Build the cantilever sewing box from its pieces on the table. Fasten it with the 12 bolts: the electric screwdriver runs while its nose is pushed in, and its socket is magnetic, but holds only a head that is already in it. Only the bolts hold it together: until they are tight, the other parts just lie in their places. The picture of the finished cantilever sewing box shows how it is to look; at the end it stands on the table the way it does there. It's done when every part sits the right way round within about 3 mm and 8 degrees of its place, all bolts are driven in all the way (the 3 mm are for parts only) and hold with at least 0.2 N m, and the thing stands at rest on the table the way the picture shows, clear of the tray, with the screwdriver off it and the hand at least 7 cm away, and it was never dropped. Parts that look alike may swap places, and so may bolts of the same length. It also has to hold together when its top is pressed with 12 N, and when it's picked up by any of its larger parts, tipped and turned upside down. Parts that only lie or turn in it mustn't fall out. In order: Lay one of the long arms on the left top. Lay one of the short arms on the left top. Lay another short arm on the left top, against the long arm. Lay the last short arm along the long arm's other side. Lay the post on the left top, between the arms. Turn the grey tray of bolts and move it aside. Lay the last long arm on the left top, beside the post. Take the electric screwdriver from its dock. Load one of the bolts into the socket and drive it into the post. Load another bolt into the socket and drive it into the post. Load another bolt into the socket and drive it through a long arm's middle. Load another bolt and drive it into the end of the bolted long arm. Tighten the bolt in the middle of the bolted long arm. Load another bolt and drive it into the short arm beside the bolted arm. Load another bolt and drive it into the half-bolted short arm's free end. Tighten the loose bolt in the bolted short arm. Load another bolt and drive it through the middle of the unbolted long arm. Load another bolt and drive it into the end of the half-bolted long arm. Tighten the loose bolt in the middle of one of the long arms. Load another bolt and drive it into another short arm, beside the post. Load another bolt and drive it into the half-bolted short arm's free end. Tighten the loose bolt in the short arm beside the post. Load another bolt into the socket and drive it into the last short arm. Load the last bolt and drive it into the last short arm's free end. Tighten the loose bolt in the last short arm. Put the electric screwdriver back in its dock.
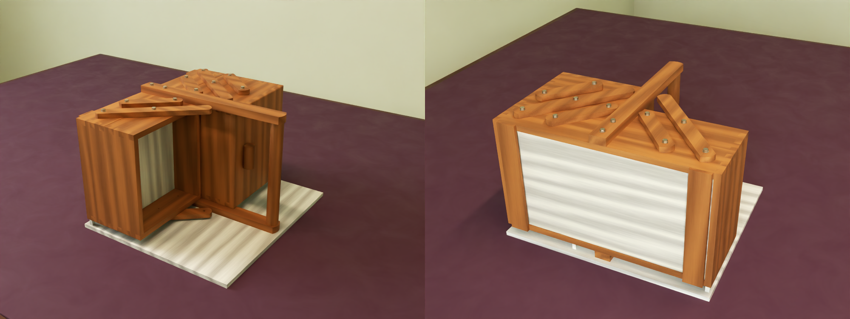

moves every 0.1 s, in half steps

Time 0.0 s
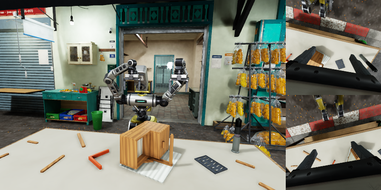C509 R478540568500600500599500485110e423518601 L568538542500600500599500485110e591516601

hold
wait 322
R500494500 L500494500
R500484500e500484500 L500484500e500484500
R500470500e498468499 L500472500e502468501
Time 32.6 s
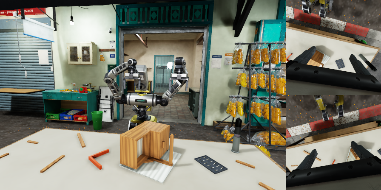C509 R478537568500600500599500485110e424517601 L568536542500600500599500485110e591515601

R500460500e498458499 L500460500e504458501
R500452500e498450499 L500452500e502450501
R500444500e498442499 L500444500e502442501
R500438500e498434499 L500436500e502434501
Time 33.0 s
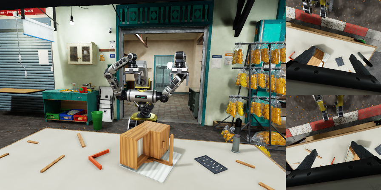C509 R478525568500600500599500485110e424507601 L568524542500600500599500485110e591504601

R500434500e495426496 L500432500e506426500
R500432500e490420493 L500432500e513420500
R500432500e486418485 L500432500e521414500
R502436501e482418478 L499436497e526412498
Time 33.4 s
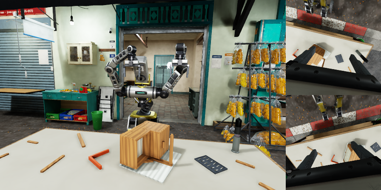C509 R478511568502600499599498485110e426494605 L568509542499600498599500485110e587492602

R502440501e477422472 L499442497e533414496
R501448498e473426466 L501448498e538418493
R501458498e472434462 L501456498e538424493
R501470498e470446461 L499468497e538434491
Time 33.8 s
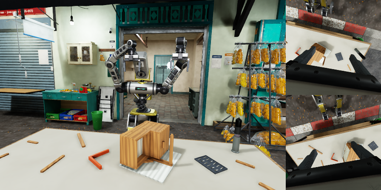C509 R478501568501600499599498485110e427483605 L568499542499600498599500485110e587482602

R501482498e474460464 L499484497e538450491
Re477474472 Le533466496
Re485484483 Le521478498
hold
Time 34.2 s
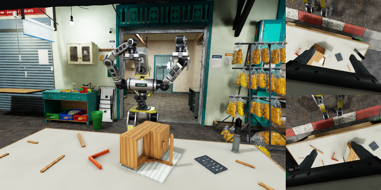C509 R478499568500600500599500485110e423478601 L568498542500600500599500485110e591476602

hold
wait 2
L500498500
hold
hold
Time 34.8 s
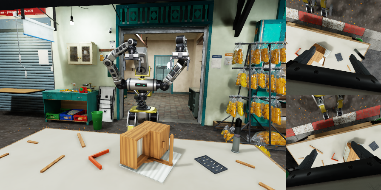C509 R478499568500600500599500485110e423478601 L568498542500600500599500485110e591476602

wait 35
B500500499
R497500501 L497500497 B500500495
R492500504500502500500 L490500493500502500500 B500500486
R484500505500506500500 L478500489500506500500 B500500476
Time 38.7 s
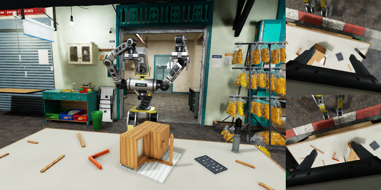C509 R476499569500600500598500482110e422478603 L565498540500600500598500482110e590475599

R477500505500508500500 L471500487500508500500 B500500467
R477500507500508500500 L467500483500508500500 B500500459
R479500508500508500500 L469500486500508500500e483506474 B500500451
R480500510500506500500 L470500488500508500500e489514469 B500500444
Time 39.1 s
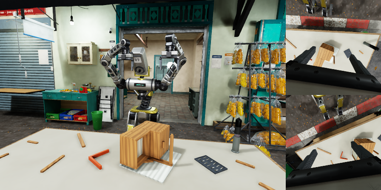C509 R462499574500600500593500465110e412479615 L544498530500600500594500465110e578475585

R482500511500506500500 L471502491500506500500e491514474 B500500438
R484498510500506500500 L475504494497506501500 B500500432
R486498510500506500500e493496517 L478504497497506501500e494508486 B500500427
R489500509500506500500 L479504500 B500500424
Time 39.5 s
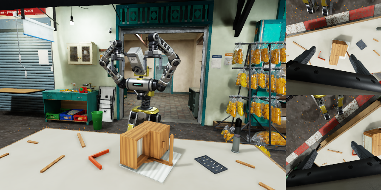C509 R444499587500600500582500442110e405478637 L513498523499600499582500442110e560478566

R491500508 L485504502499502502500 B500500422
R494500506500502500500 L489502501499504502500e499506491 B500500421
R498500506500502500500 L494502500 B500500420
R499500502 B500500421
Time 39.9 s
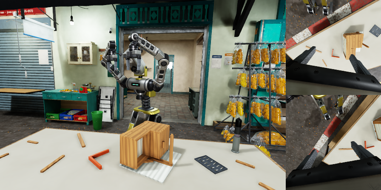C509 R429499604500600500564500423110e403478663 L479499525498600500564501423110e537479553

R500500500 B500500423
R501500496 L504498499 B500500427
R504500493500498500500 L509498497500498500500 B500500431
R505500491500496500500 L513498493500496500500 B500500436
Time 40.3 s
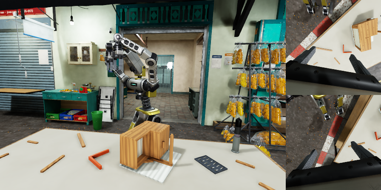C509 R421499621500600500545500411110e409478684 L452499533498600500545501411110e514479547

R504500489500496500500 L515496492500496500500e512492508 B500500442
R504500487500496500500 L518494491501496498500 B500500449
R507500483500494500500 L520494490501494498500e516490509 B500500457
R506498481500492500500 L524496484500492500500 B500500465
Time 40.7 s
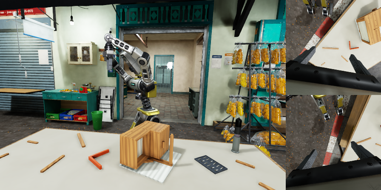C509 R418499631500600499533499406110e416478695 L437498540500600500534500406110e500477547

R505500478500492500500 L528498484500492500500e528492505 B500500474
R505500477502492501500 L531500482500492500500 B500500483
R505500477500492500500 L531500482500492500500e530496497
R507500477500492500500 L531502481500492500500 B505500499
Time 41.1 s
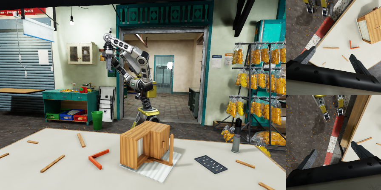C509 R417499631500600500534500406110e418478695 L437498539500600500534500406110e501476547

R506500481500494500500 L526500485500494500500 B517500500
R500502487 L512502489 B530500500
R492504493 L497504495 B542500500
R495502496500498500500 L499502497e503494509 B552500500
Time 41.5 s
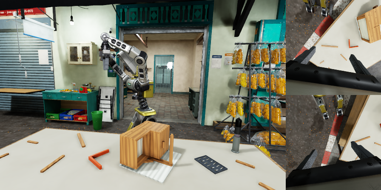C509 R408499624500600500537500407110e408478688 L430498533499600500537500407110e493476542

B558500500
R498500499500500500500 B561500500
B560500499
B557500499
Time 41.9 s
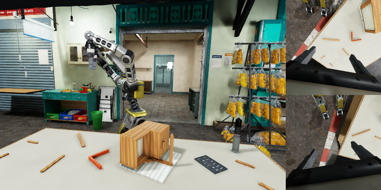C509 R383499614500600500537500407110e383478678 L405498523500600500537500407110e469476533

B550500500
L502498501500498500500 B540500500
B528500500
B514500500
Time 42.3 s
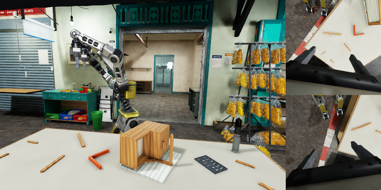C509 R365499607500600500537500407110e366478671 L388498516500600500537500407110e452476526

L506498502 B503500502
R507498498 L510498501 B499500507
R505498491500498500500 L514500496500498500500 B499500514
R503500484500494500500 L518502489500494500500 B500500522
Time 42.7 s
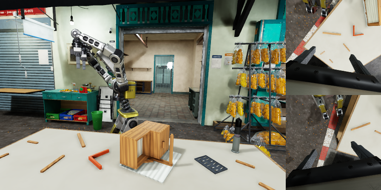C509 R366499604500600500540500408110e365478668 L391498515500600500540500408110e454476526

R504502482500492500500 L523500486500494500500 B501500530
R508500482500494500500 L529498488500494500500 B501500537
R508500482500494500500 L527500488500494500500 B500500543
R507500483500494500500 L526502489500494500500 B500500549
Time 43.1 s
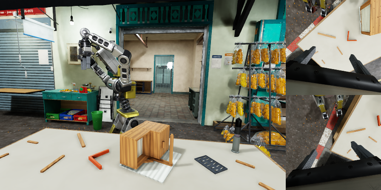C509 R371499592500600500554500416110e362478655 L410498507500600500554500416110e471477526

R509500484500494500500 L525500493500494500500e522498505 B500500555
R509500486500494500500 L525498495500494500500 B500500561
R508500488500494500500 L522498496500494500500e518496508 B500500566
R510500488500496500500 L522500496 B500500570
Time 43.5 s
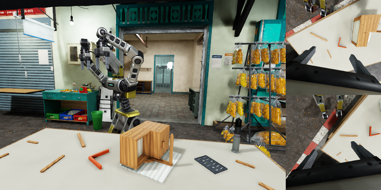C509 R381499575500600500572500430110e361478636 L439498502500600500572500431110e493477534

R509500490500496500500 L519500500500496500500 B500500574
R509500492 L516500501e510500509 B500500577
R506500494500498500500 L514500502500498500500 B500500579
R506500495500498500500 L510500501498498499500 B500500581
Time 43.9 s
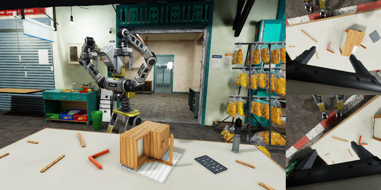C509 R398499560500600500587500451110e364478614 L472498504499600500587501451110e517477550

R505500497500498500500 L508500501 B500500582
R504500499498498499500 L508500502501498498500 B500500582
B500500582
R498500499 B500500581
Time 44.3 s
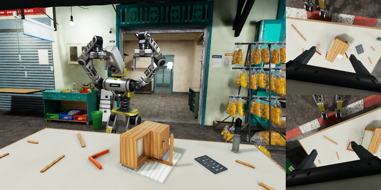C509 R417499549501600500597499476110e370478593 L504498515500600500597500476110e535477570

L498498499 B500500579
R497500501 L495500496 B500500577
R495500503499502502500 L493500496500502500500 B500500574
R491500501 L491500495 B500500570
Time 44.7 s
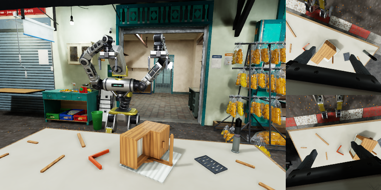C509 R437499545500600500600500499110e381478576 L529498531500600500600500499110e546477592

R491500501500502500500 L490500493500504500500 B500500565
R489500501501504498500 L487500489 B500500560
R487500500500504500500 L485500487500504500500 B500500555
R485500500500504500500 L486498485500504500500e499502483 B500500549
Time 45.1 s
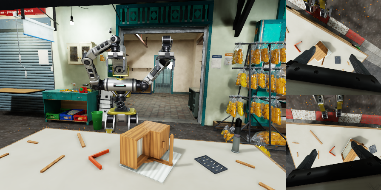C509 R450499544500600500599500515110e390478564 L544498545500600500599500515110e550476609

R485500500500506500500 L486498483500504500500 B500500543
R484500499500506500500 L485500481500506500500 B500500536
R482500498500506500500 L483500480500506500500e496500480 B500500529
R482500498500506500500 L481500479500506500500 B500500522
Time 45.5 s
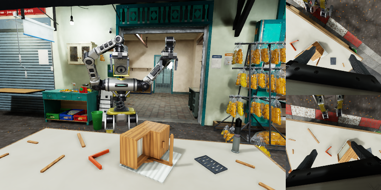C509 R457499545500600500597500522110e394478558 L550498553500600500597500522110e551476617

R482500498500506500500 L482502478500506500500 B500500515
R480500498500506500500 L483500476500506500500 B500500507
R480500498500506500500 L482500478500506500500
R482500498500506500500 L483500480500506500500
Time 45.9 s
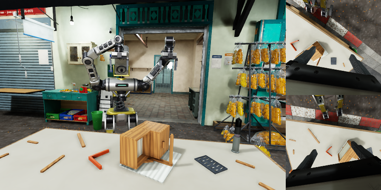C509 R455499544500600500598500520110e392478556 L548498551500600500598500521110e550475615

R490500499 L489500488500504500500
R496500499500502500500 L495500494
R500500500
hold
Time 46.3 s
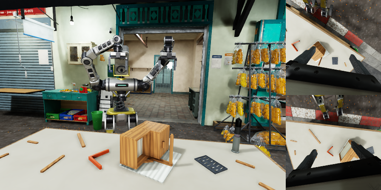C509 R453499544500600500598500518110e391478556 L547498549500600500598500519110e549475613

hold
hold
hold
L500500500
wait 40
R499502497
R494510492
R486522483497502501500e480500504
R477536472496504501500e465494510
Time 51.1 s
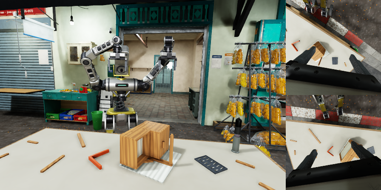C509 R453501543500600499598500518110e389479556 L547498549500600500598500519110e549475613

R468548461494506500495e458500508
R461562452494506500500
R457568449493506502473e452526487
R455570444493508502500
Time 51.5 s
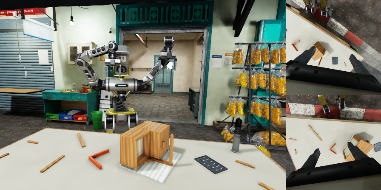C509 R444515532499600494599502513078e379482556 L547498549500600500598500519110e549475613

R455568444491508501470
R455568444491508501500
R455568444493506502493e461530490
R456568446494506500500
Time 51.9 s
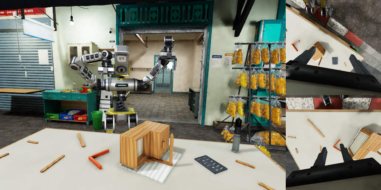C509 R434530520497599489600504507042e370489552 L547498549500600500598500519110e549475613

R456568446492508499500
R457570444491508501500
R457572444491506501500
R456570446492506499500
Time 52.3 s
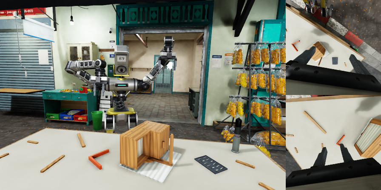C509 R424546507496598483600504502042e363497550 L547498549500600500598500519110e549475613

R456568448492508499500e475530498
R456570446491508501500
R459570445491506501500
R457572444492506499500
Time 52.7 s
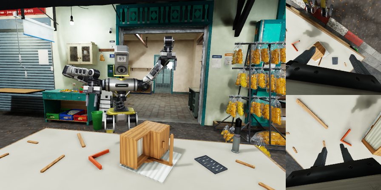C509 R415561496495597477600504496042e358504549 L547498549500600500598500519110e549475613

R453572443492508499500
R455572442492508499500
R459572443492506499500
R458570447492506499500e499528491
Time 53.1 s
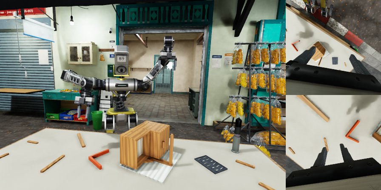C509 R405577483494596472599504491042e356513546 L547498549500600500598500519110e549475613

R456568448492508499500
R456568446490508499500
R457570444490506499500
R456568446492506499500
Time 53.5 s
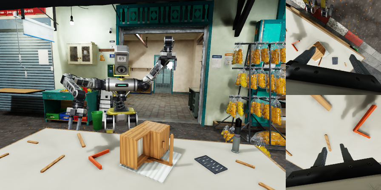C509 R395593471493594466599502485042e357521544 L547498549500600500598500519110e549475613

R457568449492506499500
R458568447490506499500
R460568447492506499500
R464564455492506499500
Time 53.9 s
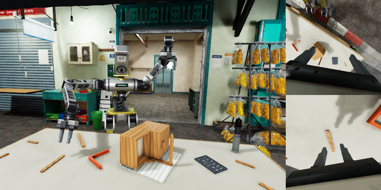C509 R386608459491592462598501480042e361531541 L547498549500600500598500519110e549475613

R472558468
R483546480496502499500
R493536487496502499500
R497524495
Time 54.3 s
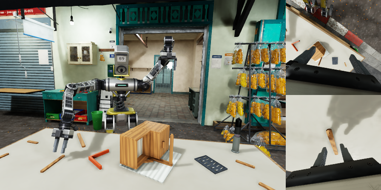C509 R381619454491591459598500478042e365539539 L547498549500600500598500519110e549475613

R501512498
hold
hold
R500500500
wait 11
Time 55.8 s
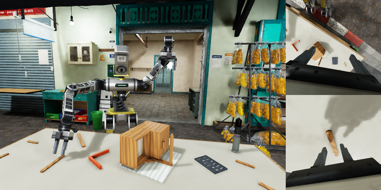C509 R381621454491591459598500478042e365540539 L547498549500600500598500519110e549475613

hold
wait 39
R498502493497500501500
R495504482491500503500
R493510470482500503500
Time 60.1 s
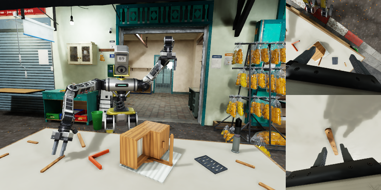C509 R381621451489588454598500478042e366541538 L547498549500600500598500519110e549475613

R489514461477500505500
R491520468482500505500
R495524482489500503500
R498524493
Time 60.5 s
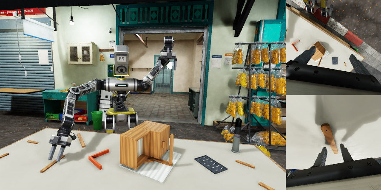C509 R379626446487582444597500478042e370545538 L547498549500600500598500519110e549475613

R499516497
R500508500
hold
hold
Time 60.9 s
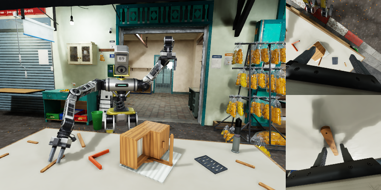C509 R379628446487582444597500478042e371547538 L547498549500600500598500519110e549475613

R500500500500500500460
R500500500500500500460
R500500500500500500460
hold
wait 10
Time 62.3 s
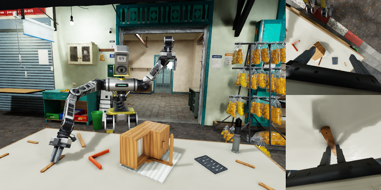C509 R379628446487582444597500478018e371547538 L547498549500600500598500519110e549475613

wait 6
R500494500
R502484501
R505466504
R510452507
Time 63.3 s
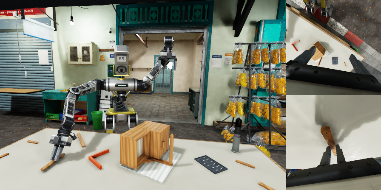C509 R380624446487582444597500478018e369544538 L547498549500600500598500519110e549475613

R522440517
R536432526502502501500
R543430530502504501500
R545430531
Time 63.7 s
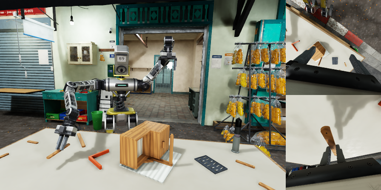C509 R386610451486582445597500476018e364533539 L547498549500600500598500519110e549475613

R547428532500502500500
R548428534500502500500
R549428537501504498500
R550430535
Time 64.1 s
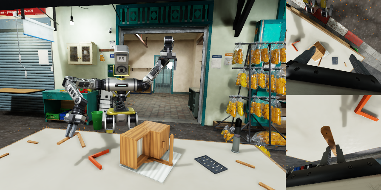C509 R397594459486582445597500475018e361523541 L547498549500600500598500519110e549475613

R552430535502502501500
R554430534502502501500
R551430531500504500500
R547430530
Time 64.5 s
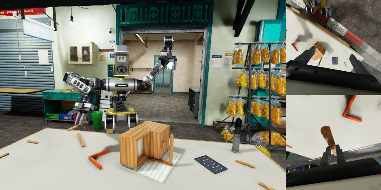C509 R408578466484582445596500473018e363515542 L547498549500600500598500519110e549475613

R543436528500502500500
R540446525
R529462520
R519476514
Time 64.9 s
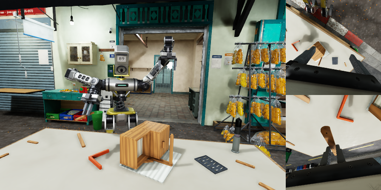C509 R416566472484582445596500472018e366509542 L547498549500600500598500519110e549475613

R508488507500502500500
hold
hold
hold
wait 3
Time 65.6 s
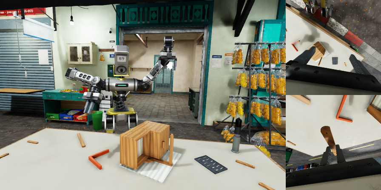C509 R417565473483582445596500471018e367508542 L547498549500600500598500519110e549475613

hold
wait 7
B500500502
R511500497500498500500 L505500506500498500500 B500500512
R531500495500494500500 L515500519500494500500 B500500528
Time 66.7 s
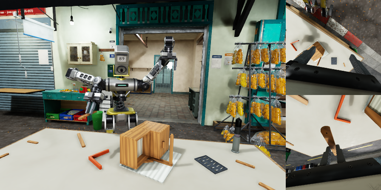C509 R423565472486582445597500474018e369508541 L549498552500600500597500523110e549475615

R557500493500490500500 L530500537500490500500 B500500544
R571498495499488502500 L534502546500488500500 B500500556
R566498498499488502500 L528500544500490500500e511506539 B500500563
R548500501500490500500 L518498535500492500500 B500500565
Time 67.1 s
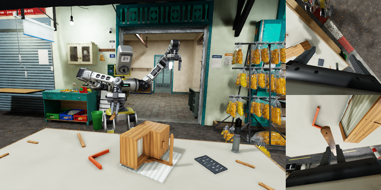C509 R465565471499582443600501500017e394509528 L566498581500600500589500546110e552477640

R527500502 L506498521 B500500563
R504500501 L499500504 B500500555
R480500496500502500500 L495500484500502500500 B500500542
R455500490501508498500 L489500463500508500500 B500500526
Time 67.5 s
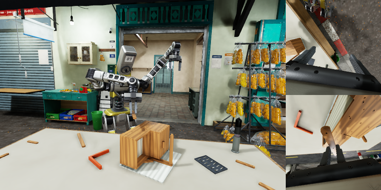C509 R488565475508582444599501515017e413509520 L572498599500600499581501559110e549477658

R436500484501512498500 L485500449502512501500 B500500510
R430500482500512500500 L483500446502512501500
R443500488500510500500 L487500456500510500500
R468500496500506500500 L491500474
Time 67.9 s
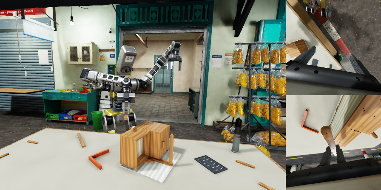C509 R476565472505582443600500508018e404509519 L569498590500600500585500553110e547475651

R488500498 L497500491498502499500
R496500499
hold
R498500499500502500500 L501500498
hold
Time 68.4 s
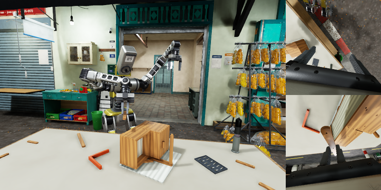C509 R475565472504582443600500507017e403509519 L569498589500600499585500553110e547474650

hold
hold
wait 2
R508502502500498500500
R520504504500496500500
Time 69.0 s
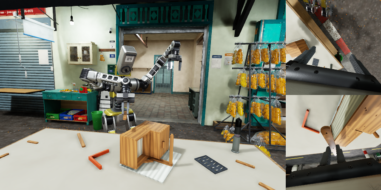C509 R476565473504582443600500507018e403509519 L569498589500600500585500553110e547474650

R539510508500494500500
R559516512500490500500
R573520515500486500500
R581522515500484500500
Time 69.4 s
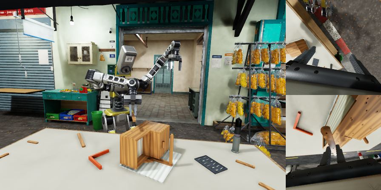C509 R489569475509582444599500516018e413511519 L569498589500600500585500553110e547474650

R586522514500484500500
R588518515500484500500
R583518516498486499500
R574520517498486499500
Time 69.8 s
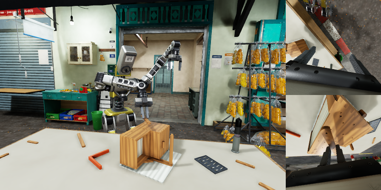C509 R508573479515582445596501527017e428515521 L569498589500600499585500553110e547474650

R561522513498488499500
R544524508499492497500
R524528503501496498500
R510526503500498500500
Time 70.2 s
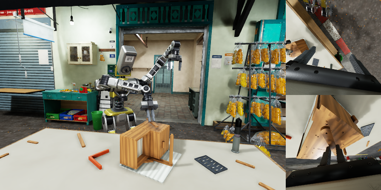C509 R516579480518582446595500532017e436519523 L569498589500600499585500553110e547474650

R503520503
R502512501
hold
R498502499
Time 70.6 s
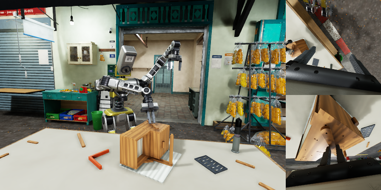C509 R517581481518582446595500532017e437521523 L569498589500600500585500553110e547474650

hold
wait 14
R500502500
R500504500
R500506500
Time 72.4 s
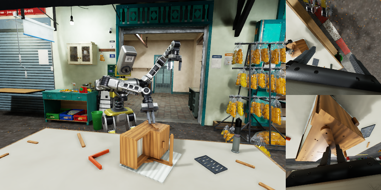C509 R516582481518582446595500532017e437521523 L569498589500600499585500553110e547474650

R500506500
R500506500
R500506500
hold
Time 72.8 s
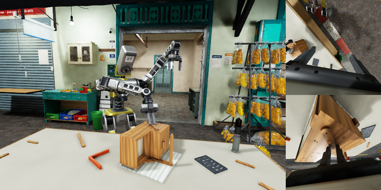C509 R516583481518582446595500532018e437522523 L569498589500600499585500553110e547474650

R498504499
R498504499499498502500
hold
hold
R498502499500500500500
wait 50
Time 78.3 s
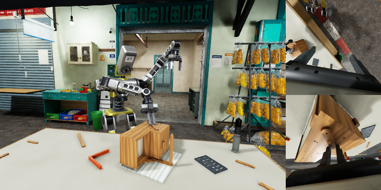C509 R516583480518582445595500532017e437522523 L569498589500600499585500553110e547474650

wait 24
R498502499499500502514
R498502499499500502509
hold
hold
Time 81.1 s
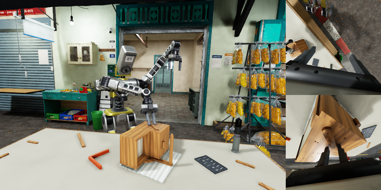C509 R516583480518582445595501532026e437522523 L569498589500600500585500553110e547474650

hold
R502492501
R499482502
R493472508
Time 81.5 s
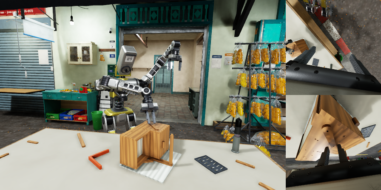C509 R516581481518582445595501532026e437521523 L569498589500600500585500553110e547474650

R484464516
R472454529
R463448539
R459450544
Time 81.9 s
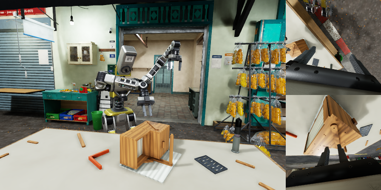C509 R509570488518581445595501532026e430514522 L569498589500600500585500553110e547474650

R460460540e458460499
R470472528502500501500
R483484515
R492494506
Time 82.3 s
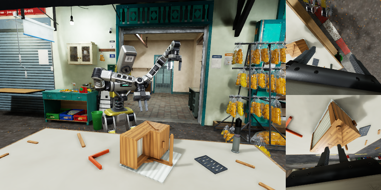C509 R504565493518582445595501533026e423507522 L569498589500600499585500553110e547474650

hold
R500500500
hold
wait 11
R498500499 L499500497 B500500495
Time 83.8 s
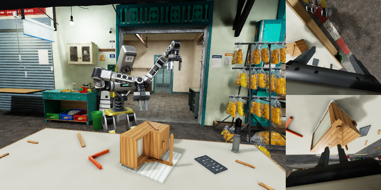C509 R504565493518582445595501532026e423507522 L569498589500600499585500553110e547474651

R487500494500502500500 L495500488500502500500 B500500484
R466500487500508500500 L490500472500508500500 B500500469
R447500481500512500500 L482500457500512500500e500504460 B500500454
R441500481501512498500 L476500450500512500500e511516451 B500500442
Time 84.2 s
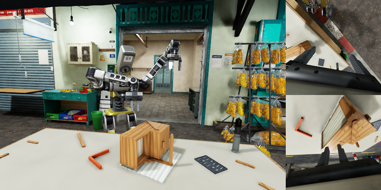C509 R485565487510582443598501519026e408507524 L562498573500600499592501540110e548474637

R445500487501510498500 L476500457500510500500e517522453 B500500435
R456500492500508500500 L479502468498508499500 B500500432
R471500497499506502500 L485504483e505508485 B500500432
L494502494498502499500 B500500435
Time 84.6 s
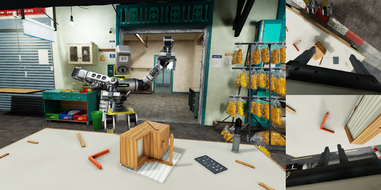C509 R445565482495582443600501492026e380507535 L543498544500600499599500515110e548477608

R506500500500500500500 L505500504500500500500 B500500443
R523500499500496500500 L515498513502496501500e500494513 B500500455
R540500498500492500500 L526496523500492500500e502488528 B500500469
R554498496500490500500 L535498530500490500500e508488540 B500500484
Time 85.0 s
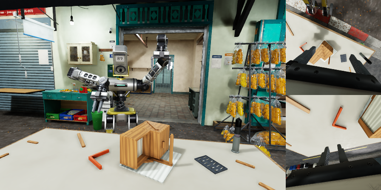C509 R428565483489582444598500481026e370507545 L532498534500600500600500503110e545476597

R561500494500488500500 L541500536500488500500
R558500495500488500500 L537500535500490500500e515498538
R541500496500492500500 L524500524500492500500
R518498497 L509498511e499496516
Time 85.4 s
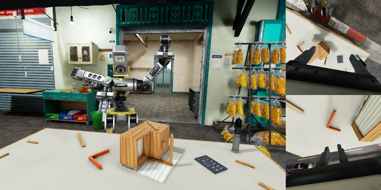C509 R439565482493582443599501488026e378508543 L539498540500600499599500510110e548476604

R504500499 L503500503
hold
hold
R500500500 L502500501e494494505
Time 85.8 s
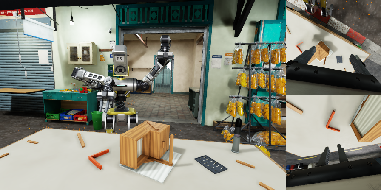C509 R439565482493582443599500488026e378508543 L540498541500600500599500511110e547475605

hold
hold
hold
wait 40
R491504501501504498500
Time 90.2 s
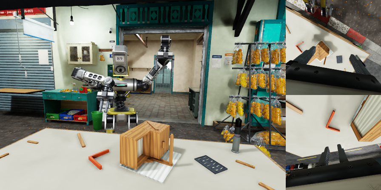C509 R439565482493582443599500488026e378508543 L540498541500600500599500511110e547474605

R477508505503508497500
R456516507506514495500
R439524508506520494505
R425528512509526492500
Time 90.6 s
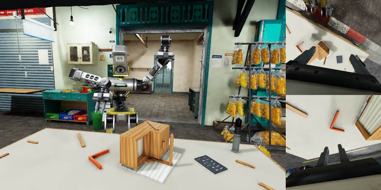C509 R430568483490584447597497478031e372509544 L540498541500600500599500511110e547474605

R415530517509530490504
R412534520509530490500
R412536520509530492506
R410536520509532492500
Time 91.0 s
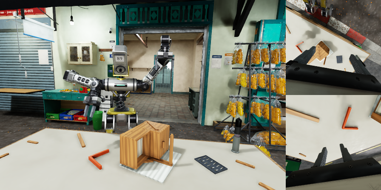C509 R411575487485588455590493456041e359513548 L540498541500600500599500511110e547474605

R409534517509532492500
R409532517508532494500e453512529
R410530518508532496500
R411530516506532495500
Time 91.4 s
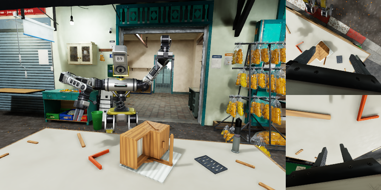C509 R391582491479591465576492435041e348517555 L540498541500600500599500511110e546475605

R409534515506534495500
R407534515507534498500
R407534517507534498500
R408534519504534499500
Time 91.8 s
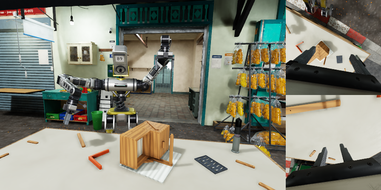C509 R371590495474594476556494418041e339521561 L540498541500600500599500511110e546475605

R410532520504534499500
R410532520504534499500e478510524
R410532520504534501500
R410532518503534503500
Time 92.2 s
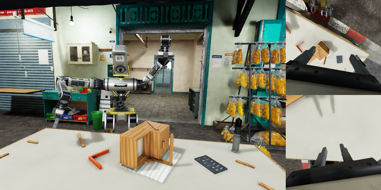C509 R351597499470594486533497406041e334525567 L540498541500600500599500511110e547474605

R413532517503532503500
R413532517503532503500
R411532516503534503500
R409532515503534505500
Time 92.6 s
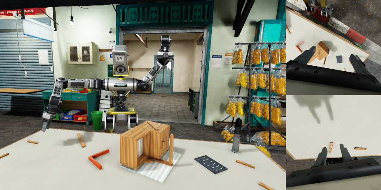C509 R331604503465594497508500400041e331528570 L540498541500600500599500511110e547474605

R410532513502532507500
R411532516502532507500
R413532517500532506500
R424532514499526508500
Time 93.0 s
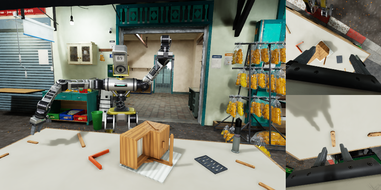C509 R311612506462592508483501402041e332533568 L540498541500600500599500511110e547474605

R439534512500522506500
R462534507501514504500
R478532504501508503500
R491522501
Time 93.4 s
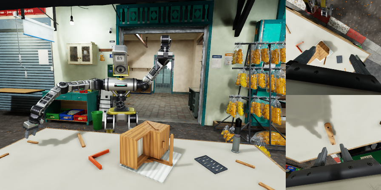C509 R302619508460591513471501404041e335538565 L540498541500600500599500511110e547474605

R497514501
hold
hold
hold
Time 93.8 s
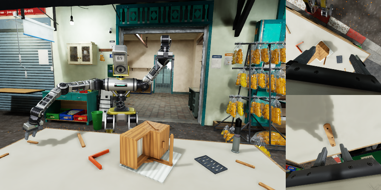C509 R301621508460591513471501404041e336539564 L540498541500600500599500511110e547474605

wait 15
R500502500
R499510502
R499518502
R499526502499498502500
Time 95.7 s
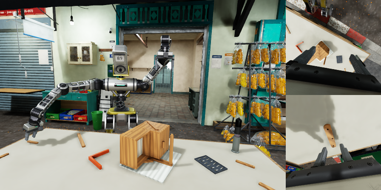C509 R301623508460591513471501404041e336540564 L540498541500600500599500511110e547474605

R499530502
R499522502
R500512500
hold
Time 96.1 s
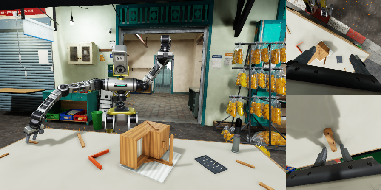C509 R301628509459590513471500404041e337542563 L540498541500600500599500511110e547474605

R502502501
R502500501500500500460
hold
hold
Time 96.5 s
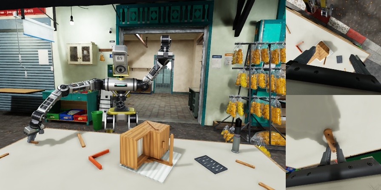C509 R301628509459590513471500404017e337542563 L540498541500600500599500511110e547474605

hold
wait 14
R500496500
R501490498
R503478497500498500500
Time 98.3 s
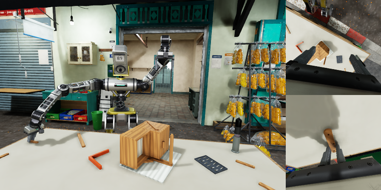C509 R302626508459590512472500404017e337542563 L540498541500600500599500511110e547474605

R509466499501496498500
R519454500499494497500
R532446498499488497500
R544440499501484498500
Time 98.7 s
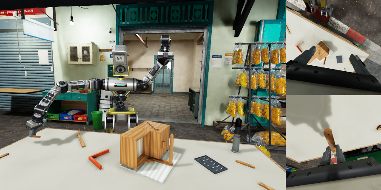C509 R307616508460591509479500402017e333536568 L540498541500600500599500511110e547474605

R554440500501480498500
R558440502501478498500
R560442502501478498500
R563442501501478498500
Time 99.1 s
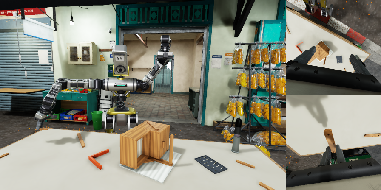C509 R320602508460591502496500400017e329530574 L540498541500600500599500511110e547474605

R565440500501478498500
R565440500501478498500
R566440498500476500500
R566442498500476500500
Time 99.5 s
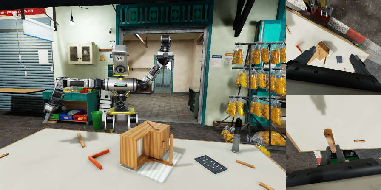C509 R335589508460592494514500401017e327527577 L540498541500600500599500511110e547474605

R566442498500478500500
R565442500502478501500
R568442498502478501500
R566442498499478502500e513470485
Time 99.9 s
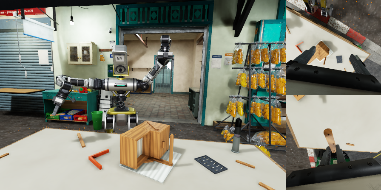C509 R349576508461591488531500405017e329523575 L540498541500600500599500511110e547474605

R563444499499478502500
R559448500499478502500
R553452498499480502500e517472485
R540462498500486500500
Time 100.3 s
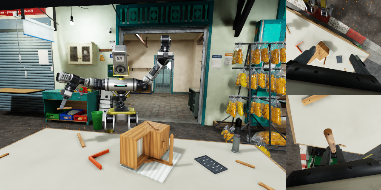C509 R362565508462591481545500411017e332517571 L540498541500600500599500511110e547474605

R525476500500492500500
R513488500500494500500
hold
hold
hold
hold
R500500500
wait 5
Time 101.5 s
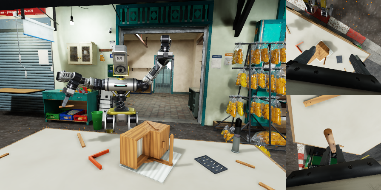C509 R364562508463591480548500412017e334515570 L540498541500600500599500511110e547474605

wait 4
L502500501
L505498504
L510498507497498501500
L516496509496496501500
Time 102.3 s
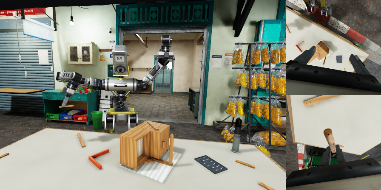C509 R364562508463591480548500412017e334515570 L541498542499600498599501512110e547475606

L521496513494494500500
L526494517491494501500
L531494520491494503500e517508533
L535496523491492503500
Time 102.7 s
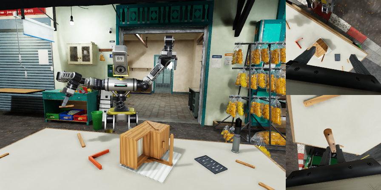C509 R364562508463591480548500412017e334515570 L547496546498600492599503516110e551476612

L538498527489492503500
L542500528489492503500e523516545
L543502530488492505500
L543506530486492506500e525526548
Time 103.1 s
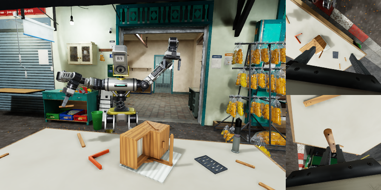C509 R364562508463591480548500412017e334515570 L556497552496598482597508522110e556480621

L543512530485494508500
L540516532485494508500e529538547
L538520527485494508500
L533524523484498510500e529548541
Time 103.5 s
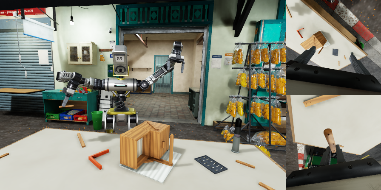C509 R364562508463591480548500412017e334515570 L565501558491595470595517524110e563489632

L528528517482500509500
L522532511482500509500e530560531
L513534504482504511500
L504534495482508511500e527566513
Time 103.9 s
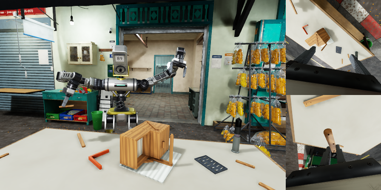C509 R364562508463591480548500412017e334515570 L569508560482589457594528519110e570503639

L494534486481510509500
L482530478481512509500
L472526470481516509500e520564483
L461520463479518506500
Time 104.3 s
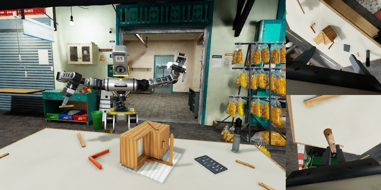C509 R364562508463591480548500412017e334515570 L564514554472580447593536504110e575518637

L450514459479522506500e516558461
L439510454480524504500e514554448
L434514450484524503500e510544442
L435524452495524503500e505532439
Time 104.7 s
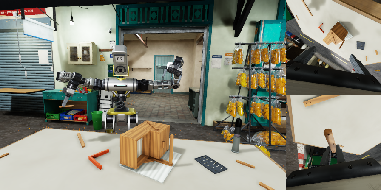C509 R364562508463591480548500412017e334515570 L551517544460571443591538483110e578529627

L440536456503522503500e502520442
Re503504499 L448546460510520501500e499510449
L452550466515518498500e497504451
L448546467518518495500e493494441
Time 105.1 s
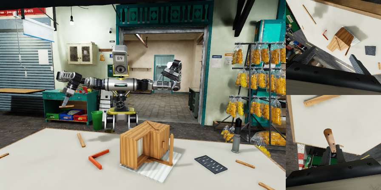C509 R364562508463591479548500412017e334515570 L539527536452576456588539473110e578533615

Re503500499 L447542469517518493500e492486451
L452546479516516490500e492486460
R500498500 L454538481514516488500e489482455
Re503502499 L455538482514516488500e488476458
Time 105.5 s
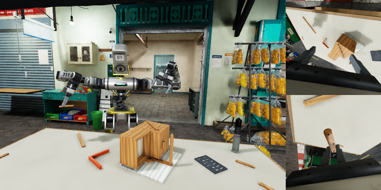C509 R364562508463591480548500412017e334513570 L529536531454584471587536466110e576530604

L462540486513514485500e488476465
L469532490512512483500e486476466
L473530493512510483500e487470469
L480528496512508483500e486470472
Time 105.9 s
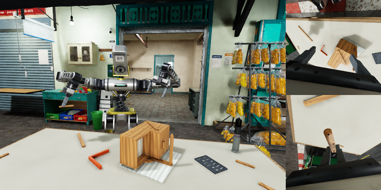C509 R364562508463591479548500412017e334515570 L522543528463591483588529461110e573524597

L484528497510508480500e486468477
L490526497509508480500e486470479
L494522498508506482500e485468483
L500520500508504482500e485470487
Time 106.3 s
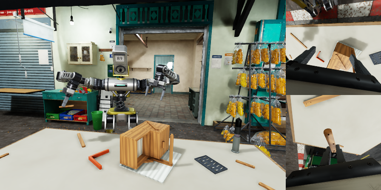C509 R364562508463591480548500412017e334515570 L520549528476597492589518459110e570517592

L504516499508502482500e487470489
L508512501505502483500e488470492
L510512501505502485500e489474494
L510510501505500485500
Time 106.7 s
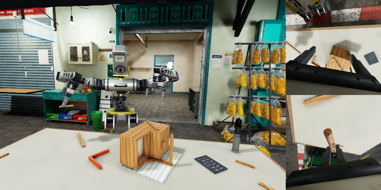C509 R364562508463591480548500412017e334515570 L522552528487599496590510458110e567511590

L510506501504500487500e489478494
L510504501504500489500
L510504501503500490500e492482499
L510504501502498492500
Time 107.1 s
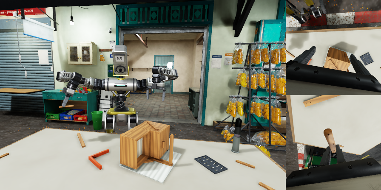C509 R364562508463591480548500412017e334515570 L524553528497600499591502458110e565507589

L506502502502498494500
L504502501501500496500e496490501
hold
L502498501501500498500
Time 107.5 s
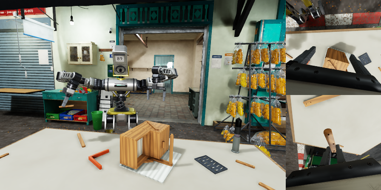C509 R364562508463591480548500412017e334515570 L525553529500600500591500459110e564505589

L500500500
hold
hold
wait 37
R507500498499498497500 L501504492496502501500
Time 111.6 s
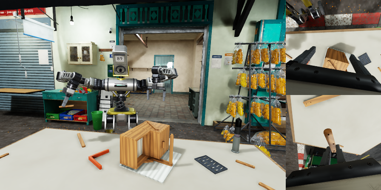C509 R364562508463591480548500412017e334515570 L525553529500600500591500459110e564505589

R518502495498496493500 L500508479489504501500
R538502491495490484500 L499514458477508501500
R558500489491484474500 L496518434466514502492
R573500487487480467500 L493520416458520501500
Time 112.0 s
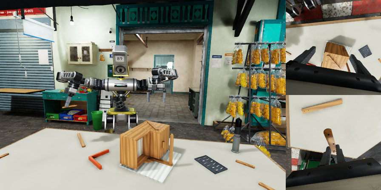C509 R372562506475593474554491416017e333516570 L525556520499599484588493453102e565507588

R583502482487478462500 L492520405449524501467e506518495
R590502482485476460500 L488514404448528500500
R593502483484474457500 L484506411448532498471
R594500488482474459500 L479498420449534496500
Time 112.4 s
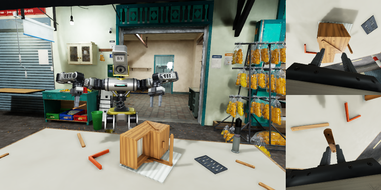C509 R391563503509592462561465429017e332518571 L522559499492586450577474442043e566512587

R593496492482476459500e494514505 L476490430449536494500
R592494494482476459500 L472486443452536493500
R589496497481476460500 L466486454452536493500
R590496501479476460500 L460486466454538492500e505518504
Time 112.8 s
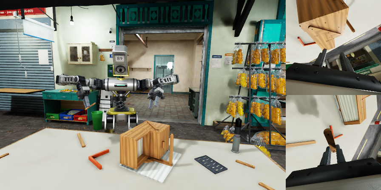C509 R412562501543579455558438447017e332522571 L516557486479564426558448438043e568517587

R591492506479478460500e499522496 L455486477456542492503
R591490510477478459500 L449484488456544492500
R593490512477478459500 L449484501458542493500
R579490515480480464500 L453488510464538493496
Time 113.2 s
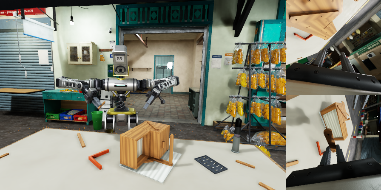C509 R432560503571554454542416467017e333528568 L505554483457541420535425443046e568521587

R560492515484484472500 L462492515472532495500
R548494515486488477500 L465494516478526497500
R547494517486490477500 L464494520476526497500
R557492526482486471500 L456496534470536497500
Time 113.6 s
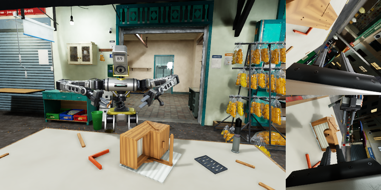C509 R443558506584533456527406481017e335533565 L497552487440527424520414454042e567517587

R564492537479482466500 L448498551466546495500e490478493
R556492543481484467500 L445500567466550495500e504512499
R544492541482488469500 L447504580467550498500e511532504
R528494530486492477500 L453506588468552500500e513540506
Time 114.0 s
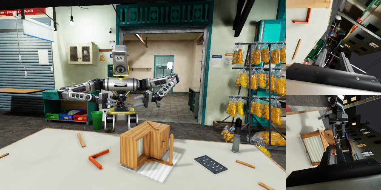C509 R456556515593506464505400497017e338551564 L485552501417511445504404473042e567517587

R515496517492496487500 L460510594468552500500e511544506
R506498508497498495500 L467512597472552502500e511542506
L471514592476548503500
R500502500 L469512570482536503500
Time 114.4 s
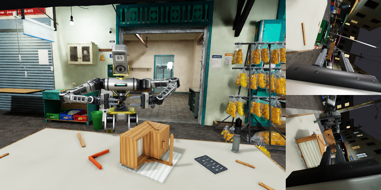C509 R458555518594498466499400501017e340555565 L478555522402502479499400494042e570525588

L465508545487524502500
L461502523493514502500
L467500506
L475500498
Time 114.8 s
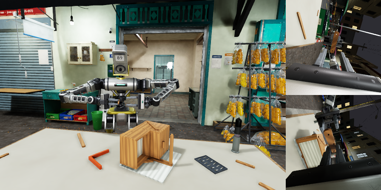C509 R458556517594499466499400501017e340556565 L470556528400500491500400500042e568527584

L484502497500500500500
hold
hold
hold
hold
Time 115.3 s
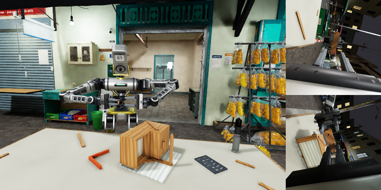C509 R458556517594499466499400501017e340556565 L468556528400500491500400500042e567527582

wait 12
L498500499
L488500498
L476498497
L466498494
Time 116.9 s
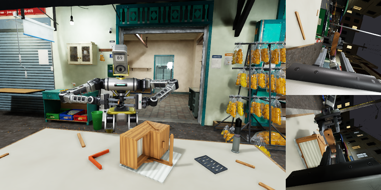C509 R458556517594499466499400501017e340556565 L466556528400500491500400500042e566528581

L463500492
L466500494
L474500496501500498500
L484500497
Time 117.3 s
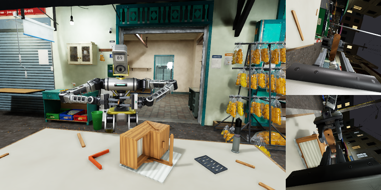C509 R458556517594499466499400500017e340556565 L458556526400501491499400500042e562529576

L490500497
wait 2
L500500500500500500460
L500500500500500500460
L500500500500500500460
hold
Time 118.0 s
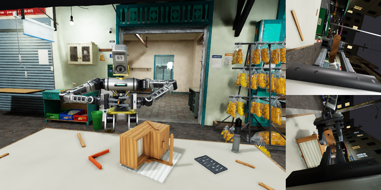C509 R458556517594499466499400501017e340556565 L457556526400501491499400500042e562529575

hold
L500500500500500500460
hold
hold
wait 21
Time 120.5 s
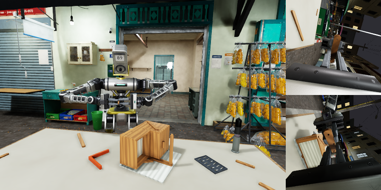C509 R458556517594499466499400500017e340556565 L457556526400501491499400500017e562529575

R500500500500500500528
hold
hold
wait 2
R495498503
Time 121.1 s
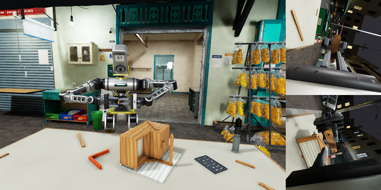C509 R458556517594499466499400500045e340556565 L457556526400501491499400500017e562529575

R485494508 L502500501
R471492512 L508500502
R460490515 L514500502498500499500
R450484518 L527502500495500494500
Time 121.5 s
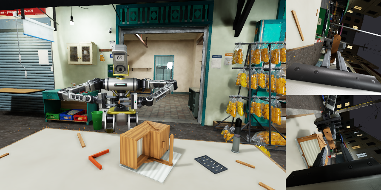C509 R452554520594499466499400501045e335550569 L458556526400501491499400500017e563529576

R447482523 L539504498492500487500
R449482522 L545504497484502478500
R457486518 L547508496479504472500e509452519
R469490511 L546510494477506466500
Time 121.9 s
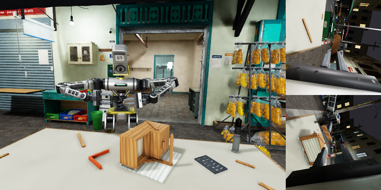C509 R441550524594499466499400500045e327538578 L468557526401515491484402511017e565522581

R481494507 L544512493474508462500e505464518
L544514493473510460500e506482521
L544512493475512461500e507484519
L545510495475514461500
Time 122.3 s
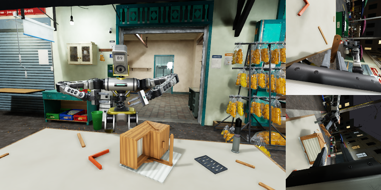C509 R438550525594499466499400500045e326537580 L478560524409541493459415532017e566516585

L546510494477516461500e501480511
L547512492477516461500
L549512492479518462500
L550510495479522462500e496486501
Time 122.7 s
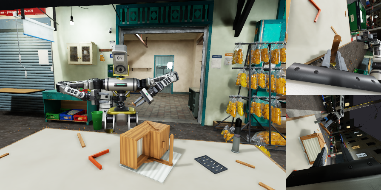C509 R438550525594499466499400500045e326537580 L488562523424565494442437552017e566511587

L552510493481524460500
L554510494483524461500
L550508493483526461500
L550508495487528462500e491492489
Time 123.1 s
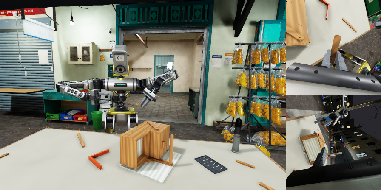C509 R438550525594499466499400501045e326537580 L500564521445584496439464570017e564507586

L550506493489528461500
L550506493491528463500
L548504494491528463500
L548506494495530463500
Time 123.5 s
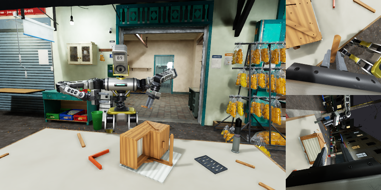C509 R438550525594499466499400500045e326537580 L511565520470595498449486585017e562504584

L550506495497530463500
L546502494498528468500e492500487
L539500496498524472500
L530502497500516479500
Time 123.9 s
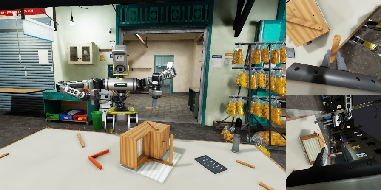C509 R438550525594499466499400500045e326537580 L521566519495600500466498594017e559503581

L518502497500510487500
L509500499
L502500501501502498500
hold
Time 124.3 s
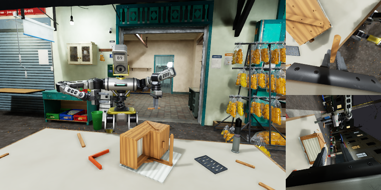C509 R438550525594499466499400500045e326537580 L524566519501600500471500596017e559503581

hold
hold
B500500498
R494500500500502500500 L493500496 B500500489
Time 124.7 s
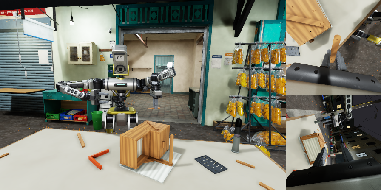C509 R438550525594499465499400501045e326537580 L523566518501600500471500596017e558502581

R480500502500504500500 L480500485500504500500 B500500475
R467500504500508500500 L463500478500510500500 B500500462
R460500506500510500500 L455500475500512500500 B500500451
R462500509500510500500 L457498478500510500500 B500500441
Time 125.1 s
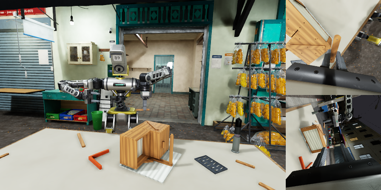C509 R417550529585499448499400501045e319536601 L500566505501600501490499600017e547502564

R468500509500510500500 L459500483500508500500 B500500433
R474500511500508500500 L464500489498508499500 B500500428
R481500509498506499500 L473500493500506500500 B500500426
R489500507 L485498495499504502500 B500500427
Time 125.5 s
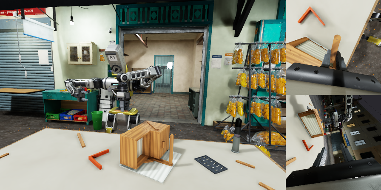C509 R391550541568498427499400502045e316534637 L464566496501600501517499598017e524502541

L494500498 B500500430
R505500497 L506500502 B500500436
R511500493500498500500 L516500501500496500500 B500500443
R517500486500494500500 L525500500500494500500 B500500453
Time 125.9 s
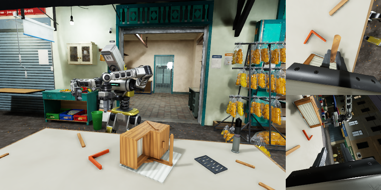C509 R377550552554498416500400502045e320535662 L441566495501600500534500594017e506502527

R521498481500492500500 L534500498500492500500 B500500465
R524500476500490500500 L545500497500490500500 B500500478
R529500474500490500500 L553500498500490500500
R529500474500490500500 L551500497500490500500
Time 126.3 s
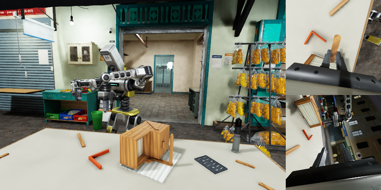C509 R378550551556498417499400502045e320536663 L443566495501600500533500594017e507503525

R524500478502492501500 L540500498500492500500
R514500488502494501500 L523500499500494500500
R505500497500498500500 L510500501
R500500500
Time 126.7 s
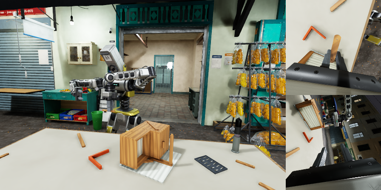C509 R381550548559499419500400501045e319537657 L448566495500600500529500596017e512504526

hold
R501500498
L500500500
hold
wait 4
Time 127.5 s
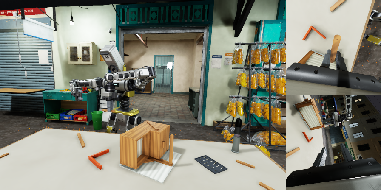C509 R381550548558499419500400501045e319537657 L448566495500600500529500596017e512504526

L506502495500498500500
L514502490500496500500
L529506480500492500500
L546508468500488500500
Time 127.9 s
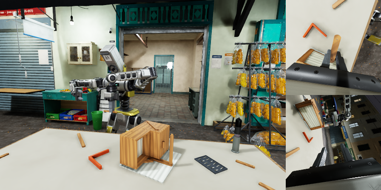C509 R381550548558499419500400501045e319537657 L453567491500600500525500597017e514505526

L559510458500484500500
L568512450500482500500
L571516447500482500500
L574518446499480497500e525528502
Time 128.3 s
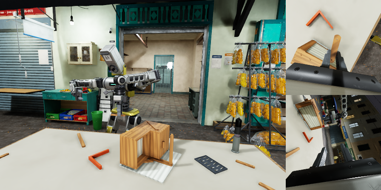C509 R381550548558499419500400501045e319537657 L468570480500600500512500599017e521509528

L574518446499480497500
L572520445500480500500
L570518445500480500500
L568516444498480499500
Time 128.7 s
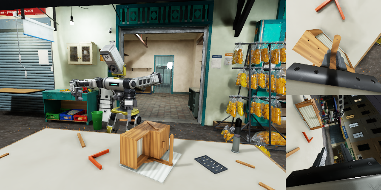C509 R381550548558499419500400501045e319537657 L484574468500600501496499600017e524514528

L567514448498480499500
L564512451498482499500
L550516461498486499500
L534522473499490497500
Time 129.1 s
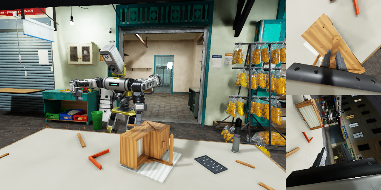C509 R381550548558499419500400501045e319537657 L496577459501600500483500599017e523517526

L519522485
L508522494500498500500
L501518498
L498512499
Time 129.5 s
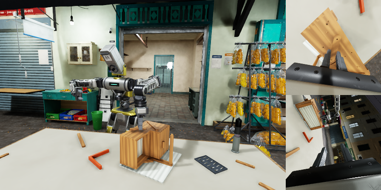C509 R381550548558499419500400501045e319537657 L498582457501600500482500598017e522520525

hold
hold
L502502501
hold
hold
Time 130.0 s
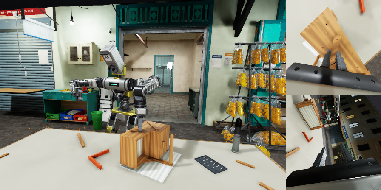C509 R381550548558499419500400501045e319537657 L498582458501600500482500598017e522520525

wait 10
L500502500
L502504501
L502504501
L502506501
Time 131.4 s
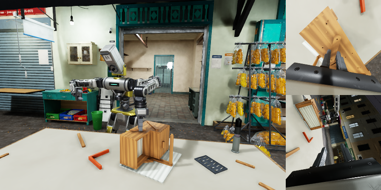C509 R381550548558499419500400501045e319537657 L498583458501600500482500598017e522520525

L502506501
L503506499
L501506498
L500506500
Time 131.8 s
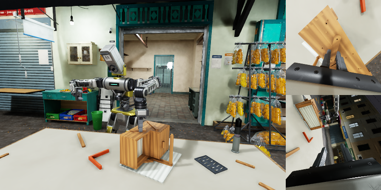C509 R381550548558499419500400501045e319537657 L498584458501600500482500598017e522521525

hold
hold
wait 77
L500504500500500500515
L500504500500500500509
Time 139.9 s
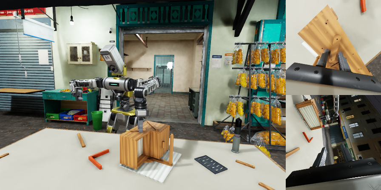C509 R381550548558499419500400501045e319537657 L498585458501600500482500598030e522521525

hold
hold
L500498500
L502492501
L502484501
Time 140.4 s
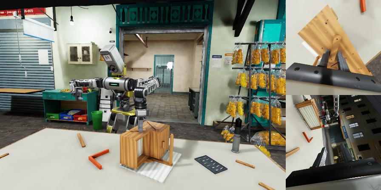C509 R381550548558499419500400501045e319537657 L498584458501600500482500598026e522521525

L502464501e497480503
L502446501
L500434500
L499434497
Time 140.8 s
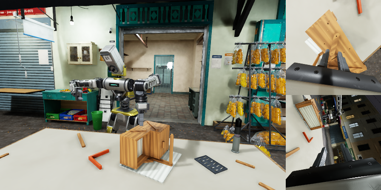C509 R381550548558499419500400501045e319537657 L499573458501600500482500598026e522516526

L498450499
L497468501
L500484500
L500496500
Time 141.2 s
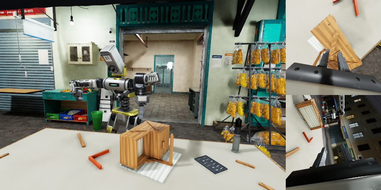C509 R381550548558499419500400501045e319537657 L498565458501600500482500598026e521513526

hold
hold
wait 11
B500500498
R497500503500502500500 L492500498500502500500 B500500492
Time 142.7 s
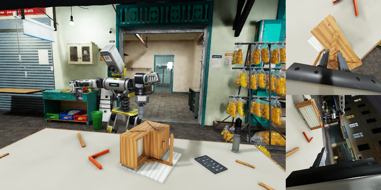C509 R381550549558499418500400501045e319537658 L498566457501600500482500598026e520513526

R489500509500504500500 L479500493500504500500 B500500483
R483500514500506500500 L463500490500506500500 B500500475
R482500517500506500500 L457498491500506500500 B500500467
R482500517500506500500 L456500492500506500500 B500500459
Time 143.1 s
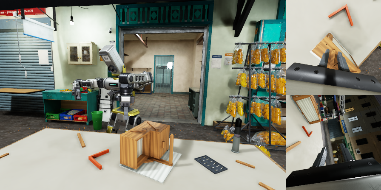C509 R371550558547499412500400501045e323537672 L475565452501600500495500600026e507513519

R483500520500506500500 L458500495500508500500 B500500452
R484502518500506500500 L459500496498508499500 B500500446
R486500517500506500500 L461500496498506499500 B500500440
R488500517500506500500 L465500499500506500500 B500500435
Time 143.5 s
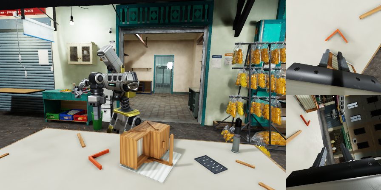C509 R357550576526499404500400501045e335536697 L435566451501600499518500598026e481514510

R490500518500506500500 L468500502500506500500 B500500430
R493500517500504500500 L472500504500504500500 B500500426
R494500513500504500500 L473498504500504500500 B500500422
R494500511 L479500506 B500500420
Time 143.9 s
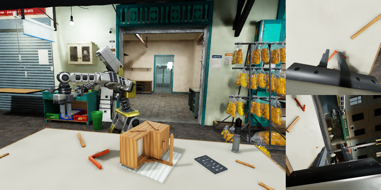C509 R346550602500499400500400501045e356535724 L388566460501600500543500590026e446514507

R497500510500502500500 L486500506500502500500 B500500419
L491500503 B500500419
R501500503 L495500503 B500500419
B500500420
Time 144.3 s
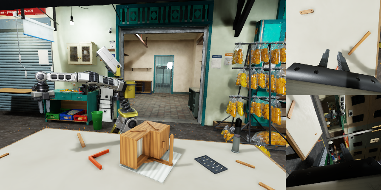C509 R343550630474499403501400501045e384535744 L347566482501600500565500576026e414515513

R501500498 L503498499 B500500422
R499500496 L506498494 B500500425
R499500491 L509500490499498502500 B500500429
R499500489500498500500 L512500487 B500500433
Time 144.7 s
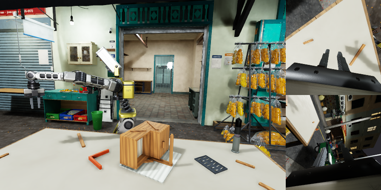C509 R345550652453499412501400501045e411535755 L317566507500600499580500560026e389514522

R498500487500496500500 L516500484500496500500 B500500438
R496500486500496500500 L519500481500496500500 B500500444
R495500484500494500500 L520500477500496500500 B500500451
R494498479500494500500 L522500471500494500500 B500500458
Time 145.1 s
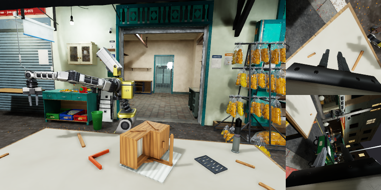C509 R349550665443499418501400501045e430536759 L302565525500600499587500549026e375514530

R492500479500494500500 L522500469500494500500 B500500465
R492500479500494500500 L523502467500494500500 B500500473
R493500477500494500500 L523500465500492500500 B500500481
R491500474500494500500 L524500464500492500500 B500500489
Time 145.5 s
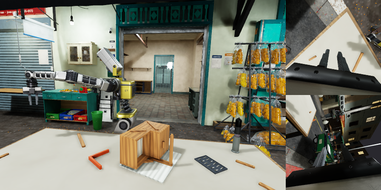C509 R350550668440499420501400501045e435537760 L299565528500600499588500547026e371514530

R491500476500492500500 L526500464500494500500 B502500496
R492500479500492500500 L523500465500494500500 B511500500
R493500483 L516500476 B524500501
L506504489501498498500e509494492 B538500500
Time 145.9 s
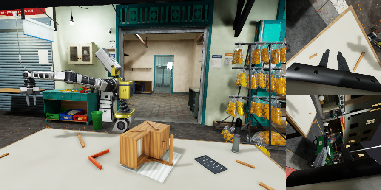C509 R342550664444499417501400501045e425538760 L297565523500600499586501550026e371514526

R494502498 B549500499
B557500499
B560500500
R498500499500498500500 L501500498 B559500500
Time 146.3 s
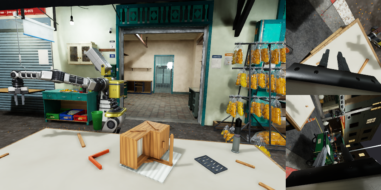C509 R317550668444499417501400501045e402538763 L272566527501600499586500550026e347513529

B554500499
R502500501 L500498500 B545500499
B534500500
L503498499 B521500500
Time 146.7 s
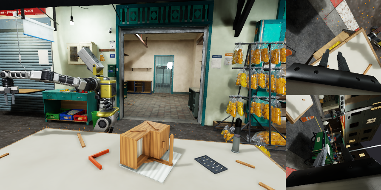C509 R298550671444499417501400501045e381537766 L253566530501600499587500550026e327513533

B508500502
R502498494 L511498491499498502500 B500500513
R496498478500494500500 L526498470499492502500 B498500530
R489500461500488500500 L542502446500488500500 B499500544
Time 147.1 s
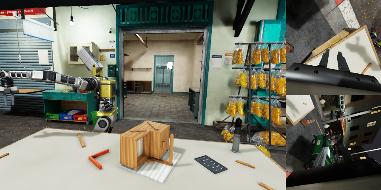C509 R295550662452499412501400501045e371537765 L264565517500600498581501558026e332513527

R489500457500488500500 L545504443501488498500 B501500549
R494500473 L534500467 B501500544
R500500500500500500500 L502498501500500500500 B501500529
R504500528500508500500 L467498532500508500500
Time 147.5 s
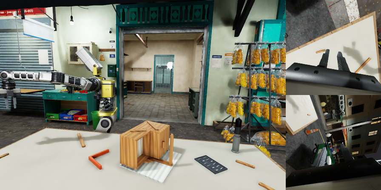C509 R293550647465499406501400501045e349538758 L282566499500600499572500570026e353515516

R503500543500512500500 L444500550500512500500
R504502541500510500500 L452500546500510500500
R504500522500506500500 L473500525500506500500
R503498505 L489500507
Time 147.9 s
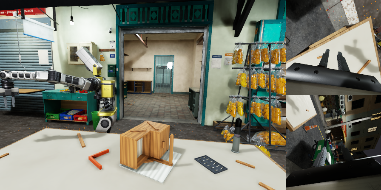C509 R293550654458499409501400501045e357537762 L273565507501600499576500564026e344514522

hold
hold
hold
L500500500
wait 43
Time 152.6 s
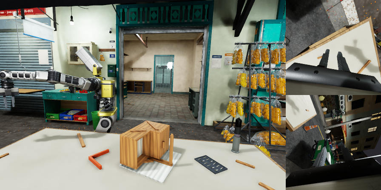C509 R293550654459499409501400501045e357537762 L273565507500600499576500564026e343514522

L502506494498504499500
L506514487497508501505
L515528473493516502500
L521542460489524503511
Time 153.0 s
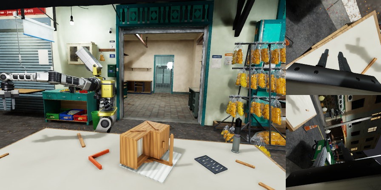C509 R293550654459499409501400501045e357537762 L275570503499600495582503557039e346515520

L524554451487530502500
L524560445485534502503
L528562439485536500500
L531562436484538499500
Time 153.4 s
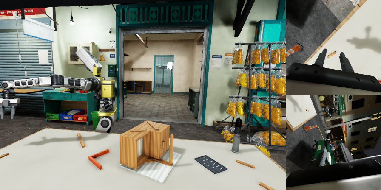C509 R293550654459499409501400501045e357537762 L281583490496599485594508533042e352520515

L533564435482538498500
L533564437482538498500
L531564441482536496500e530536484
L531566443482536496500
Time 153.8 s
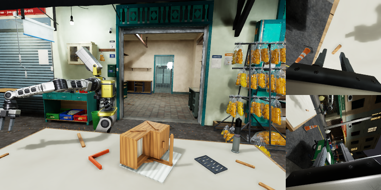C509 R293550654459499409501400501045e357537762 L288598477493596473600509504042e359527511

L531566443481534494500
L530564446481534494500
L526564452483530495500
L522560457485526495500
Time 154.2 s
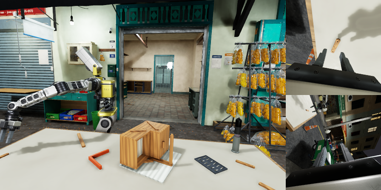C509 R293550654459499409501400501045e357537762 L294612465489592463598503478042e362532510

L517552467489520494500
L509544480494512498500
L503530490498504499500
L501518496
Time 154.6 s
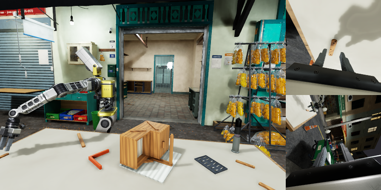C509 R293550654459499409501400501045e357537762 L296620461488591460596500471042e360535511

L500510500
L500504500
hold
hold
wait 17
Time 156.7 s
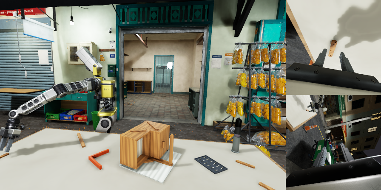C509 R293550654459499409501400501045e357537762 L296621461488591460596500471042e359536511

L497508501
L495516503
L496526505
L496532505
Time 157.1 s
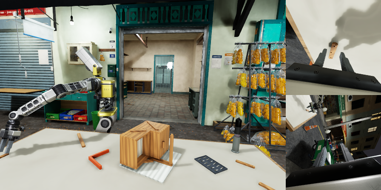C509 R293550654459499409501400501045e357537762 L295625462488591460596500471042e357537512

L499524504
L499512502497500501500
L500506500
hold
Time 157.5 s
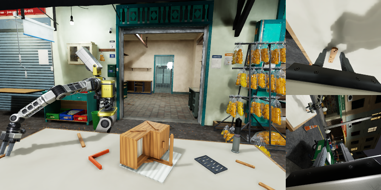C509 R293550654459499409501400501045e357537762 L295628462488590459596500471042e356539513

hold
L500500500500500500460
L500500500500500500460
L500500500501500498463
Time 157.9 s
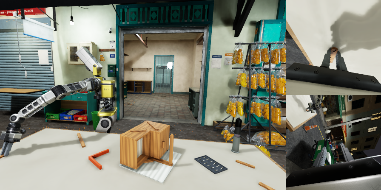C509 R293550654459499409501400501045e357537762 L295628462488590459596500471018e356539513

hold
hold
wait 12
L500498500
L500492500
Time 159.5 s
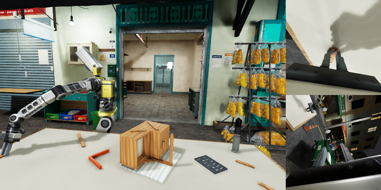C509 R293550654459499409501400501045e357537762 L295628462488591459596499471018e355539513

L499482502
L502466507500504500500
L504452514502508501500
L507438530502514501500
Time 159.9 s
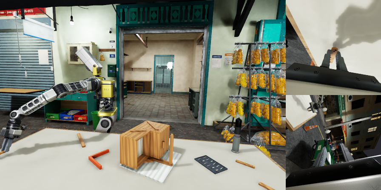C509 R293550654459499409501400501045e357537762 L296621464487591460595500468018e360535511

L507432544503520499500
L508428553503524499500
L509428559503528499500
L510428560503528499500
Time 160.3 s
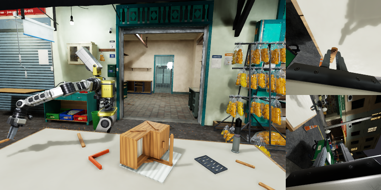C509 R293550654459499409501400501045e357537762 L297605475480591464587500451018e376532507

L510426560501528498500
L511426558501530498500
L511426558501530498500
L512426561503528499500
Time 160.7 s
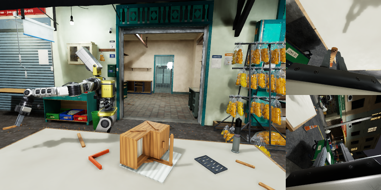C509 R293550654459499409501400501045e357537762 L300589488473591470575500433018e386534506

L512424561500528500500
L510424560500530500500
L508426561500530500500
L507434557500526500500
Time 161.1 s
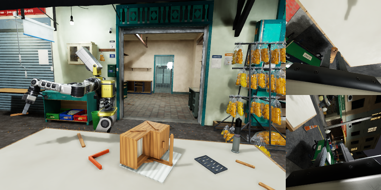C509 R293550654459499409501400501045e357537762 L302572501466591476558500419018e391535507

L508444549499522502500
L504460535499516502500
L502476521500510500500
L501490511
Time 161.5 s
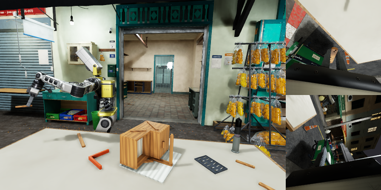C509 R293550654459499409501400501045e357537762 L303563509463591480548500412018e391535507

L499496502500502500500
L500500500
hold
hold
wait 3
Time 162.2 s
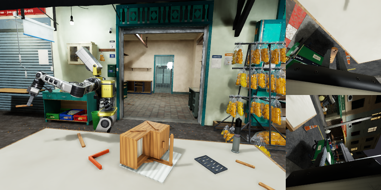C509 R293550654459499409501400501045e357537762 L303562509463591480547500412018e391534507

hold
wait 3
R501500503 L497500503 B500500494
R502500513500504500500 L484500512500504500500 B500500479
R505500531500508500500 L464500528500510500500 B500500462
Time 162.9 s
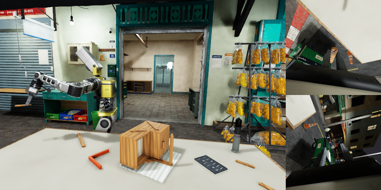C509 R294550660453499412501400501045e362537763 L295562515461591483541500409018e386534507

R510500543500512500500 L451498543498512499500 B500500451
R511500537500510500500 L458498539498510499500 B500500451
B500500461
R496500486500496500500 L511500487502496501500 B500500480
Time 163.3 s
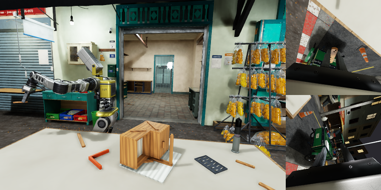C509 R301550679438499422501400501045e388536768 L275562537459591489524499403018e360530511

R486500464500490500500 L534500458502490501500
R484500459500490500500 L543500451502488501500
R488500471500492500500 L532500464500492500500
R496500486 L516500482
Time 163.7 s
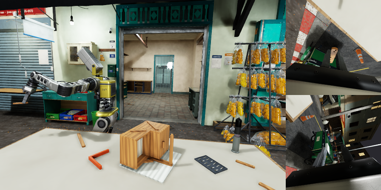C509 R298550672443499418501400501045e380538767 L282562528460591487531500405018e368534510

hold
L503500499500498500500
R498500499
hold
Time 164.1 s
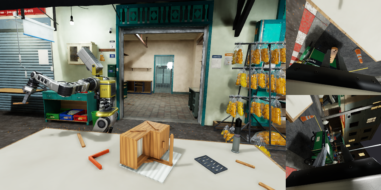C509 R298550672443499418501400501045e380538767 L283562527460591487531500405018e369534510

R500500500
R500500500
hold
B496500500
B489500500
B481500500
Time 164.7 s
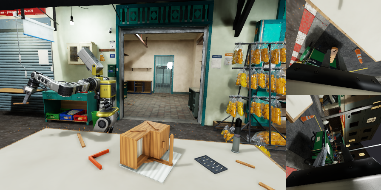C509 R299550671443499418501400501045e381538766 L284562527460591487531500405018e371534509

B473500500
B466500500
B460500499
B454500499
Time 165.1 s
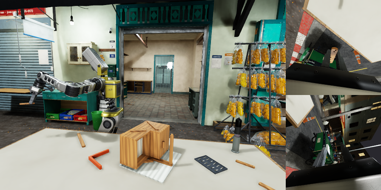C509 R314550669443499418501400501045e396538764 L298562525460591487531500405018e385534507

B448500500
B443500500
B438500499
B435500499
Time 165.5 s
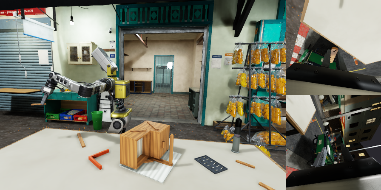C509 R338550665443499418501400501045e421538760 L323562521460591487531500405018e409534503

B433500500
B431500500
B430500499
B430500499
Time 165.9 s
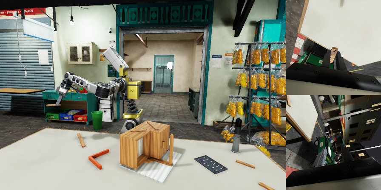C509 R368550661443499418501400501045e451538756 L353562517460591487531500405018e439534499

B431500500
B432500500
B435500499
B439500499
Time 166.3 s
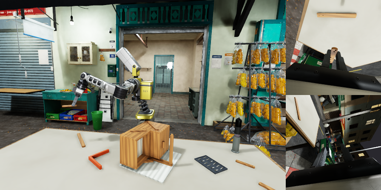C509 R398550656443499418501400501045e481538751 L383562512460591487531500405018e468534494

B443500500
B447500500
B452500500
B459500499
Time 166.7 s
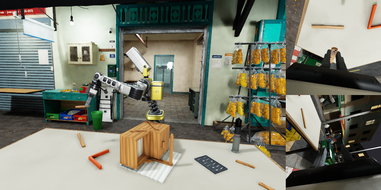C509 R422550652443499418501400501045e504538747 L406562509460591487531500405018e492534490

B466500499
B473500500
B480500500
B488500500
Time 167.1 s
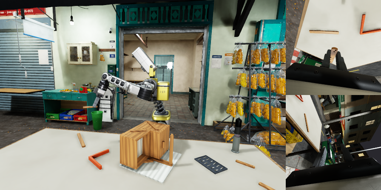C509 R434550651442499418501400501045e517538745 L418562507460591487531500405018e504534488

B495500500
R496502499 L501500498 B499500503
R496500492500498500500 L504500493500498500500 B500500509
R496500486500496500500 L513500485500496500500 B500500516
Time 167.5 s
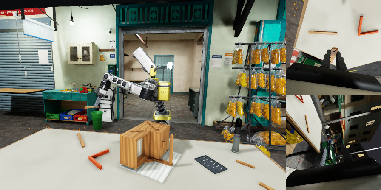C509 R435550649444499417501400501045e516538745 L421562505460591486532500405018e507534488

R495500482500494500500 L519500479500494500500 B500500522
R495500482500494500500 L521500479500494500500 B500500528
R495498482500496500500 L523500480500494500500 B500500535
R496500480500496500500 L525500481500494500500 B499500541
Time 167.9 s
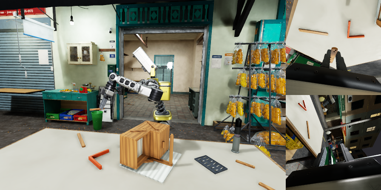C509 R431550636454499411501400501045e500538741 L436562491462591481544500410018e523536486

R496500480500494500500 L525502481500496500500 B499500546
R497500482500494500500 L522500484500496500500 B500500551
R499500483500496500500 L521500486500496500500 B500500556
R498500485500496500500 L521500488500496500500 B500500560
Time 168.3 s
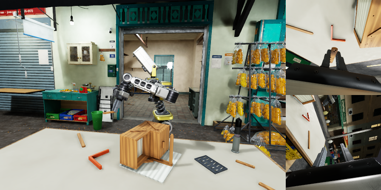C509 R429550616473499404501400501045e477538732 L462562475466591474560500420018e548538487

R501498484500496500500 L523500488500494500500 B500500565
R501500484500496500500 L522500490 B500500569
R502502486500496500500 L519500491501496498500 B500500572
R504500489500496500500 L518500495500496500500 B500500575
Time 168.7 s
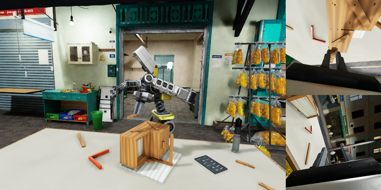C509 R432550591497499400500400501045e451538715 L497562461474591467578500437018e577539495

R501500490 L516500497500496500500 B500500578
R503500490500498500500 L516500497 B500500581
R502500492500498500500 L513500498500498500500 B500500582
R504498495500498500500 L510500501 B500500583
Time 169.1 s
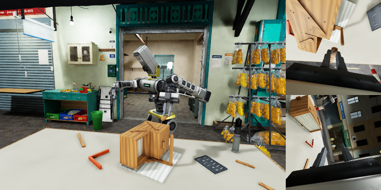C509 R442550564523499403500400501045e428538689 L540562457483591461592500460018e607540511

R503498497 L506500502 B500500583
R501500498 L504500501 B500500583
L502500501500498500500 B500500583
L500500500 B500500583
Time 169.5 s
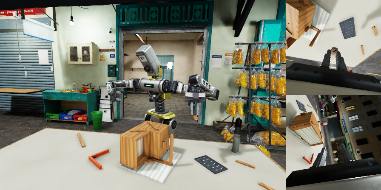C509 R458550542548499412500400501045e412538659 L580562464494591458599500485018e632540534

L498500499 B500500581
R499500502 L494500498501502498500 B500500579
R496500505 L493500496 B500500577
R494500505500502500500 L491500495500502500500 B500500574
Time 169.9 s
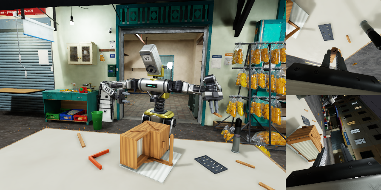C509 R478550526568499426499400501045e405538629 L615562479504591458600499509018e648540559

R492500504 L489500494 B500500570
R490500505500502500500 L488500492500502500500 B500500567
R488500505500504500500 L487500489500504500500e498502485 B500500563
R489500507500504500500 L485500489500504500500 B500500558
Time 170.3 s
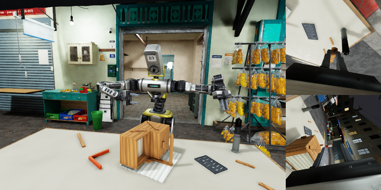C509 R496550517580499440499400501045e405538604 L639562497512591459596500528018e657539582

R487500507500504500500 L483500486500504500500 B500500553
R484498505500504500500 L484498484500504500500 B500500549
R484500505500504500500 L482500484500504500500 B500500543
R484500505500504500500 L483500482500504500500 B500500537
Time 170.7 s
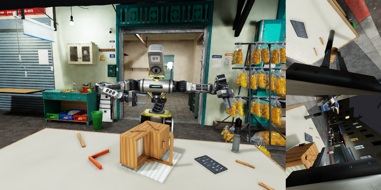C509 R507550514587499450499400501045e406538588 L652562511517591461592500539018e661538597

R482500505500506500500 L481500479500506500500 B500500531
R482500505500506500500 L480500477500506500500 B500500525
R482500505500506500500 L480500477500506500500 B500500519
R480500504500506500500 L480500477500504500500 B500500512
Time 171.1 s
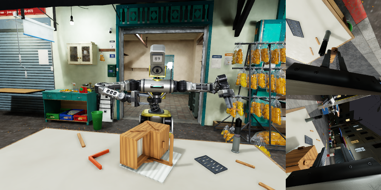C509 R512550513589499454499400501045e407539583 L656562515518591462591500543018e663536602

R480500504500506500500 L480500477500504500500 B500500506
R480502504500506500500 L480500477500506500500
R484500503 L483500480500506500500
R489500503500502500500 L490500486
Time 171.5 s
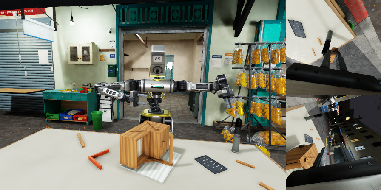C509 R509550513587499451499400501045e406538586 L653562512517591462592500540017e663535599

L495500494
hold
hold
hold
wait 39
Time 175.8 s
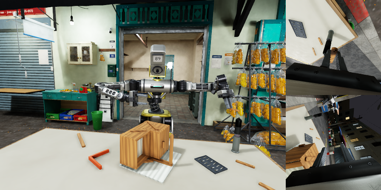C509 R508550513587499451499400501045e406538587 L653562511517591461592500540017e663534598

R499502496503502499500 L494500498499500502500
R495504488509504499500 L485498493498502506500
R489510476518508495500 L469498484496502511500
R482516463528514490500 L447496475494504519500
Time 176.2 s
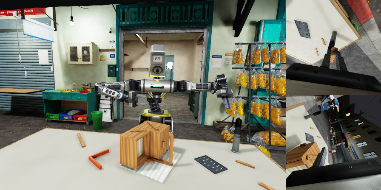C509 R506551509584502447496400491045e406538586 L648562509511591459592507539017e663534597

R478522451540518487500 L428494469492506525500
R474528443547522483500 L415492465488506530500
R470530442552522483500 L409490463488506532500
R470534449554522481500 L405488464489508534500
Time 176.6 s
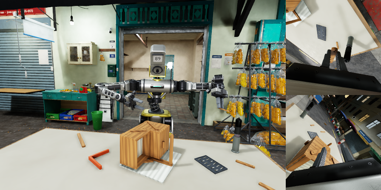C509 R501557497576514437481412458045e407539582 L629560501488587452590530533017e663532591

R471530453553522479503 L402486465491508535500
R475534461553520479500 L403486469491508535500
R477532466553520479494 L404486472489508534500
R482532471553518477500e509476478 L405484474491508535500
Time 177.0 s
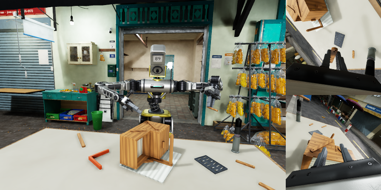C509 R496565489570528434459440431042e409536578 L607557494464577448580554525017e662531585

R484532478553516477500 L403482476492508533500e493492468
R488528484552516476500e508494482 L402484479492508533500
R493526487554514475500 L400486483493508536500
R499516489552512475500 L402480486493510536500
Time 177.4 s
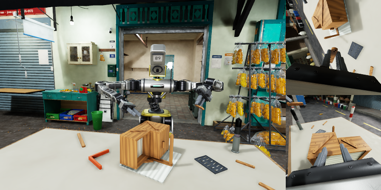C509 R494571486569541441443480420042e411535574 L585553489442562447565574517017e660530577

R501516496553512473500 L403482488494510534500
R504510499551512472500 L404482491494510534500e485498462
R510502503549508471500 L404482497494510534500
R513496504549506471500 L407480502494510532500
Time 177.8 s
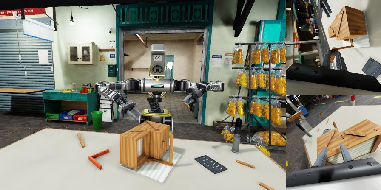C509 R495572486575547453438524425042e412536570 L564549488425543450545589509017e657530568

R517492507549506469500 L405482508496510532500
R518484508549504469500 L406480512495512534500
R520476509548502469500 L408480519495512534500e474512456
R520470509546502468500 L408480525496512532500
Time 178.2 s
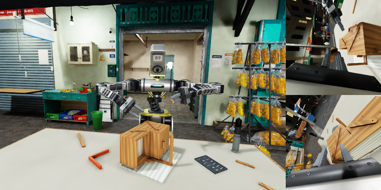C509 R500568487585543468447563444042e415537567 L543545491413521456522598503017e651532558

R520464509544500466500 L413480529497512530500
R521456507544498466500 L425480526495512528500
R521446507545496464500 L443482522497508522500
R519438506544494461500 L461488517499506516500
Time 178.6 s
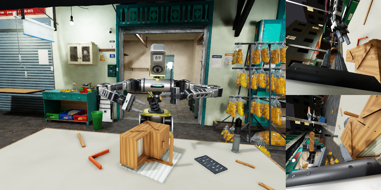C509 R504557489595527482469590470042e417539563 L528541496407503463503600500017e644538550

R515434505539492462500 L477492512
R513432504537492463500e512502483 L492500504499502502500
R518438504532492466500
R523452499522494476500
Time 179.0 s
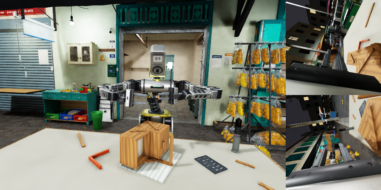C509 R508544490600504492495600494042e420540559 L526540497407501464501600500017e643541548

R528470496513496485500
R532488498507498492500 L500500500
R530498497
R521500498
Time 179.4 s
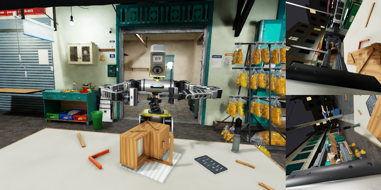C509 R514541489600499494501600499042e423541556 L526540497407501464501600500017e643540548

R511500499
hold
R500500500
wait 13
R503500499
R511500499
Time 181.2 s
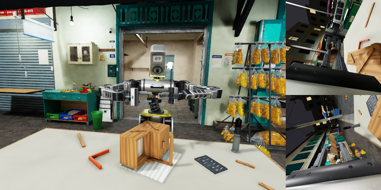C509 R515541489600499494501600499042e424541555 L526540497407501464501600500017e643540548

R523498499
R534498498502502501500
R540500498
R535500501
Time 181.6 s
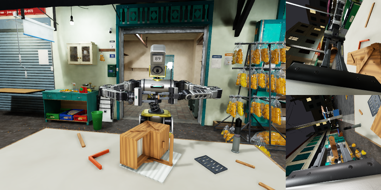C509 R522540489600500493500600500042e427541553 L526540497407501464501600500017e643540548

R525500500
R517500499
R513500500
hold
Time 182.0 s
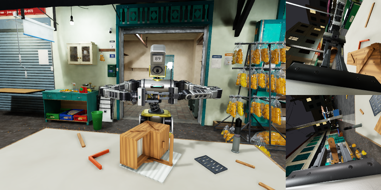C509 R526540489600500493500600500042e428541551 L526540497407501464501600500017e643540548

hold
R500500500500500500460
R500500500500500500460
R500500500500500500479
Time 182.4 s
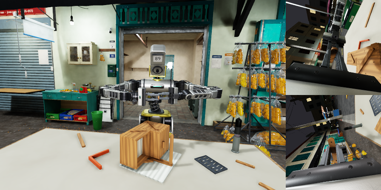C509 R527540489600500493500600500018e429541551 L526540497407501464501600500017e643540548

hold
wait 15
L500500500499500502527
hold
hold
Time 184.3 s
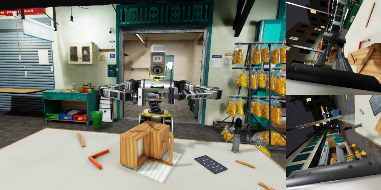C509 R527540489600500493500600500018e429541551 L527540497407500464500600500045e643541548

hold
L501500503
L507500504
R498500499 L518502508
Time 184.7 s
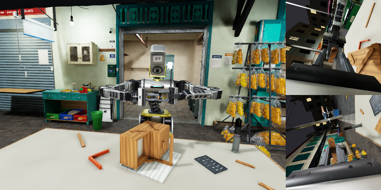C509 R527540489600500493500600500018e429541551 L527540498407500464500600500044e643542549

R492498499 L532502512
R485500500499500502500 L543502516
R479506500498500508500 L553500519
R480514498497500516500 L556500522
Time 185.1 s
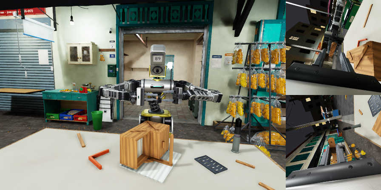C509 R524541489600502493498600499018e427540552 L536541501407500464500600500044e649550558

R487522496497498524500 L550500522
R496528492494498534500 L541502517
R504534493493498542500e515444486 L528502511500500500500
R509538492492496546500 L515500505e510494516
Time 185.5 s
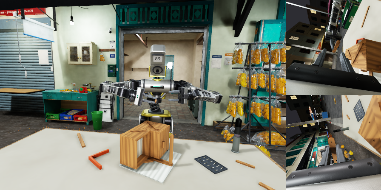C509 R522547488596526494474596495018e428532550 L545541505407500464500600500044e654553568

R507540490492496546500 L506498502
R507540490494496546500
R507542492494494546500
R507536492494494546500
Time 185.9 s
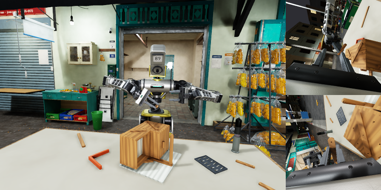C509 R524556486582557495443581488018e436520546 L546541505407500464500600500044e654552568

R505536491494494544500
R505534491494492544500
R505536491496490545500
R505534491496490545500
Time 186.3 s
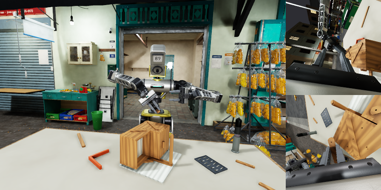C509 R525563484562578496423561482018e448511541 L546541505407500464500600500044e654552568

R503532490498490546500
R501532490498490546500
R502532492498490546500
R502532492499490544500
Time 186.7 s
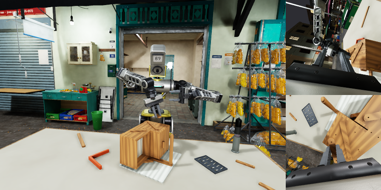C509 R526571482528596499407526473018e465507537 L546541505407500464500600500044e654552568

R503532490500490540500
R502532492502492534500
R501530496501494523500
R503528499500496513500
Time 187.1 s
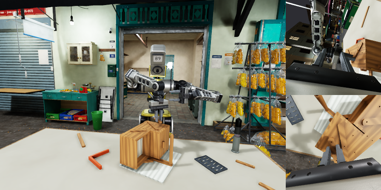C509 R526578480503600500405503468018e480510535 L546541505407500464500600500044e654552568

R501526498500498506500
R501522498
R502514501
R500508500
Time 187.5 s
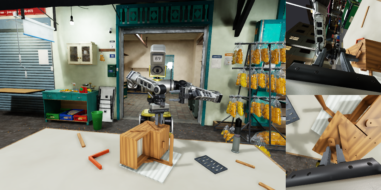C509 R526583480500600500406500467018e482512535 L546541505407500464500600500044e654552568

hold
hold
hold
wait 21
R502502501
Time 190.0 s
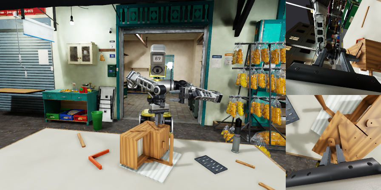C509 R526583480500600500406500467018e482513535 L546541505407500464500600500044e654552568

hold
R499504502
R499504502
R500506500
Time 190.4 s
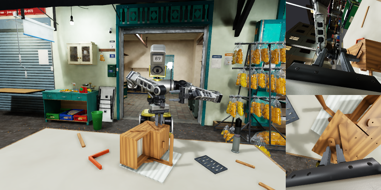C509 R526584480500600500406500467018e482513535 L546541505407500464500600500044e654552568

R500506500
R500506500
hold
R501502498
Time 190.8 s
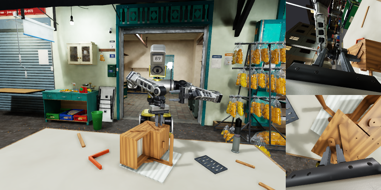C509 R526585480500600500406500467018e482513534 L546541505407500464500600500044e654552568

hold
hold
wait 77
R500502500500500500514 L503504497501500498500
R500502500500500500508 L511510493502498494500
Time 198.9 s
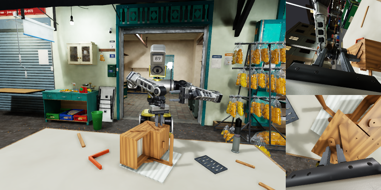C509 R527585480500600501406500467031e482514534 L547541505407501464501600500044e654552568

R498500499 L521518486504494489500
R497492501 L536530478507492483500
R492482504 L549542469510490476500
R482472509 L561554465512486470500
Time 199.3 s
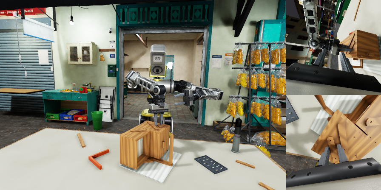C509 R525582481500600500406500467026e481512535 L556549499411517458516598506044e657546571

R467468517e465462512 L569560461512484468503
R448468525 L572562458513486466500
R433474533 L573562456513486466495
R423478539 L573560456513484466500
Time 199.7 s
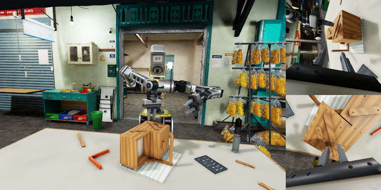C509 R513576487500600500406500467026e469503538 L572563490424543452539590519042e658542574

R418480546 L574558458513484466500
R417482549e408480538 L573558460513484466500
R415482549 L571558460513484466500
R415480549 L573558460513484466500
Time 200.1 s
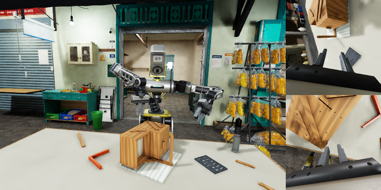C509 R494572497500600500406500467026e450498547 L588575481443565449557575533042e657542571

R417480549e415500551 L577558463511486466500
R415480549 L577558463513486466500
R414480546 L575556463513484466500
R414480546e424524562 L577556463513484466500
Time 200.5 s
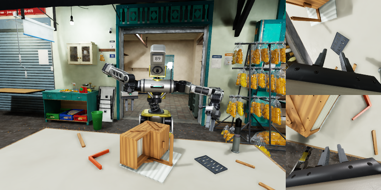C509 R476567508500600500406500467026e431498560 L605588473468581451569555546042e655544566

R417480545 L579556464513484466500
R425480539 L575554463511484464500
R439482533 L574554465511486464500
R459488525 L575554463513486466500
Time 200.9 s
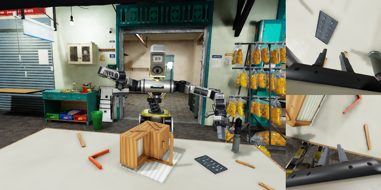C509 R461563516500600500406500467026e418503573 L622600465496590457575531559042e649546558

R479494514 L575552463513484466500
R492498506 L574552465511484466500
L571550468510486469500
L559548473508490473500
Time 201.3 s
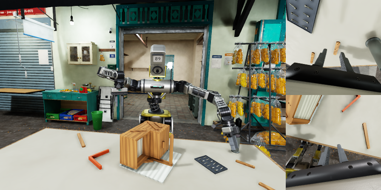C509 R459563517500600500406500467026e416504575 L638611458522592467572508569042e640549547

L545546477507492479500
L528542486504494487500
L513534492
L504522495
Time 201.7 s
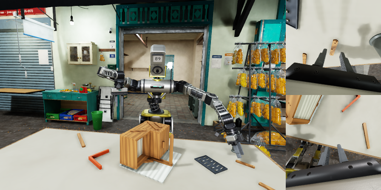C509 R459563517500600500406500467026e417504575 L644620455531591471570500571042e632553542

L499514497
hold
hold
hold
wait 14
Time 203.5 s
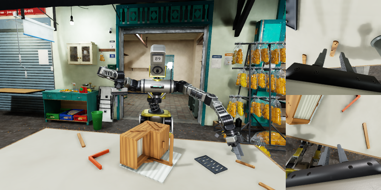C509 R459563517500600500406500467026e417504575 L643621455530590470570500571042e632554541

L502506501
L501514503
L501524503
L503530499500498500500
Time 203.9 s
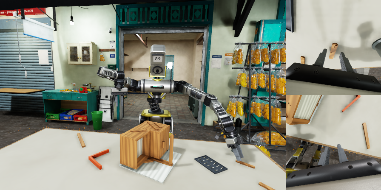C509 R459563517500600500406500467026e417504575 L644625455530591470570500571042e631555541

L503528499
L500520500
L500512500
hold
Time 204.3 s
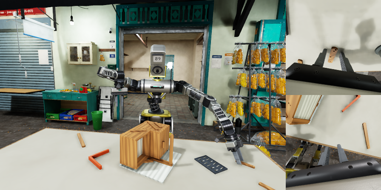C509 R459563517500600500406500467026e417504575 L644628455531591471570500572042e628557540

hold
L500500500500500500460
L500500500500500500460
L500500500500500500470
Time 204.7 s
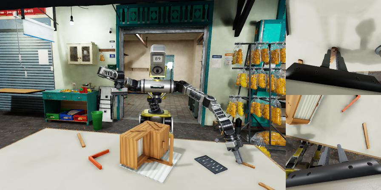C509 R459563517500600500406500467026e417504575 L644628455530591470570500572017e628557540

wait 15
L500494500
L500484500
L495466503500504500500
L487452507502508501500
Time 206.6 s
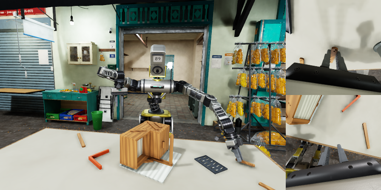C509 R459563517500600500406500467026e417504575 L643625455530591470570500571017e631555541

L476438511502512501500
L464428514502518501500
L456428520504524501500
L450428524503528503500
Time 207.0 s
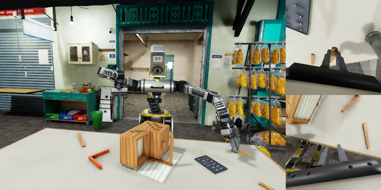C509 R459563517500600500406500467026e417504575 L636610458526591468579499561017e639549546

L449426528501528503500
L449424530502530501500
L443422528502530501500e520466515
L440422525501530503500
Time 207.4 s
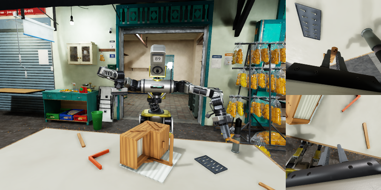C509 R459563517500600500406500467026e417504575 L625593465517591463591499542017e645542550

L440422523501530503500
L443424522500530500500
L445428522498530499500
R498500499 L447430523498528499500
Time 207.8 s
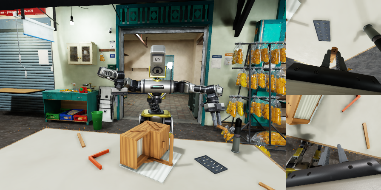C509 R459563517500600500406500467026e417504575 L612576470508591460598500520017e646537552

L452436520498526499500
L457444518498522499500
L470460514500516500500
L482476509500510500500
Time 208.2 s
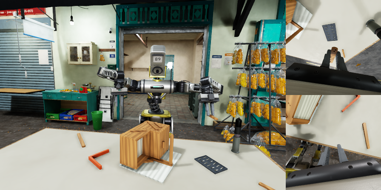C509 R459563517500600500406500467026e417504575 L603564474502591458600499504017e646533551

L491490503
hold
hold
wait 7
L500498500
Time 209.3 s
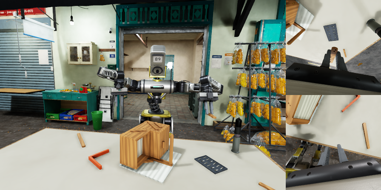C509 R459563517500600500406500467026e417504575 L602563474501591458600499502017e646533551

hold
hold
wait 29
R503500499499500497500 L498500499499502502500
R510498495496504492500 L489498501500502506500
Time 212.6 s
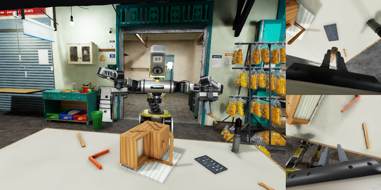C509 R459563517501600500406501467026e416505576 L602563474501591458600500502017e646533551

R519494487494510486505 L477496501502502513500
R533490477489516474500 L459492504503506524500
R544488468484520464510 L444490503502508534500
R554482461481526454500 L434486502504508541500
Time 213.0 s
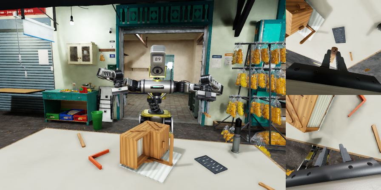C509 R466561512519598491404516477038e415507577 L593561475484590459599517498017e646534551

R559476458481528448505 L425482504505510545500
R560474456484528445500 L423480505506512548500
R560474456486526443500 L422480507508512549500
R558472455487524441500e491524503 L422478507508512547500
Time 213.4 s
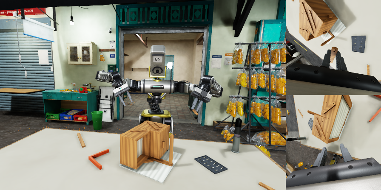C509 R479555503552581473415552492043e412513579 L577557476450580466586550492017e644538549

R558472455490522440500 L420478508509512545500
R559472458491520441500 L424476509509512545500
R558472457494516439500 L426476510509512545500
R557470459495514437500 L428476509511512545500
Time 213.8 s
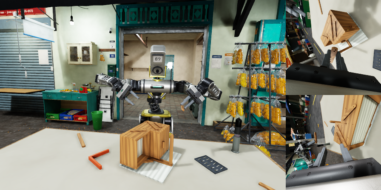C509 R492549494577550459445584499043e411520577 L559552478423560477563577490017e641543546

R554470461497512438500 L426476508511514545500
R552470462498508441500 L426476508511516543500
R549474463498506447500 L427476506511516543500
R546480468498504460500 L427476506513516544500
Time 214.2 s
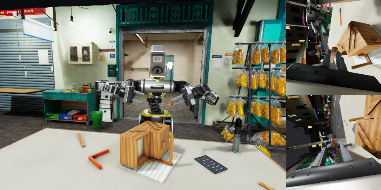C509 R504542485587513453486599501043e413534569 L543547479406532491533594492017e632552541

R544486474498502472500 L431476507512516542500
R538492479498502485500 L441478509511514537500e451536482
R530498484 L451482508509512530500
R520500490 L467488506506510521500
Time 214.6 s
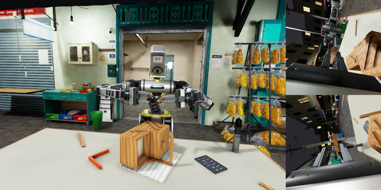C509 R512541480588501452499600500043e418541562 L530542481400505504505600498017e621561537

R513500493 L480492504504506514500
hold
R502502501
hold
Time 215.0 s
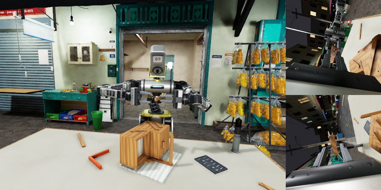C509 R513541479588501452499600500043e419541561 L527541482400498506498600500017e618563537

hold
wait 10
R503500499
R510500495501500498500
R520500490
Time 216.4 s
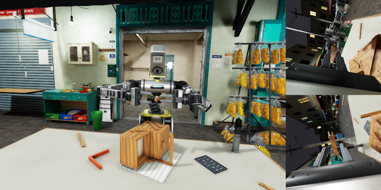C509 R514541479588501452499600500043e419541560 L527541482400499506499600500017e619563537

R530500484
R535498482
R532500485
R523500488
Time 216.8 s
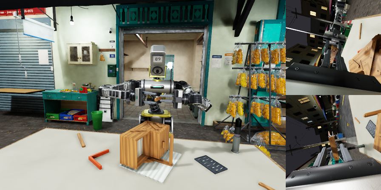C509 R520541476588500452500600500043e424541555 L527541482400499506499600500017e619563537

R516500490
R510500495
R505500497
hold
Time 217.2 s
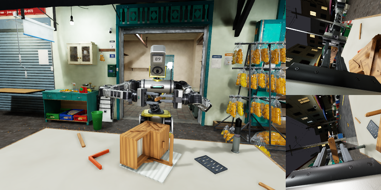C509 R524541474588500452500600500043e426541553 L527541482400499506499600500017e619563537

hold
R500500500500500500460
R500500500500500500460
R500500500500500500475
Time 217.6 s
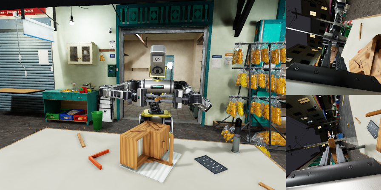C509 R524541474588500452500600500018e426541553 L527541482400499506499600500017e619563537

hold
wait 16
L500500500500500500528
hold
hold
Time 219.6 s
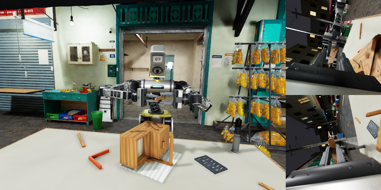C509 R524541474588500452500600500018e426541553 L527541482400499506499600500045e619563537

hold
hold
L506500500
R499500502 L515500498
R494500505 L530500497
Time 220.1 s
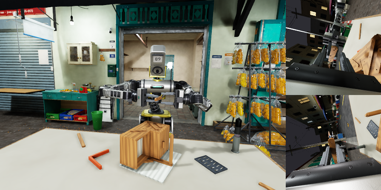C509 R524541474588500452500600500018e426541553 L529541481400499506499600500045e619563537

R486500506 L543502497
R477500505500498506500 L556504497
R475504505500498515500 L560504496
R477512501500498527500 L558502497
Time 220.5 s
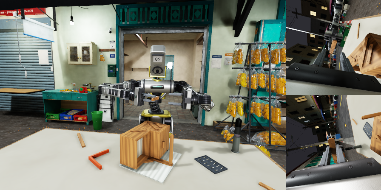C509 R519542475588507453492600500018e423538556 L542541481400499506499600500045e624563540

R482520498501496538500 L547500498
R487528494503496545500 L533498496
R493536496502494547500 L520498496
R492538498501492549500
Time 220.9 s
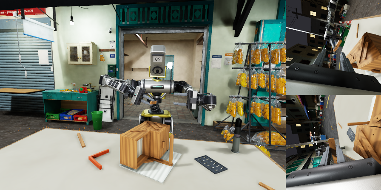C509 R516548475583536457460592499018e425520555 L548541480400499506499600500045e627562541

R492540499503492549500e543418489
R494540500504490547500 L500500500
R494538500504488547500
R494538500506486548500
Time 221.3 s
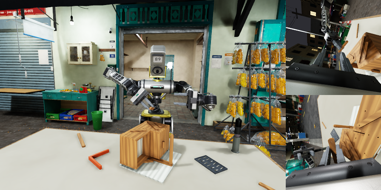C509 R515557474567565464430571497018e435506552 L548541480400499506499600500045e627562541

R493538502508484549500
R491538501508482549500e558478476
R491536501508482547500
R491534501510480543500e553504471
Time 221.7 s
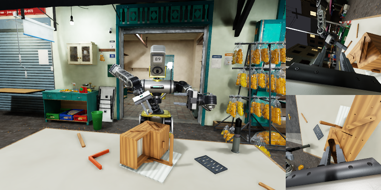C509 R513565475544587477410543489018e448500547 L548541480400499506499600500045e627562541

R491532501512478542500
R489534501514478542500e555522467
R491534503515480540500
R491536503515480538500
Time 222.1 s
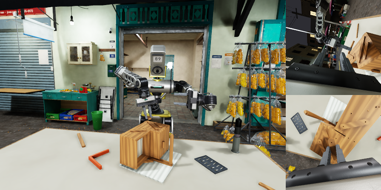C509 R510572475518598492404515477018e461504540 L548541480400499506499600500045e627562541

R491534503514480534500e560532477
R493532502511484524500
R496532501507490517500e528532486
R498528499503496509500
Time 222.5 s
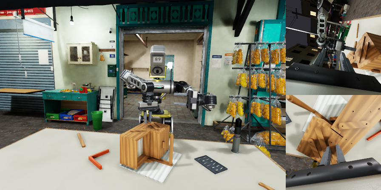C509 R509580476501600500405501467018e471511536 L548541480400499506499600500045e627562541

R500524500
R498518499
R498512499500500500500
R500504500
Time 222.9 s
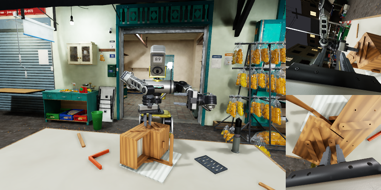C509 R509583475500600501405500467018e471513535 L548541480400499506499600500045e627562541

hold
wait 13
R500502500
hold
R498504499
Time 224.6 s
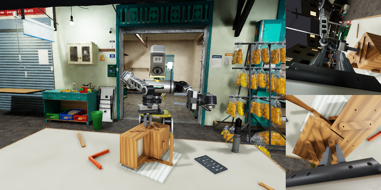C509 R509583476500600500405500467018e471513535 L548541480400499506499600500045e627562541

R498504499
R498506499
R500506500
R499506502
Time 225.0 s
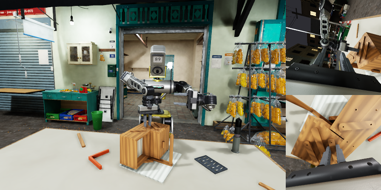C509 R509584475500600500405500467018e471514535 L548541480400499506499600500045e627562541

R499506502
hold
hold
hold
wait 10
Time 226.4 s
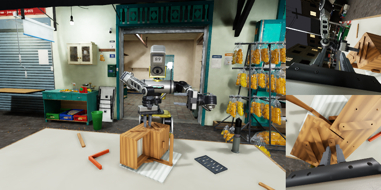C509 R509585476500600500405500467018e471514535 L548541480400499506499600500045e627562541

hold
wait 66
R500502500500500500514
R500502500500500500508
hold
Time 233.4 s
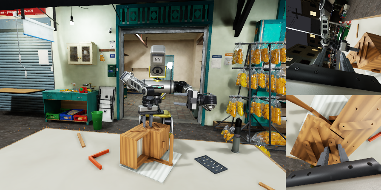C509 R509585476500600500406500467030e471514535 L548541480400499506499600500045e627562541

hold
R500500500
R500494500
R496484501
R487476502
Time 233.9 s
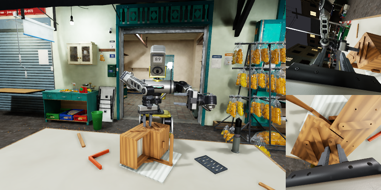C509 R508583476500600500405500467026e470513535 L548541480400499506499600500045e627562541

R471474506500498500500
R450478512
R432484516500496500507
R417494522
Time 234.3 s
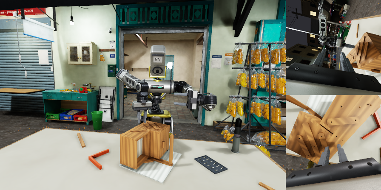C509 R498579478500600500406500466030e461509538 L548541480400499506499600500045e627562541

R411500524500496500509e418500527
R409500524502496501500 Le504494501
R409500522502496501503
R410498520500496500500
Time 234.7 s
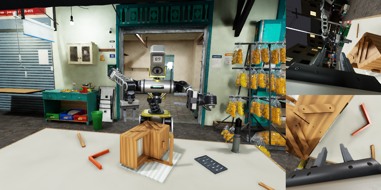C509 R478578483500600500407500463042e444508545 L548541480400499506499600500045e628561541

R410500520500494500500e434516536
R407504521
R407510523500496500500
R409518522500496500500
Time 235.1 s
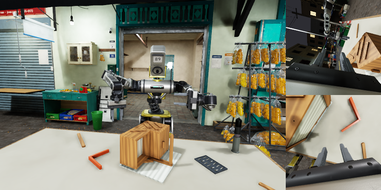C509 R460579487500600500408500460042e430511553 L548541480400499506499600500045e628561541

R412530520502496501500
R417544518502496501500e459538529
R423550518500496500500
R423552518499496502500
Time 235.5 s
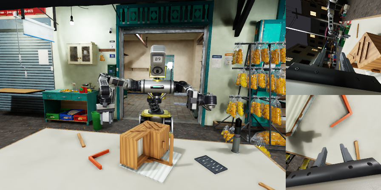C509 R439588492500600500410501456042e421518560 L548541480400499506499600500045e628561541

R423550518499496502500
R423552518500496500500
R423552518500496500500
R425552518500496500500
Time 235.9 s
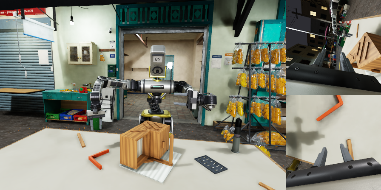C509 R422599496500600500411500454042e417524565 L548541480400499506499600500045e628561541

R427550519500496500500
R425552518499496502500
R428552515499496502500
R437550514500496500500
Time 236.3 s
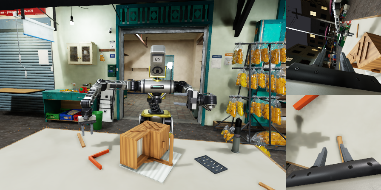C509 R406611499500600500413500451042e415531566 L548541480400499506499600500045e628561541

R453548510498496499500
R470542507
R484534503
R494522500
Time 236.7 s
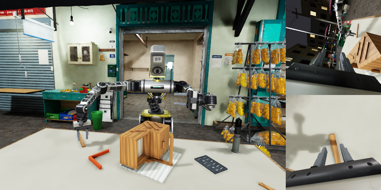C509 R398620501500600500414500449042e415537565 L548541480400499506499600500045e628561541

R500512500
hold
R500502500
hold
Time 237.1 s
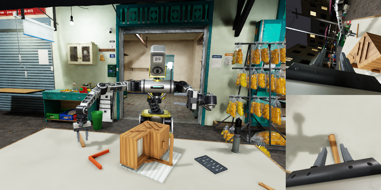C509 R398622501500600500414500449042e416538565 L548541480400499506499600500045e628561541

hold
hold
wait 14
R500504500
R500514500
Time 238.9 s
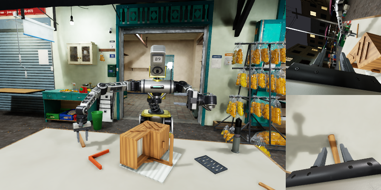C509 R398623501500600500414500449042e416538565 L548541480400499506499600500045e628561541

R497524501
R497530501
R497526501
R499518502
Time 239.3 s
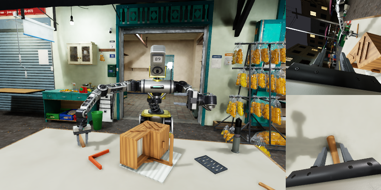C509 R398628502500600500414500449042e417541563 L548541480400499506499600500045e628561541

R500510500
hold
hold
R500500500502500501460
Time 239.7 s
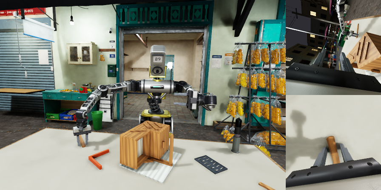C509 R398629501500600500414500449042e417542563 L548541480400499506499600500045e628561541

R500500500502500501460
R500500500500500500460
hold
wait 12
R500498500
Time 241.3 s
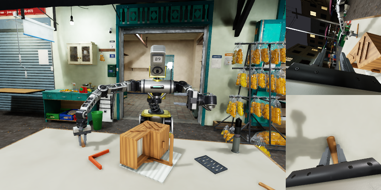C509 R398629501500600500414500449021e418542563 L548541480400499506499600500045e628561541

R500492500
R500480500
R504464501500502500500
R510448501502504501500e491464510
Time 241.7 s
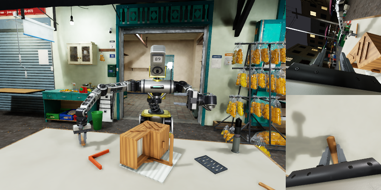C509 R398625501500600500413500450021e416539565 L548541480400499506499600500045e628561541

R514432496502506501500
R520424490504508499500
R524422489504510499500
R526418489504512501500 L500500500
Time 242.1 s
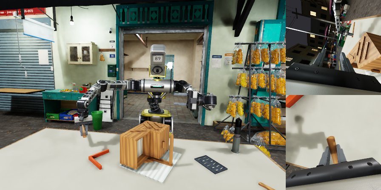C509 R402609500500600502411501455021e415531566 L548541480400499506499600500045e628561542

R526416491504514501500
R528414492504512501500
R528414490504512501500
R528414490506512502500
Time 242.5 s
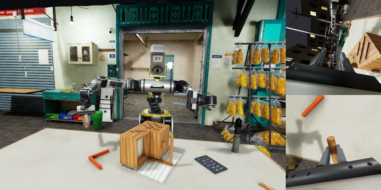C509 R408590498499600504407500464021e415523566 L548541480400499506499600500045e628561542

R528416492506512502500
R526420491504512501500
R525428495504512501500
R522440496504510501500
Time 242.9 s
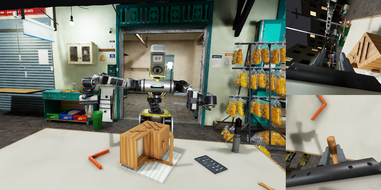C509 R414572496498600508404500473021e418516564 L548541480400499506499600500045e628561542

R516456497502506501500
R509472497
R503488499500502500500
hold
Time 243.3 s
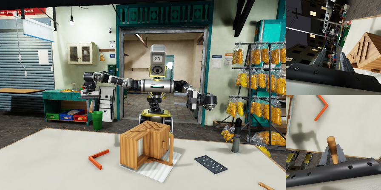C509 R416565496498600508403500476021e420514563 L548541480400499506499600500045e628561542

hold
hold
hold
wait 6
R503500497 L502500501 B500500505
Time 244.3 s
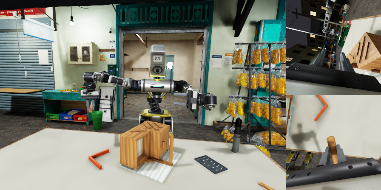C509 R416566496498600508403500476021e420514563 L548541480400499506499600500045e628561542

R512500489502496501500 L512500502500498500500 B500500515
R527500475502494501500 L530500503500494500500 B500500528
R541498465500492500500 L544500506500492500500 B500500539
R547498464499490502500 L548500509500490500500 B500500550
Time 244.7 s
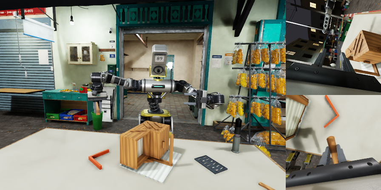C509 R435566480497600509407501462021e429514550 L568541484400499492499600500045e637561553

R546498466499490502500 L544500512500490500500 B500500559
R543500472500490500500 L540500513500492500500 B500500566
R538500479500492500500 L534500513499494502500 B500500571
R530500484498494499500 L525500512500494500500 B500500574
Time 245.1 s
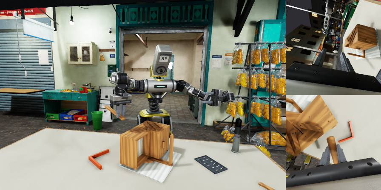C509 R475566458494600508421500439021e453514525 L602541497406498466498600500045e652561582

R522500490498496499500 L518500510500496500500 B500500576
R514500496500498500500 L508500507500498500500 B500500575
R502500501 L502500501 B500500571
R491498503500502500500 L494500494500502500500 B500500565
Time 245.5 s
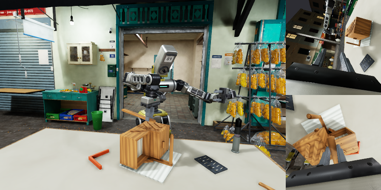C509 R514566449493600506438500422021e478514509 L628541517417499444499600499045e657561612

R478498504500504500500 L485500489500504500500 B500500558
R468500502500506500500 L480500483500506500500 B500500549
R460500502500506500500 L478500476500506500500 B500500539
R451500503500508500500 L474500471500508500500 B500500528
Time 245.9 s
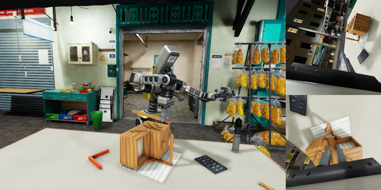C509 R530565447492600505446500416021e489514502 L637541526423498436499600499045e655562626

R444500503500510500500 L468498467500510500500 B500500515
R441500502501510498500 L465500464500510500500
R442502503501510498500 L468500467500508500500
R459500504 L478500476500506500500
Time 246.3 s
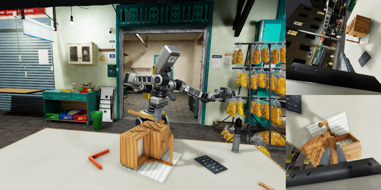C509 R520566448494600505441500420021e481514502 L631541521419498441499600499045e653562620

R480498502501502503500 L489500488500504500500
R496500501501502503500
hold
R499500502
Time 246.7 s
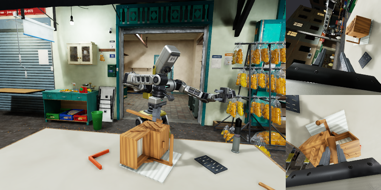C509 R519566448493600506440500420021e479514502 L631541520419498442499600499045e653561617

hold
R498500499 L499500497
R498500499
R500500500 L502500501
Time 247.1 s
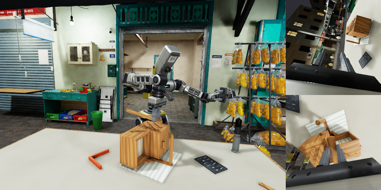C509 R518566448493600506440500420021e479514502 L630541519419498442499600499045e652562617

hold
R504500501 L501500503
R508504501500498500500
R516510501500496500500
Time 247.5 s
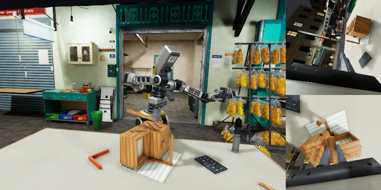C509 R520566448493600506441500419021e479515502 L631541520419498442499600499045e653562617

R531518501500494500500
R544526499500490500500
R553530498500490500500
R552534500500490500500
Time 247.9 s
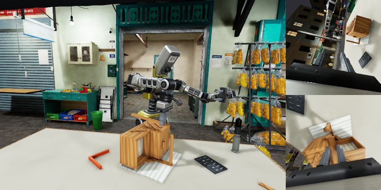C509 R530572448492600505446500416021e486516500 L631541520419498442499600499045e653562618

R542534501500490500500
R529532501
R516530501498498499500
R504526501
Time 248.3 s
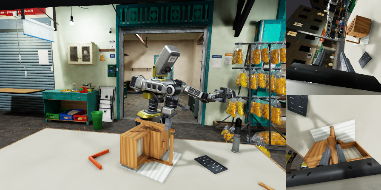C509 R535579448492600504450500414021e491519499 L631541520419498442498600499045e653562618

R498518499
R499512497
hold
hold
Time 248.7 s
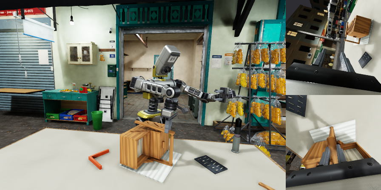C509 R535581448492600504450500414021e491521499 L631541520419498442499600499045e653562618

hold
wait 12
R499502502
hold
R500504500
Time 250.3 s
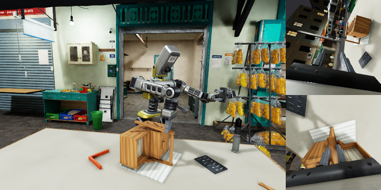C509 R535582448492600504450500414021e491521499 L631541520419498442498600499045e653562617

R500506500
hold
R497502501
R496502501502498501500
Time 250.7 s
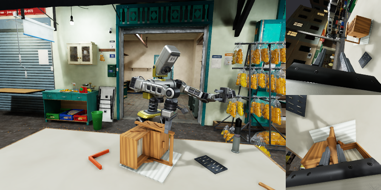C509 R535582448493600504450500414021e490521499 L631541520419498442498600499045e653562618

hold
R497504501
R497502503
R497502503
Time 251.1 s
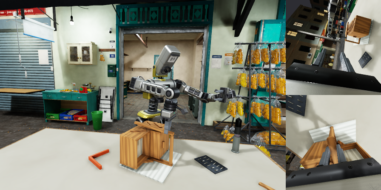C509 R535583448493600504450500413021e490521499 L631541520419498442498600499045e653562618

hold
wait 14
R497502503500500500500
R497502503499500497500
R497504501497500495500
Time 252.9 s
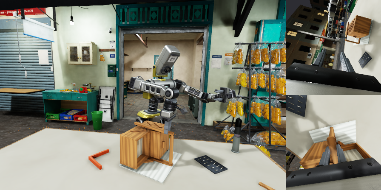C509 R535583448494600503450500413021e489521499 L631541520419498442498600499045e653562618

R499504502498500493500
R499502502498500493500
R500502500498500493500
R500504500497500495500
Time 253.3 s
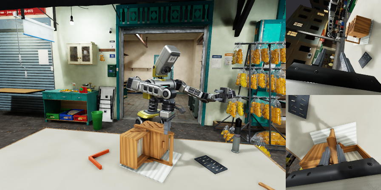C509 R534584448500600501450501413021e485522500 L631541520419498442498600499045e653562617

R500504500
R500504500
R500504500
hold
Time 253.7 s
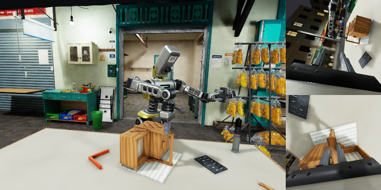C509 R535584448500600500450500413021e484522500 L631541520419498442498600499045e653562617

hold
hold
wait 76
R500502500500500500515
hold
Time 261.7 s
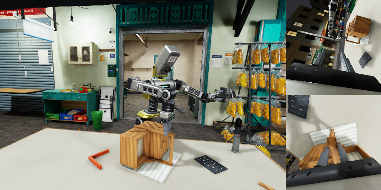C509 R534585448500600501450500413036e485522500 L631541520419498442498600499045e653562617

R500500500
hold
R500496500
R500490500
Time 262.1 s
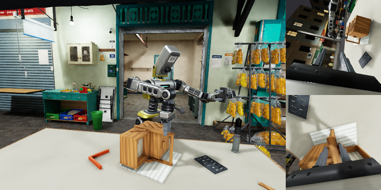C509 R534584448500600500450500413036e484522500 L631541520419498442498600499045e653562617

R500478500
R501460498
R501446498
R503436499
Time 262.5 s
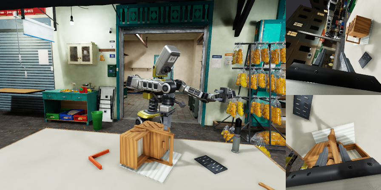C509 R535575448500600500450500413036e485519500 L631541520419498442498600499045e653562617

R500440500
R499454502
R500472500
R500488500
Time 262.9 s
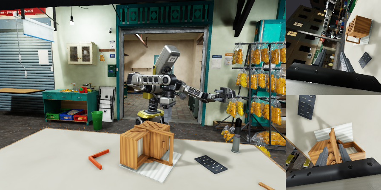C509 R535566448500600500450500413036e485515501 L631541520419498442498600499045e653562617

hold
hold
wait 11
R504500499 L502500501 B500500504
R515500500500498500500 L508500509500498500500 B500500514
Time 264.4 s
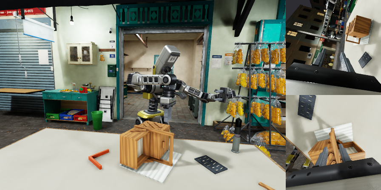C509 R535566448500600500450500413036e486515501 L631541520419498442499600499045e653562618

R535500501500494500500 L521500521500494500500 B500500528
R555498505498490499500 L532500533500490500500 B500500541
R563500507498490499500e552492502 L532500539500490500500 B500500551
R558500508500490500500 L528500538500490500500 B500500559
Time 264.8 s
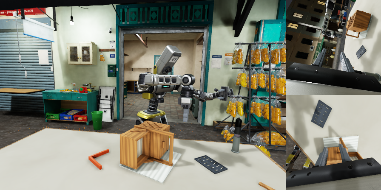C509 R565566451501600500466500406036e508514496 L646541539431499428499600499045e652562640

R549498509500490500500 L523500534500492500500 B500500567
R540500513500492500500 L518500531500494500500 B500500572
R530500512 L511500524500494500500 B500500574
R518500508500496500500 L505500516 B500500574
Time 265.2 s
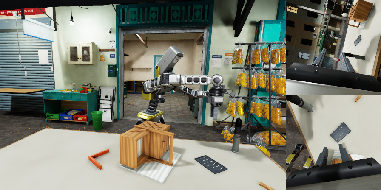C509 R608566465500600501493501400036e543515497 L663541572453499412499600499045e642562672

B500500571
R497500497498500499500 L497500495 B500500566
R487500489498504499500 L496500486500504500500 B500500559
R478500483500506500500 L495500477500506500500 B500500550
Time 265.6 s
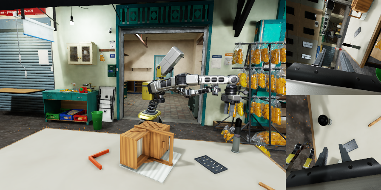C509 R637566483500600500514500401036e567515501 L669541599471499404499600499045e629562693

R470500476500506500500 L496500467500506500500 B500500540
R462500469501508498500 L496500459500508500500 B500500528
R455500465501510498500 L496500453500510500500 B500500515
R449500461500512500500 L493498448500510500500
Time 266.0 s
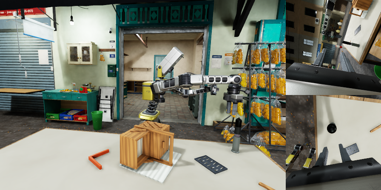C509 R641566487501600500517500401036e569514499 L669541603474498403499600498045e625563693

R455500465502510501500 L494500454500510500500
R468500475502506501500 L495500469
R485500489 L498500485500502500500
R495500496 L500500494500502500500
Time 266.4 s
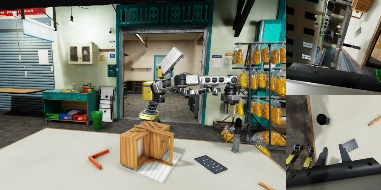C509 R633566481501600501511501401036e562515494 L668541595469498405499600498045e628562687

hold
R498500499500502500500
R500500500
hold
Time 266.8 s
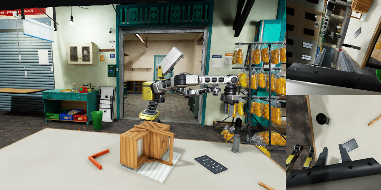C509 R633566481500600500510500401036e562515494 L668541595468498405499600498045e628562686

hold
R500500500
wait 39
R498502499
R493508496500506500500
R487516489500512500522
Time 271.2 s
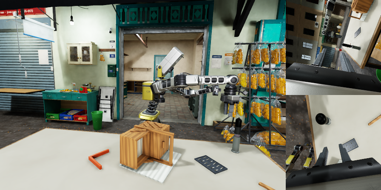C509 R632566480500600500509500400036e561515494 L668541595469498405499600498045e628562686

R477530480500522500500
R469544471500532500537
R459556464500540500500
R452564460500544500522
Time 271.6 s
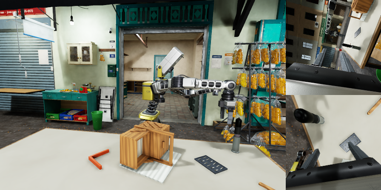C509 R626575474501600500486500401093e555519490 L668541595469498405499600498045e628562686

R450568459500546500500
R452568460500548500500
R451568462499548502500
R453566464500546500500
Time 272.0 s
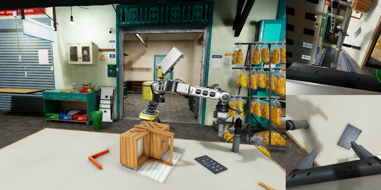C509 R615591466500600500451500413110e547525486 L668541595469498405499600499045e628562686

R453568462500546500500
R452568460500548500500
R452566460500548500500
R454564460500544500500
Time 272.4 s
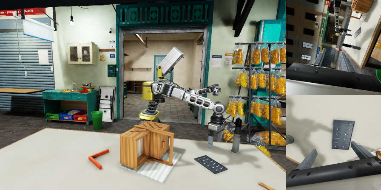C509 R605605457500600501423501436110e541530485 L668541595469498405499600499045e628562686

R462562467500538500500e496516499
R470556474500530500500
R482546484500520500500
R490538491500510500500
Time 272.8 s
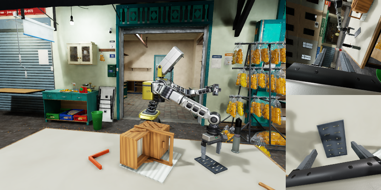C509 R598618451500600501410501455110e541534485 L668541595469498405499600499045e628562686

R497526497
R500514500497500501500
R500506500
R500502500500500500500
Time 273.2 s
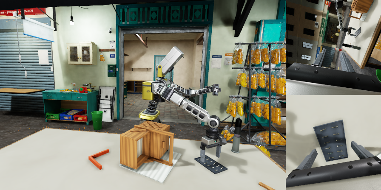C509 R597622451500600500410500457110e542536485 L668541595469498405499600499045e628562686

hold
hold
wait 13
R500504500
R500512500
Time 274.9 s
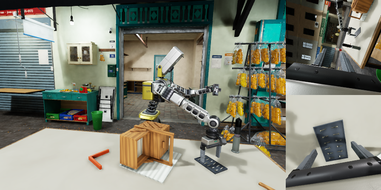C509 R597622451500600500410500457110e542536485 L668541595469498405499600498045e628562686

R503522499
R503532499
R500532500
R500522500
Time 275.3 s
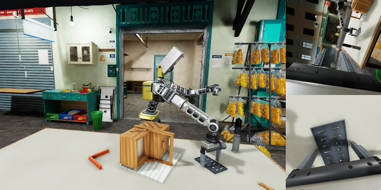C509 R598628450500600500410500457110e545539486 L668541595469498405499600499045e628562686

R500510500
hold
hold
R500500500500500500460
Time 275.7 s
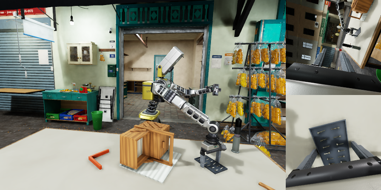C509 R598629450500600500410500457110e546540486 L668541595469498405499600499045e628562686

R500500500500500500460
R498500499500500500460
R498500499500500500490
R500500500500500500490
R500500500500500500490
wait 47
R498496499
R498492499
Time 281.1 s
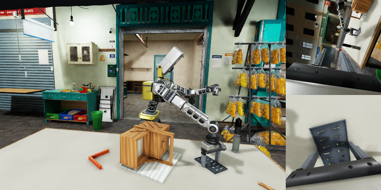C509 R598629450500600500410500457096e545540486 L668541595469498405499600499045e628562686

R498482499
R500470500
R503466503498504499500
R505462506498508499500
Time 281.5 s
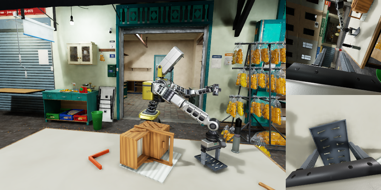C509 R597625451499600500409499459096e543538485 L668541595469498405499600499045e628562686

R505468512500512500500
R503478516501520498500
R504488520501524498500
R508492521500528500500
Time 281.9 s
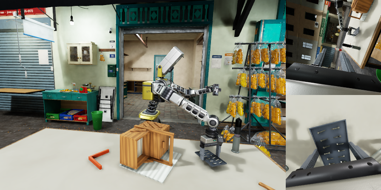C509 R598622454500600500404500474096e541535485 L668541595469498405499600499045e628562686

R509494524500528500500
R507494523500528500500
R505492523500528500500
R505492523500528500500
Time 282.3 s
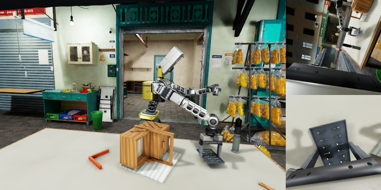C509 R600622459500600500400500496096e541535485 L668541595469498405499600499045e628562686

R507494525500530500500
R507494523500530500500
R507494523500528500500
R507492525502528501500
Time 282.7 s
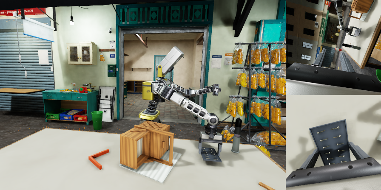C509 R601622464500600500402500518096e540534485 L668541595469498405499600499045e628562686

R507492525500530500500
R507492523500530500500
R505494523500530500500
R505494523501528498500
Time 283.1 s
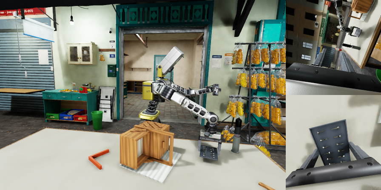C509 R603622470500600500409500541096e541533485 L668541595469498405499600499045e628562686

R507492523501528498500
R507492523500528500500
R507492523500528500500
R505494523500530500500
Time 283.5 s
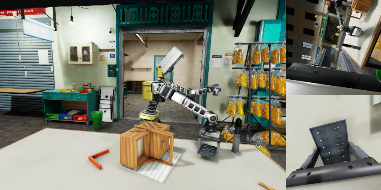C509 R604621475500600500420500560096e541533485 L668541595469498405499600499045e628562686

R506494521500528500500
R506498521500524500500
R505504516500518500500
R503510511500512500500
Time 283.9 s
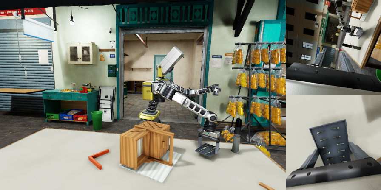C509 R605623478500600500431500573096e542533485 L668541595469498405499600499045e628562686

R502514507500506500500
R499516504
R499512502500502500500
R500504500
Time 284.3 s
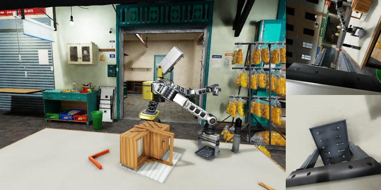C509 R605627479500600500433500574096e544535485 L668541595469498405499600499045e628562686

R500498500
hold
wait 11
R501496503
R501498503
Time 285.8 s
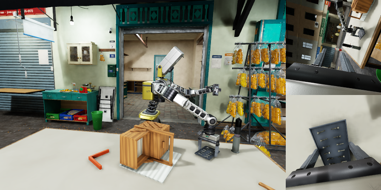C509 R606628479500600500433500574096e544535485 L668541595469498405499600499045e628562686

hold
R500498500
R500500500
hold
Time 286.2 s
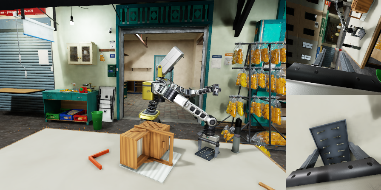C509 R606629479500600501433500574096e545536485 L668541595469498405499600499045e628562686

R500496500
R500496500
hold
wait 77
R500500500500500500514
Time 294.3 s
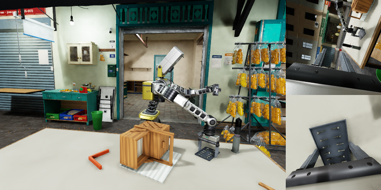C509 R606629479500600500433500574096e545536486 L668541595469498405499600499045e628562686

hold
hold
hold
R497498501
R497490501
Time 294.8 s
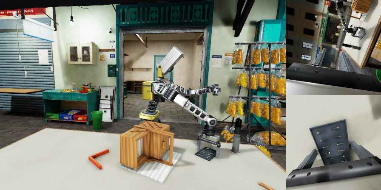C509 R606629479500600500433500574110e545536486 L668541595469498405499600499045e628562686

R500474500
R501456498
R500436500
R500418500
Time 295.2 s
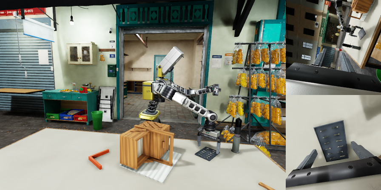C509 R606620479500600500433500574110e541533485 L668541595469498405499600498045e628562686

R500406500e475468498
R499402502
R499400504
R500400500
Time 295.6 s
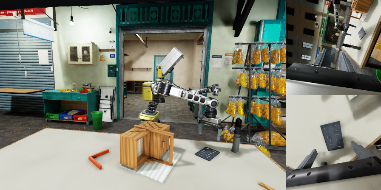C509 R606598479501600500433500574110e535527484 L668541595469498405499600498045e628563686

R501402498
R502402501
R501406503
R502414501e505470504
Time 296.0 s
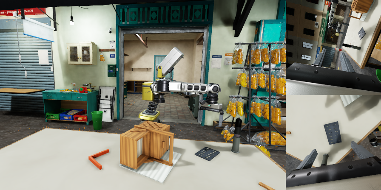C509 R606577479501600500433500574110e533522485 L668541595469498405499600498045e628563686

R500432500
R500456500
R500478500
hold
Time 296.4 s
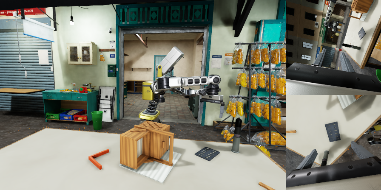C509 R606566479500600500433500574110e534518485 L668541595469498405499600499045e628562686

R500498500
hold
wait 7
R502500501 B500500503
R513500506500498500500 L501500511500498500500 B500500516
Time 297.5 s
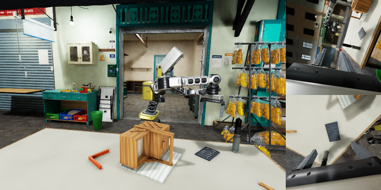C509 R606566479500600500433500574110e535518485 L668541595469498405499600499045e628562687

R534500519500492500500 L504500533500492500500 B500500534
R552500533500488500500 L507500557500488500500 B500500547
R550498535500490500500 L503500558500490500500 B500500550
R527500521500494500500 L499500531500494500500 B500500542
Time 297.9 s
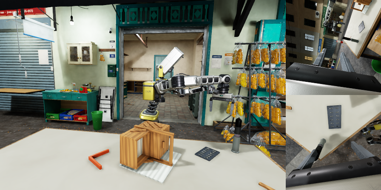C509 R631566496500600501420500560110e560516489 L670541622488498401500600499045e613563706

R495500494500500500500 L501500492500502500500 B500500524
R464500468500508500500 L503498457500510500500 B503500507
R451502455501512498500 L502498440500512500500 B510500499
R461502465501510498500 L503500451500510500500 B521500498
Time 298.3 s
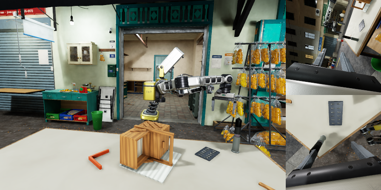C509 R632565495500600500420500560110e561518488 L671541621487498401500600498045e615563704

R480500483 L505504477 B533500499
R495500496499502502500 L505504491 B543500500
B551500500
B557500500
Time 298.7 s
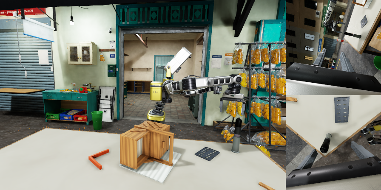C509 R647565491500600500421500562110e575519484 L689541615485498401500600498045e634562698

B562500499
B565500499
R501502498 B565500499
B563500499
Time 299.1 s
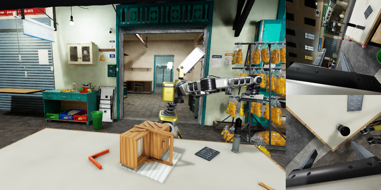C509 R675566486500600500421500562110e603519480 L717541610485498401499600498045e662562694

B560500499
R499498502 B555500500
B548500500
B540500500
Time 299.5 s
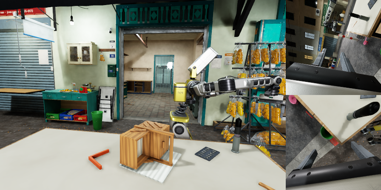C509 R699566482500600500422500562110e627519476 L741541607485498401499600498045e687562690

L497498501 B530500499
B519500499
B508500499
R493498496500502500500 L497498495500502500500 B501500491
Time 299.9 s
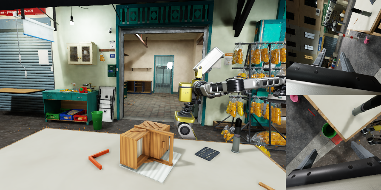C509 R708566480500600500422500562110e636519475 L751541605484498401499600498045e696562688

R478500485500506500500 L497498476500506500500 B499500474
R456502467500510500500 L497500451500510500500 B500500457
R445502462501512498500 L496500440500512500500 B500500449
R457500476501508498500 L495500456500508500500 B500500452
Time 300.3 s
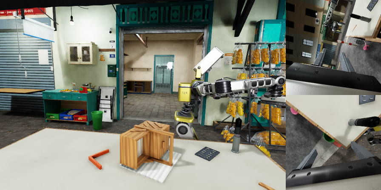C509 R685566466500600500434500575110e613522472 L748541581467498406499600498045e708562670

R487498496 L497498489 B501500465
R525500514499496502500 L507500525500494500500 B501500484
R555500526499490502500 L515502553500488500500
R557498526499488502500 L514502557500488500500
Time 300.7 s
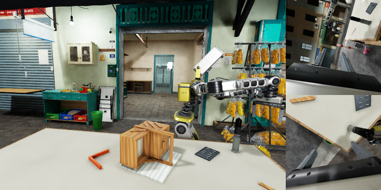C509 R679566463500600500437500578110e608521472 L748541576464498407499600499045e711562667

R536500518500492500500 L505500537500492500500
R517502507500496500500 L502498513
hold
R502500501e501492503 L499500502
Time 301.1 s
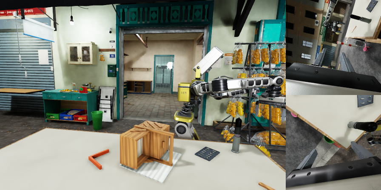C509 R684566466500600500434500575110e613519473 L749541581467498406499600499045e710563672

Le500496506
hold
hold
R500500500 L500500500
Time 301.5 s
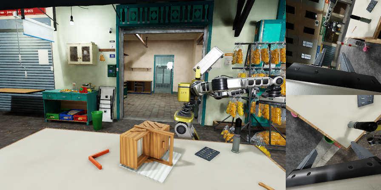C509 R685566466500600500434500575110e613518473 L748541581467498406499600498045e710562673

hold
hold
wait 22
R499502497500498500500
R495508490498494499500
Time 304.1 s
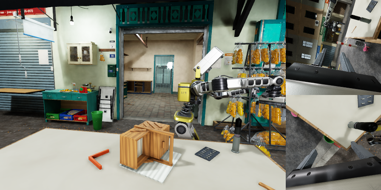C509 R684566466500600500433500574110e613518473 L748541581467498406499600499045e710562673

R488516477496486499492
R480528462495476496500
R472538449493470496468
R464544440492464498500
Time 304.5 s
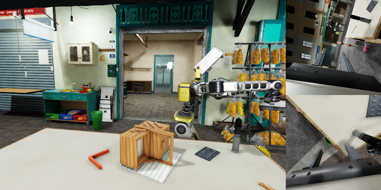C509 R680573456503600496420505560070e608522472 L748541581467498406499600499045e710562673

R462548435490460497471
R460550435489460496500
R460550435488458498500
R462550435487458500500
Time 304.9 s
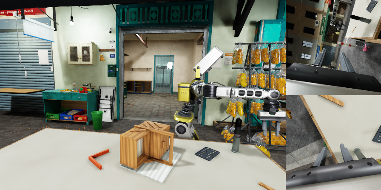C509 R671584442507599489406510532043e600528472 L748541581467498406499600499045e710562673

R462552434487458500500
R460554433487458500500
R458554432485458500500
R460552435485458502500
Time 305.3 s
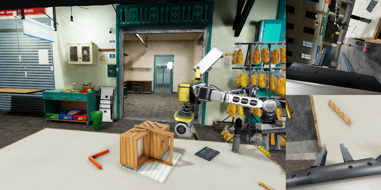C509 R662596427511598482401511499043e595531473 L748541581467498406499600499045e710562673

R462550435487458502500
R462550434487460502500
R462550434484460503500
R464550436484460503500
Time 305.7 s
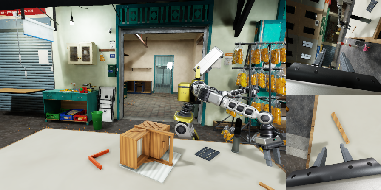C509 R654607413515596476406507468043e594533473 L748541581467498406499600499045e710562673

R466548441484462503500
R472548449486468504500
R480546458491476503500
R488540473493486502500
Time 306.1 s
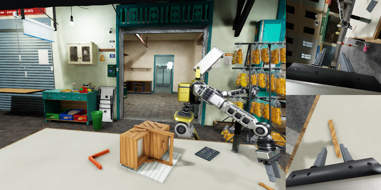C509 R648617402518594472414501448043e600535472 L748541581467498406499600499045e710562673

R492532487496492501500
R497522497
R500512500
hold
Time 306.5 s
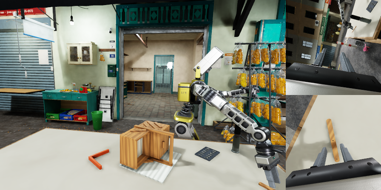C509 R647621401519594471416500446043e602537472 L748541581467498406499600499045e710562673

hold
hold
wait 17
R500508500
R497516501
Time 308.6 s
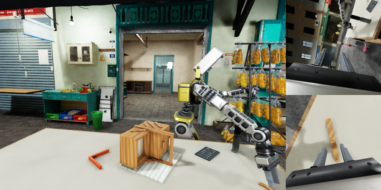C509 R647623401519594471416500446043e603538472 L748541581467498406499600499045e710562673

R497524501499500502500
R497530501
R499526502
R500514500
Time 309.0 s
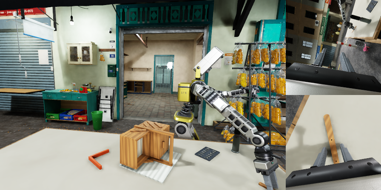C509 R647628402518594471416500446043e605540472 L748541581467498406499600499045e710562673

hold
R500502500
R500500500502500501460
R500500500502500501460
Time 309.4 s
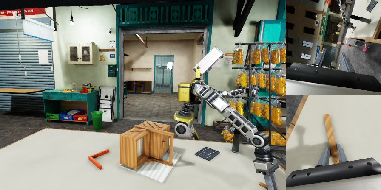C509 R647628401518594471416500446018e606541472 L748541581467498406499600499045e710562673

R500500500500500500475
hold
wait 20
R500494500
R499484502
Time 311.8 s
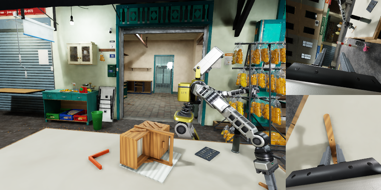C509 R647628402518594471416500446017e606540472 L748541581467498406499600499045e710562673

R499470504500496500500
R499458508501488503500
R501450517503478505500
R502448526504468508500
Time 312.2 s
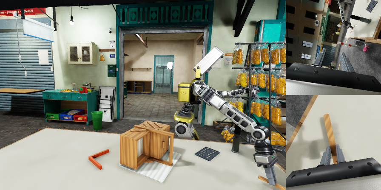C509 R647619404519595473421499439017e599536472 L748541581467498406499600499045e710562673

R502450532506460508500
R502450539506454508500
R504450541506452508500
R502450539504452508500
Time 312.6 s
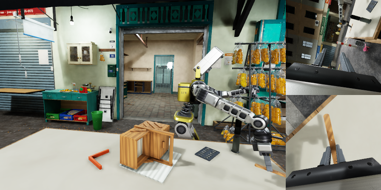C509 R647608412520597483446497416017e591534473 L748541581467498406499600498045e710562673

R502452539505452506500
R502452540505450504500
R504450541506450502500
R503450537506452502500
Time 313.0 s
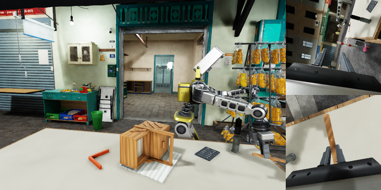C509 R648597420521597494481498402017e586534475 L748541581467498406499600499045e710562673

R503450537506452502500
R503452537504450499500
R503452537505450497500
R502450539506452495500
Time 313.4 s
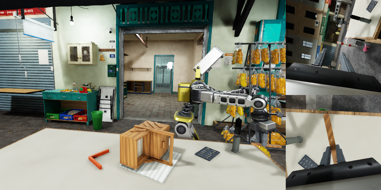C509 R648586428522597505518501402017e584534475 L748541581467498406499600499045e710562673

R504450541504452495500
R504450541504452495500
R504450539504452493500
R503452537505452491500
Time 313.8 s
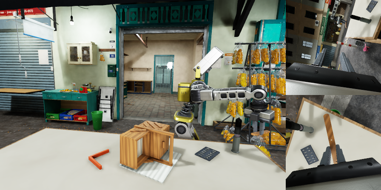C509 R649575437522596516553502415017e583534476 L748541581467498406499600499045e710562673

R502454534505456491500
R501460530504464493500
R502472520502474494500
R503482511501484496500
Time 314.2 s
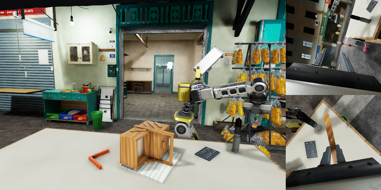C509 R649566444522594525574500433017e584533475 L748541581467498406499600499045e710562673

R500490506501492498500
hold
hold
hold
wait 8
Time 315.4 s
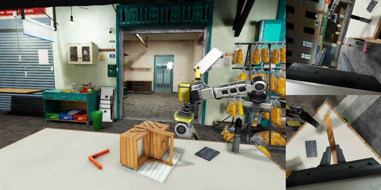C509 R649565444522594526577499436017e584533475 L748541581467498406499600499045e710562673

B500500502
R512500502500498500500 L501500509500498500500 B500500513
R533500508500494500500 L504500528500494500500 B500500530
R558500516500490500500 L507500550500490500500 B500500544
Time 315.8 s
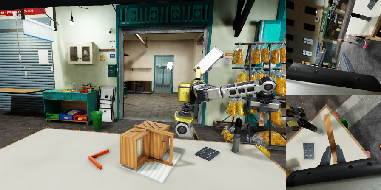C509 R664565448520594528582499443017e592532474 L750541593476499403499600499045e706562679

R563500520500490500500 L506500554500488500500 B500500549
R541500515500492500500 L501500536 B500500544
R504500501500498500500 L499500504 B500500530
R465500485501506498500 L500500468500506500500 B498500512
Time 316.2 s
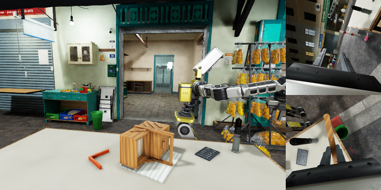C509 R686565457515594530590500456017e615531471 L750541614491498400499600499045e691563696

R441500473501512498500 L502500446500512500500 B490500500
R443500474500512500500 L500498448500512500500 B476500498
R462498486500506500500 L498496468 B461500499
R482496496 L495498490501502498500 B449500500
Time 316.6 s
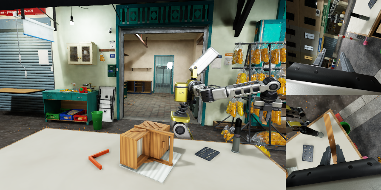C509 R664565455517594529587500450017e597533473 L738541606484498401499600499045e687562689

L496500499 B444500500
R498500499 B443500500
B447500500
L502500501 B455500500
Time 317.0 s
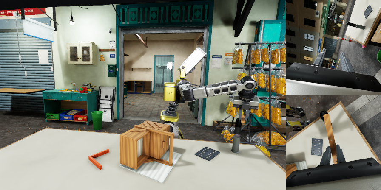C509 R639565459518594529587499450017e573533478 L713541610484499401500600499045e663562693

B467500500
B482500500
B495500498
R497502497500502500500 L504502493499502502500 B501500492
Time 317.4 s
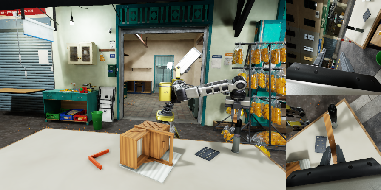C509 R632565460518594529586499450017e563533479 L707541611484499401500600499045e653562695

R482500492500504500500 L502502482499504502500 B502500481
R462500486500508500500 L496498467500508500500 B500500470
R453500483502510501500 L497498457501508498500 B499500460
R450500484502508501500 L495500456500508500500 B499500451
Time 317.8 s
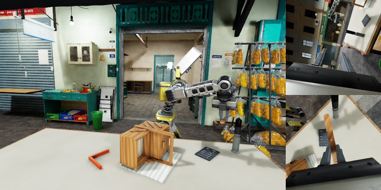C509 R608565452522594526577500436017e547534482 L706541589468498405499600499045e663562682

R454500487500508500500 L494502460500508500500 B500500443
R456500492500508500500 L492500464500508500500 B500500436
R461500496500506500500 L491498468500506500500 B500500430
R467500498500506500500e482512511 L491500474500506500500 B500500426
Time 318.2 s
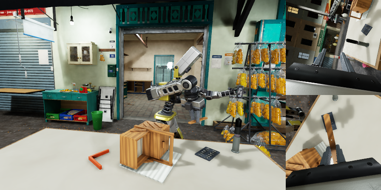C509 R566565448528594520558500419017e517536492 L696541556445498417499600499045e676561655

R473500500 L491500481e504492482 B500500424
R480500502500504500500e491508508 L492500485500502500500 B500500422
R489500503 L494498492 B500500422
L497502495500502500500 B500500423
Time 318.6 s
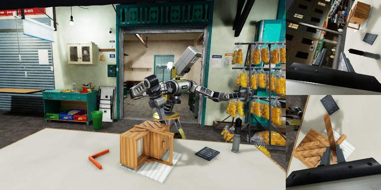C509 R524565454533594512535499406017e489537511 L678541525425498434499600499045e684560626

R503498499 L502498501500500500500 B500500427
R509500499500498500500 L506500508500498500500 B500500431
R516500495500496500500 L511502512500496500500 B500500437
R524500491499496502500 L517500514500496500500 B500500444
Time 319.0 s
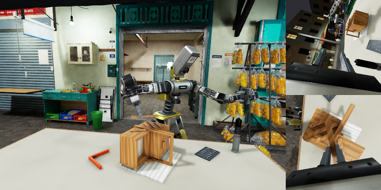C509 R496565466534594505517499401017e471537529 L660541507414498449498600499045e685560603

R530500486499494502500 L522500517500494500500 B500500453
R533500481500494500500 L524500522500492500500 B500500462
R538500479500492500500 L528500524500492500500 B500500471
R541500477500492500500 L530500524500492500500 B500500481
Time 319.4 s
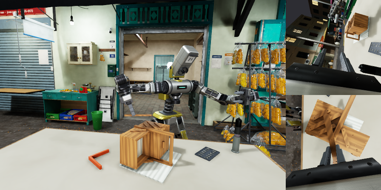C509 R488565471534594503512499401017e464535537 L654541502411498454499600499045e686562595

R543500476500492500500 L534500525500492500500
R543498476500492500500 L534500525500492500500
R536498478500492500500 L527500521500492500500
R521500488 L515500513
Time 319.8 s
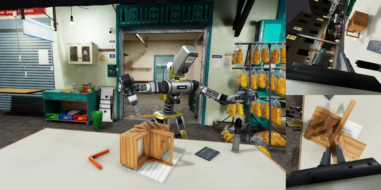C509 R496565466534594505517500401017e466533532 L660541506414499449499600500045e689563601

R508502496 L506498506
hold
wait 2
R500498500
R503498499 L501500503
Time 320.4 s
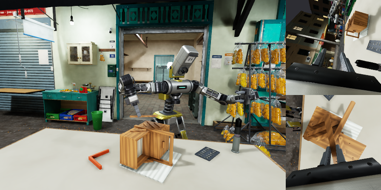C509 R496565466534594505517500401017e467533532 L660541507414499449499600499045e689563601

R500500500 L500500500
hold
hold
R499502496
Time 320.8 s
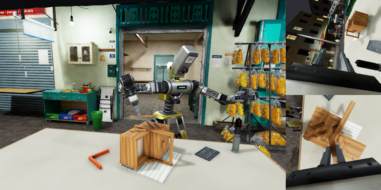C509 R496565466534594505517499401017e467533532 L660541507414499449499600499045e689563601

R498506487
R493516470
R487526454500498500500
R485532443
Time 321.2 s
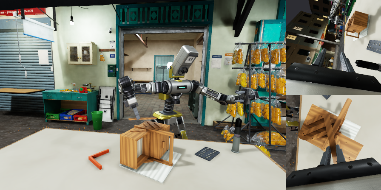C509 R495567462534594506517500401017e470532527 L660541507414499449499600499045e689563601

R486536439
R486536445499500502500
R488534458499498502500
R491532474
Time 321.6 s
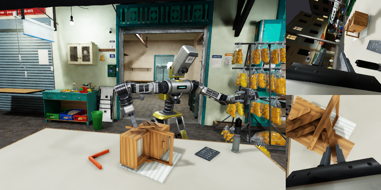C509 R492576449534594507519500402017e479532517 L660541507414499449499600499045e689563601

R495528488
R499522497
R500514500
R500508500
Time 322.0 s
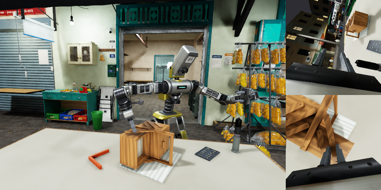C509 R491581447533594506519500402017e480533515 L660541507414499449499600499045e689563601

hold
hold
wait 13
R500502500
hold
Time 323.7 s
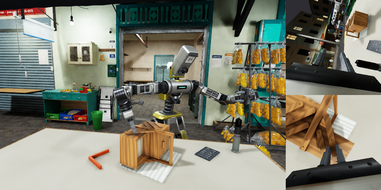C509 R491582447533594506519500402017e480533515 L660541507414499449499600499045e689563601

R500504500
R500504500
R500506500
R499506502
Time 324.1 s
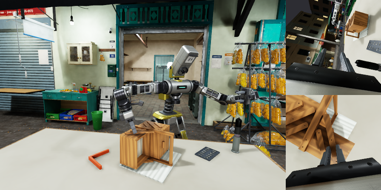C509 R491582447533594506519500402017e480533515 L660541507414499449499600499045e689563601

R499506502
R500506500
R502506501
hold
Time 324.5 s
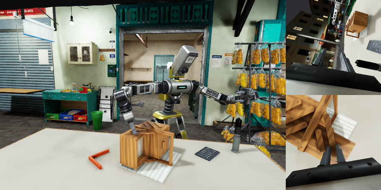C509 R491584447533594506519500402017e480533516 L660541507414499449499600499045e689563601

R500502500
hold
hold
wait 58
R500502500500500500514
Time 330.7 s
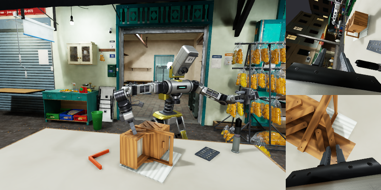C509 R491584447533594506519500402017e480533516 L660541507414499449499600499045e689563601

R500502500500500500509
hold
hold
R500498500
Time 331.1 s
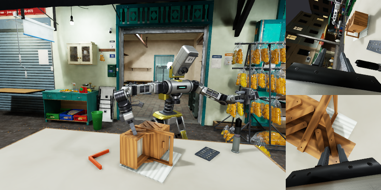C509 R491584447533594506519500402026e480533516 L660541507414499449499600499045e689563601

R500492500
R504484501
R515478505501502498500
R532476510501502496500
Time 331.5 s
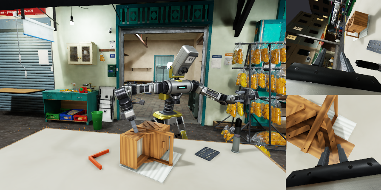C509 R493581448534594506518500402026e479533516 L660541507414499449499600499045e689563601

R555478517501504492500
R577484522499504489507
R589492524500506487500
R597496526498506485522
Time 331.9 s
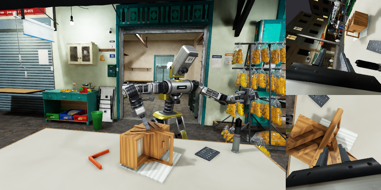C509 R511577453542591504514498401048e475533521 L660541507414499449499600499045e689563601

R598498529498506485500
R596500528500506485514
R597502526500506487500
R599500525500506487500
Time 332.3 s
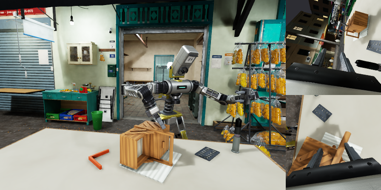C509 R532577459550586502509497400069e473534523 L660541507414499449499600499045e689563601

R598496527500506485500
R598496527500506485500
R598496529500504485500
R597498531500504485500e513496485
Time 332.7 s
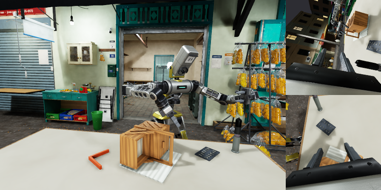C509 R554576465559581500505496400069e475534521 L660541507414499449499600499045e689563601

R595502530500506485500
R596506528500506487500
R595508526500506487500
R597506526500504485500e530500472
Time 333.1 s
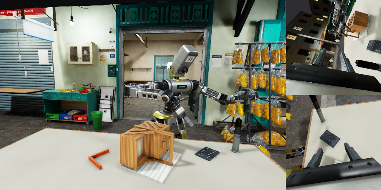C509 R576578472567574497500496400069e479535516 L660541507414499449499600499045e689562601

R596506528500504485500 Le503504499
R598508529500506487500e540502466
R598510527500506487500 Le501506498
R598504527498504485500e551496464
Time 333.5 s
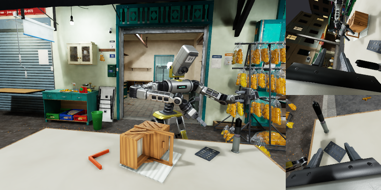C509 R597580478574567495496497400069e488536509 L660541507414499449499600500045e689562601

R596508528500504485500
R595502524500506485500
R593510525502506486500
R593512525500504485500
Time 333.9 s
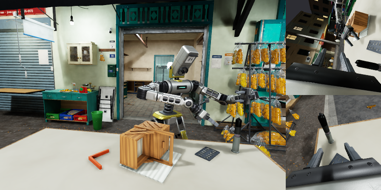C509 R618581484581559493492498400069e502536501 L660541507414499449499600499045e689563601

R593512525500504487500
R592510521502506488500
R585512516502504488500
R574514513501504492500
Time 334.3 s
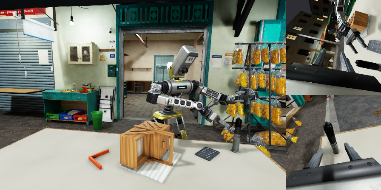C509 R638583489585551491490500401069e518542497 L660541507414499449499600499045e689563601

R556516507499504496500e551526497
R539516502
R523512499
R513508498
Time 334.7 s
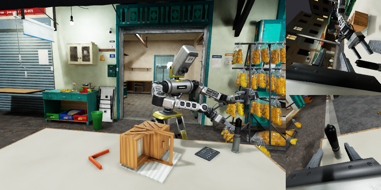C509 R646586490586550490488500401069e527546497 L660541507414499449499600499045e689563601

R507504498
hold
hold
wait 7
R503502499501500498496
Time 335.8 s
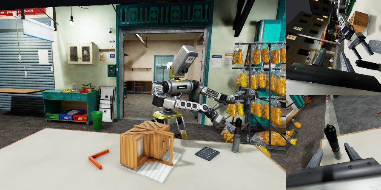C509 R647586490586550490488500401069e528547497 L660541507414499449499600499045e689563601

R513508498
R528516496500500500492
R540524494
R545528491498500499497
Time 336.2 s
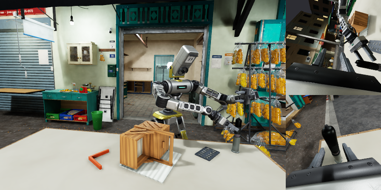C509 R653591488586550490488500401054e534548497 L660541507414499449499600499045e689563601

R540526494
R530518497500500500500
R520510498
R511504497
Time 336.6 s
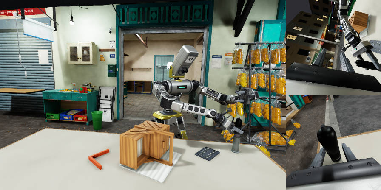C509 R659594488586550490488500401054e541550499 L660541507414499449499600499045e689563601

R504502499
hold
hold
R500500500500500500460
R500500500500500500460
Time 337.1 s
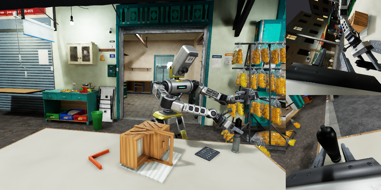C509 R660594488586550490488500401035e542551499 L660541507414499449499600499045e689563601

R500500500500500500465
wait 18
R500496500
R500488500
R500472500
R500450500e498466493
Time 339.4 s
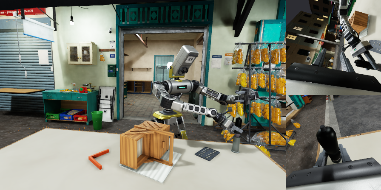C509 R660592488586550490488500401036e542549498 L660541507414499449499600500045e689563601

R500436500
R500430500
R500428500
R501426498
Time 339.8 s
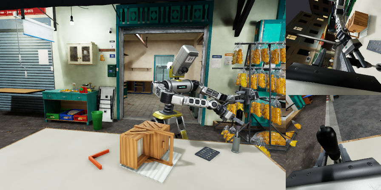C509 R660578487586550490488500401036e541541497 L660541507414499449499600499045e689562601

R498428499
R491430501e490458497
R480432502500498500500 Le502502501
R470434503500496500500e470466497
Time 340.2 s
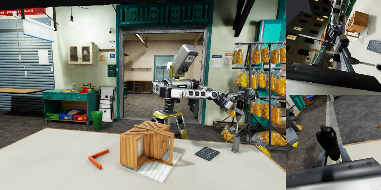C509 R658562488586550490489500401036e538533496 L660541507414499449499600499045e689562601

R461440504500496500500 Le501506498
R452434506499494497500e452470499
R446446506500494500500
R444434503500494500500
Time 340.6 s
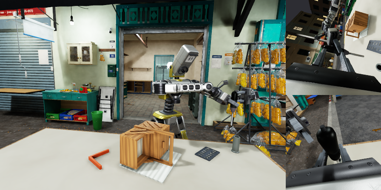C509 R647549488587550493493500400036e528527496 L660541507414499449499600499045e689562601

R448446505500494500500
R455452505500494500500
R465464504500496500500
R478472504
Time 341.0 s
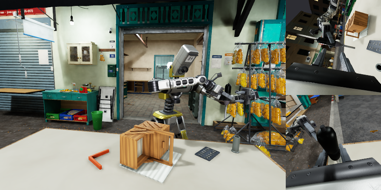C509 R638540489586550497496500400036e519524497 L660541507414499449499600499045e689562601

R489486503500498500500
R496492501
hold
hold
hold
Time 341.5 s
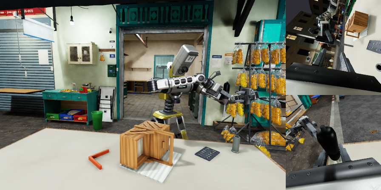C509 R636537490586550498497500400036e518524497 L660541507414499449499600499045e689562601

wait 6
B500500499
R494498498 L497500497 B500500493
R485498493500504500500 L488500490500504500500 B500500483
R471498485501508498500 L474500481500506500500 B500500471
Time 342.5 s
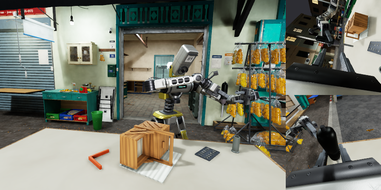C509 R630537487586550493492500400036e514524499 L655541502411499454499600500045e688562597

R462498482501508498500 L466498475500508500500 B500500461
R457498482500508500500 L462498475500510500500 B500500451
R458498487500508500500 L463500478500510500500 B500500442
R461498490500508500500 L466500481500508500500 B500500435
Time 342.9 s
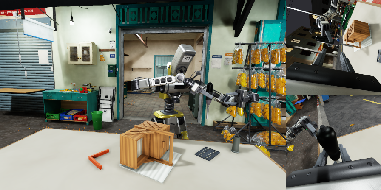C509 R600537476583550474470500405036e491524512 L628541486403498476498600500045e680561573

R466498494500508500500 L469500486500506500500 B500500430
R473498498500506500500 L473500492500504500500 B500500426
R479498500500504500500 L479498493500504500500 B500500424
R485498500500504500500 L484498497 B500500424
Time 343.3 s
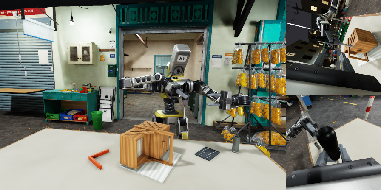C509 R563537474572550453445500416036e467525536 L593541476400498502498600500045e665560546

R491498501 B500500425
R501498503 L502500501 B500500428
R508498501500498500500 L508500501 B500500432
R516498497500496500500 L515500500500498500500 B500500439
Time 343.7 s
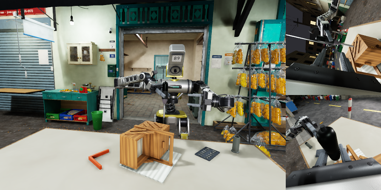C509 R535537479561550438429500430036e453525561 L564541474403498524499600501045e648560527

R523498495500496500500 L523500501500494500500 B500500447
R530498493498494499500 L532500498500492500500 B500500456
R533498489498492499500 L537500497500492500500 B500500466
R538498487500492500500 L541498496500492500500 B500500477
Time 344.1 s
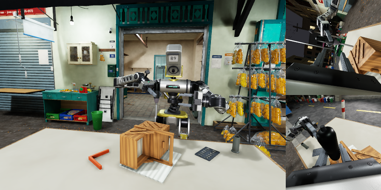C509 R525537482556550434424500435036e450525573 L554541475405499530499600501045e641561519

R542498486500492500500 L545500495500492500500 B500500489
R544498487500490500500e520492469 L546500494500490500500
R537498489500492500500 L539500496500492500500
R523498493499496502500 L525500500500496500500
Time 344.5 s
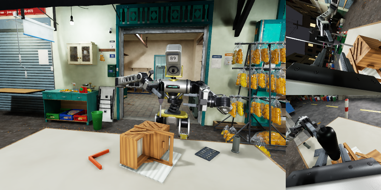C509 R532537479559550437427500432036e454524569 L562541474403499525499600501045e648562521

R509498497500498500500 L510500501500498500500
L504500501
hold
R501498503
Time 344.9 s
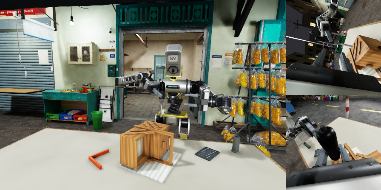C509 R533537479560550437428500431036e454524568 L563541474403499525499600501045e649563521

R502498501 L503498499
R502498501
L500500500
R499498502
hold
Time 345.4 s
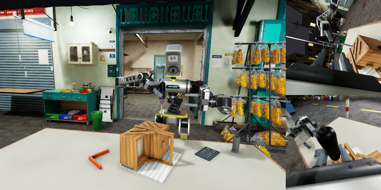C509 R533537479560550437427500431036e455524568 L563541474403499525499600501045e649563521

hold
hold
hold
hold
hold
hold
hold
hold
R500498500
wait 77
L502502501501500498500
L504510499502500492500
L508522501505500485503
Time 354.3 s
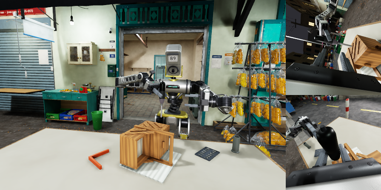C509 R533537479560550437428500431036e455524568 L563543474403502525503600502045e650562521

L514540502508498475500
L518554502510498468481
L523566501513496460500
L527574500513494454483
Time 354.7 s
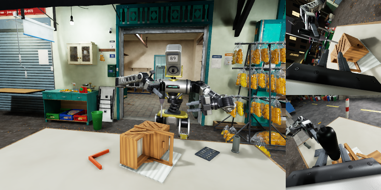C509 R533537479560550437428500431036e455524568 L568555474406526523529595511016e654559522

L531576501513492454500
L531574501513490454497
L531574501513488454500
L532570500510486455500
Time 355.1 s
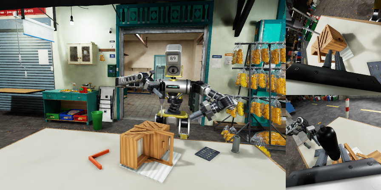C509 R533537479560550437427500431036e455524568 L575572475419555520558578523011e658555523

L532570498510486455500
L532572500508484454500
L531572501506482456500
L533568502506480456500
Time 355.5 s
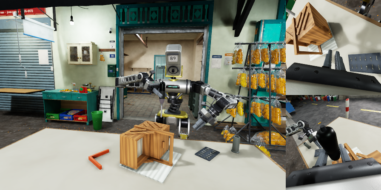C509 R533537479560550437428500431036e455524568 L582588475440578515577553536011e660552523

L536566499506478456500
L536566499503478457500
L536566499499478458500
L536564499499476458500
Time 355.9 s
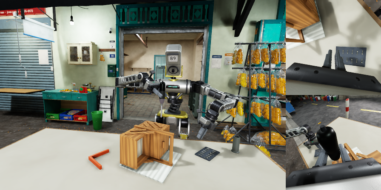C509 R533537479560550437427500431036e455524568 L590602474466594508582525551011e659551522

L535564501497476457500
L534564500496476461500e484498491
L529560501494478465500
L523552499494482471500
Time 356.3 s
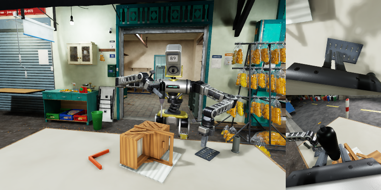C509 R533537479560550437427500431036e455524568 L597616474494600501576504565011e655551520

L515544500497490482500
L509534499499494489500
L504522499
L502512501
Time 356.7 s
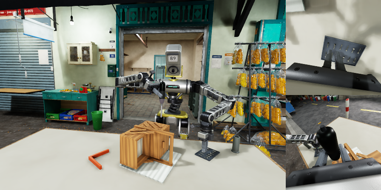C509 R533537479560550437428500431036e455524568 L598623474501600500574499568011e652554519

hold
L500502500
hold
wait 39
L499502502
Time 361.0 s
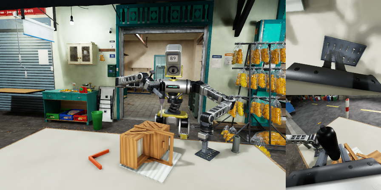C509 R533537479560550437428500431036e455524568 L599623474500600500574500568011e652554519

L496508505
L494514506
L492514506499498502500
L494514505
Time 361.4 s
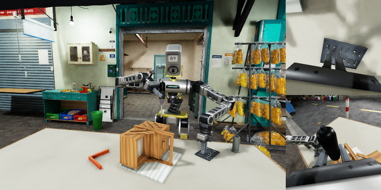C509 R533537479560550437427500431036e455524568 L597626475500600500573500568011e652555520

L497512501500500500500
L500512500
L500508500
L500506500
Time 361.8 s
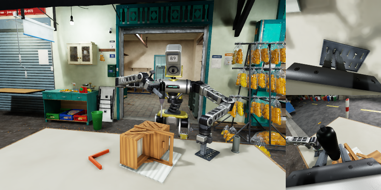C509 R533537479560550437427500431036e455524568 L597628475500600500573500568011e651556520

L500504500
L500504500
hold
hold
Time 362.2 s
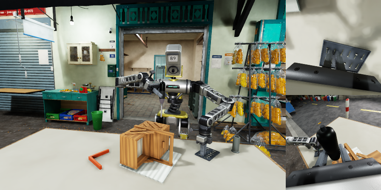C509 R533537479560550437428500431036e455524568 L597629475500600500573500568011e651557520

L502500501500500500489
hold
hold
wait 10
L500496500
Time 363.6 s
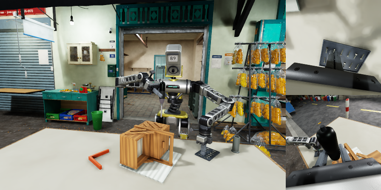C509 R533537479560550437428500431036e455524568 L597629475500600500573500568002e651556520

L499488502
L499474502
L497466501499500502500
L492462504502498507500
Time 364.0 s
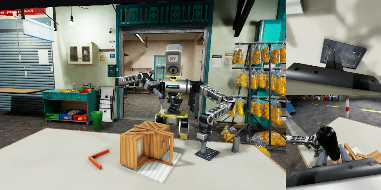C509 R533537479560550437428500431036e455524568 L597624475499600500573501568002e653555520

L488464511505494512500
L484468518505492518500
L476472522507490523500
L473474527510488528500
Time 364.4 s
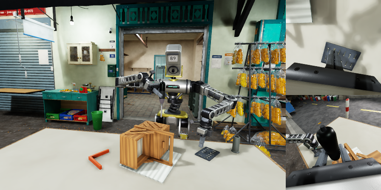C509 R533537479560550437428500431036e455524568 L593617479486599503569507572002e657553521

L470474528509488530500
L472474529511488531500
L471472526511488531500
L470474528513488531500
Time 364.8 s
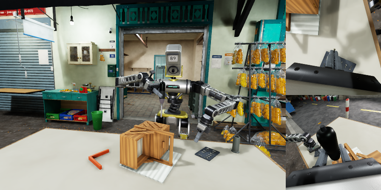C509 R533537479560550437428500431036e455524568 L587611485464593508559516579002e663554525

L470472528513488531500
L468472528513488531500
L466472527516490530500
L469472526516490530500
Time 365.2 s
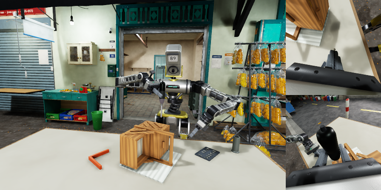C509 R533537479560550437428500431036e455524568 L580605491442580514547519586002e667557529

L469474526516490530500
L470480528516490530500
L468486530516492528500
L467490532518492529500
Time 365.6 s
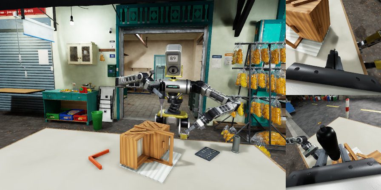C509 R533537479560550437428500431036e455524568 L573600497425564517536518591002e670560533

L466492533518492529500
L468492534518494529500
L468492534518494531500
L469492532519494531500
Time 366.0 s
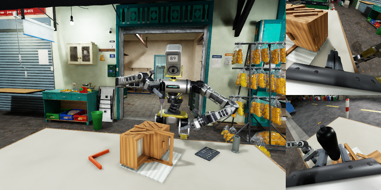C509 R533537479560550437428500431036e455524568 L565598504412542521528512595002e670567538

L469492532520496529500
L469490532519496527500
L472488529517496524500
L478486524514498521500
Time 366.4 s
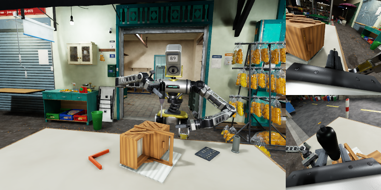C509 R533537479560550437428500431036e455524568 L559596511405520522523503597002e668575543

L484486516510498516500
L491488510506500508500
L496492505503500503500
hold
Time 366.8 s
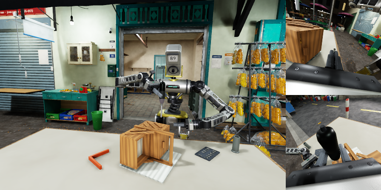C509 R533537479560550437428500431036e455524568 L556594514403511522522500597002e667578544

L500498500
hold
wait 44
R503500505500498500500
R509502511500496500500
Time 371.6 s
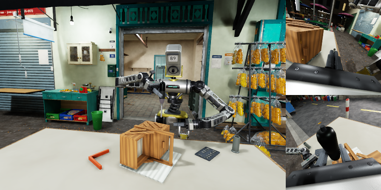C509 R533537479560550438428500431036e454524568 L556593513403511522522500598002e667578544

R520506523500490500500
R532510539500484500500
R544514554502478501500
R551514564502472501500
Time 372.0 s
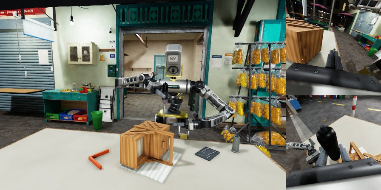C509 R540540487566551445436500423036e454526568 L556593514403511522522500598002e667578544

R557514572499468502500
R557518572500468500500
R555518570499470497500
R553518565499472497500
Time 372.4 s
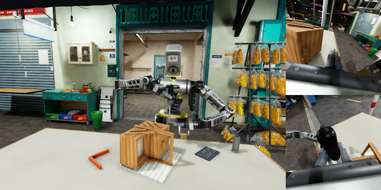C509 R551543501576551460453500412036e454530568 L556593514403511522522500598002e667578544

R546520554500476500500
R534526538500482500500e505510491
R520530523501490498500
R509530511
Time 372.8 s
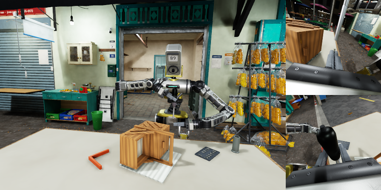C509 R560550512582550473469500405036e455533566 L556593513403511522522500598002e667577544

R501524503
R501516498
R501510498
hold
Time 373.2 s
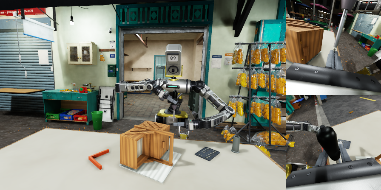C509 R561554512582550473469500405036e455535566 L556593514403511522522500598002e667577545

hold
hold
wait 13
L500496500
L500492500
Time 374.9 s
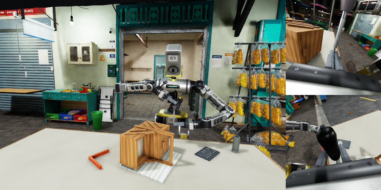C509 R560554512582550473469500405036e455535566 L556593514403511522522500598002e667577544

L500492500
L500494500
L500494500
L500492500
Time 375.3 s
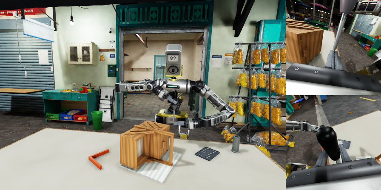C509 R560554512582550473469500405036e455535566 L556592514403512522522500598002e667577544

L498490499
L498486499
L500484500
L500484500
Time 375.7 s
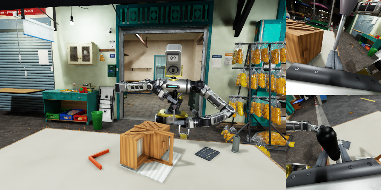C509 R561553512583549473469500405036e455535566 L556590513403512522522499598001e667576544

R500506500499500502500
hold
R499508502
hold
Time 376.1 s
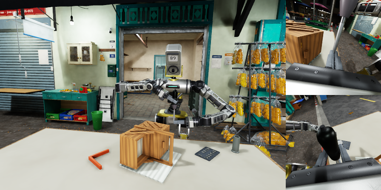C509 R561553512583549473469499405036e455535566 L556589513403512522522500598002e668575543

L500500500
L500504500
L502504501499500502500
L502502501
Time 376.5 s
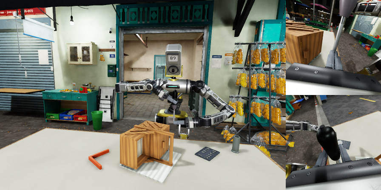C509 R561553512582550473469500405036e455535566 L556590513403512522522500597001e667576544

hold
hold
hold
hold
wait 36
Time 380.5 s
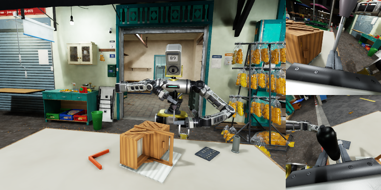C509 R561554512582549473469500405036e455535566 L556590513403512522522500597001e667576544

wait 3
L500500500500500500514
L500500500500500500512
hold
hold
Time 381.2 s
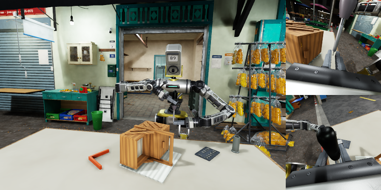C509 R560554512582550473469500405036e455535566 L556590513403512522522500597013e667576544

hold
L502504501
L506508500
L513514498
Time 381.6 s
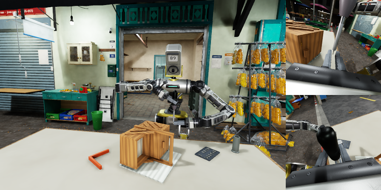C509 R560554512582550473469500405036e455535566 L557591513403511522522500597013e667576544

L521520494
R500498500 L523520495
L520516496
L513510498
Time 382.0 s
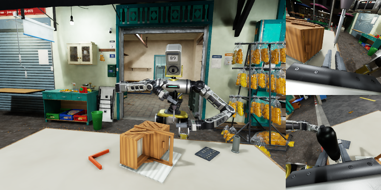C509 R560554512582550473469499405036e455535566 L561595512403512522522500597013e669577546

L505504497
hold
hold
hold
hold
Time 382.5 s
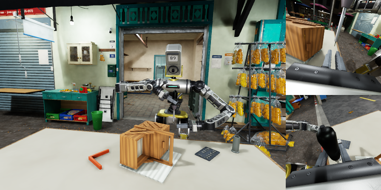C509 R560554512582550473469500405036e455535566 L562596512403512522522500597013e669577546

hold
hold
hold
hold
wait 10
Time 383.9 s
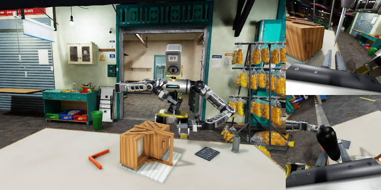C509 R560554512582550473469500405036e455535566 L562596512403512522522500597013e669577546

hold
hold
hold
hold
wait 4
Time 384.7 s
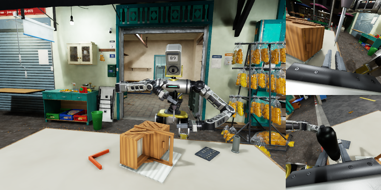C509 R560554512582550473469500405036e455535566 L562596512403512522522500597013e669577546

hold
hold
hold
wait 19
R500494500 L504500499
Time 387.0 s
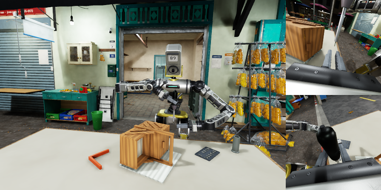C509 R560554512582550473469500405036e455535566 L562596512403512522522500597013e669577546

R498488499 L509500499503500499500
R495478496 L514500496508498494500
R492470491500502500500 L518502491515496486500
R478464483500510500500 L519504485522494478500
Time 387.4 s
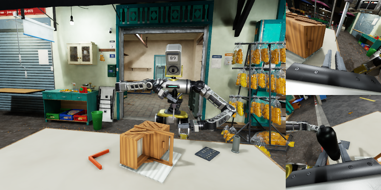C509 R559550511582550472468500405036e455533566 L565596511404515521521493598013e671574546

R463462471501516503500 L520506483528494471500
R444466459501522503500 L521506481533490468500
R431470447501528503500 L521506479534488467503
R424472442501532503500 L521506479534486467500e512454476
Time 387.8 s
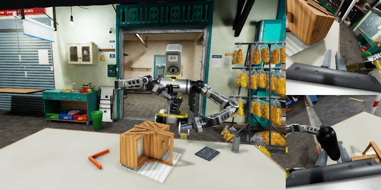C509 R548543502575552460453500412036e453529570 L569597507408532520509467594016e674566542

R420474441501532503500 L521504481532484466495
R420476441500532500500e490480520 L522504482532482466500
R422476442500532500500 L522504482532480466500
R420484441498532499500 L523506480532478466500
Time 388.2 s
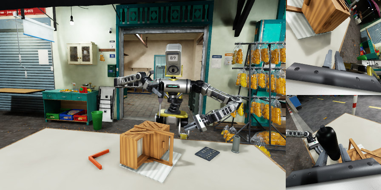C509 R531538489563553443433500426036e450525574 L574598503416551519485445582011e675557537

R418492441498532499500 L523508480530476465500
R417496438498532499500 L523510480528474465500
R417496436496532499500 L522510482527472467500
R423500440496532499500 L522514482527470467500
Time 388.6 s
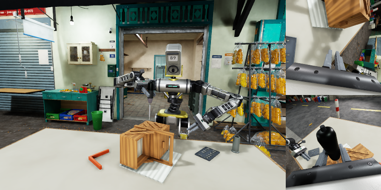C509 R512537475548552429417500444036e450524575 L579600498428567516455437563011e674551534

R428504448497528497500 L520518483525468466500
R446508460497522497500 L520520483523466467500
R466514475498514499500 L520522483520464469500
R485516487498508499500 L520522483518464468500
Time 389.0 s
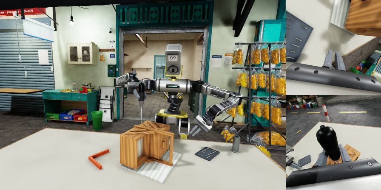C509 R500539466536550421409500459036e450525574 L584605494443581513427442537011e672548531

R495520496 L521522486518462468500
R500516500 L521520486516462469500
R502508501 L521520486513460471500
R502502501 L519520487512460470500
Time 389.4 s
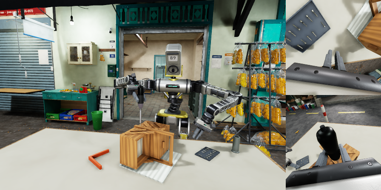C509 R500542465535549420408501460036e450527574 L588609491460591509409459506011e669546527

L519520487509460471500
L517520485507460473500
L519520485505458472500
L517518485504458474500
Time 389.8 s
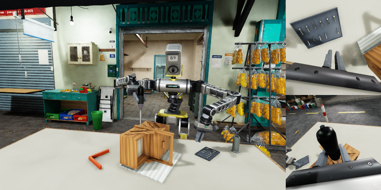C509 R500543465535549420408500460036e450527574 L593614488478597505405480475011e664545524

L519518485502458473500
L519520485500460475500
L517522486498464479500
L513524492499474483500
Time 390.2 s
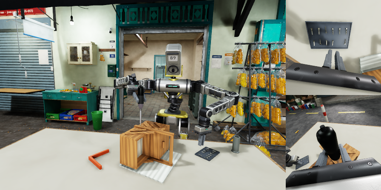C509 R500543465535549420408500460036e450527574 L597618484495600501415497448011e659546521

L510526495499484489500
L504522499499492496500
L502516501
L499508502
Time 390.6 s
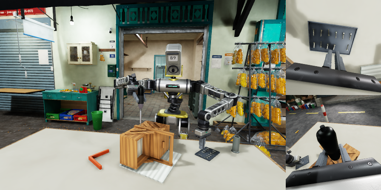C509 R500543465535549420408500460036e450527574 L598623484500600501419501441011e657548520

L500502500500500500500
L498500499
hold
hold
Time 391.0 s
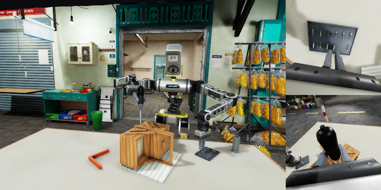C509 R500543465535549420408500460036e450527574 L598624484500600501419501441011e656548520

hold
hold
hold
hold
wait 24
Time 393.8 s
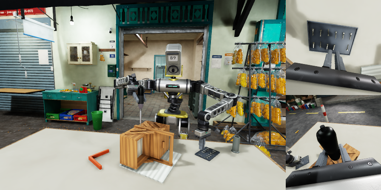C509 R500543465535549420408500460036e450527574 L598624484500600501419501441011e656548520

hold
hold
hold
hold
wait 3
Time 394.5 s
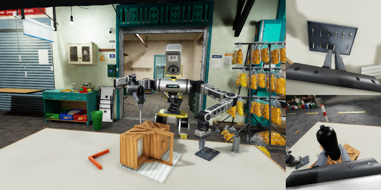C509 R500543465535549420408500460036e450527574 L598624484500600501419501441011e656548520

hold
hold
hold
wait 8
R501500503 L503504499
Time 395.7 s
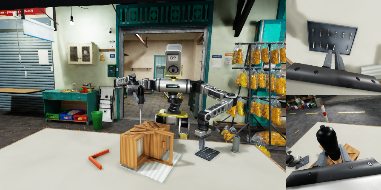C509 R500543465535549420408500460036e450527574 L598624484500600501419501441011e656548520

Re499492502 L505508497
R501502503 L508512496
L506512495498500499500
R499504502 L505512497
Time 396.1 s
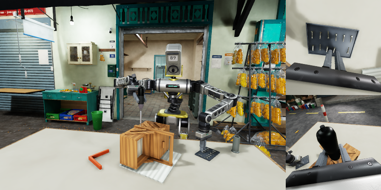C509 R500543465535549420408500460036e450526574 L599626483501600500419500441011e656549520

R500504500 L503512499
R502504501 L501510498
R502504501 L500508500
L499506502
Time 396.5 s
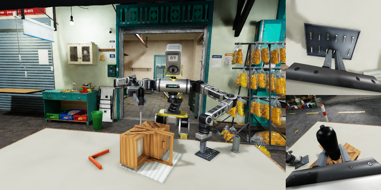C509 R500545465535549420408500460036e450527574 L599628483501600500419500441011e656550520

L500504500
L500502500
hold
hold
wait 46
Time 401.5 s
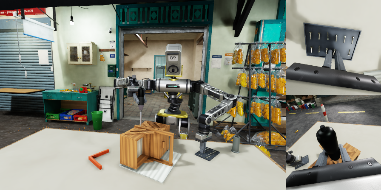C509 R500545465535549420408500460036e450527574 L599629483501600500419500441011e656550520

R502502501 L500500500500500500489
R501506503
R499508502
R500504500500500500500
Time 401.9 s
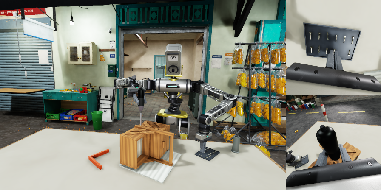C509 R500546466535549420408500460036e450527574 L599629482501600500419500441002e656550520

R500502500
hold
R501504503
R501506503
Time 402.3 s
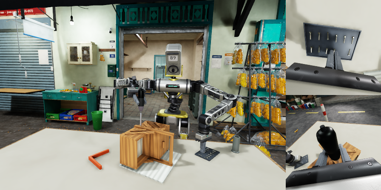C509 R500547466535549420408500460036e450527574 L599629483501600500419500441002e656550520

R499510502
R500514500
hold
hold
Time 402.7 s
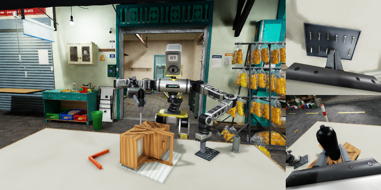C509 R500547466535549420408500460036e450528574 L599629483501600500419500441002e656550520

hold
hold
R498512499
hold
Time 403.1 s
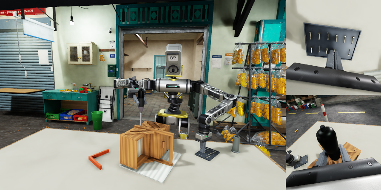C509 R500547466535549420408500460036e450528574 L599629483501600500419500441002e656550520

R501512498
hold
hold
hold
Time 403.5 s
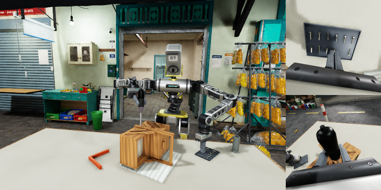C509 R500547466535549420408500460036e450528574 L599629483501600500419500441002e656550520

hold
hold
hold
hold
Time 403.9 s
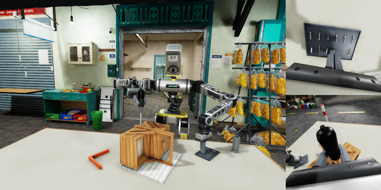C509 R500547466535549420408500460036e450528574 L599629483501600500419500441002e656550520

hold
hold
hold
hold
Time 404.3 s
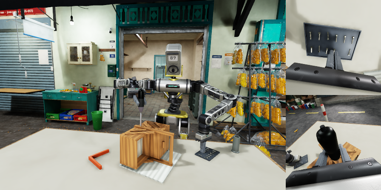C509 R500547466535549420408500460036e450528574 L599629483501600500419500441002e656550520

hold
R500504500
R500500500
R500498500
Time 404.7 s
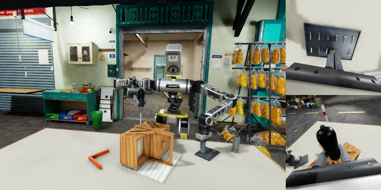C509 R500547466535549420408500460036e450528574 L599629483501600500419500441002e656550520

hold
R500498500
hold
hold
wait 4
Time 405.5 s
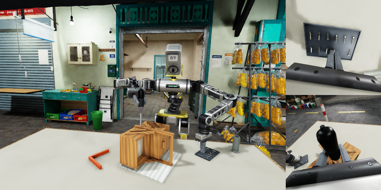C509 R500547466535549420408500460036e450528574 L599629482501600500419500441002e656550520

hold
hold
hold
hold
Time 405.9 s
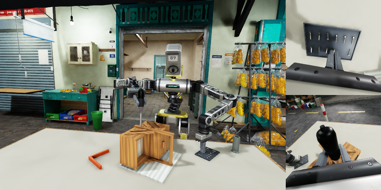C509 R500547466535550420408500460036e450528574 L599629482501600500419500441002e656550520

hold
hold
hold
hold
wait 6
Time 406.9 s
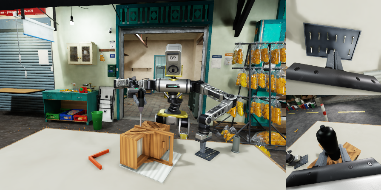C509 R500547466535550420408500460036e450528574 L599629482501600500419500441002e656550520

hold
hold
hold
hold
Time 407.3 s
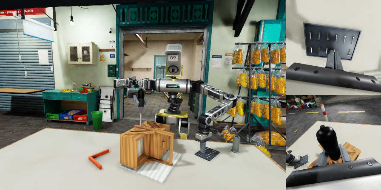C509 R500547466535550420408500460036e450528574 L599629482501600500419500441002e656550520

hold
hold
hold
hold
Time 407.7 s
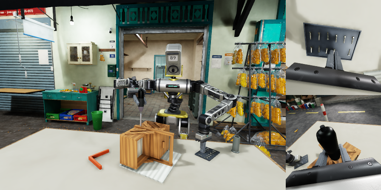C509 R500547466535550420408500460036e450528574 L599629482501600500419500441002e656550520

hold
hold
hold
hold
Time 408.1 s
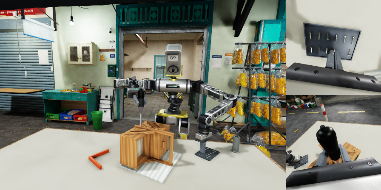C509 R500547466535550420408500460036e450528574 L599629482501600500419500441002e656550520

hold
hold
hold
hold
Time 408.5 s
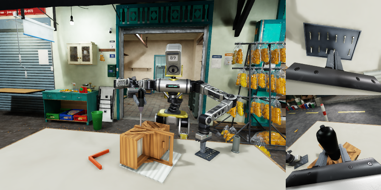C509 R500547466535550420408500460036e450528574 L599629482501600500419500441002e656550520

hold
hold
hold
hold
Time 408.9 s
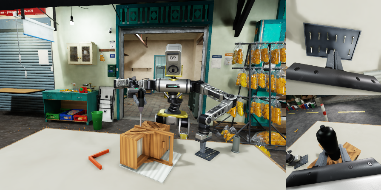C509 R500547466535550420408500460036e450528574 L599629482501600500419500441002e656550520

hold
hold
hold
hold
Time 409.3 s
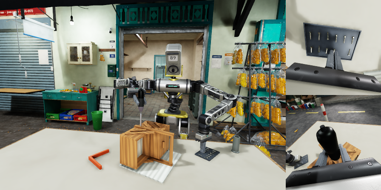C509 R500547466535550420408500460036e450528574 L599629482501600500419500441002e656550520

hold
hold
R499502502 L500496500
R499508502 L500488500
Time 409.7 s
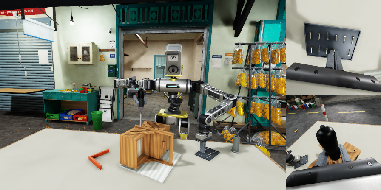C509 R500547466535549420408500460036e450528574 L599628483501600500419500441002e656550520

R500512500 L500478500
R500516500 L500472500
L497468501501504504500
L495468503502510507500
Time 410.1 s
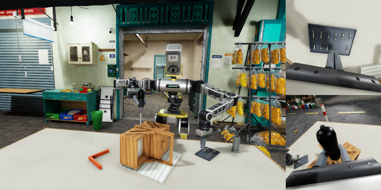C509 R500548466535549420408500460036e450528574 L599622483499600500418499443002e658548520

L490474505501518511500
R499514497 L484480510502524515500
L484484512501528517500
L482488511501530517500
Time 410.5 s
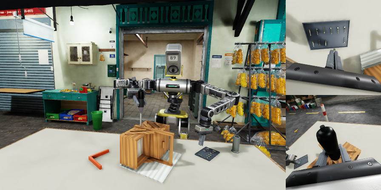C509 R500548466535549420408500460036e450528574 L596617485488599502409489459002e661546522

L482488511500530519500
L481486513500530519500
R500512500 L481486513498528518500
L482486511496528520500
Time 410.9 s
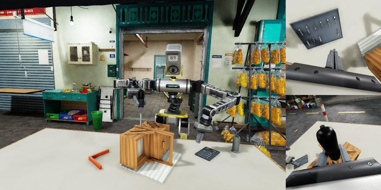C509 R500548466535549420408500460036e450528574 L592614487476597505405478478002e664547524

L482484511496530520500
L482484511496528520500
L482484511496528520500
R501512498 L482484511493528521500
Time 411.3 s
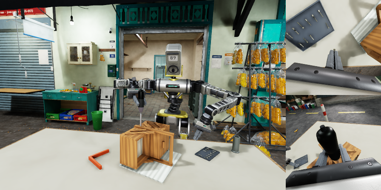C509 R500548466535549420408500460036e450528574 L587610490462592509408461503002e667547526

L482484511491528520500
R501512498 L483484514491528520500
L481484513491526522500
R500512500 L481484513489526522500
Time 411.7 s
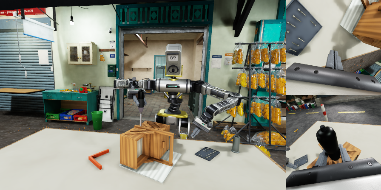C509 R500548466535549420408500460036e450528574 L583607493449585511418448524002e669549528

L482482511487526521500
R500514500 L482484511487524521500
L482484511486524523500
L484484512486524523500
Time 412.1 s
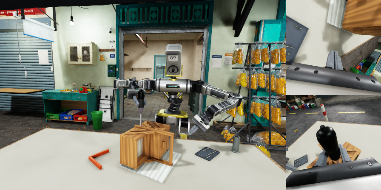C509 R500548466535549420408500460036e450529574 L580603496438577514434439545002e671550531

L484484512486522523500
R499512497 L481486513485522522500
L481488513483522522500
L481490513483520522500
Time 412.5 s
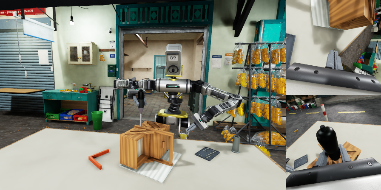C509 R500548466535549420408500460036e450529574 L576600499428568516454436562002e672553533

L481494515483520522500
R500512500 L481496515482518524500
L479498514482518524500
L479498512480518523500e498514506
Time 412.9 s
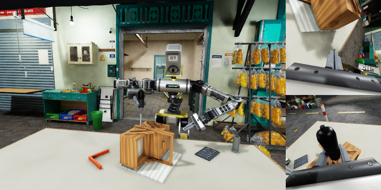C509 R500549466535549420408500460036e450529574 L571599502420556518475440576002e673557535

L479498512480516523500
R501512498 L481498513478514522500
L481496515478514524500
L479496514478516524500
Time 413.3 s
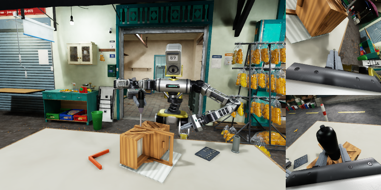C509 R500549466535549420408500460036e450529574 L567598506413544519494451587002e672561537

L479498512478514524500
R498512499 L481496513478512524500
R498512499 L481496513478510524500
L481496515476510524500
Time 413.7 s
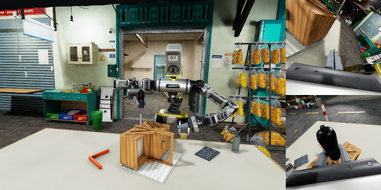C509 R500549466535549420408500460036e450529574 L563597509407531521510467594002e670567540

L481496513476508524500
L481496513476508524500
R501508498 L481494513476506524500
R499504497 L483492514478506524500
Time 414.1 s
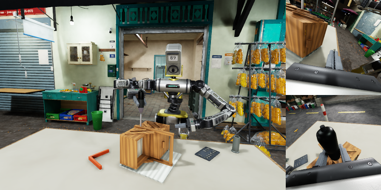C509 R500548466535549420408500460036e450529574 L558596512404518521519488597002e668574543

R498502499 L486490512481506519500
R498500499 L489490509485504514500
L492488504491502508500
L497490501497500503500
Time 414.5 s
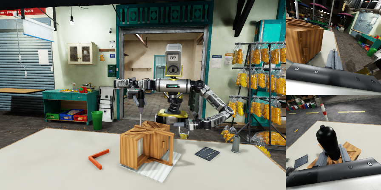C509 R500548466535549420408500460036e450528574 L556593513403511523523499597002e666578545

hold
L500500500500500500500
hold
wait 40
R500496500
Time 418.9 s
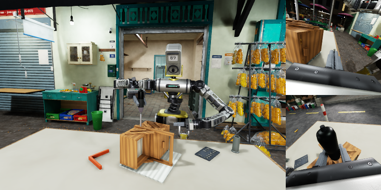C509 R500548466535549420408501460036e450528574 L556593513403511523523500597002e666578545

R500486500
R500474500
R501460503
R501464503
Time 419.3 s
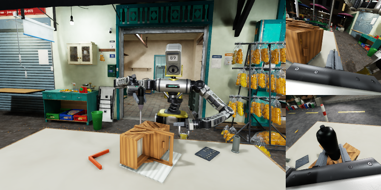C509 R500543466535550421408500460036e450527574 L556593513403511523523500597002e666578545

R502478501
R507484504500498500500
R517482512500494500500
R533484523499488502500
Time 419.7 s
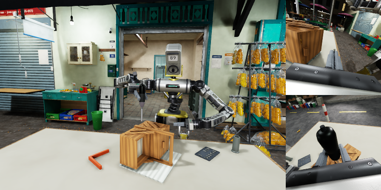C509 R503540467537550422410500457036e450525574 L556593513403511523523500597002e666578545

R549490537501480503500
R561498546504476501500
R570504551504472501500
R575510555502470501500e499500502
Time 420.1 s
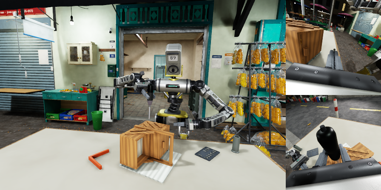C509 R517540478550552431419500441036e450526574 L556593513403511523523500597002e666578545

R577512556502470501500
R576512558500470500500
R578510558500468500500
R576510558500468500500
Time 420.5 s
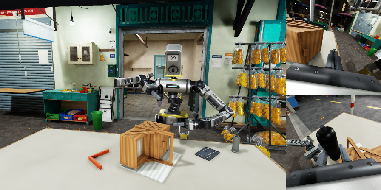C509 R533543490565553445435500424036e450527574 L556593513403511523523500597002e666578545

R574508557501470498500
R572508558499470497500
R572506558499470497500
R569510555499472497500
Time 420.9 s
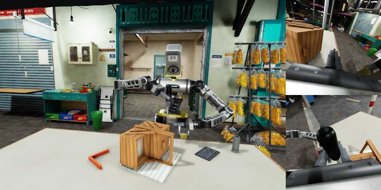C509 R550545503576552461454500411036e452529570 L556593513403511523523500597002e666578545

R563514552499474496500e513510479
R552518542499478496500
R538522531499484497500
R524526518498490499500
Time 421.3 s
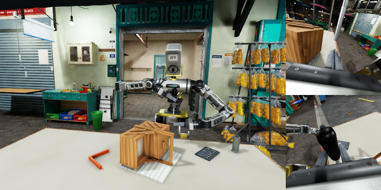C509 R560550511582550472468500405036e455532566 L556593513403511522523500597002e666578545

R510524509
R501520504
R498514499
R501508498
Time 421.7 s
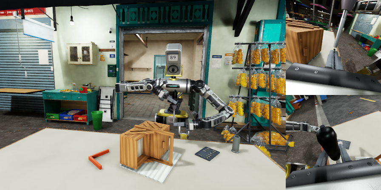C509 R560554512582550473469499405036e455535566 L556593513403511523523500597002e666578545

R500502500
hold
hold
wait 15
L500496500
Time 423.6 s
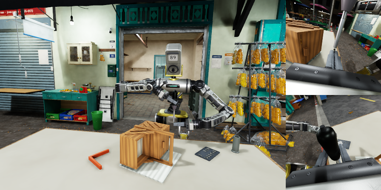C509 R560554512582550473469500405036e455535566 L556593513403511523523500597002e666578545

L500492500
L500492500
L500494500
L500494500
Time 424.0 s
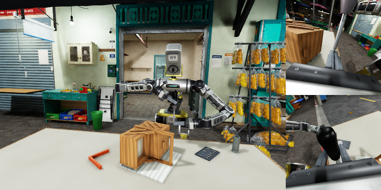C509 R561554512582550473469499405036e455535566 L556592513403511522523500597002e666577545

L500492500
L499490502
L497488501
L497486501
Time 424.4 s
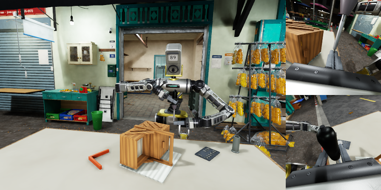C509 R560553512582549473469500405036e455535566 L556591513403512522522500597002e666576545

L498484499
L500486500
L500490500
hold
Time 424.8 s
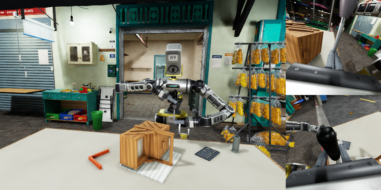C509 R561553512583549473469500405036e455535566 L556589513403512522523500597001e667576544

hold
L500498500
L500504500
L500506500
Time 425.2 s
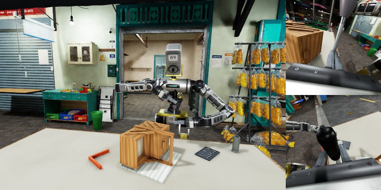C509 R561553512583549473469500405036e455535566 L556590513403511523523500597001e666576544

hold
L500500500
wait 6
L500498500
hold
hold
hold
hold
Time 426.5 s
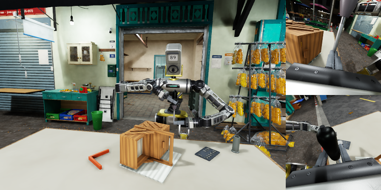C509 R560554512583549472469499405036e455535566 L556590513403511523523500597001e666577545

hold
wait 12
L500498500499500502514
L500498500500500500512
L500498500500500500500
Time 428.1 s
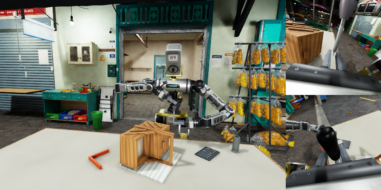C509 R560554512582550473469500405036e455535566 L556590513403511523523500597013e666577544

R501492498501500498500 L502506501
R501488498 L506510500
R497480497 L514512496
R493472496498502499500 L523518495499500497500
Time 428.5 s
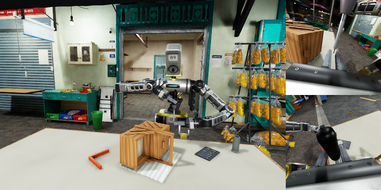C509 R560552512583550473469500405036e455534566 L558591513403511522523500597013e667577545

R483466488499508502500 L532522491495502490500
R469466478501512503500 L538522485488502484500
R450468465501518503500 L545518478483502476500
R435470459501524503500 L550514474477504466503
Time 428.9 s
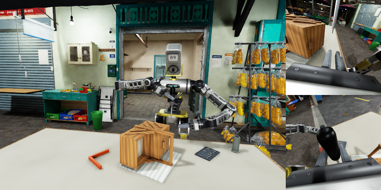C509 R554546507579551466460500408036e453530568 L566596509406524522524505597013e671572545

R427470452501528503500 L553512471475506461500
R425472451501530503500 L555514471475508461500
R426472449499530502500e488478524 L556514469475508461495
R426474449500530500500 L556514469475510459500e510458480
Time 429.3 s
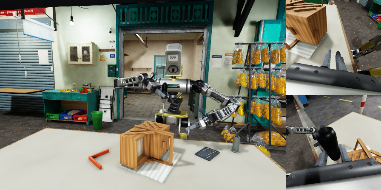C509 R539540497570553452444500417036e450526574 L576599504416551520531514594016e675562541

R426478449500530500500 L553516471477512459500
R422486448500530500500 L551520470477512459505
R420492449498530499500 L551530472479512460500
R420496449498530499500 L550534474479514460500
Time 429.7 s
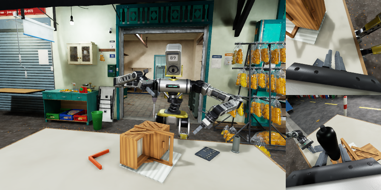C509 R520536484556553436424500434036e449524577 L590604496441580514546519587011e675555537

R420500449498530499500 L550538476480516458500
R417502451496530499500 L550538474482516457500
R422504454496528499500 L550536474484516457500
R434506458496524499500 L550534474484516459500
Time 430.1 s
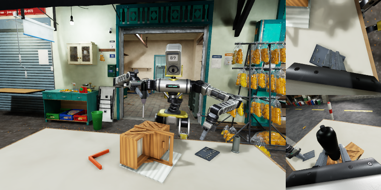C509 R502537473541551424412500453036e448525578 L601612491471595507561513578011e672554533

R451510468498518499500 L550534476487514462500
R471512480498512499500 L542534480490512465500
R485514493498506499500 L530534486493510475500
R494516500 L519530493495508484500
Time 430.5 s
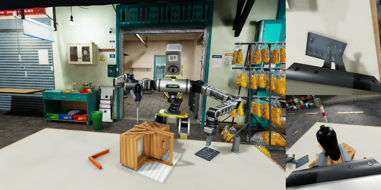C509 R495540468533550420408500462036e448526578 L610620486496600501570502571011e668555530

R499512502 L511522497497504491500
R501508503 L504516499
hold
L498502499
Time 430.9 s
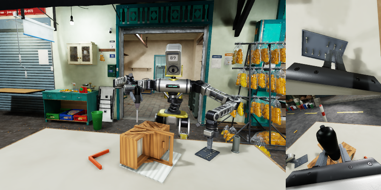C509 R495543469533550420408500462036e448527578 L611623486500600500572500570011e667556530

hold
L500500500
hold
hold
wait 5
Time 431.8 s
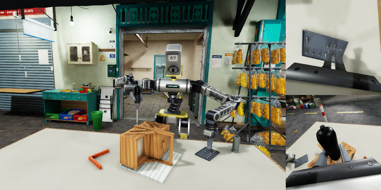C509 R495543469533550420408500462036e448527578 L611623486500600500572500570011e667556530

hold
hold
hold
hold
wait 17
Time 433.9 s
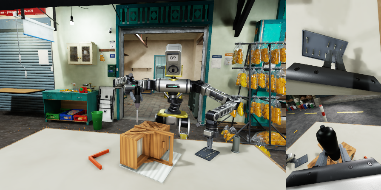C509 R495543469533550420408500462036e448527578 L611623485500600500572500570011e667556530

hold
hold
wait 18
R500500500 L499502502
R500502500 L497508503
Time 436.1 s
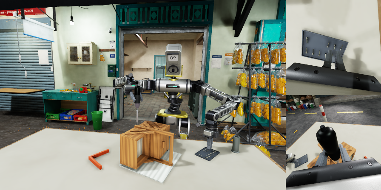C509 R495543469533550420408500462036e448527578 L611624486500600500572500570011e667556530

R499502502 L494512506
R499502502 L494514506
L496514505
R500502500 L499512504
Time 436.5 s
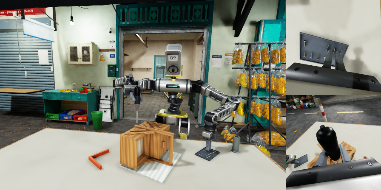C509 R495544469533550420408500462036e448527578 L610627487500600500572500570011e666557530

R500504500 L499510502
R499506502 L500508500
L503508499
L500506500
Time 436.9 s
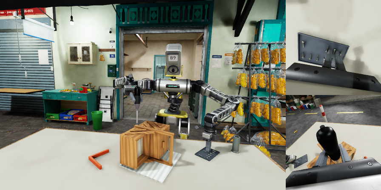C509 R495544469533549420408500462036e448528578 L610628487500600499572500570011e666558530

hold
L500502500
L500502500
hold
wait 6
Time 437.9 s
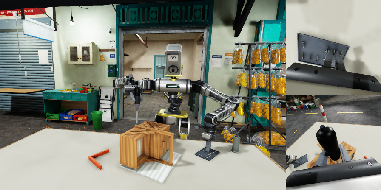C509 R495544469533549420408500462036e448528578 L610629487500600500572500570011e666558530

R500504500 L500502500500500500489
R500498500
R499494502
hold
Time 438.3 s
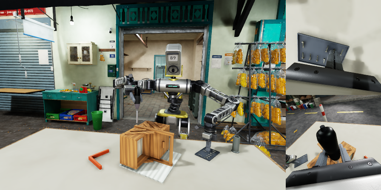C509 R494544469533550420408500462036e448528578 L610629487500600500572500570002e666558530

hold
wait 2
R500498500
R500500500e499492502
R500504500
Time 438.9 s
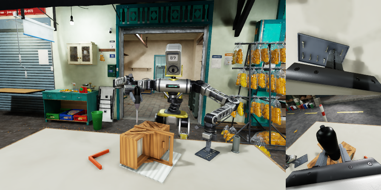C509 R494544469533550420408500462036e448527579 L610629487500600500572500570002e666558530

R500504500
R501506503
hold
hold
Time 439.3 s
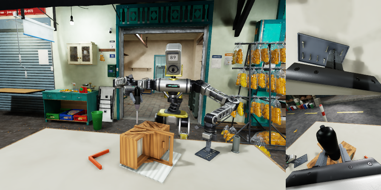C509 R495545469533549420408500462036e447527579 L610629487500600500572500570002e666558530

hold
hold
hold
hold
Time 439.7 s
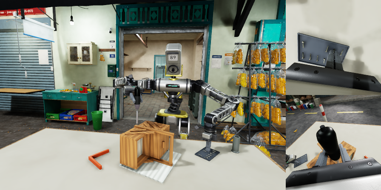C509 R494545469533550420408500462036e447527579 L610629487500600500572500570002e666558530

hold
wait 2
R500502500
R500506500
R500508500
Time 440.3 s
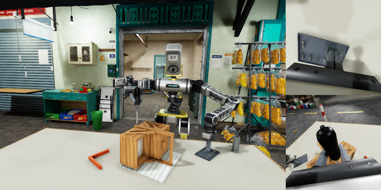C509 R494545469533550420408500462036e447527579 L610629487500600500572500570002e666558530

R500506500
R500502500
R500502500
R500504500
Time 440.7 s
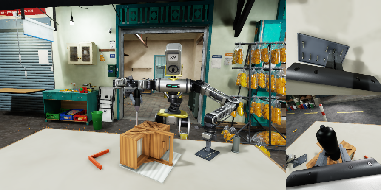C509 R494546469533550420408500462036e447528579 L610629487500600500572500570002e666558530

R499508502
R499510502
R500514500
R501514498
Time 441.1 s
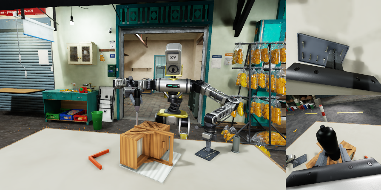C509 R494547469533549419408500462036e447528579 L610629487500600499572500570002e666558530

hold
hold
hold
hold
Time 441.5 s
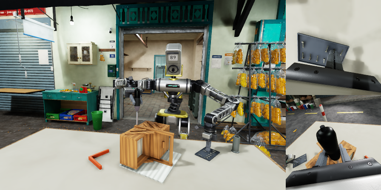C509 R494547469533549419408500462036e447528579 L610629487500600499572500570002e666558530

R500512500
hold
R501512498
hold
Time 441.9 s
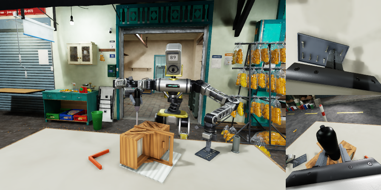C509 R494547469533549419408500462036e447528579 L610629487500600499572500570002e666558530

hold
hold
hold
hold
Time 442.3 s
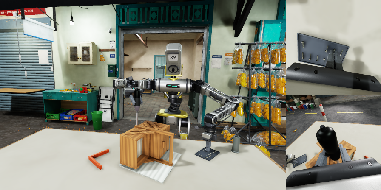C509 R494547469533549419408500462036e447528579 L610629487500600499572500570002e666558530

hold
hold
hold
hold
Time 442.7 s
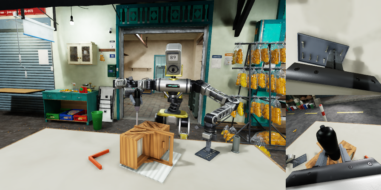C509 R494547469533549419408500462036e447528579 L610629487500600499572500570002e666558530

hold
hold
R500506500
R500502500
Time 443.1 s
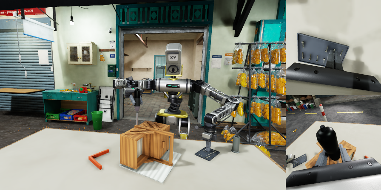C509 R494547469533549419408500462036e447528579 L610629487500600500572500570002e666558530

R501498498
hold
hold
R500498500
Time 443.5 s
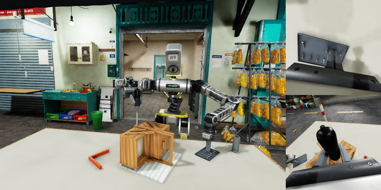C509 R494547469533550420408500462036e447528579 L610629487500600500572500570002e666558530

hold
hold
hold
hold
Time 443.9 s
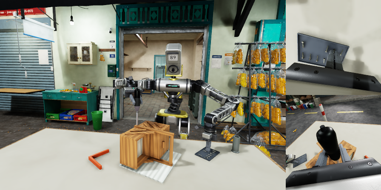C509 R494547469533550420408500462036e447528579 L610629487500600500572500570002e666558530

hold
hold
hold
hold
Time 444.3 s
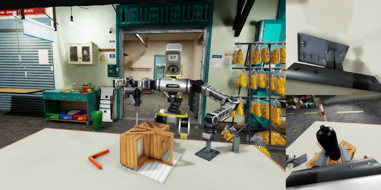C509 R494547469533550420408500462036e447528579 L610629487500600500572500570002e666558530

R502502501 L500498500
R502506501 L500492500
R502512501 L500482500
R500516500 L498472499
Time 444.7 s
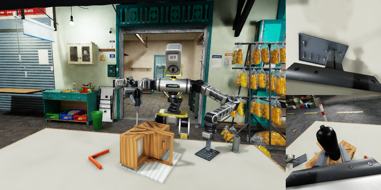C509 R495547469533549420408499462036e447528579 L610627487500600499572500570002e666557530

L494466500503498505500
L488464505503496509500
R500512500 L481466509504494514500
L471470512506492521500
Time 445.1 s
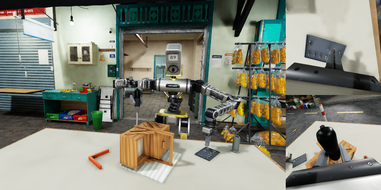C509 R495548469533549419408499462036e447528579 L607619488493600501570504572002e668555530

L465472516510490528500
R499512497 L462474520511488531500
L460474519511488531500
L459474518511488531500
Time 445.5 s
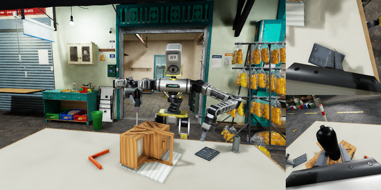C509 R494548469533549420408500462036e447528579 L599613492472596507561513578002e671555533

L457474518511488531500
R500512500 L459472518511488531500
L460472519513488531500
L461472517516490530500
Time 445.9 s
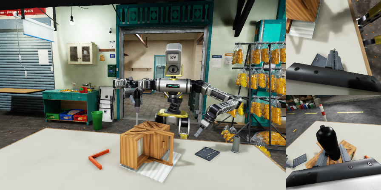C509 R494548469533549419408500462036e447529579 L590607497449585511550519585002e674556536

L459472518516490530500
L460474519516490530500
R500512500 L462478520516490530500
L462482520516492528500
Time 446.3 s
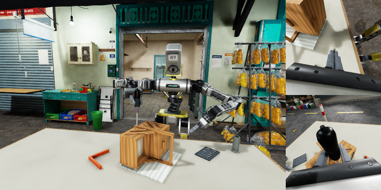C509 R494548469533549419408499462036e447529579 L581601501430570516539518590002e675558538

R500514500 L458486520516492528500
L456490520516492528500
L457492522518494529500
L457494522518494529500
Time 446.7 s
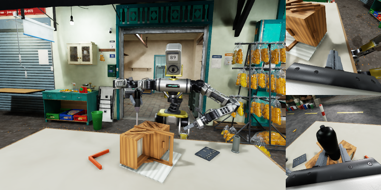C509 R494548469533549419408499462036e447529579 L572598506416551520530514594002e673564541

L457494522518494531500
L457494522518494529500
L458492520518496529500
L459490518518498529500e478540510
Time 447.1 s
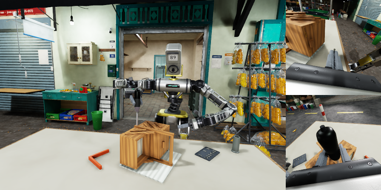C509 R494548469533549419408499462036e447529579 L564597510407531521525507597002e669573544

L465488516516498524500
L475486513514498517500
R500512500 L485486508509498511500
L492490504
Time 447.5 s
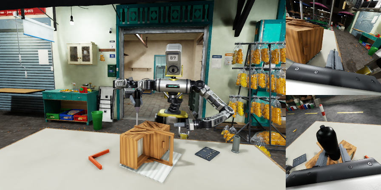C509 R494548469533549419408499462036e447529579 L557594513403512522522500597002e666578545

L497494501501500503500
R501514498
hold
hold
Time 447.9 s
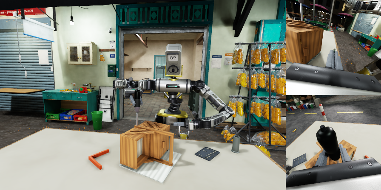C509 R494549469533549419408499462036e447529579 L556593514403511522522500597002e666578546

hold
hold
hold
hold
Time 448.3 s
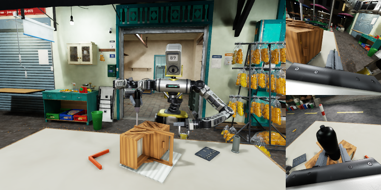C509 R494549469533549419408499462036e447529579 L556593514403511522522500597002e666578546

R500512500
hold
R500514500
hold
hold
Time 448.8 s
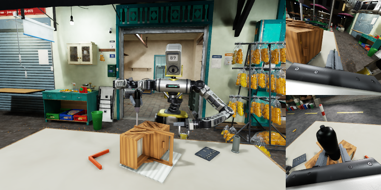C509 R494549469533549419408499462036e447529579 L556593514403511522522500597002e666578546

hold
R500510500
R500506500
R500502500
R500500500
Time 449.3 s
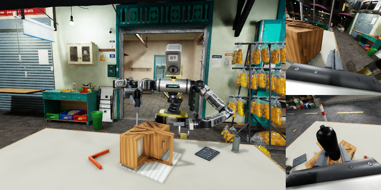C509 R494548469533549419408499462036e447529579 L556593513403511522522500597002e666578546

R500500500
hold
hold
hold
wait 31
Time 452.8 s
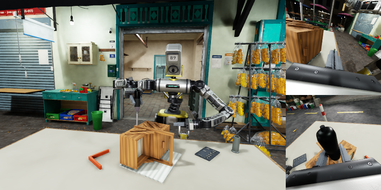C509 R494548469533549420408500462036e447529579 L556593513403511522522500597002e666578546

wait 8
R500500500
R500492500
R502482501
R502470501
R502462501
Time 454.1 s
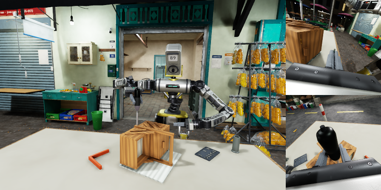C509 R495545469533550420408500462036e448528578 L556593513403511522522500597002e666578546

R500474500e503484499
R501482503
R512482508500496500500
R526482517500492500500
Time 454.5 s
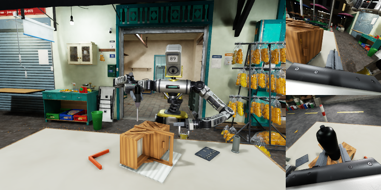C509 R495541469534550420408500461036e448526578 L556593513403511522522500597002e666579545

R543490528501484503500
R559496540503478503500
R571500548504472501500
R578504552502470501500
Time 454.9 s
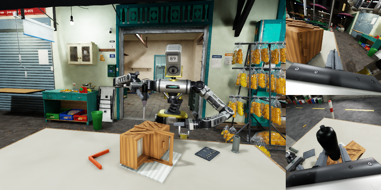C509 R508540478545552428415500447036e448526579 L556593513403511522522500597002e666579545

R582508551502470501500
R582510551502470501500
R582510553502468501500
R581508555500468500500
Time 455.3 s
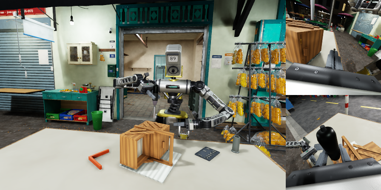C509 R526542489560553441430500429036e448527577 L556593513403511522522500597002e666579545

R582508553499468497500e507502483
R581510549499470497500
R580510551499470497500
R578512552499470497500 L500502500
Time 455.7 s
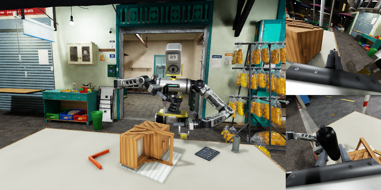C509 R544545501573552456449500414036e451528572 L556593513403511522522500597002e666578546

R574508551499472497500
R565510546499474497500
R550516535499480497500
R535522523499486497500
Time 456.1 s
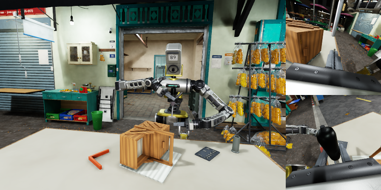C509 R558548510581550470466500406036e454531567 L556593513403511522522500597002e666578546

R519526512
R507526504501498498500
R501520503
R500512500
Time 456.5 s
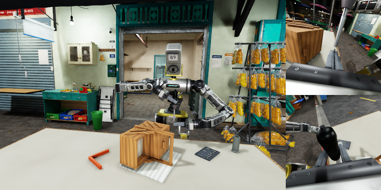C509 R561553512583550473469500405036e455535566 L556593513403511522522500597002e666578546

hold
hold
hold
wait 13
L500498500
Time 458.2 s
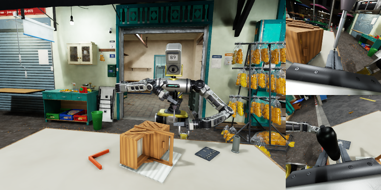C509 R561554512582550473469500405036e455535566 L556593513403511522522500597002e666578546

L501494498
L503490499
L503492499
L500494500
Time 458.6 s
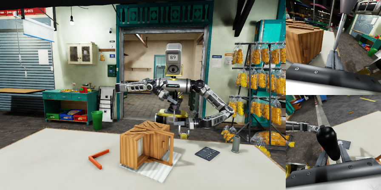C509 R561554512583549473469500405036e455535566 L557592513403511522522500597002e666577545

L499492502
L499490502
L499488502
L499486502
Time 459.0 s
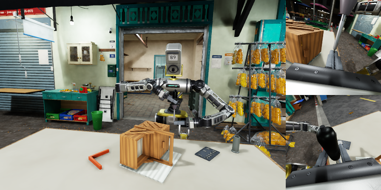C509 R561553512583549473469500405036e455535566 L557591513403512522522500598002e667576545

L498486499
L498486499
hold
hold
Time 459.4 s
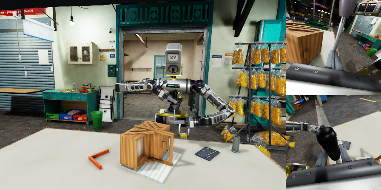C509 R561553512583549473469500405036e455535566 L557589513403512522522500597001e667576545

hold
hold
L500500500
L500506500
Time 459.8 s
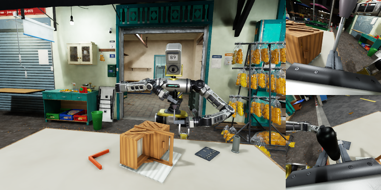C509 R561553512583549473469500405036e455535566 L557589513403511522523500597002e667576545

L500506500
L500502500
hold
hold
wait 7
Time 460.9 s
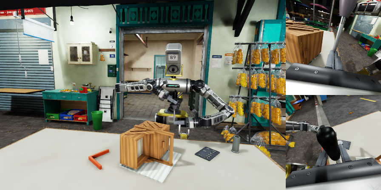C509 R561554512583549473469500405036e455535566 L556590513403511522522500597001e666576545

hold
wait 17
L500498500500500500514
L500498500500500500512
R500496500
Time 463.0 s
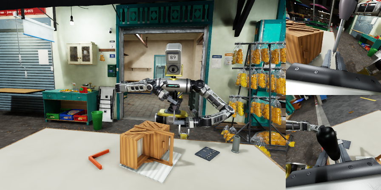C509 R561554512582550473469500405036e455535566 L556590513403511522522500597014e666576545

hold
R500494500 L502506501
R500490500 L507508498
R499482497 L511512497
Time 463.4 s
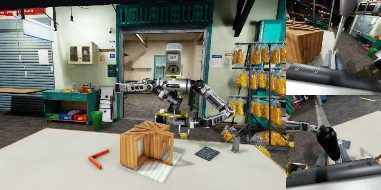C509 R561553512582550473469500405036e455535566 L557591513403511522522500597013e667576545

R495472494500502500500 L518518495503500499500
R486468485499508502500 L525522493509498492500
R472466470501514503500 L528524490516496484500
R458470455501520503500 L527522488522494478500
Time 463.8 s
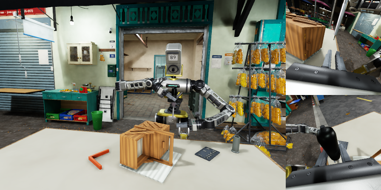C509 R557547508580551469463500407036e455531566 L562595511404516522521492598013e669575546

R447476441501524503500 L523518486528492471500
R441480433503528503500 L523518488534490467500
R438480430503530503500 L523518486534488465500
R436482431501530504500 L523518486534486467505
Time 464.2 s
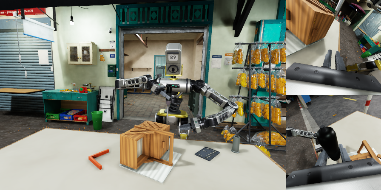C509 R545543494571554454445501416036e454527567 L567599508408533520508465593013e672567542

R436480431499532502500 L523516486532484466500
R438480432499532502500e503476499 L523514486532482466497
R438482432499530502500 L523514486531480468500
R436486431499530502500 L526516485529478467500
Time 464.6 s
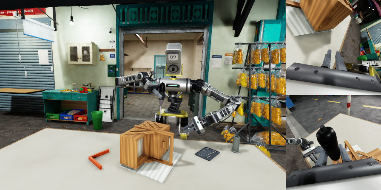C509 R533539481559555441429500429036e455523567 L572602506415549519488447584015e674559539

R434494429500532500500 L526516485527478467500
R432496428496532499500 L524516484527474467500
R432498430496532499500 L526516485527472467500
R432498430496532499500 L526516483527470467500
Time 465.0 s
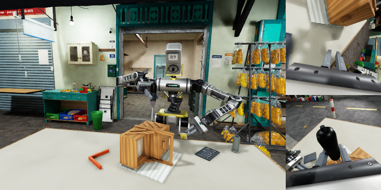C509 R516538463541554427413500451036e457522564 L578606502428567516455437563015e674554536

R436494430494530498500 L526516483525468468500
R441496435494528498500e521492479 L526514485523466467500
R446500445496524499500 L526514485521466467500e493482483
R457504457496520499500 L526512485518464468500
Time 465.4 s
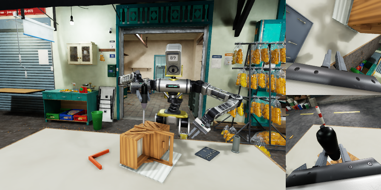C509 R503538448526551418405500470036e461521559 L584610498443581513427443537015e673551533

R473510473496514499500 L526512485518464470500
R487520488 L525514487516464469500
R495518494498502499500 L526512485513462471500
R500514500 L525512487511460472500
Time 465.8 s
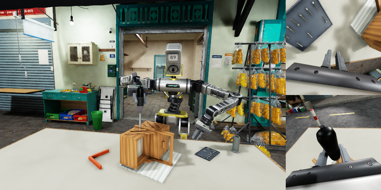C509 R499542444521550416403500476036e463523558 L590613495459591509409459508015e670548530

R501510503500500500500 L523512486509460471500
L523512486509460471500
R500500500 L526510485507460473500
L528510486502460473500
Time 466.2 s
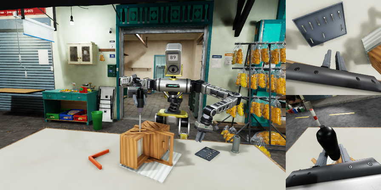C509 R499544444521550416403500476036e462523558 L595615492477597505405479477015e667547527

L528512486500458473500
L525514487500458475500
L521516488498464479500
L518520491499472483500
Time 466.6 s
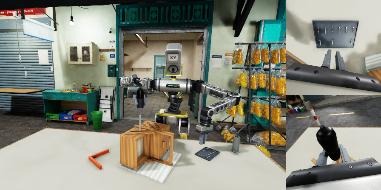C509 R499544444521550416403500476036e462523558 L600618489495600501414496449015e664547524

L512522495499482489500
L507520498500490494500
L503516499
R499498502 L500510500
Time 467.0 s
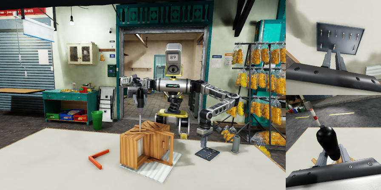C509 R499544444521550416403500476036e463523558 L602623488501600501419501441015e662549523

L500504500
hold
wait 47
L500502500
R500500500 L503508497500498500500
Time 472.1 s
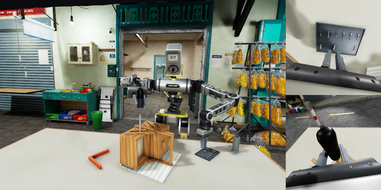C509 R499544444521550416403500476036e462523558 L602623488501600500419501441015e662549523

R500502500 L506512495
R500502500 L506514494500498500500
R499502502 L504514495
R499502502 L503514499
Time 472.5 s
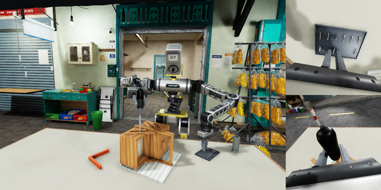C509 R499544444521550416403500476036e462524558 L603626486501600501420501440015e661550523

R501504503 L502512501
R502504501 L500508500
R500504500 L500506500
L499504502
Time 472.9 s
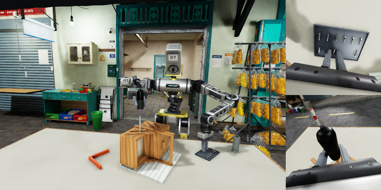C509 R499546444521550416403500476036e462524558 L603628486501600501420501440015e661551524

L499504502
hold
hold
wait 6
R500500500 L500502500500500500485
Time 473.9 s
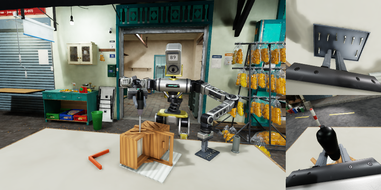C509 R499546444521550416403500476036e462524558 L603629486500600500420501440014e661551524

R500504500
R500508500
R502506501
R501502503
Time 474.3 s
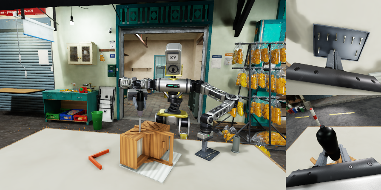C509 R499547444521550416403500476036e462525558 L603629486500600500420500440002e661551524

R501502503
R500502500
R500506500
R502510501
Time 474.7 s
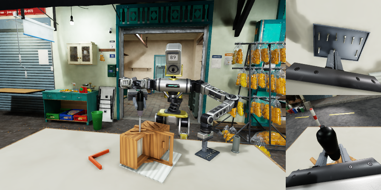C509 R499547444521549416403500476036e462525558 L603629486500600500420500440002e661551524

R502514501
R500514500
R500514500
hold
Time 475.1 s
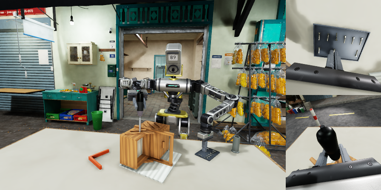C509 R499548445521549415403500476036e462526558 L603629487500600500420500440002e661551524

hold
hold
hold
hold
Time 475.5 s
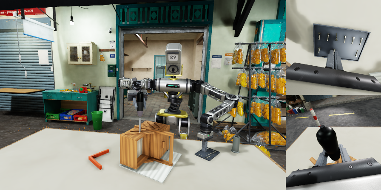C509 R499548445521549415403500476036e462526558 L603629487500600500420500440002e661551524

hold
hold
hold
R501512498
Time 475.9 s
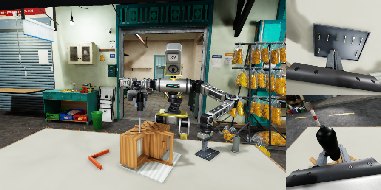C509 R499548445521549415403500476036e462526558 L603629487500600500420500440002e661551524

hold
hold
hold
hold
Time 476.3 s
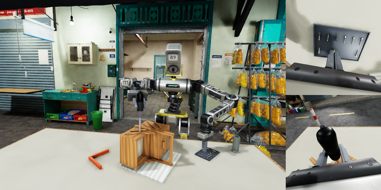C509 R499548445521549415403500476036e462526558 L603629487500600500420500440002e661551524

hold
hold
R502512501
hold
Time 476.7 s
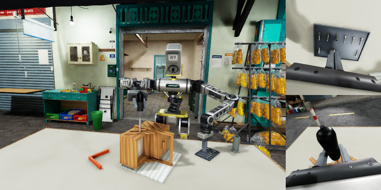C509 R499548445520549415403500476036e462526558 L603629487500600500420501440002e661551524

R501508498
R501504498
R501500498
R501500498
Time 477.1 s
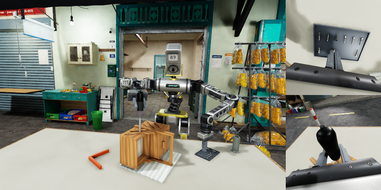C509 R499548444521550416403500476036e462525558 L603629487500600500420501440002e661551524

hold
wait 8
R500502500 L500498500
R500506500 L500494500
R500510500 L501484498
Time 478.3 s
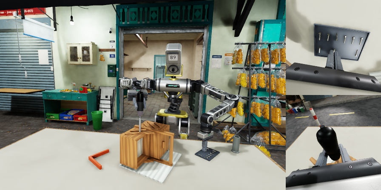C509 R499548444521550416403500476036e462525558 L603628487501600500420501440002e661551524

R500514500 L499472497
L496468499499502502500
R500512500 L495470503501506504500
L490476505501514509500
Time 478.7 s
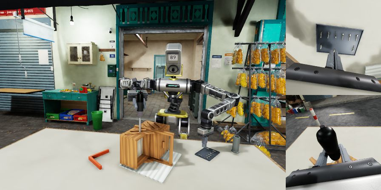C509 R499549445521549415403500476036e462526558 L603621487498600500418499443002e663549524

L485482508500522513500e511488504
L481486509501526517500
L478490510502530520500
L477492512500530519500
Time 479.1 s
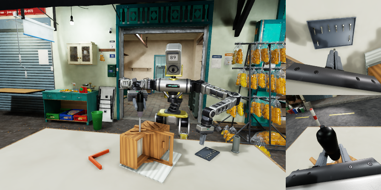C509 R499549445521549415403500476036e462526558 L598618489486599503409488462002e665547525

L477494512498530518500
R501512498 L477494512498530518500
L478492510498528518500
L478492510496528520500
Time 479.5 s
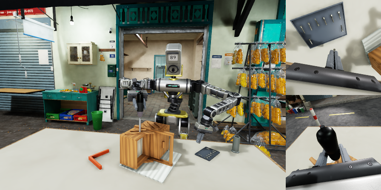C509 R499549444521549415403500476036e462526558 L593616492473596506405474483002e667548527

L479492512496530520500
L479492512496528520500
L477490512493528521500
L478492510491528520500
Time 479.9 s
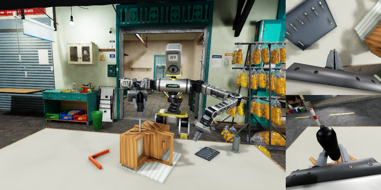C509 R499549444521549415403500476036e462526558 L589614495460591509409459506002e669549529

L479492508491526520500
R501508498 L478492510491526520500
R503504499 L479492512489526522500
R502502501 L479490512489526522500
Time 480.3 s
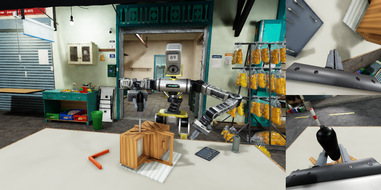C509 R499549444520549416403500476036e462526558 L584612497448585511420447527002e671551531

R502500501 L477490514487526521500
L477490512486524523500
L479490512486524523500
L480490510485524522500
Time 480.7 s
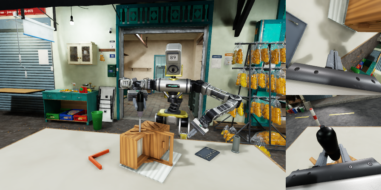C509 R499548444520549415403500476036e462526558 L580610500438577514434439544002e672553533

L480488510485524522500
L479488512484522524500
L479488512482520524500
L479488512482520524500
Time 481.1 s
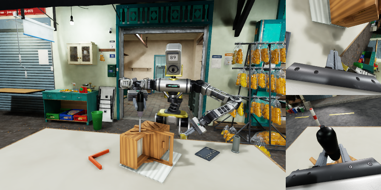C509 R499548444520549415403499476036e462526558 L574607503426566516457436564002e672556535

L479490512482520524500
L480490510480520523500
L480488510480518523500
L480488510480516523500
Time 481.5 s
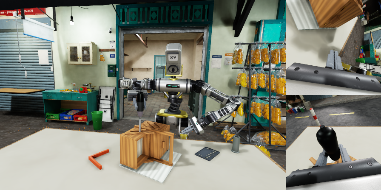C509 R499548444520549415403499476036e462526558 L570605505418554518478441578002e672560537

L482488511480516523500
L482488511478516522500
L481490513478514524500
L481490513478512524500
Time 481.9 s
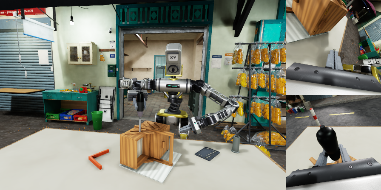C509 R499548444520549415403499476036e462526558 L566602508412542520497453588002e671565539

L482488511478512524500e495518509
L482488511478512524500
L484490512476510524500
L482488511476508524500
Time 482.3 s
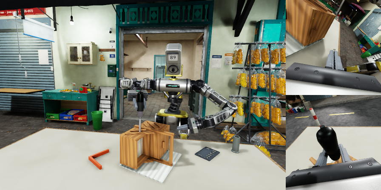C509 R499548444520549415403499476036e462526558 L562600510407529521512470595002e670569541

L480488510476508524500
L482490511476508524500
L482488511476506524500
L484484510479504521500
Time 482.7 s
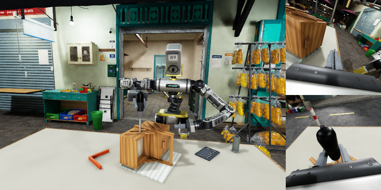C509 R499548444520549415403499476036e462526558 L558597512404516521520491598002e667576545

L487482508484504516500
L490484505488504511500
L496488501
L500492500499500502500
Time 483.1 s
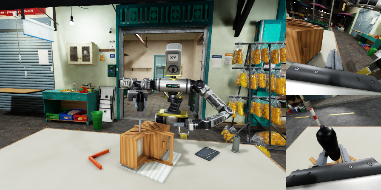C509 R499548444520549415403499476036e462526558 L556594513403511522523500597002e665578546

hold
L500500500
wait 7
R500500500
R500492500
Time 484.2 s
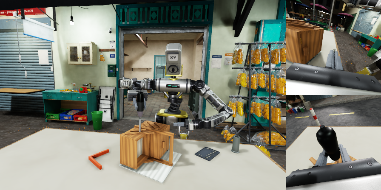C509 R499548444520549416403499476036e462526558 L556593513403511522522499597002e665578546

R500484500
R500472500
R499460502
R497468501
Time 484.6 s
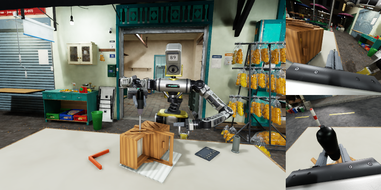C509 R499544444521550416403500476036e462524558 L556593513403511522522499597002e665578546

R499480502
R510482509500496500500
R521480521502490501500
R536486539501484503500
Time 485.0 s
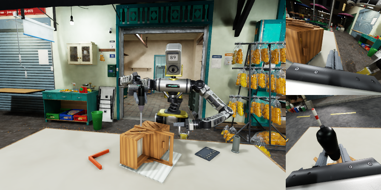C509 R501540447524551417404500473036e462523559 L556594513403511522522499597002e665578546

R551494552503478503500
R560500561504472501500
R567504565504470501500
R568510570504468501500
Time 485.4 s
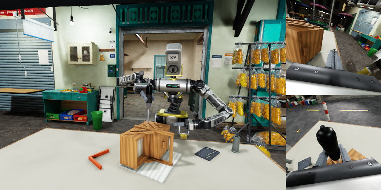C509 R513540459538553424411499455036e458523563 L556594513403511522522499597002e665578546

R569510572504468501500
R567510574502468501500e486504517
R567508574502468501500
R566510576503466499500
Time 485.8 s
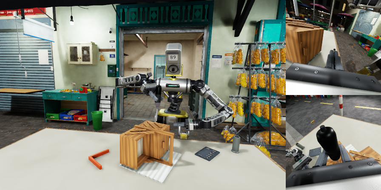C509 R528542475554555436424499435036e455524567 L556593513403511522522499597002e665578546

R566510576501466498500
R565510573499468497500
R568510572499468497500
R566508571499468497500
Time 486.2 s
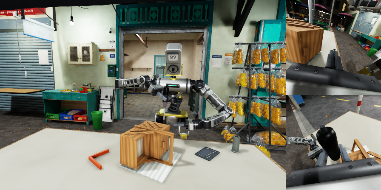C509 R543545491569554451442500418036e454528568 L556594513403511522522499597002e665578546

R566506571499470497500e504508495
R562506570497470495500
R557508566497472495500
R543514551499478496500
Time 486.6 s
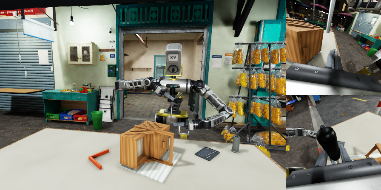C509 R556547507579551467462500408036e455531566 L556594513403511522522499597002e665578546

R530522537499484497500
R517526520
R508526509
R501520503
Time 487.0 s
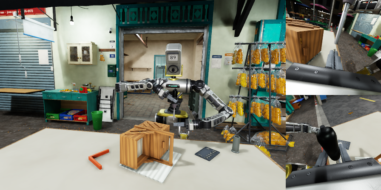C509 R561552512582550473469500405036e455534566 L556594513403511522522499597002e665578546

R500514500
hold
hold
hold
hold
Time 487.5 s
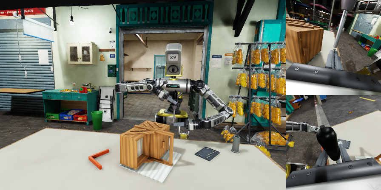C509 R561554512582550473468500405036e455535566 L556594513403511522522499597002e665578546

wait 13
L500498500
L500494500
L498490499
L498492499
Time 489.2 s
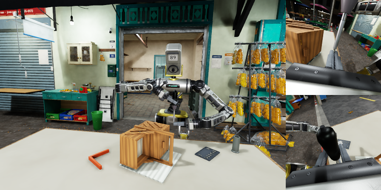C509 R561554512582550473468500405036e455535566 L556592513403511522522499597002e666578545

L500494500
L502492501
L500490500
L500488500
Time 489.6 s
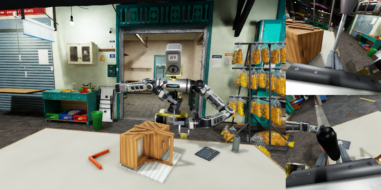C509 R561553512582550472468500405036e455535566 L556591513403512522522499597002e666577545

L500486500
L500484500
L498484499
hold
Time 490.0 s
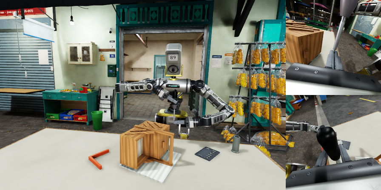C509 R561553512582549472468499405036e455535566 L556589513403512522522499597002e667576545

hold
hold
L499496502
L500502500
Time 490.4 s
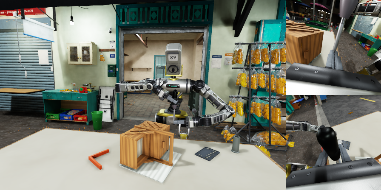C509 R561553512582550472469499405036e455535566 L556589513403512522522500597002e667576544

R500508500 L500506500
L500504500499500502500
hold
hold
hold
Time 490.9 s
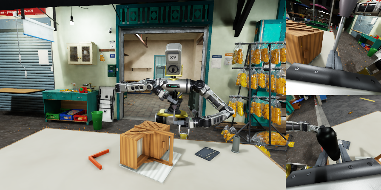C509 R561554512582550472468500405036e455535566 L556590513403511522523500597001e666577545

hold
hold
hold
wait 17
L500498500500500500514
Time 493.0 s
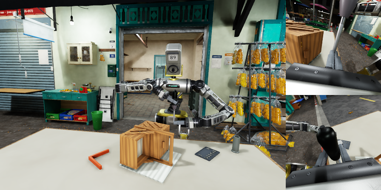C509 R561554512582550472468500405036e455535566 L556590513403511522523500597001e666577545

L500498500500500500512
hold
hold
hold
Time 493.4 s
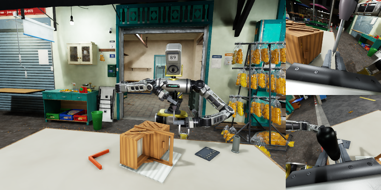C509 R560554512582550473468500405036e455535566 L556590513403511522523500597013e666577545

R500490500 L504506501
R500484500 L511508499
R497476497 L518514495
R492470493500502500500 L523522493497500495500
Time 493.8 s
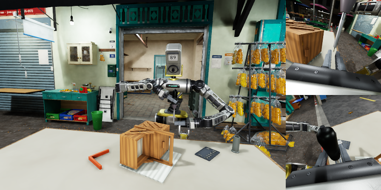C509 R560551511582550473468500405036e455534566 L558592513403511522522500597013e667577546

R481464481502510501500 L528528484492502487500
R466460468501516503500e493466508 L531530474485502481500
R450460453503522505500 L531530468479504472500
R440464439503528505500 L530530463475506465500
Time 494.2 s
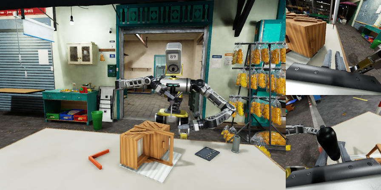C509 R553543505577552464458500409036e454528567 L565598508406527522525507597013e669572544

R434470435503530505500 L533530462474506462500
R433474435503532503500 L534528460474506462500
R428484435501532503500 L534526460475510461500
R426490437501532503500 L537524457475510459500
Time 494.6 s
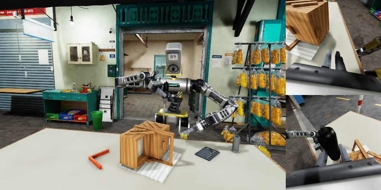C509 R538538490566556449438501422036e453524569 L572604499420557519534517593013e669564537

R424496436501532503500 L536524459477512459500
R424496436499532502500 L536524459477514459500
R424498436499532502500 L537524457477514459500
R424496434497532501500e506488495 L539524458479514460500
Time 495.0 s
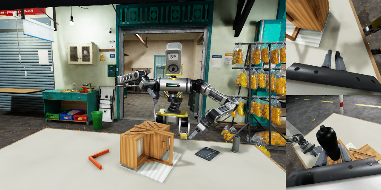C509 R521538476550557435421500439036e453523569 L580610489443581513549520585013e665559530

R426498435497532501500 L538524460481516460500
R426496435497532501500 L538524460482516459500
R426496435496532499500 L539522458484516459500
R424498434494532498500 L536522459485516460500
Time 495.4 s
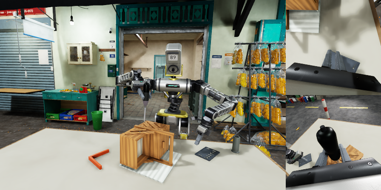C509 R505538461533556424408499460036e455521566 L589615480472596507564513576013e658556524

R422498434494532498500 L533522462487516462500
R422496434494532498500 L529522467489514467500
R431498440494530498500 L524524476493510477500
R440502450494526500500 L515524486495506484500
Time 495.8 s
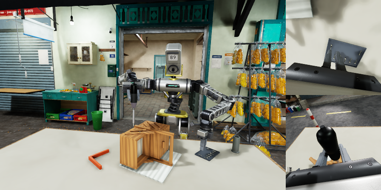C509 R488538446515552416402500483036e460521561 L596620473496600501573502568013e651555520

R456508465494518500500 L506520494
R473514479496512499500 L501512498499502497500
R490520491 L501508503
R499518497e500502500
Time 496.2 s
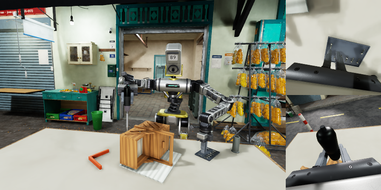C509 R481541441506550414400500493036e462523558 L596623472500600499574500567013e650556519

R500514500
R499506502 L500498500
R499502502
hold
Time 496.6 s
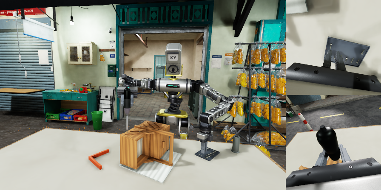C509 R481544441506550414400500493036e462523558 L596623472500600499574500567013e650556519

hold
hold
hold
hold
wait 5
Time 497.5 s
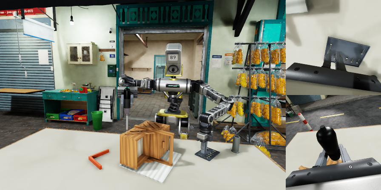C509 R481544441506550414400500493036e462523558 L596623472500600499574500567013e650556519

hold
hold
hold
hold
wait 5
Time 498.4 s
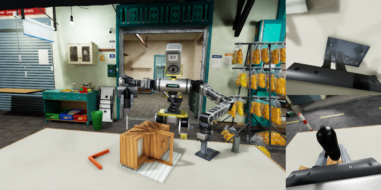C509 R481544441506550414400500493036e462523558 L596623472500600499574500567013e650556519

hold
hold
hold
hold
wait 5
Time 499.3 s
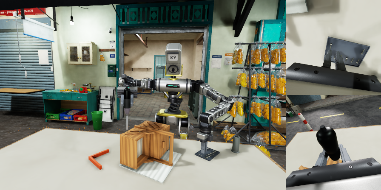C509 R481544441506550414400500493036e462523558 L596623472500600499574500567013e650556519

hold
hold
hold
hold
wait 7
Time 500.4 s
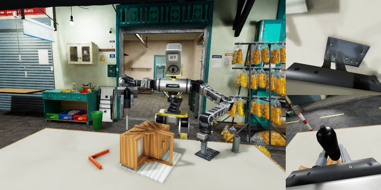C509 R481544441506550414400500493036e462523558 L596623472500600499574500567013e650556519

hold
hold
hold
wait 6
L500502500
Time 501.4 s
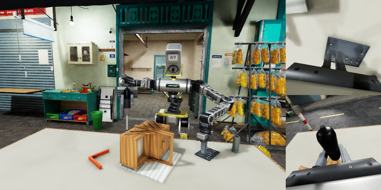C509 R481544441506550414400500493036e462523558 L596623472500600499574500567013e650556519

R500500500 L497506503
R498502499 L494510505
L494512506
R499502502 L496512505
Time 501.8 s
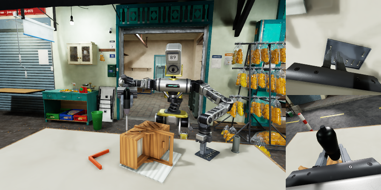C509 R481544441506550414400500493036e462524558 L595626473500600499574500567013e649557520

R499502502 L497512503
R500504500 L500510500
R500504500 L500510500
L499508502
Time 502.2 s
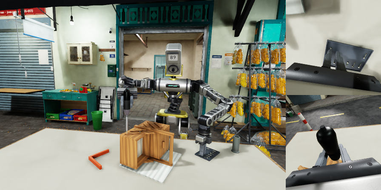C509 R481545441507550414400500493036e462524558 L595628473500600499574501567013e648558520

R499500502 L499504502
L501504503502500501500
L503504505
L506504506
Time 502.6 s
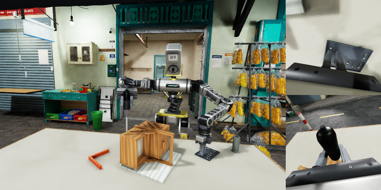C509 R481546441507550414400500493036e462524559 L595628473500600500574501567013e649558520

L508502507
L508502507
L508504507
L508502507
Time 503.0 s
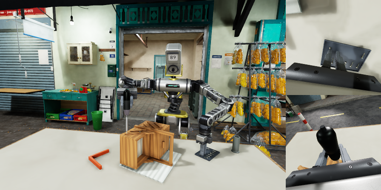C509 R481546441507550414400500493036e462524559 L597628475499600500574501567013e650558521

L505494504
L503486499
L502482494
L501484492
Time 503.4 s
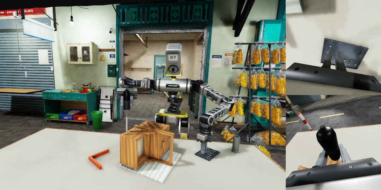C509 R481546441507550414400500493036e462524558 L597625474500600500574500567013e651557521

L502486488
L501488490
hold
hold
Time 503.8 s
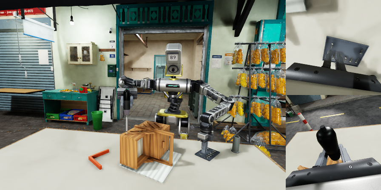C509 R481546441507550414400500493036e462524558 L598623473500600500574500567013e651556520

L500500500
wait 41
R500500500 L498502499500498500500
R500504500 L492506499
R502508501 L487512502500496500500
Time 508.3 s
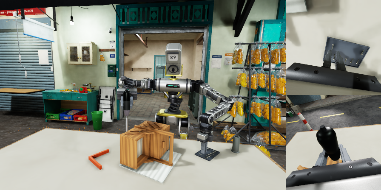C509 R481547441507550414400500493036e462525558 L596624472500600500574500568013e650556520

L485514502500496500500
R500502500 L489514501500496500500
R500500500 L496514501
R500502500 L499512502
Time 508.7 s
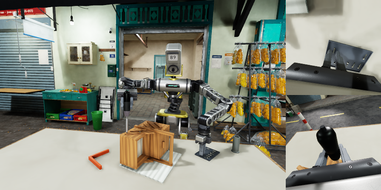C509 R481547441506550414400500493036e462525558 L594627473500600500572500570013e648558519

R500506500 L499508502
R500510500 L500506500
R498512499 L501506498
R499514497 L501506498
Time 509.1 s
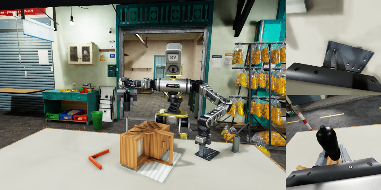C509 R481548441507550414400500492036e462525559 L594629473500600500572500569013e647558520

hold
L500502500
L500502500500500500487
hold
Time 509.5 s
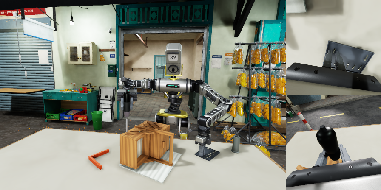C509 R481548441507550414400500493036e462526558 L595629473500600500572500570002e647558520

hold
hold
hold
hold
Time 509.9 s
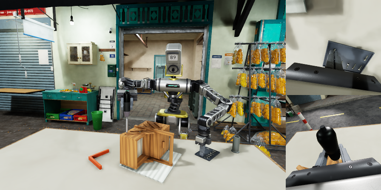C509 R481548441507550414400500492036e462526558 L594629473500600500572500569002e647558520

hold
hold
hold
R501510498
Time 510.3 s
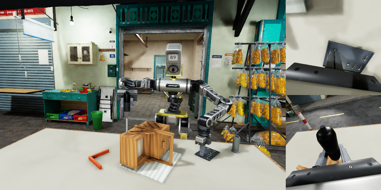C509 R481548441507550414400500493036e462526558 L594629473500600500572500569002e647558520

hold
R498510499
R498510499
hold
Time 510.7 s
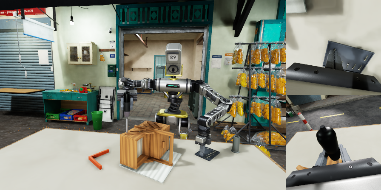C509 R481548441507550414400500492036e462526559 L594629473500600500572500569002e647558520

hold
hold
R501512498
hold
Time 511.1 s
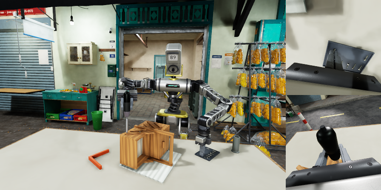C509 R481548441506550414400500493036e461526559 L594629473500600500572500569002e647558520

hold
R501512498500500500500
hold
R500508500
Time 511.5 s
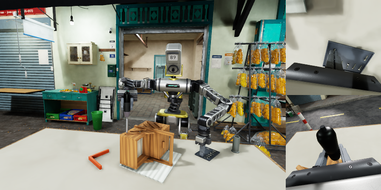C509 R481548441506550413400500493036e461526559 L594629473500600500572500569002e647558520

R500504500
R501500498
R501500498
R501500498
hold
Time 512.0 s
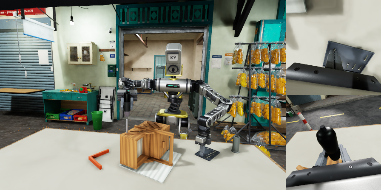C509 R481548441506550414400500493036e462526559 L594629473500600500572500569002e647558520

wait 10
R500502500 L500500500
R500506500 L500494500
R500510500 L500484500
R501514498 L500474500
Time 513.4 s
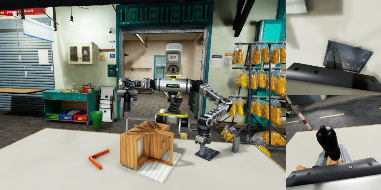C509 R481548441506550414400500493036e461526559 L594628473500600500572500569002e648558519

R501514498 L497468503501498503500
L491464508502496507500
R501512498 L488466513504496514500
L482470517506492521500
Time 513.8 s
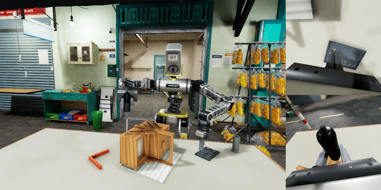C509 R481549441506550413400500493036e461526559 L593620475494600501570503571002e651555520

R499512497 L474474523509490526500
L471474526510488528500
L471474526511488531500
R501512498 L471476526511488531500
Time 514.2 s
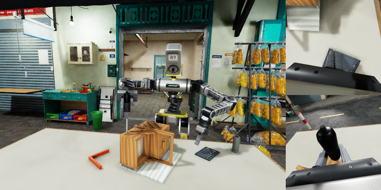C509 R481549441506550413400500492036e461526559 L587614480473596506562512577002e657556523

L471476526511488531500
R499512497 L470474528513488531500
L472472529515488532500
L473472527514490530500
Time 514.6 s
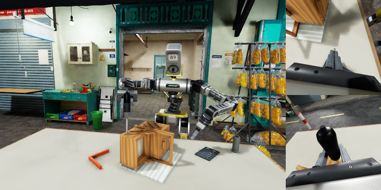C509 R481549441506550414400500492036e461526559 L581608487450586511551518584002e662558527

L473472527514490530500
R499512497 L472472529516490530500
L469474530518490531500
L469480530516492530500
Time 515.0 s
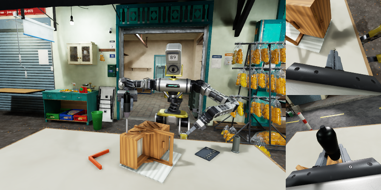C509 R481549441506550414400500492036e461526559 L574601493431571516540518590002e666561532

L469486530516492528500
R499512497 L469492532518492529500
L468494534518494529500
R501512498 L468494534518494529500
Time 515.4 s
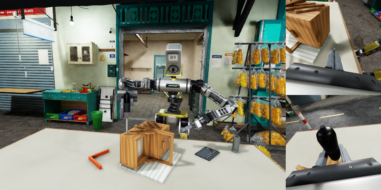C509 R481549441507550414400500492036e461526559 L568599501417552520531514594002e668566537

L469494532518494529500e501526523
L471494533520494529500
L473492533520496529500
R499512497 L473492533518496529500
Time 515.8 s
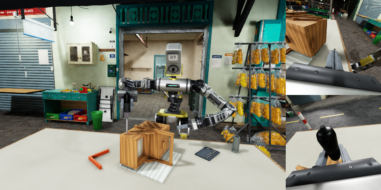C509 R481549441506550413400500493036e461526559 L561597508407529522525506597002e667573542

L476490528515498526500
L483488520513498519500
R501512498 L488488511508498513500
L494490506504500508500
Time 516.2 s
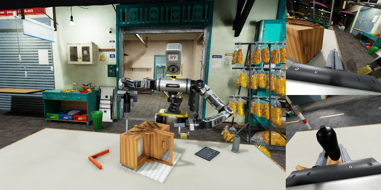C509 R481549441506550414400500493036e461526559 L557595513403512522522501598002e665579547

L497492503503500503500
R499512497
hold
hold
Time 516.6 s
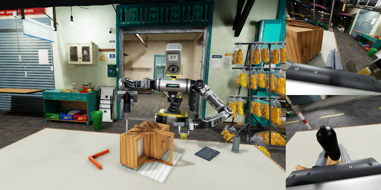C509 R481550441506550414400500492036e461526559 L557593513403511522522500598002e665579547

hold
R501512498
hold
hold
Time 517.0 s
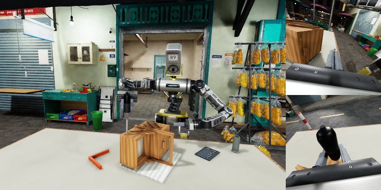C509 R481550441507550413400499492036e461526559 L557593513403511522522500598002e665579547

hold
hold
hold
hold
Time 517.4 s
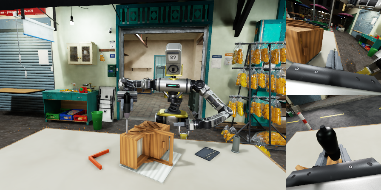C509 R481550441506550413400500493036e461526559 L557593513403511522522500598002e665579547

hold
hold
R499510497
R501506498
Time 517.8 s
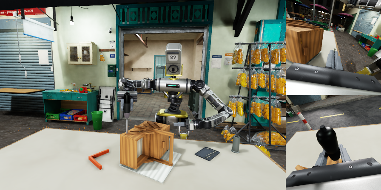C509 R481550441506550413400500493036e461526559 L557593513403511522522500598002e665579547

R501502498
R500500500
R500500500
hold
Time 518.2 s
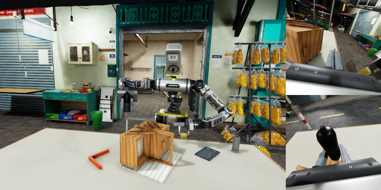C509 R481549441506550413400500493036e461526559 L557594513403511522522500598002e665579547

hold
hold
hold
hold
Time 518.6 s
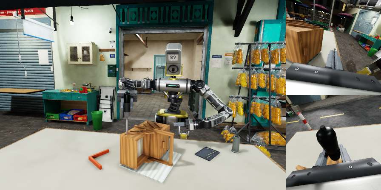C509 R481549441506550413400500493036e461526559 L557593513403511522522500598002e665579547

hold
hold
hold
R500494500
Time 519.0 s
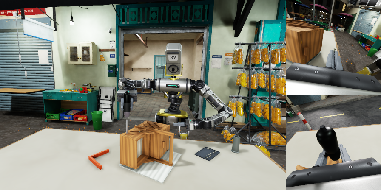C509 R481549441506550413400500493036e461526559 L557593513403511522522500598002e665579547

R500484500
R500472500
R501458503
R501462503
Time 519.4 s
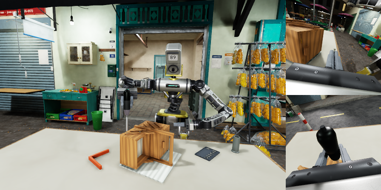C509 R481544441506550414400500493036e462524559 L557593513403511522522500598002e665579547

R500482500
R504488499500498500500
R514486502500496500500
R529488507500492500500
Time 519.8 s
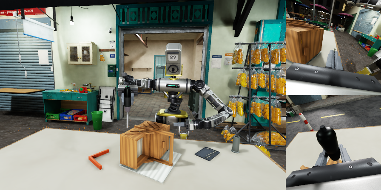C509 R482541441508550414400500491036e462523558 L557594513403511522522500598002e665579547

R545494510500488500500
R553502511498486499500
R558508508498486499500
R550514507500488500500
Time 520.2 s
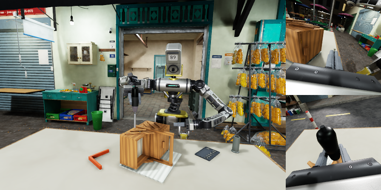C509 R493542443516550415402500482036e462523558 L557594513403511522522500598002e665579547

R540516506500490500500
R523516505e500500500
R510512503500496500500
R501508503
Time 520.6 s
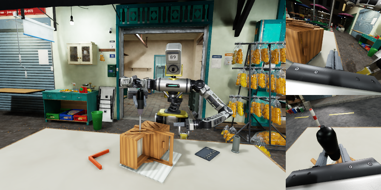C509 R499545444520550416403500476036e463524558 L557593513403511522522500598002e665579547

R499506502
R499502502
hold
hold
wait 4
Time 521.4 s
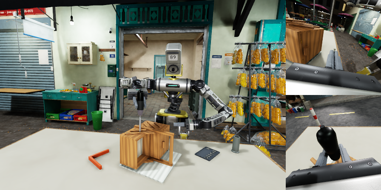C509 R499547444521550416403500476036e462525558 L557594513403511522522500598002e665579547

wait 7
R500500500
R500504500
hold
R499502502
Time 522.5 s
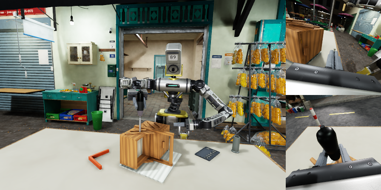C509 R499547444521550416403500476036e462525558 L557594513403511522522500598002e665579547

R499502502
R499502502
R499502502
hold
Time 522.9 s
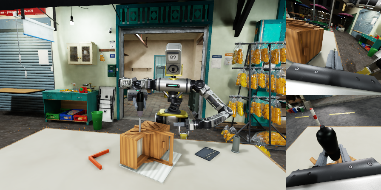C509 R499548444521550416403500476036e462525558 L557594513403511522522500598002e665579547

R500502500
hold
hold
hold
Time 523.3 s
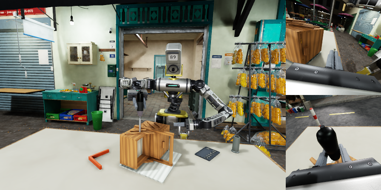C509 R499548444521550416403500476036e462525558 L557594513403511522522500598002e665579547

hold
hold
hold
R500504500
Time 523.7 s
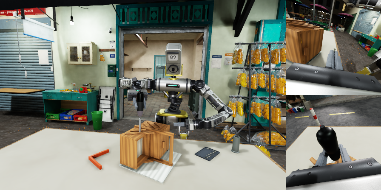C509 R499548444521550416403500476036e462525558 L557594513403511522522500598002e665579547

R500508500
R500510500
R501512498
R501512498
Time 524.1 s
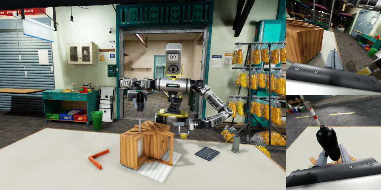C509 R499549444521550416403500476036e462526558 L557593513403511522522500598002e665579547

hold
hold
R499508497
R500506500
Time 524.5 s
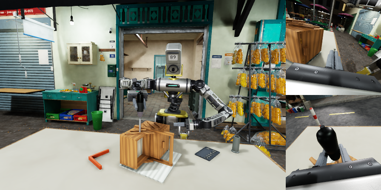C509 R499549444521550416403500476036e462526558 L557593513403511522522500598002e665579547

R500502500
R500500500
R501498498
R501498498
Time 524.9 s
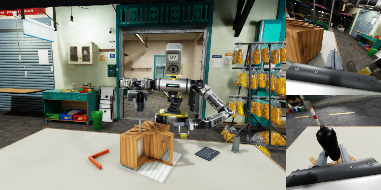C509 R499548444521550416403500476036e462526558 L557594513403511522522500598002e665579547

R500498500
hold
hold
R500498500
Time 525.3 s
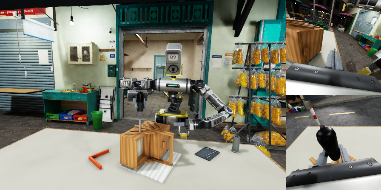C509 R499548444521550416403500476036e462526558 L557594513403511522522500598002e665579547

hold
hold
hold
R500502500
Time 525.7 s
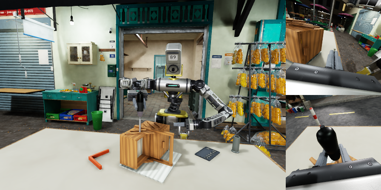C509 R499548444521550416403500476036e462526558 L557594513403511522522500598002e665579547

R500506500
R500510500
R500514500
hold
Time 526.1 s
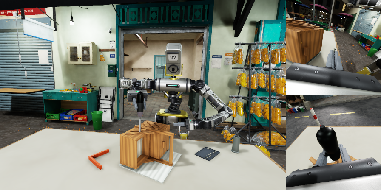C509 R499549444521550416403500476036e462526558 L557593513403511522522500598002e665579547

R501512498
hold
hold
R498512499
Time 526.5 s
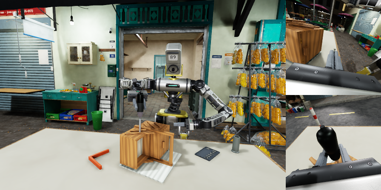C509 R499549444521550416403500476036e462526558 L557593513403511522522500598002e665579547

hold
R501512498
hold
hold
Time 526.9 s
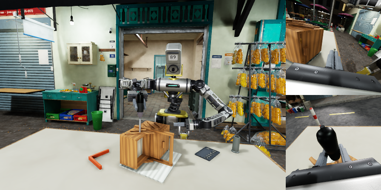C509 R499549444521550416403500476036e462526558 L557593513403511522522500598002e665579547

hold
hold
hold
hold
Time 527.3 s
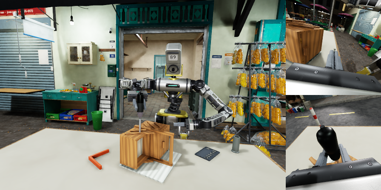C509 R499550444521550416403500476036e462526558 L557593513403511522522500598002e665579547

hold
hold
hold
hold
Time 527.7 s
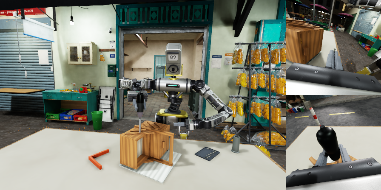C509 R499550444521550416403500476036e462526558 L557593513403511522522500598002e665579547

R500512500
hold
hold
hold
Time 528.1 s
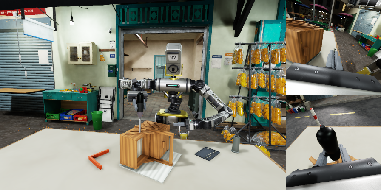C509 R499550444521549416403500476036e462527558 L557593513403511522522500598002e665579547

hold
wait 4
R498508499
R498504499
R498500499
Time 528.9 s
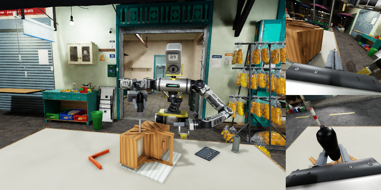C509 R499549444521550416403500476036e462526558 L557593513403511522522500598002e665579547

R500500500
R500500500
hold
hold
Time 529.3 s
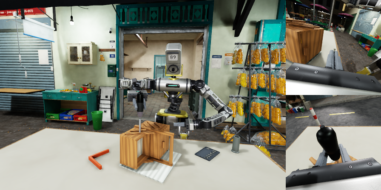C509 R499549444521550416403500476036e462526558 L557594513403511522522500598002e665579547

hold
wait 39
R500496500
R500486500
R500474500
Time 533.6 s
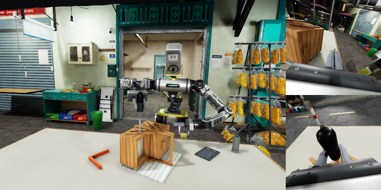C509 R499549444521550416403500476036e462526558 L557594513403511522522500598002e665579547

R499460502
R501464503
R502480501
R506484506500498500500
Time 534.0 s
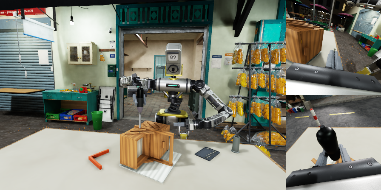C509 R499543444521550416403500476036e463523558 L557594513403511522522500598002e665579547

R517482518500494500500
R532484533499486502500
R544492545503480503500
R557500558504474501500
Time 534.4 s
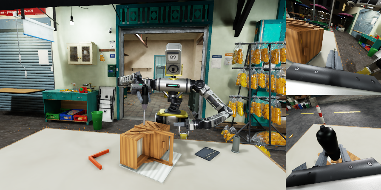C509 R507540452530552420406499465036e460523560 L557594513403511522522500598002e665579547

R565504567504470501500e480498523
R568510572504468501500
R567510574504468501500
R566512576504468501500
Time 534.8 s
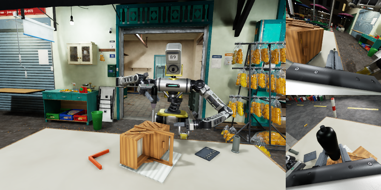C509 R521542468547554430417499444036e456523565 L557594513403511522522500598002e665579547

R569508574502468501500
R571508573501468498500
R571506573501468498500
R568504572501468498500
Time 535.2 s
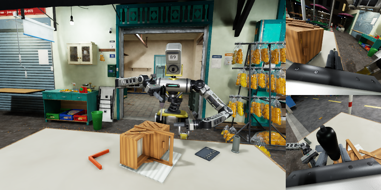C509 R536544484562554444433500426036e454526568 L557594513403511522522500598002e665579547

R567506574501468498500
R567506574499468497500e501506498
R568506572499468497500 Le501500496
R564506569497470495500e504512493
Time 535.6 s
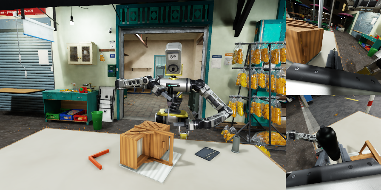C509 R551546500575553460453500412036e454528567 L557594513403511522522500598002e665578547

R559512567497470495500
R549510557497476495500
R536520545499482497500
R521524526499488497500
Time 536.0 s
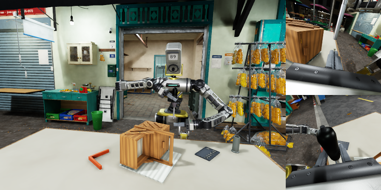C509 R560549511581550471467499406036e455532566 L557594513403511522522500598002e665578547

R507526513
R499522504
R498514499
R500508500
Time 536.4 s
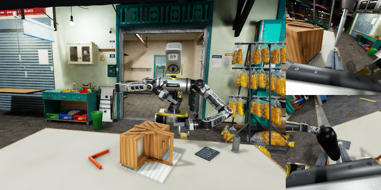C509 R561554512583549473469500405036e455535566 L557594513403511522522500598002e665578547

R500502500
hold
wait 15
L500498500
L499492502
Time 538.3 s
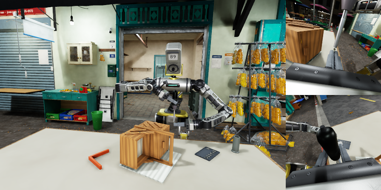C509 R561554512582550473469500405036e455535566 L557593513403511522522500598002e665578547

L499490502
L499492502
L500494500
L498492499
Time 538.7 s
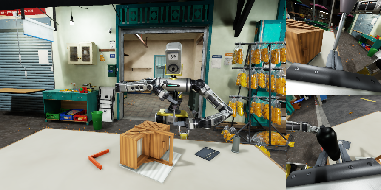C509 R561554512582549473469499405036e455535566 L557592514403511522522500598002e666577546

L498488499
L500486500
L500484500
L498484499
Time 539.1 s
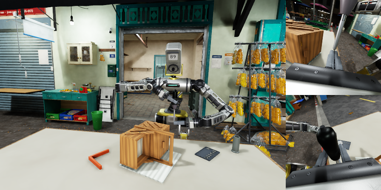C509 R561553512583549472469499405036e455534566 L557590513403512522522500598001e666576546

L498486499
hold
L500492500
hold
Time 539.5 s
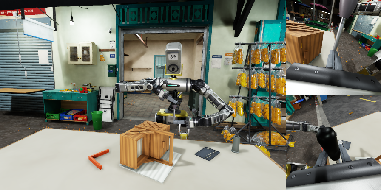C509 R561553512583549473469499405036e455535566 L556589513403512522522500598000e666576546

L500498500
L500504500
L499506502
L499504502
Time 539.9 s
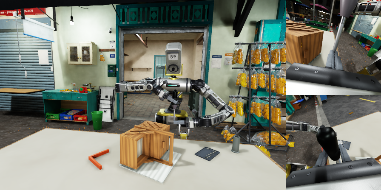C509 R561553512583549473469499405036e455535566 L556590513403511522522500597002e666577546

hold
hold
hold
hold
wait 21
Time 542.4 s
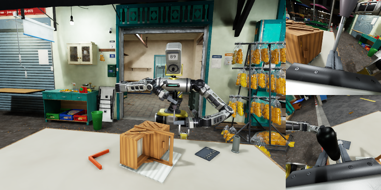C509 R561554512583549473469500405036e455535566 L556590513403511522522500598002e666577546

L500498500500500500515
L500498500500500500511
hold
R500492500 L504506499
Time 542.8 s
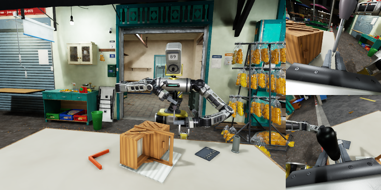C509 R561554512582550473469500405036e455535566 L556590513403511522522500598013e666577546

R500488500 L507508498
R497480497 L514512496
R494472494500502500500 L523518495499500497500
R484466484502508501500 L533522487495502490500
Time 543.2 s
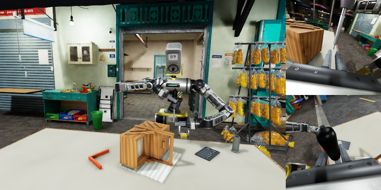C509 R560550511582550472468500405036e455533566 L559593513403512522522500598013e667576547

R472466470501514503500 L542520480489502482500
R456468453501520503500 L547518471483502474500
R443474440501526503500 L551514464479504466503
R437476434501530503500 L553512458476506463500
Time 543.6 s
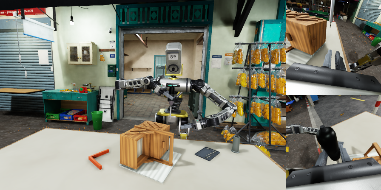C509 R551544502576552461455500411036e454529567 L570597506408533521525507597016e672569544

R435478433501530503500 L554512456477506461495
R435480433501530503500 L554512456477508459500
R434480435499530502500 L554510456477508459500
R434482435498530499500e499480502 L555514459477510459500
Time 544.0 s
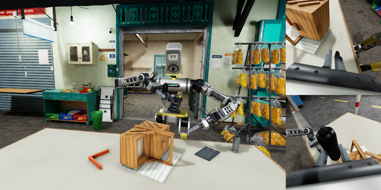C509 R537540487565554446436500423036e453526568 L582599497423562518534515593011e673560539

R435486433498532499500 L556522461479512460500
R436490431498532499500 L554530462479512460500
R438496430498530499500 L552536462481512460500
R436496431498530499500 L552536462482512459500
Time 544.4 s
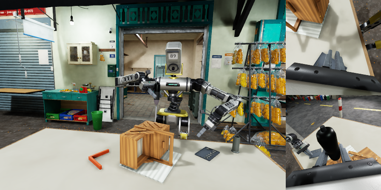C509 R523538472551553432420500441036e454523567 L594605488447584512547517587011e671554534

R433498435498530499500 L551536464484514459500
R435500442496528499500 L553536464484514457500
R446502452496524499500 L554536462484514457500
R461506463496520499500 L551534464487514460500
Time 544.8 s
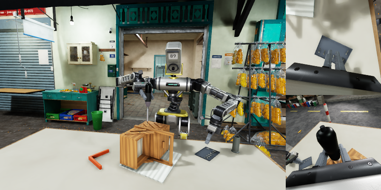C509 R509538458536551422409500459036e456523564 L606613480478597505560510579011e667553530

R476512476496512499500 L546534468490512465500
R487518488498506499500 L535534475491510474500
R495518496 L522532484493506483500
R500514500 L511524491497504491500
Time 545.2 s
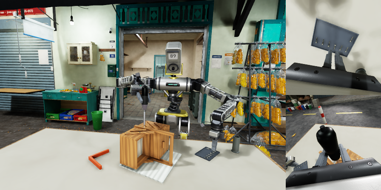C509 R505542455531550419407500464036e457525564 L613621474498600500567501574011e662554527

R502510501 L503516497
L500510500
hold
hold
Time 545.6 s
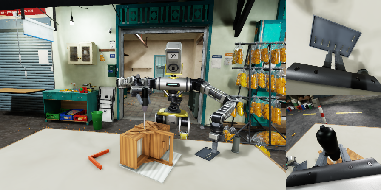C509 R505544455531550419407500464036e457525564 L614623474500600500568500574011e661555527

hold
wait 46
R499500502 L499502502
L497506503500498500500
R499502502 L496512507
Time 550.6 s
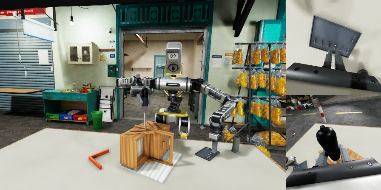C509 R505544455531550419407500464036e457526564 L614624474500600500567500574011e661555527

L496514507500498500500
R500502500 L496512507500498500500
R502502501 L499512504
R502504501 L500512500
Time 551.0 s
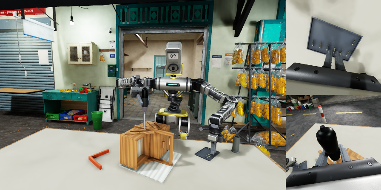C509 R505545455531550419407500464036e457526564 L613627475500600500566500575011e661556527

R502504501 L500508500
R500506500 L500506500
L500506500
hold
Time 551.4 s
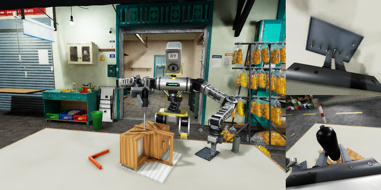C509 R505545455531549419407499464036e457526564 L613628475500600500566501575011e661557527

L500502500
hold
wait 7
R500504500 L500500500500498500489
R500498500
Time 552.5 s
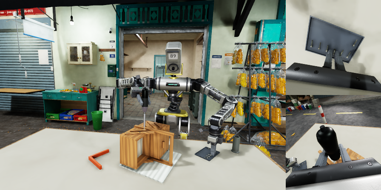C509 R505545455531549419407499464036e457526564 L613629475500600500566500575002e661557527

R500494500
R500494500
hold
hold
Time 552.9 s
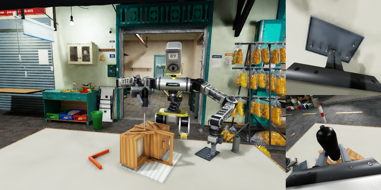C509 R505544455531550419407500464036e457526564 L613629475500600500566500575002e661557527

hold
hold
R500500500
R499502502
R499504502
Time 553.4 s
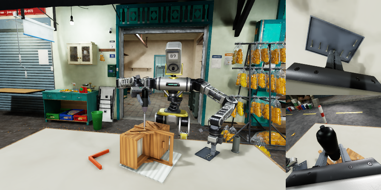C509 R505545455531550419407500464036e457526564 L613629475500600500566500575002e661557527

R499504502
R500504500
hold
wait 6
R499500502
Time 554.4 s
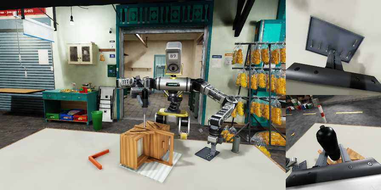C509 R505546455531550419407500464036e457526564 L613629475500600500566500575002e661557527

R499506502
R499508502
R500506500
R500502500
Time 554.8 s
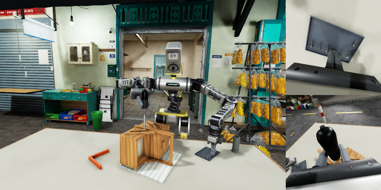C509 R505547455531550419407500464036e457527564 L613629475500600500566500575002e661557527

hold
R499502502
R499506502
R500510500
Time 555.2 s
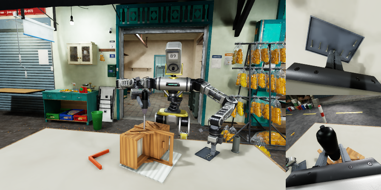C509 R505547455531549419407500464036e456527564 L613629475500600500566501575002e661557527

R500514500
R501514498
hold
hold
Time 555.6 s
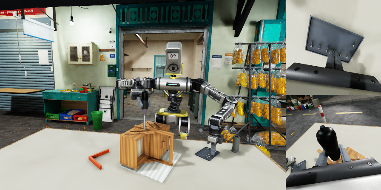C509 R505548455531549419407499464036e456528564 L613629475500600500566501575002e661557527

hold
hold
hold
hold
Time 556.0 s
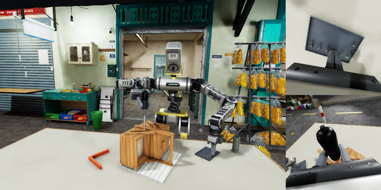C509 R505548455531549419407499464036e457528564 L613629475500600500566501575002e661557527

hold
hold
R501512498
hold
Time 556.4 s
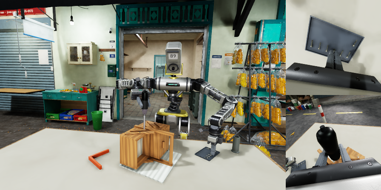C509 R505548455531549419407499464036e457528564 L613629475500600500566501575002e661557527

hold
hold
hold
hold
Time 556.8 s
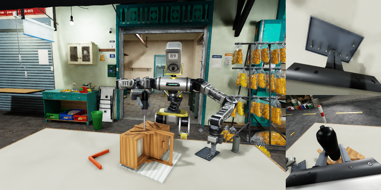C509 R505548455531549419407499464036e457528564 L613629475500600500566501575002e661557527

hold
hold
hold
hold
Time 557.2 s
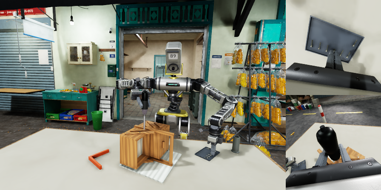C509 R505548455531549419407499464036e457528564 L613629475500600500566501575002e661557527

R500506500
R500502500
R499500497
R499500497
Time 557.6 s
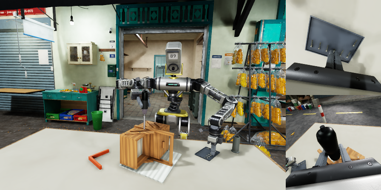C509 R505548455531549419407500464036e457528564 L613629475500600500566500575002e661557527

R500500500
R500500500
hold
hold
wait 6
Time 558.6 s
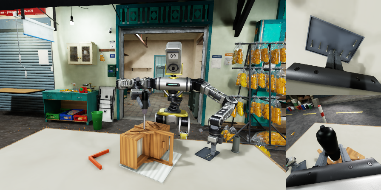C509 R505548455531550419407500464036e457528564 L613629475500600500566500575002e661557527

R500504500 L500494500
R499508502 L502488501
R499512502 L502478501
R500514500 L497470501
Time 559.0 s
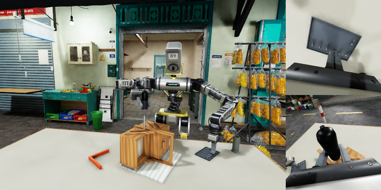C509 R505548455531549418407499464036e456528564 L613625476500600500566501576002e662556527

L490466505503500505500
R501512498 L484466510505496512500
L474468517507494519500
L466470523507492525500
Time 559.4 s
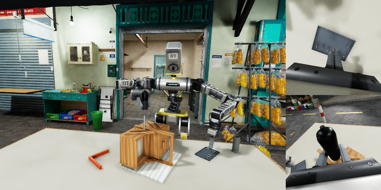C509 R505549455531549419407499464036e456528564 L608618479489599503563505578002e664554528

L458474527508490528500
L456474526511488531500
L456474526511490533500
L458474527511490531500
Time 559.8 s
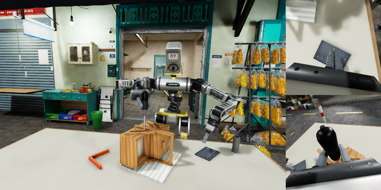C509 R505549455531549419407499464036e456528564 L600612484469595507555512582002e668554531

L458470527511490531500
L458468527513490531500
L458470527514490530500
R501512498 L456472528514492530500
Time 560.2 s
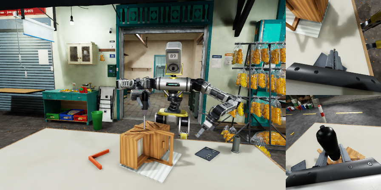C509 R505549455531549419407499464036e456528564 L590605491445582513544516588002e671556534

L457474528513492531500
R498508499 L457476528515492532500
R500504500 L457482528516492530500
R500502500 L455488530516492530500
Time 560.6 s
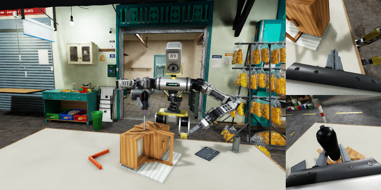C509 R505549455531549419407499464036e456528564 L580600497426566517535515593002e672559538

R500500500 L455490530516494530500
R500500500 L455492530516494530500
L455494530516494530500
L457494530518494529500
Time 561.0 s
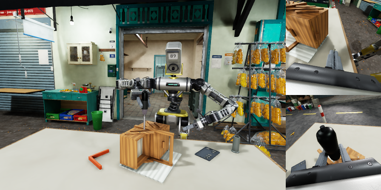C509 R505548455531549419407500464036e456528564 L570598504413545520527511596002e671565541

L457494528518496529500
L457494528516496528500
L459492529516496528500
L462488528515498526500
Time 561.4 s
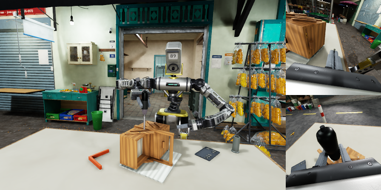C509 R505548455531549419407500464036e456528564 L561597510405522522523503597002e667574545

L468486521512498521500
L476486516510498516500
L486488510505500510500
L494492505
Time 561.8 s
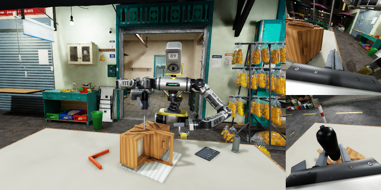C509 R505548455531549419407500464036e456528564 L556594513403511522522500597002e664578548

hold
L500498500
hold
hold
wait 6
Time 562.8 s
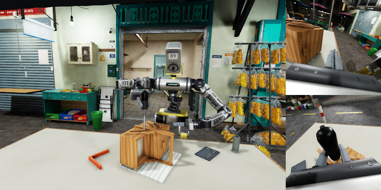C509 R505548455531549419407500464036e456528564 L556593513403511522523500597002e664578548

R500494500
R500486500
R500474500
R500460500
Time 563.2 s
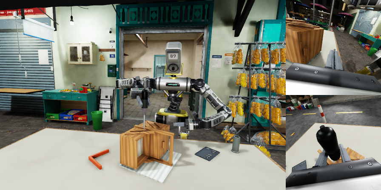C509 R505545455531550419407500464036e457527564 L556593513403511522523500597002e664578548

R501466503
R502480501
R506484506500496500500
R516482516500492500500
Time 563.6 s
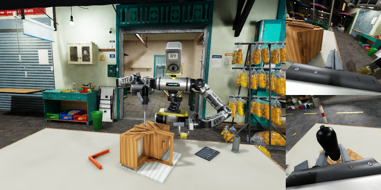C509 R506541456532550420407500462036e457525564 L556593513403511522523500597002e664578548

R531484529502488501500
R547492544504482501500
R560500557503474503500e489496515
R566506565501470503500
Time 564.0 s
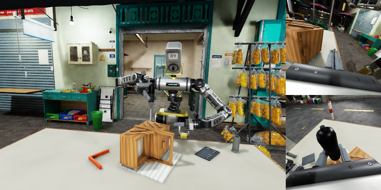C509 R517540466544552427414499448036e455524566 L556593513403511522523500597002e664578548

R569508568502468501500
R569506568502468501500
R566506569502468501500
R568508572502468501500
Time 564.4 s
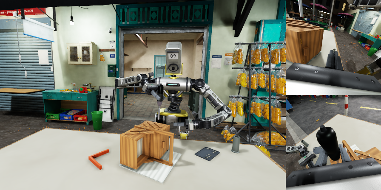C509 R532542481559554440429499429036e453526568 L556593513403511522523500597002e664578548

R568510572501468498500
R568510570501468498500e500508500
R566508569499468497500
R566510571499468497500
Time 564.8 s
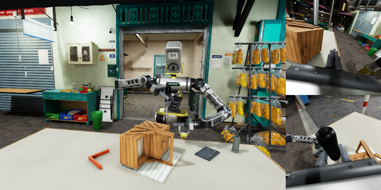C509 R547544497573553456448500414036e453528568 L556593513403511522523500597002e663578548

R562512568499470497500
R560512563499472497500
R551516552499476496500
R537522537499482496500
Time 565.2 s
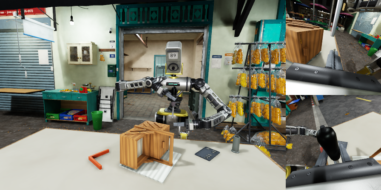C509 R559548509581550470466500406036e455532566 L556593513403511522523500597002e663578548

R521524521499490497500
R509526511
R503524505500498500500
R499516502
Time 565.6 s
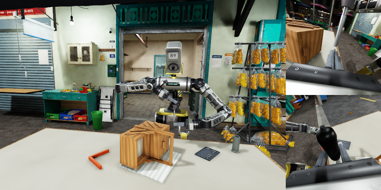C509 R561553512582550473469500405036e456536566 L556593513403511522523500597002e663578548

R498508499
hold
hold
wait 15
L501494498
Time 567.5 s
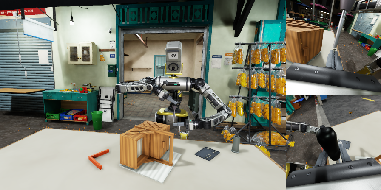C509 R561554512582550473469500405036e456536566 L556593513403511522523500597002e663578548

L501490498
L501490498
L500492500
L500492500
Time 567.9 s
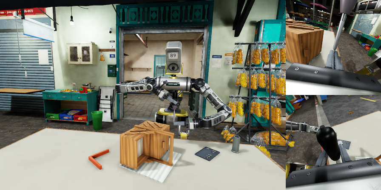C509 R561554512583550473469500405036e456536566 L557592513403512522522500597002e664577548

L498492499
L498490499
L499486502
L500484500
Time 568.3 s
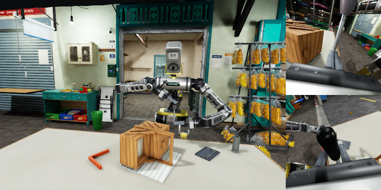C509 R561553512583550473469500405036e456536566 L556591513403512522522500597002e664576547

L500484500
hold
hold
hold
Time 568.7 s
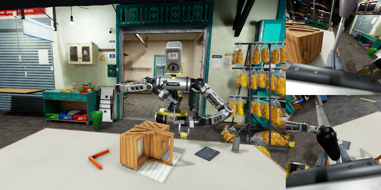C509 R561553512583549473469500405036e456536566 L556589513403512522522500597001e665576547

hold
L500502500
L500508500
L499506502
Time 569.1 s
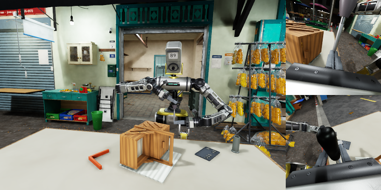C509 R561553512583549473469500405036e456536566 L556590513403512522523500597002e664576547

hold
hold
L500500500
hold
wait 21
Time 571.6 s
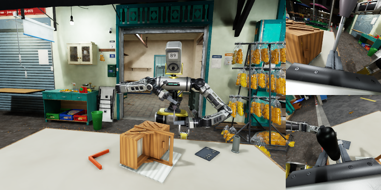C509 R561554512583550473469500405036e456536566 L556590513403512522523500597002e664577547

L500500500500500500514
L500500500500500500511
hold
hold
hold
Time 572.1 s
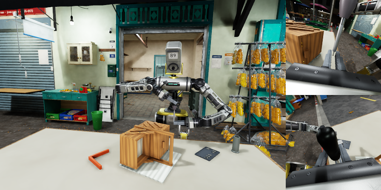C509 R561554512582550473469500405036e456536566 L556590513403512522523500597013e664577547

R499492502 L504504499
R499486502e498486499 L509508499
R497476497500502500500 L516514497503500499500
R490468491500504500500 L523522495505498497500
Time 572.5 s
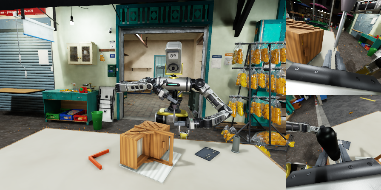C509 R560552512582550473469500405036e455534566 L558592513403512523523499597013e665577548

R477466480501510503500 L526524489511496491500
R462468467501516503500 L526524483518496483500
R446472453501522503500 L524520478526494472500
R432476443503528503500 L522518478533490468500
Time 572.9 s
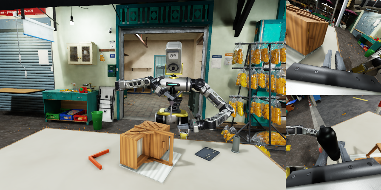C509 R552545504578552464458500409036e454530568 L564597509405521521518483597013e668573547

R427478439503532505500 L522516478536488467500
R428482437501532504500 L524516476534488465500
R428482437499530502500 L523516474534484465500
R425480439499530502500 L520516475534482465500
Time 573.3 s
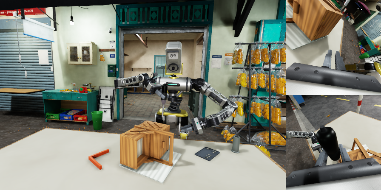C509 R539542492567555450440500420036e452527571 L568600504410537520503459591013e670566541

R423480440499532502500 L522516478534480467500
R423486440500532500500e499482504 L524514478532478466500
R425492439500532500500 L524516476530476465500
R423494438497532501500 L523516474529474467500
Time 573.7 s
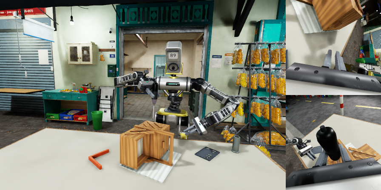C509 R519538477551555434421500439036e451523571 L574604499420557518473439574013e670559537

R423496438498532499500 L522516476529472467500
R423496438496532499500 L522514476527472467500
R423498440494532498500 L524514476525470468500
R424500440494532498500 L526516477523468467500
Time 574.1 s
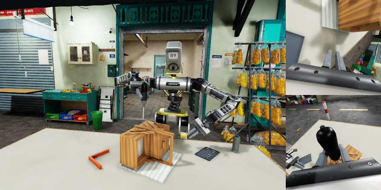C509 R502538463534553422409500460036e453523569 L579608493433572515443436552013e669554532

R433502447496528499500 L524516476523466467500
R441504454496524499500 L524514476522464469500
R458510468496516499500 L524512476518464470500
R475516480496510499500 L522512476516462469500
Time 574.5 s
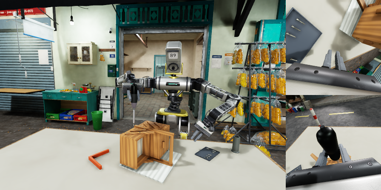C509 R489539453520551416403500476036e455524566 L585611488448585512419447523013e666551529

R488518490498506499500 L522512476516460469500
R496516499 L524512476513460471500
R502510501 L526512477512460470500
R502506501 L524510476509458471500
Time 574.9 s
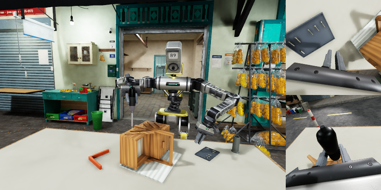C509 R488543451518550415402500479036e455526566 L590614482465594508406466491013e662549525

R500502500 L524510476507458473500e481486481
R499500502e499494502 L527512475507458473500
L527510475504456474500
L526510477500456473500
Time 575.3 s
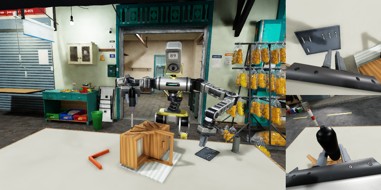C509 R488544451518550415402500479036e455525566 L596616477483599504410486459013e658546521

L523514480500460475500
L521518481498466479500
L515522486498476485500
L509522492499484491500
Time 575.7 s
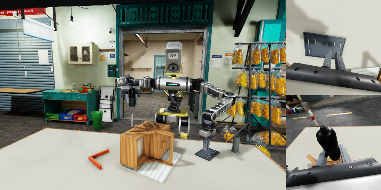C509 R488544451518550415402500479036e455525566 L600620472499600501422500438013e653547519

L503520497
L501514498
L500508500500500500500
hold
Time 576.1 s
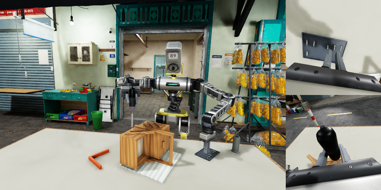C509 R488544451518550415402500479036e455525566 L600623472501600501424501435013e651548519

hold
hold
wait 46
L500500500500498500500
R500500500 L503506499500494500500
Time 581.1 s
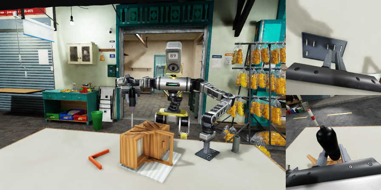C509 R488544451518550415402500479036e455525566 L600623472501600501425501434013e651548519

L503512497500490500503
R500500500 L504514495498486499500
R500500500 L504514495497488501496
R500502500 L503514497
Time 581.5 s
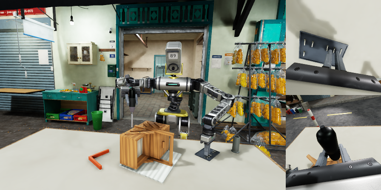C509 R487544451518550415402500479036e455526566 L601627471500600500431500428011e651550519

R500504500 L503512499500498500500
R499504502 L500508500
R499506502 L500506500
L500506500
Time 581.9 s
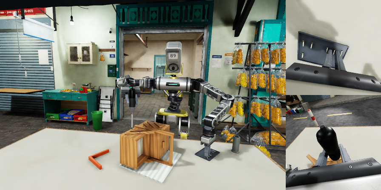C509 R488545451518549415402500479036e455526566 L601628471500600500431500427011e650551519

L500506500
hold
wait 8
L499502497500500500489
R498500499
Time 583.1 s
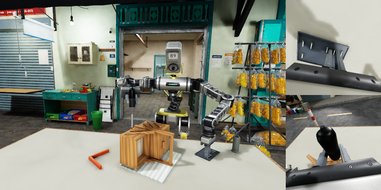C509 R488545451518549415402500479036e455526566 L601629471500600500431500428011e650551519

R499496497
R501494498 L500502500
R500488500
hold
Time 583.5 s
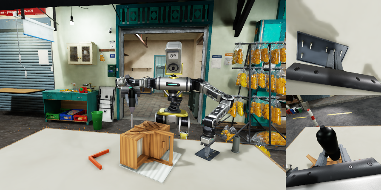C509 R487544451518550415402500479036e455526566 L601629470500600500431500428002e650551519

hold
R500498500
R502500501
R502502501
R500504500
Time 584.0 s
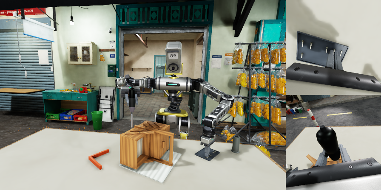C509 R487544451518550415402500479036e455526566 L601629470500600500431500428002e650551519

R499504502
R499504502
hold
hold
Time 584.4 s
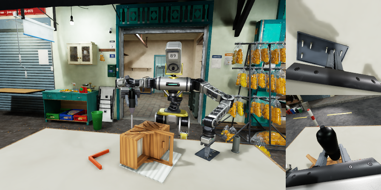C509 R487546451518550415402500479036e455526566 L601629470500600500431500428002e650551519

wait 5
R500500500
R500504500
R502508501
R502508501
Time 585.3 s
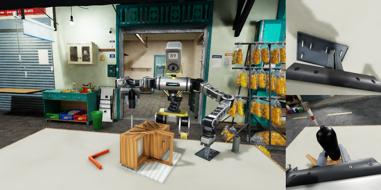C509 R487547451518550415402500479036e455527566 L601629471500600500431500428002e650551519

R500504500
hold
R500502500
R500504500
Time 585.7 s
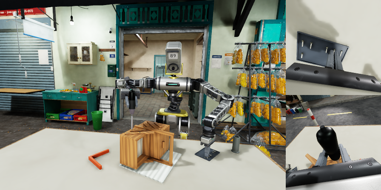C509 R487547451518550415402500479036e455527566 L601629471500600500431500428002e650551519

R499508502
R499512502
R500514500
hold
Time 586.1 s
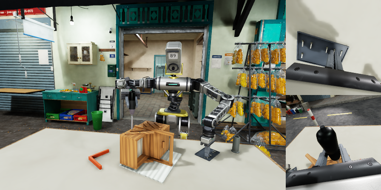C509 R487548452518549415402500479036e455527567 L601629471500600500431500428002e650551519

hold
hold
hold
hold
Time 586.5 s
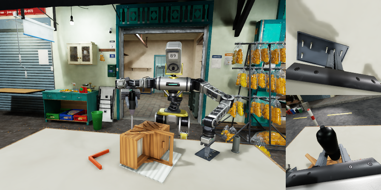C509 R487548452518549415402500479036e455527567 L601629471500600500431500428002e650551519

hold
hold
hold
hold
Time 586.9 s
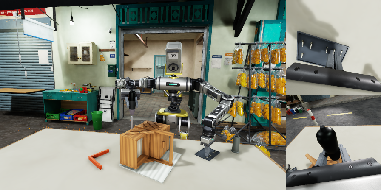C509 R487548452518549415402500479036e455527567 L601629471500600500431500428002e650551519

hold
R501512498
hold
hold
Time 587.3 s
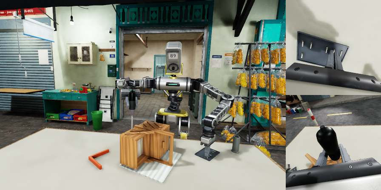C509 R488548452518549415402500479036e455528566 L601629471500600500431500428002e650551519

R498512499
hold
hold
hold
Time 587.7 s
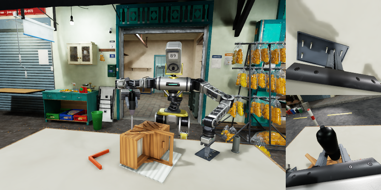C509 R487548452518549415402500479036e455528567 L601629471500600500431500428002e650551519

R501510498
R501508498
R501504498
R498500499
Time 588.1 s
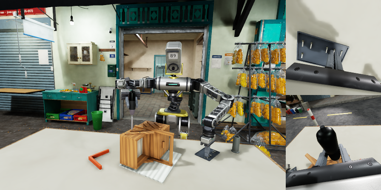C509 R488548452518550415402500479036e455528566 L601629471500600500431500428002e650551519

R498498499
hold
hold
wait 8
R500502500 L500498500
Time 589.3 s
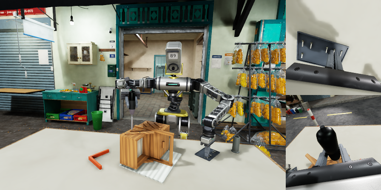C509 R487548452518550415402500479036e455527566 L601629471500600500431500428002e650551519

R502506501 L500494500
R502510501 L500482500
R501514498 L500472500
R501514498 L498468499501504503500
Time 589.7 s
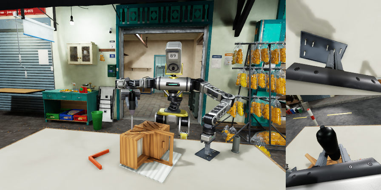C509 R487549452518550415402500479036e455528566 L601624471500600500431500428002e651549519

L495468503501508504500
L491472508501514509500
R499510497 L488478511501522511500
L486484512502528515500
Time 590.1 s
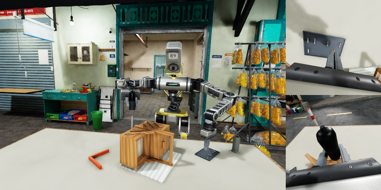C509 R487549452518550415402500479036e455528566 L599618473493600501422495438002e654547520

L481486515501530517500
L482488517501530517500
L480486517501530517500
L480486517500530519500
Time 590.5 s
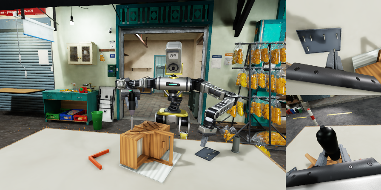C509 R487549452518550415402500479036e455528566 L595615476480598504411484457002e658547521

L480486517498530518500
R498512499 L482486517496530520500
L482486517494530519500
L481486515494530519500
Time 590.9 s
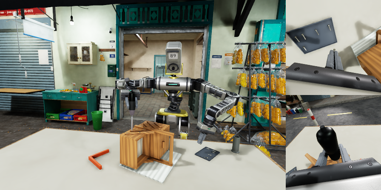C509 R487549452518549415402500479036e455528567 L591612480468594507407469480002e661547524

L481486515494528519500
L483486515494528519500
R501512498 L483486515492528518500
L481486515491526520500
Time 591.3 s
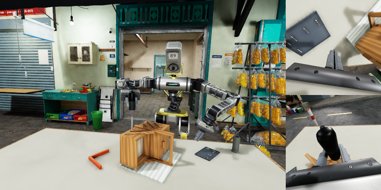C509 R487549452518550415402500479036e455528566 L587609484456589510410455502002e664548526

L480486517491526520500
L481486515490526520500
R498512499 L483484515487526521500
L483484515487526521500
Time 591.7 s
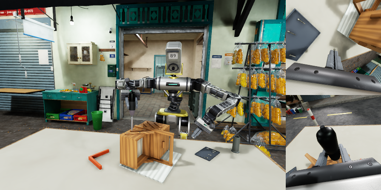C509 R487549452518549415402500479036e455528566 L583605488444582512421443523002e666550528

L483484514487524521500
L481486515487524521500
L480488517485524522500
R501512498 L481488515483524522500
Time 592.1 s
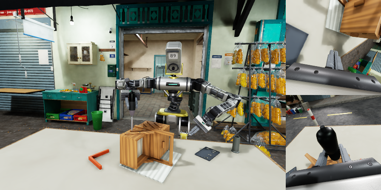C509 R487549452518549415402500479036e455528567 L579602491434574515438435544002e668552530

L483488515483522522500
L482490517483522522500e508506509
L479494519483522522500
L479496519482520524500
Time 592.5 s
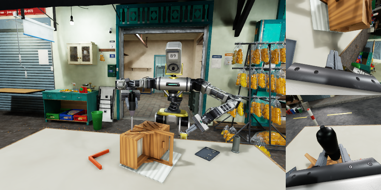C509 R487549452518549415402500479036e455528566 L574600495425564517457434562002e669554532

L479498519480518523500
L479496519480518523500
R500512500 L479496519480518523500
R498512499 L479496519478516522500
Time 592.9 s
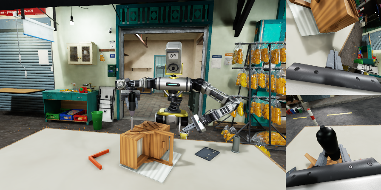C509 R487549452518549415402500479036e455528567 L570599499417553519478439576002e670559535

L479496519478516522500
L481496519478516522500
L482496517478514522500
R501512498 L482496517476512524500
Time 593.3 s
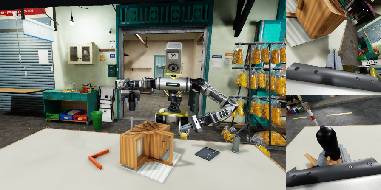C509 R487550452518549415402500479036e455528567 L566598504411541520497451587002e669564538

L481496519476512524500
L481496519476512522500
L482496517476510524500
R498512499 L482496517476510524500
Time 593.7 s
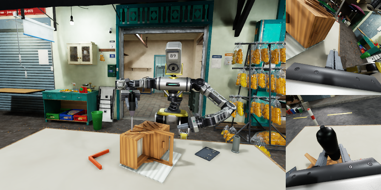C509 R487550452518549415402500479036e455528566 L562597508407529521512470594002e668569542

L481498519476508524500
L481496519476506524500
L482494517474506523500
R498510499 L485492514477506520500
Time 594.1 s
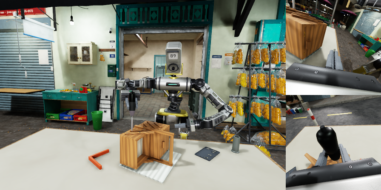C509 R487550452518549415402500479036e455529567 L558596512404516522521491597002e665576546

R498504499 L488490513483504515500
R499500497 L491490508488502511500
R499500497 L495490503
R501500498 L498492499499502502500
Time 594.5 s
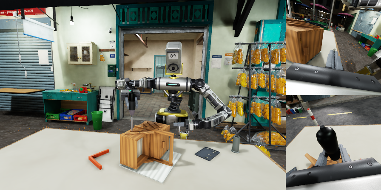C509 R487549451518550415402500479036e455528566 L556594513403511522522500597002e664579548

R500500500
L500500500500500500500
hold
hold
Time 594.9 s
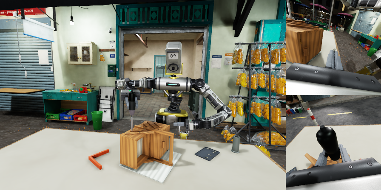C509 R487549451518550415402500479036e455528566 L556593513403511523523500597002e663578548

hold
hold
hold
hold
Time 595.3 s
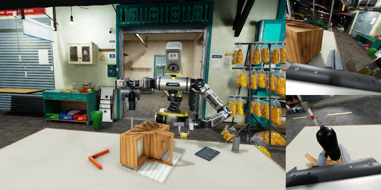C509 R487549451518550415402500479036e455528566 L556593513403511523523500597002e664578548

hold
R500494500
R500486500
R500474500
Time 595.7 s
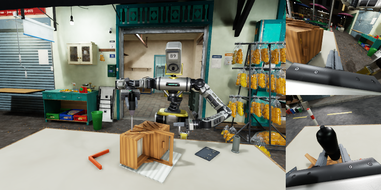C509 R487548451518550416402500479036e455528566 L556593513403511523523500597002e664578548

R501462503
R501470503
R502482501
R506484502500498500500
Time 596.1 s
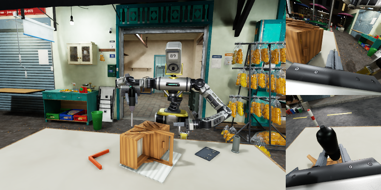C509 R487543451518550415402500479036e455526566 L556593513403511523523500597002e664578548

R513482504500496500500e503486499
R527486507500494500500 Le503498499
R542494507500490500500e504496495
R554500509498488499500
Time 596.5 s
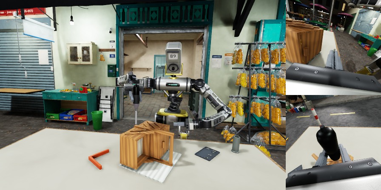C509 R495541453523550417404500473036e456523565 L556593513403511523523500597002e664578548

R555514511500486500500
R549512509500486500500
R539514508500490500500
R525514506500494500500
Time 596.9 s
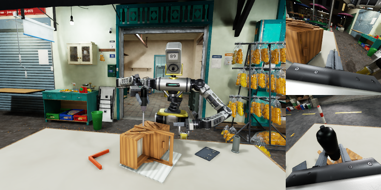C509 R504544454530550419406500465036e457525564 L556593513403511523523500597002e664579548

R512514502
R504510501
R500506500
R499502502
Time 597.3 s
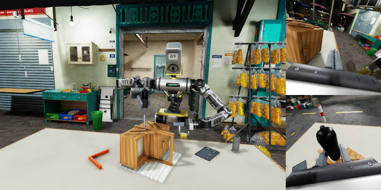C509 R505546455531550419407500464036e457526564 L556593513403511523523500597002e664579548

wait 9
R500498500
hold
hold
hold
hold
R500502500
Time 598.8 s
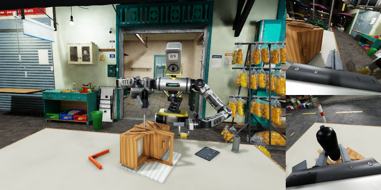C509 R505546455531550419407500464036e457527564 L556593513403511523523500597002e664579548

R500504500
R500504500
hold
R499502502
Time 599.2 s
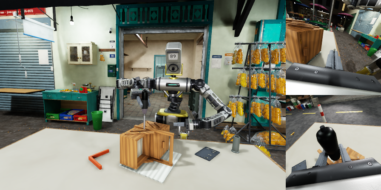C509 R505547454531550419407500464036e457527564 L556593513403511523523500597002e664579548

R499502502
R500502500
R502502501
hold
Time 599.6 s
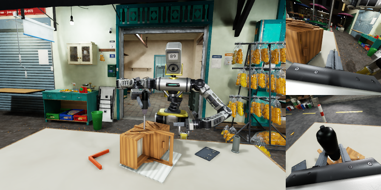C509 R505548455531550419407500464036e457527564 L556593513403511523523500597002e664579548

hold
hold
hold
hold
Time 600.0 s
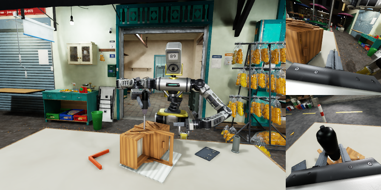C509 R505548455531550419407500464036e457527564 L556593513403511523523500597002e664579548

hold
hold
hold
R500502500
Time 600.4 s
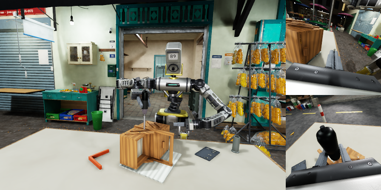C509 R505548455531550419407500464036e457527564 L556593513403511523523500597002e664579548

R500506500
R500508500
R500510500
R501512498
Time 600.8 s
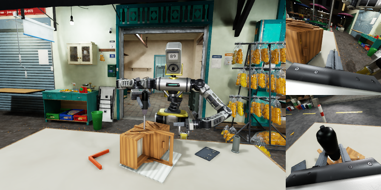C509 R505548455531550419407500464036e457528564 L556593513403511523523500597002e664579548

R501512498
hold
R498508499
hold
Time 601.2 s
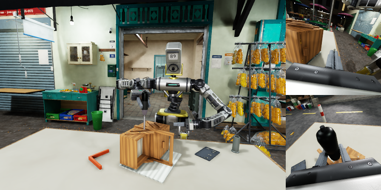C509 R505549455531550419407500464036e457528564 L556593513403511523523500597002e664579548

R498504499
R500500500
R500498500
R500498500
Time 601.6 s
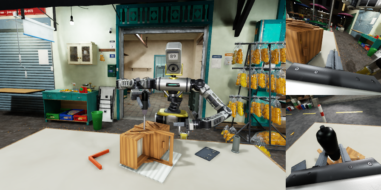C509 R505549455531550419407500464036e457528564 L556593513403511523523500597002e664579548

hold
hold
R500498500
hold
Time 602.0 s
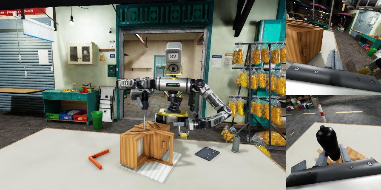C509 R505549455531550419407500464036e457528564 L556593513403511523523500597002e664579548

hold
hold
hold
hold
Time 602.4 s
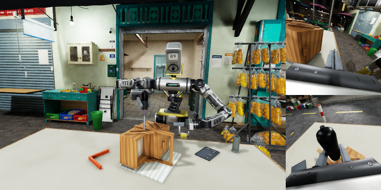C509 R505549455531550419407500464036e457528564 L556593513403511523523500597002e664579548

hold
R500502500
R500508500
R500512500
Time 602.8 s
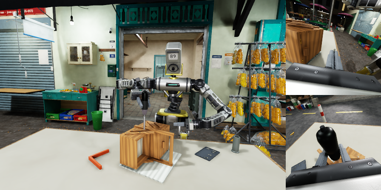C509 R505549455531550419407500464036e457528564 L556593513403511523523500597002e664579548

R500516500
hold
hold
R499512497
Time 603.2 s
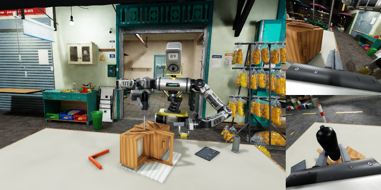C509 R505549455531550419407500464036e457528564 L556593514403511523523500597002e664579548

hold
hold
hold
hold
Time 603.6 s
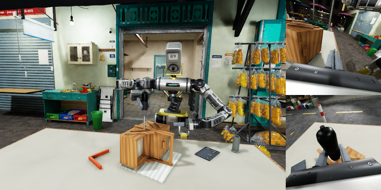C509 R505549455531550419407500464036e457528564 L556593514403511523523500597002e664579548

hold
R500512500
hold
hold
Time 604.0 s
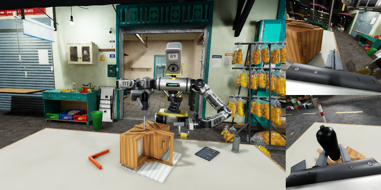C509 R505549455531550419407500464036e457528564 L556593514403511523523500597002e664579548

hold
hold
hold
hold
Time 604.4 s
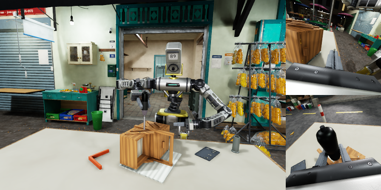C509 R505550455531550419407500464036e457528564 L556593514403511523523500597002e664579548

hold
hold
R501512498
hold
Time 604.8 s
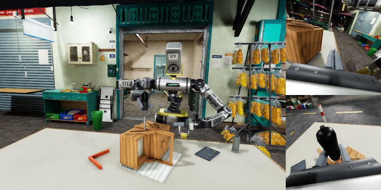C509 R505550455531550419407499464036e457528564 L556593513403511523523500597002e664579548

hold
hold
hold
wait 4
R500506500
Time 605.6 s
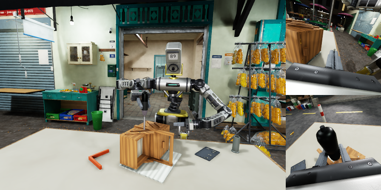C509 R505550455531550419407500464036e457528564 L556593514403511523523500597002e664579548

R500502500
R498500499
R499498497
hold
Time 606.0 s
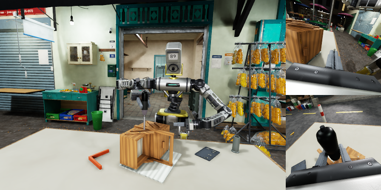C509 R505549455531550419407500464036e457528564 L556593513403511523523500597002e664579548

R500500500
hold
hold
hold
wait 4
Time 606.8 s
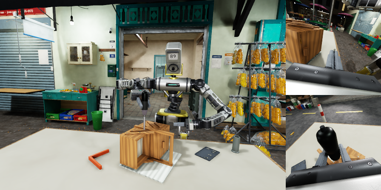C509 R505549455531550419407500464036e457528564 L556593513403511523523500597002e664579548

hold
hold
hold
hold
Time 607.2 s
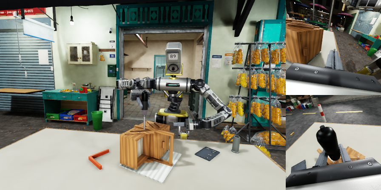C509 R505549455531550419407500464036e457528564 L556593513403511523523500597002e664579548

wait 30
R500496500
R500486500
R500476500
R500462500
R501468503
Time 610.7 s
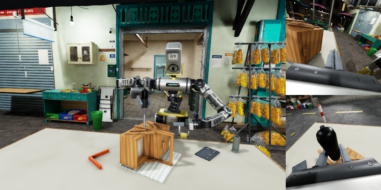C509 R505545454531551419407500464036e457526563 L556593513403511523523500597002e664579548

R500478500
R505484506500498500500
R512484514500494500500
R526486529500488500500
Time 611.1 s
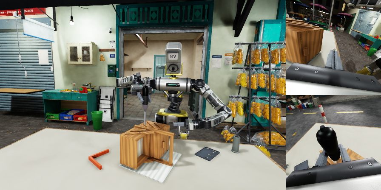C509 R507541456532551420407500462036e457525564 L556593513403511523523500597002e664579548

R545492544501480503500e489490513
R558498556503474503500
R566506565504470501500
R569512568504468501500
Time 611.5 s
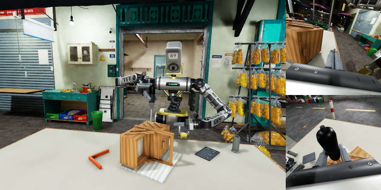C509 R518541468545553428416499446036e455524567 L556593513403511523523500597002e664578548

R569510568502468501500
R570510570502468501500
R571508568502468501500
R571506568500468500500
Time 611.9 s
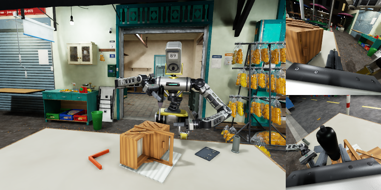C509 R533543483561554442431500428036e453527568 L556593513403511523523500597002e664578548

R569506572501468498500
R568506572499468497500e501506498
R566508571499468497500
R562508568499470497500
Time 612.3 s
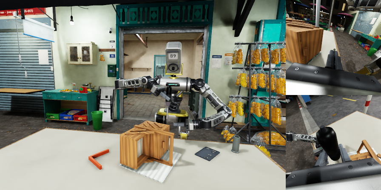C509 R548545498574553458450500413036e454529568 L556593513403511523523500597002e664578548

R561510565499472496500
R552514554497476495500
R537520541499482497500
R523522526501488498500
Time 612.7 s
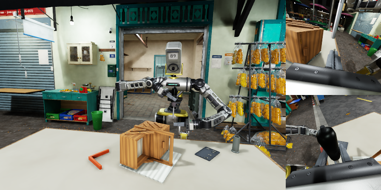C509 R560549510581551471467499406036e455532566 L556593513403511523523500597002e664578548

R510526514
R501522504
R498516499
R498508499
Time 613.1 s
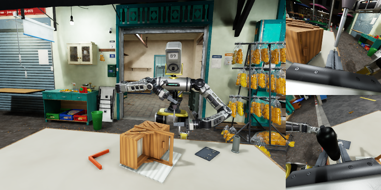C509 R561554512582550473469500405036e456535566 L556593513403511523523500597002e664578548

hold
hold
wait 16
L500498500
L500494500
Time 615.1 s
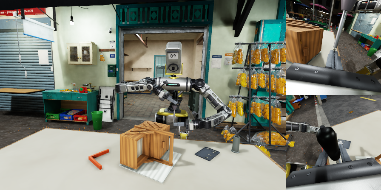C509 R561554512582550473469500405036e456536566 L556593513403511523523500597002e664578548

L500492500
L500492500
L497492501
L497492501
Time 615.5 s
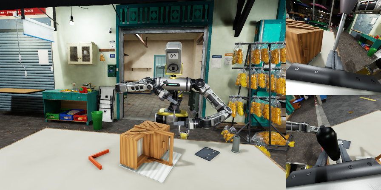C509 R561554512582550473469500405036e456535566 L556592513403511523523500597002e664578547

L500490500
L500488500
L499486502
L500486500
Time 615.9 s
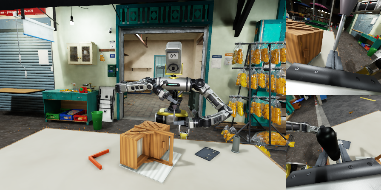C509 R561553512582550473469500405036e456535566 L556590513403512523523499597002e665577547

L498486499
L498488499
hold
hold
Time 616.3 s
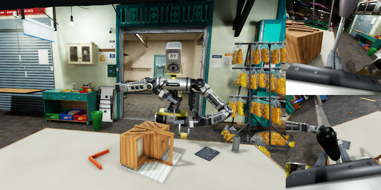C509 R561553512582550473469500405036e456535566 L556589513403512523523500597001e665576547

L500496500
L500502500
L502508501
hold
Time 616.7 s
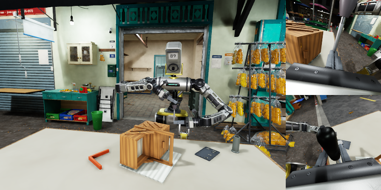C509 R561553512582550473469500405036e456535566 L556590513403511523523500597002e664577547

hold
hold
hold
hold
L500498500
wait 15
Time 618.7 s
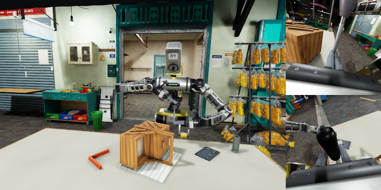C509 R561554512582550473469500405036e456536566 L556590513403511523523500597002e664577547

L500498500499500502515
L500498500499500502511
hold
R501496498498500499500
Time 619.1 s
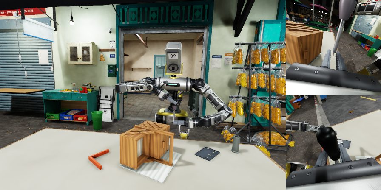C509 R561554512582551473469500405036e456536566 L556590513403511523523500597017e664577547

R500492500 L504506501
R500488500 L506508500
R498482499 L514512496503500499500
R494472498500502500500 L521518494503498497500
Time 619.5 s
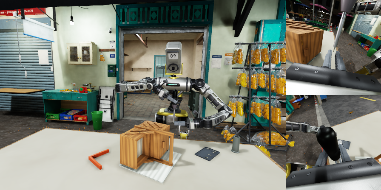C509 R560552512582550473469500405036e456535566 L558592513403511523523499597013e665577548

R485464489500508500500 L524522491507498492500
R472460476500512500500 L525524487516496484500
R458462461500518500500 L526522483524494476500
R444466451499524502500 L527520481532492470500
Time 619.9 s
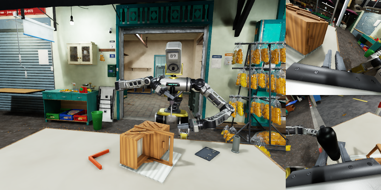C509 R553544505578551464458500409036e454531567 L564597510405521521518482597013e668574547

R435472446501528503500e486472519 L525518481536490467504
R433474445502528501500 L523518480536488465500
R431478445500528500500 L524516478536484465500
R433486445498530499500 L524516476534482465500
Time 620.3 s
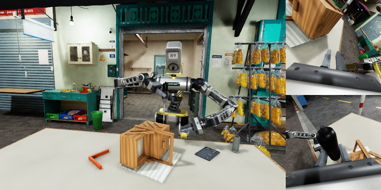C509 R538539493568552449440500420036e452526571 L569601505411540520499454589017e671566542

R434490443498530499500 L524516476534480465500
R436494444498528499500 L526516477534478465500
R437498448498526499500 L526516477532476466500
R444502457498522499500 L526516479532474466503
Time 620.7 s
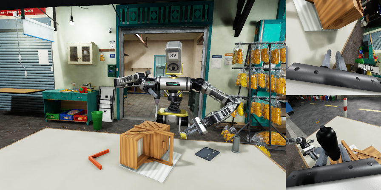C509 R524538481556551435425500434036e451525573 L575604500420558518471437572017e672559538

R456508467499516497500 L527516481530472465500
R473516479499512497500 L528514479527470467497
R487518489 L526514479527470469500
R495516496 L526514479527468469500
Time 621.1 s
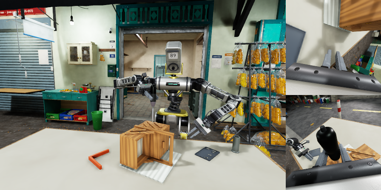C509 R519542477552550431420500440036e450527574 L581608495433573515441435548015e671554534

R498512499 L524512478525466468500
R499508502 L526512477523464467500
R499504502 L528514477520462469500
L526514477518462468500
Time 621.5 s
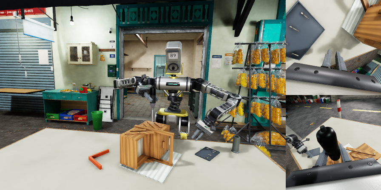C509 R519544477552550431420500440036e450528574 L587611490448585512417447517015e669551531

L526514477516462469500
L526514477513460471500
L528512477513458471500
L528512479512456470500
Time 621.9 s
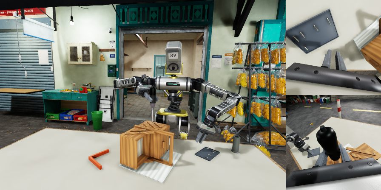C509 R519544477552550431420500440036e450528574 L593613485466594508407467485015e666548527

L528512477509456471500
L528512477507456473500
L526512477505456472500
L526512477502456473500
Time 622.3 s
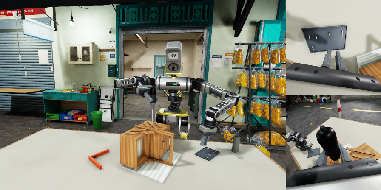C509 R519544477552550431420500440036e450528574 L599616480484599504413488453015e662547524

L526514479500458475500
L524516483499462477500
L517518485497470482500
L511524491497480489500
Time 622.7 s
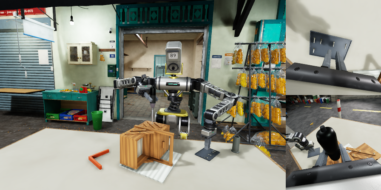C509 R519544477552550431420500440036e450528574 L603620476499600501427500432015e657548522

L507524498500490494500
L503516499501496498500
L500508500
L500504500
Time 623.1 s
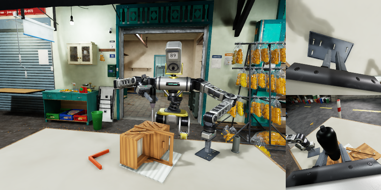C509 R519544477552550431420500440036e450528574 L604623476501600501429501429015e656549521

hold
hold
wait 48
L503502499500498500500
L505508497498496499500
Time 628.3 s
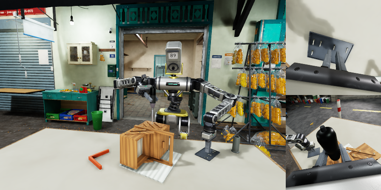C509 R519544477552550431420500440036e450528574 L604624475501600501430501429015e656549521

R501500503 L506512495498496499500
R502502501 L508512494500496500500
R500502500 L506512495
R499502502 L503514497499498502500
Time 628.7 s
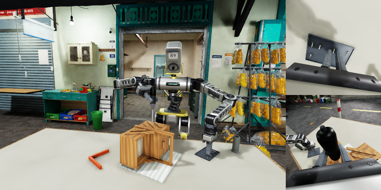C509 R519545477552550431420500440036e450528574 L606627474500600500432501427015e656550522

R499502502 L500512500
R499504502 L500508500
L500506500
R500506500 L500506500
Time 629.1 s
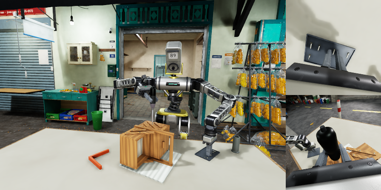C509 R519545477552549431420500440036e450529574 L606629474500600500432500427015e655551522

hold
hold
L500502500
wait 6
R500504500 L500502500500500500485
R500500500
R500494500
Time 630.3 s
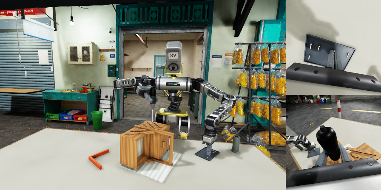C509 R519545477552549431420500440036e450529574 L606629474500600500432500427002e655552522

R502494501
hold
R500494500
hold
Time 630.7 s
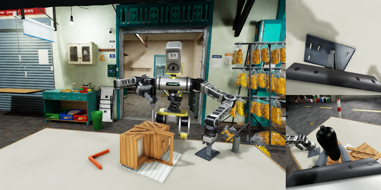C509 R519544477552550431420500440036e450528574 L606629474500600500432500427002e655551522

R498498499
hold
R500502500
R500504500
R500506500
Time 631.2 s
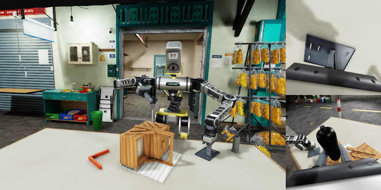C509 R519545477552550431420500440036e450529574 L606629474500600500432500427002e655551522

R500504500
R499502502e499492502
hold
R500500500
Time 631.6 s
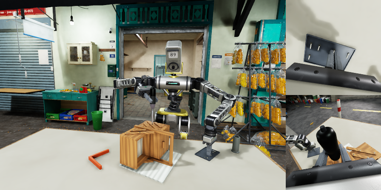C509 R519545477552550431420500440036e450528574 L606629474500600500432500427002e655550522

hold
hold
hold
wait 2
R500500500
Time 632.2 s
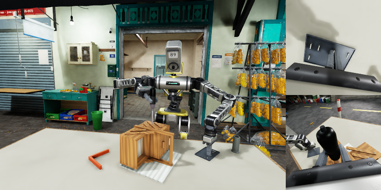C509 R519546477552550431420500440036e450528574 L606629474500600500432500427002e655551522

R502506501
R502510501
R502506501
R500502500
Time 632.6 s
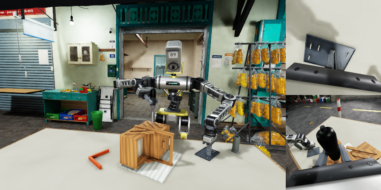C509 R519547477552550431420500440036e450528574 L606629474500600500432500427002e655551522

R500502500
R500504500
R500508500
R500512500
R500514500
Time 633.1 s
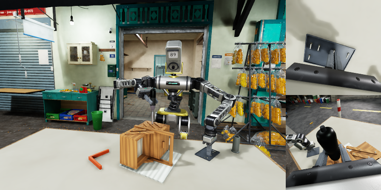C509 R519548477552550431420500440036e450529574 L606629474500600500432500427002e655551522

R499514497
hold
hold
R501510498
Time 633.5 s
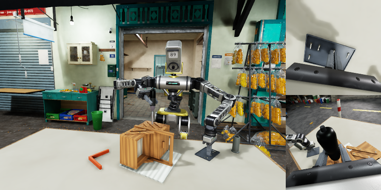C509 R519548477552549431420500440036e450529575 L606629474500600500432500427002e655551522

hold
hold
R500510500
hold
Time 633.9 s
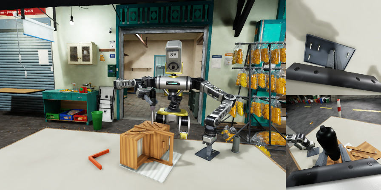C509 R519548477552549431420500440036e450529575 L606629474500600500432500427002e655551522

hold
hold
hold
R501512498502502501500
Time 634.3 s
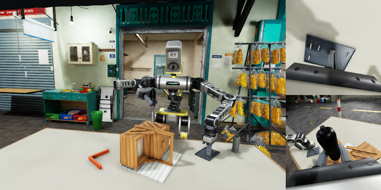C509 R519548477552549431420500440036e450529575 L606629474500600500432500427002e655551522

hold
R501510498502500501500
hold
hold
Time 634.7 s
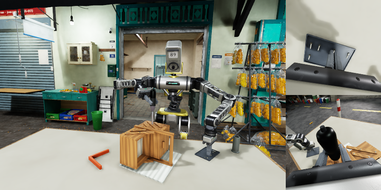C509 R519548477552550430420500440036e450529574 L606629474500600500432500427002e655551522

hold
R500512500
R500510500
R498506499
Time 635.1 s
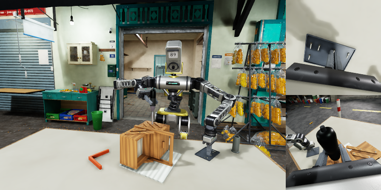C509 R519548477552550430420500440036e450529575 L606629474500600500432500427002e655551522

R498502499
R501500498
R501500498
R500500500
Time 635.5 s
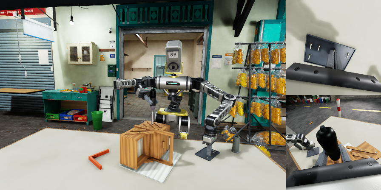C509 R519548477552550431420500440036e450529574 L606629474500600500432500427002e655551522

hold
hold
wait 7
R500504500 L500498500
R500506500 L501490498
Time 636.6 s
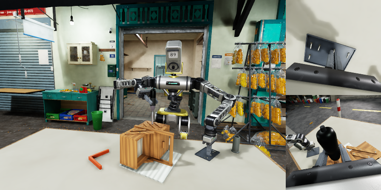C509 R519548477552550431420500440036e450529574 L606628475500600500432500427002e655551522

R500510500 L501478498
R500514500 L498470499500502500500
L496468501499506502500
L492470504501510504500
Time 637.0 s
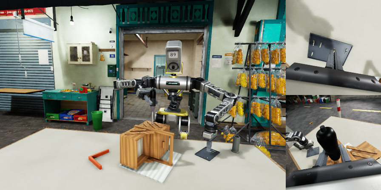C509 R519549477552550430420500440036e450529574 L605622475499600500430499429002e657548522

L489474509501516511500
L486480512502524515500
R498510499 L481484513502528515500
L479484514501530517500
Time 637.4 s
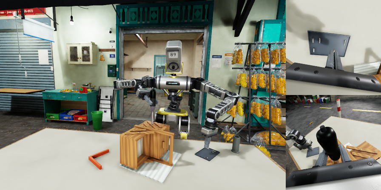C509 R519549477552550430420500440036e450529575 L601617477489599502418492443002e660547523

L481486515501532517500
R500510500 L481486515500530519500
L479486514498530518500
L481486515496530518500
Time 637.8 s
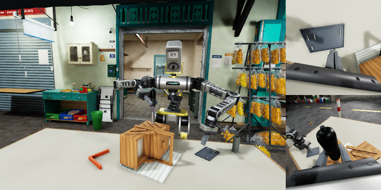C509 R519549477552549430420500440036e450529575 L597614481476597505409479464002e663547525

R498510499 L478486516496530520500
L479484514496530520500
L481484515494530519500
L481486515492528518500
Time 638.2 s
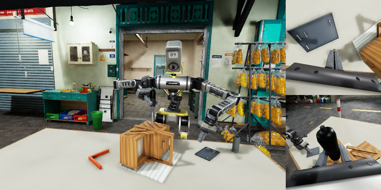C509 R519549477552549430420500440036e450529575 L593611484463593508407465487002e665547527

R501510498 L481486515492528518500
L479486512491528520500
L479486512491526520500
L481486513491526520500
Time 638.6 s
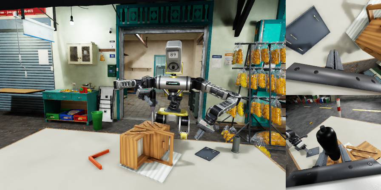C509 R519549477552550431420500440036e450529574 L588607487452587511413451508002e667548529

R498506499 L481484513490526520500
R499502497 L481486515487526521500
R501500498 L481486515485526520500
R501498498 L481486515487524521500
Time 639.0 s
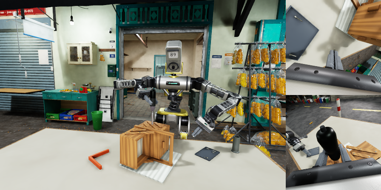C509 R519548477552550431420500440036e450529574 L584604491441580513426440530002e669550531

L479484514486524523500
L481484515485524522500
L481484515483522522500
L480488517483522522500
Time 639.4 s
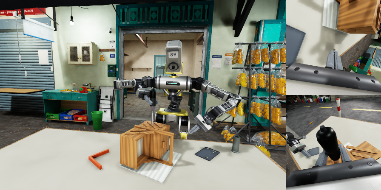C509 R519549477552550431420500440036e450529574 L580601494432572515441434547002e670552533

L478492518480522523500
L478496518480522523500
L478496518481520521500
L478496516481518521500
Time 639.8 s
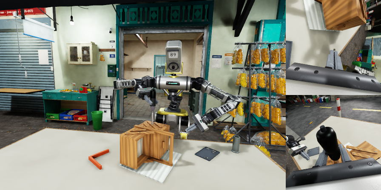C509 R519549477552550431420500440036e450529574 L575599498422561517464435567002e671555536

L478496516480518523500
L478496518480518523500
L479498519478516522500
L479498519478516524500
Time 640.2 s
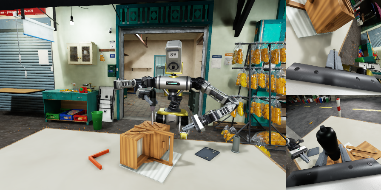C509 R519549477552550431420500440036e450529574 L570599502415549519485443581002e670560538

L479498519478514524500
L478496516478514522500
L480494517476514522500
L482496517476512524500
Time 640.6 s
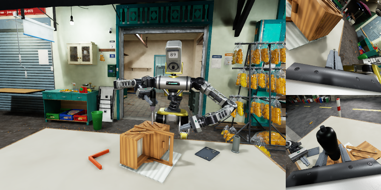C509 R519549477552550431420500440036e450529574 L565598506409537521503457590002e669565541

L479496519476510524500
L478496516476508524500e489522513
L478496516474508523500
L480496517474508523500
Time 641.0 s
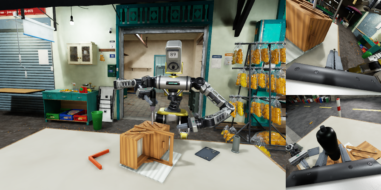C509 R519549477552550431420500440036e450529574 L561597509406526521514474596002e666571545

L479496519474508523500
L480494517476506524500
L483492514479504519500
L488488511485504514500
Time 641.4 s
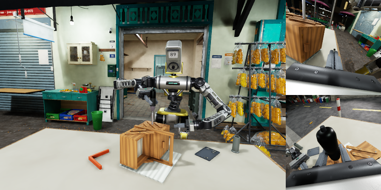C509 R519549477552550431420500440036e450529574 L557595513403513522522497598002e663577549

L494488506491502508500
L499492504497502503500
hold
L500498500
hold
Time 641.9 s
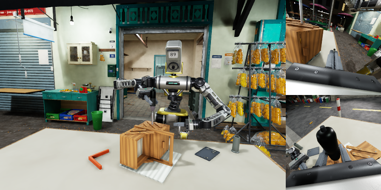C509 R519549477552550431420500440036e450529574 L556593514403511523523500597002e662577549

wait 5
R500498500
R500490500
R500480500
R499468502
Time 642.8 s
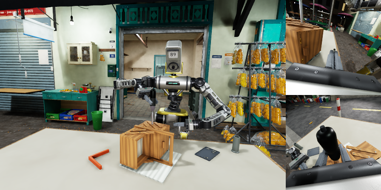C509 R519547477552550431420500440036e450528574 L556594513403511523523500597002e662577549

R499466504
R500474500
R502482501
R510486507500496500500
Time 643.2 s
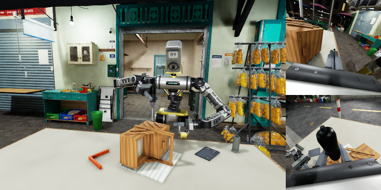C509 R519542477552550431420500440036e450526574 L556593513403511523523500597002e662577549

R522484517500492500500
R537488529500486500500
R552496542501480503500
R563506552501474503500
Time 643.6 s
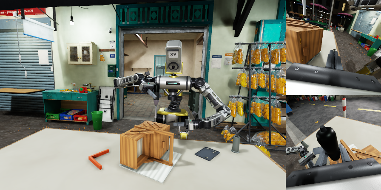C509 R527540483558551437426500432036e450526573 L556593513403511523523500597002e662577549

R570510556500470500500
R574514559500468500500e506506489
R572514563500468500500 Le500500500
R572512563500468500500
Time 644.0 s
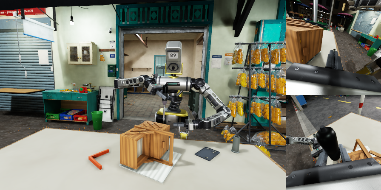C509 R542543496571552452444500417036e452527571 L556594513403511523523500597002e663578549

R572510563501470498500
R566516557501472498500
R556516549499474497500
R540522538499480497500
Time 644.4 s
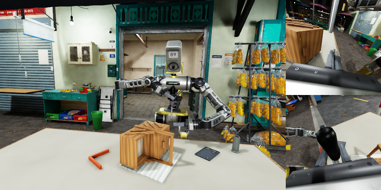C509 R557546508580551468463500407036e454530567 L556594514403511523523500597002e662577549

R528526526501488498500
R513528512500494500500
R505524506
R500518500
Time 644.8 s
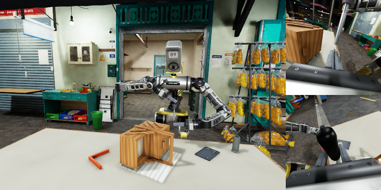C509 R561552512582550473469500405036e456534566 L556593514403511523523500597002e662577549

R498510499
hold
R500500500
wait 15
L500498500
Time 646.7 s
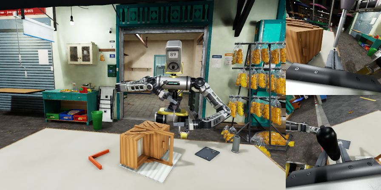C509 R561554512582550473469500405036e456534566 L556593514403511523523500597002e662577549

L498494499
L499490497
L499490497
L501492498
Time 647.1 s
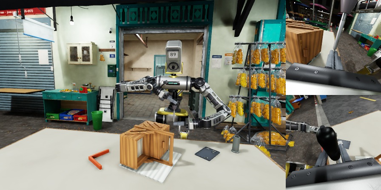C509 R561554512582550473469500405036e456534566 L556592513403511523523500597002e663577548

L500492500
L500492500
L500488500
L500486500499500502500
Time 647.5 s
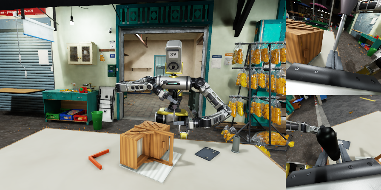C509 R561553512582550473469500405036e456534566 L556591513403512523523499597002e663576548

L500484500
L500484500
hold
L498490499
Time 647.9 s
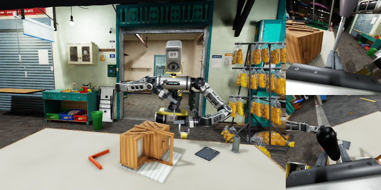C509 R561553512582550473469500405036e456534566 L556589513403512523523500597002e664576548

hold
hold
L499502502
L500506500
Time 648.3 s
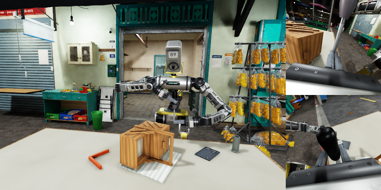C509 R561553512582550473469499405036e455534566 L556589513403512523523500597002e663576548

L500506500
hold
hold
hold
hold
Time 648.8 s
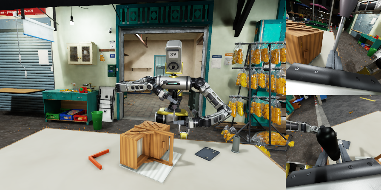C509 R561553512582550473469499405036e456534566 L556590513403511523523500597001e663576548

hold
hold
hold
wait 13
L500498500500500500514
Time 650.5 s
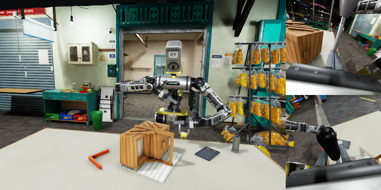C509 R561554512582550473469499405036e456534566 L556590513403511523523500597006e663576548

L500498500500500500512
hold
R500490500 L504508499
R500484500 L509512499
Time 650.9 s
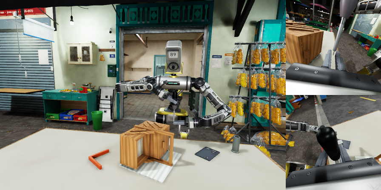C509 R561553512582550473469500405036e456534566 L557590513403511523523500597013e663576548

R494476498500502500500 L518516497503500499500
R487468494500504500500 L525520495506498495500
R470464488500510500500 L530522491512496489500
R452468481500516500500 L531522489518496483500
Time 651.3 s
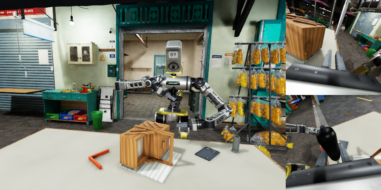C509 R556547510580551469464500407036e454531568 L562595511404515522521492598013e665575549

R433474474500520500500 L530522484525494474500
R420480468500524500500 L530520484531492468500
R414480467500528500500 L530518484534488465500
R413478468500528500500 L530516484534486465503
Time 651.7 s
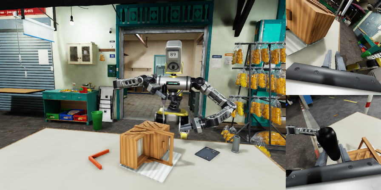C509 R541543504574551456449500414036e448529577 L568599508407531521511469594013e670568546

R413478468500528500500 L528516484532486466500
R414480467500526500500 L528518484531484468497
R422486469498524499500 L528518484531482468500
R432492476498522499500 L528518484529480467500
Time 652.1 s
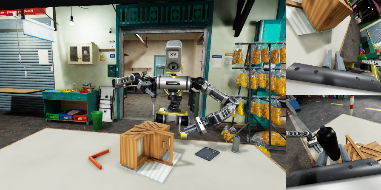C509 R520539496563551441431500427036e445527585 L575603504416551519486445582011e673561542

R450502484500516500500 L530516484527476467500
R469510490500510500500 L533514483527474467500
R485518493 L533514483527474467500
R494518498 L533514483527472467500
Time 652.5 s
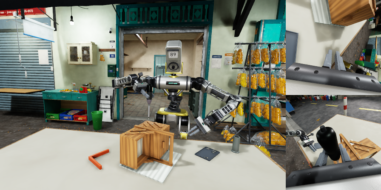C509 R514542494559551437427500432036e444528588 L582606500428567516456437564011e674555539

R498512499 L533514483525468466500
R500506500 L533514481523468467500
R500502500 L533516481523466467500
L533516483521464467500
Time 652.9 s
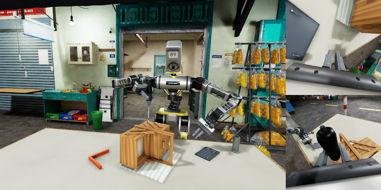C509 R514544494559551437427500432036e444529589 L590610496443581513427442538011e674551537

L532514485518464468500
L535514484516464469500
L535514484513462471500
L533514483513462473500
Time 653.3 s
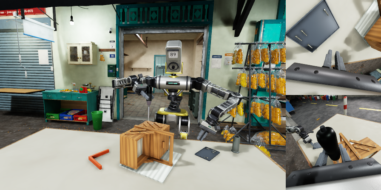C509 R514544494559551437427500432036e444529589 L597613493459591509409459508011e673548534

L531512482511462472500
L531512482509462471500
L533512483507460473500
L535510484505458472500
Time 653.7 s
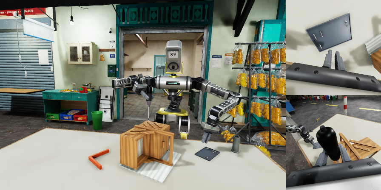C509 R514544494559551437427500432036e444529589 L604616489477597505405479478011e671548532

L535510484503458471500
L533510483500458473500
L530514484499462477500
L525518487498468480500e489498488
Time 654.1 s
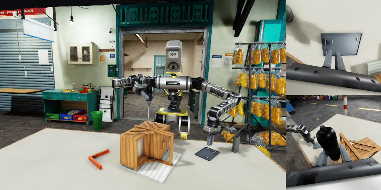C509 R514544494559551437427500432036e444529589 L611618485495600502414496450011e668548530

Re499494502 L518520491498478487500
L512520495499486491500
L506520500
L502516501
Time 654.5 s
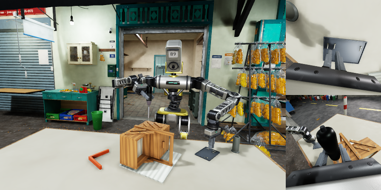C509 R514544494559551437427500432036e444528589 L613623484501600500418501442011e666547528

L500506500500500500500
hold
hold
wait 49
R500500500 L503502499
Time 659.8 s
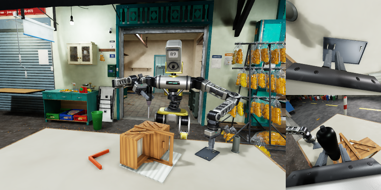C509 R514544494559551437427500432036e444528589 L613623484501600500418501442011e666548528

R500502500 L504508495500498500500
R500502500 L504512493
R500502500 L504514493500498500500
R499502502 L504514495498496499500
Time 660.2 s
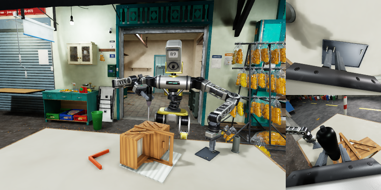C509 R514544494559551437427500432036e444528589 L614626483501600500419501441011e666549528

R499504502 L501514498
R497504501 L500512500500500500500
R500504500 L500510500
R500502500 L500506500
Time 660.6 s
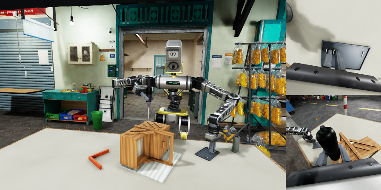C509 R514546494559551437427500432036e444529589 L614628483501600500420501440011e665550528

L500506500
hold
L500502500
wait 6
R502500501 L500502500500500500489
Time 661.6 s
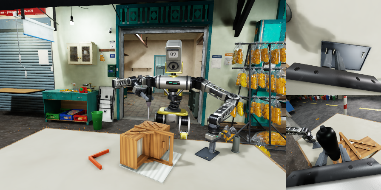C509 R514546494559551437427500432036e444529589 L614629482501600500420501440011e665550528

R502506501
R502508501 L502502501
R500506500
R500502500
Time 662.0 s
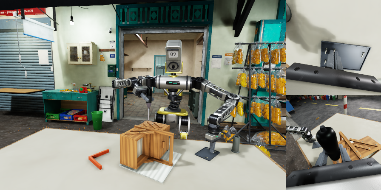C509 R514547494559551437427500432036e444529589 L614629482500600500420500440002e665550528

R498502499
R500504500
R500508500
R500510500
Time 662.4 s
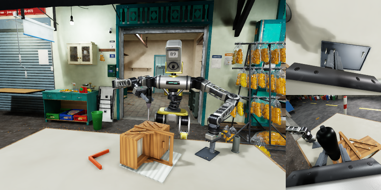C509 R514548494559550437427500432036e444529589 L614629482500600500420500440002e665550528

R500514500
R500514500
hold
hold
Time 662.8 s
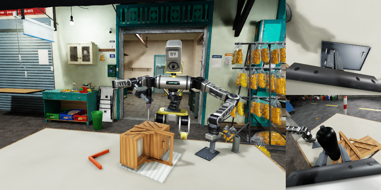C509 R514548494559550437427500432036e444530589 L614629483500600500420500440002e665550528

hold
hold
hold
hold
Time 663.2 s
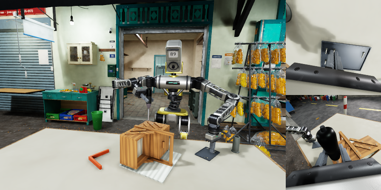C509 R514548494559550437427500432036e444530589 L614629483501600500420500440002e665550528

hold
hold
hold
hold
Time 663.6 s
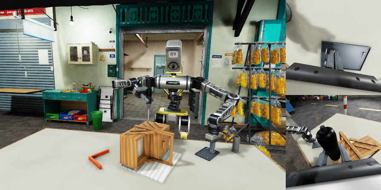C509 R514548494559550437427500432036e444530590 L614629483501600500420500440002e665550528

hold
hold
R501510498
hold
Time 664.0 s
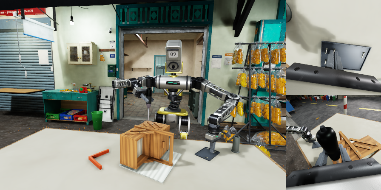C509 R514548494559550437427500432036e444530589 L614629483501600500420500440002e665550528

R501510498
hold
hold
hold
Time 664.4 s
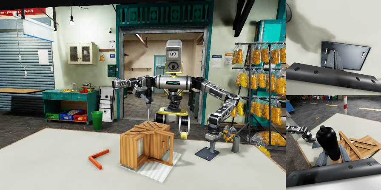C509 R514549494559550437427500432036e444530589 L614629483501600500420500440002e665550528

R500506500
R500502500
R500498500
R501498498
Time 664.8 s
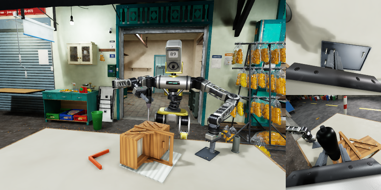C509 R514548494559550437427500432036e444530589 L614629483501600500420501440002e665550528

hold
hold
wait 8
R500504500 L500496500
R500508500 L501490498
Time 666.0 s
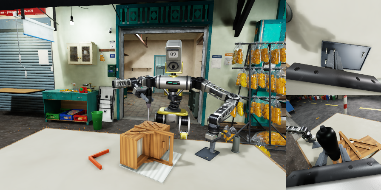C509 R514548494559551437427500432036e444530589 L615628483501600500420501440002e665550528

R500512500 L501480498
R500514500 L500472500499502502500
L497468503501506504500
L492470504502510507500
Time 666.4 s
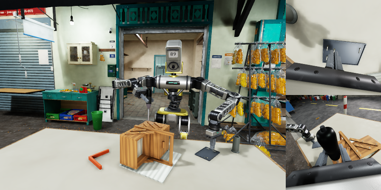C509 R514549494559550437427500432036e444530589 L614622483498600500418499443002e667548529

L484478505501516511500
R501510498 L479484508500522513500
L476488511502528515500
R500510500 L473490512502530520500
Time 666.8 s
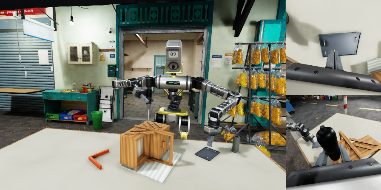C509 R514549494559550437427500432036e444530589 L609618485488599502409490459002e669547530

L472492514500530519500
R500510500 L474494515498530518500
L473494512498530518500
L473492512498528520500
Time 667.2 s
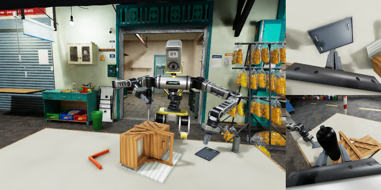C509 R514549494559550437427500432036e444530590 L603617488475597505405476480002e670547531

L473492512496528520500
R501512498 L474492515496528520500
L472492514493528521500
L473492512493528521500
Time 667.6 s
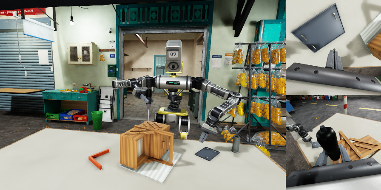C509 R514549494559550437427500432036e444530589 L597615491461592508408461502002e671548533

L475490513491528520500
L473488512491526520500
L473490512491526520500
L473492512489526522500
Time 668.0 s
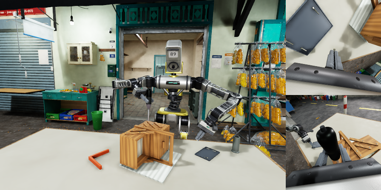C509 R514549494559550437427500432036e444530589 L592612494449586511418448524002e672549534

L476492511487526521500
R500510500 L476490511487524521500
L473490512486524523500
R501510498 L473492512486524523500
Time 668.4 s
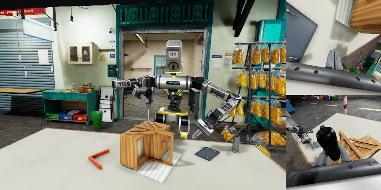C509 R514549494559550437427500432036e444530590 L586610497438577514434439544002e673551536

L475490513485524522500
L475490513485522522500
L474488515482522524500
R500510500 L474488515482522524500
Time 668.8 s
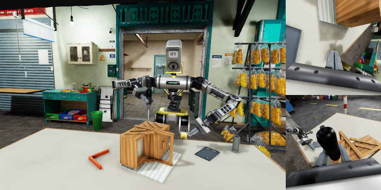C509 R514549494559550437427500432036e444530589 L580608500428567516454436562002e673554538

L475488513482520524500
L473490512482520524500
L475490513482518524500
L475490513480516523500
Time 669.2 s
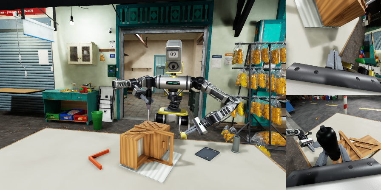C509 R514550494559550437427500432036e444530590 L575605503419556518475440576002e672558540

R501510498 L476488511478516522500
L476488511478516522500
R500510500 L476490511480516523500
R500510500 L476490511480514525500e492518506
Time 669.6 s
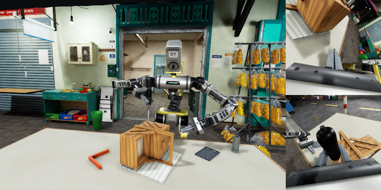C509 R514550494559550437427500432036e444530590 L569603506413544520495451587002e670563542

L475488513478512524500
R501510498 L475488513476512524500
L477488514476510524500
R499510497 L477490514478510524500
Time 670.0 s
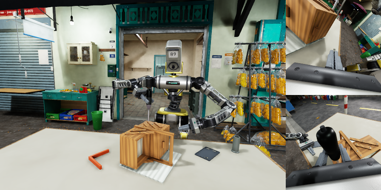C509 R514550494559550437428499431036e444531589 L565600509408533521509466594002e668567544

L477488514478508524500
R500510500500502500500 L477488514476508524500
R500510500 L475488513476506524500
L476488511476506522500
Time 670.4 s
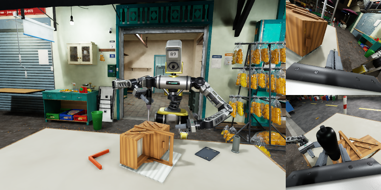C509 R514550494559550436427500432036e444531590 L559597512404518522520488597002e665574547

R499510497 L481484509481504519500
L487484507487504515500
L494486505491502508500
L497490501
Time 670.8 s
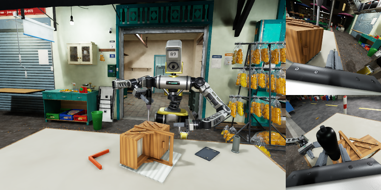C509 R514550494559550437427500432036e444531590 L556594513403511522522500597002e662577549

R500506500
R500504500
R500500500
R500498500
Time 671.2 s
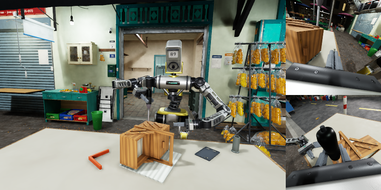C509 R514549494559550436427500432036e444530590 L556593513403511522522499597002e663577549

R500500500
hold
hold
hold
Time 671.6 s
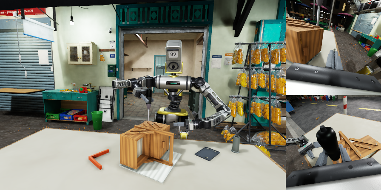C509 R514549494559550436427500432036e444530590 L556593513403511522522499597002e663577549

hold
hold
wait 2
R500498500
R499490502
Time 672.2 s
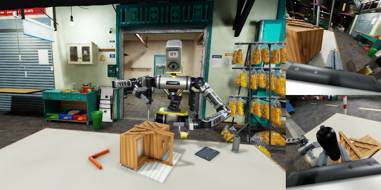C509 R514549494559550436427500432036e444530590 L556594513403511522522499597002e663577549

R499478502
R499464502
R502464501
R503476499
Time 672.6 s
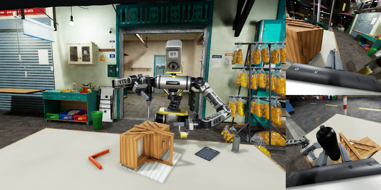C509 R514543494559551437427500432036e444529589 L556593513403511522522499597002e663577549

R501484496 L500500500
R503484490
R506486481498504499500
R509492465500508500500
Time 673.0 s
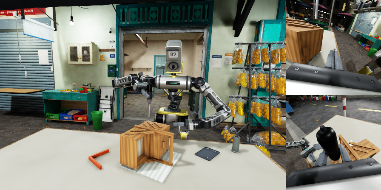C509 R515541491557550435425500434036e444528586 L556593513403511522522499597002e663577549

R514500454500508500500
R517506447498510499500e518494455
R516512450498510499500
R512514462500508500500
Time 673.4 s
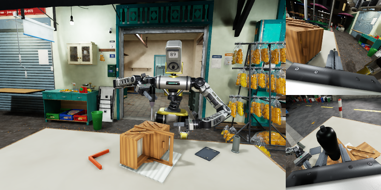C509 R519543480553550432421500439036e448527577 L556593513403511522522499597002e663577549

R508514475
R504512487498502499500
R499512496
R500508500
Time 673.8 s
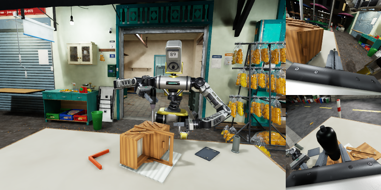C509 R519546477552550431420500440036e450528574 L556593513403511522522499597002e663577549

R499504502
hold
hold
R500498500
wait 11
R499502502
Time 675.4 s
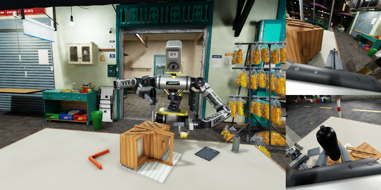C509 R519546477552550431420500440036e450529574 L556593513403511522522499597002e663577549

R499504502
R500504500
hold
R500502500
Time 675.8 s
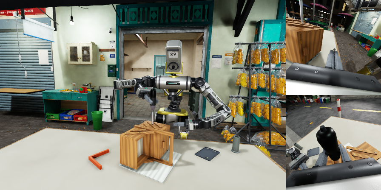C509 R519547477552550431420500440036e450529574 L556593513403511522522499597002e663577549

R499502502
R499502502
R501502503
hold
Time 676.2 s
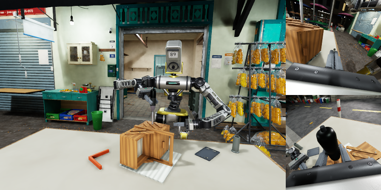C509 R519548477552550430420499440036e450530574 L556593513403511522522499597002e663577549

R500504500
hold
hold
hold
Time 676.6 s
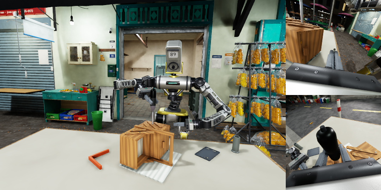C509 R519548477552550430420499440036e450530574 L556593513403511522522499597002e663577549

hold
hold
hold
R500506500
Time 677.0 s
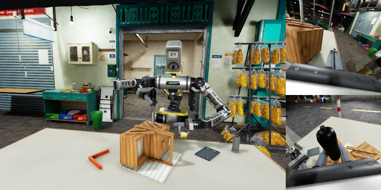C509 R519548477552550430420499440036e450530574 L556593513403511522522499597002e663577549

R500508500
R500510500
R500512500
R500512500
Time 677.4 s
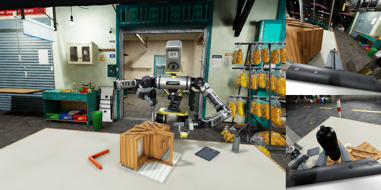C509 R519548477552549430420499440036e450530574 L556593514403511522522499597002e663577549

hold
hold
R503510499503500499500
R501508498
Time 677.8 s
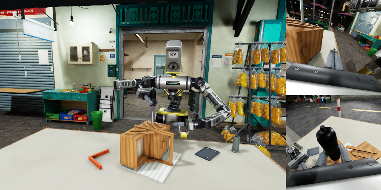C509 R519549478552550431420499440036e450530574 L556593514403511522522499597002e663577549

R498506499
R501500503
R504498501
hold
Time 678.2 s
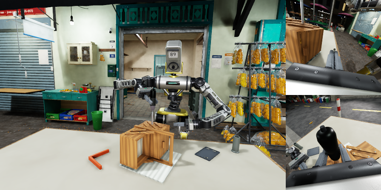C509 R519548478552550431420500440036e450529574 L556593514403511522522499597002e663577549

R501502498
hold
hold
hold
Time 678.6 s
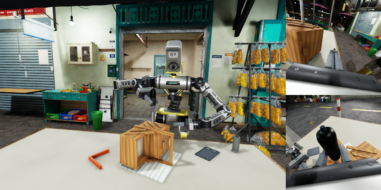C509 R519548477552550431420500440036e450529574 L556593513403511522522499597002e663577549

hold
hold
hold
hold
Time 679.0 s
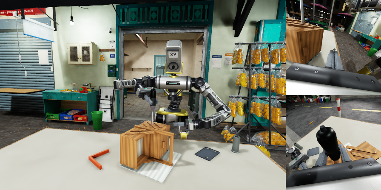C509 R519548477552550431420500440036e450529574 L556593513403511522522499597002e663577549

R500498500
R501492498
R499492497
R498492499
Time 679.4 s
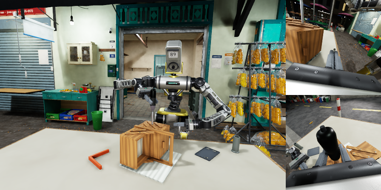C509 R519548477552551431420500440036e450529574 L556593513403511522522499597002e663577549

hold
R499498502
hold
R499502502
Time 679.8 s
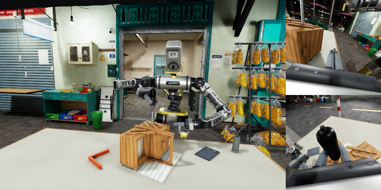C509 R519547477552550431420500440036e450529574 L556593513403511522522499597002e663577549

R500502500
R500502500
hold
hold
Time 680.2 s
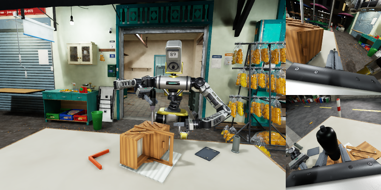C509 R519548477552550431420500440036e450530574 L556593513403511522522499597002e663577549

hold
hold
hold
hold
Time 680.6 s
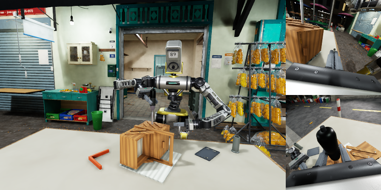C509 R519548477552550431420500440036e450530574 L556593513403511522522499597002e663577549

hold
hold
R500498500
R500494500
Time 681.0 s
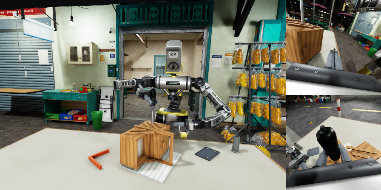C509 R519548477552550431420500440036e450530574 L556593513403511522522499597002e663577549

R502492501
hold
hold
R500500500
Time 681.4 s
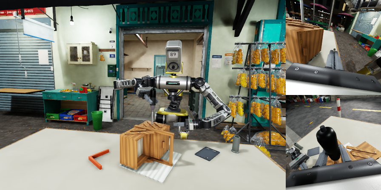C509 R519547477552550431420500440036e450529574 L556593513403511522522499597002e663577549

R500502500
R500502500
R500502500
R500502500
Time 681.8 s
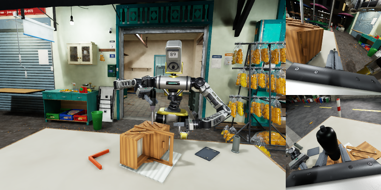C509 R519548477552550431420500440036e450530574 L556593513403511522522499597002e663577549

R500502500
hold
hold
hold
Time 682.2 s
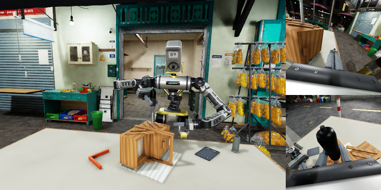C509 R519548477552550431420500440036e450530574 L556593513403511522522499597002e663577549

hold
hold
hold
hold
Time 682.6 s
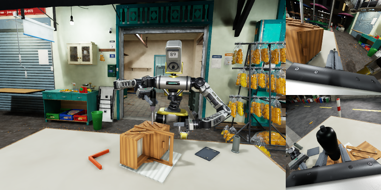C509 R519549477552550431420500440036e450530574 L556593513403511522522499597002e663577549

hold
R499502502
R499506502
R499510502
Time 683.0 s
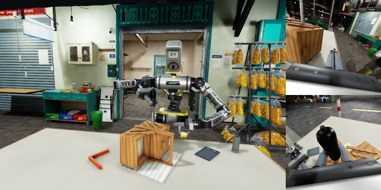C509 R519548477552550431420500440036e450530574 L556593513403511522522499597002e663577549

R500514500
R500514500
R500514500
hold
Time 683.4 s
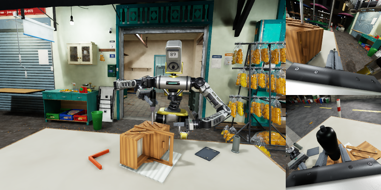C509 R519549477552549430420499440036e450530575 L556593514403511522522499597002e663577549

hold
hold
hold
hold
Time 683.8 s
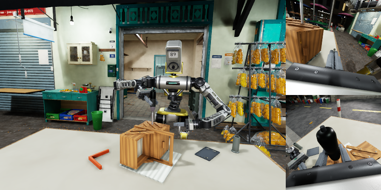C509 R519549477552549430420499440036e450531575 L556593514403511522522499597002e663577549

hold
hold
hold
R498512499
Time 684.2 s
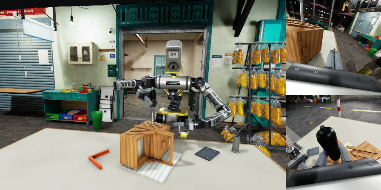C509 R519549477552549430420499440036e450531575 L556593514403511522522499597002e663577549

hold
R500512500
hold
R500512500
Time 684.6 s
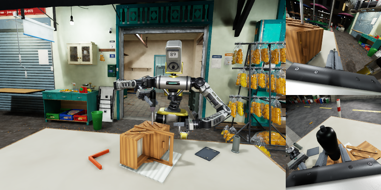C509 R519550477552549430420499440036e450531575 L556593514403511522522499597002e663577549

hold
hold
hold
hold
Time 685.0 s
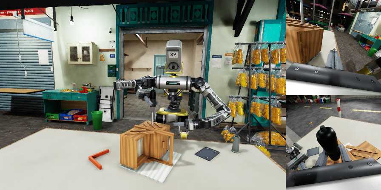C509 R519550477552549430420499440036e450531575 L556593514403511522522499597002e663577549

hold
R498512499
hold
hold
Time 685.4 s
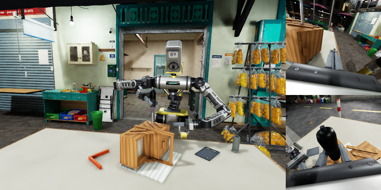C509 R519550477552549430420499440036e450531575 L556593514403511522522499597002e663577549

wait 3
R500508500
R500504500
R500500500
R500498500
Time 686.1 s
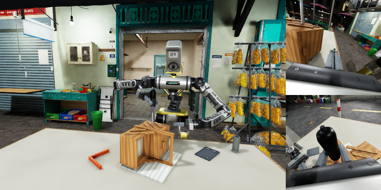C509 R519549477552550430420499440036e450530575 L556593513403511522522499597002e663577549

hold
R499500502
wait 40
R499498502
R499490502
R499482502
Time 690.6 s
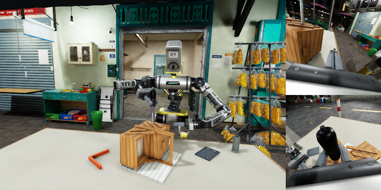C509 R519549477552550430420500440036e450530575 L556593513403511522522499597002e663577549

R499468502
R499464502
R500474500
R502482501
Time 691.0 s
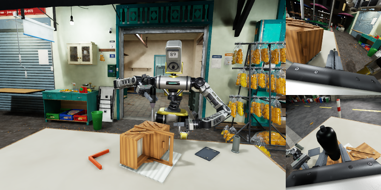C509 R519543477552550431420500440036e450528574 L556593513403511522522499597002e663577549

R508484507500496500500
R520484515500492500500
R536490526500486500500
R551496539500480500500
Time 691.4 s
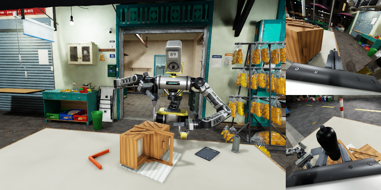C509 R522541480554551433423500437036e450527573 L556593513403511522522499597002e663577549

R566504550501474503500e504498495
R574508557501470503500 Le497498501
R575512561500468500500e506506489
R572514563501468498500 Le501506498
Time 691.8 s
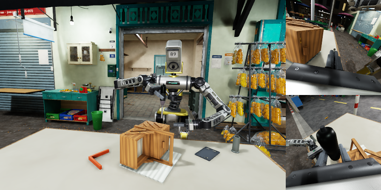C509 R539543493568552448439500420036e451528572 L556594514403511522522499597002e663578549

R571506560500470500500e511508485
R571510562500470500500
R565520558501470498500
R558516550499474497500
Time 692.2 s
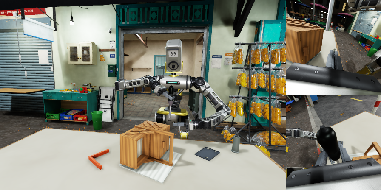C509 R554546506578551465459500409036e454531568 L556594513403511522522499597002e662576549

R542520539499482497500
R528522526499488497500
R515524513
R505524504500498500500
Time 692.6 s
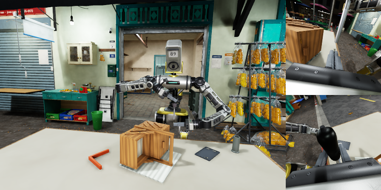C509 R561551512582550472469499405036e456535566 L556593513403511522522499597002e662576549

R500518500
R496510499
R498504499
hold
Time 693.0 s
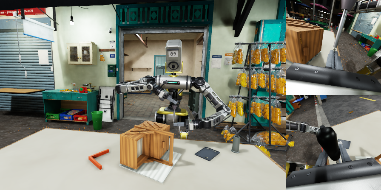C509 R561554512582550473469500405036e456537567 L556593513403511522522499597002e662576549

hold
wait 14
L500496500
L500492500
L500492500
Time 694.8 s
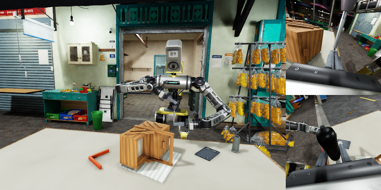C509 R561554512582550473469500405036e456536566 L556593513403511522522499597002e663576549

L498494499
L498494499
L500492500
L502490501499500502500
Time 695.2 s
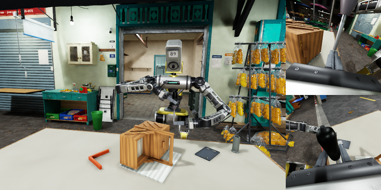C509 R561554512582550473469500405036e456536566 L556591513403511522522499597002e663576549

L500490500
L500488500
L498484499
L497486501
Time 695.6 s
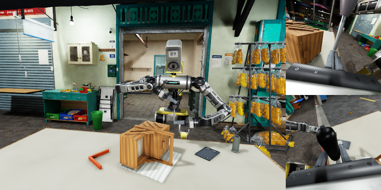C509 R561553512582550473469500405036e456536567 L556590513403512522522500597002e663575548

hold
L500492500
hold
L500496500
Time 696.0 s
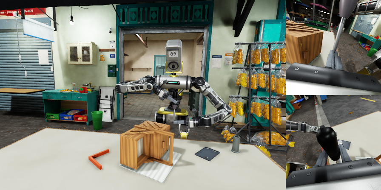C509 R561553512582550473469500405036e456536567 L556589513403511522522500597002e663575548

L500504500
L500506500
L500504500
hold
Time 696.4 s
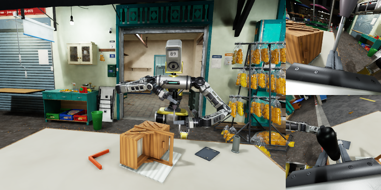C509 R561553512582550473469500405036e456536567 L556590513403511522522500597002e663575549

hold
hold
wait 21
L502498501500500500515
L502498501500500500511
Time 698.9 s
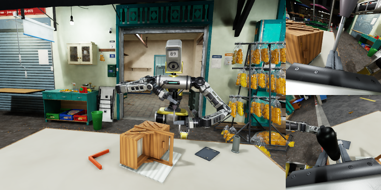C509 R561554512582550473469500405036e456537567 L556590513403511522522500598010e663575549

hold
L500502500
L500504500
R500490500 L504506499
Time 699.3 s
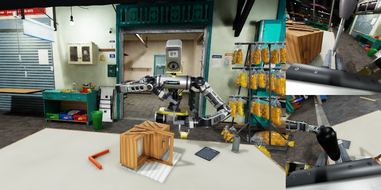C509 R561554512582550473469500405036e456537566 L556590513403511522522500597013e663575549

R500484500 L511510497
R497478497e499484497 L520516496503500499500
R490470491500504500500 L525520493506500494500
R477464480502510501500 L528520490512496487500
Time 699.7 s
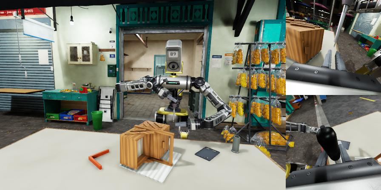C509 R560550511582550472468500405036e456534566 L560593512403512522522497597013e664575549

R466462468502516501500 L531516489521494479500
R454466454499522502500 L531510489527494473500
R442470444499526502500 L528508490533492468500
R436472438501530503500 L529508488536488465500
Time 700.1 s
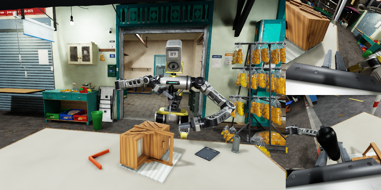C509 R550543501576552460453500412036e454529568 L567596510406527521514474595013e670568547

R434474437501530503500 L531506489536486465500
R431478438499530502500 L531506489534484465500
R431484438498530499500 L531508489534482465500
R429490438498530499500 L530506486532478466500
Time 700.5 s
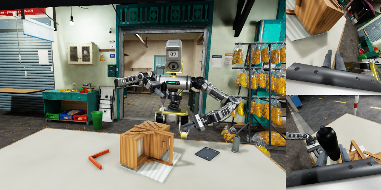C509 R535538487564553444434500425036e452526570 L573598507413545520492448585013e674559543

R430494436498530499500e497486503 L530504486532478466500
R430494436498530499500 L530504486532476466500
R433494439498530499500 L531506487529474467500
R443500448499526497500 L531508489527472467500
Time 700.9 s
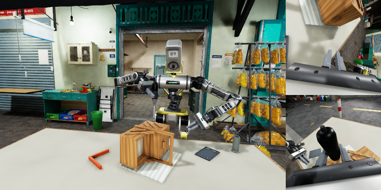C509 R522537475552552432421500439036e452524570 L579599504422560518467437570013e676552541

R454506458497520497500 L530510491527470467500
R469514473498514499500 L528516490527468469500
R484516484498508499500 L526520489524468470500
R495516494 L526520491522468469500
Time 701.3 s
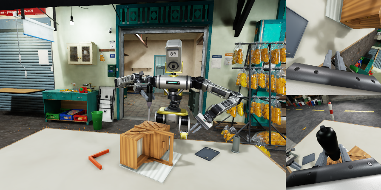C509 R513540466543550425413500451036e453525569 L587602502437576514434437542013e677548539

R498518499 L524520491520466469500
R499514502 L526522491518464470500
R502508501 L526520489516462469500
L526520489513462471500
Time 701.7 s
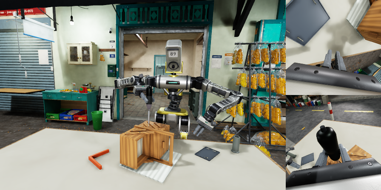C509 R512543466542550425413500451036e453527569 L592607500453587511414451513013e675546536

L524520489513460471500
L526520491512458470500
L526520489509458471500
L528520490507458471500
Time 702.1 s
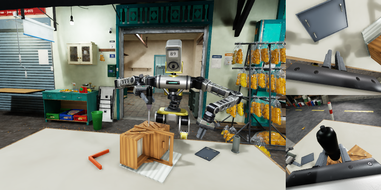C509 R513544466542550425413500451036e453527569 L598611497470595507406472481013e673546534

L529520488505456472500
L529520488502454473500
L528520490502456473500
L526522491501460477500
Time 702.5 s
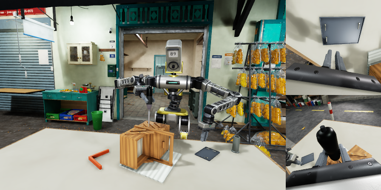C509 R513544466542550425413500451036e453527569 L604616495489599502414492450013e670547532

L521526492498466480500
L516526495498476485500e488504490
L511524499499486491500
L506520500499494496500
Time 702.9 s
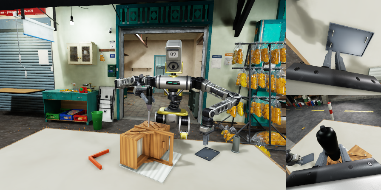C509 R512544466542550425413500451036e453527569 L608621493500600500425500434013e668549530

L502514501
hold
hold
hold
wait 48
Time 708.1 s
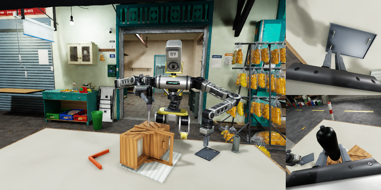C509 R513544466542550425413500451036e453527569 L608623493501600500425501434013e667549530

L501504498
R499500502 L501508496500498500500
R499502502 L504512495
R499504502 L506514495
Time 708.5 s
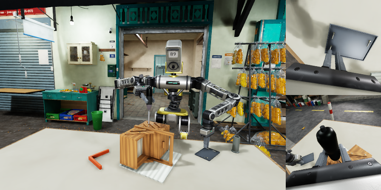C509 R512544466542550425413500451036e453527569 L609625492501600500426501433013e667550530

R502504501 L504514495
R502504501 L501510496
R500504500 L501508498
R500504500 L500508500
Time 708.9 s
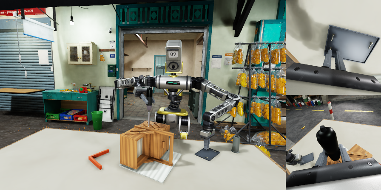C509 R513545466542550425413500451036e453528569 L609628492501600500426501433013e666551530

R500502500 L500506500
hold
L500504500499500502500
L497504497
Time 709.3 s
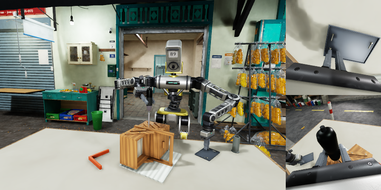C509 R513546466542550425413500451036e453528569 L609628492500600500426500433013e666551530

L497504497
L495504496
L495504496
L494504494
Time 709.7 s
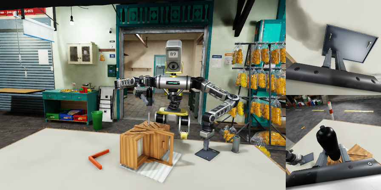C509 R513546466542550425413500451036e453528569 L608628491500600500426500433013e665551529

L495500496
L498492499
L499486502
L500482506
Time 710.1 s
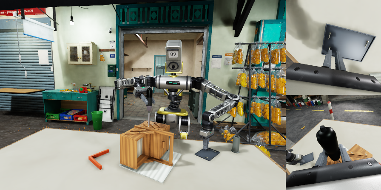C509 R513546466542550425413500451036e453528569 L607626491500600500426500433013e665551529

L499484510
L497486510
L498490508
hold
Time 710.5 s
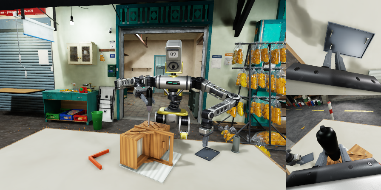C509 R513546466542550425413500451036e453528569 L607623493500600500426500433013e666550529

hold
L502500501
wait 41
R499502502 L504504501
R499506502 L510508501500504500503
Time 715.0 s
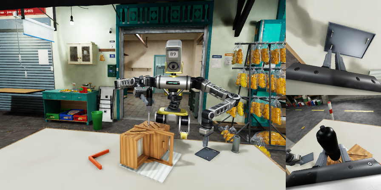C509 R512546466542550425413500451036e453528569 L607624493500600500425500433013e666550530

R500508500 L514512502500506500500
R500504500 L516514503500506500495
R500502500 L511514504
R500502500 L504512501
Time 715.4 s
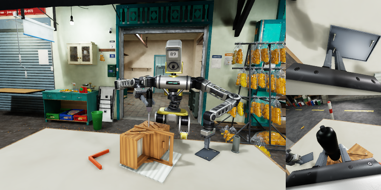C509 R512547466542550425413500451036e453529569 L610627493500600500423500436011e668550531

R500504500 L500510500
R500508500 L498508499
R500512500 L500506500
R500514500 L500506500
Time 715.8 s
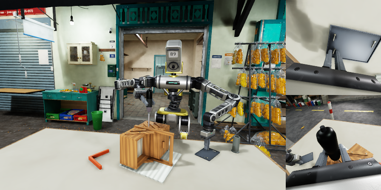C509 R512548466542550424413500451036e453529570 L610628493500600500423500436011e667551531

R500514500
R500512500
hold
L500500500500500500489
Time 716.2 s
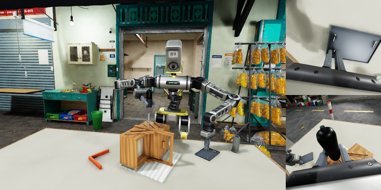C509 R512548467542550424413500451036e453529570 L610629493500600500423500436011e667551531

hold
hold
hold
hold
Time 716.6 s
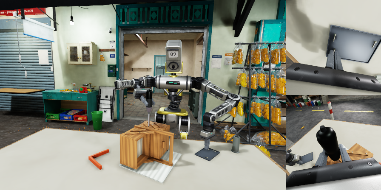C509 R512548467542550424413500451036e453529570 L610629493500600500423500436002e667551531

hold
R501512498
hold
hold
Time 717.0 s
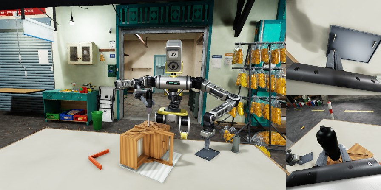C509 R512548466542550424413500451036e453529570 L610629493500600500423500436002e667551531

hold
hold
hold
hold
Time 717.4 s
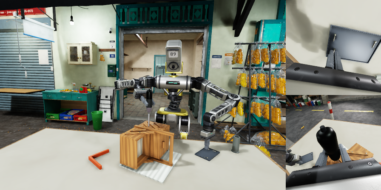C509 R512548466542550424413500451036e453529570 L610629493500600500423500436002e667551531

hold
hold
hold
hold
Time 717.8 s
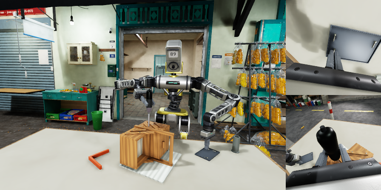C509 R512548466542550424413500451036e453529570 L610629493500600500423500436002e667551531

hold
hold
hold
hold
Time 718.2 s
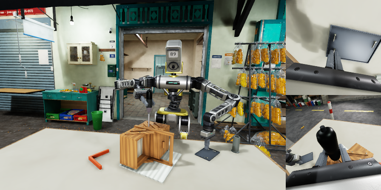C509 R512548466542550424413500451036e453529570 L610629493500600500423500436002e667551531

R500506500
R500502500
R501500498
R501500498
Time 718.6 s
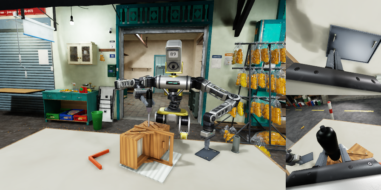C509 R512548466542550425413500451036e453529570 L610629493500600500423500436002e667551531

hold
R500498500
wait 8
R500500500
R500502500 L500496500
R500506500 L500490500
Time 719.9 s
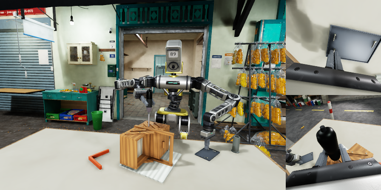C509 R512548466542550425413500451036e453529570 L610628493500600500423500436002e667551531

R500510500 L500478500
R500514500 L498470499500502500500
R500514500 L496468501499506502500
L491470501500510506500
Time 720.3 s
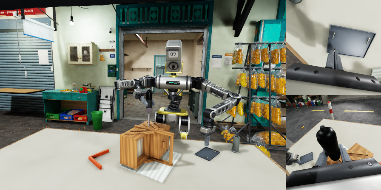C509 R512549467543550424413500451036e453530570 L609622494499600500421499438002e669549531

L487474502501518511500
L482480505502524513500
R501512498 L479484506503528518500
L477486507500530519500
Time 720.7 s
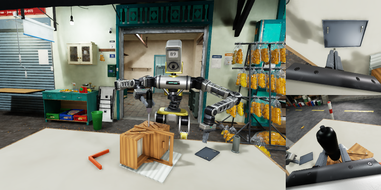C509 R512549466543550424413500451036e453530570 L606618495489599502413491452002e671547532

L477486507500532519500
L477486507500532519500
L478486510498530518500
L478486510496530520500
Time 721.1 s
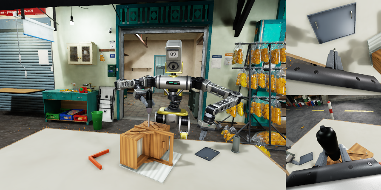C509 R512549466542550424413500451036e453530570 L600614497474597506406476477002e672547533

L477484507495530522500
L477484507495530522500
R500506500 L477484507493528521500
R500504500e500492500 L477484507491528520500
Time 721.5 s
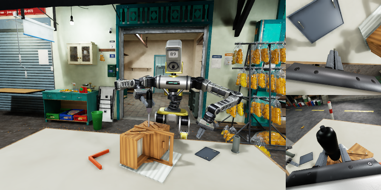C509 R512549467542550424413500451036e453530570 L595610499461592508408461499002e674547535

R499502497 L477484507491528520500
R499500497 L477486507491528520500
L476486509490526520500
L477484507489526522500
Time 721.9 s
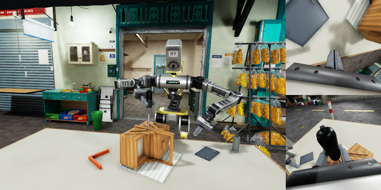C509 R512548466543550425413500451036e453528570 L590607501449585511417448521002e675547536

L479484508489526522500
L481484509487524521500
L479484508485524520500
L479484508485524522500
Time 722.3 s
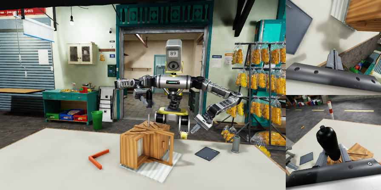C509 R512548466543550425413500451036e453528570 L585603502438577514433439542002e676548538

L479484508486524523500
L481486507485522522500
L479490508483520522500
L476492509483520522500
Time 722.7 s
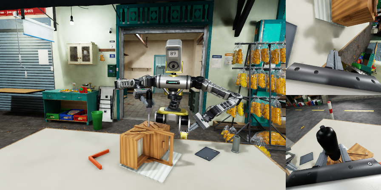C509 R512548466543550425413500451036e453528570 L581601504428568516452435559002e676550539

L474494509482520524500
L474496509480520523500
L476496509480520523500
L476496509480518523500
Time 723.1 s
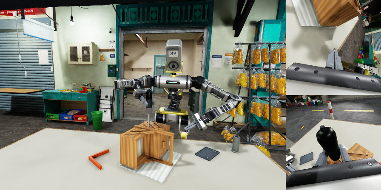C509 R512548466543550425413500451036e453528570 L575599506420557518474439574002e675554541

L474496509478516524500
L474496509478516524500e493522502
L474496509478516524500
L474494509478514524500
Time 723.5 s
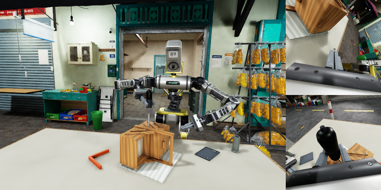C509 R512549466543550425413500451036e453529570 L570599508413546520492448585002e673559542

R500500500 L474494509478514524500
L476496509476512524500
L476498509476510524500
L474498509476510524500
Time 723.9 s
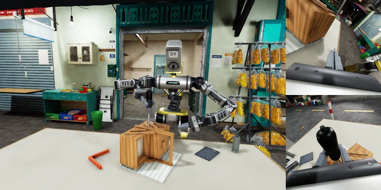C509 R512548466543550424413500451036e453529570 L564597510407531521510467594002e670566544

L474496509476510524500
L476496509473508525500
L478494510473506525500
L478494510476506522500
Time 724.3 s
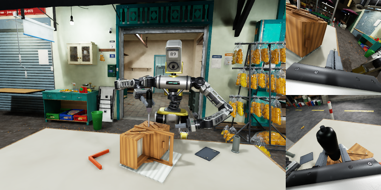C509 R512548466543550424413500451036e453529570 L559596512404518522520489597002e665573547

L483492507481504519500
L488488505485504514500
L492488504491502508500
L495490503
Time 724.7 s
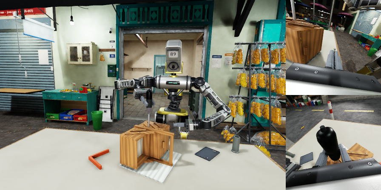C509 R512548466543550424413500451036e453529570 L556594513403511522522500597002e662577549

L497496501499500502500
hold
hold
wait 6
R500500500
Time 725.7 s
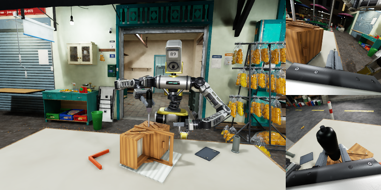C509 R512548466543550424413500451036e453529570 L556594513403511522522500597002e662577549

R500492500
R501482498
R501470498
R500460500
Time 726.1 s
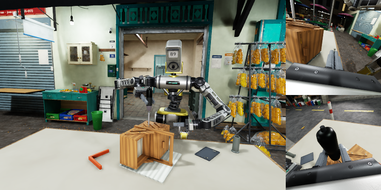C509 R512545466542550425413500451036e453528569 L556594513403511522522500597002e662577549

R500474500
R502482501
R510484509500496500500
R521484521500492500500
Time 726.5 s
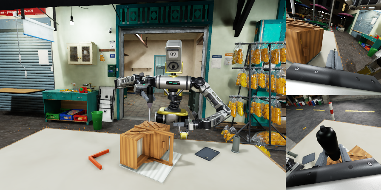C509 R514541467544550426414500449036e453526569 L556594513403511522522500597002e662577549

R535488536501486503500
R549494549501478503500e496492507
R562500555502472501500
R567508559502470501500
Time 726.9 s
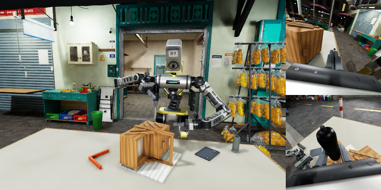C509 R525540478555552435424500435036e452525570 L556593513403511522522500597002e662576549

R570512564502470501500
R571510568502468501500
R571512568500468500500
R569512566501468498500
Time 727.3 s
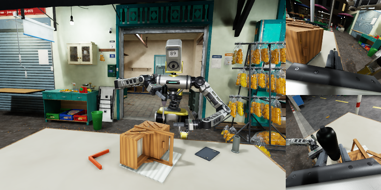C509 R541543493569553450441500419036e452528570 L556594513403511522522500597002e662576549

R570510564501470498500
R569510562499470497500e509506486
R563510560499472497500
R556510555499474497500
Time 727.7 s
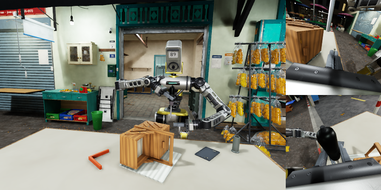C509 R555546506579551466460500408036e454530568 L556594513403511522522500597002e662577549

R545516544499480497500
R530528531499486497500
R515530517
R505526506500498500500
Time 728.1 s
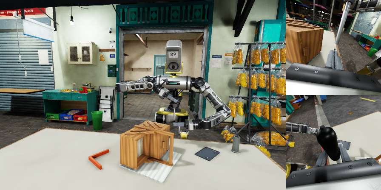C509 R561552512582550473469500405036e456534566 L556594513403511522522500597002e662577549

R498516499
R498510499
R498506499 L502498501
hold
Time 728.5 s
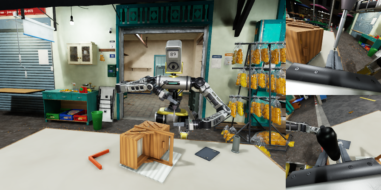C509 R561554512582550473469500405036e456535566 L556593513403511522522500597002e662577549

hold
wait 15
L500498500
L500494500
L500490500
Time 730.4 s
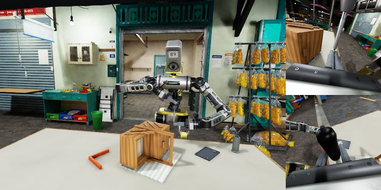C509 R561554512582550473469500405036e456535566 L556592513403511522522500597002e663577549

L500492500
L500492500
L498490499
L498488499
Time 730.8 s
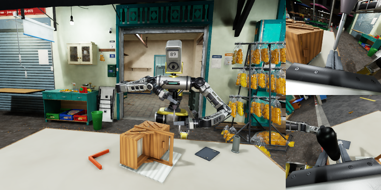C509 R561553512582550473469500405036e456535566 L556591513403511522522500597002e663576548

L500486500
L500484500
L498484499
L498486499
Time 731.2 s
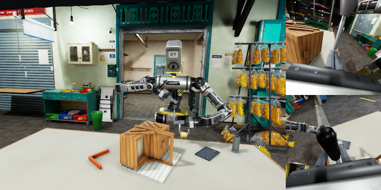C509 R561553512582550473469500405036e456535566 L556590513403512522522500597002e664575548

hold
hold
hold
R499508502 L497500501
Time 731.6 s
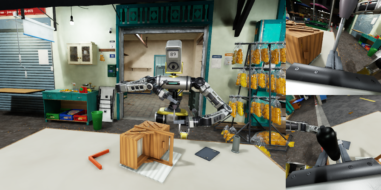C509 R561553512582550473469499405036e456535566 L556589513403512522523500597002e664575548

L500506500
L500506500
L500504500
hold
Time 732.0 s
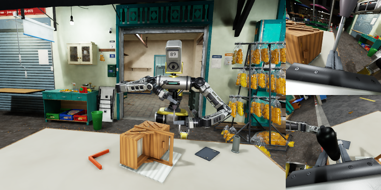C509 R561554512582550473469499405036e456535566 L556590513403511522523500597002e663576548

hold
hold
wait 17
L500500500500500500514
L500500500500500500511
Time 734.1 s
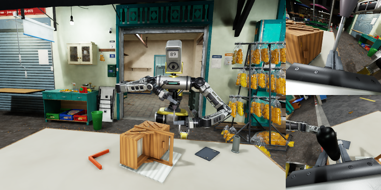C509 R561554512582550473469500405036e456535566 L556590513403511522522500597015e663576548

hold
hold
R500494500 L502502501
R500490500 L506506500
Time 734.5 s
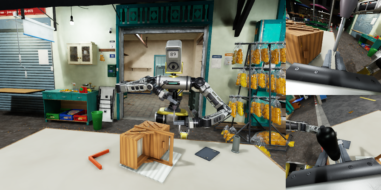C509 R561554512582550473469500405036e456535566 L556590513403511522523500597013e663576548

R498482499 L513512498
R492472498500502500500 L523518495503500497500
R480464490500506500500 L526522489509498492500
R464462480500512500500 L526524485515496486500
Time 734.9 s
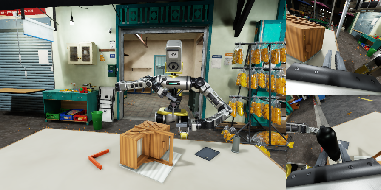C509 R558548510581551470466500406036e455533567 L561595511403514522521494598013e665575549

R444464470499520502500 L524522483522494478500
R427464460501526503500 L522520478530492472500
R420466456502528501500 L520516477536490467500
R418472455500530500500 L520516477536488465500
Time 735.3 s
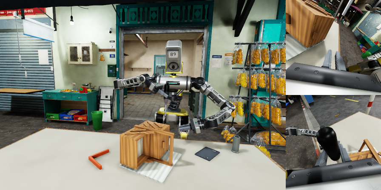C509 R542541502573552456448501415036e451529573 L566599507407530521511468594013e668569545

R416476455499530502500 L520514475534486465500
R416482459500530500500 L519516474534484465500
R415488458498530499500e486486531 L520516475534480465500
R415492456498530499500 L520516475532478466500e502464475
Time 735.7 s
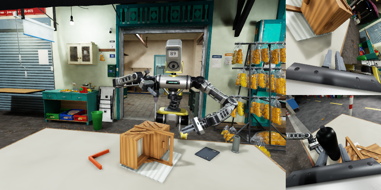C509 R526537493563552442432500427036e447526580 L570602502414547520491447584013e669561539

R421500458498528499500e491496520 L523516474532478466500
R429508461499524497500 L523518474532476466500e499478477
R443506469498520499500e494498511 L521512473527472467500
R462514482500514500500 L522518478527470467500
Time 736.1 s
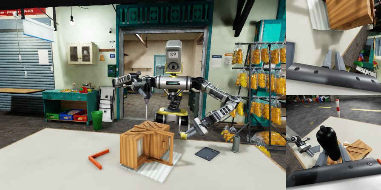C509 R509539484550551430419500442036e445527583 L575606495426565516457435563013e668556534

R478512489498508499500 L523512474527470469500
R491520495 L523514474525468468500
R498518499 L521514473523466467500
R502512501 L523514474523466467500
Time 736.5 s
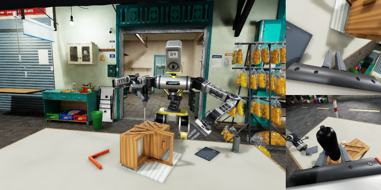C509 R507543483549550429418500443036e445527584 L580609489440579513429440537013e666551530

L522514476520464469500
R499500502 L522514476518462470500
R499498502 L524512476516462469500
L527512475516460469500
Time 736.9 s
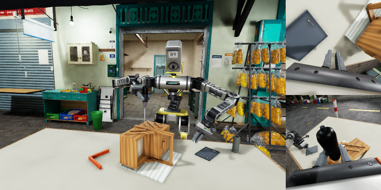C509 R507544483549550429418500443036e445528584 L586612484457590510410456506013e663548526

L525514474513458471500
L523514474509458471500
L521512473507458471500
L523512474507458473500
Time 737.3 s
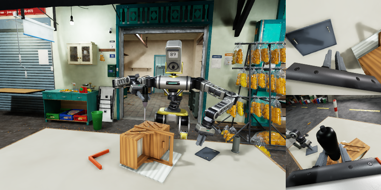C509 R507544483549550429418500443036e445528584 L591615478475597506406477473013e658546522

L525510474504456474500
L526510472502456473500
L523512474500458475500
L519516479499462477500
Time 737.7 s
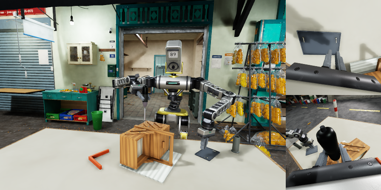C509 R507544483549550429418500443036e445528584 L596618472492600502417495444013e652545519

L516518484500470481500
L511522491500480487500
L508522496498488493500
L504518499
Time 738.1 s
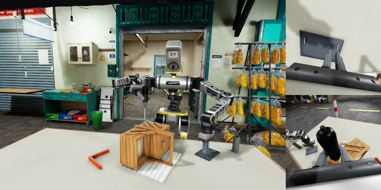C509 R507544483549550429418500443036e445528584 L598622470501600501426501433013e648547518

L500510500
hold
L500502500
hold
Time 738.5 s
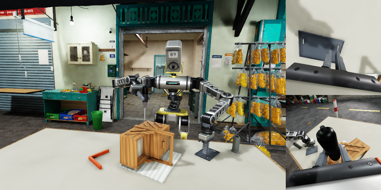C509 R507544483549550429418500443036e445528584 L598623470501600500426501433013e648547518

hold
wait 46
R502500501 L501502498
R502502501 L501508496
R502504501 L504512495
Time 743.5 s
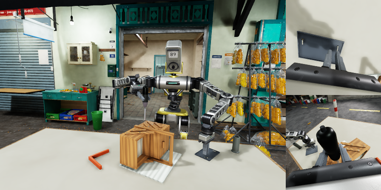C509 R507544483549550429418500443036e445528584 L598625470501600500426501433013e647548518

R500502500 L506512494
R500502500 L506510495
R500502500 L501510496
R500504500 L501510498
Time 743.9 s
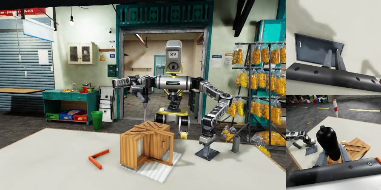C509 R507545483549550429418500443036e445528584 L599627468501600500426501433013e646549518

R500504500 L500508500
R500502500 L500506500
R500500500
L501504503
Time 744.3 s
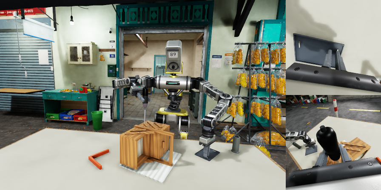C509 R507546483549550429418500443036e445529584 L599628468501600500426501433013e646549518

L505504506
L508504509
L508504509500500500500
L508504507
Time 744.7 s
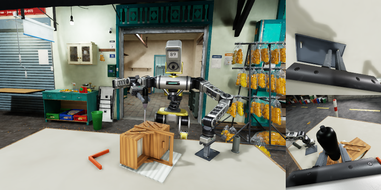C509 R507546483549550429418500443036e445529584 L600628470500600500426500433013e648549518

L508502507
L509498505
L505492504
L497486501
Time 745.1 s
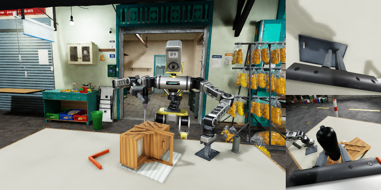C509 R507546483549551429418500443036e445529584 L601627471501600500426500433013e650549519

L491484501
L489484501
L489484501
L493490502
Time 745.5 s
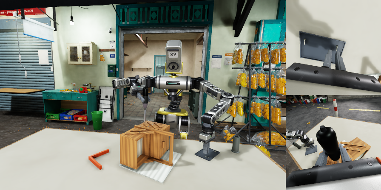C509 R507546483549550429418500443036e445529584 L599623471500600500426500433013e649547518

L497496501
hold
hold
hold
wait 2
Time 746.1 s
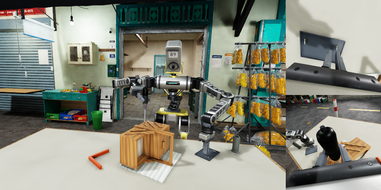C509 R507546483549550429418500443036e445529584 L599623471501600500426500433013e649547518

hold
hold
hold
hold
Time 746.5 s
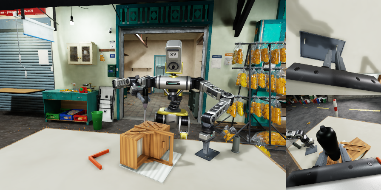C509 R507546483549550429418500443036e445529584 L599623471501600500426500433013e649547518

hold
hold
hold
hold
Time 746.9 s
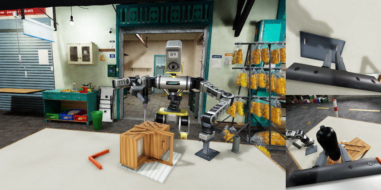C509 R507546483549550429418500443036e445529584 L599623471501600500426500433013e649547518

hold
hold
hold
hold
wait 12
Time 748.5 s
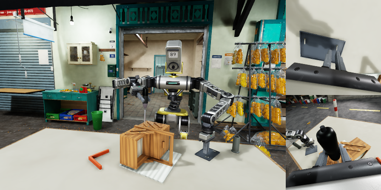C509 R507546483549550429418500443036e445529584 L599623471501600500426500433013e649547518

hold
hold
hold
hold
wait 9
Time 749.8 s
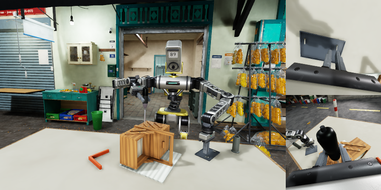C509 R507546483549550429418500443036e445529584 L599623471501600500426500433013e649547518

hold
R500502500 L497506495
R502506501 L497512489
R502506501 L498514487
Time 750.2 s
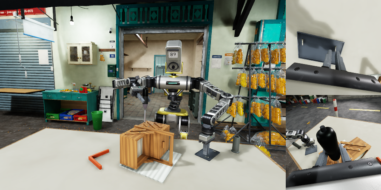C509 R507547483549551429418500443036e445529584 L599625469501600500426501433013e648548518

R502504501 L496512486500498500500
R500502500 L497512491
R500502500 L499514497
R498504499 L500510500
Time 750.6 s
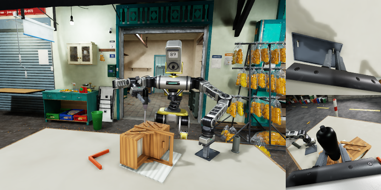C509 R507547483549550429418500443036e445529584 L598628468501600500426501432013e645549517

R498508499 L502506501
R500512500 L502506501
R500514500 L502506501
hold
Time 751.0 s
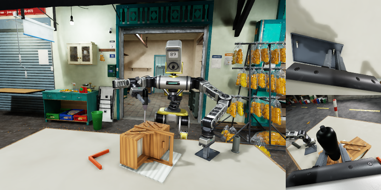C509 R507548483549550429418500443036e445529585 L599629468501600500426500432013e645550518

L500502500
hold
L500502500500500500487
hold
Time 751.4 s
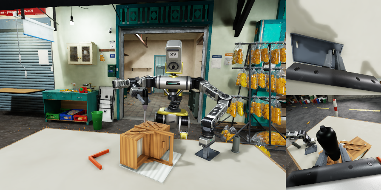C509 R507548483549550429418500443036e445530585 L598629468500600500426500432002e645550518

R501510498
hold
hold
hold
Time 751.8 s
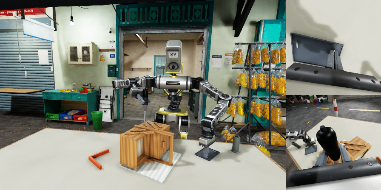C509 R507548483549550429418500443036e445530585 L599629468500600500426500432002e645550518

hold
hold
R503510499
hold
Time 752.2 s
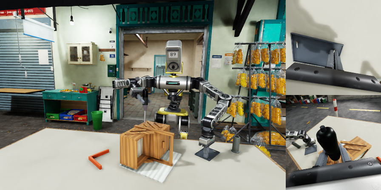C509 R507548483549550429418500443036e445530585 L599629468500600500426500432002e645550518

hold
R501510498
hold
hold
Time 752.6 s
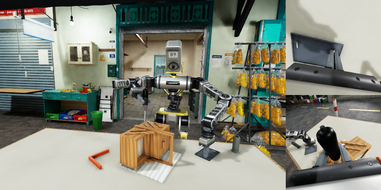C509 R507548483549550429418500443036e445530585 L599629468500600500426500432002e645550518

hold
hold
hold
hold
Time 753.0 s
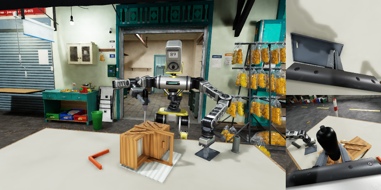C509 R507549483549550429418500443036e445530584 L599629468500600500426500432002e645550518

hold
hold
R501508498
R501504498
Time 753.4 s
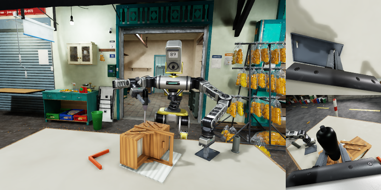C509 R507549483549550429418500443036e445530584 L599629468500600500426500432002e645550518

R501500498
R503498499
R503498499
hold
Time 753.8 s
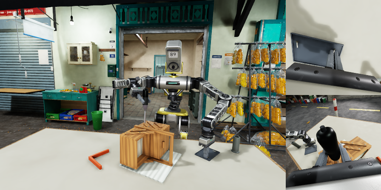C509 R507548483549551429418500443036e445529584 L599629468501600500426500432002e645550518

hold
R500498500
hold
hold
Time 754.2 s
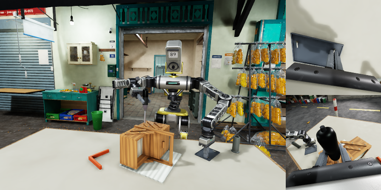C509 R507548483549551429418500443036e445529584 L599629468501600500426500433002e645550518

hold
hold
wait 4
L500500500
R500502500 L500496500
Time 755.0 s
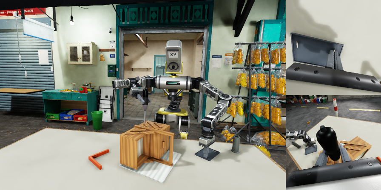C509 R507548483549551429418500443036e445529584 L599629468501600500426500432002e645550518

R502506501 L500488500e503486499
R500510500 L498478499
R500514500 L498472499499502502500
R501514498 L497468503501506504500
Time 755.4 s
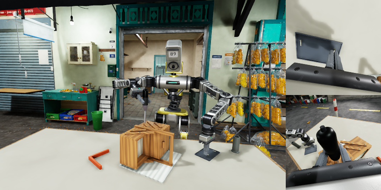C509 R507549483549550429418500443036e445529585 L598624468500600500425500433002e646547517

R501512498 L494468505502510507500
L489474507501516509500
L484480510500524513500
L483482514501528517500
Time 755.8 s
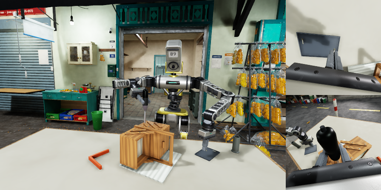C509 R507549483549550429418500443036e445529585 L596618470492600501417493445002e650545518

R500512500 L482484517500530519500
L482486517501530517500
L482488517501530517500
L482488517498530518500
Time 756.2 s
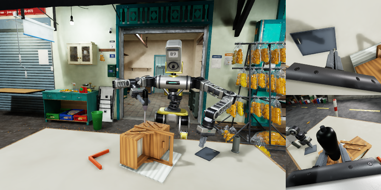C509 R507549483549550429418500443036e445529585 L592615474479598504408481465002e654545520

L482488517498528518500
L482486517496528520500
R501512498 L483486515494528519500
L482486517494528519500
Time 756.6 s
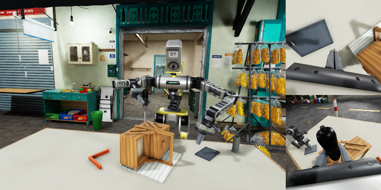C509 R507549483549550429418500443036e445529585 L588612478466594507406467487002e658546522

L482486517494528519500
L484486518493528521500
L484484518491528520500
L484484518491528520500
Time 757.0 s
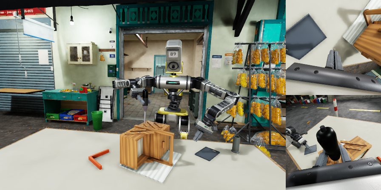C509 R507549483549550429418500443036e445530585 L585609482455589509411455506002e661547525

L481484519490528520500
R501512498 L482484517489526522500
L482484517489524522500
L482486517487524521500
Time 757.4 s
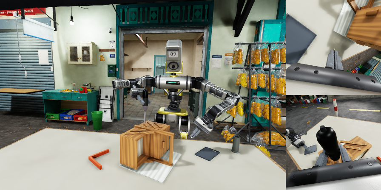C509 R507550483549550429418500443036e445530585 L580604487443581513425442530002e664548527

L483484515485524520500
L484486516487524521500
L484486516485522522500
L482490517485522522500
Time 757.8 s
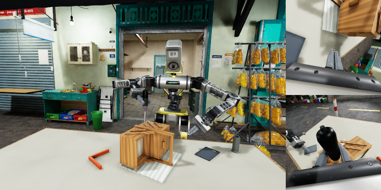C509 R507550483549550429418500443036e445530585 L577601490432572515442435550002e666551530

L482490517483522522500
R501512498 L482492517483520522500
L483496520483518522500
L483498520483518522500
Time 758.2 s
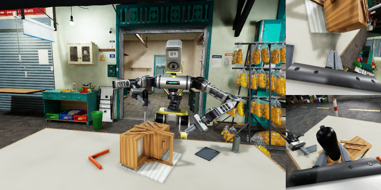C509 R507550483549550429418500443036e445530585 L573600495424562517462435566002e667554533

L483498520481518521500
L481498519480518523500
L480498517480516523500
L482496517481516521500
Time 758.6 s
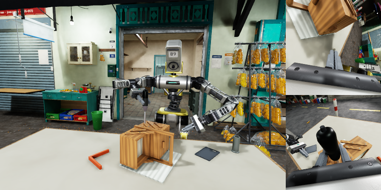C509 R507550483549550429418500443036e445530585 L569599499416551519482442579002e668558536

L481494519478516522500
L481496521478514522500
L481498521478514522500
L481496521478512524500
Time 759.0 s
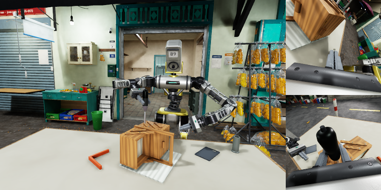C509 R507550483549550429418500443036e445530585 L565598504411540521500455589002e667563539

L483496522476512524500
R500506500 L483496520476510524500
R500502500 L483496520476508524500
R501500498 L484498518476508524500
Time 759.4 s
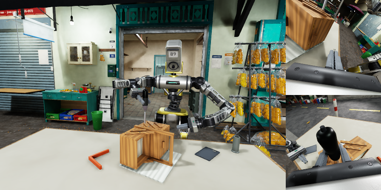C509 R507549483549550429418500443036e445530585 L561597508406527521514474595002e666569544

R501498498 L482496517476508524500
L482496517476506522500
R500500500 L484494518477506520500
L489490515482504517500
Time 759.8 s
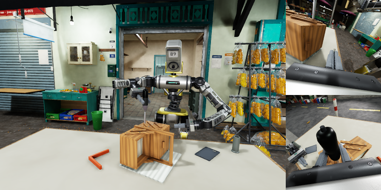C509 R507549483549550429418500443036e445529585 L557596512404515522521494598002e663575548

L492488512488504513500e498508506
L496488507493502508500
L499492504497502503500
hold
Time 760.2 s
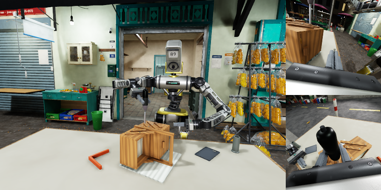C509 R507549483549550429418500443036e445530585 L556593513403511523523500597002e662576549

hold
L500500500
hold
hold
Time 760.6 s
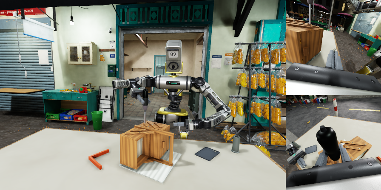C509 R507549483549550429418500443036e445530585 L556593513403511523523499597002e662576549

hold
hold
hold
R500496500
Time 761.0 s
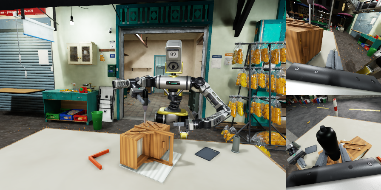C509 R507549483549550429418500443036e445530585 L556593513403511523523499597002e662576549

R500488500
R500478500
R500464500
R499468502
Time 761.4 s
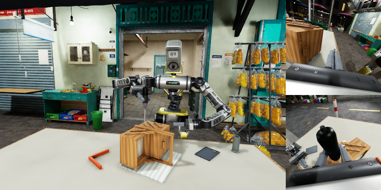C509 R507545483549550429418500443036e445528584 L556593513403511523523499597002e662576549

R500480500
R501486496
R503484490
R506484481500504500500 L500500500
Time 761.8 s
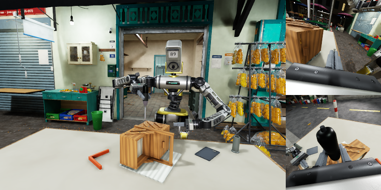C509 R508541481549550429417500444036e446527583 L556593513403511523523499597002e662576549

R511490466500508500500
R516500455498508499500
R516506449498508499500
R515512452500508500500e523496459
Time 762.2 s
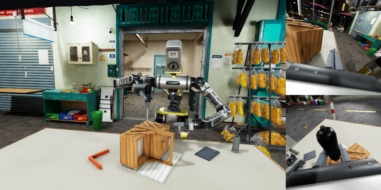C509 R511542471544550426414500449036e450527574 L556593513403511523523499597002e662576549

R512516462500506500500 Le499500502
R508518475498504499500e512504481
R504518489
R501506496
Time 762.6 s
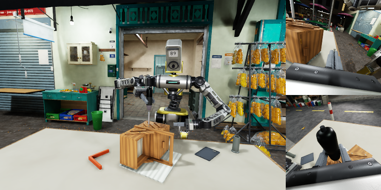C509 R513545466543550424413500451036e453528569 L556593513403511523523499597002e662575549

R499510502
R500504500500502500500
hold
hold
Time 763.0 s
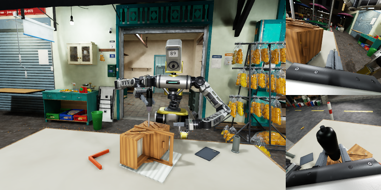C509 R513547466542550424412500452036e453528569 L556593513403511523523499597002e662576549

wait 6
R499498502
hold
hold
hold
hold
hold
R499500502
R499502502
R499504502
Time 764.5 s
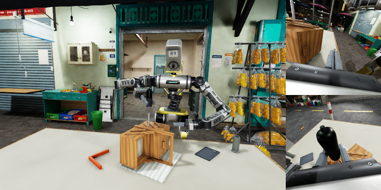C509 R512547466542550424412500452036e453528570 L556593513403511523523499597002e662576549

hold
R502502501
hold
R502502501
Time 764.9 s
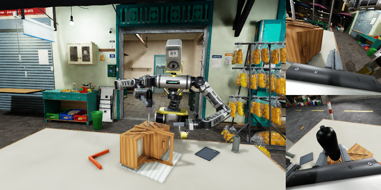C509 R513548466542550424412500452036e453529570 L556593513403511523523499597002e662576549

R500502500
hold
hold
hold
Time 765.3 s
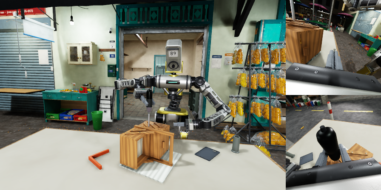C509 R513548466542550424412500452036e453529570 L556593513403511523523499597002e662576549

hold
hold
hold
hold
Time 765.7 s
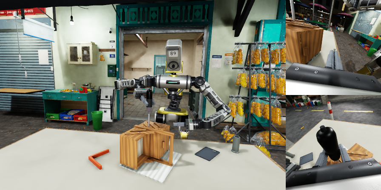C509 R513548466542550424412500452036e453529570 L556593513403511523523499597002e662576549

hold
R500506500
R500508500
R500510500
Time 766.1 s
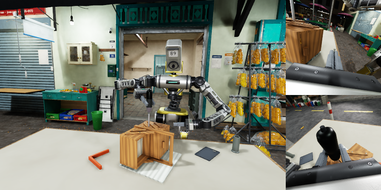C509 R513548466542549424412500452036e453529570 L556593513403511523523499597002e662576549

R500510500
R500510500
R500510500
hold
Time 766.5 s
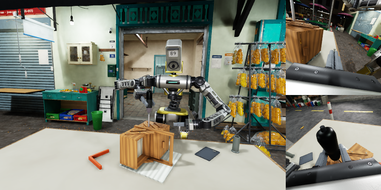C509 R513549467542549424412500452036e453529570 L556593513403511523523499597002e662576549

hold
R500504500
R500502500
R500498500
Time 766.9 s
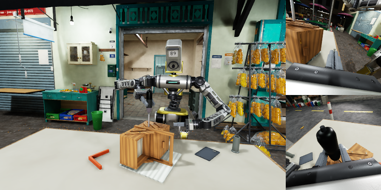C509 R513549467542549424412499452036e453529570 L556593513403511523523499597002e662576549

R501498498
R501498498
R500498500
hold
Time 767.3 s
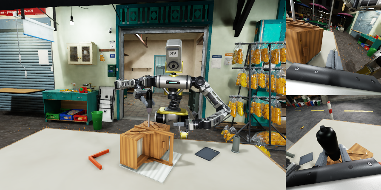C509 R513548466542550424412500452036e453529570 L556593513403511523523499597002e662576549

hold
hold
hold
hold
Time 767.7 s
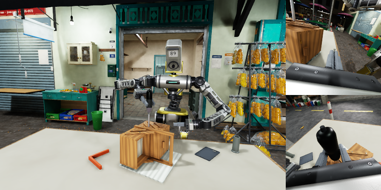C509 R513548466542550424412500452036e453529570 L556593513403511523523499597002e662576549

hold
R500502500
R500508500
R500512500
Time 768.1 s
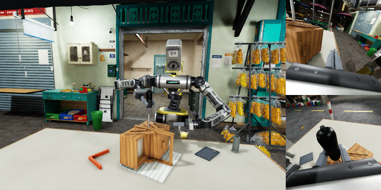C509 R512548466542550424412500452036e453529570 L556593513403511523523499597002e662576549

R500514500
hold
R500512500
hold
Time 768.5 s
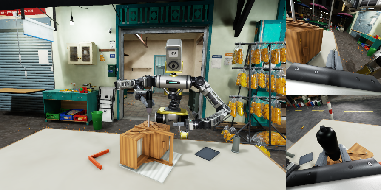C509 R512549467542549424412500452036e453530570 L556593513403511523523499597002e662576549

hold
R501512498
hold
hold
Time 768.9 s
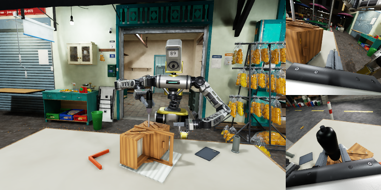C509 R513549467542549424412500452036e453530570 L556593513403511523523499597002e662576549

R501512498
hold
hold
R500512500
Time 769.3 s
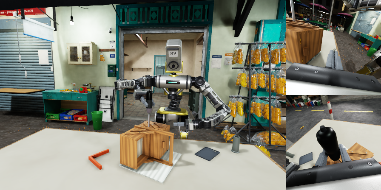C509 R513549466542550424412500452036e453530570 L556593513403511523523499597002e662576549

hold
hold
hold
hold
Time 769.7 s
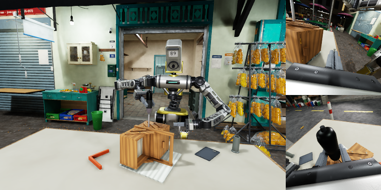C509 R512550467542549424413500452036e453530570 L556593513403511523523499597002e662576549

hold
hold
hold
hold
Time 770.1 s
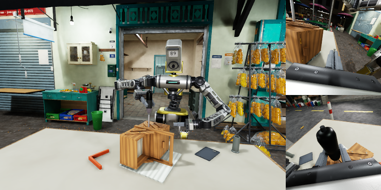C509 R513550467542549424413499451036e453530570 L556593513403511523523499597002e662576549

hold
hold
R500512500502500501500
hold
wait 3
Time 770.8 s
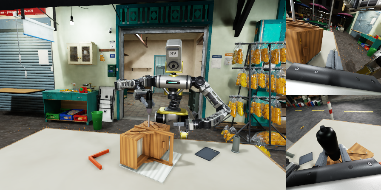C509 R513550467542549424413500451036e453530570 L556593513403511523523499597002e662576549

R498506499
R498502499
R500500500
R500498500
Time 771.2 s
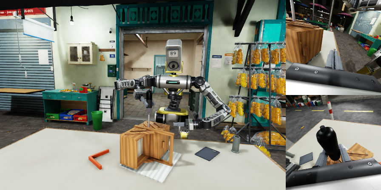C509 R512549466542550424413500451036e453530570 L556593513403511523523499597002e662576549

hold
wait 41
R500498500
R500490500
R500480500
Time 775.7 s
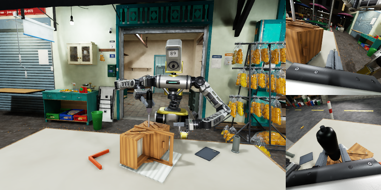C509 R513549466542550424413500451036e453529570 L556593513403511523523499597002e662576549

R497468501
R499468504
R499476502
R503482503
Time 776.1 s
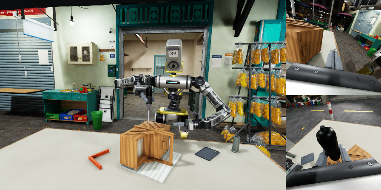C509 R512543467542550424413500452036e453527569 L556593513403511523523499597002e662576549

R512484510500494500500
R523484520500490500500
R537490535502484501500
R550496547501478503500
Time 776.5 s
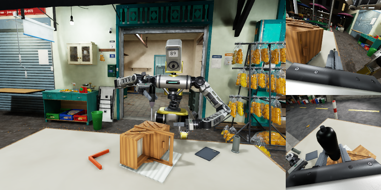C509 R519540472549551429418500443036e452526570 L556593513403511523523499597002e662576549

R560502557501474503500
R564508562502470501500
R567508567502468501500e496502505
R569508568502468501500
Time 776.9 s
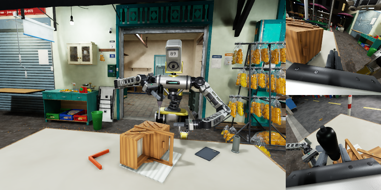C509 R533542486563552442432499426036e452527571 L556594513403511523523499597002e662576549

R569508566500470500500
R570510564501468498500
R570512564501468498500
R569512562499470497500
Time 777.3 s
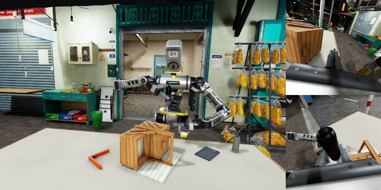C509 R548545500575552459452500412036e453530569 L556593513403511523523499597002e662576549

R565512558499472497500
R557512552499474497500
R544520541499480497500
R530526526499488497500
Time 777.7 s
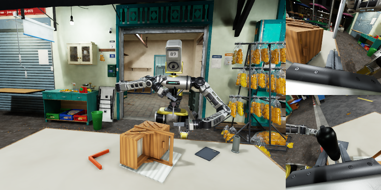C509 R559549511582550472467500406036e456534566 L556593513403511523523499597002e662576549

R516528516
R506524506500498500500e501506503
R499516502
R498510499
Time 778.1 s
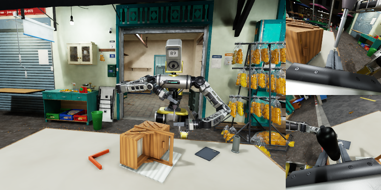C509 R561554512582550473469500405036e456536566 L556593513403511523523499597002e662575549

L500500500
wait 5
R500498500
hold
hold
hold
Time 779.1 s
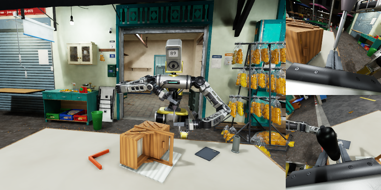C509 R561554512582550473469500405036e456536566 L556593513403511523523499597002e662575549

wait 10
L500496500
L500492500
L500492500
L500494500
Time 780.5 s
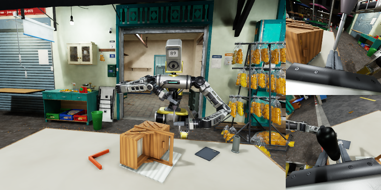C509 R561554512582550473469500405036e456536566 L556592513403511523523499597002e662575549

L500494500
L500490500
L500488500
L500486500499500502500
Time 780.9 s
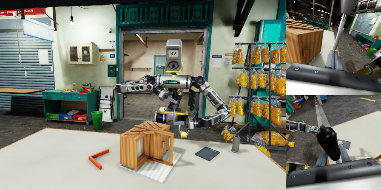C509 R561553512582550473469500405036e456536566 L556591513403512523523499597002e663574548

L500484500
L498484499
hold
hold
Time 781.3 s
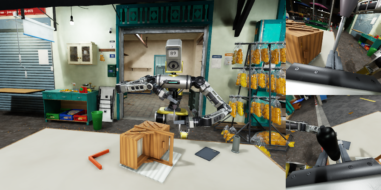C509 R561553512582550473469500405036e456536566 L556589513403512523523500597002e663574548

hold
L500496500
L500502500
L502508501
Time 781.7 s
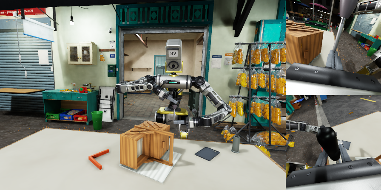C509 R561553512582550473469499405036e456536566 L556589513403512523523500597002e663574548

hold
hold
L500500500
hold
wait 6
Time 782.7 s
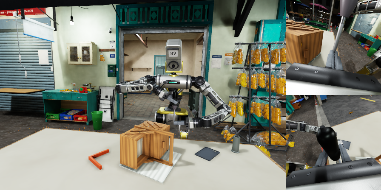C509 R561554512582550473469500405036e456536567 L556590513403511523523500597002e663574548

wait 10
L500498500499500502514
L500498500499500502511
hold
hold
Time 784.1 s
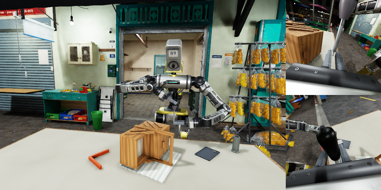C509 R561554512582550473469500405036e456536567 L556590513403511523523500597013e663575548

hold
R500492500 L504504501
R500488500 L506508500
R499478497 L514514496501500498500
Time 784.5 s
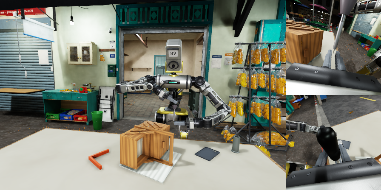C509 R561553512582550473469500405036e456536566 L557591513403511523523500597013e663575549

R494468492500502500500 L521518494503498497500
R484460478500510500500 L528522492509496490500
R474456462500516500500 L533524489517496485500
R462458446499522502500 L532522485524494476500
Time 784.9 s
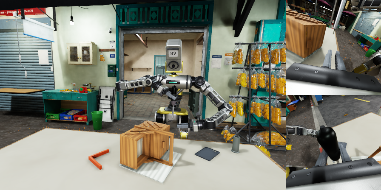C509 R557544505579551466461500408036e456532566 L564596511404517521520488597013e666573549

R453464435501528503500 L530520486531492470500
R447470429500532500500 L530516486534490467500
R446474426500532500500 L530516486536488465500
R444482426500532500500e501478498 L530516484536486465500
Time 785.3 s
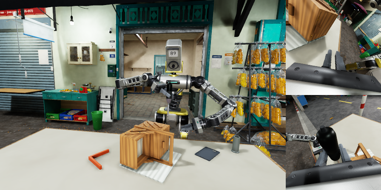C509 R545538489569552449440500420036e456527565 L570600508409536521505460591013e670565546

R444490426498530499500 L532516485534482465500e517462480
R445500430498530499500e504492495 L532516485532480464500
R451504436499528497500 L530518484532480466500e512472483
R462502448496520499500e504496493 L531514482531476468500
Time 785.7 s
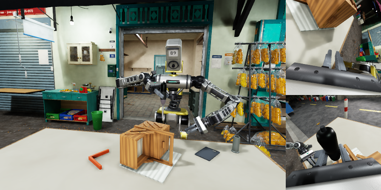C509 R534539474557550435425500434036e456525564 L577604504418554519479441578013e673556542

R474516464498514499500 L532518485532474466500
R487514481498508499500 L531514482529474467500
R495520496 L532516485527472467500
R498514499 L534516486525468466500
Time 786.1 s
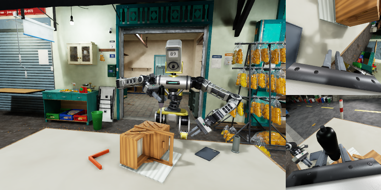C509 R531543471554550432422500438036e457526564 L584607500430570516448435556013e675552539

R499508502 L534514486525468468500
R499504502 L534514486523466467500
L533512483520464469500
R500498500 L533512483520464469500
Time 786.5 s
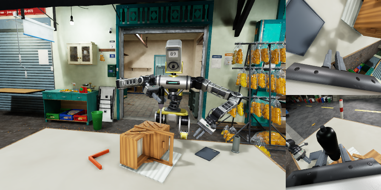C509 R531544471554550432422500438036e457527564 L592610497445582512422444528013e675548537

L533514483520464469500
L533512483516462469500
L533512483513460471500
L533512483511458472500
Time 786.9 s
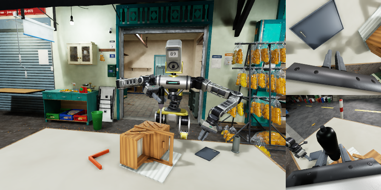C509 R531544471554550432422500438036e457527564 L599613493462592509408462497013e674546534

L535512484511458472500
L535510484509458471500
L534514486507458471500
L534514486503456471500
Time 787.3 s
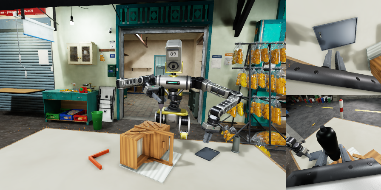C509 R531544471554550432422500438036e457527564 L607616489480598505408483465013e672545532

L536512484500456473500
L534512486499458477500
L530514486498462479500
L522518490499472483500
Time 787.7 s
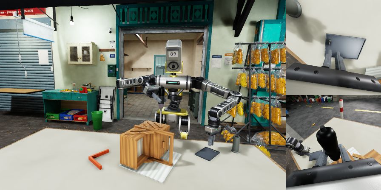C509 R531544471554550432422500438036e457527564 L614619486497600501421498439013e670546531

L514524494499482489500e487502494
L509522499500490494500
L502516501
L499510502
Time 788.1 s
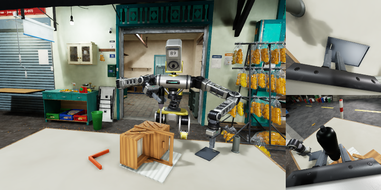C509 R531544471554550432422500438036e457526564 L615623486501600501425501433013e668546530

L500504500
hold
hold
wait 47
R500500500 L503502499
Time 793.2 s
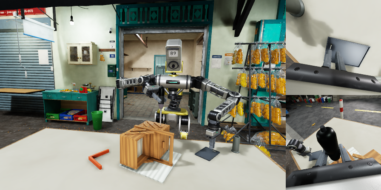C509 R531544471554550432422500438036e457526564 L615623486501600501425501434013e668547530

R500502500 L505508497
R502502501 L506512495
R501502503 L506514495498498499500
R501502503 L503512497
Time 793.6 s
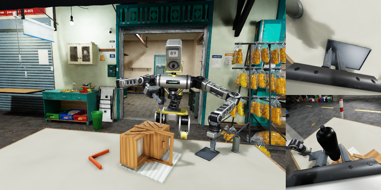C509 R531544471554550432422500438036e457527564 L616626485501600500426501433013e667547530

R497502501 L501510498499500502500
R498502499 L500508500
R500504500 L500508500
L498506499
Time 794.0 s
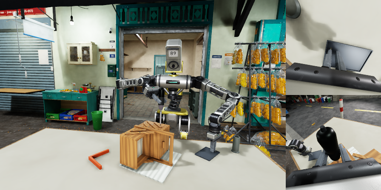C509 R531545471554550432422500438036e457527564 L616628484500600500426500433013e667548530

hold
L498504499
L496504499
L493504496
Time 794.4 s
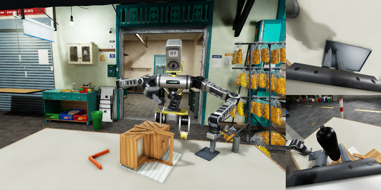C509 R531545471554550432422500438036e457527564 L616628484500600500426500433013e666548530

L494502494
L495502494
L495504494
L497498497
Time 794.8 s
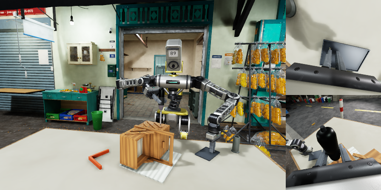C509 R531545471554550432422500438036e457527564 L614628483500600500426500433013e665549529

L498490499
L499486504
L498484508
L499484510
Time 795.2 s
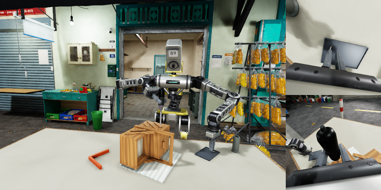C509 R531545471554550432422500438036e457527564 L614625484500600500426500433013e666548529

L499484510
L500490506
L499496502
hold
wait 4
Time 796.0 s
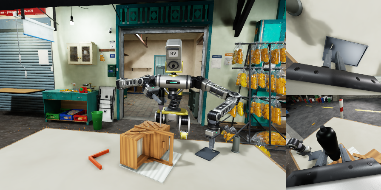C509 R531545471554550432422500438036e457527564 L614623485500600500426500433013e667547529

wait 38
R499500502 L502500501
R499504502 L506506502500502500500
R497508501 L510512501500504500500
R498506499 L515514500500504500500
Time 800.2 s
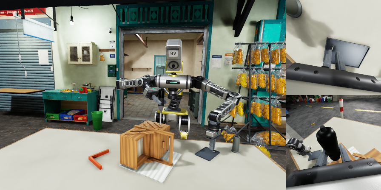C509 R531547471554550432422500438036e457528564 L615625485500600500425500434013e667547530

R500502500 L512512502500504500500
R501500503 L508512502
R499502502 L502512501
R500504500 L500510500
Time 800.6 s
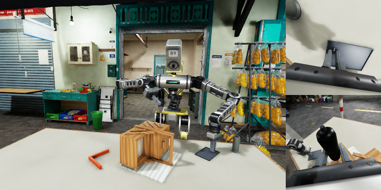C509 R531547471554550432422500438036e457528564 L617628485500600500423500436013e668548530

R500508500 L500508500
R499510502 L500506500
R499514502 L498506499
hold
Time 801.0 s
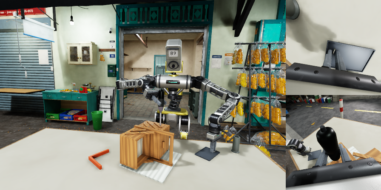C509 R531548471554549432422499438036e456529565 L617629485500600500424500436013e667549530

hold
L500502500500500500487
hold
hold
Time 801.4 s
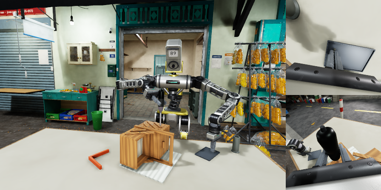C509 R531548471554549432422499438036e456529565 L617629485500600500423500436002e667549530

L499502497
hold
R501512498
hold
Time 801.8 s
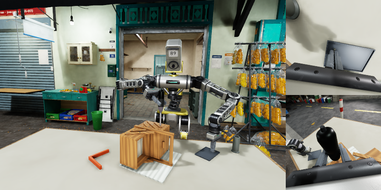C509 R531548471554549432422499438036e456529565 L617629485500600500424500436002e667549530

hold
hold
hold
hold
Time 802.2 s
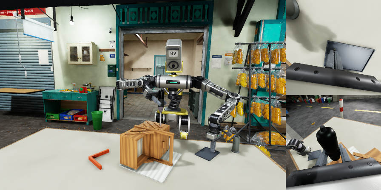C509 R531548471554549432422499438036e457529564 L617629485500600500424500436002e667549530

hold
hold
hold
hold
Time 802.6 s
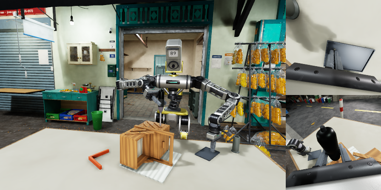C509 R531548471554550432422499438036e457529564 L617629485500600500424500436002e667549530

hold
R500512500
hold
hold
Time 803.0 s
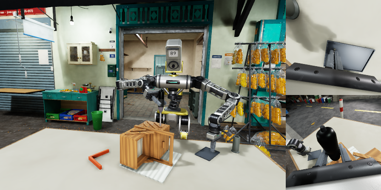C509 R531548471554549432422499438036e456529565 L617629485500600500424500436002e667549530

hold
hold
R501508498
R501504498
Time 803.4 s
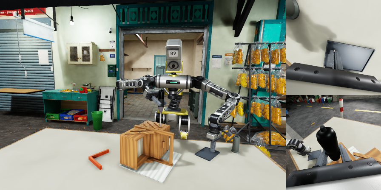C509 R531548471554550432422499438036e457529564 L617629485500600500424500436002e667549530

R501500498
R501498498
hold
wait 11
R500502500 L502498501
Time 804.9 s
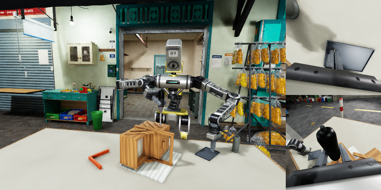C509 R531548471554550432422500438036e457529564 L617629485500600500424500436002e667549530

R500506500 L503494499
R500510500 L503484499
R500514500 L500472500
L497468503499504502500
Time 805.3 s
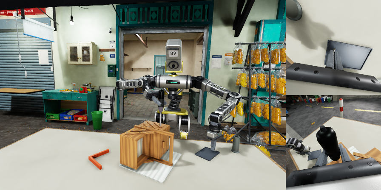C509 R531549471554550432422499438036e457529564 L617625485500600500423500436002e668547530

R500512500 L492468504501508504500
L488472505501516509500
L481480507502522513500
L476488509502526515500
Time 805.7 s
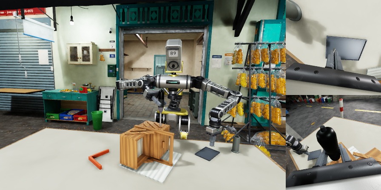C509 R531549471554550432422499438036e457529564 L614619486494600501417495445002e670545531

L473492512501530517500
L473494512500530519500
L474494511500530519500
L472492510498530518500
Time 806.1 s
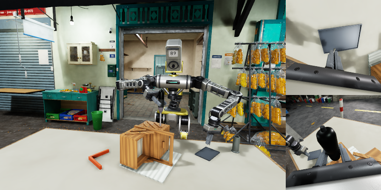C509 R531549471554550432422499438036e457529564 L608617489481598504408483465002e672545533

L471492512498530520500
L472492514496530520500
L473492512494530519500
L471492512493530521500
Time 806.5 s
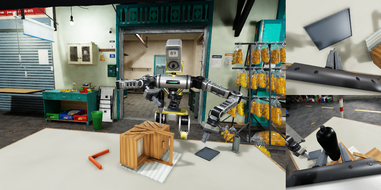C509 R531549471554550432422499438036e457529564 L602615492468594507406469488002e673546534

R501504498 L473492512493530521500
R501500498 L473492512493528521500
R501498498 L473490512491528520500
L470490514489526522500
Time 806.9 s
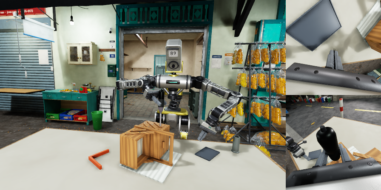C509 R531548471554550432422500438036e457529564 L596613495455589510412454511002e673547535

R500500500 L473490512489526522500
L474490511489526522500e501502503
L472490510487526521500
L472490510485524522500
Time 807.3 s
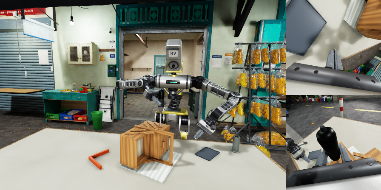C509 R531548471554550432422500438036e457529564 L590611497443581512425443532002e674548536

L473490512486524523500
L475490513485524522500
L475490513483524522500
L473490512483522522500
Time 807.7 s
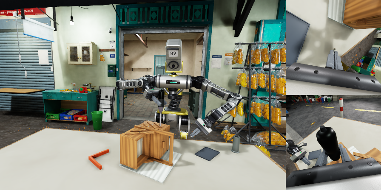C509 R531548471554550432422500438036e457529564 L584609500433572515443436552002e674551538

L473490512482522524500
L473490512482522524500
L476490511483520522500
L476488511483518522500
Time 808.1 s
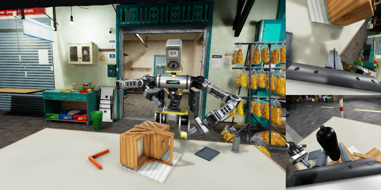C509 R531548471554550432422500438036e457529564 L578607503424562517464436568002e673554539

L476486511480518523500
L475488513480518525500
L472490514478516524500
L473490512478516524500
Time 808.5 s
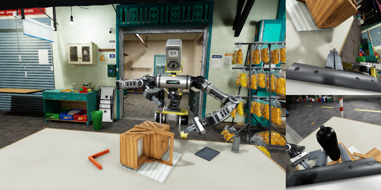C509 R531548471554550432422500438036e457529564 L572604505416550519485444581002e671559541

L473488512478514524500
L476488511476514524500
L476488511476512524500
L477488512476510524500
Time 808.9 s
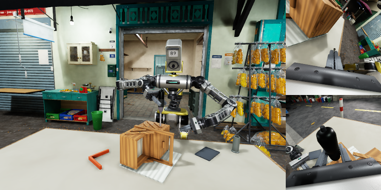C509 R531548471554550432422500438036e457529564 L567601508410538520503458591002e669564543

L476488511475510526500
L476488511475510526500
L477488512476508524500
L478486510476506524500
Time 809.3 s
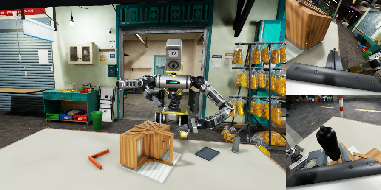C509 R531548471554550432422500438036e457529564 L561599511405524521516478596002e666571547

L478486510476506524500
L480486510479506521500
L484484510483504515500
L490484505488502511500
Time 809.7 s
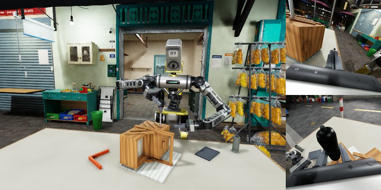C509 R531548471554550432422500438036e457529564 L557595513403513522522497598002e662575549

L494488505
L497492501499502502500
hold
hold
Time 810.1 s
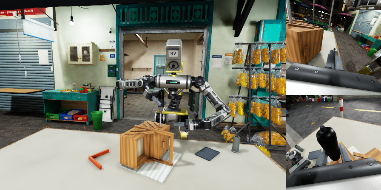C509 R531548471554550432422500438036e457529564 L556593513403511523523500597002e661576549

hold
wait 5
R500494500
R500486500
R500474500
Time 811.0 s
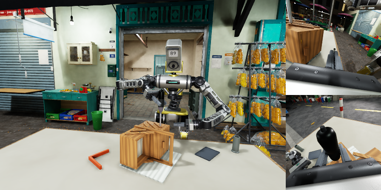C509 R531548471554550432422500438036e457529564 L556593513403511523523499597002e661576549

R502464501 L501500503498500499500
R502472501
R500480500 L500500500
R502484507500498500500
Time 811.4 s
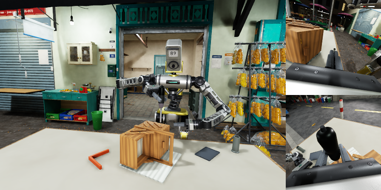C509 R531542471554550432422500438036e457526564 L557593513403511523523500597002e662576549

R508484513500494500500
R521486528500490500500
R532492544502484501500
R541500557502476501500
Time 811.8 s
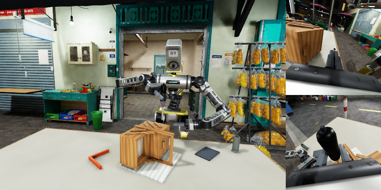C509 R535540477559551437427500432036e456526565 L556593513403511523523500597002e662576549

R547510565502472501500
R549514570500470500500
R551512571500470500500
R553510571500470500500
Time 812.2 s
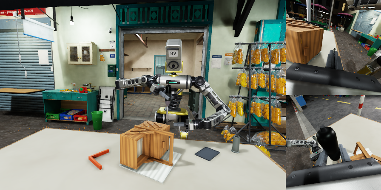C509 R546543491571551451443500418036e455528566 L556593513403511523523500597002e662576549

R552510573500470500500e500508500
R549512570499472497500 Le503498497
R546514561499474497500
R537520549499480497500
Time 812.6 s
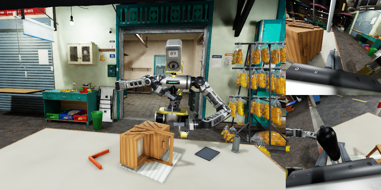C509 R557545506580550467462500408036e455531566 L557593513403511523523500597002e662575549

R524526537501486498500
R512526521500492500500
R505528510500496500500
R501524503
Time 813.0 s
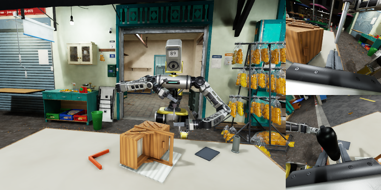C509 R561552512582550473469500405036e456535566 L557593513403511523523500597002e662575549

R500516500
R500506500
hold
hold
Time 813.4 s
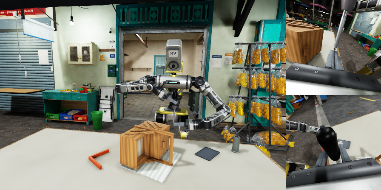C509 R561554512582550473469500405036e456536567 L556593513403511523523500597002e662575549

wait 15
L500498500
L500494500
L499492502
L497492501
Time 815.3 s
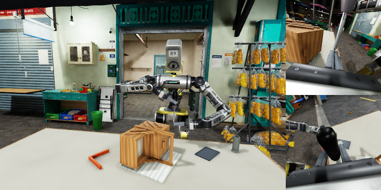C509 R561554512582550473469500405036e456536567 L556592513403511523523500597002e662575549

L498494499
L500492500
L500490500
L500488500
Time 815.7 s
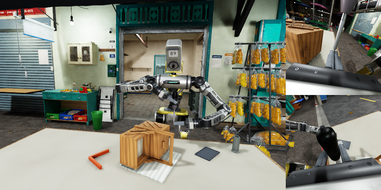C509 R561553512582550473469500405036e456536567 L556591513403512523523500597002e663575548

L500486500
L500486500
L499486502
L499488502
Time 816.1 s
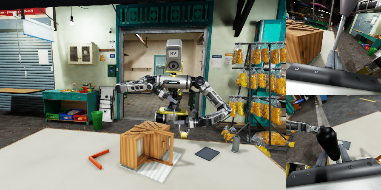C509 R561553512583549473469500405036e456536567 L556590513403512523523500597002e663574548

hold
hold
hold
L500500500
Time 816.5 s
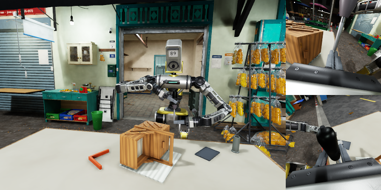C509 R561553512583549473469500405035e456536567 L556589513403512523523500597001e663574548

L500504500
L500504500
L502502501
hold
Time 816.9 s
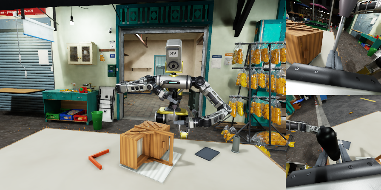C509 R561553512583549473469500405036e456536567 L556590513403511523523500597002e663574548

hold
hold
hold
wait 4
L500498500501500503514
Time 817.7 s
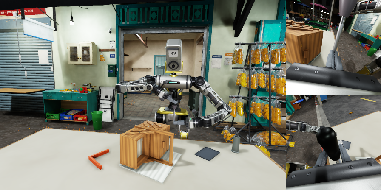C509 R561554512583549473469500405036e456536567 L556590513403512523523500597003e663574548

L500498500501500503511
L500500500500500500500
R500492500 L504504499
R500488500 L511506497
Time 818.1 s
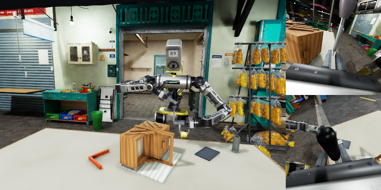C509 R561554512582550473469500405036e456536567 L557590513403511523523500597013e663574548

R498480499 L525510495
R497474497500502500500 L538516491
R487468489500506500500 L548514488
R473468479500510500500 L553506485
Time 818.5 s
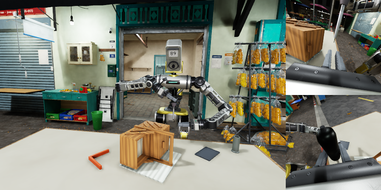C509 R558548510581550471466500406036e455533567 L566593511403511523523500597013e666573551

R458472468500516500500 L555492484
R444474459500522500500 L554476481
R432476456499526502500 L553460479
R427478452499528502500 L551448478
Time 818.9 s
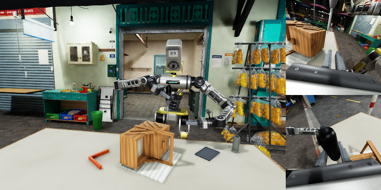C509 R545543501575551457450500413036e452530571 L578586506403511522523500597013e672568552

R427478452500528500500 L552442481
R429478452499528497500 L552440481
R436480457498526499500 L553438479
R444488464500522500500 L555438478
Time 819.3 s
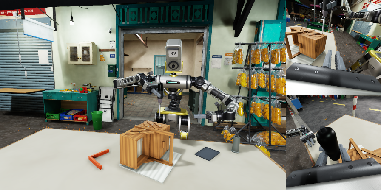C509 R531539491565550443434500425036e449528575 L590573502403511522523500597013e678560551

R460500475500516500500e494492511 L556440476
R478510485498508499500 L555442478
R489516494500504500500 L550448482
R496518499500502500500 L543456484
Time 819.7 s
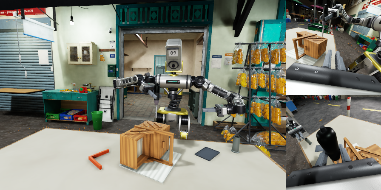C509 R526542488561550439429500429036e448527577 L601561497403511523523500597013e682552551

R500514500 L533464487
R500510500 L523474493
L512484495
R499500502
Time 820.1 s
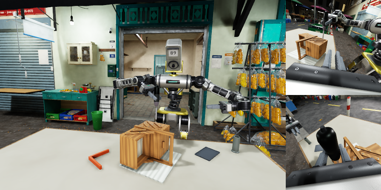C509 R526544488561550439429500429036e448528577 L606556496403511523523500597013e684549551

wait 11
R500498500
hold
hold
hold
R500500500
hold
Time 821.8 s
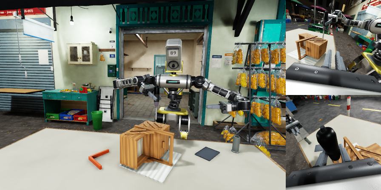C509 R526544488561550439429500429036e448528577 L606556496403511523523500597013e684549551

R499502502
R499502502
R497502501
R498502499
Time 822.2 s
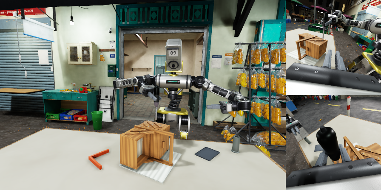C509 R526545488561550439429500429036e448529578 L606556496403511523523500597013e684549551

R500504500
hold
hold
hold
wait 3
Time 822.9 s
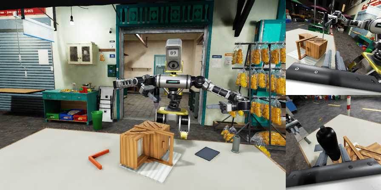C509 R526545488561550439429500429036e448529578 L606556496403511523523500597013e684549551

hold
R500500500
R500504500
R498508499
R498508499
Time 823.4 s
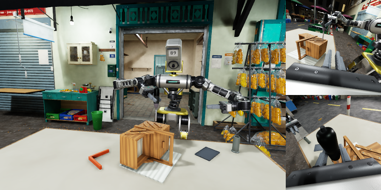C509 R526547488561550439429500429036e448530578 L606556496403511523523500597013e684549551

R498504499
R500502500
R500502500
R500504500
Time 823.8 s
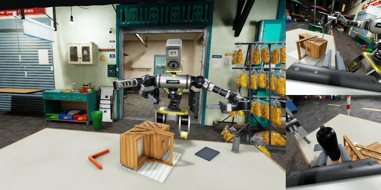C509 R526547488561550439429500429036e448530578 L606556496403511523523500597013e684549551

R500506500
R500510500
R500512500
R502512501
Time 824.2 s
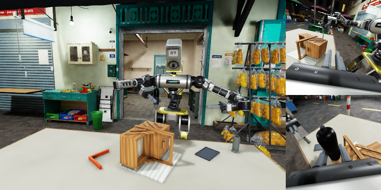C509 R526548488561550439429500429036e448530578 L606556496403511523523500597013e684549551

hold
hold
hold
R500510500
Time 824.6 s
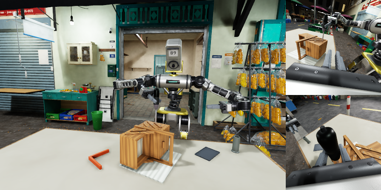C509 R526548488561550439429499429036e448530578 L606556496403511523523500597013e684549551

hold
hold
hold
R501510498
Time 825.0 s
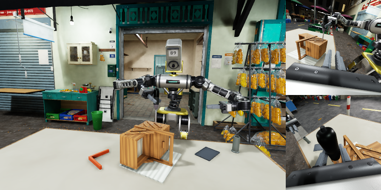C509 R526548488561550439429500429036e448530578 L606556496403511523523500597013e684549551

hold
hold
hold
hold
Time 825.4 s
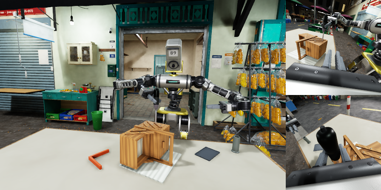C509 R526548488561550439429500429036e448530578 L606556496403511523523500597013e684549551

hold
hold
hold
hold
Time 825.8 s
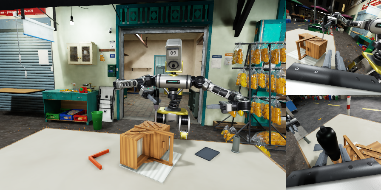C509 R526548488561550439429500429036e448530578 L606556496403511523523500597013e684549551

hold
R503506499
R503502499
R502500501
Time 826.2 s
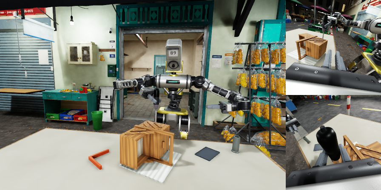C509 R526548488561550439429500429036e448530578 L606556496403511523523500597013e684549551

R500498500
R500498500
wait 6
R500500500
R500504500
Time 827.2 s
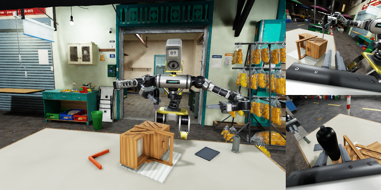C509 R526548488561550439429500429036e448530578 L606556496403511523523500597013e684549551

R500508500
R500510500
R500512500
hold
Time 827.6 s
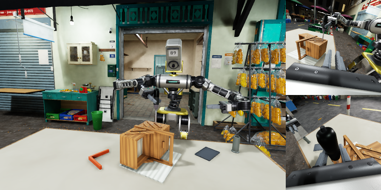C509 R526549488561550439429500429036e448531578 L606556496403511523523500597013e684549551

hold
R500510500
hold
R500512500
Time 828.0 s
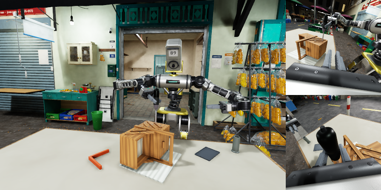C509 R526549488561550439429499429036e448531578 L606556496403511523523500597013e684549551

hold
hold
hold
hold
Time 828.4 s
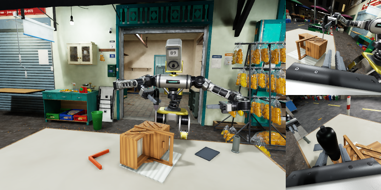C509 R526549488561550439429499429036e448531578 L606556496403511523523500597013e684549551

hold
R501512498
hold
hold
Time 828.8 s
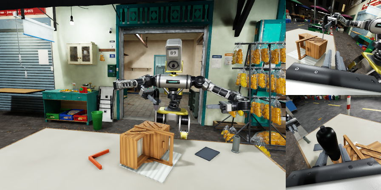C509 R526549488561550439429500429036e448531578 L606556496403511523523500597013e684549551

hold
hold
hold
hold
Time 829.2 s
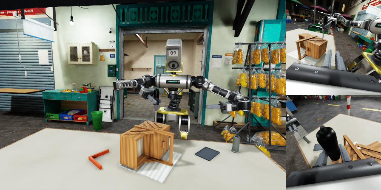C509 R526549488561550439429500429036e448531578 L606556496403511523523500597013e684549551

hold
hold
hold
hold
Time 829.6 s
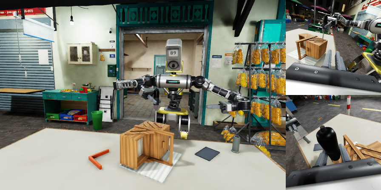C509 R526549488561550439429500429036e448531578 L606556496403511523523500597013e684549551

hold
R500512500
hold
hold
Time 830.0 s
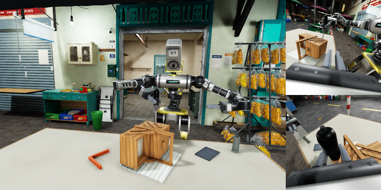C509 R526549488561550439429499429036e448531578 L606556496403511523523500597013e684549551

hold
hold
hold
hold
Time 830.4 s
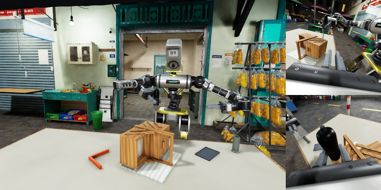C509 R526549488561550439429499429036e448531578 L606556496403511523523500597013e684549551

hold
R501512498
hold
hold
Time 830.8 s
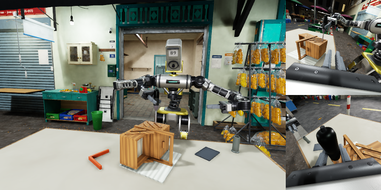C509 R526550488561550439429500429036e448531578 L606556496403511523523500597013e684549551

hold
hold
hold
hold
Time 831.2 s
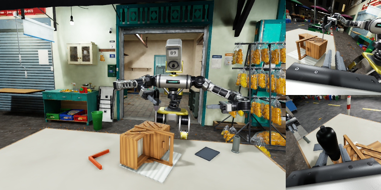C509 R526550488562550439430499429036e448531578 L606556496403511523523500597013e684549551

hold
hold
R500512500
hold
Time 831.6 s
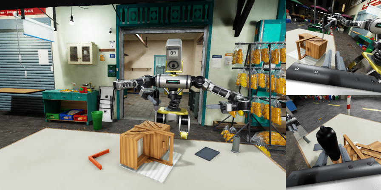C509 R526550488561550439429499429036e448531578 L606556496403511523523500597013e684549551

hold
hold
R501508498
R501506498
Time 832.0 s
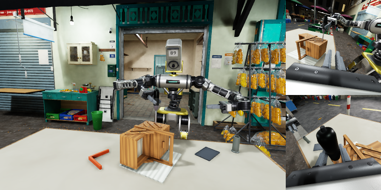C509 R526550488561550439429500429036e448531578 L606556496403511523523500597013e684549551

R501502498
R500500500
R500500500
hold
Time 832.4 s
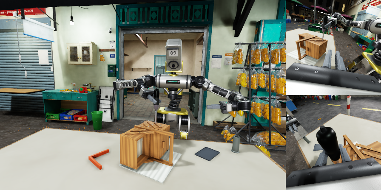C509 R526549488561550439429500429036e448531578 L606556496403511523523500597013e684549551

hold
hold
hold
hold
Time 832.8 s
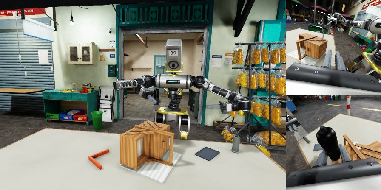C509 R526549488561550439429500429036e448531578 L606556496403511523523500597013e684549551

hold
hold
R500500500
R500494500
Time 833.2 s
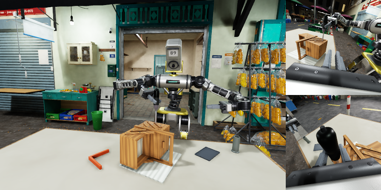C509 R526549488561550439429500429036e448531578 L606556496403511523523500597013e684549551

R500486500
R500472500
R500460500
R500470500
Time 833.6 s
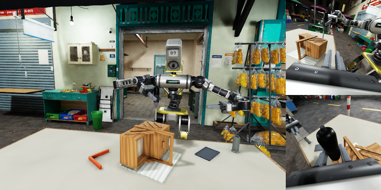C509 R526544488561550439429500429036e448529577 L606556496403511523523500597013e684549551

R501482498
R502486494
R504484489500502500500
R508486473500506500500e511486478
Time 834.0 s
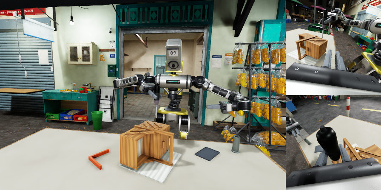C509 R526541486560550438429500430036e449528576 L606556496403511523523500597013e684549551

R513494460500510500500
R514504450498512499500
R515512446498512499500
R514514454500510500500
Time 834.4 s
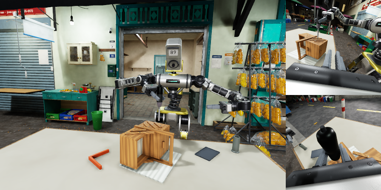C509 R530542474555550433423500436036e454527568 L606556496403511523523500597013e683548551

R510512468500506500500
R505512483500504500500
R500514494
R501512498
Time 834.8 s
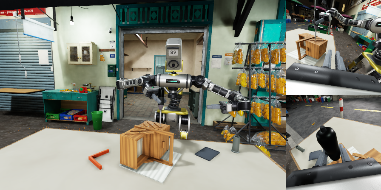C509 R531546471553550432421500438036e457528564 L606556496403511523523500597013e683548551

R500506500
R500502500
hold
hold
R499498502
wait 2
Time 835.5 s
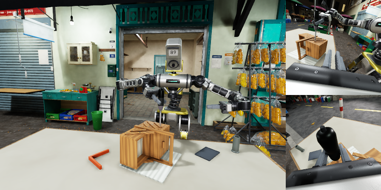C509 R531546471553550432422500438036e457529564 L606556496403511523523500597013e683548551

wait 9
R500502500
R502504501
R502504501
R502502501
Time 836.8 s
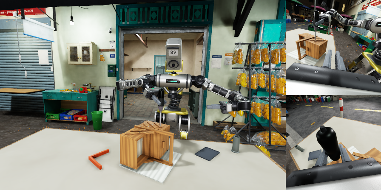C509 R531547471553551432422500438036e457529564 L606556496403511523523500597013e683548551

R500502500
R500502500
R500502500
R500502500
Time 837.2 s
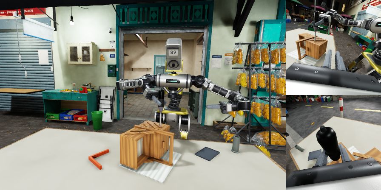C509 R531548471554550432422500438036e457530564 L606556496403511523523500597013e683548551

hold
hold
hold
hold
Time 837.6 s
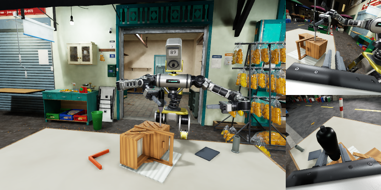C509 R531548471554550432422500438036e457530564 L606556496403511523523500597013e683548551

hold
hold
hold
R500504500
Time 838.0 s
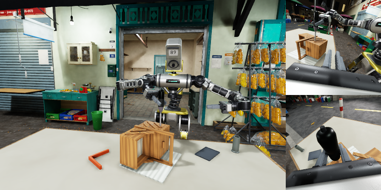C509 R531548471554550432422500438036e457530564 L606556496403511523523500597013e683548551

R500506500
R500508500
R501510498
R501512498
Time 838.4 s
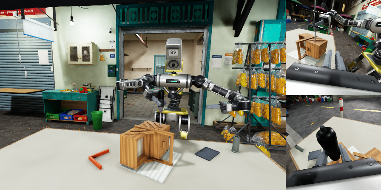C509 R531549471554550432421500438036e457530564 L606556496403511523523500597013e683548551

hold
hold
R500508500
R500506500
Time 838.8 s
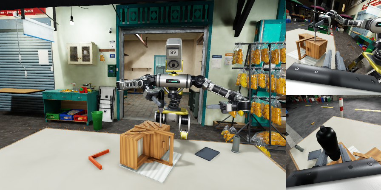C509 R531549471554550432422500438036e457530564 L606556496403511523523500597013e683548551

R500502500
R501498498
R500498500
R500496500
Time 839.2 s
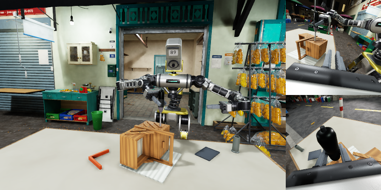C509 R531549471554550432422500438036e457530564 L606556496403511523523500597013e683548551

hold
hold
hold
hold
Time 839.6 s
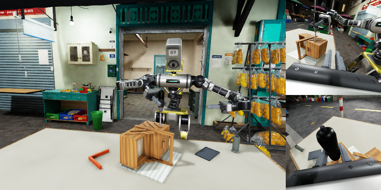C509 R531549471554550432422500438036e457530564 L606556496403511523523500597013e683548551

hold
hold
hold
R500500500
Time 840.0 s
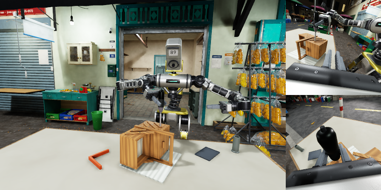C509 R531549471554551432422500438036e457530564 L606556496403511523523500597013e683548551

R500504500
R499508502
R500512500
R500514500
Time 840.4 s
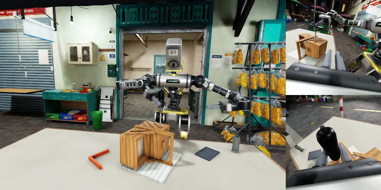C509 R531549471554550432422500438036e457530564 L606556496403511523523500597013e683548551

hold
R500512500
hold
hold
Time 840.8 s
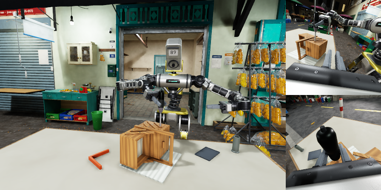C509 R531549471554550432422500438036e457530564 L606556496403511523523500597013e683548551

hold
hold
hold
R501512498
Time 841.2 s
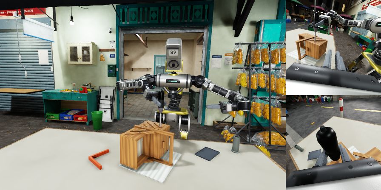C509 R531549471554550432422500438036e457531564 L606556496403511523523500597013e683548551

hold
hold
hold
hold
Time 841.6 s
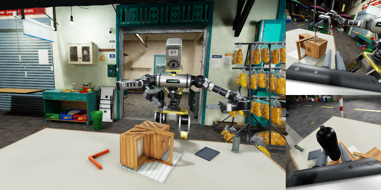C509 R531549471554550432422500438036e457531564 L606556496403511523523500597013e683548551

hold
hold
hold
hold
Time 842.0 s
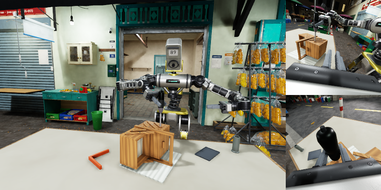C509 R531550471554550432422500438036e457531564 L606556496403511523523500597013e683548551

hold
R500512500
hold
hold
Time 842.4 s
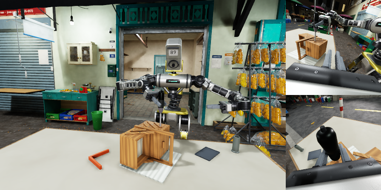C509 R531550471554550432422500438036e457531564 L606556496403511523523500597013e683548551

hold
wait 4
R503508499
R503504499
R501500498
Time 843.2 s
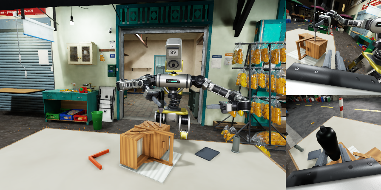C509 R531549471553550432422500438036e457530564 L606556496403511523523500597013e683548551

R500498500
R500498500
hold
hold
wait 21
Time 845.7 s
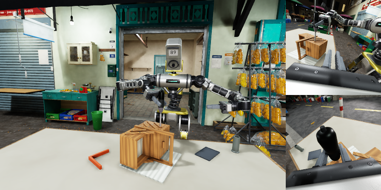C509 R531549471553551432422500438036e457530564 L606556496403511523523500597013e683548551

hold
hold
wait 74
R500494500
R500486500
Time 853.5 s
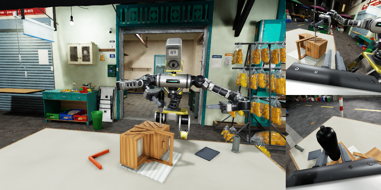C509 R531549471553551432422500438036e457530564 L606556496403511523523500597013e683548551

R501476503
R501466503
R499474502
R498480499
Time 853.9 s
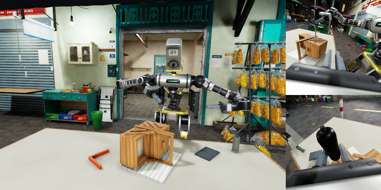C509 R531544471553550432422500438036e457528564 L606556496403511523523500597013e683548551

R501482498
R504476493
R510474488
R514476483498502499500
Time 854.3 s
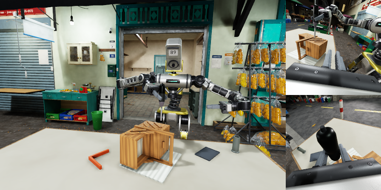C509 R532539469554550432422500438036e459526562 L606556496403511523523500597013e683548551

R514482483
R511488487500502500500
R506494494
hold
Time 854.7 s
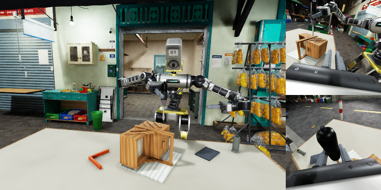C509 R535537466553550431421500439036e461525559 L606556496403511523523500597013e683548551

R500498500
hold
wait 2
R502498501 L502500501 B500500504
R511498499500498500500 L510500503500498500500 B500500513
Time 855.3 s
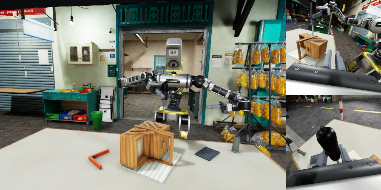C509 R536537466553550432421500438036e462525558 L607556496403511522522500598013e684548551

R527498494500494500500 L523500507500494500500 B500500524
R542498492500492500500 L532500512500492500500 B500500535
R547498492500492500500 L535500515500492500500 B500500545
R546498494498492499500 L535500515500490500500 B500500554
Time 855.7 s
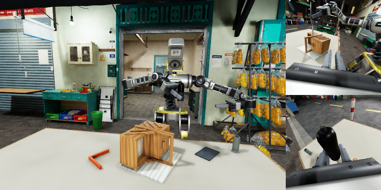C509 R562537461565550443433500425036e473525543 L626556504401511504504500600013e693543569

R544498499498492499500 L533500517500492500500 B500500562
R539498502500492500500 L528498517499494502500 B500500568
R533498502500494500500 L522500515499494502500 B500500573
R526496504500496500500 L517500514500494500500e509450511 B500500576
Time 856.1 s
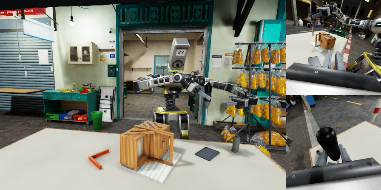C509 R602537464578550462456500410036e495525522 L653556522403511477477500597013e701534601

R517496505498496499500 L511500512 B500500577
R509498505 L506500508 B500500576
R502500501500500500500 L499500502500500500500e503488499 B500500574
R494498498e496494501 L497498497 B500500570
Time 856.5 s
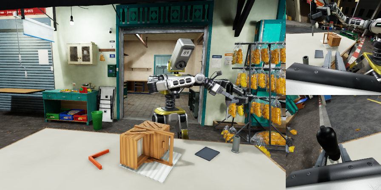C509 R636537476584550482479500402036e519526506 L671557545412511454454500589013e701528632

R487496496500502500500 L494498492500502500500 B500500564
R480496491500504500500 L489502488500504500500 B500500557
R473504487500506500500 L487502481500506500500 B500500548
R468498482501506498500 L487498475500508500500e500552479 B500500539
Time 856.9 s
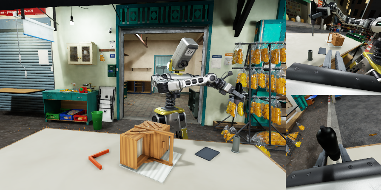C509 R653537486586550493492500400036e535525498 L679556558418511443443500582013e695532652

R463496478500508500500e467498498 L484498470500508500500 B500500528
R462496475500508500500 L483498467500508500500e500552466 B500500517
R458496474500510500500 L482500465500510500500
R460502475500510500500 L481502467500510500500
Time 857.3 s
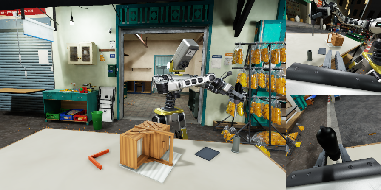C509 R650537484586551491489500401036e534525496 L678556556417511446445500584013e692544652

R468496482501506498500 L485498474
R482498492500502500500 L493500487500502500500
L499500496
R500498500 Le497510495
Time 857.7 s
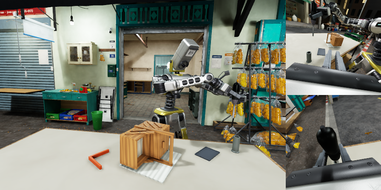C509 R647537482586550489487500401036e529525496 L676556553416511447447500585013e693547647

hold
R498498499
R498498499500502500500
R498498499 L498500499500502500500
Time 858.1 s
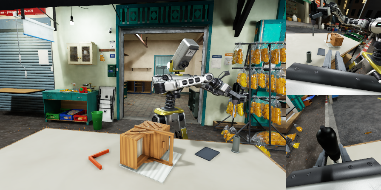C509 R646537482586550488487500401036e529525496 L676556553416511447447500585013e692548647

L500500500500500500500
R500498500500498500500
hold
hold
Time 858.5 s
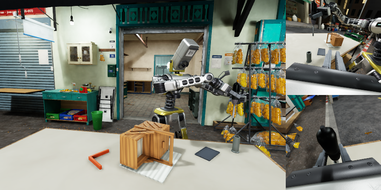C509 R647537482586551489487500401036e529525496 L676556553416511447447500585013e692548647

R499500502
R503506503
R509516505
R518532508
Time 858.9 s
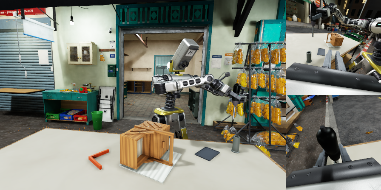C509 R648540482586551489487500401036e530526496 L676556553416511447447500585013e692548647

R527546513
R534558517
R538568520501498498500
R534568517
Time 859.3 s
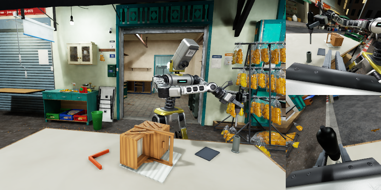C509 R656554486586550490488500401036e536532497 L676556553416511447447500585013e692548647

R527558513
R518546510
R510536507
R506524502
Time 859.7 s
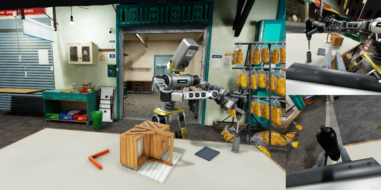C509 R660564488586550490488500401036e540538498 L676556553416511447447500585013e692548647

R503512499
R500504500
hold
hold
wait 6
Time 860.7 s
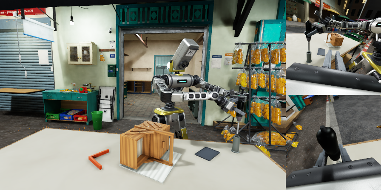C509 R660565488586550490488500401036e541539499 L676556553416511447447500585013e692548647

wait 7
R500500500
R499504502
R497512501
R497526501
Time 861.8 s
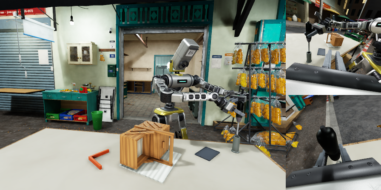C509 R660567488586550490488500401036e540540499 L676556553416511447447500585013e692548647

R498540499
R499552502e500518506
R497560501
R497562501
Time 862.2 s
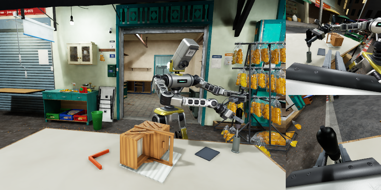C509 R659579488586550490488500401036e540544500 L676556553416511447447500585013e692548647

R499562502
R501554503
R500546500
R499532497
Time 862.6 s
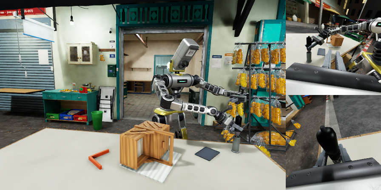C509 R660591488586550490488500401036e542550503 L676556553416511447447500585013e692548647

R498522499
R499514502
R499510502
hold
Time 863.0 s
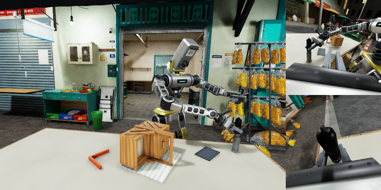C509 R660594488586550490488500401036e542552504 L676556553416511447447500585013e692548647

R499502502
hold
hold
hold
R499500502500500500527
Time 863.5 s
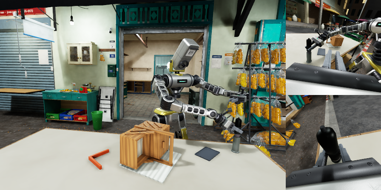C509 R660594488586550490488500401041e542552504 L676556553416511447447500585013e692548647

hold
hold
R498502499
R496500501
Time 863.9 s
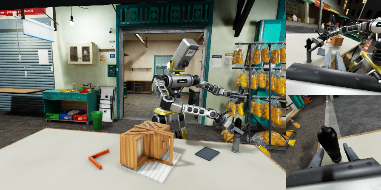C509 R660594488586550490488500401063e542552504 L676556553416511447447500585013e692548647

R491496501
R485490502
R473482504
R463478503
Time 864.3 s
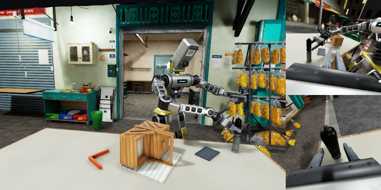C509 R655591489586550489488500401063e538552503 L676556553416511447447500585013e692548647

R455474505e453484489
R450474505
R452472506
R460476506
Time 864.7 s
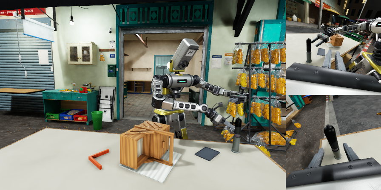C509 R645585490586550489488500401063e527549501 L676556553416511447447500585013e692548647

R472484504
R483490501
hold
hold
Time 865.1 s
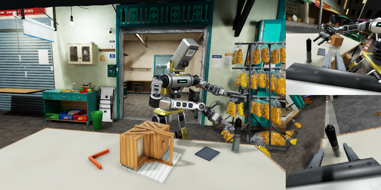C509 R641583490586550489488500401063e522548501 L676556553416511447447500585013e692548647

hold
hold
hold
hold
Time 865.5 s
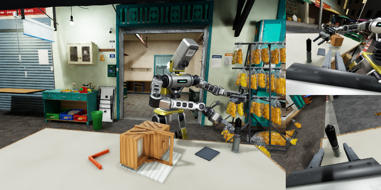C509 R641583490586550490488500401063e522548501 L676556553416511447447500585013e692548647

hold
hold
hold
hold
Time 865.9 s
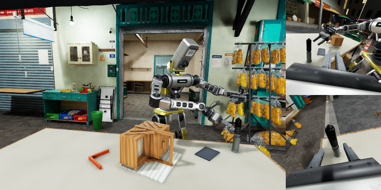C509 R641583490586550490488500401063e522548501 L676556553416511447447500585013e692548647

done
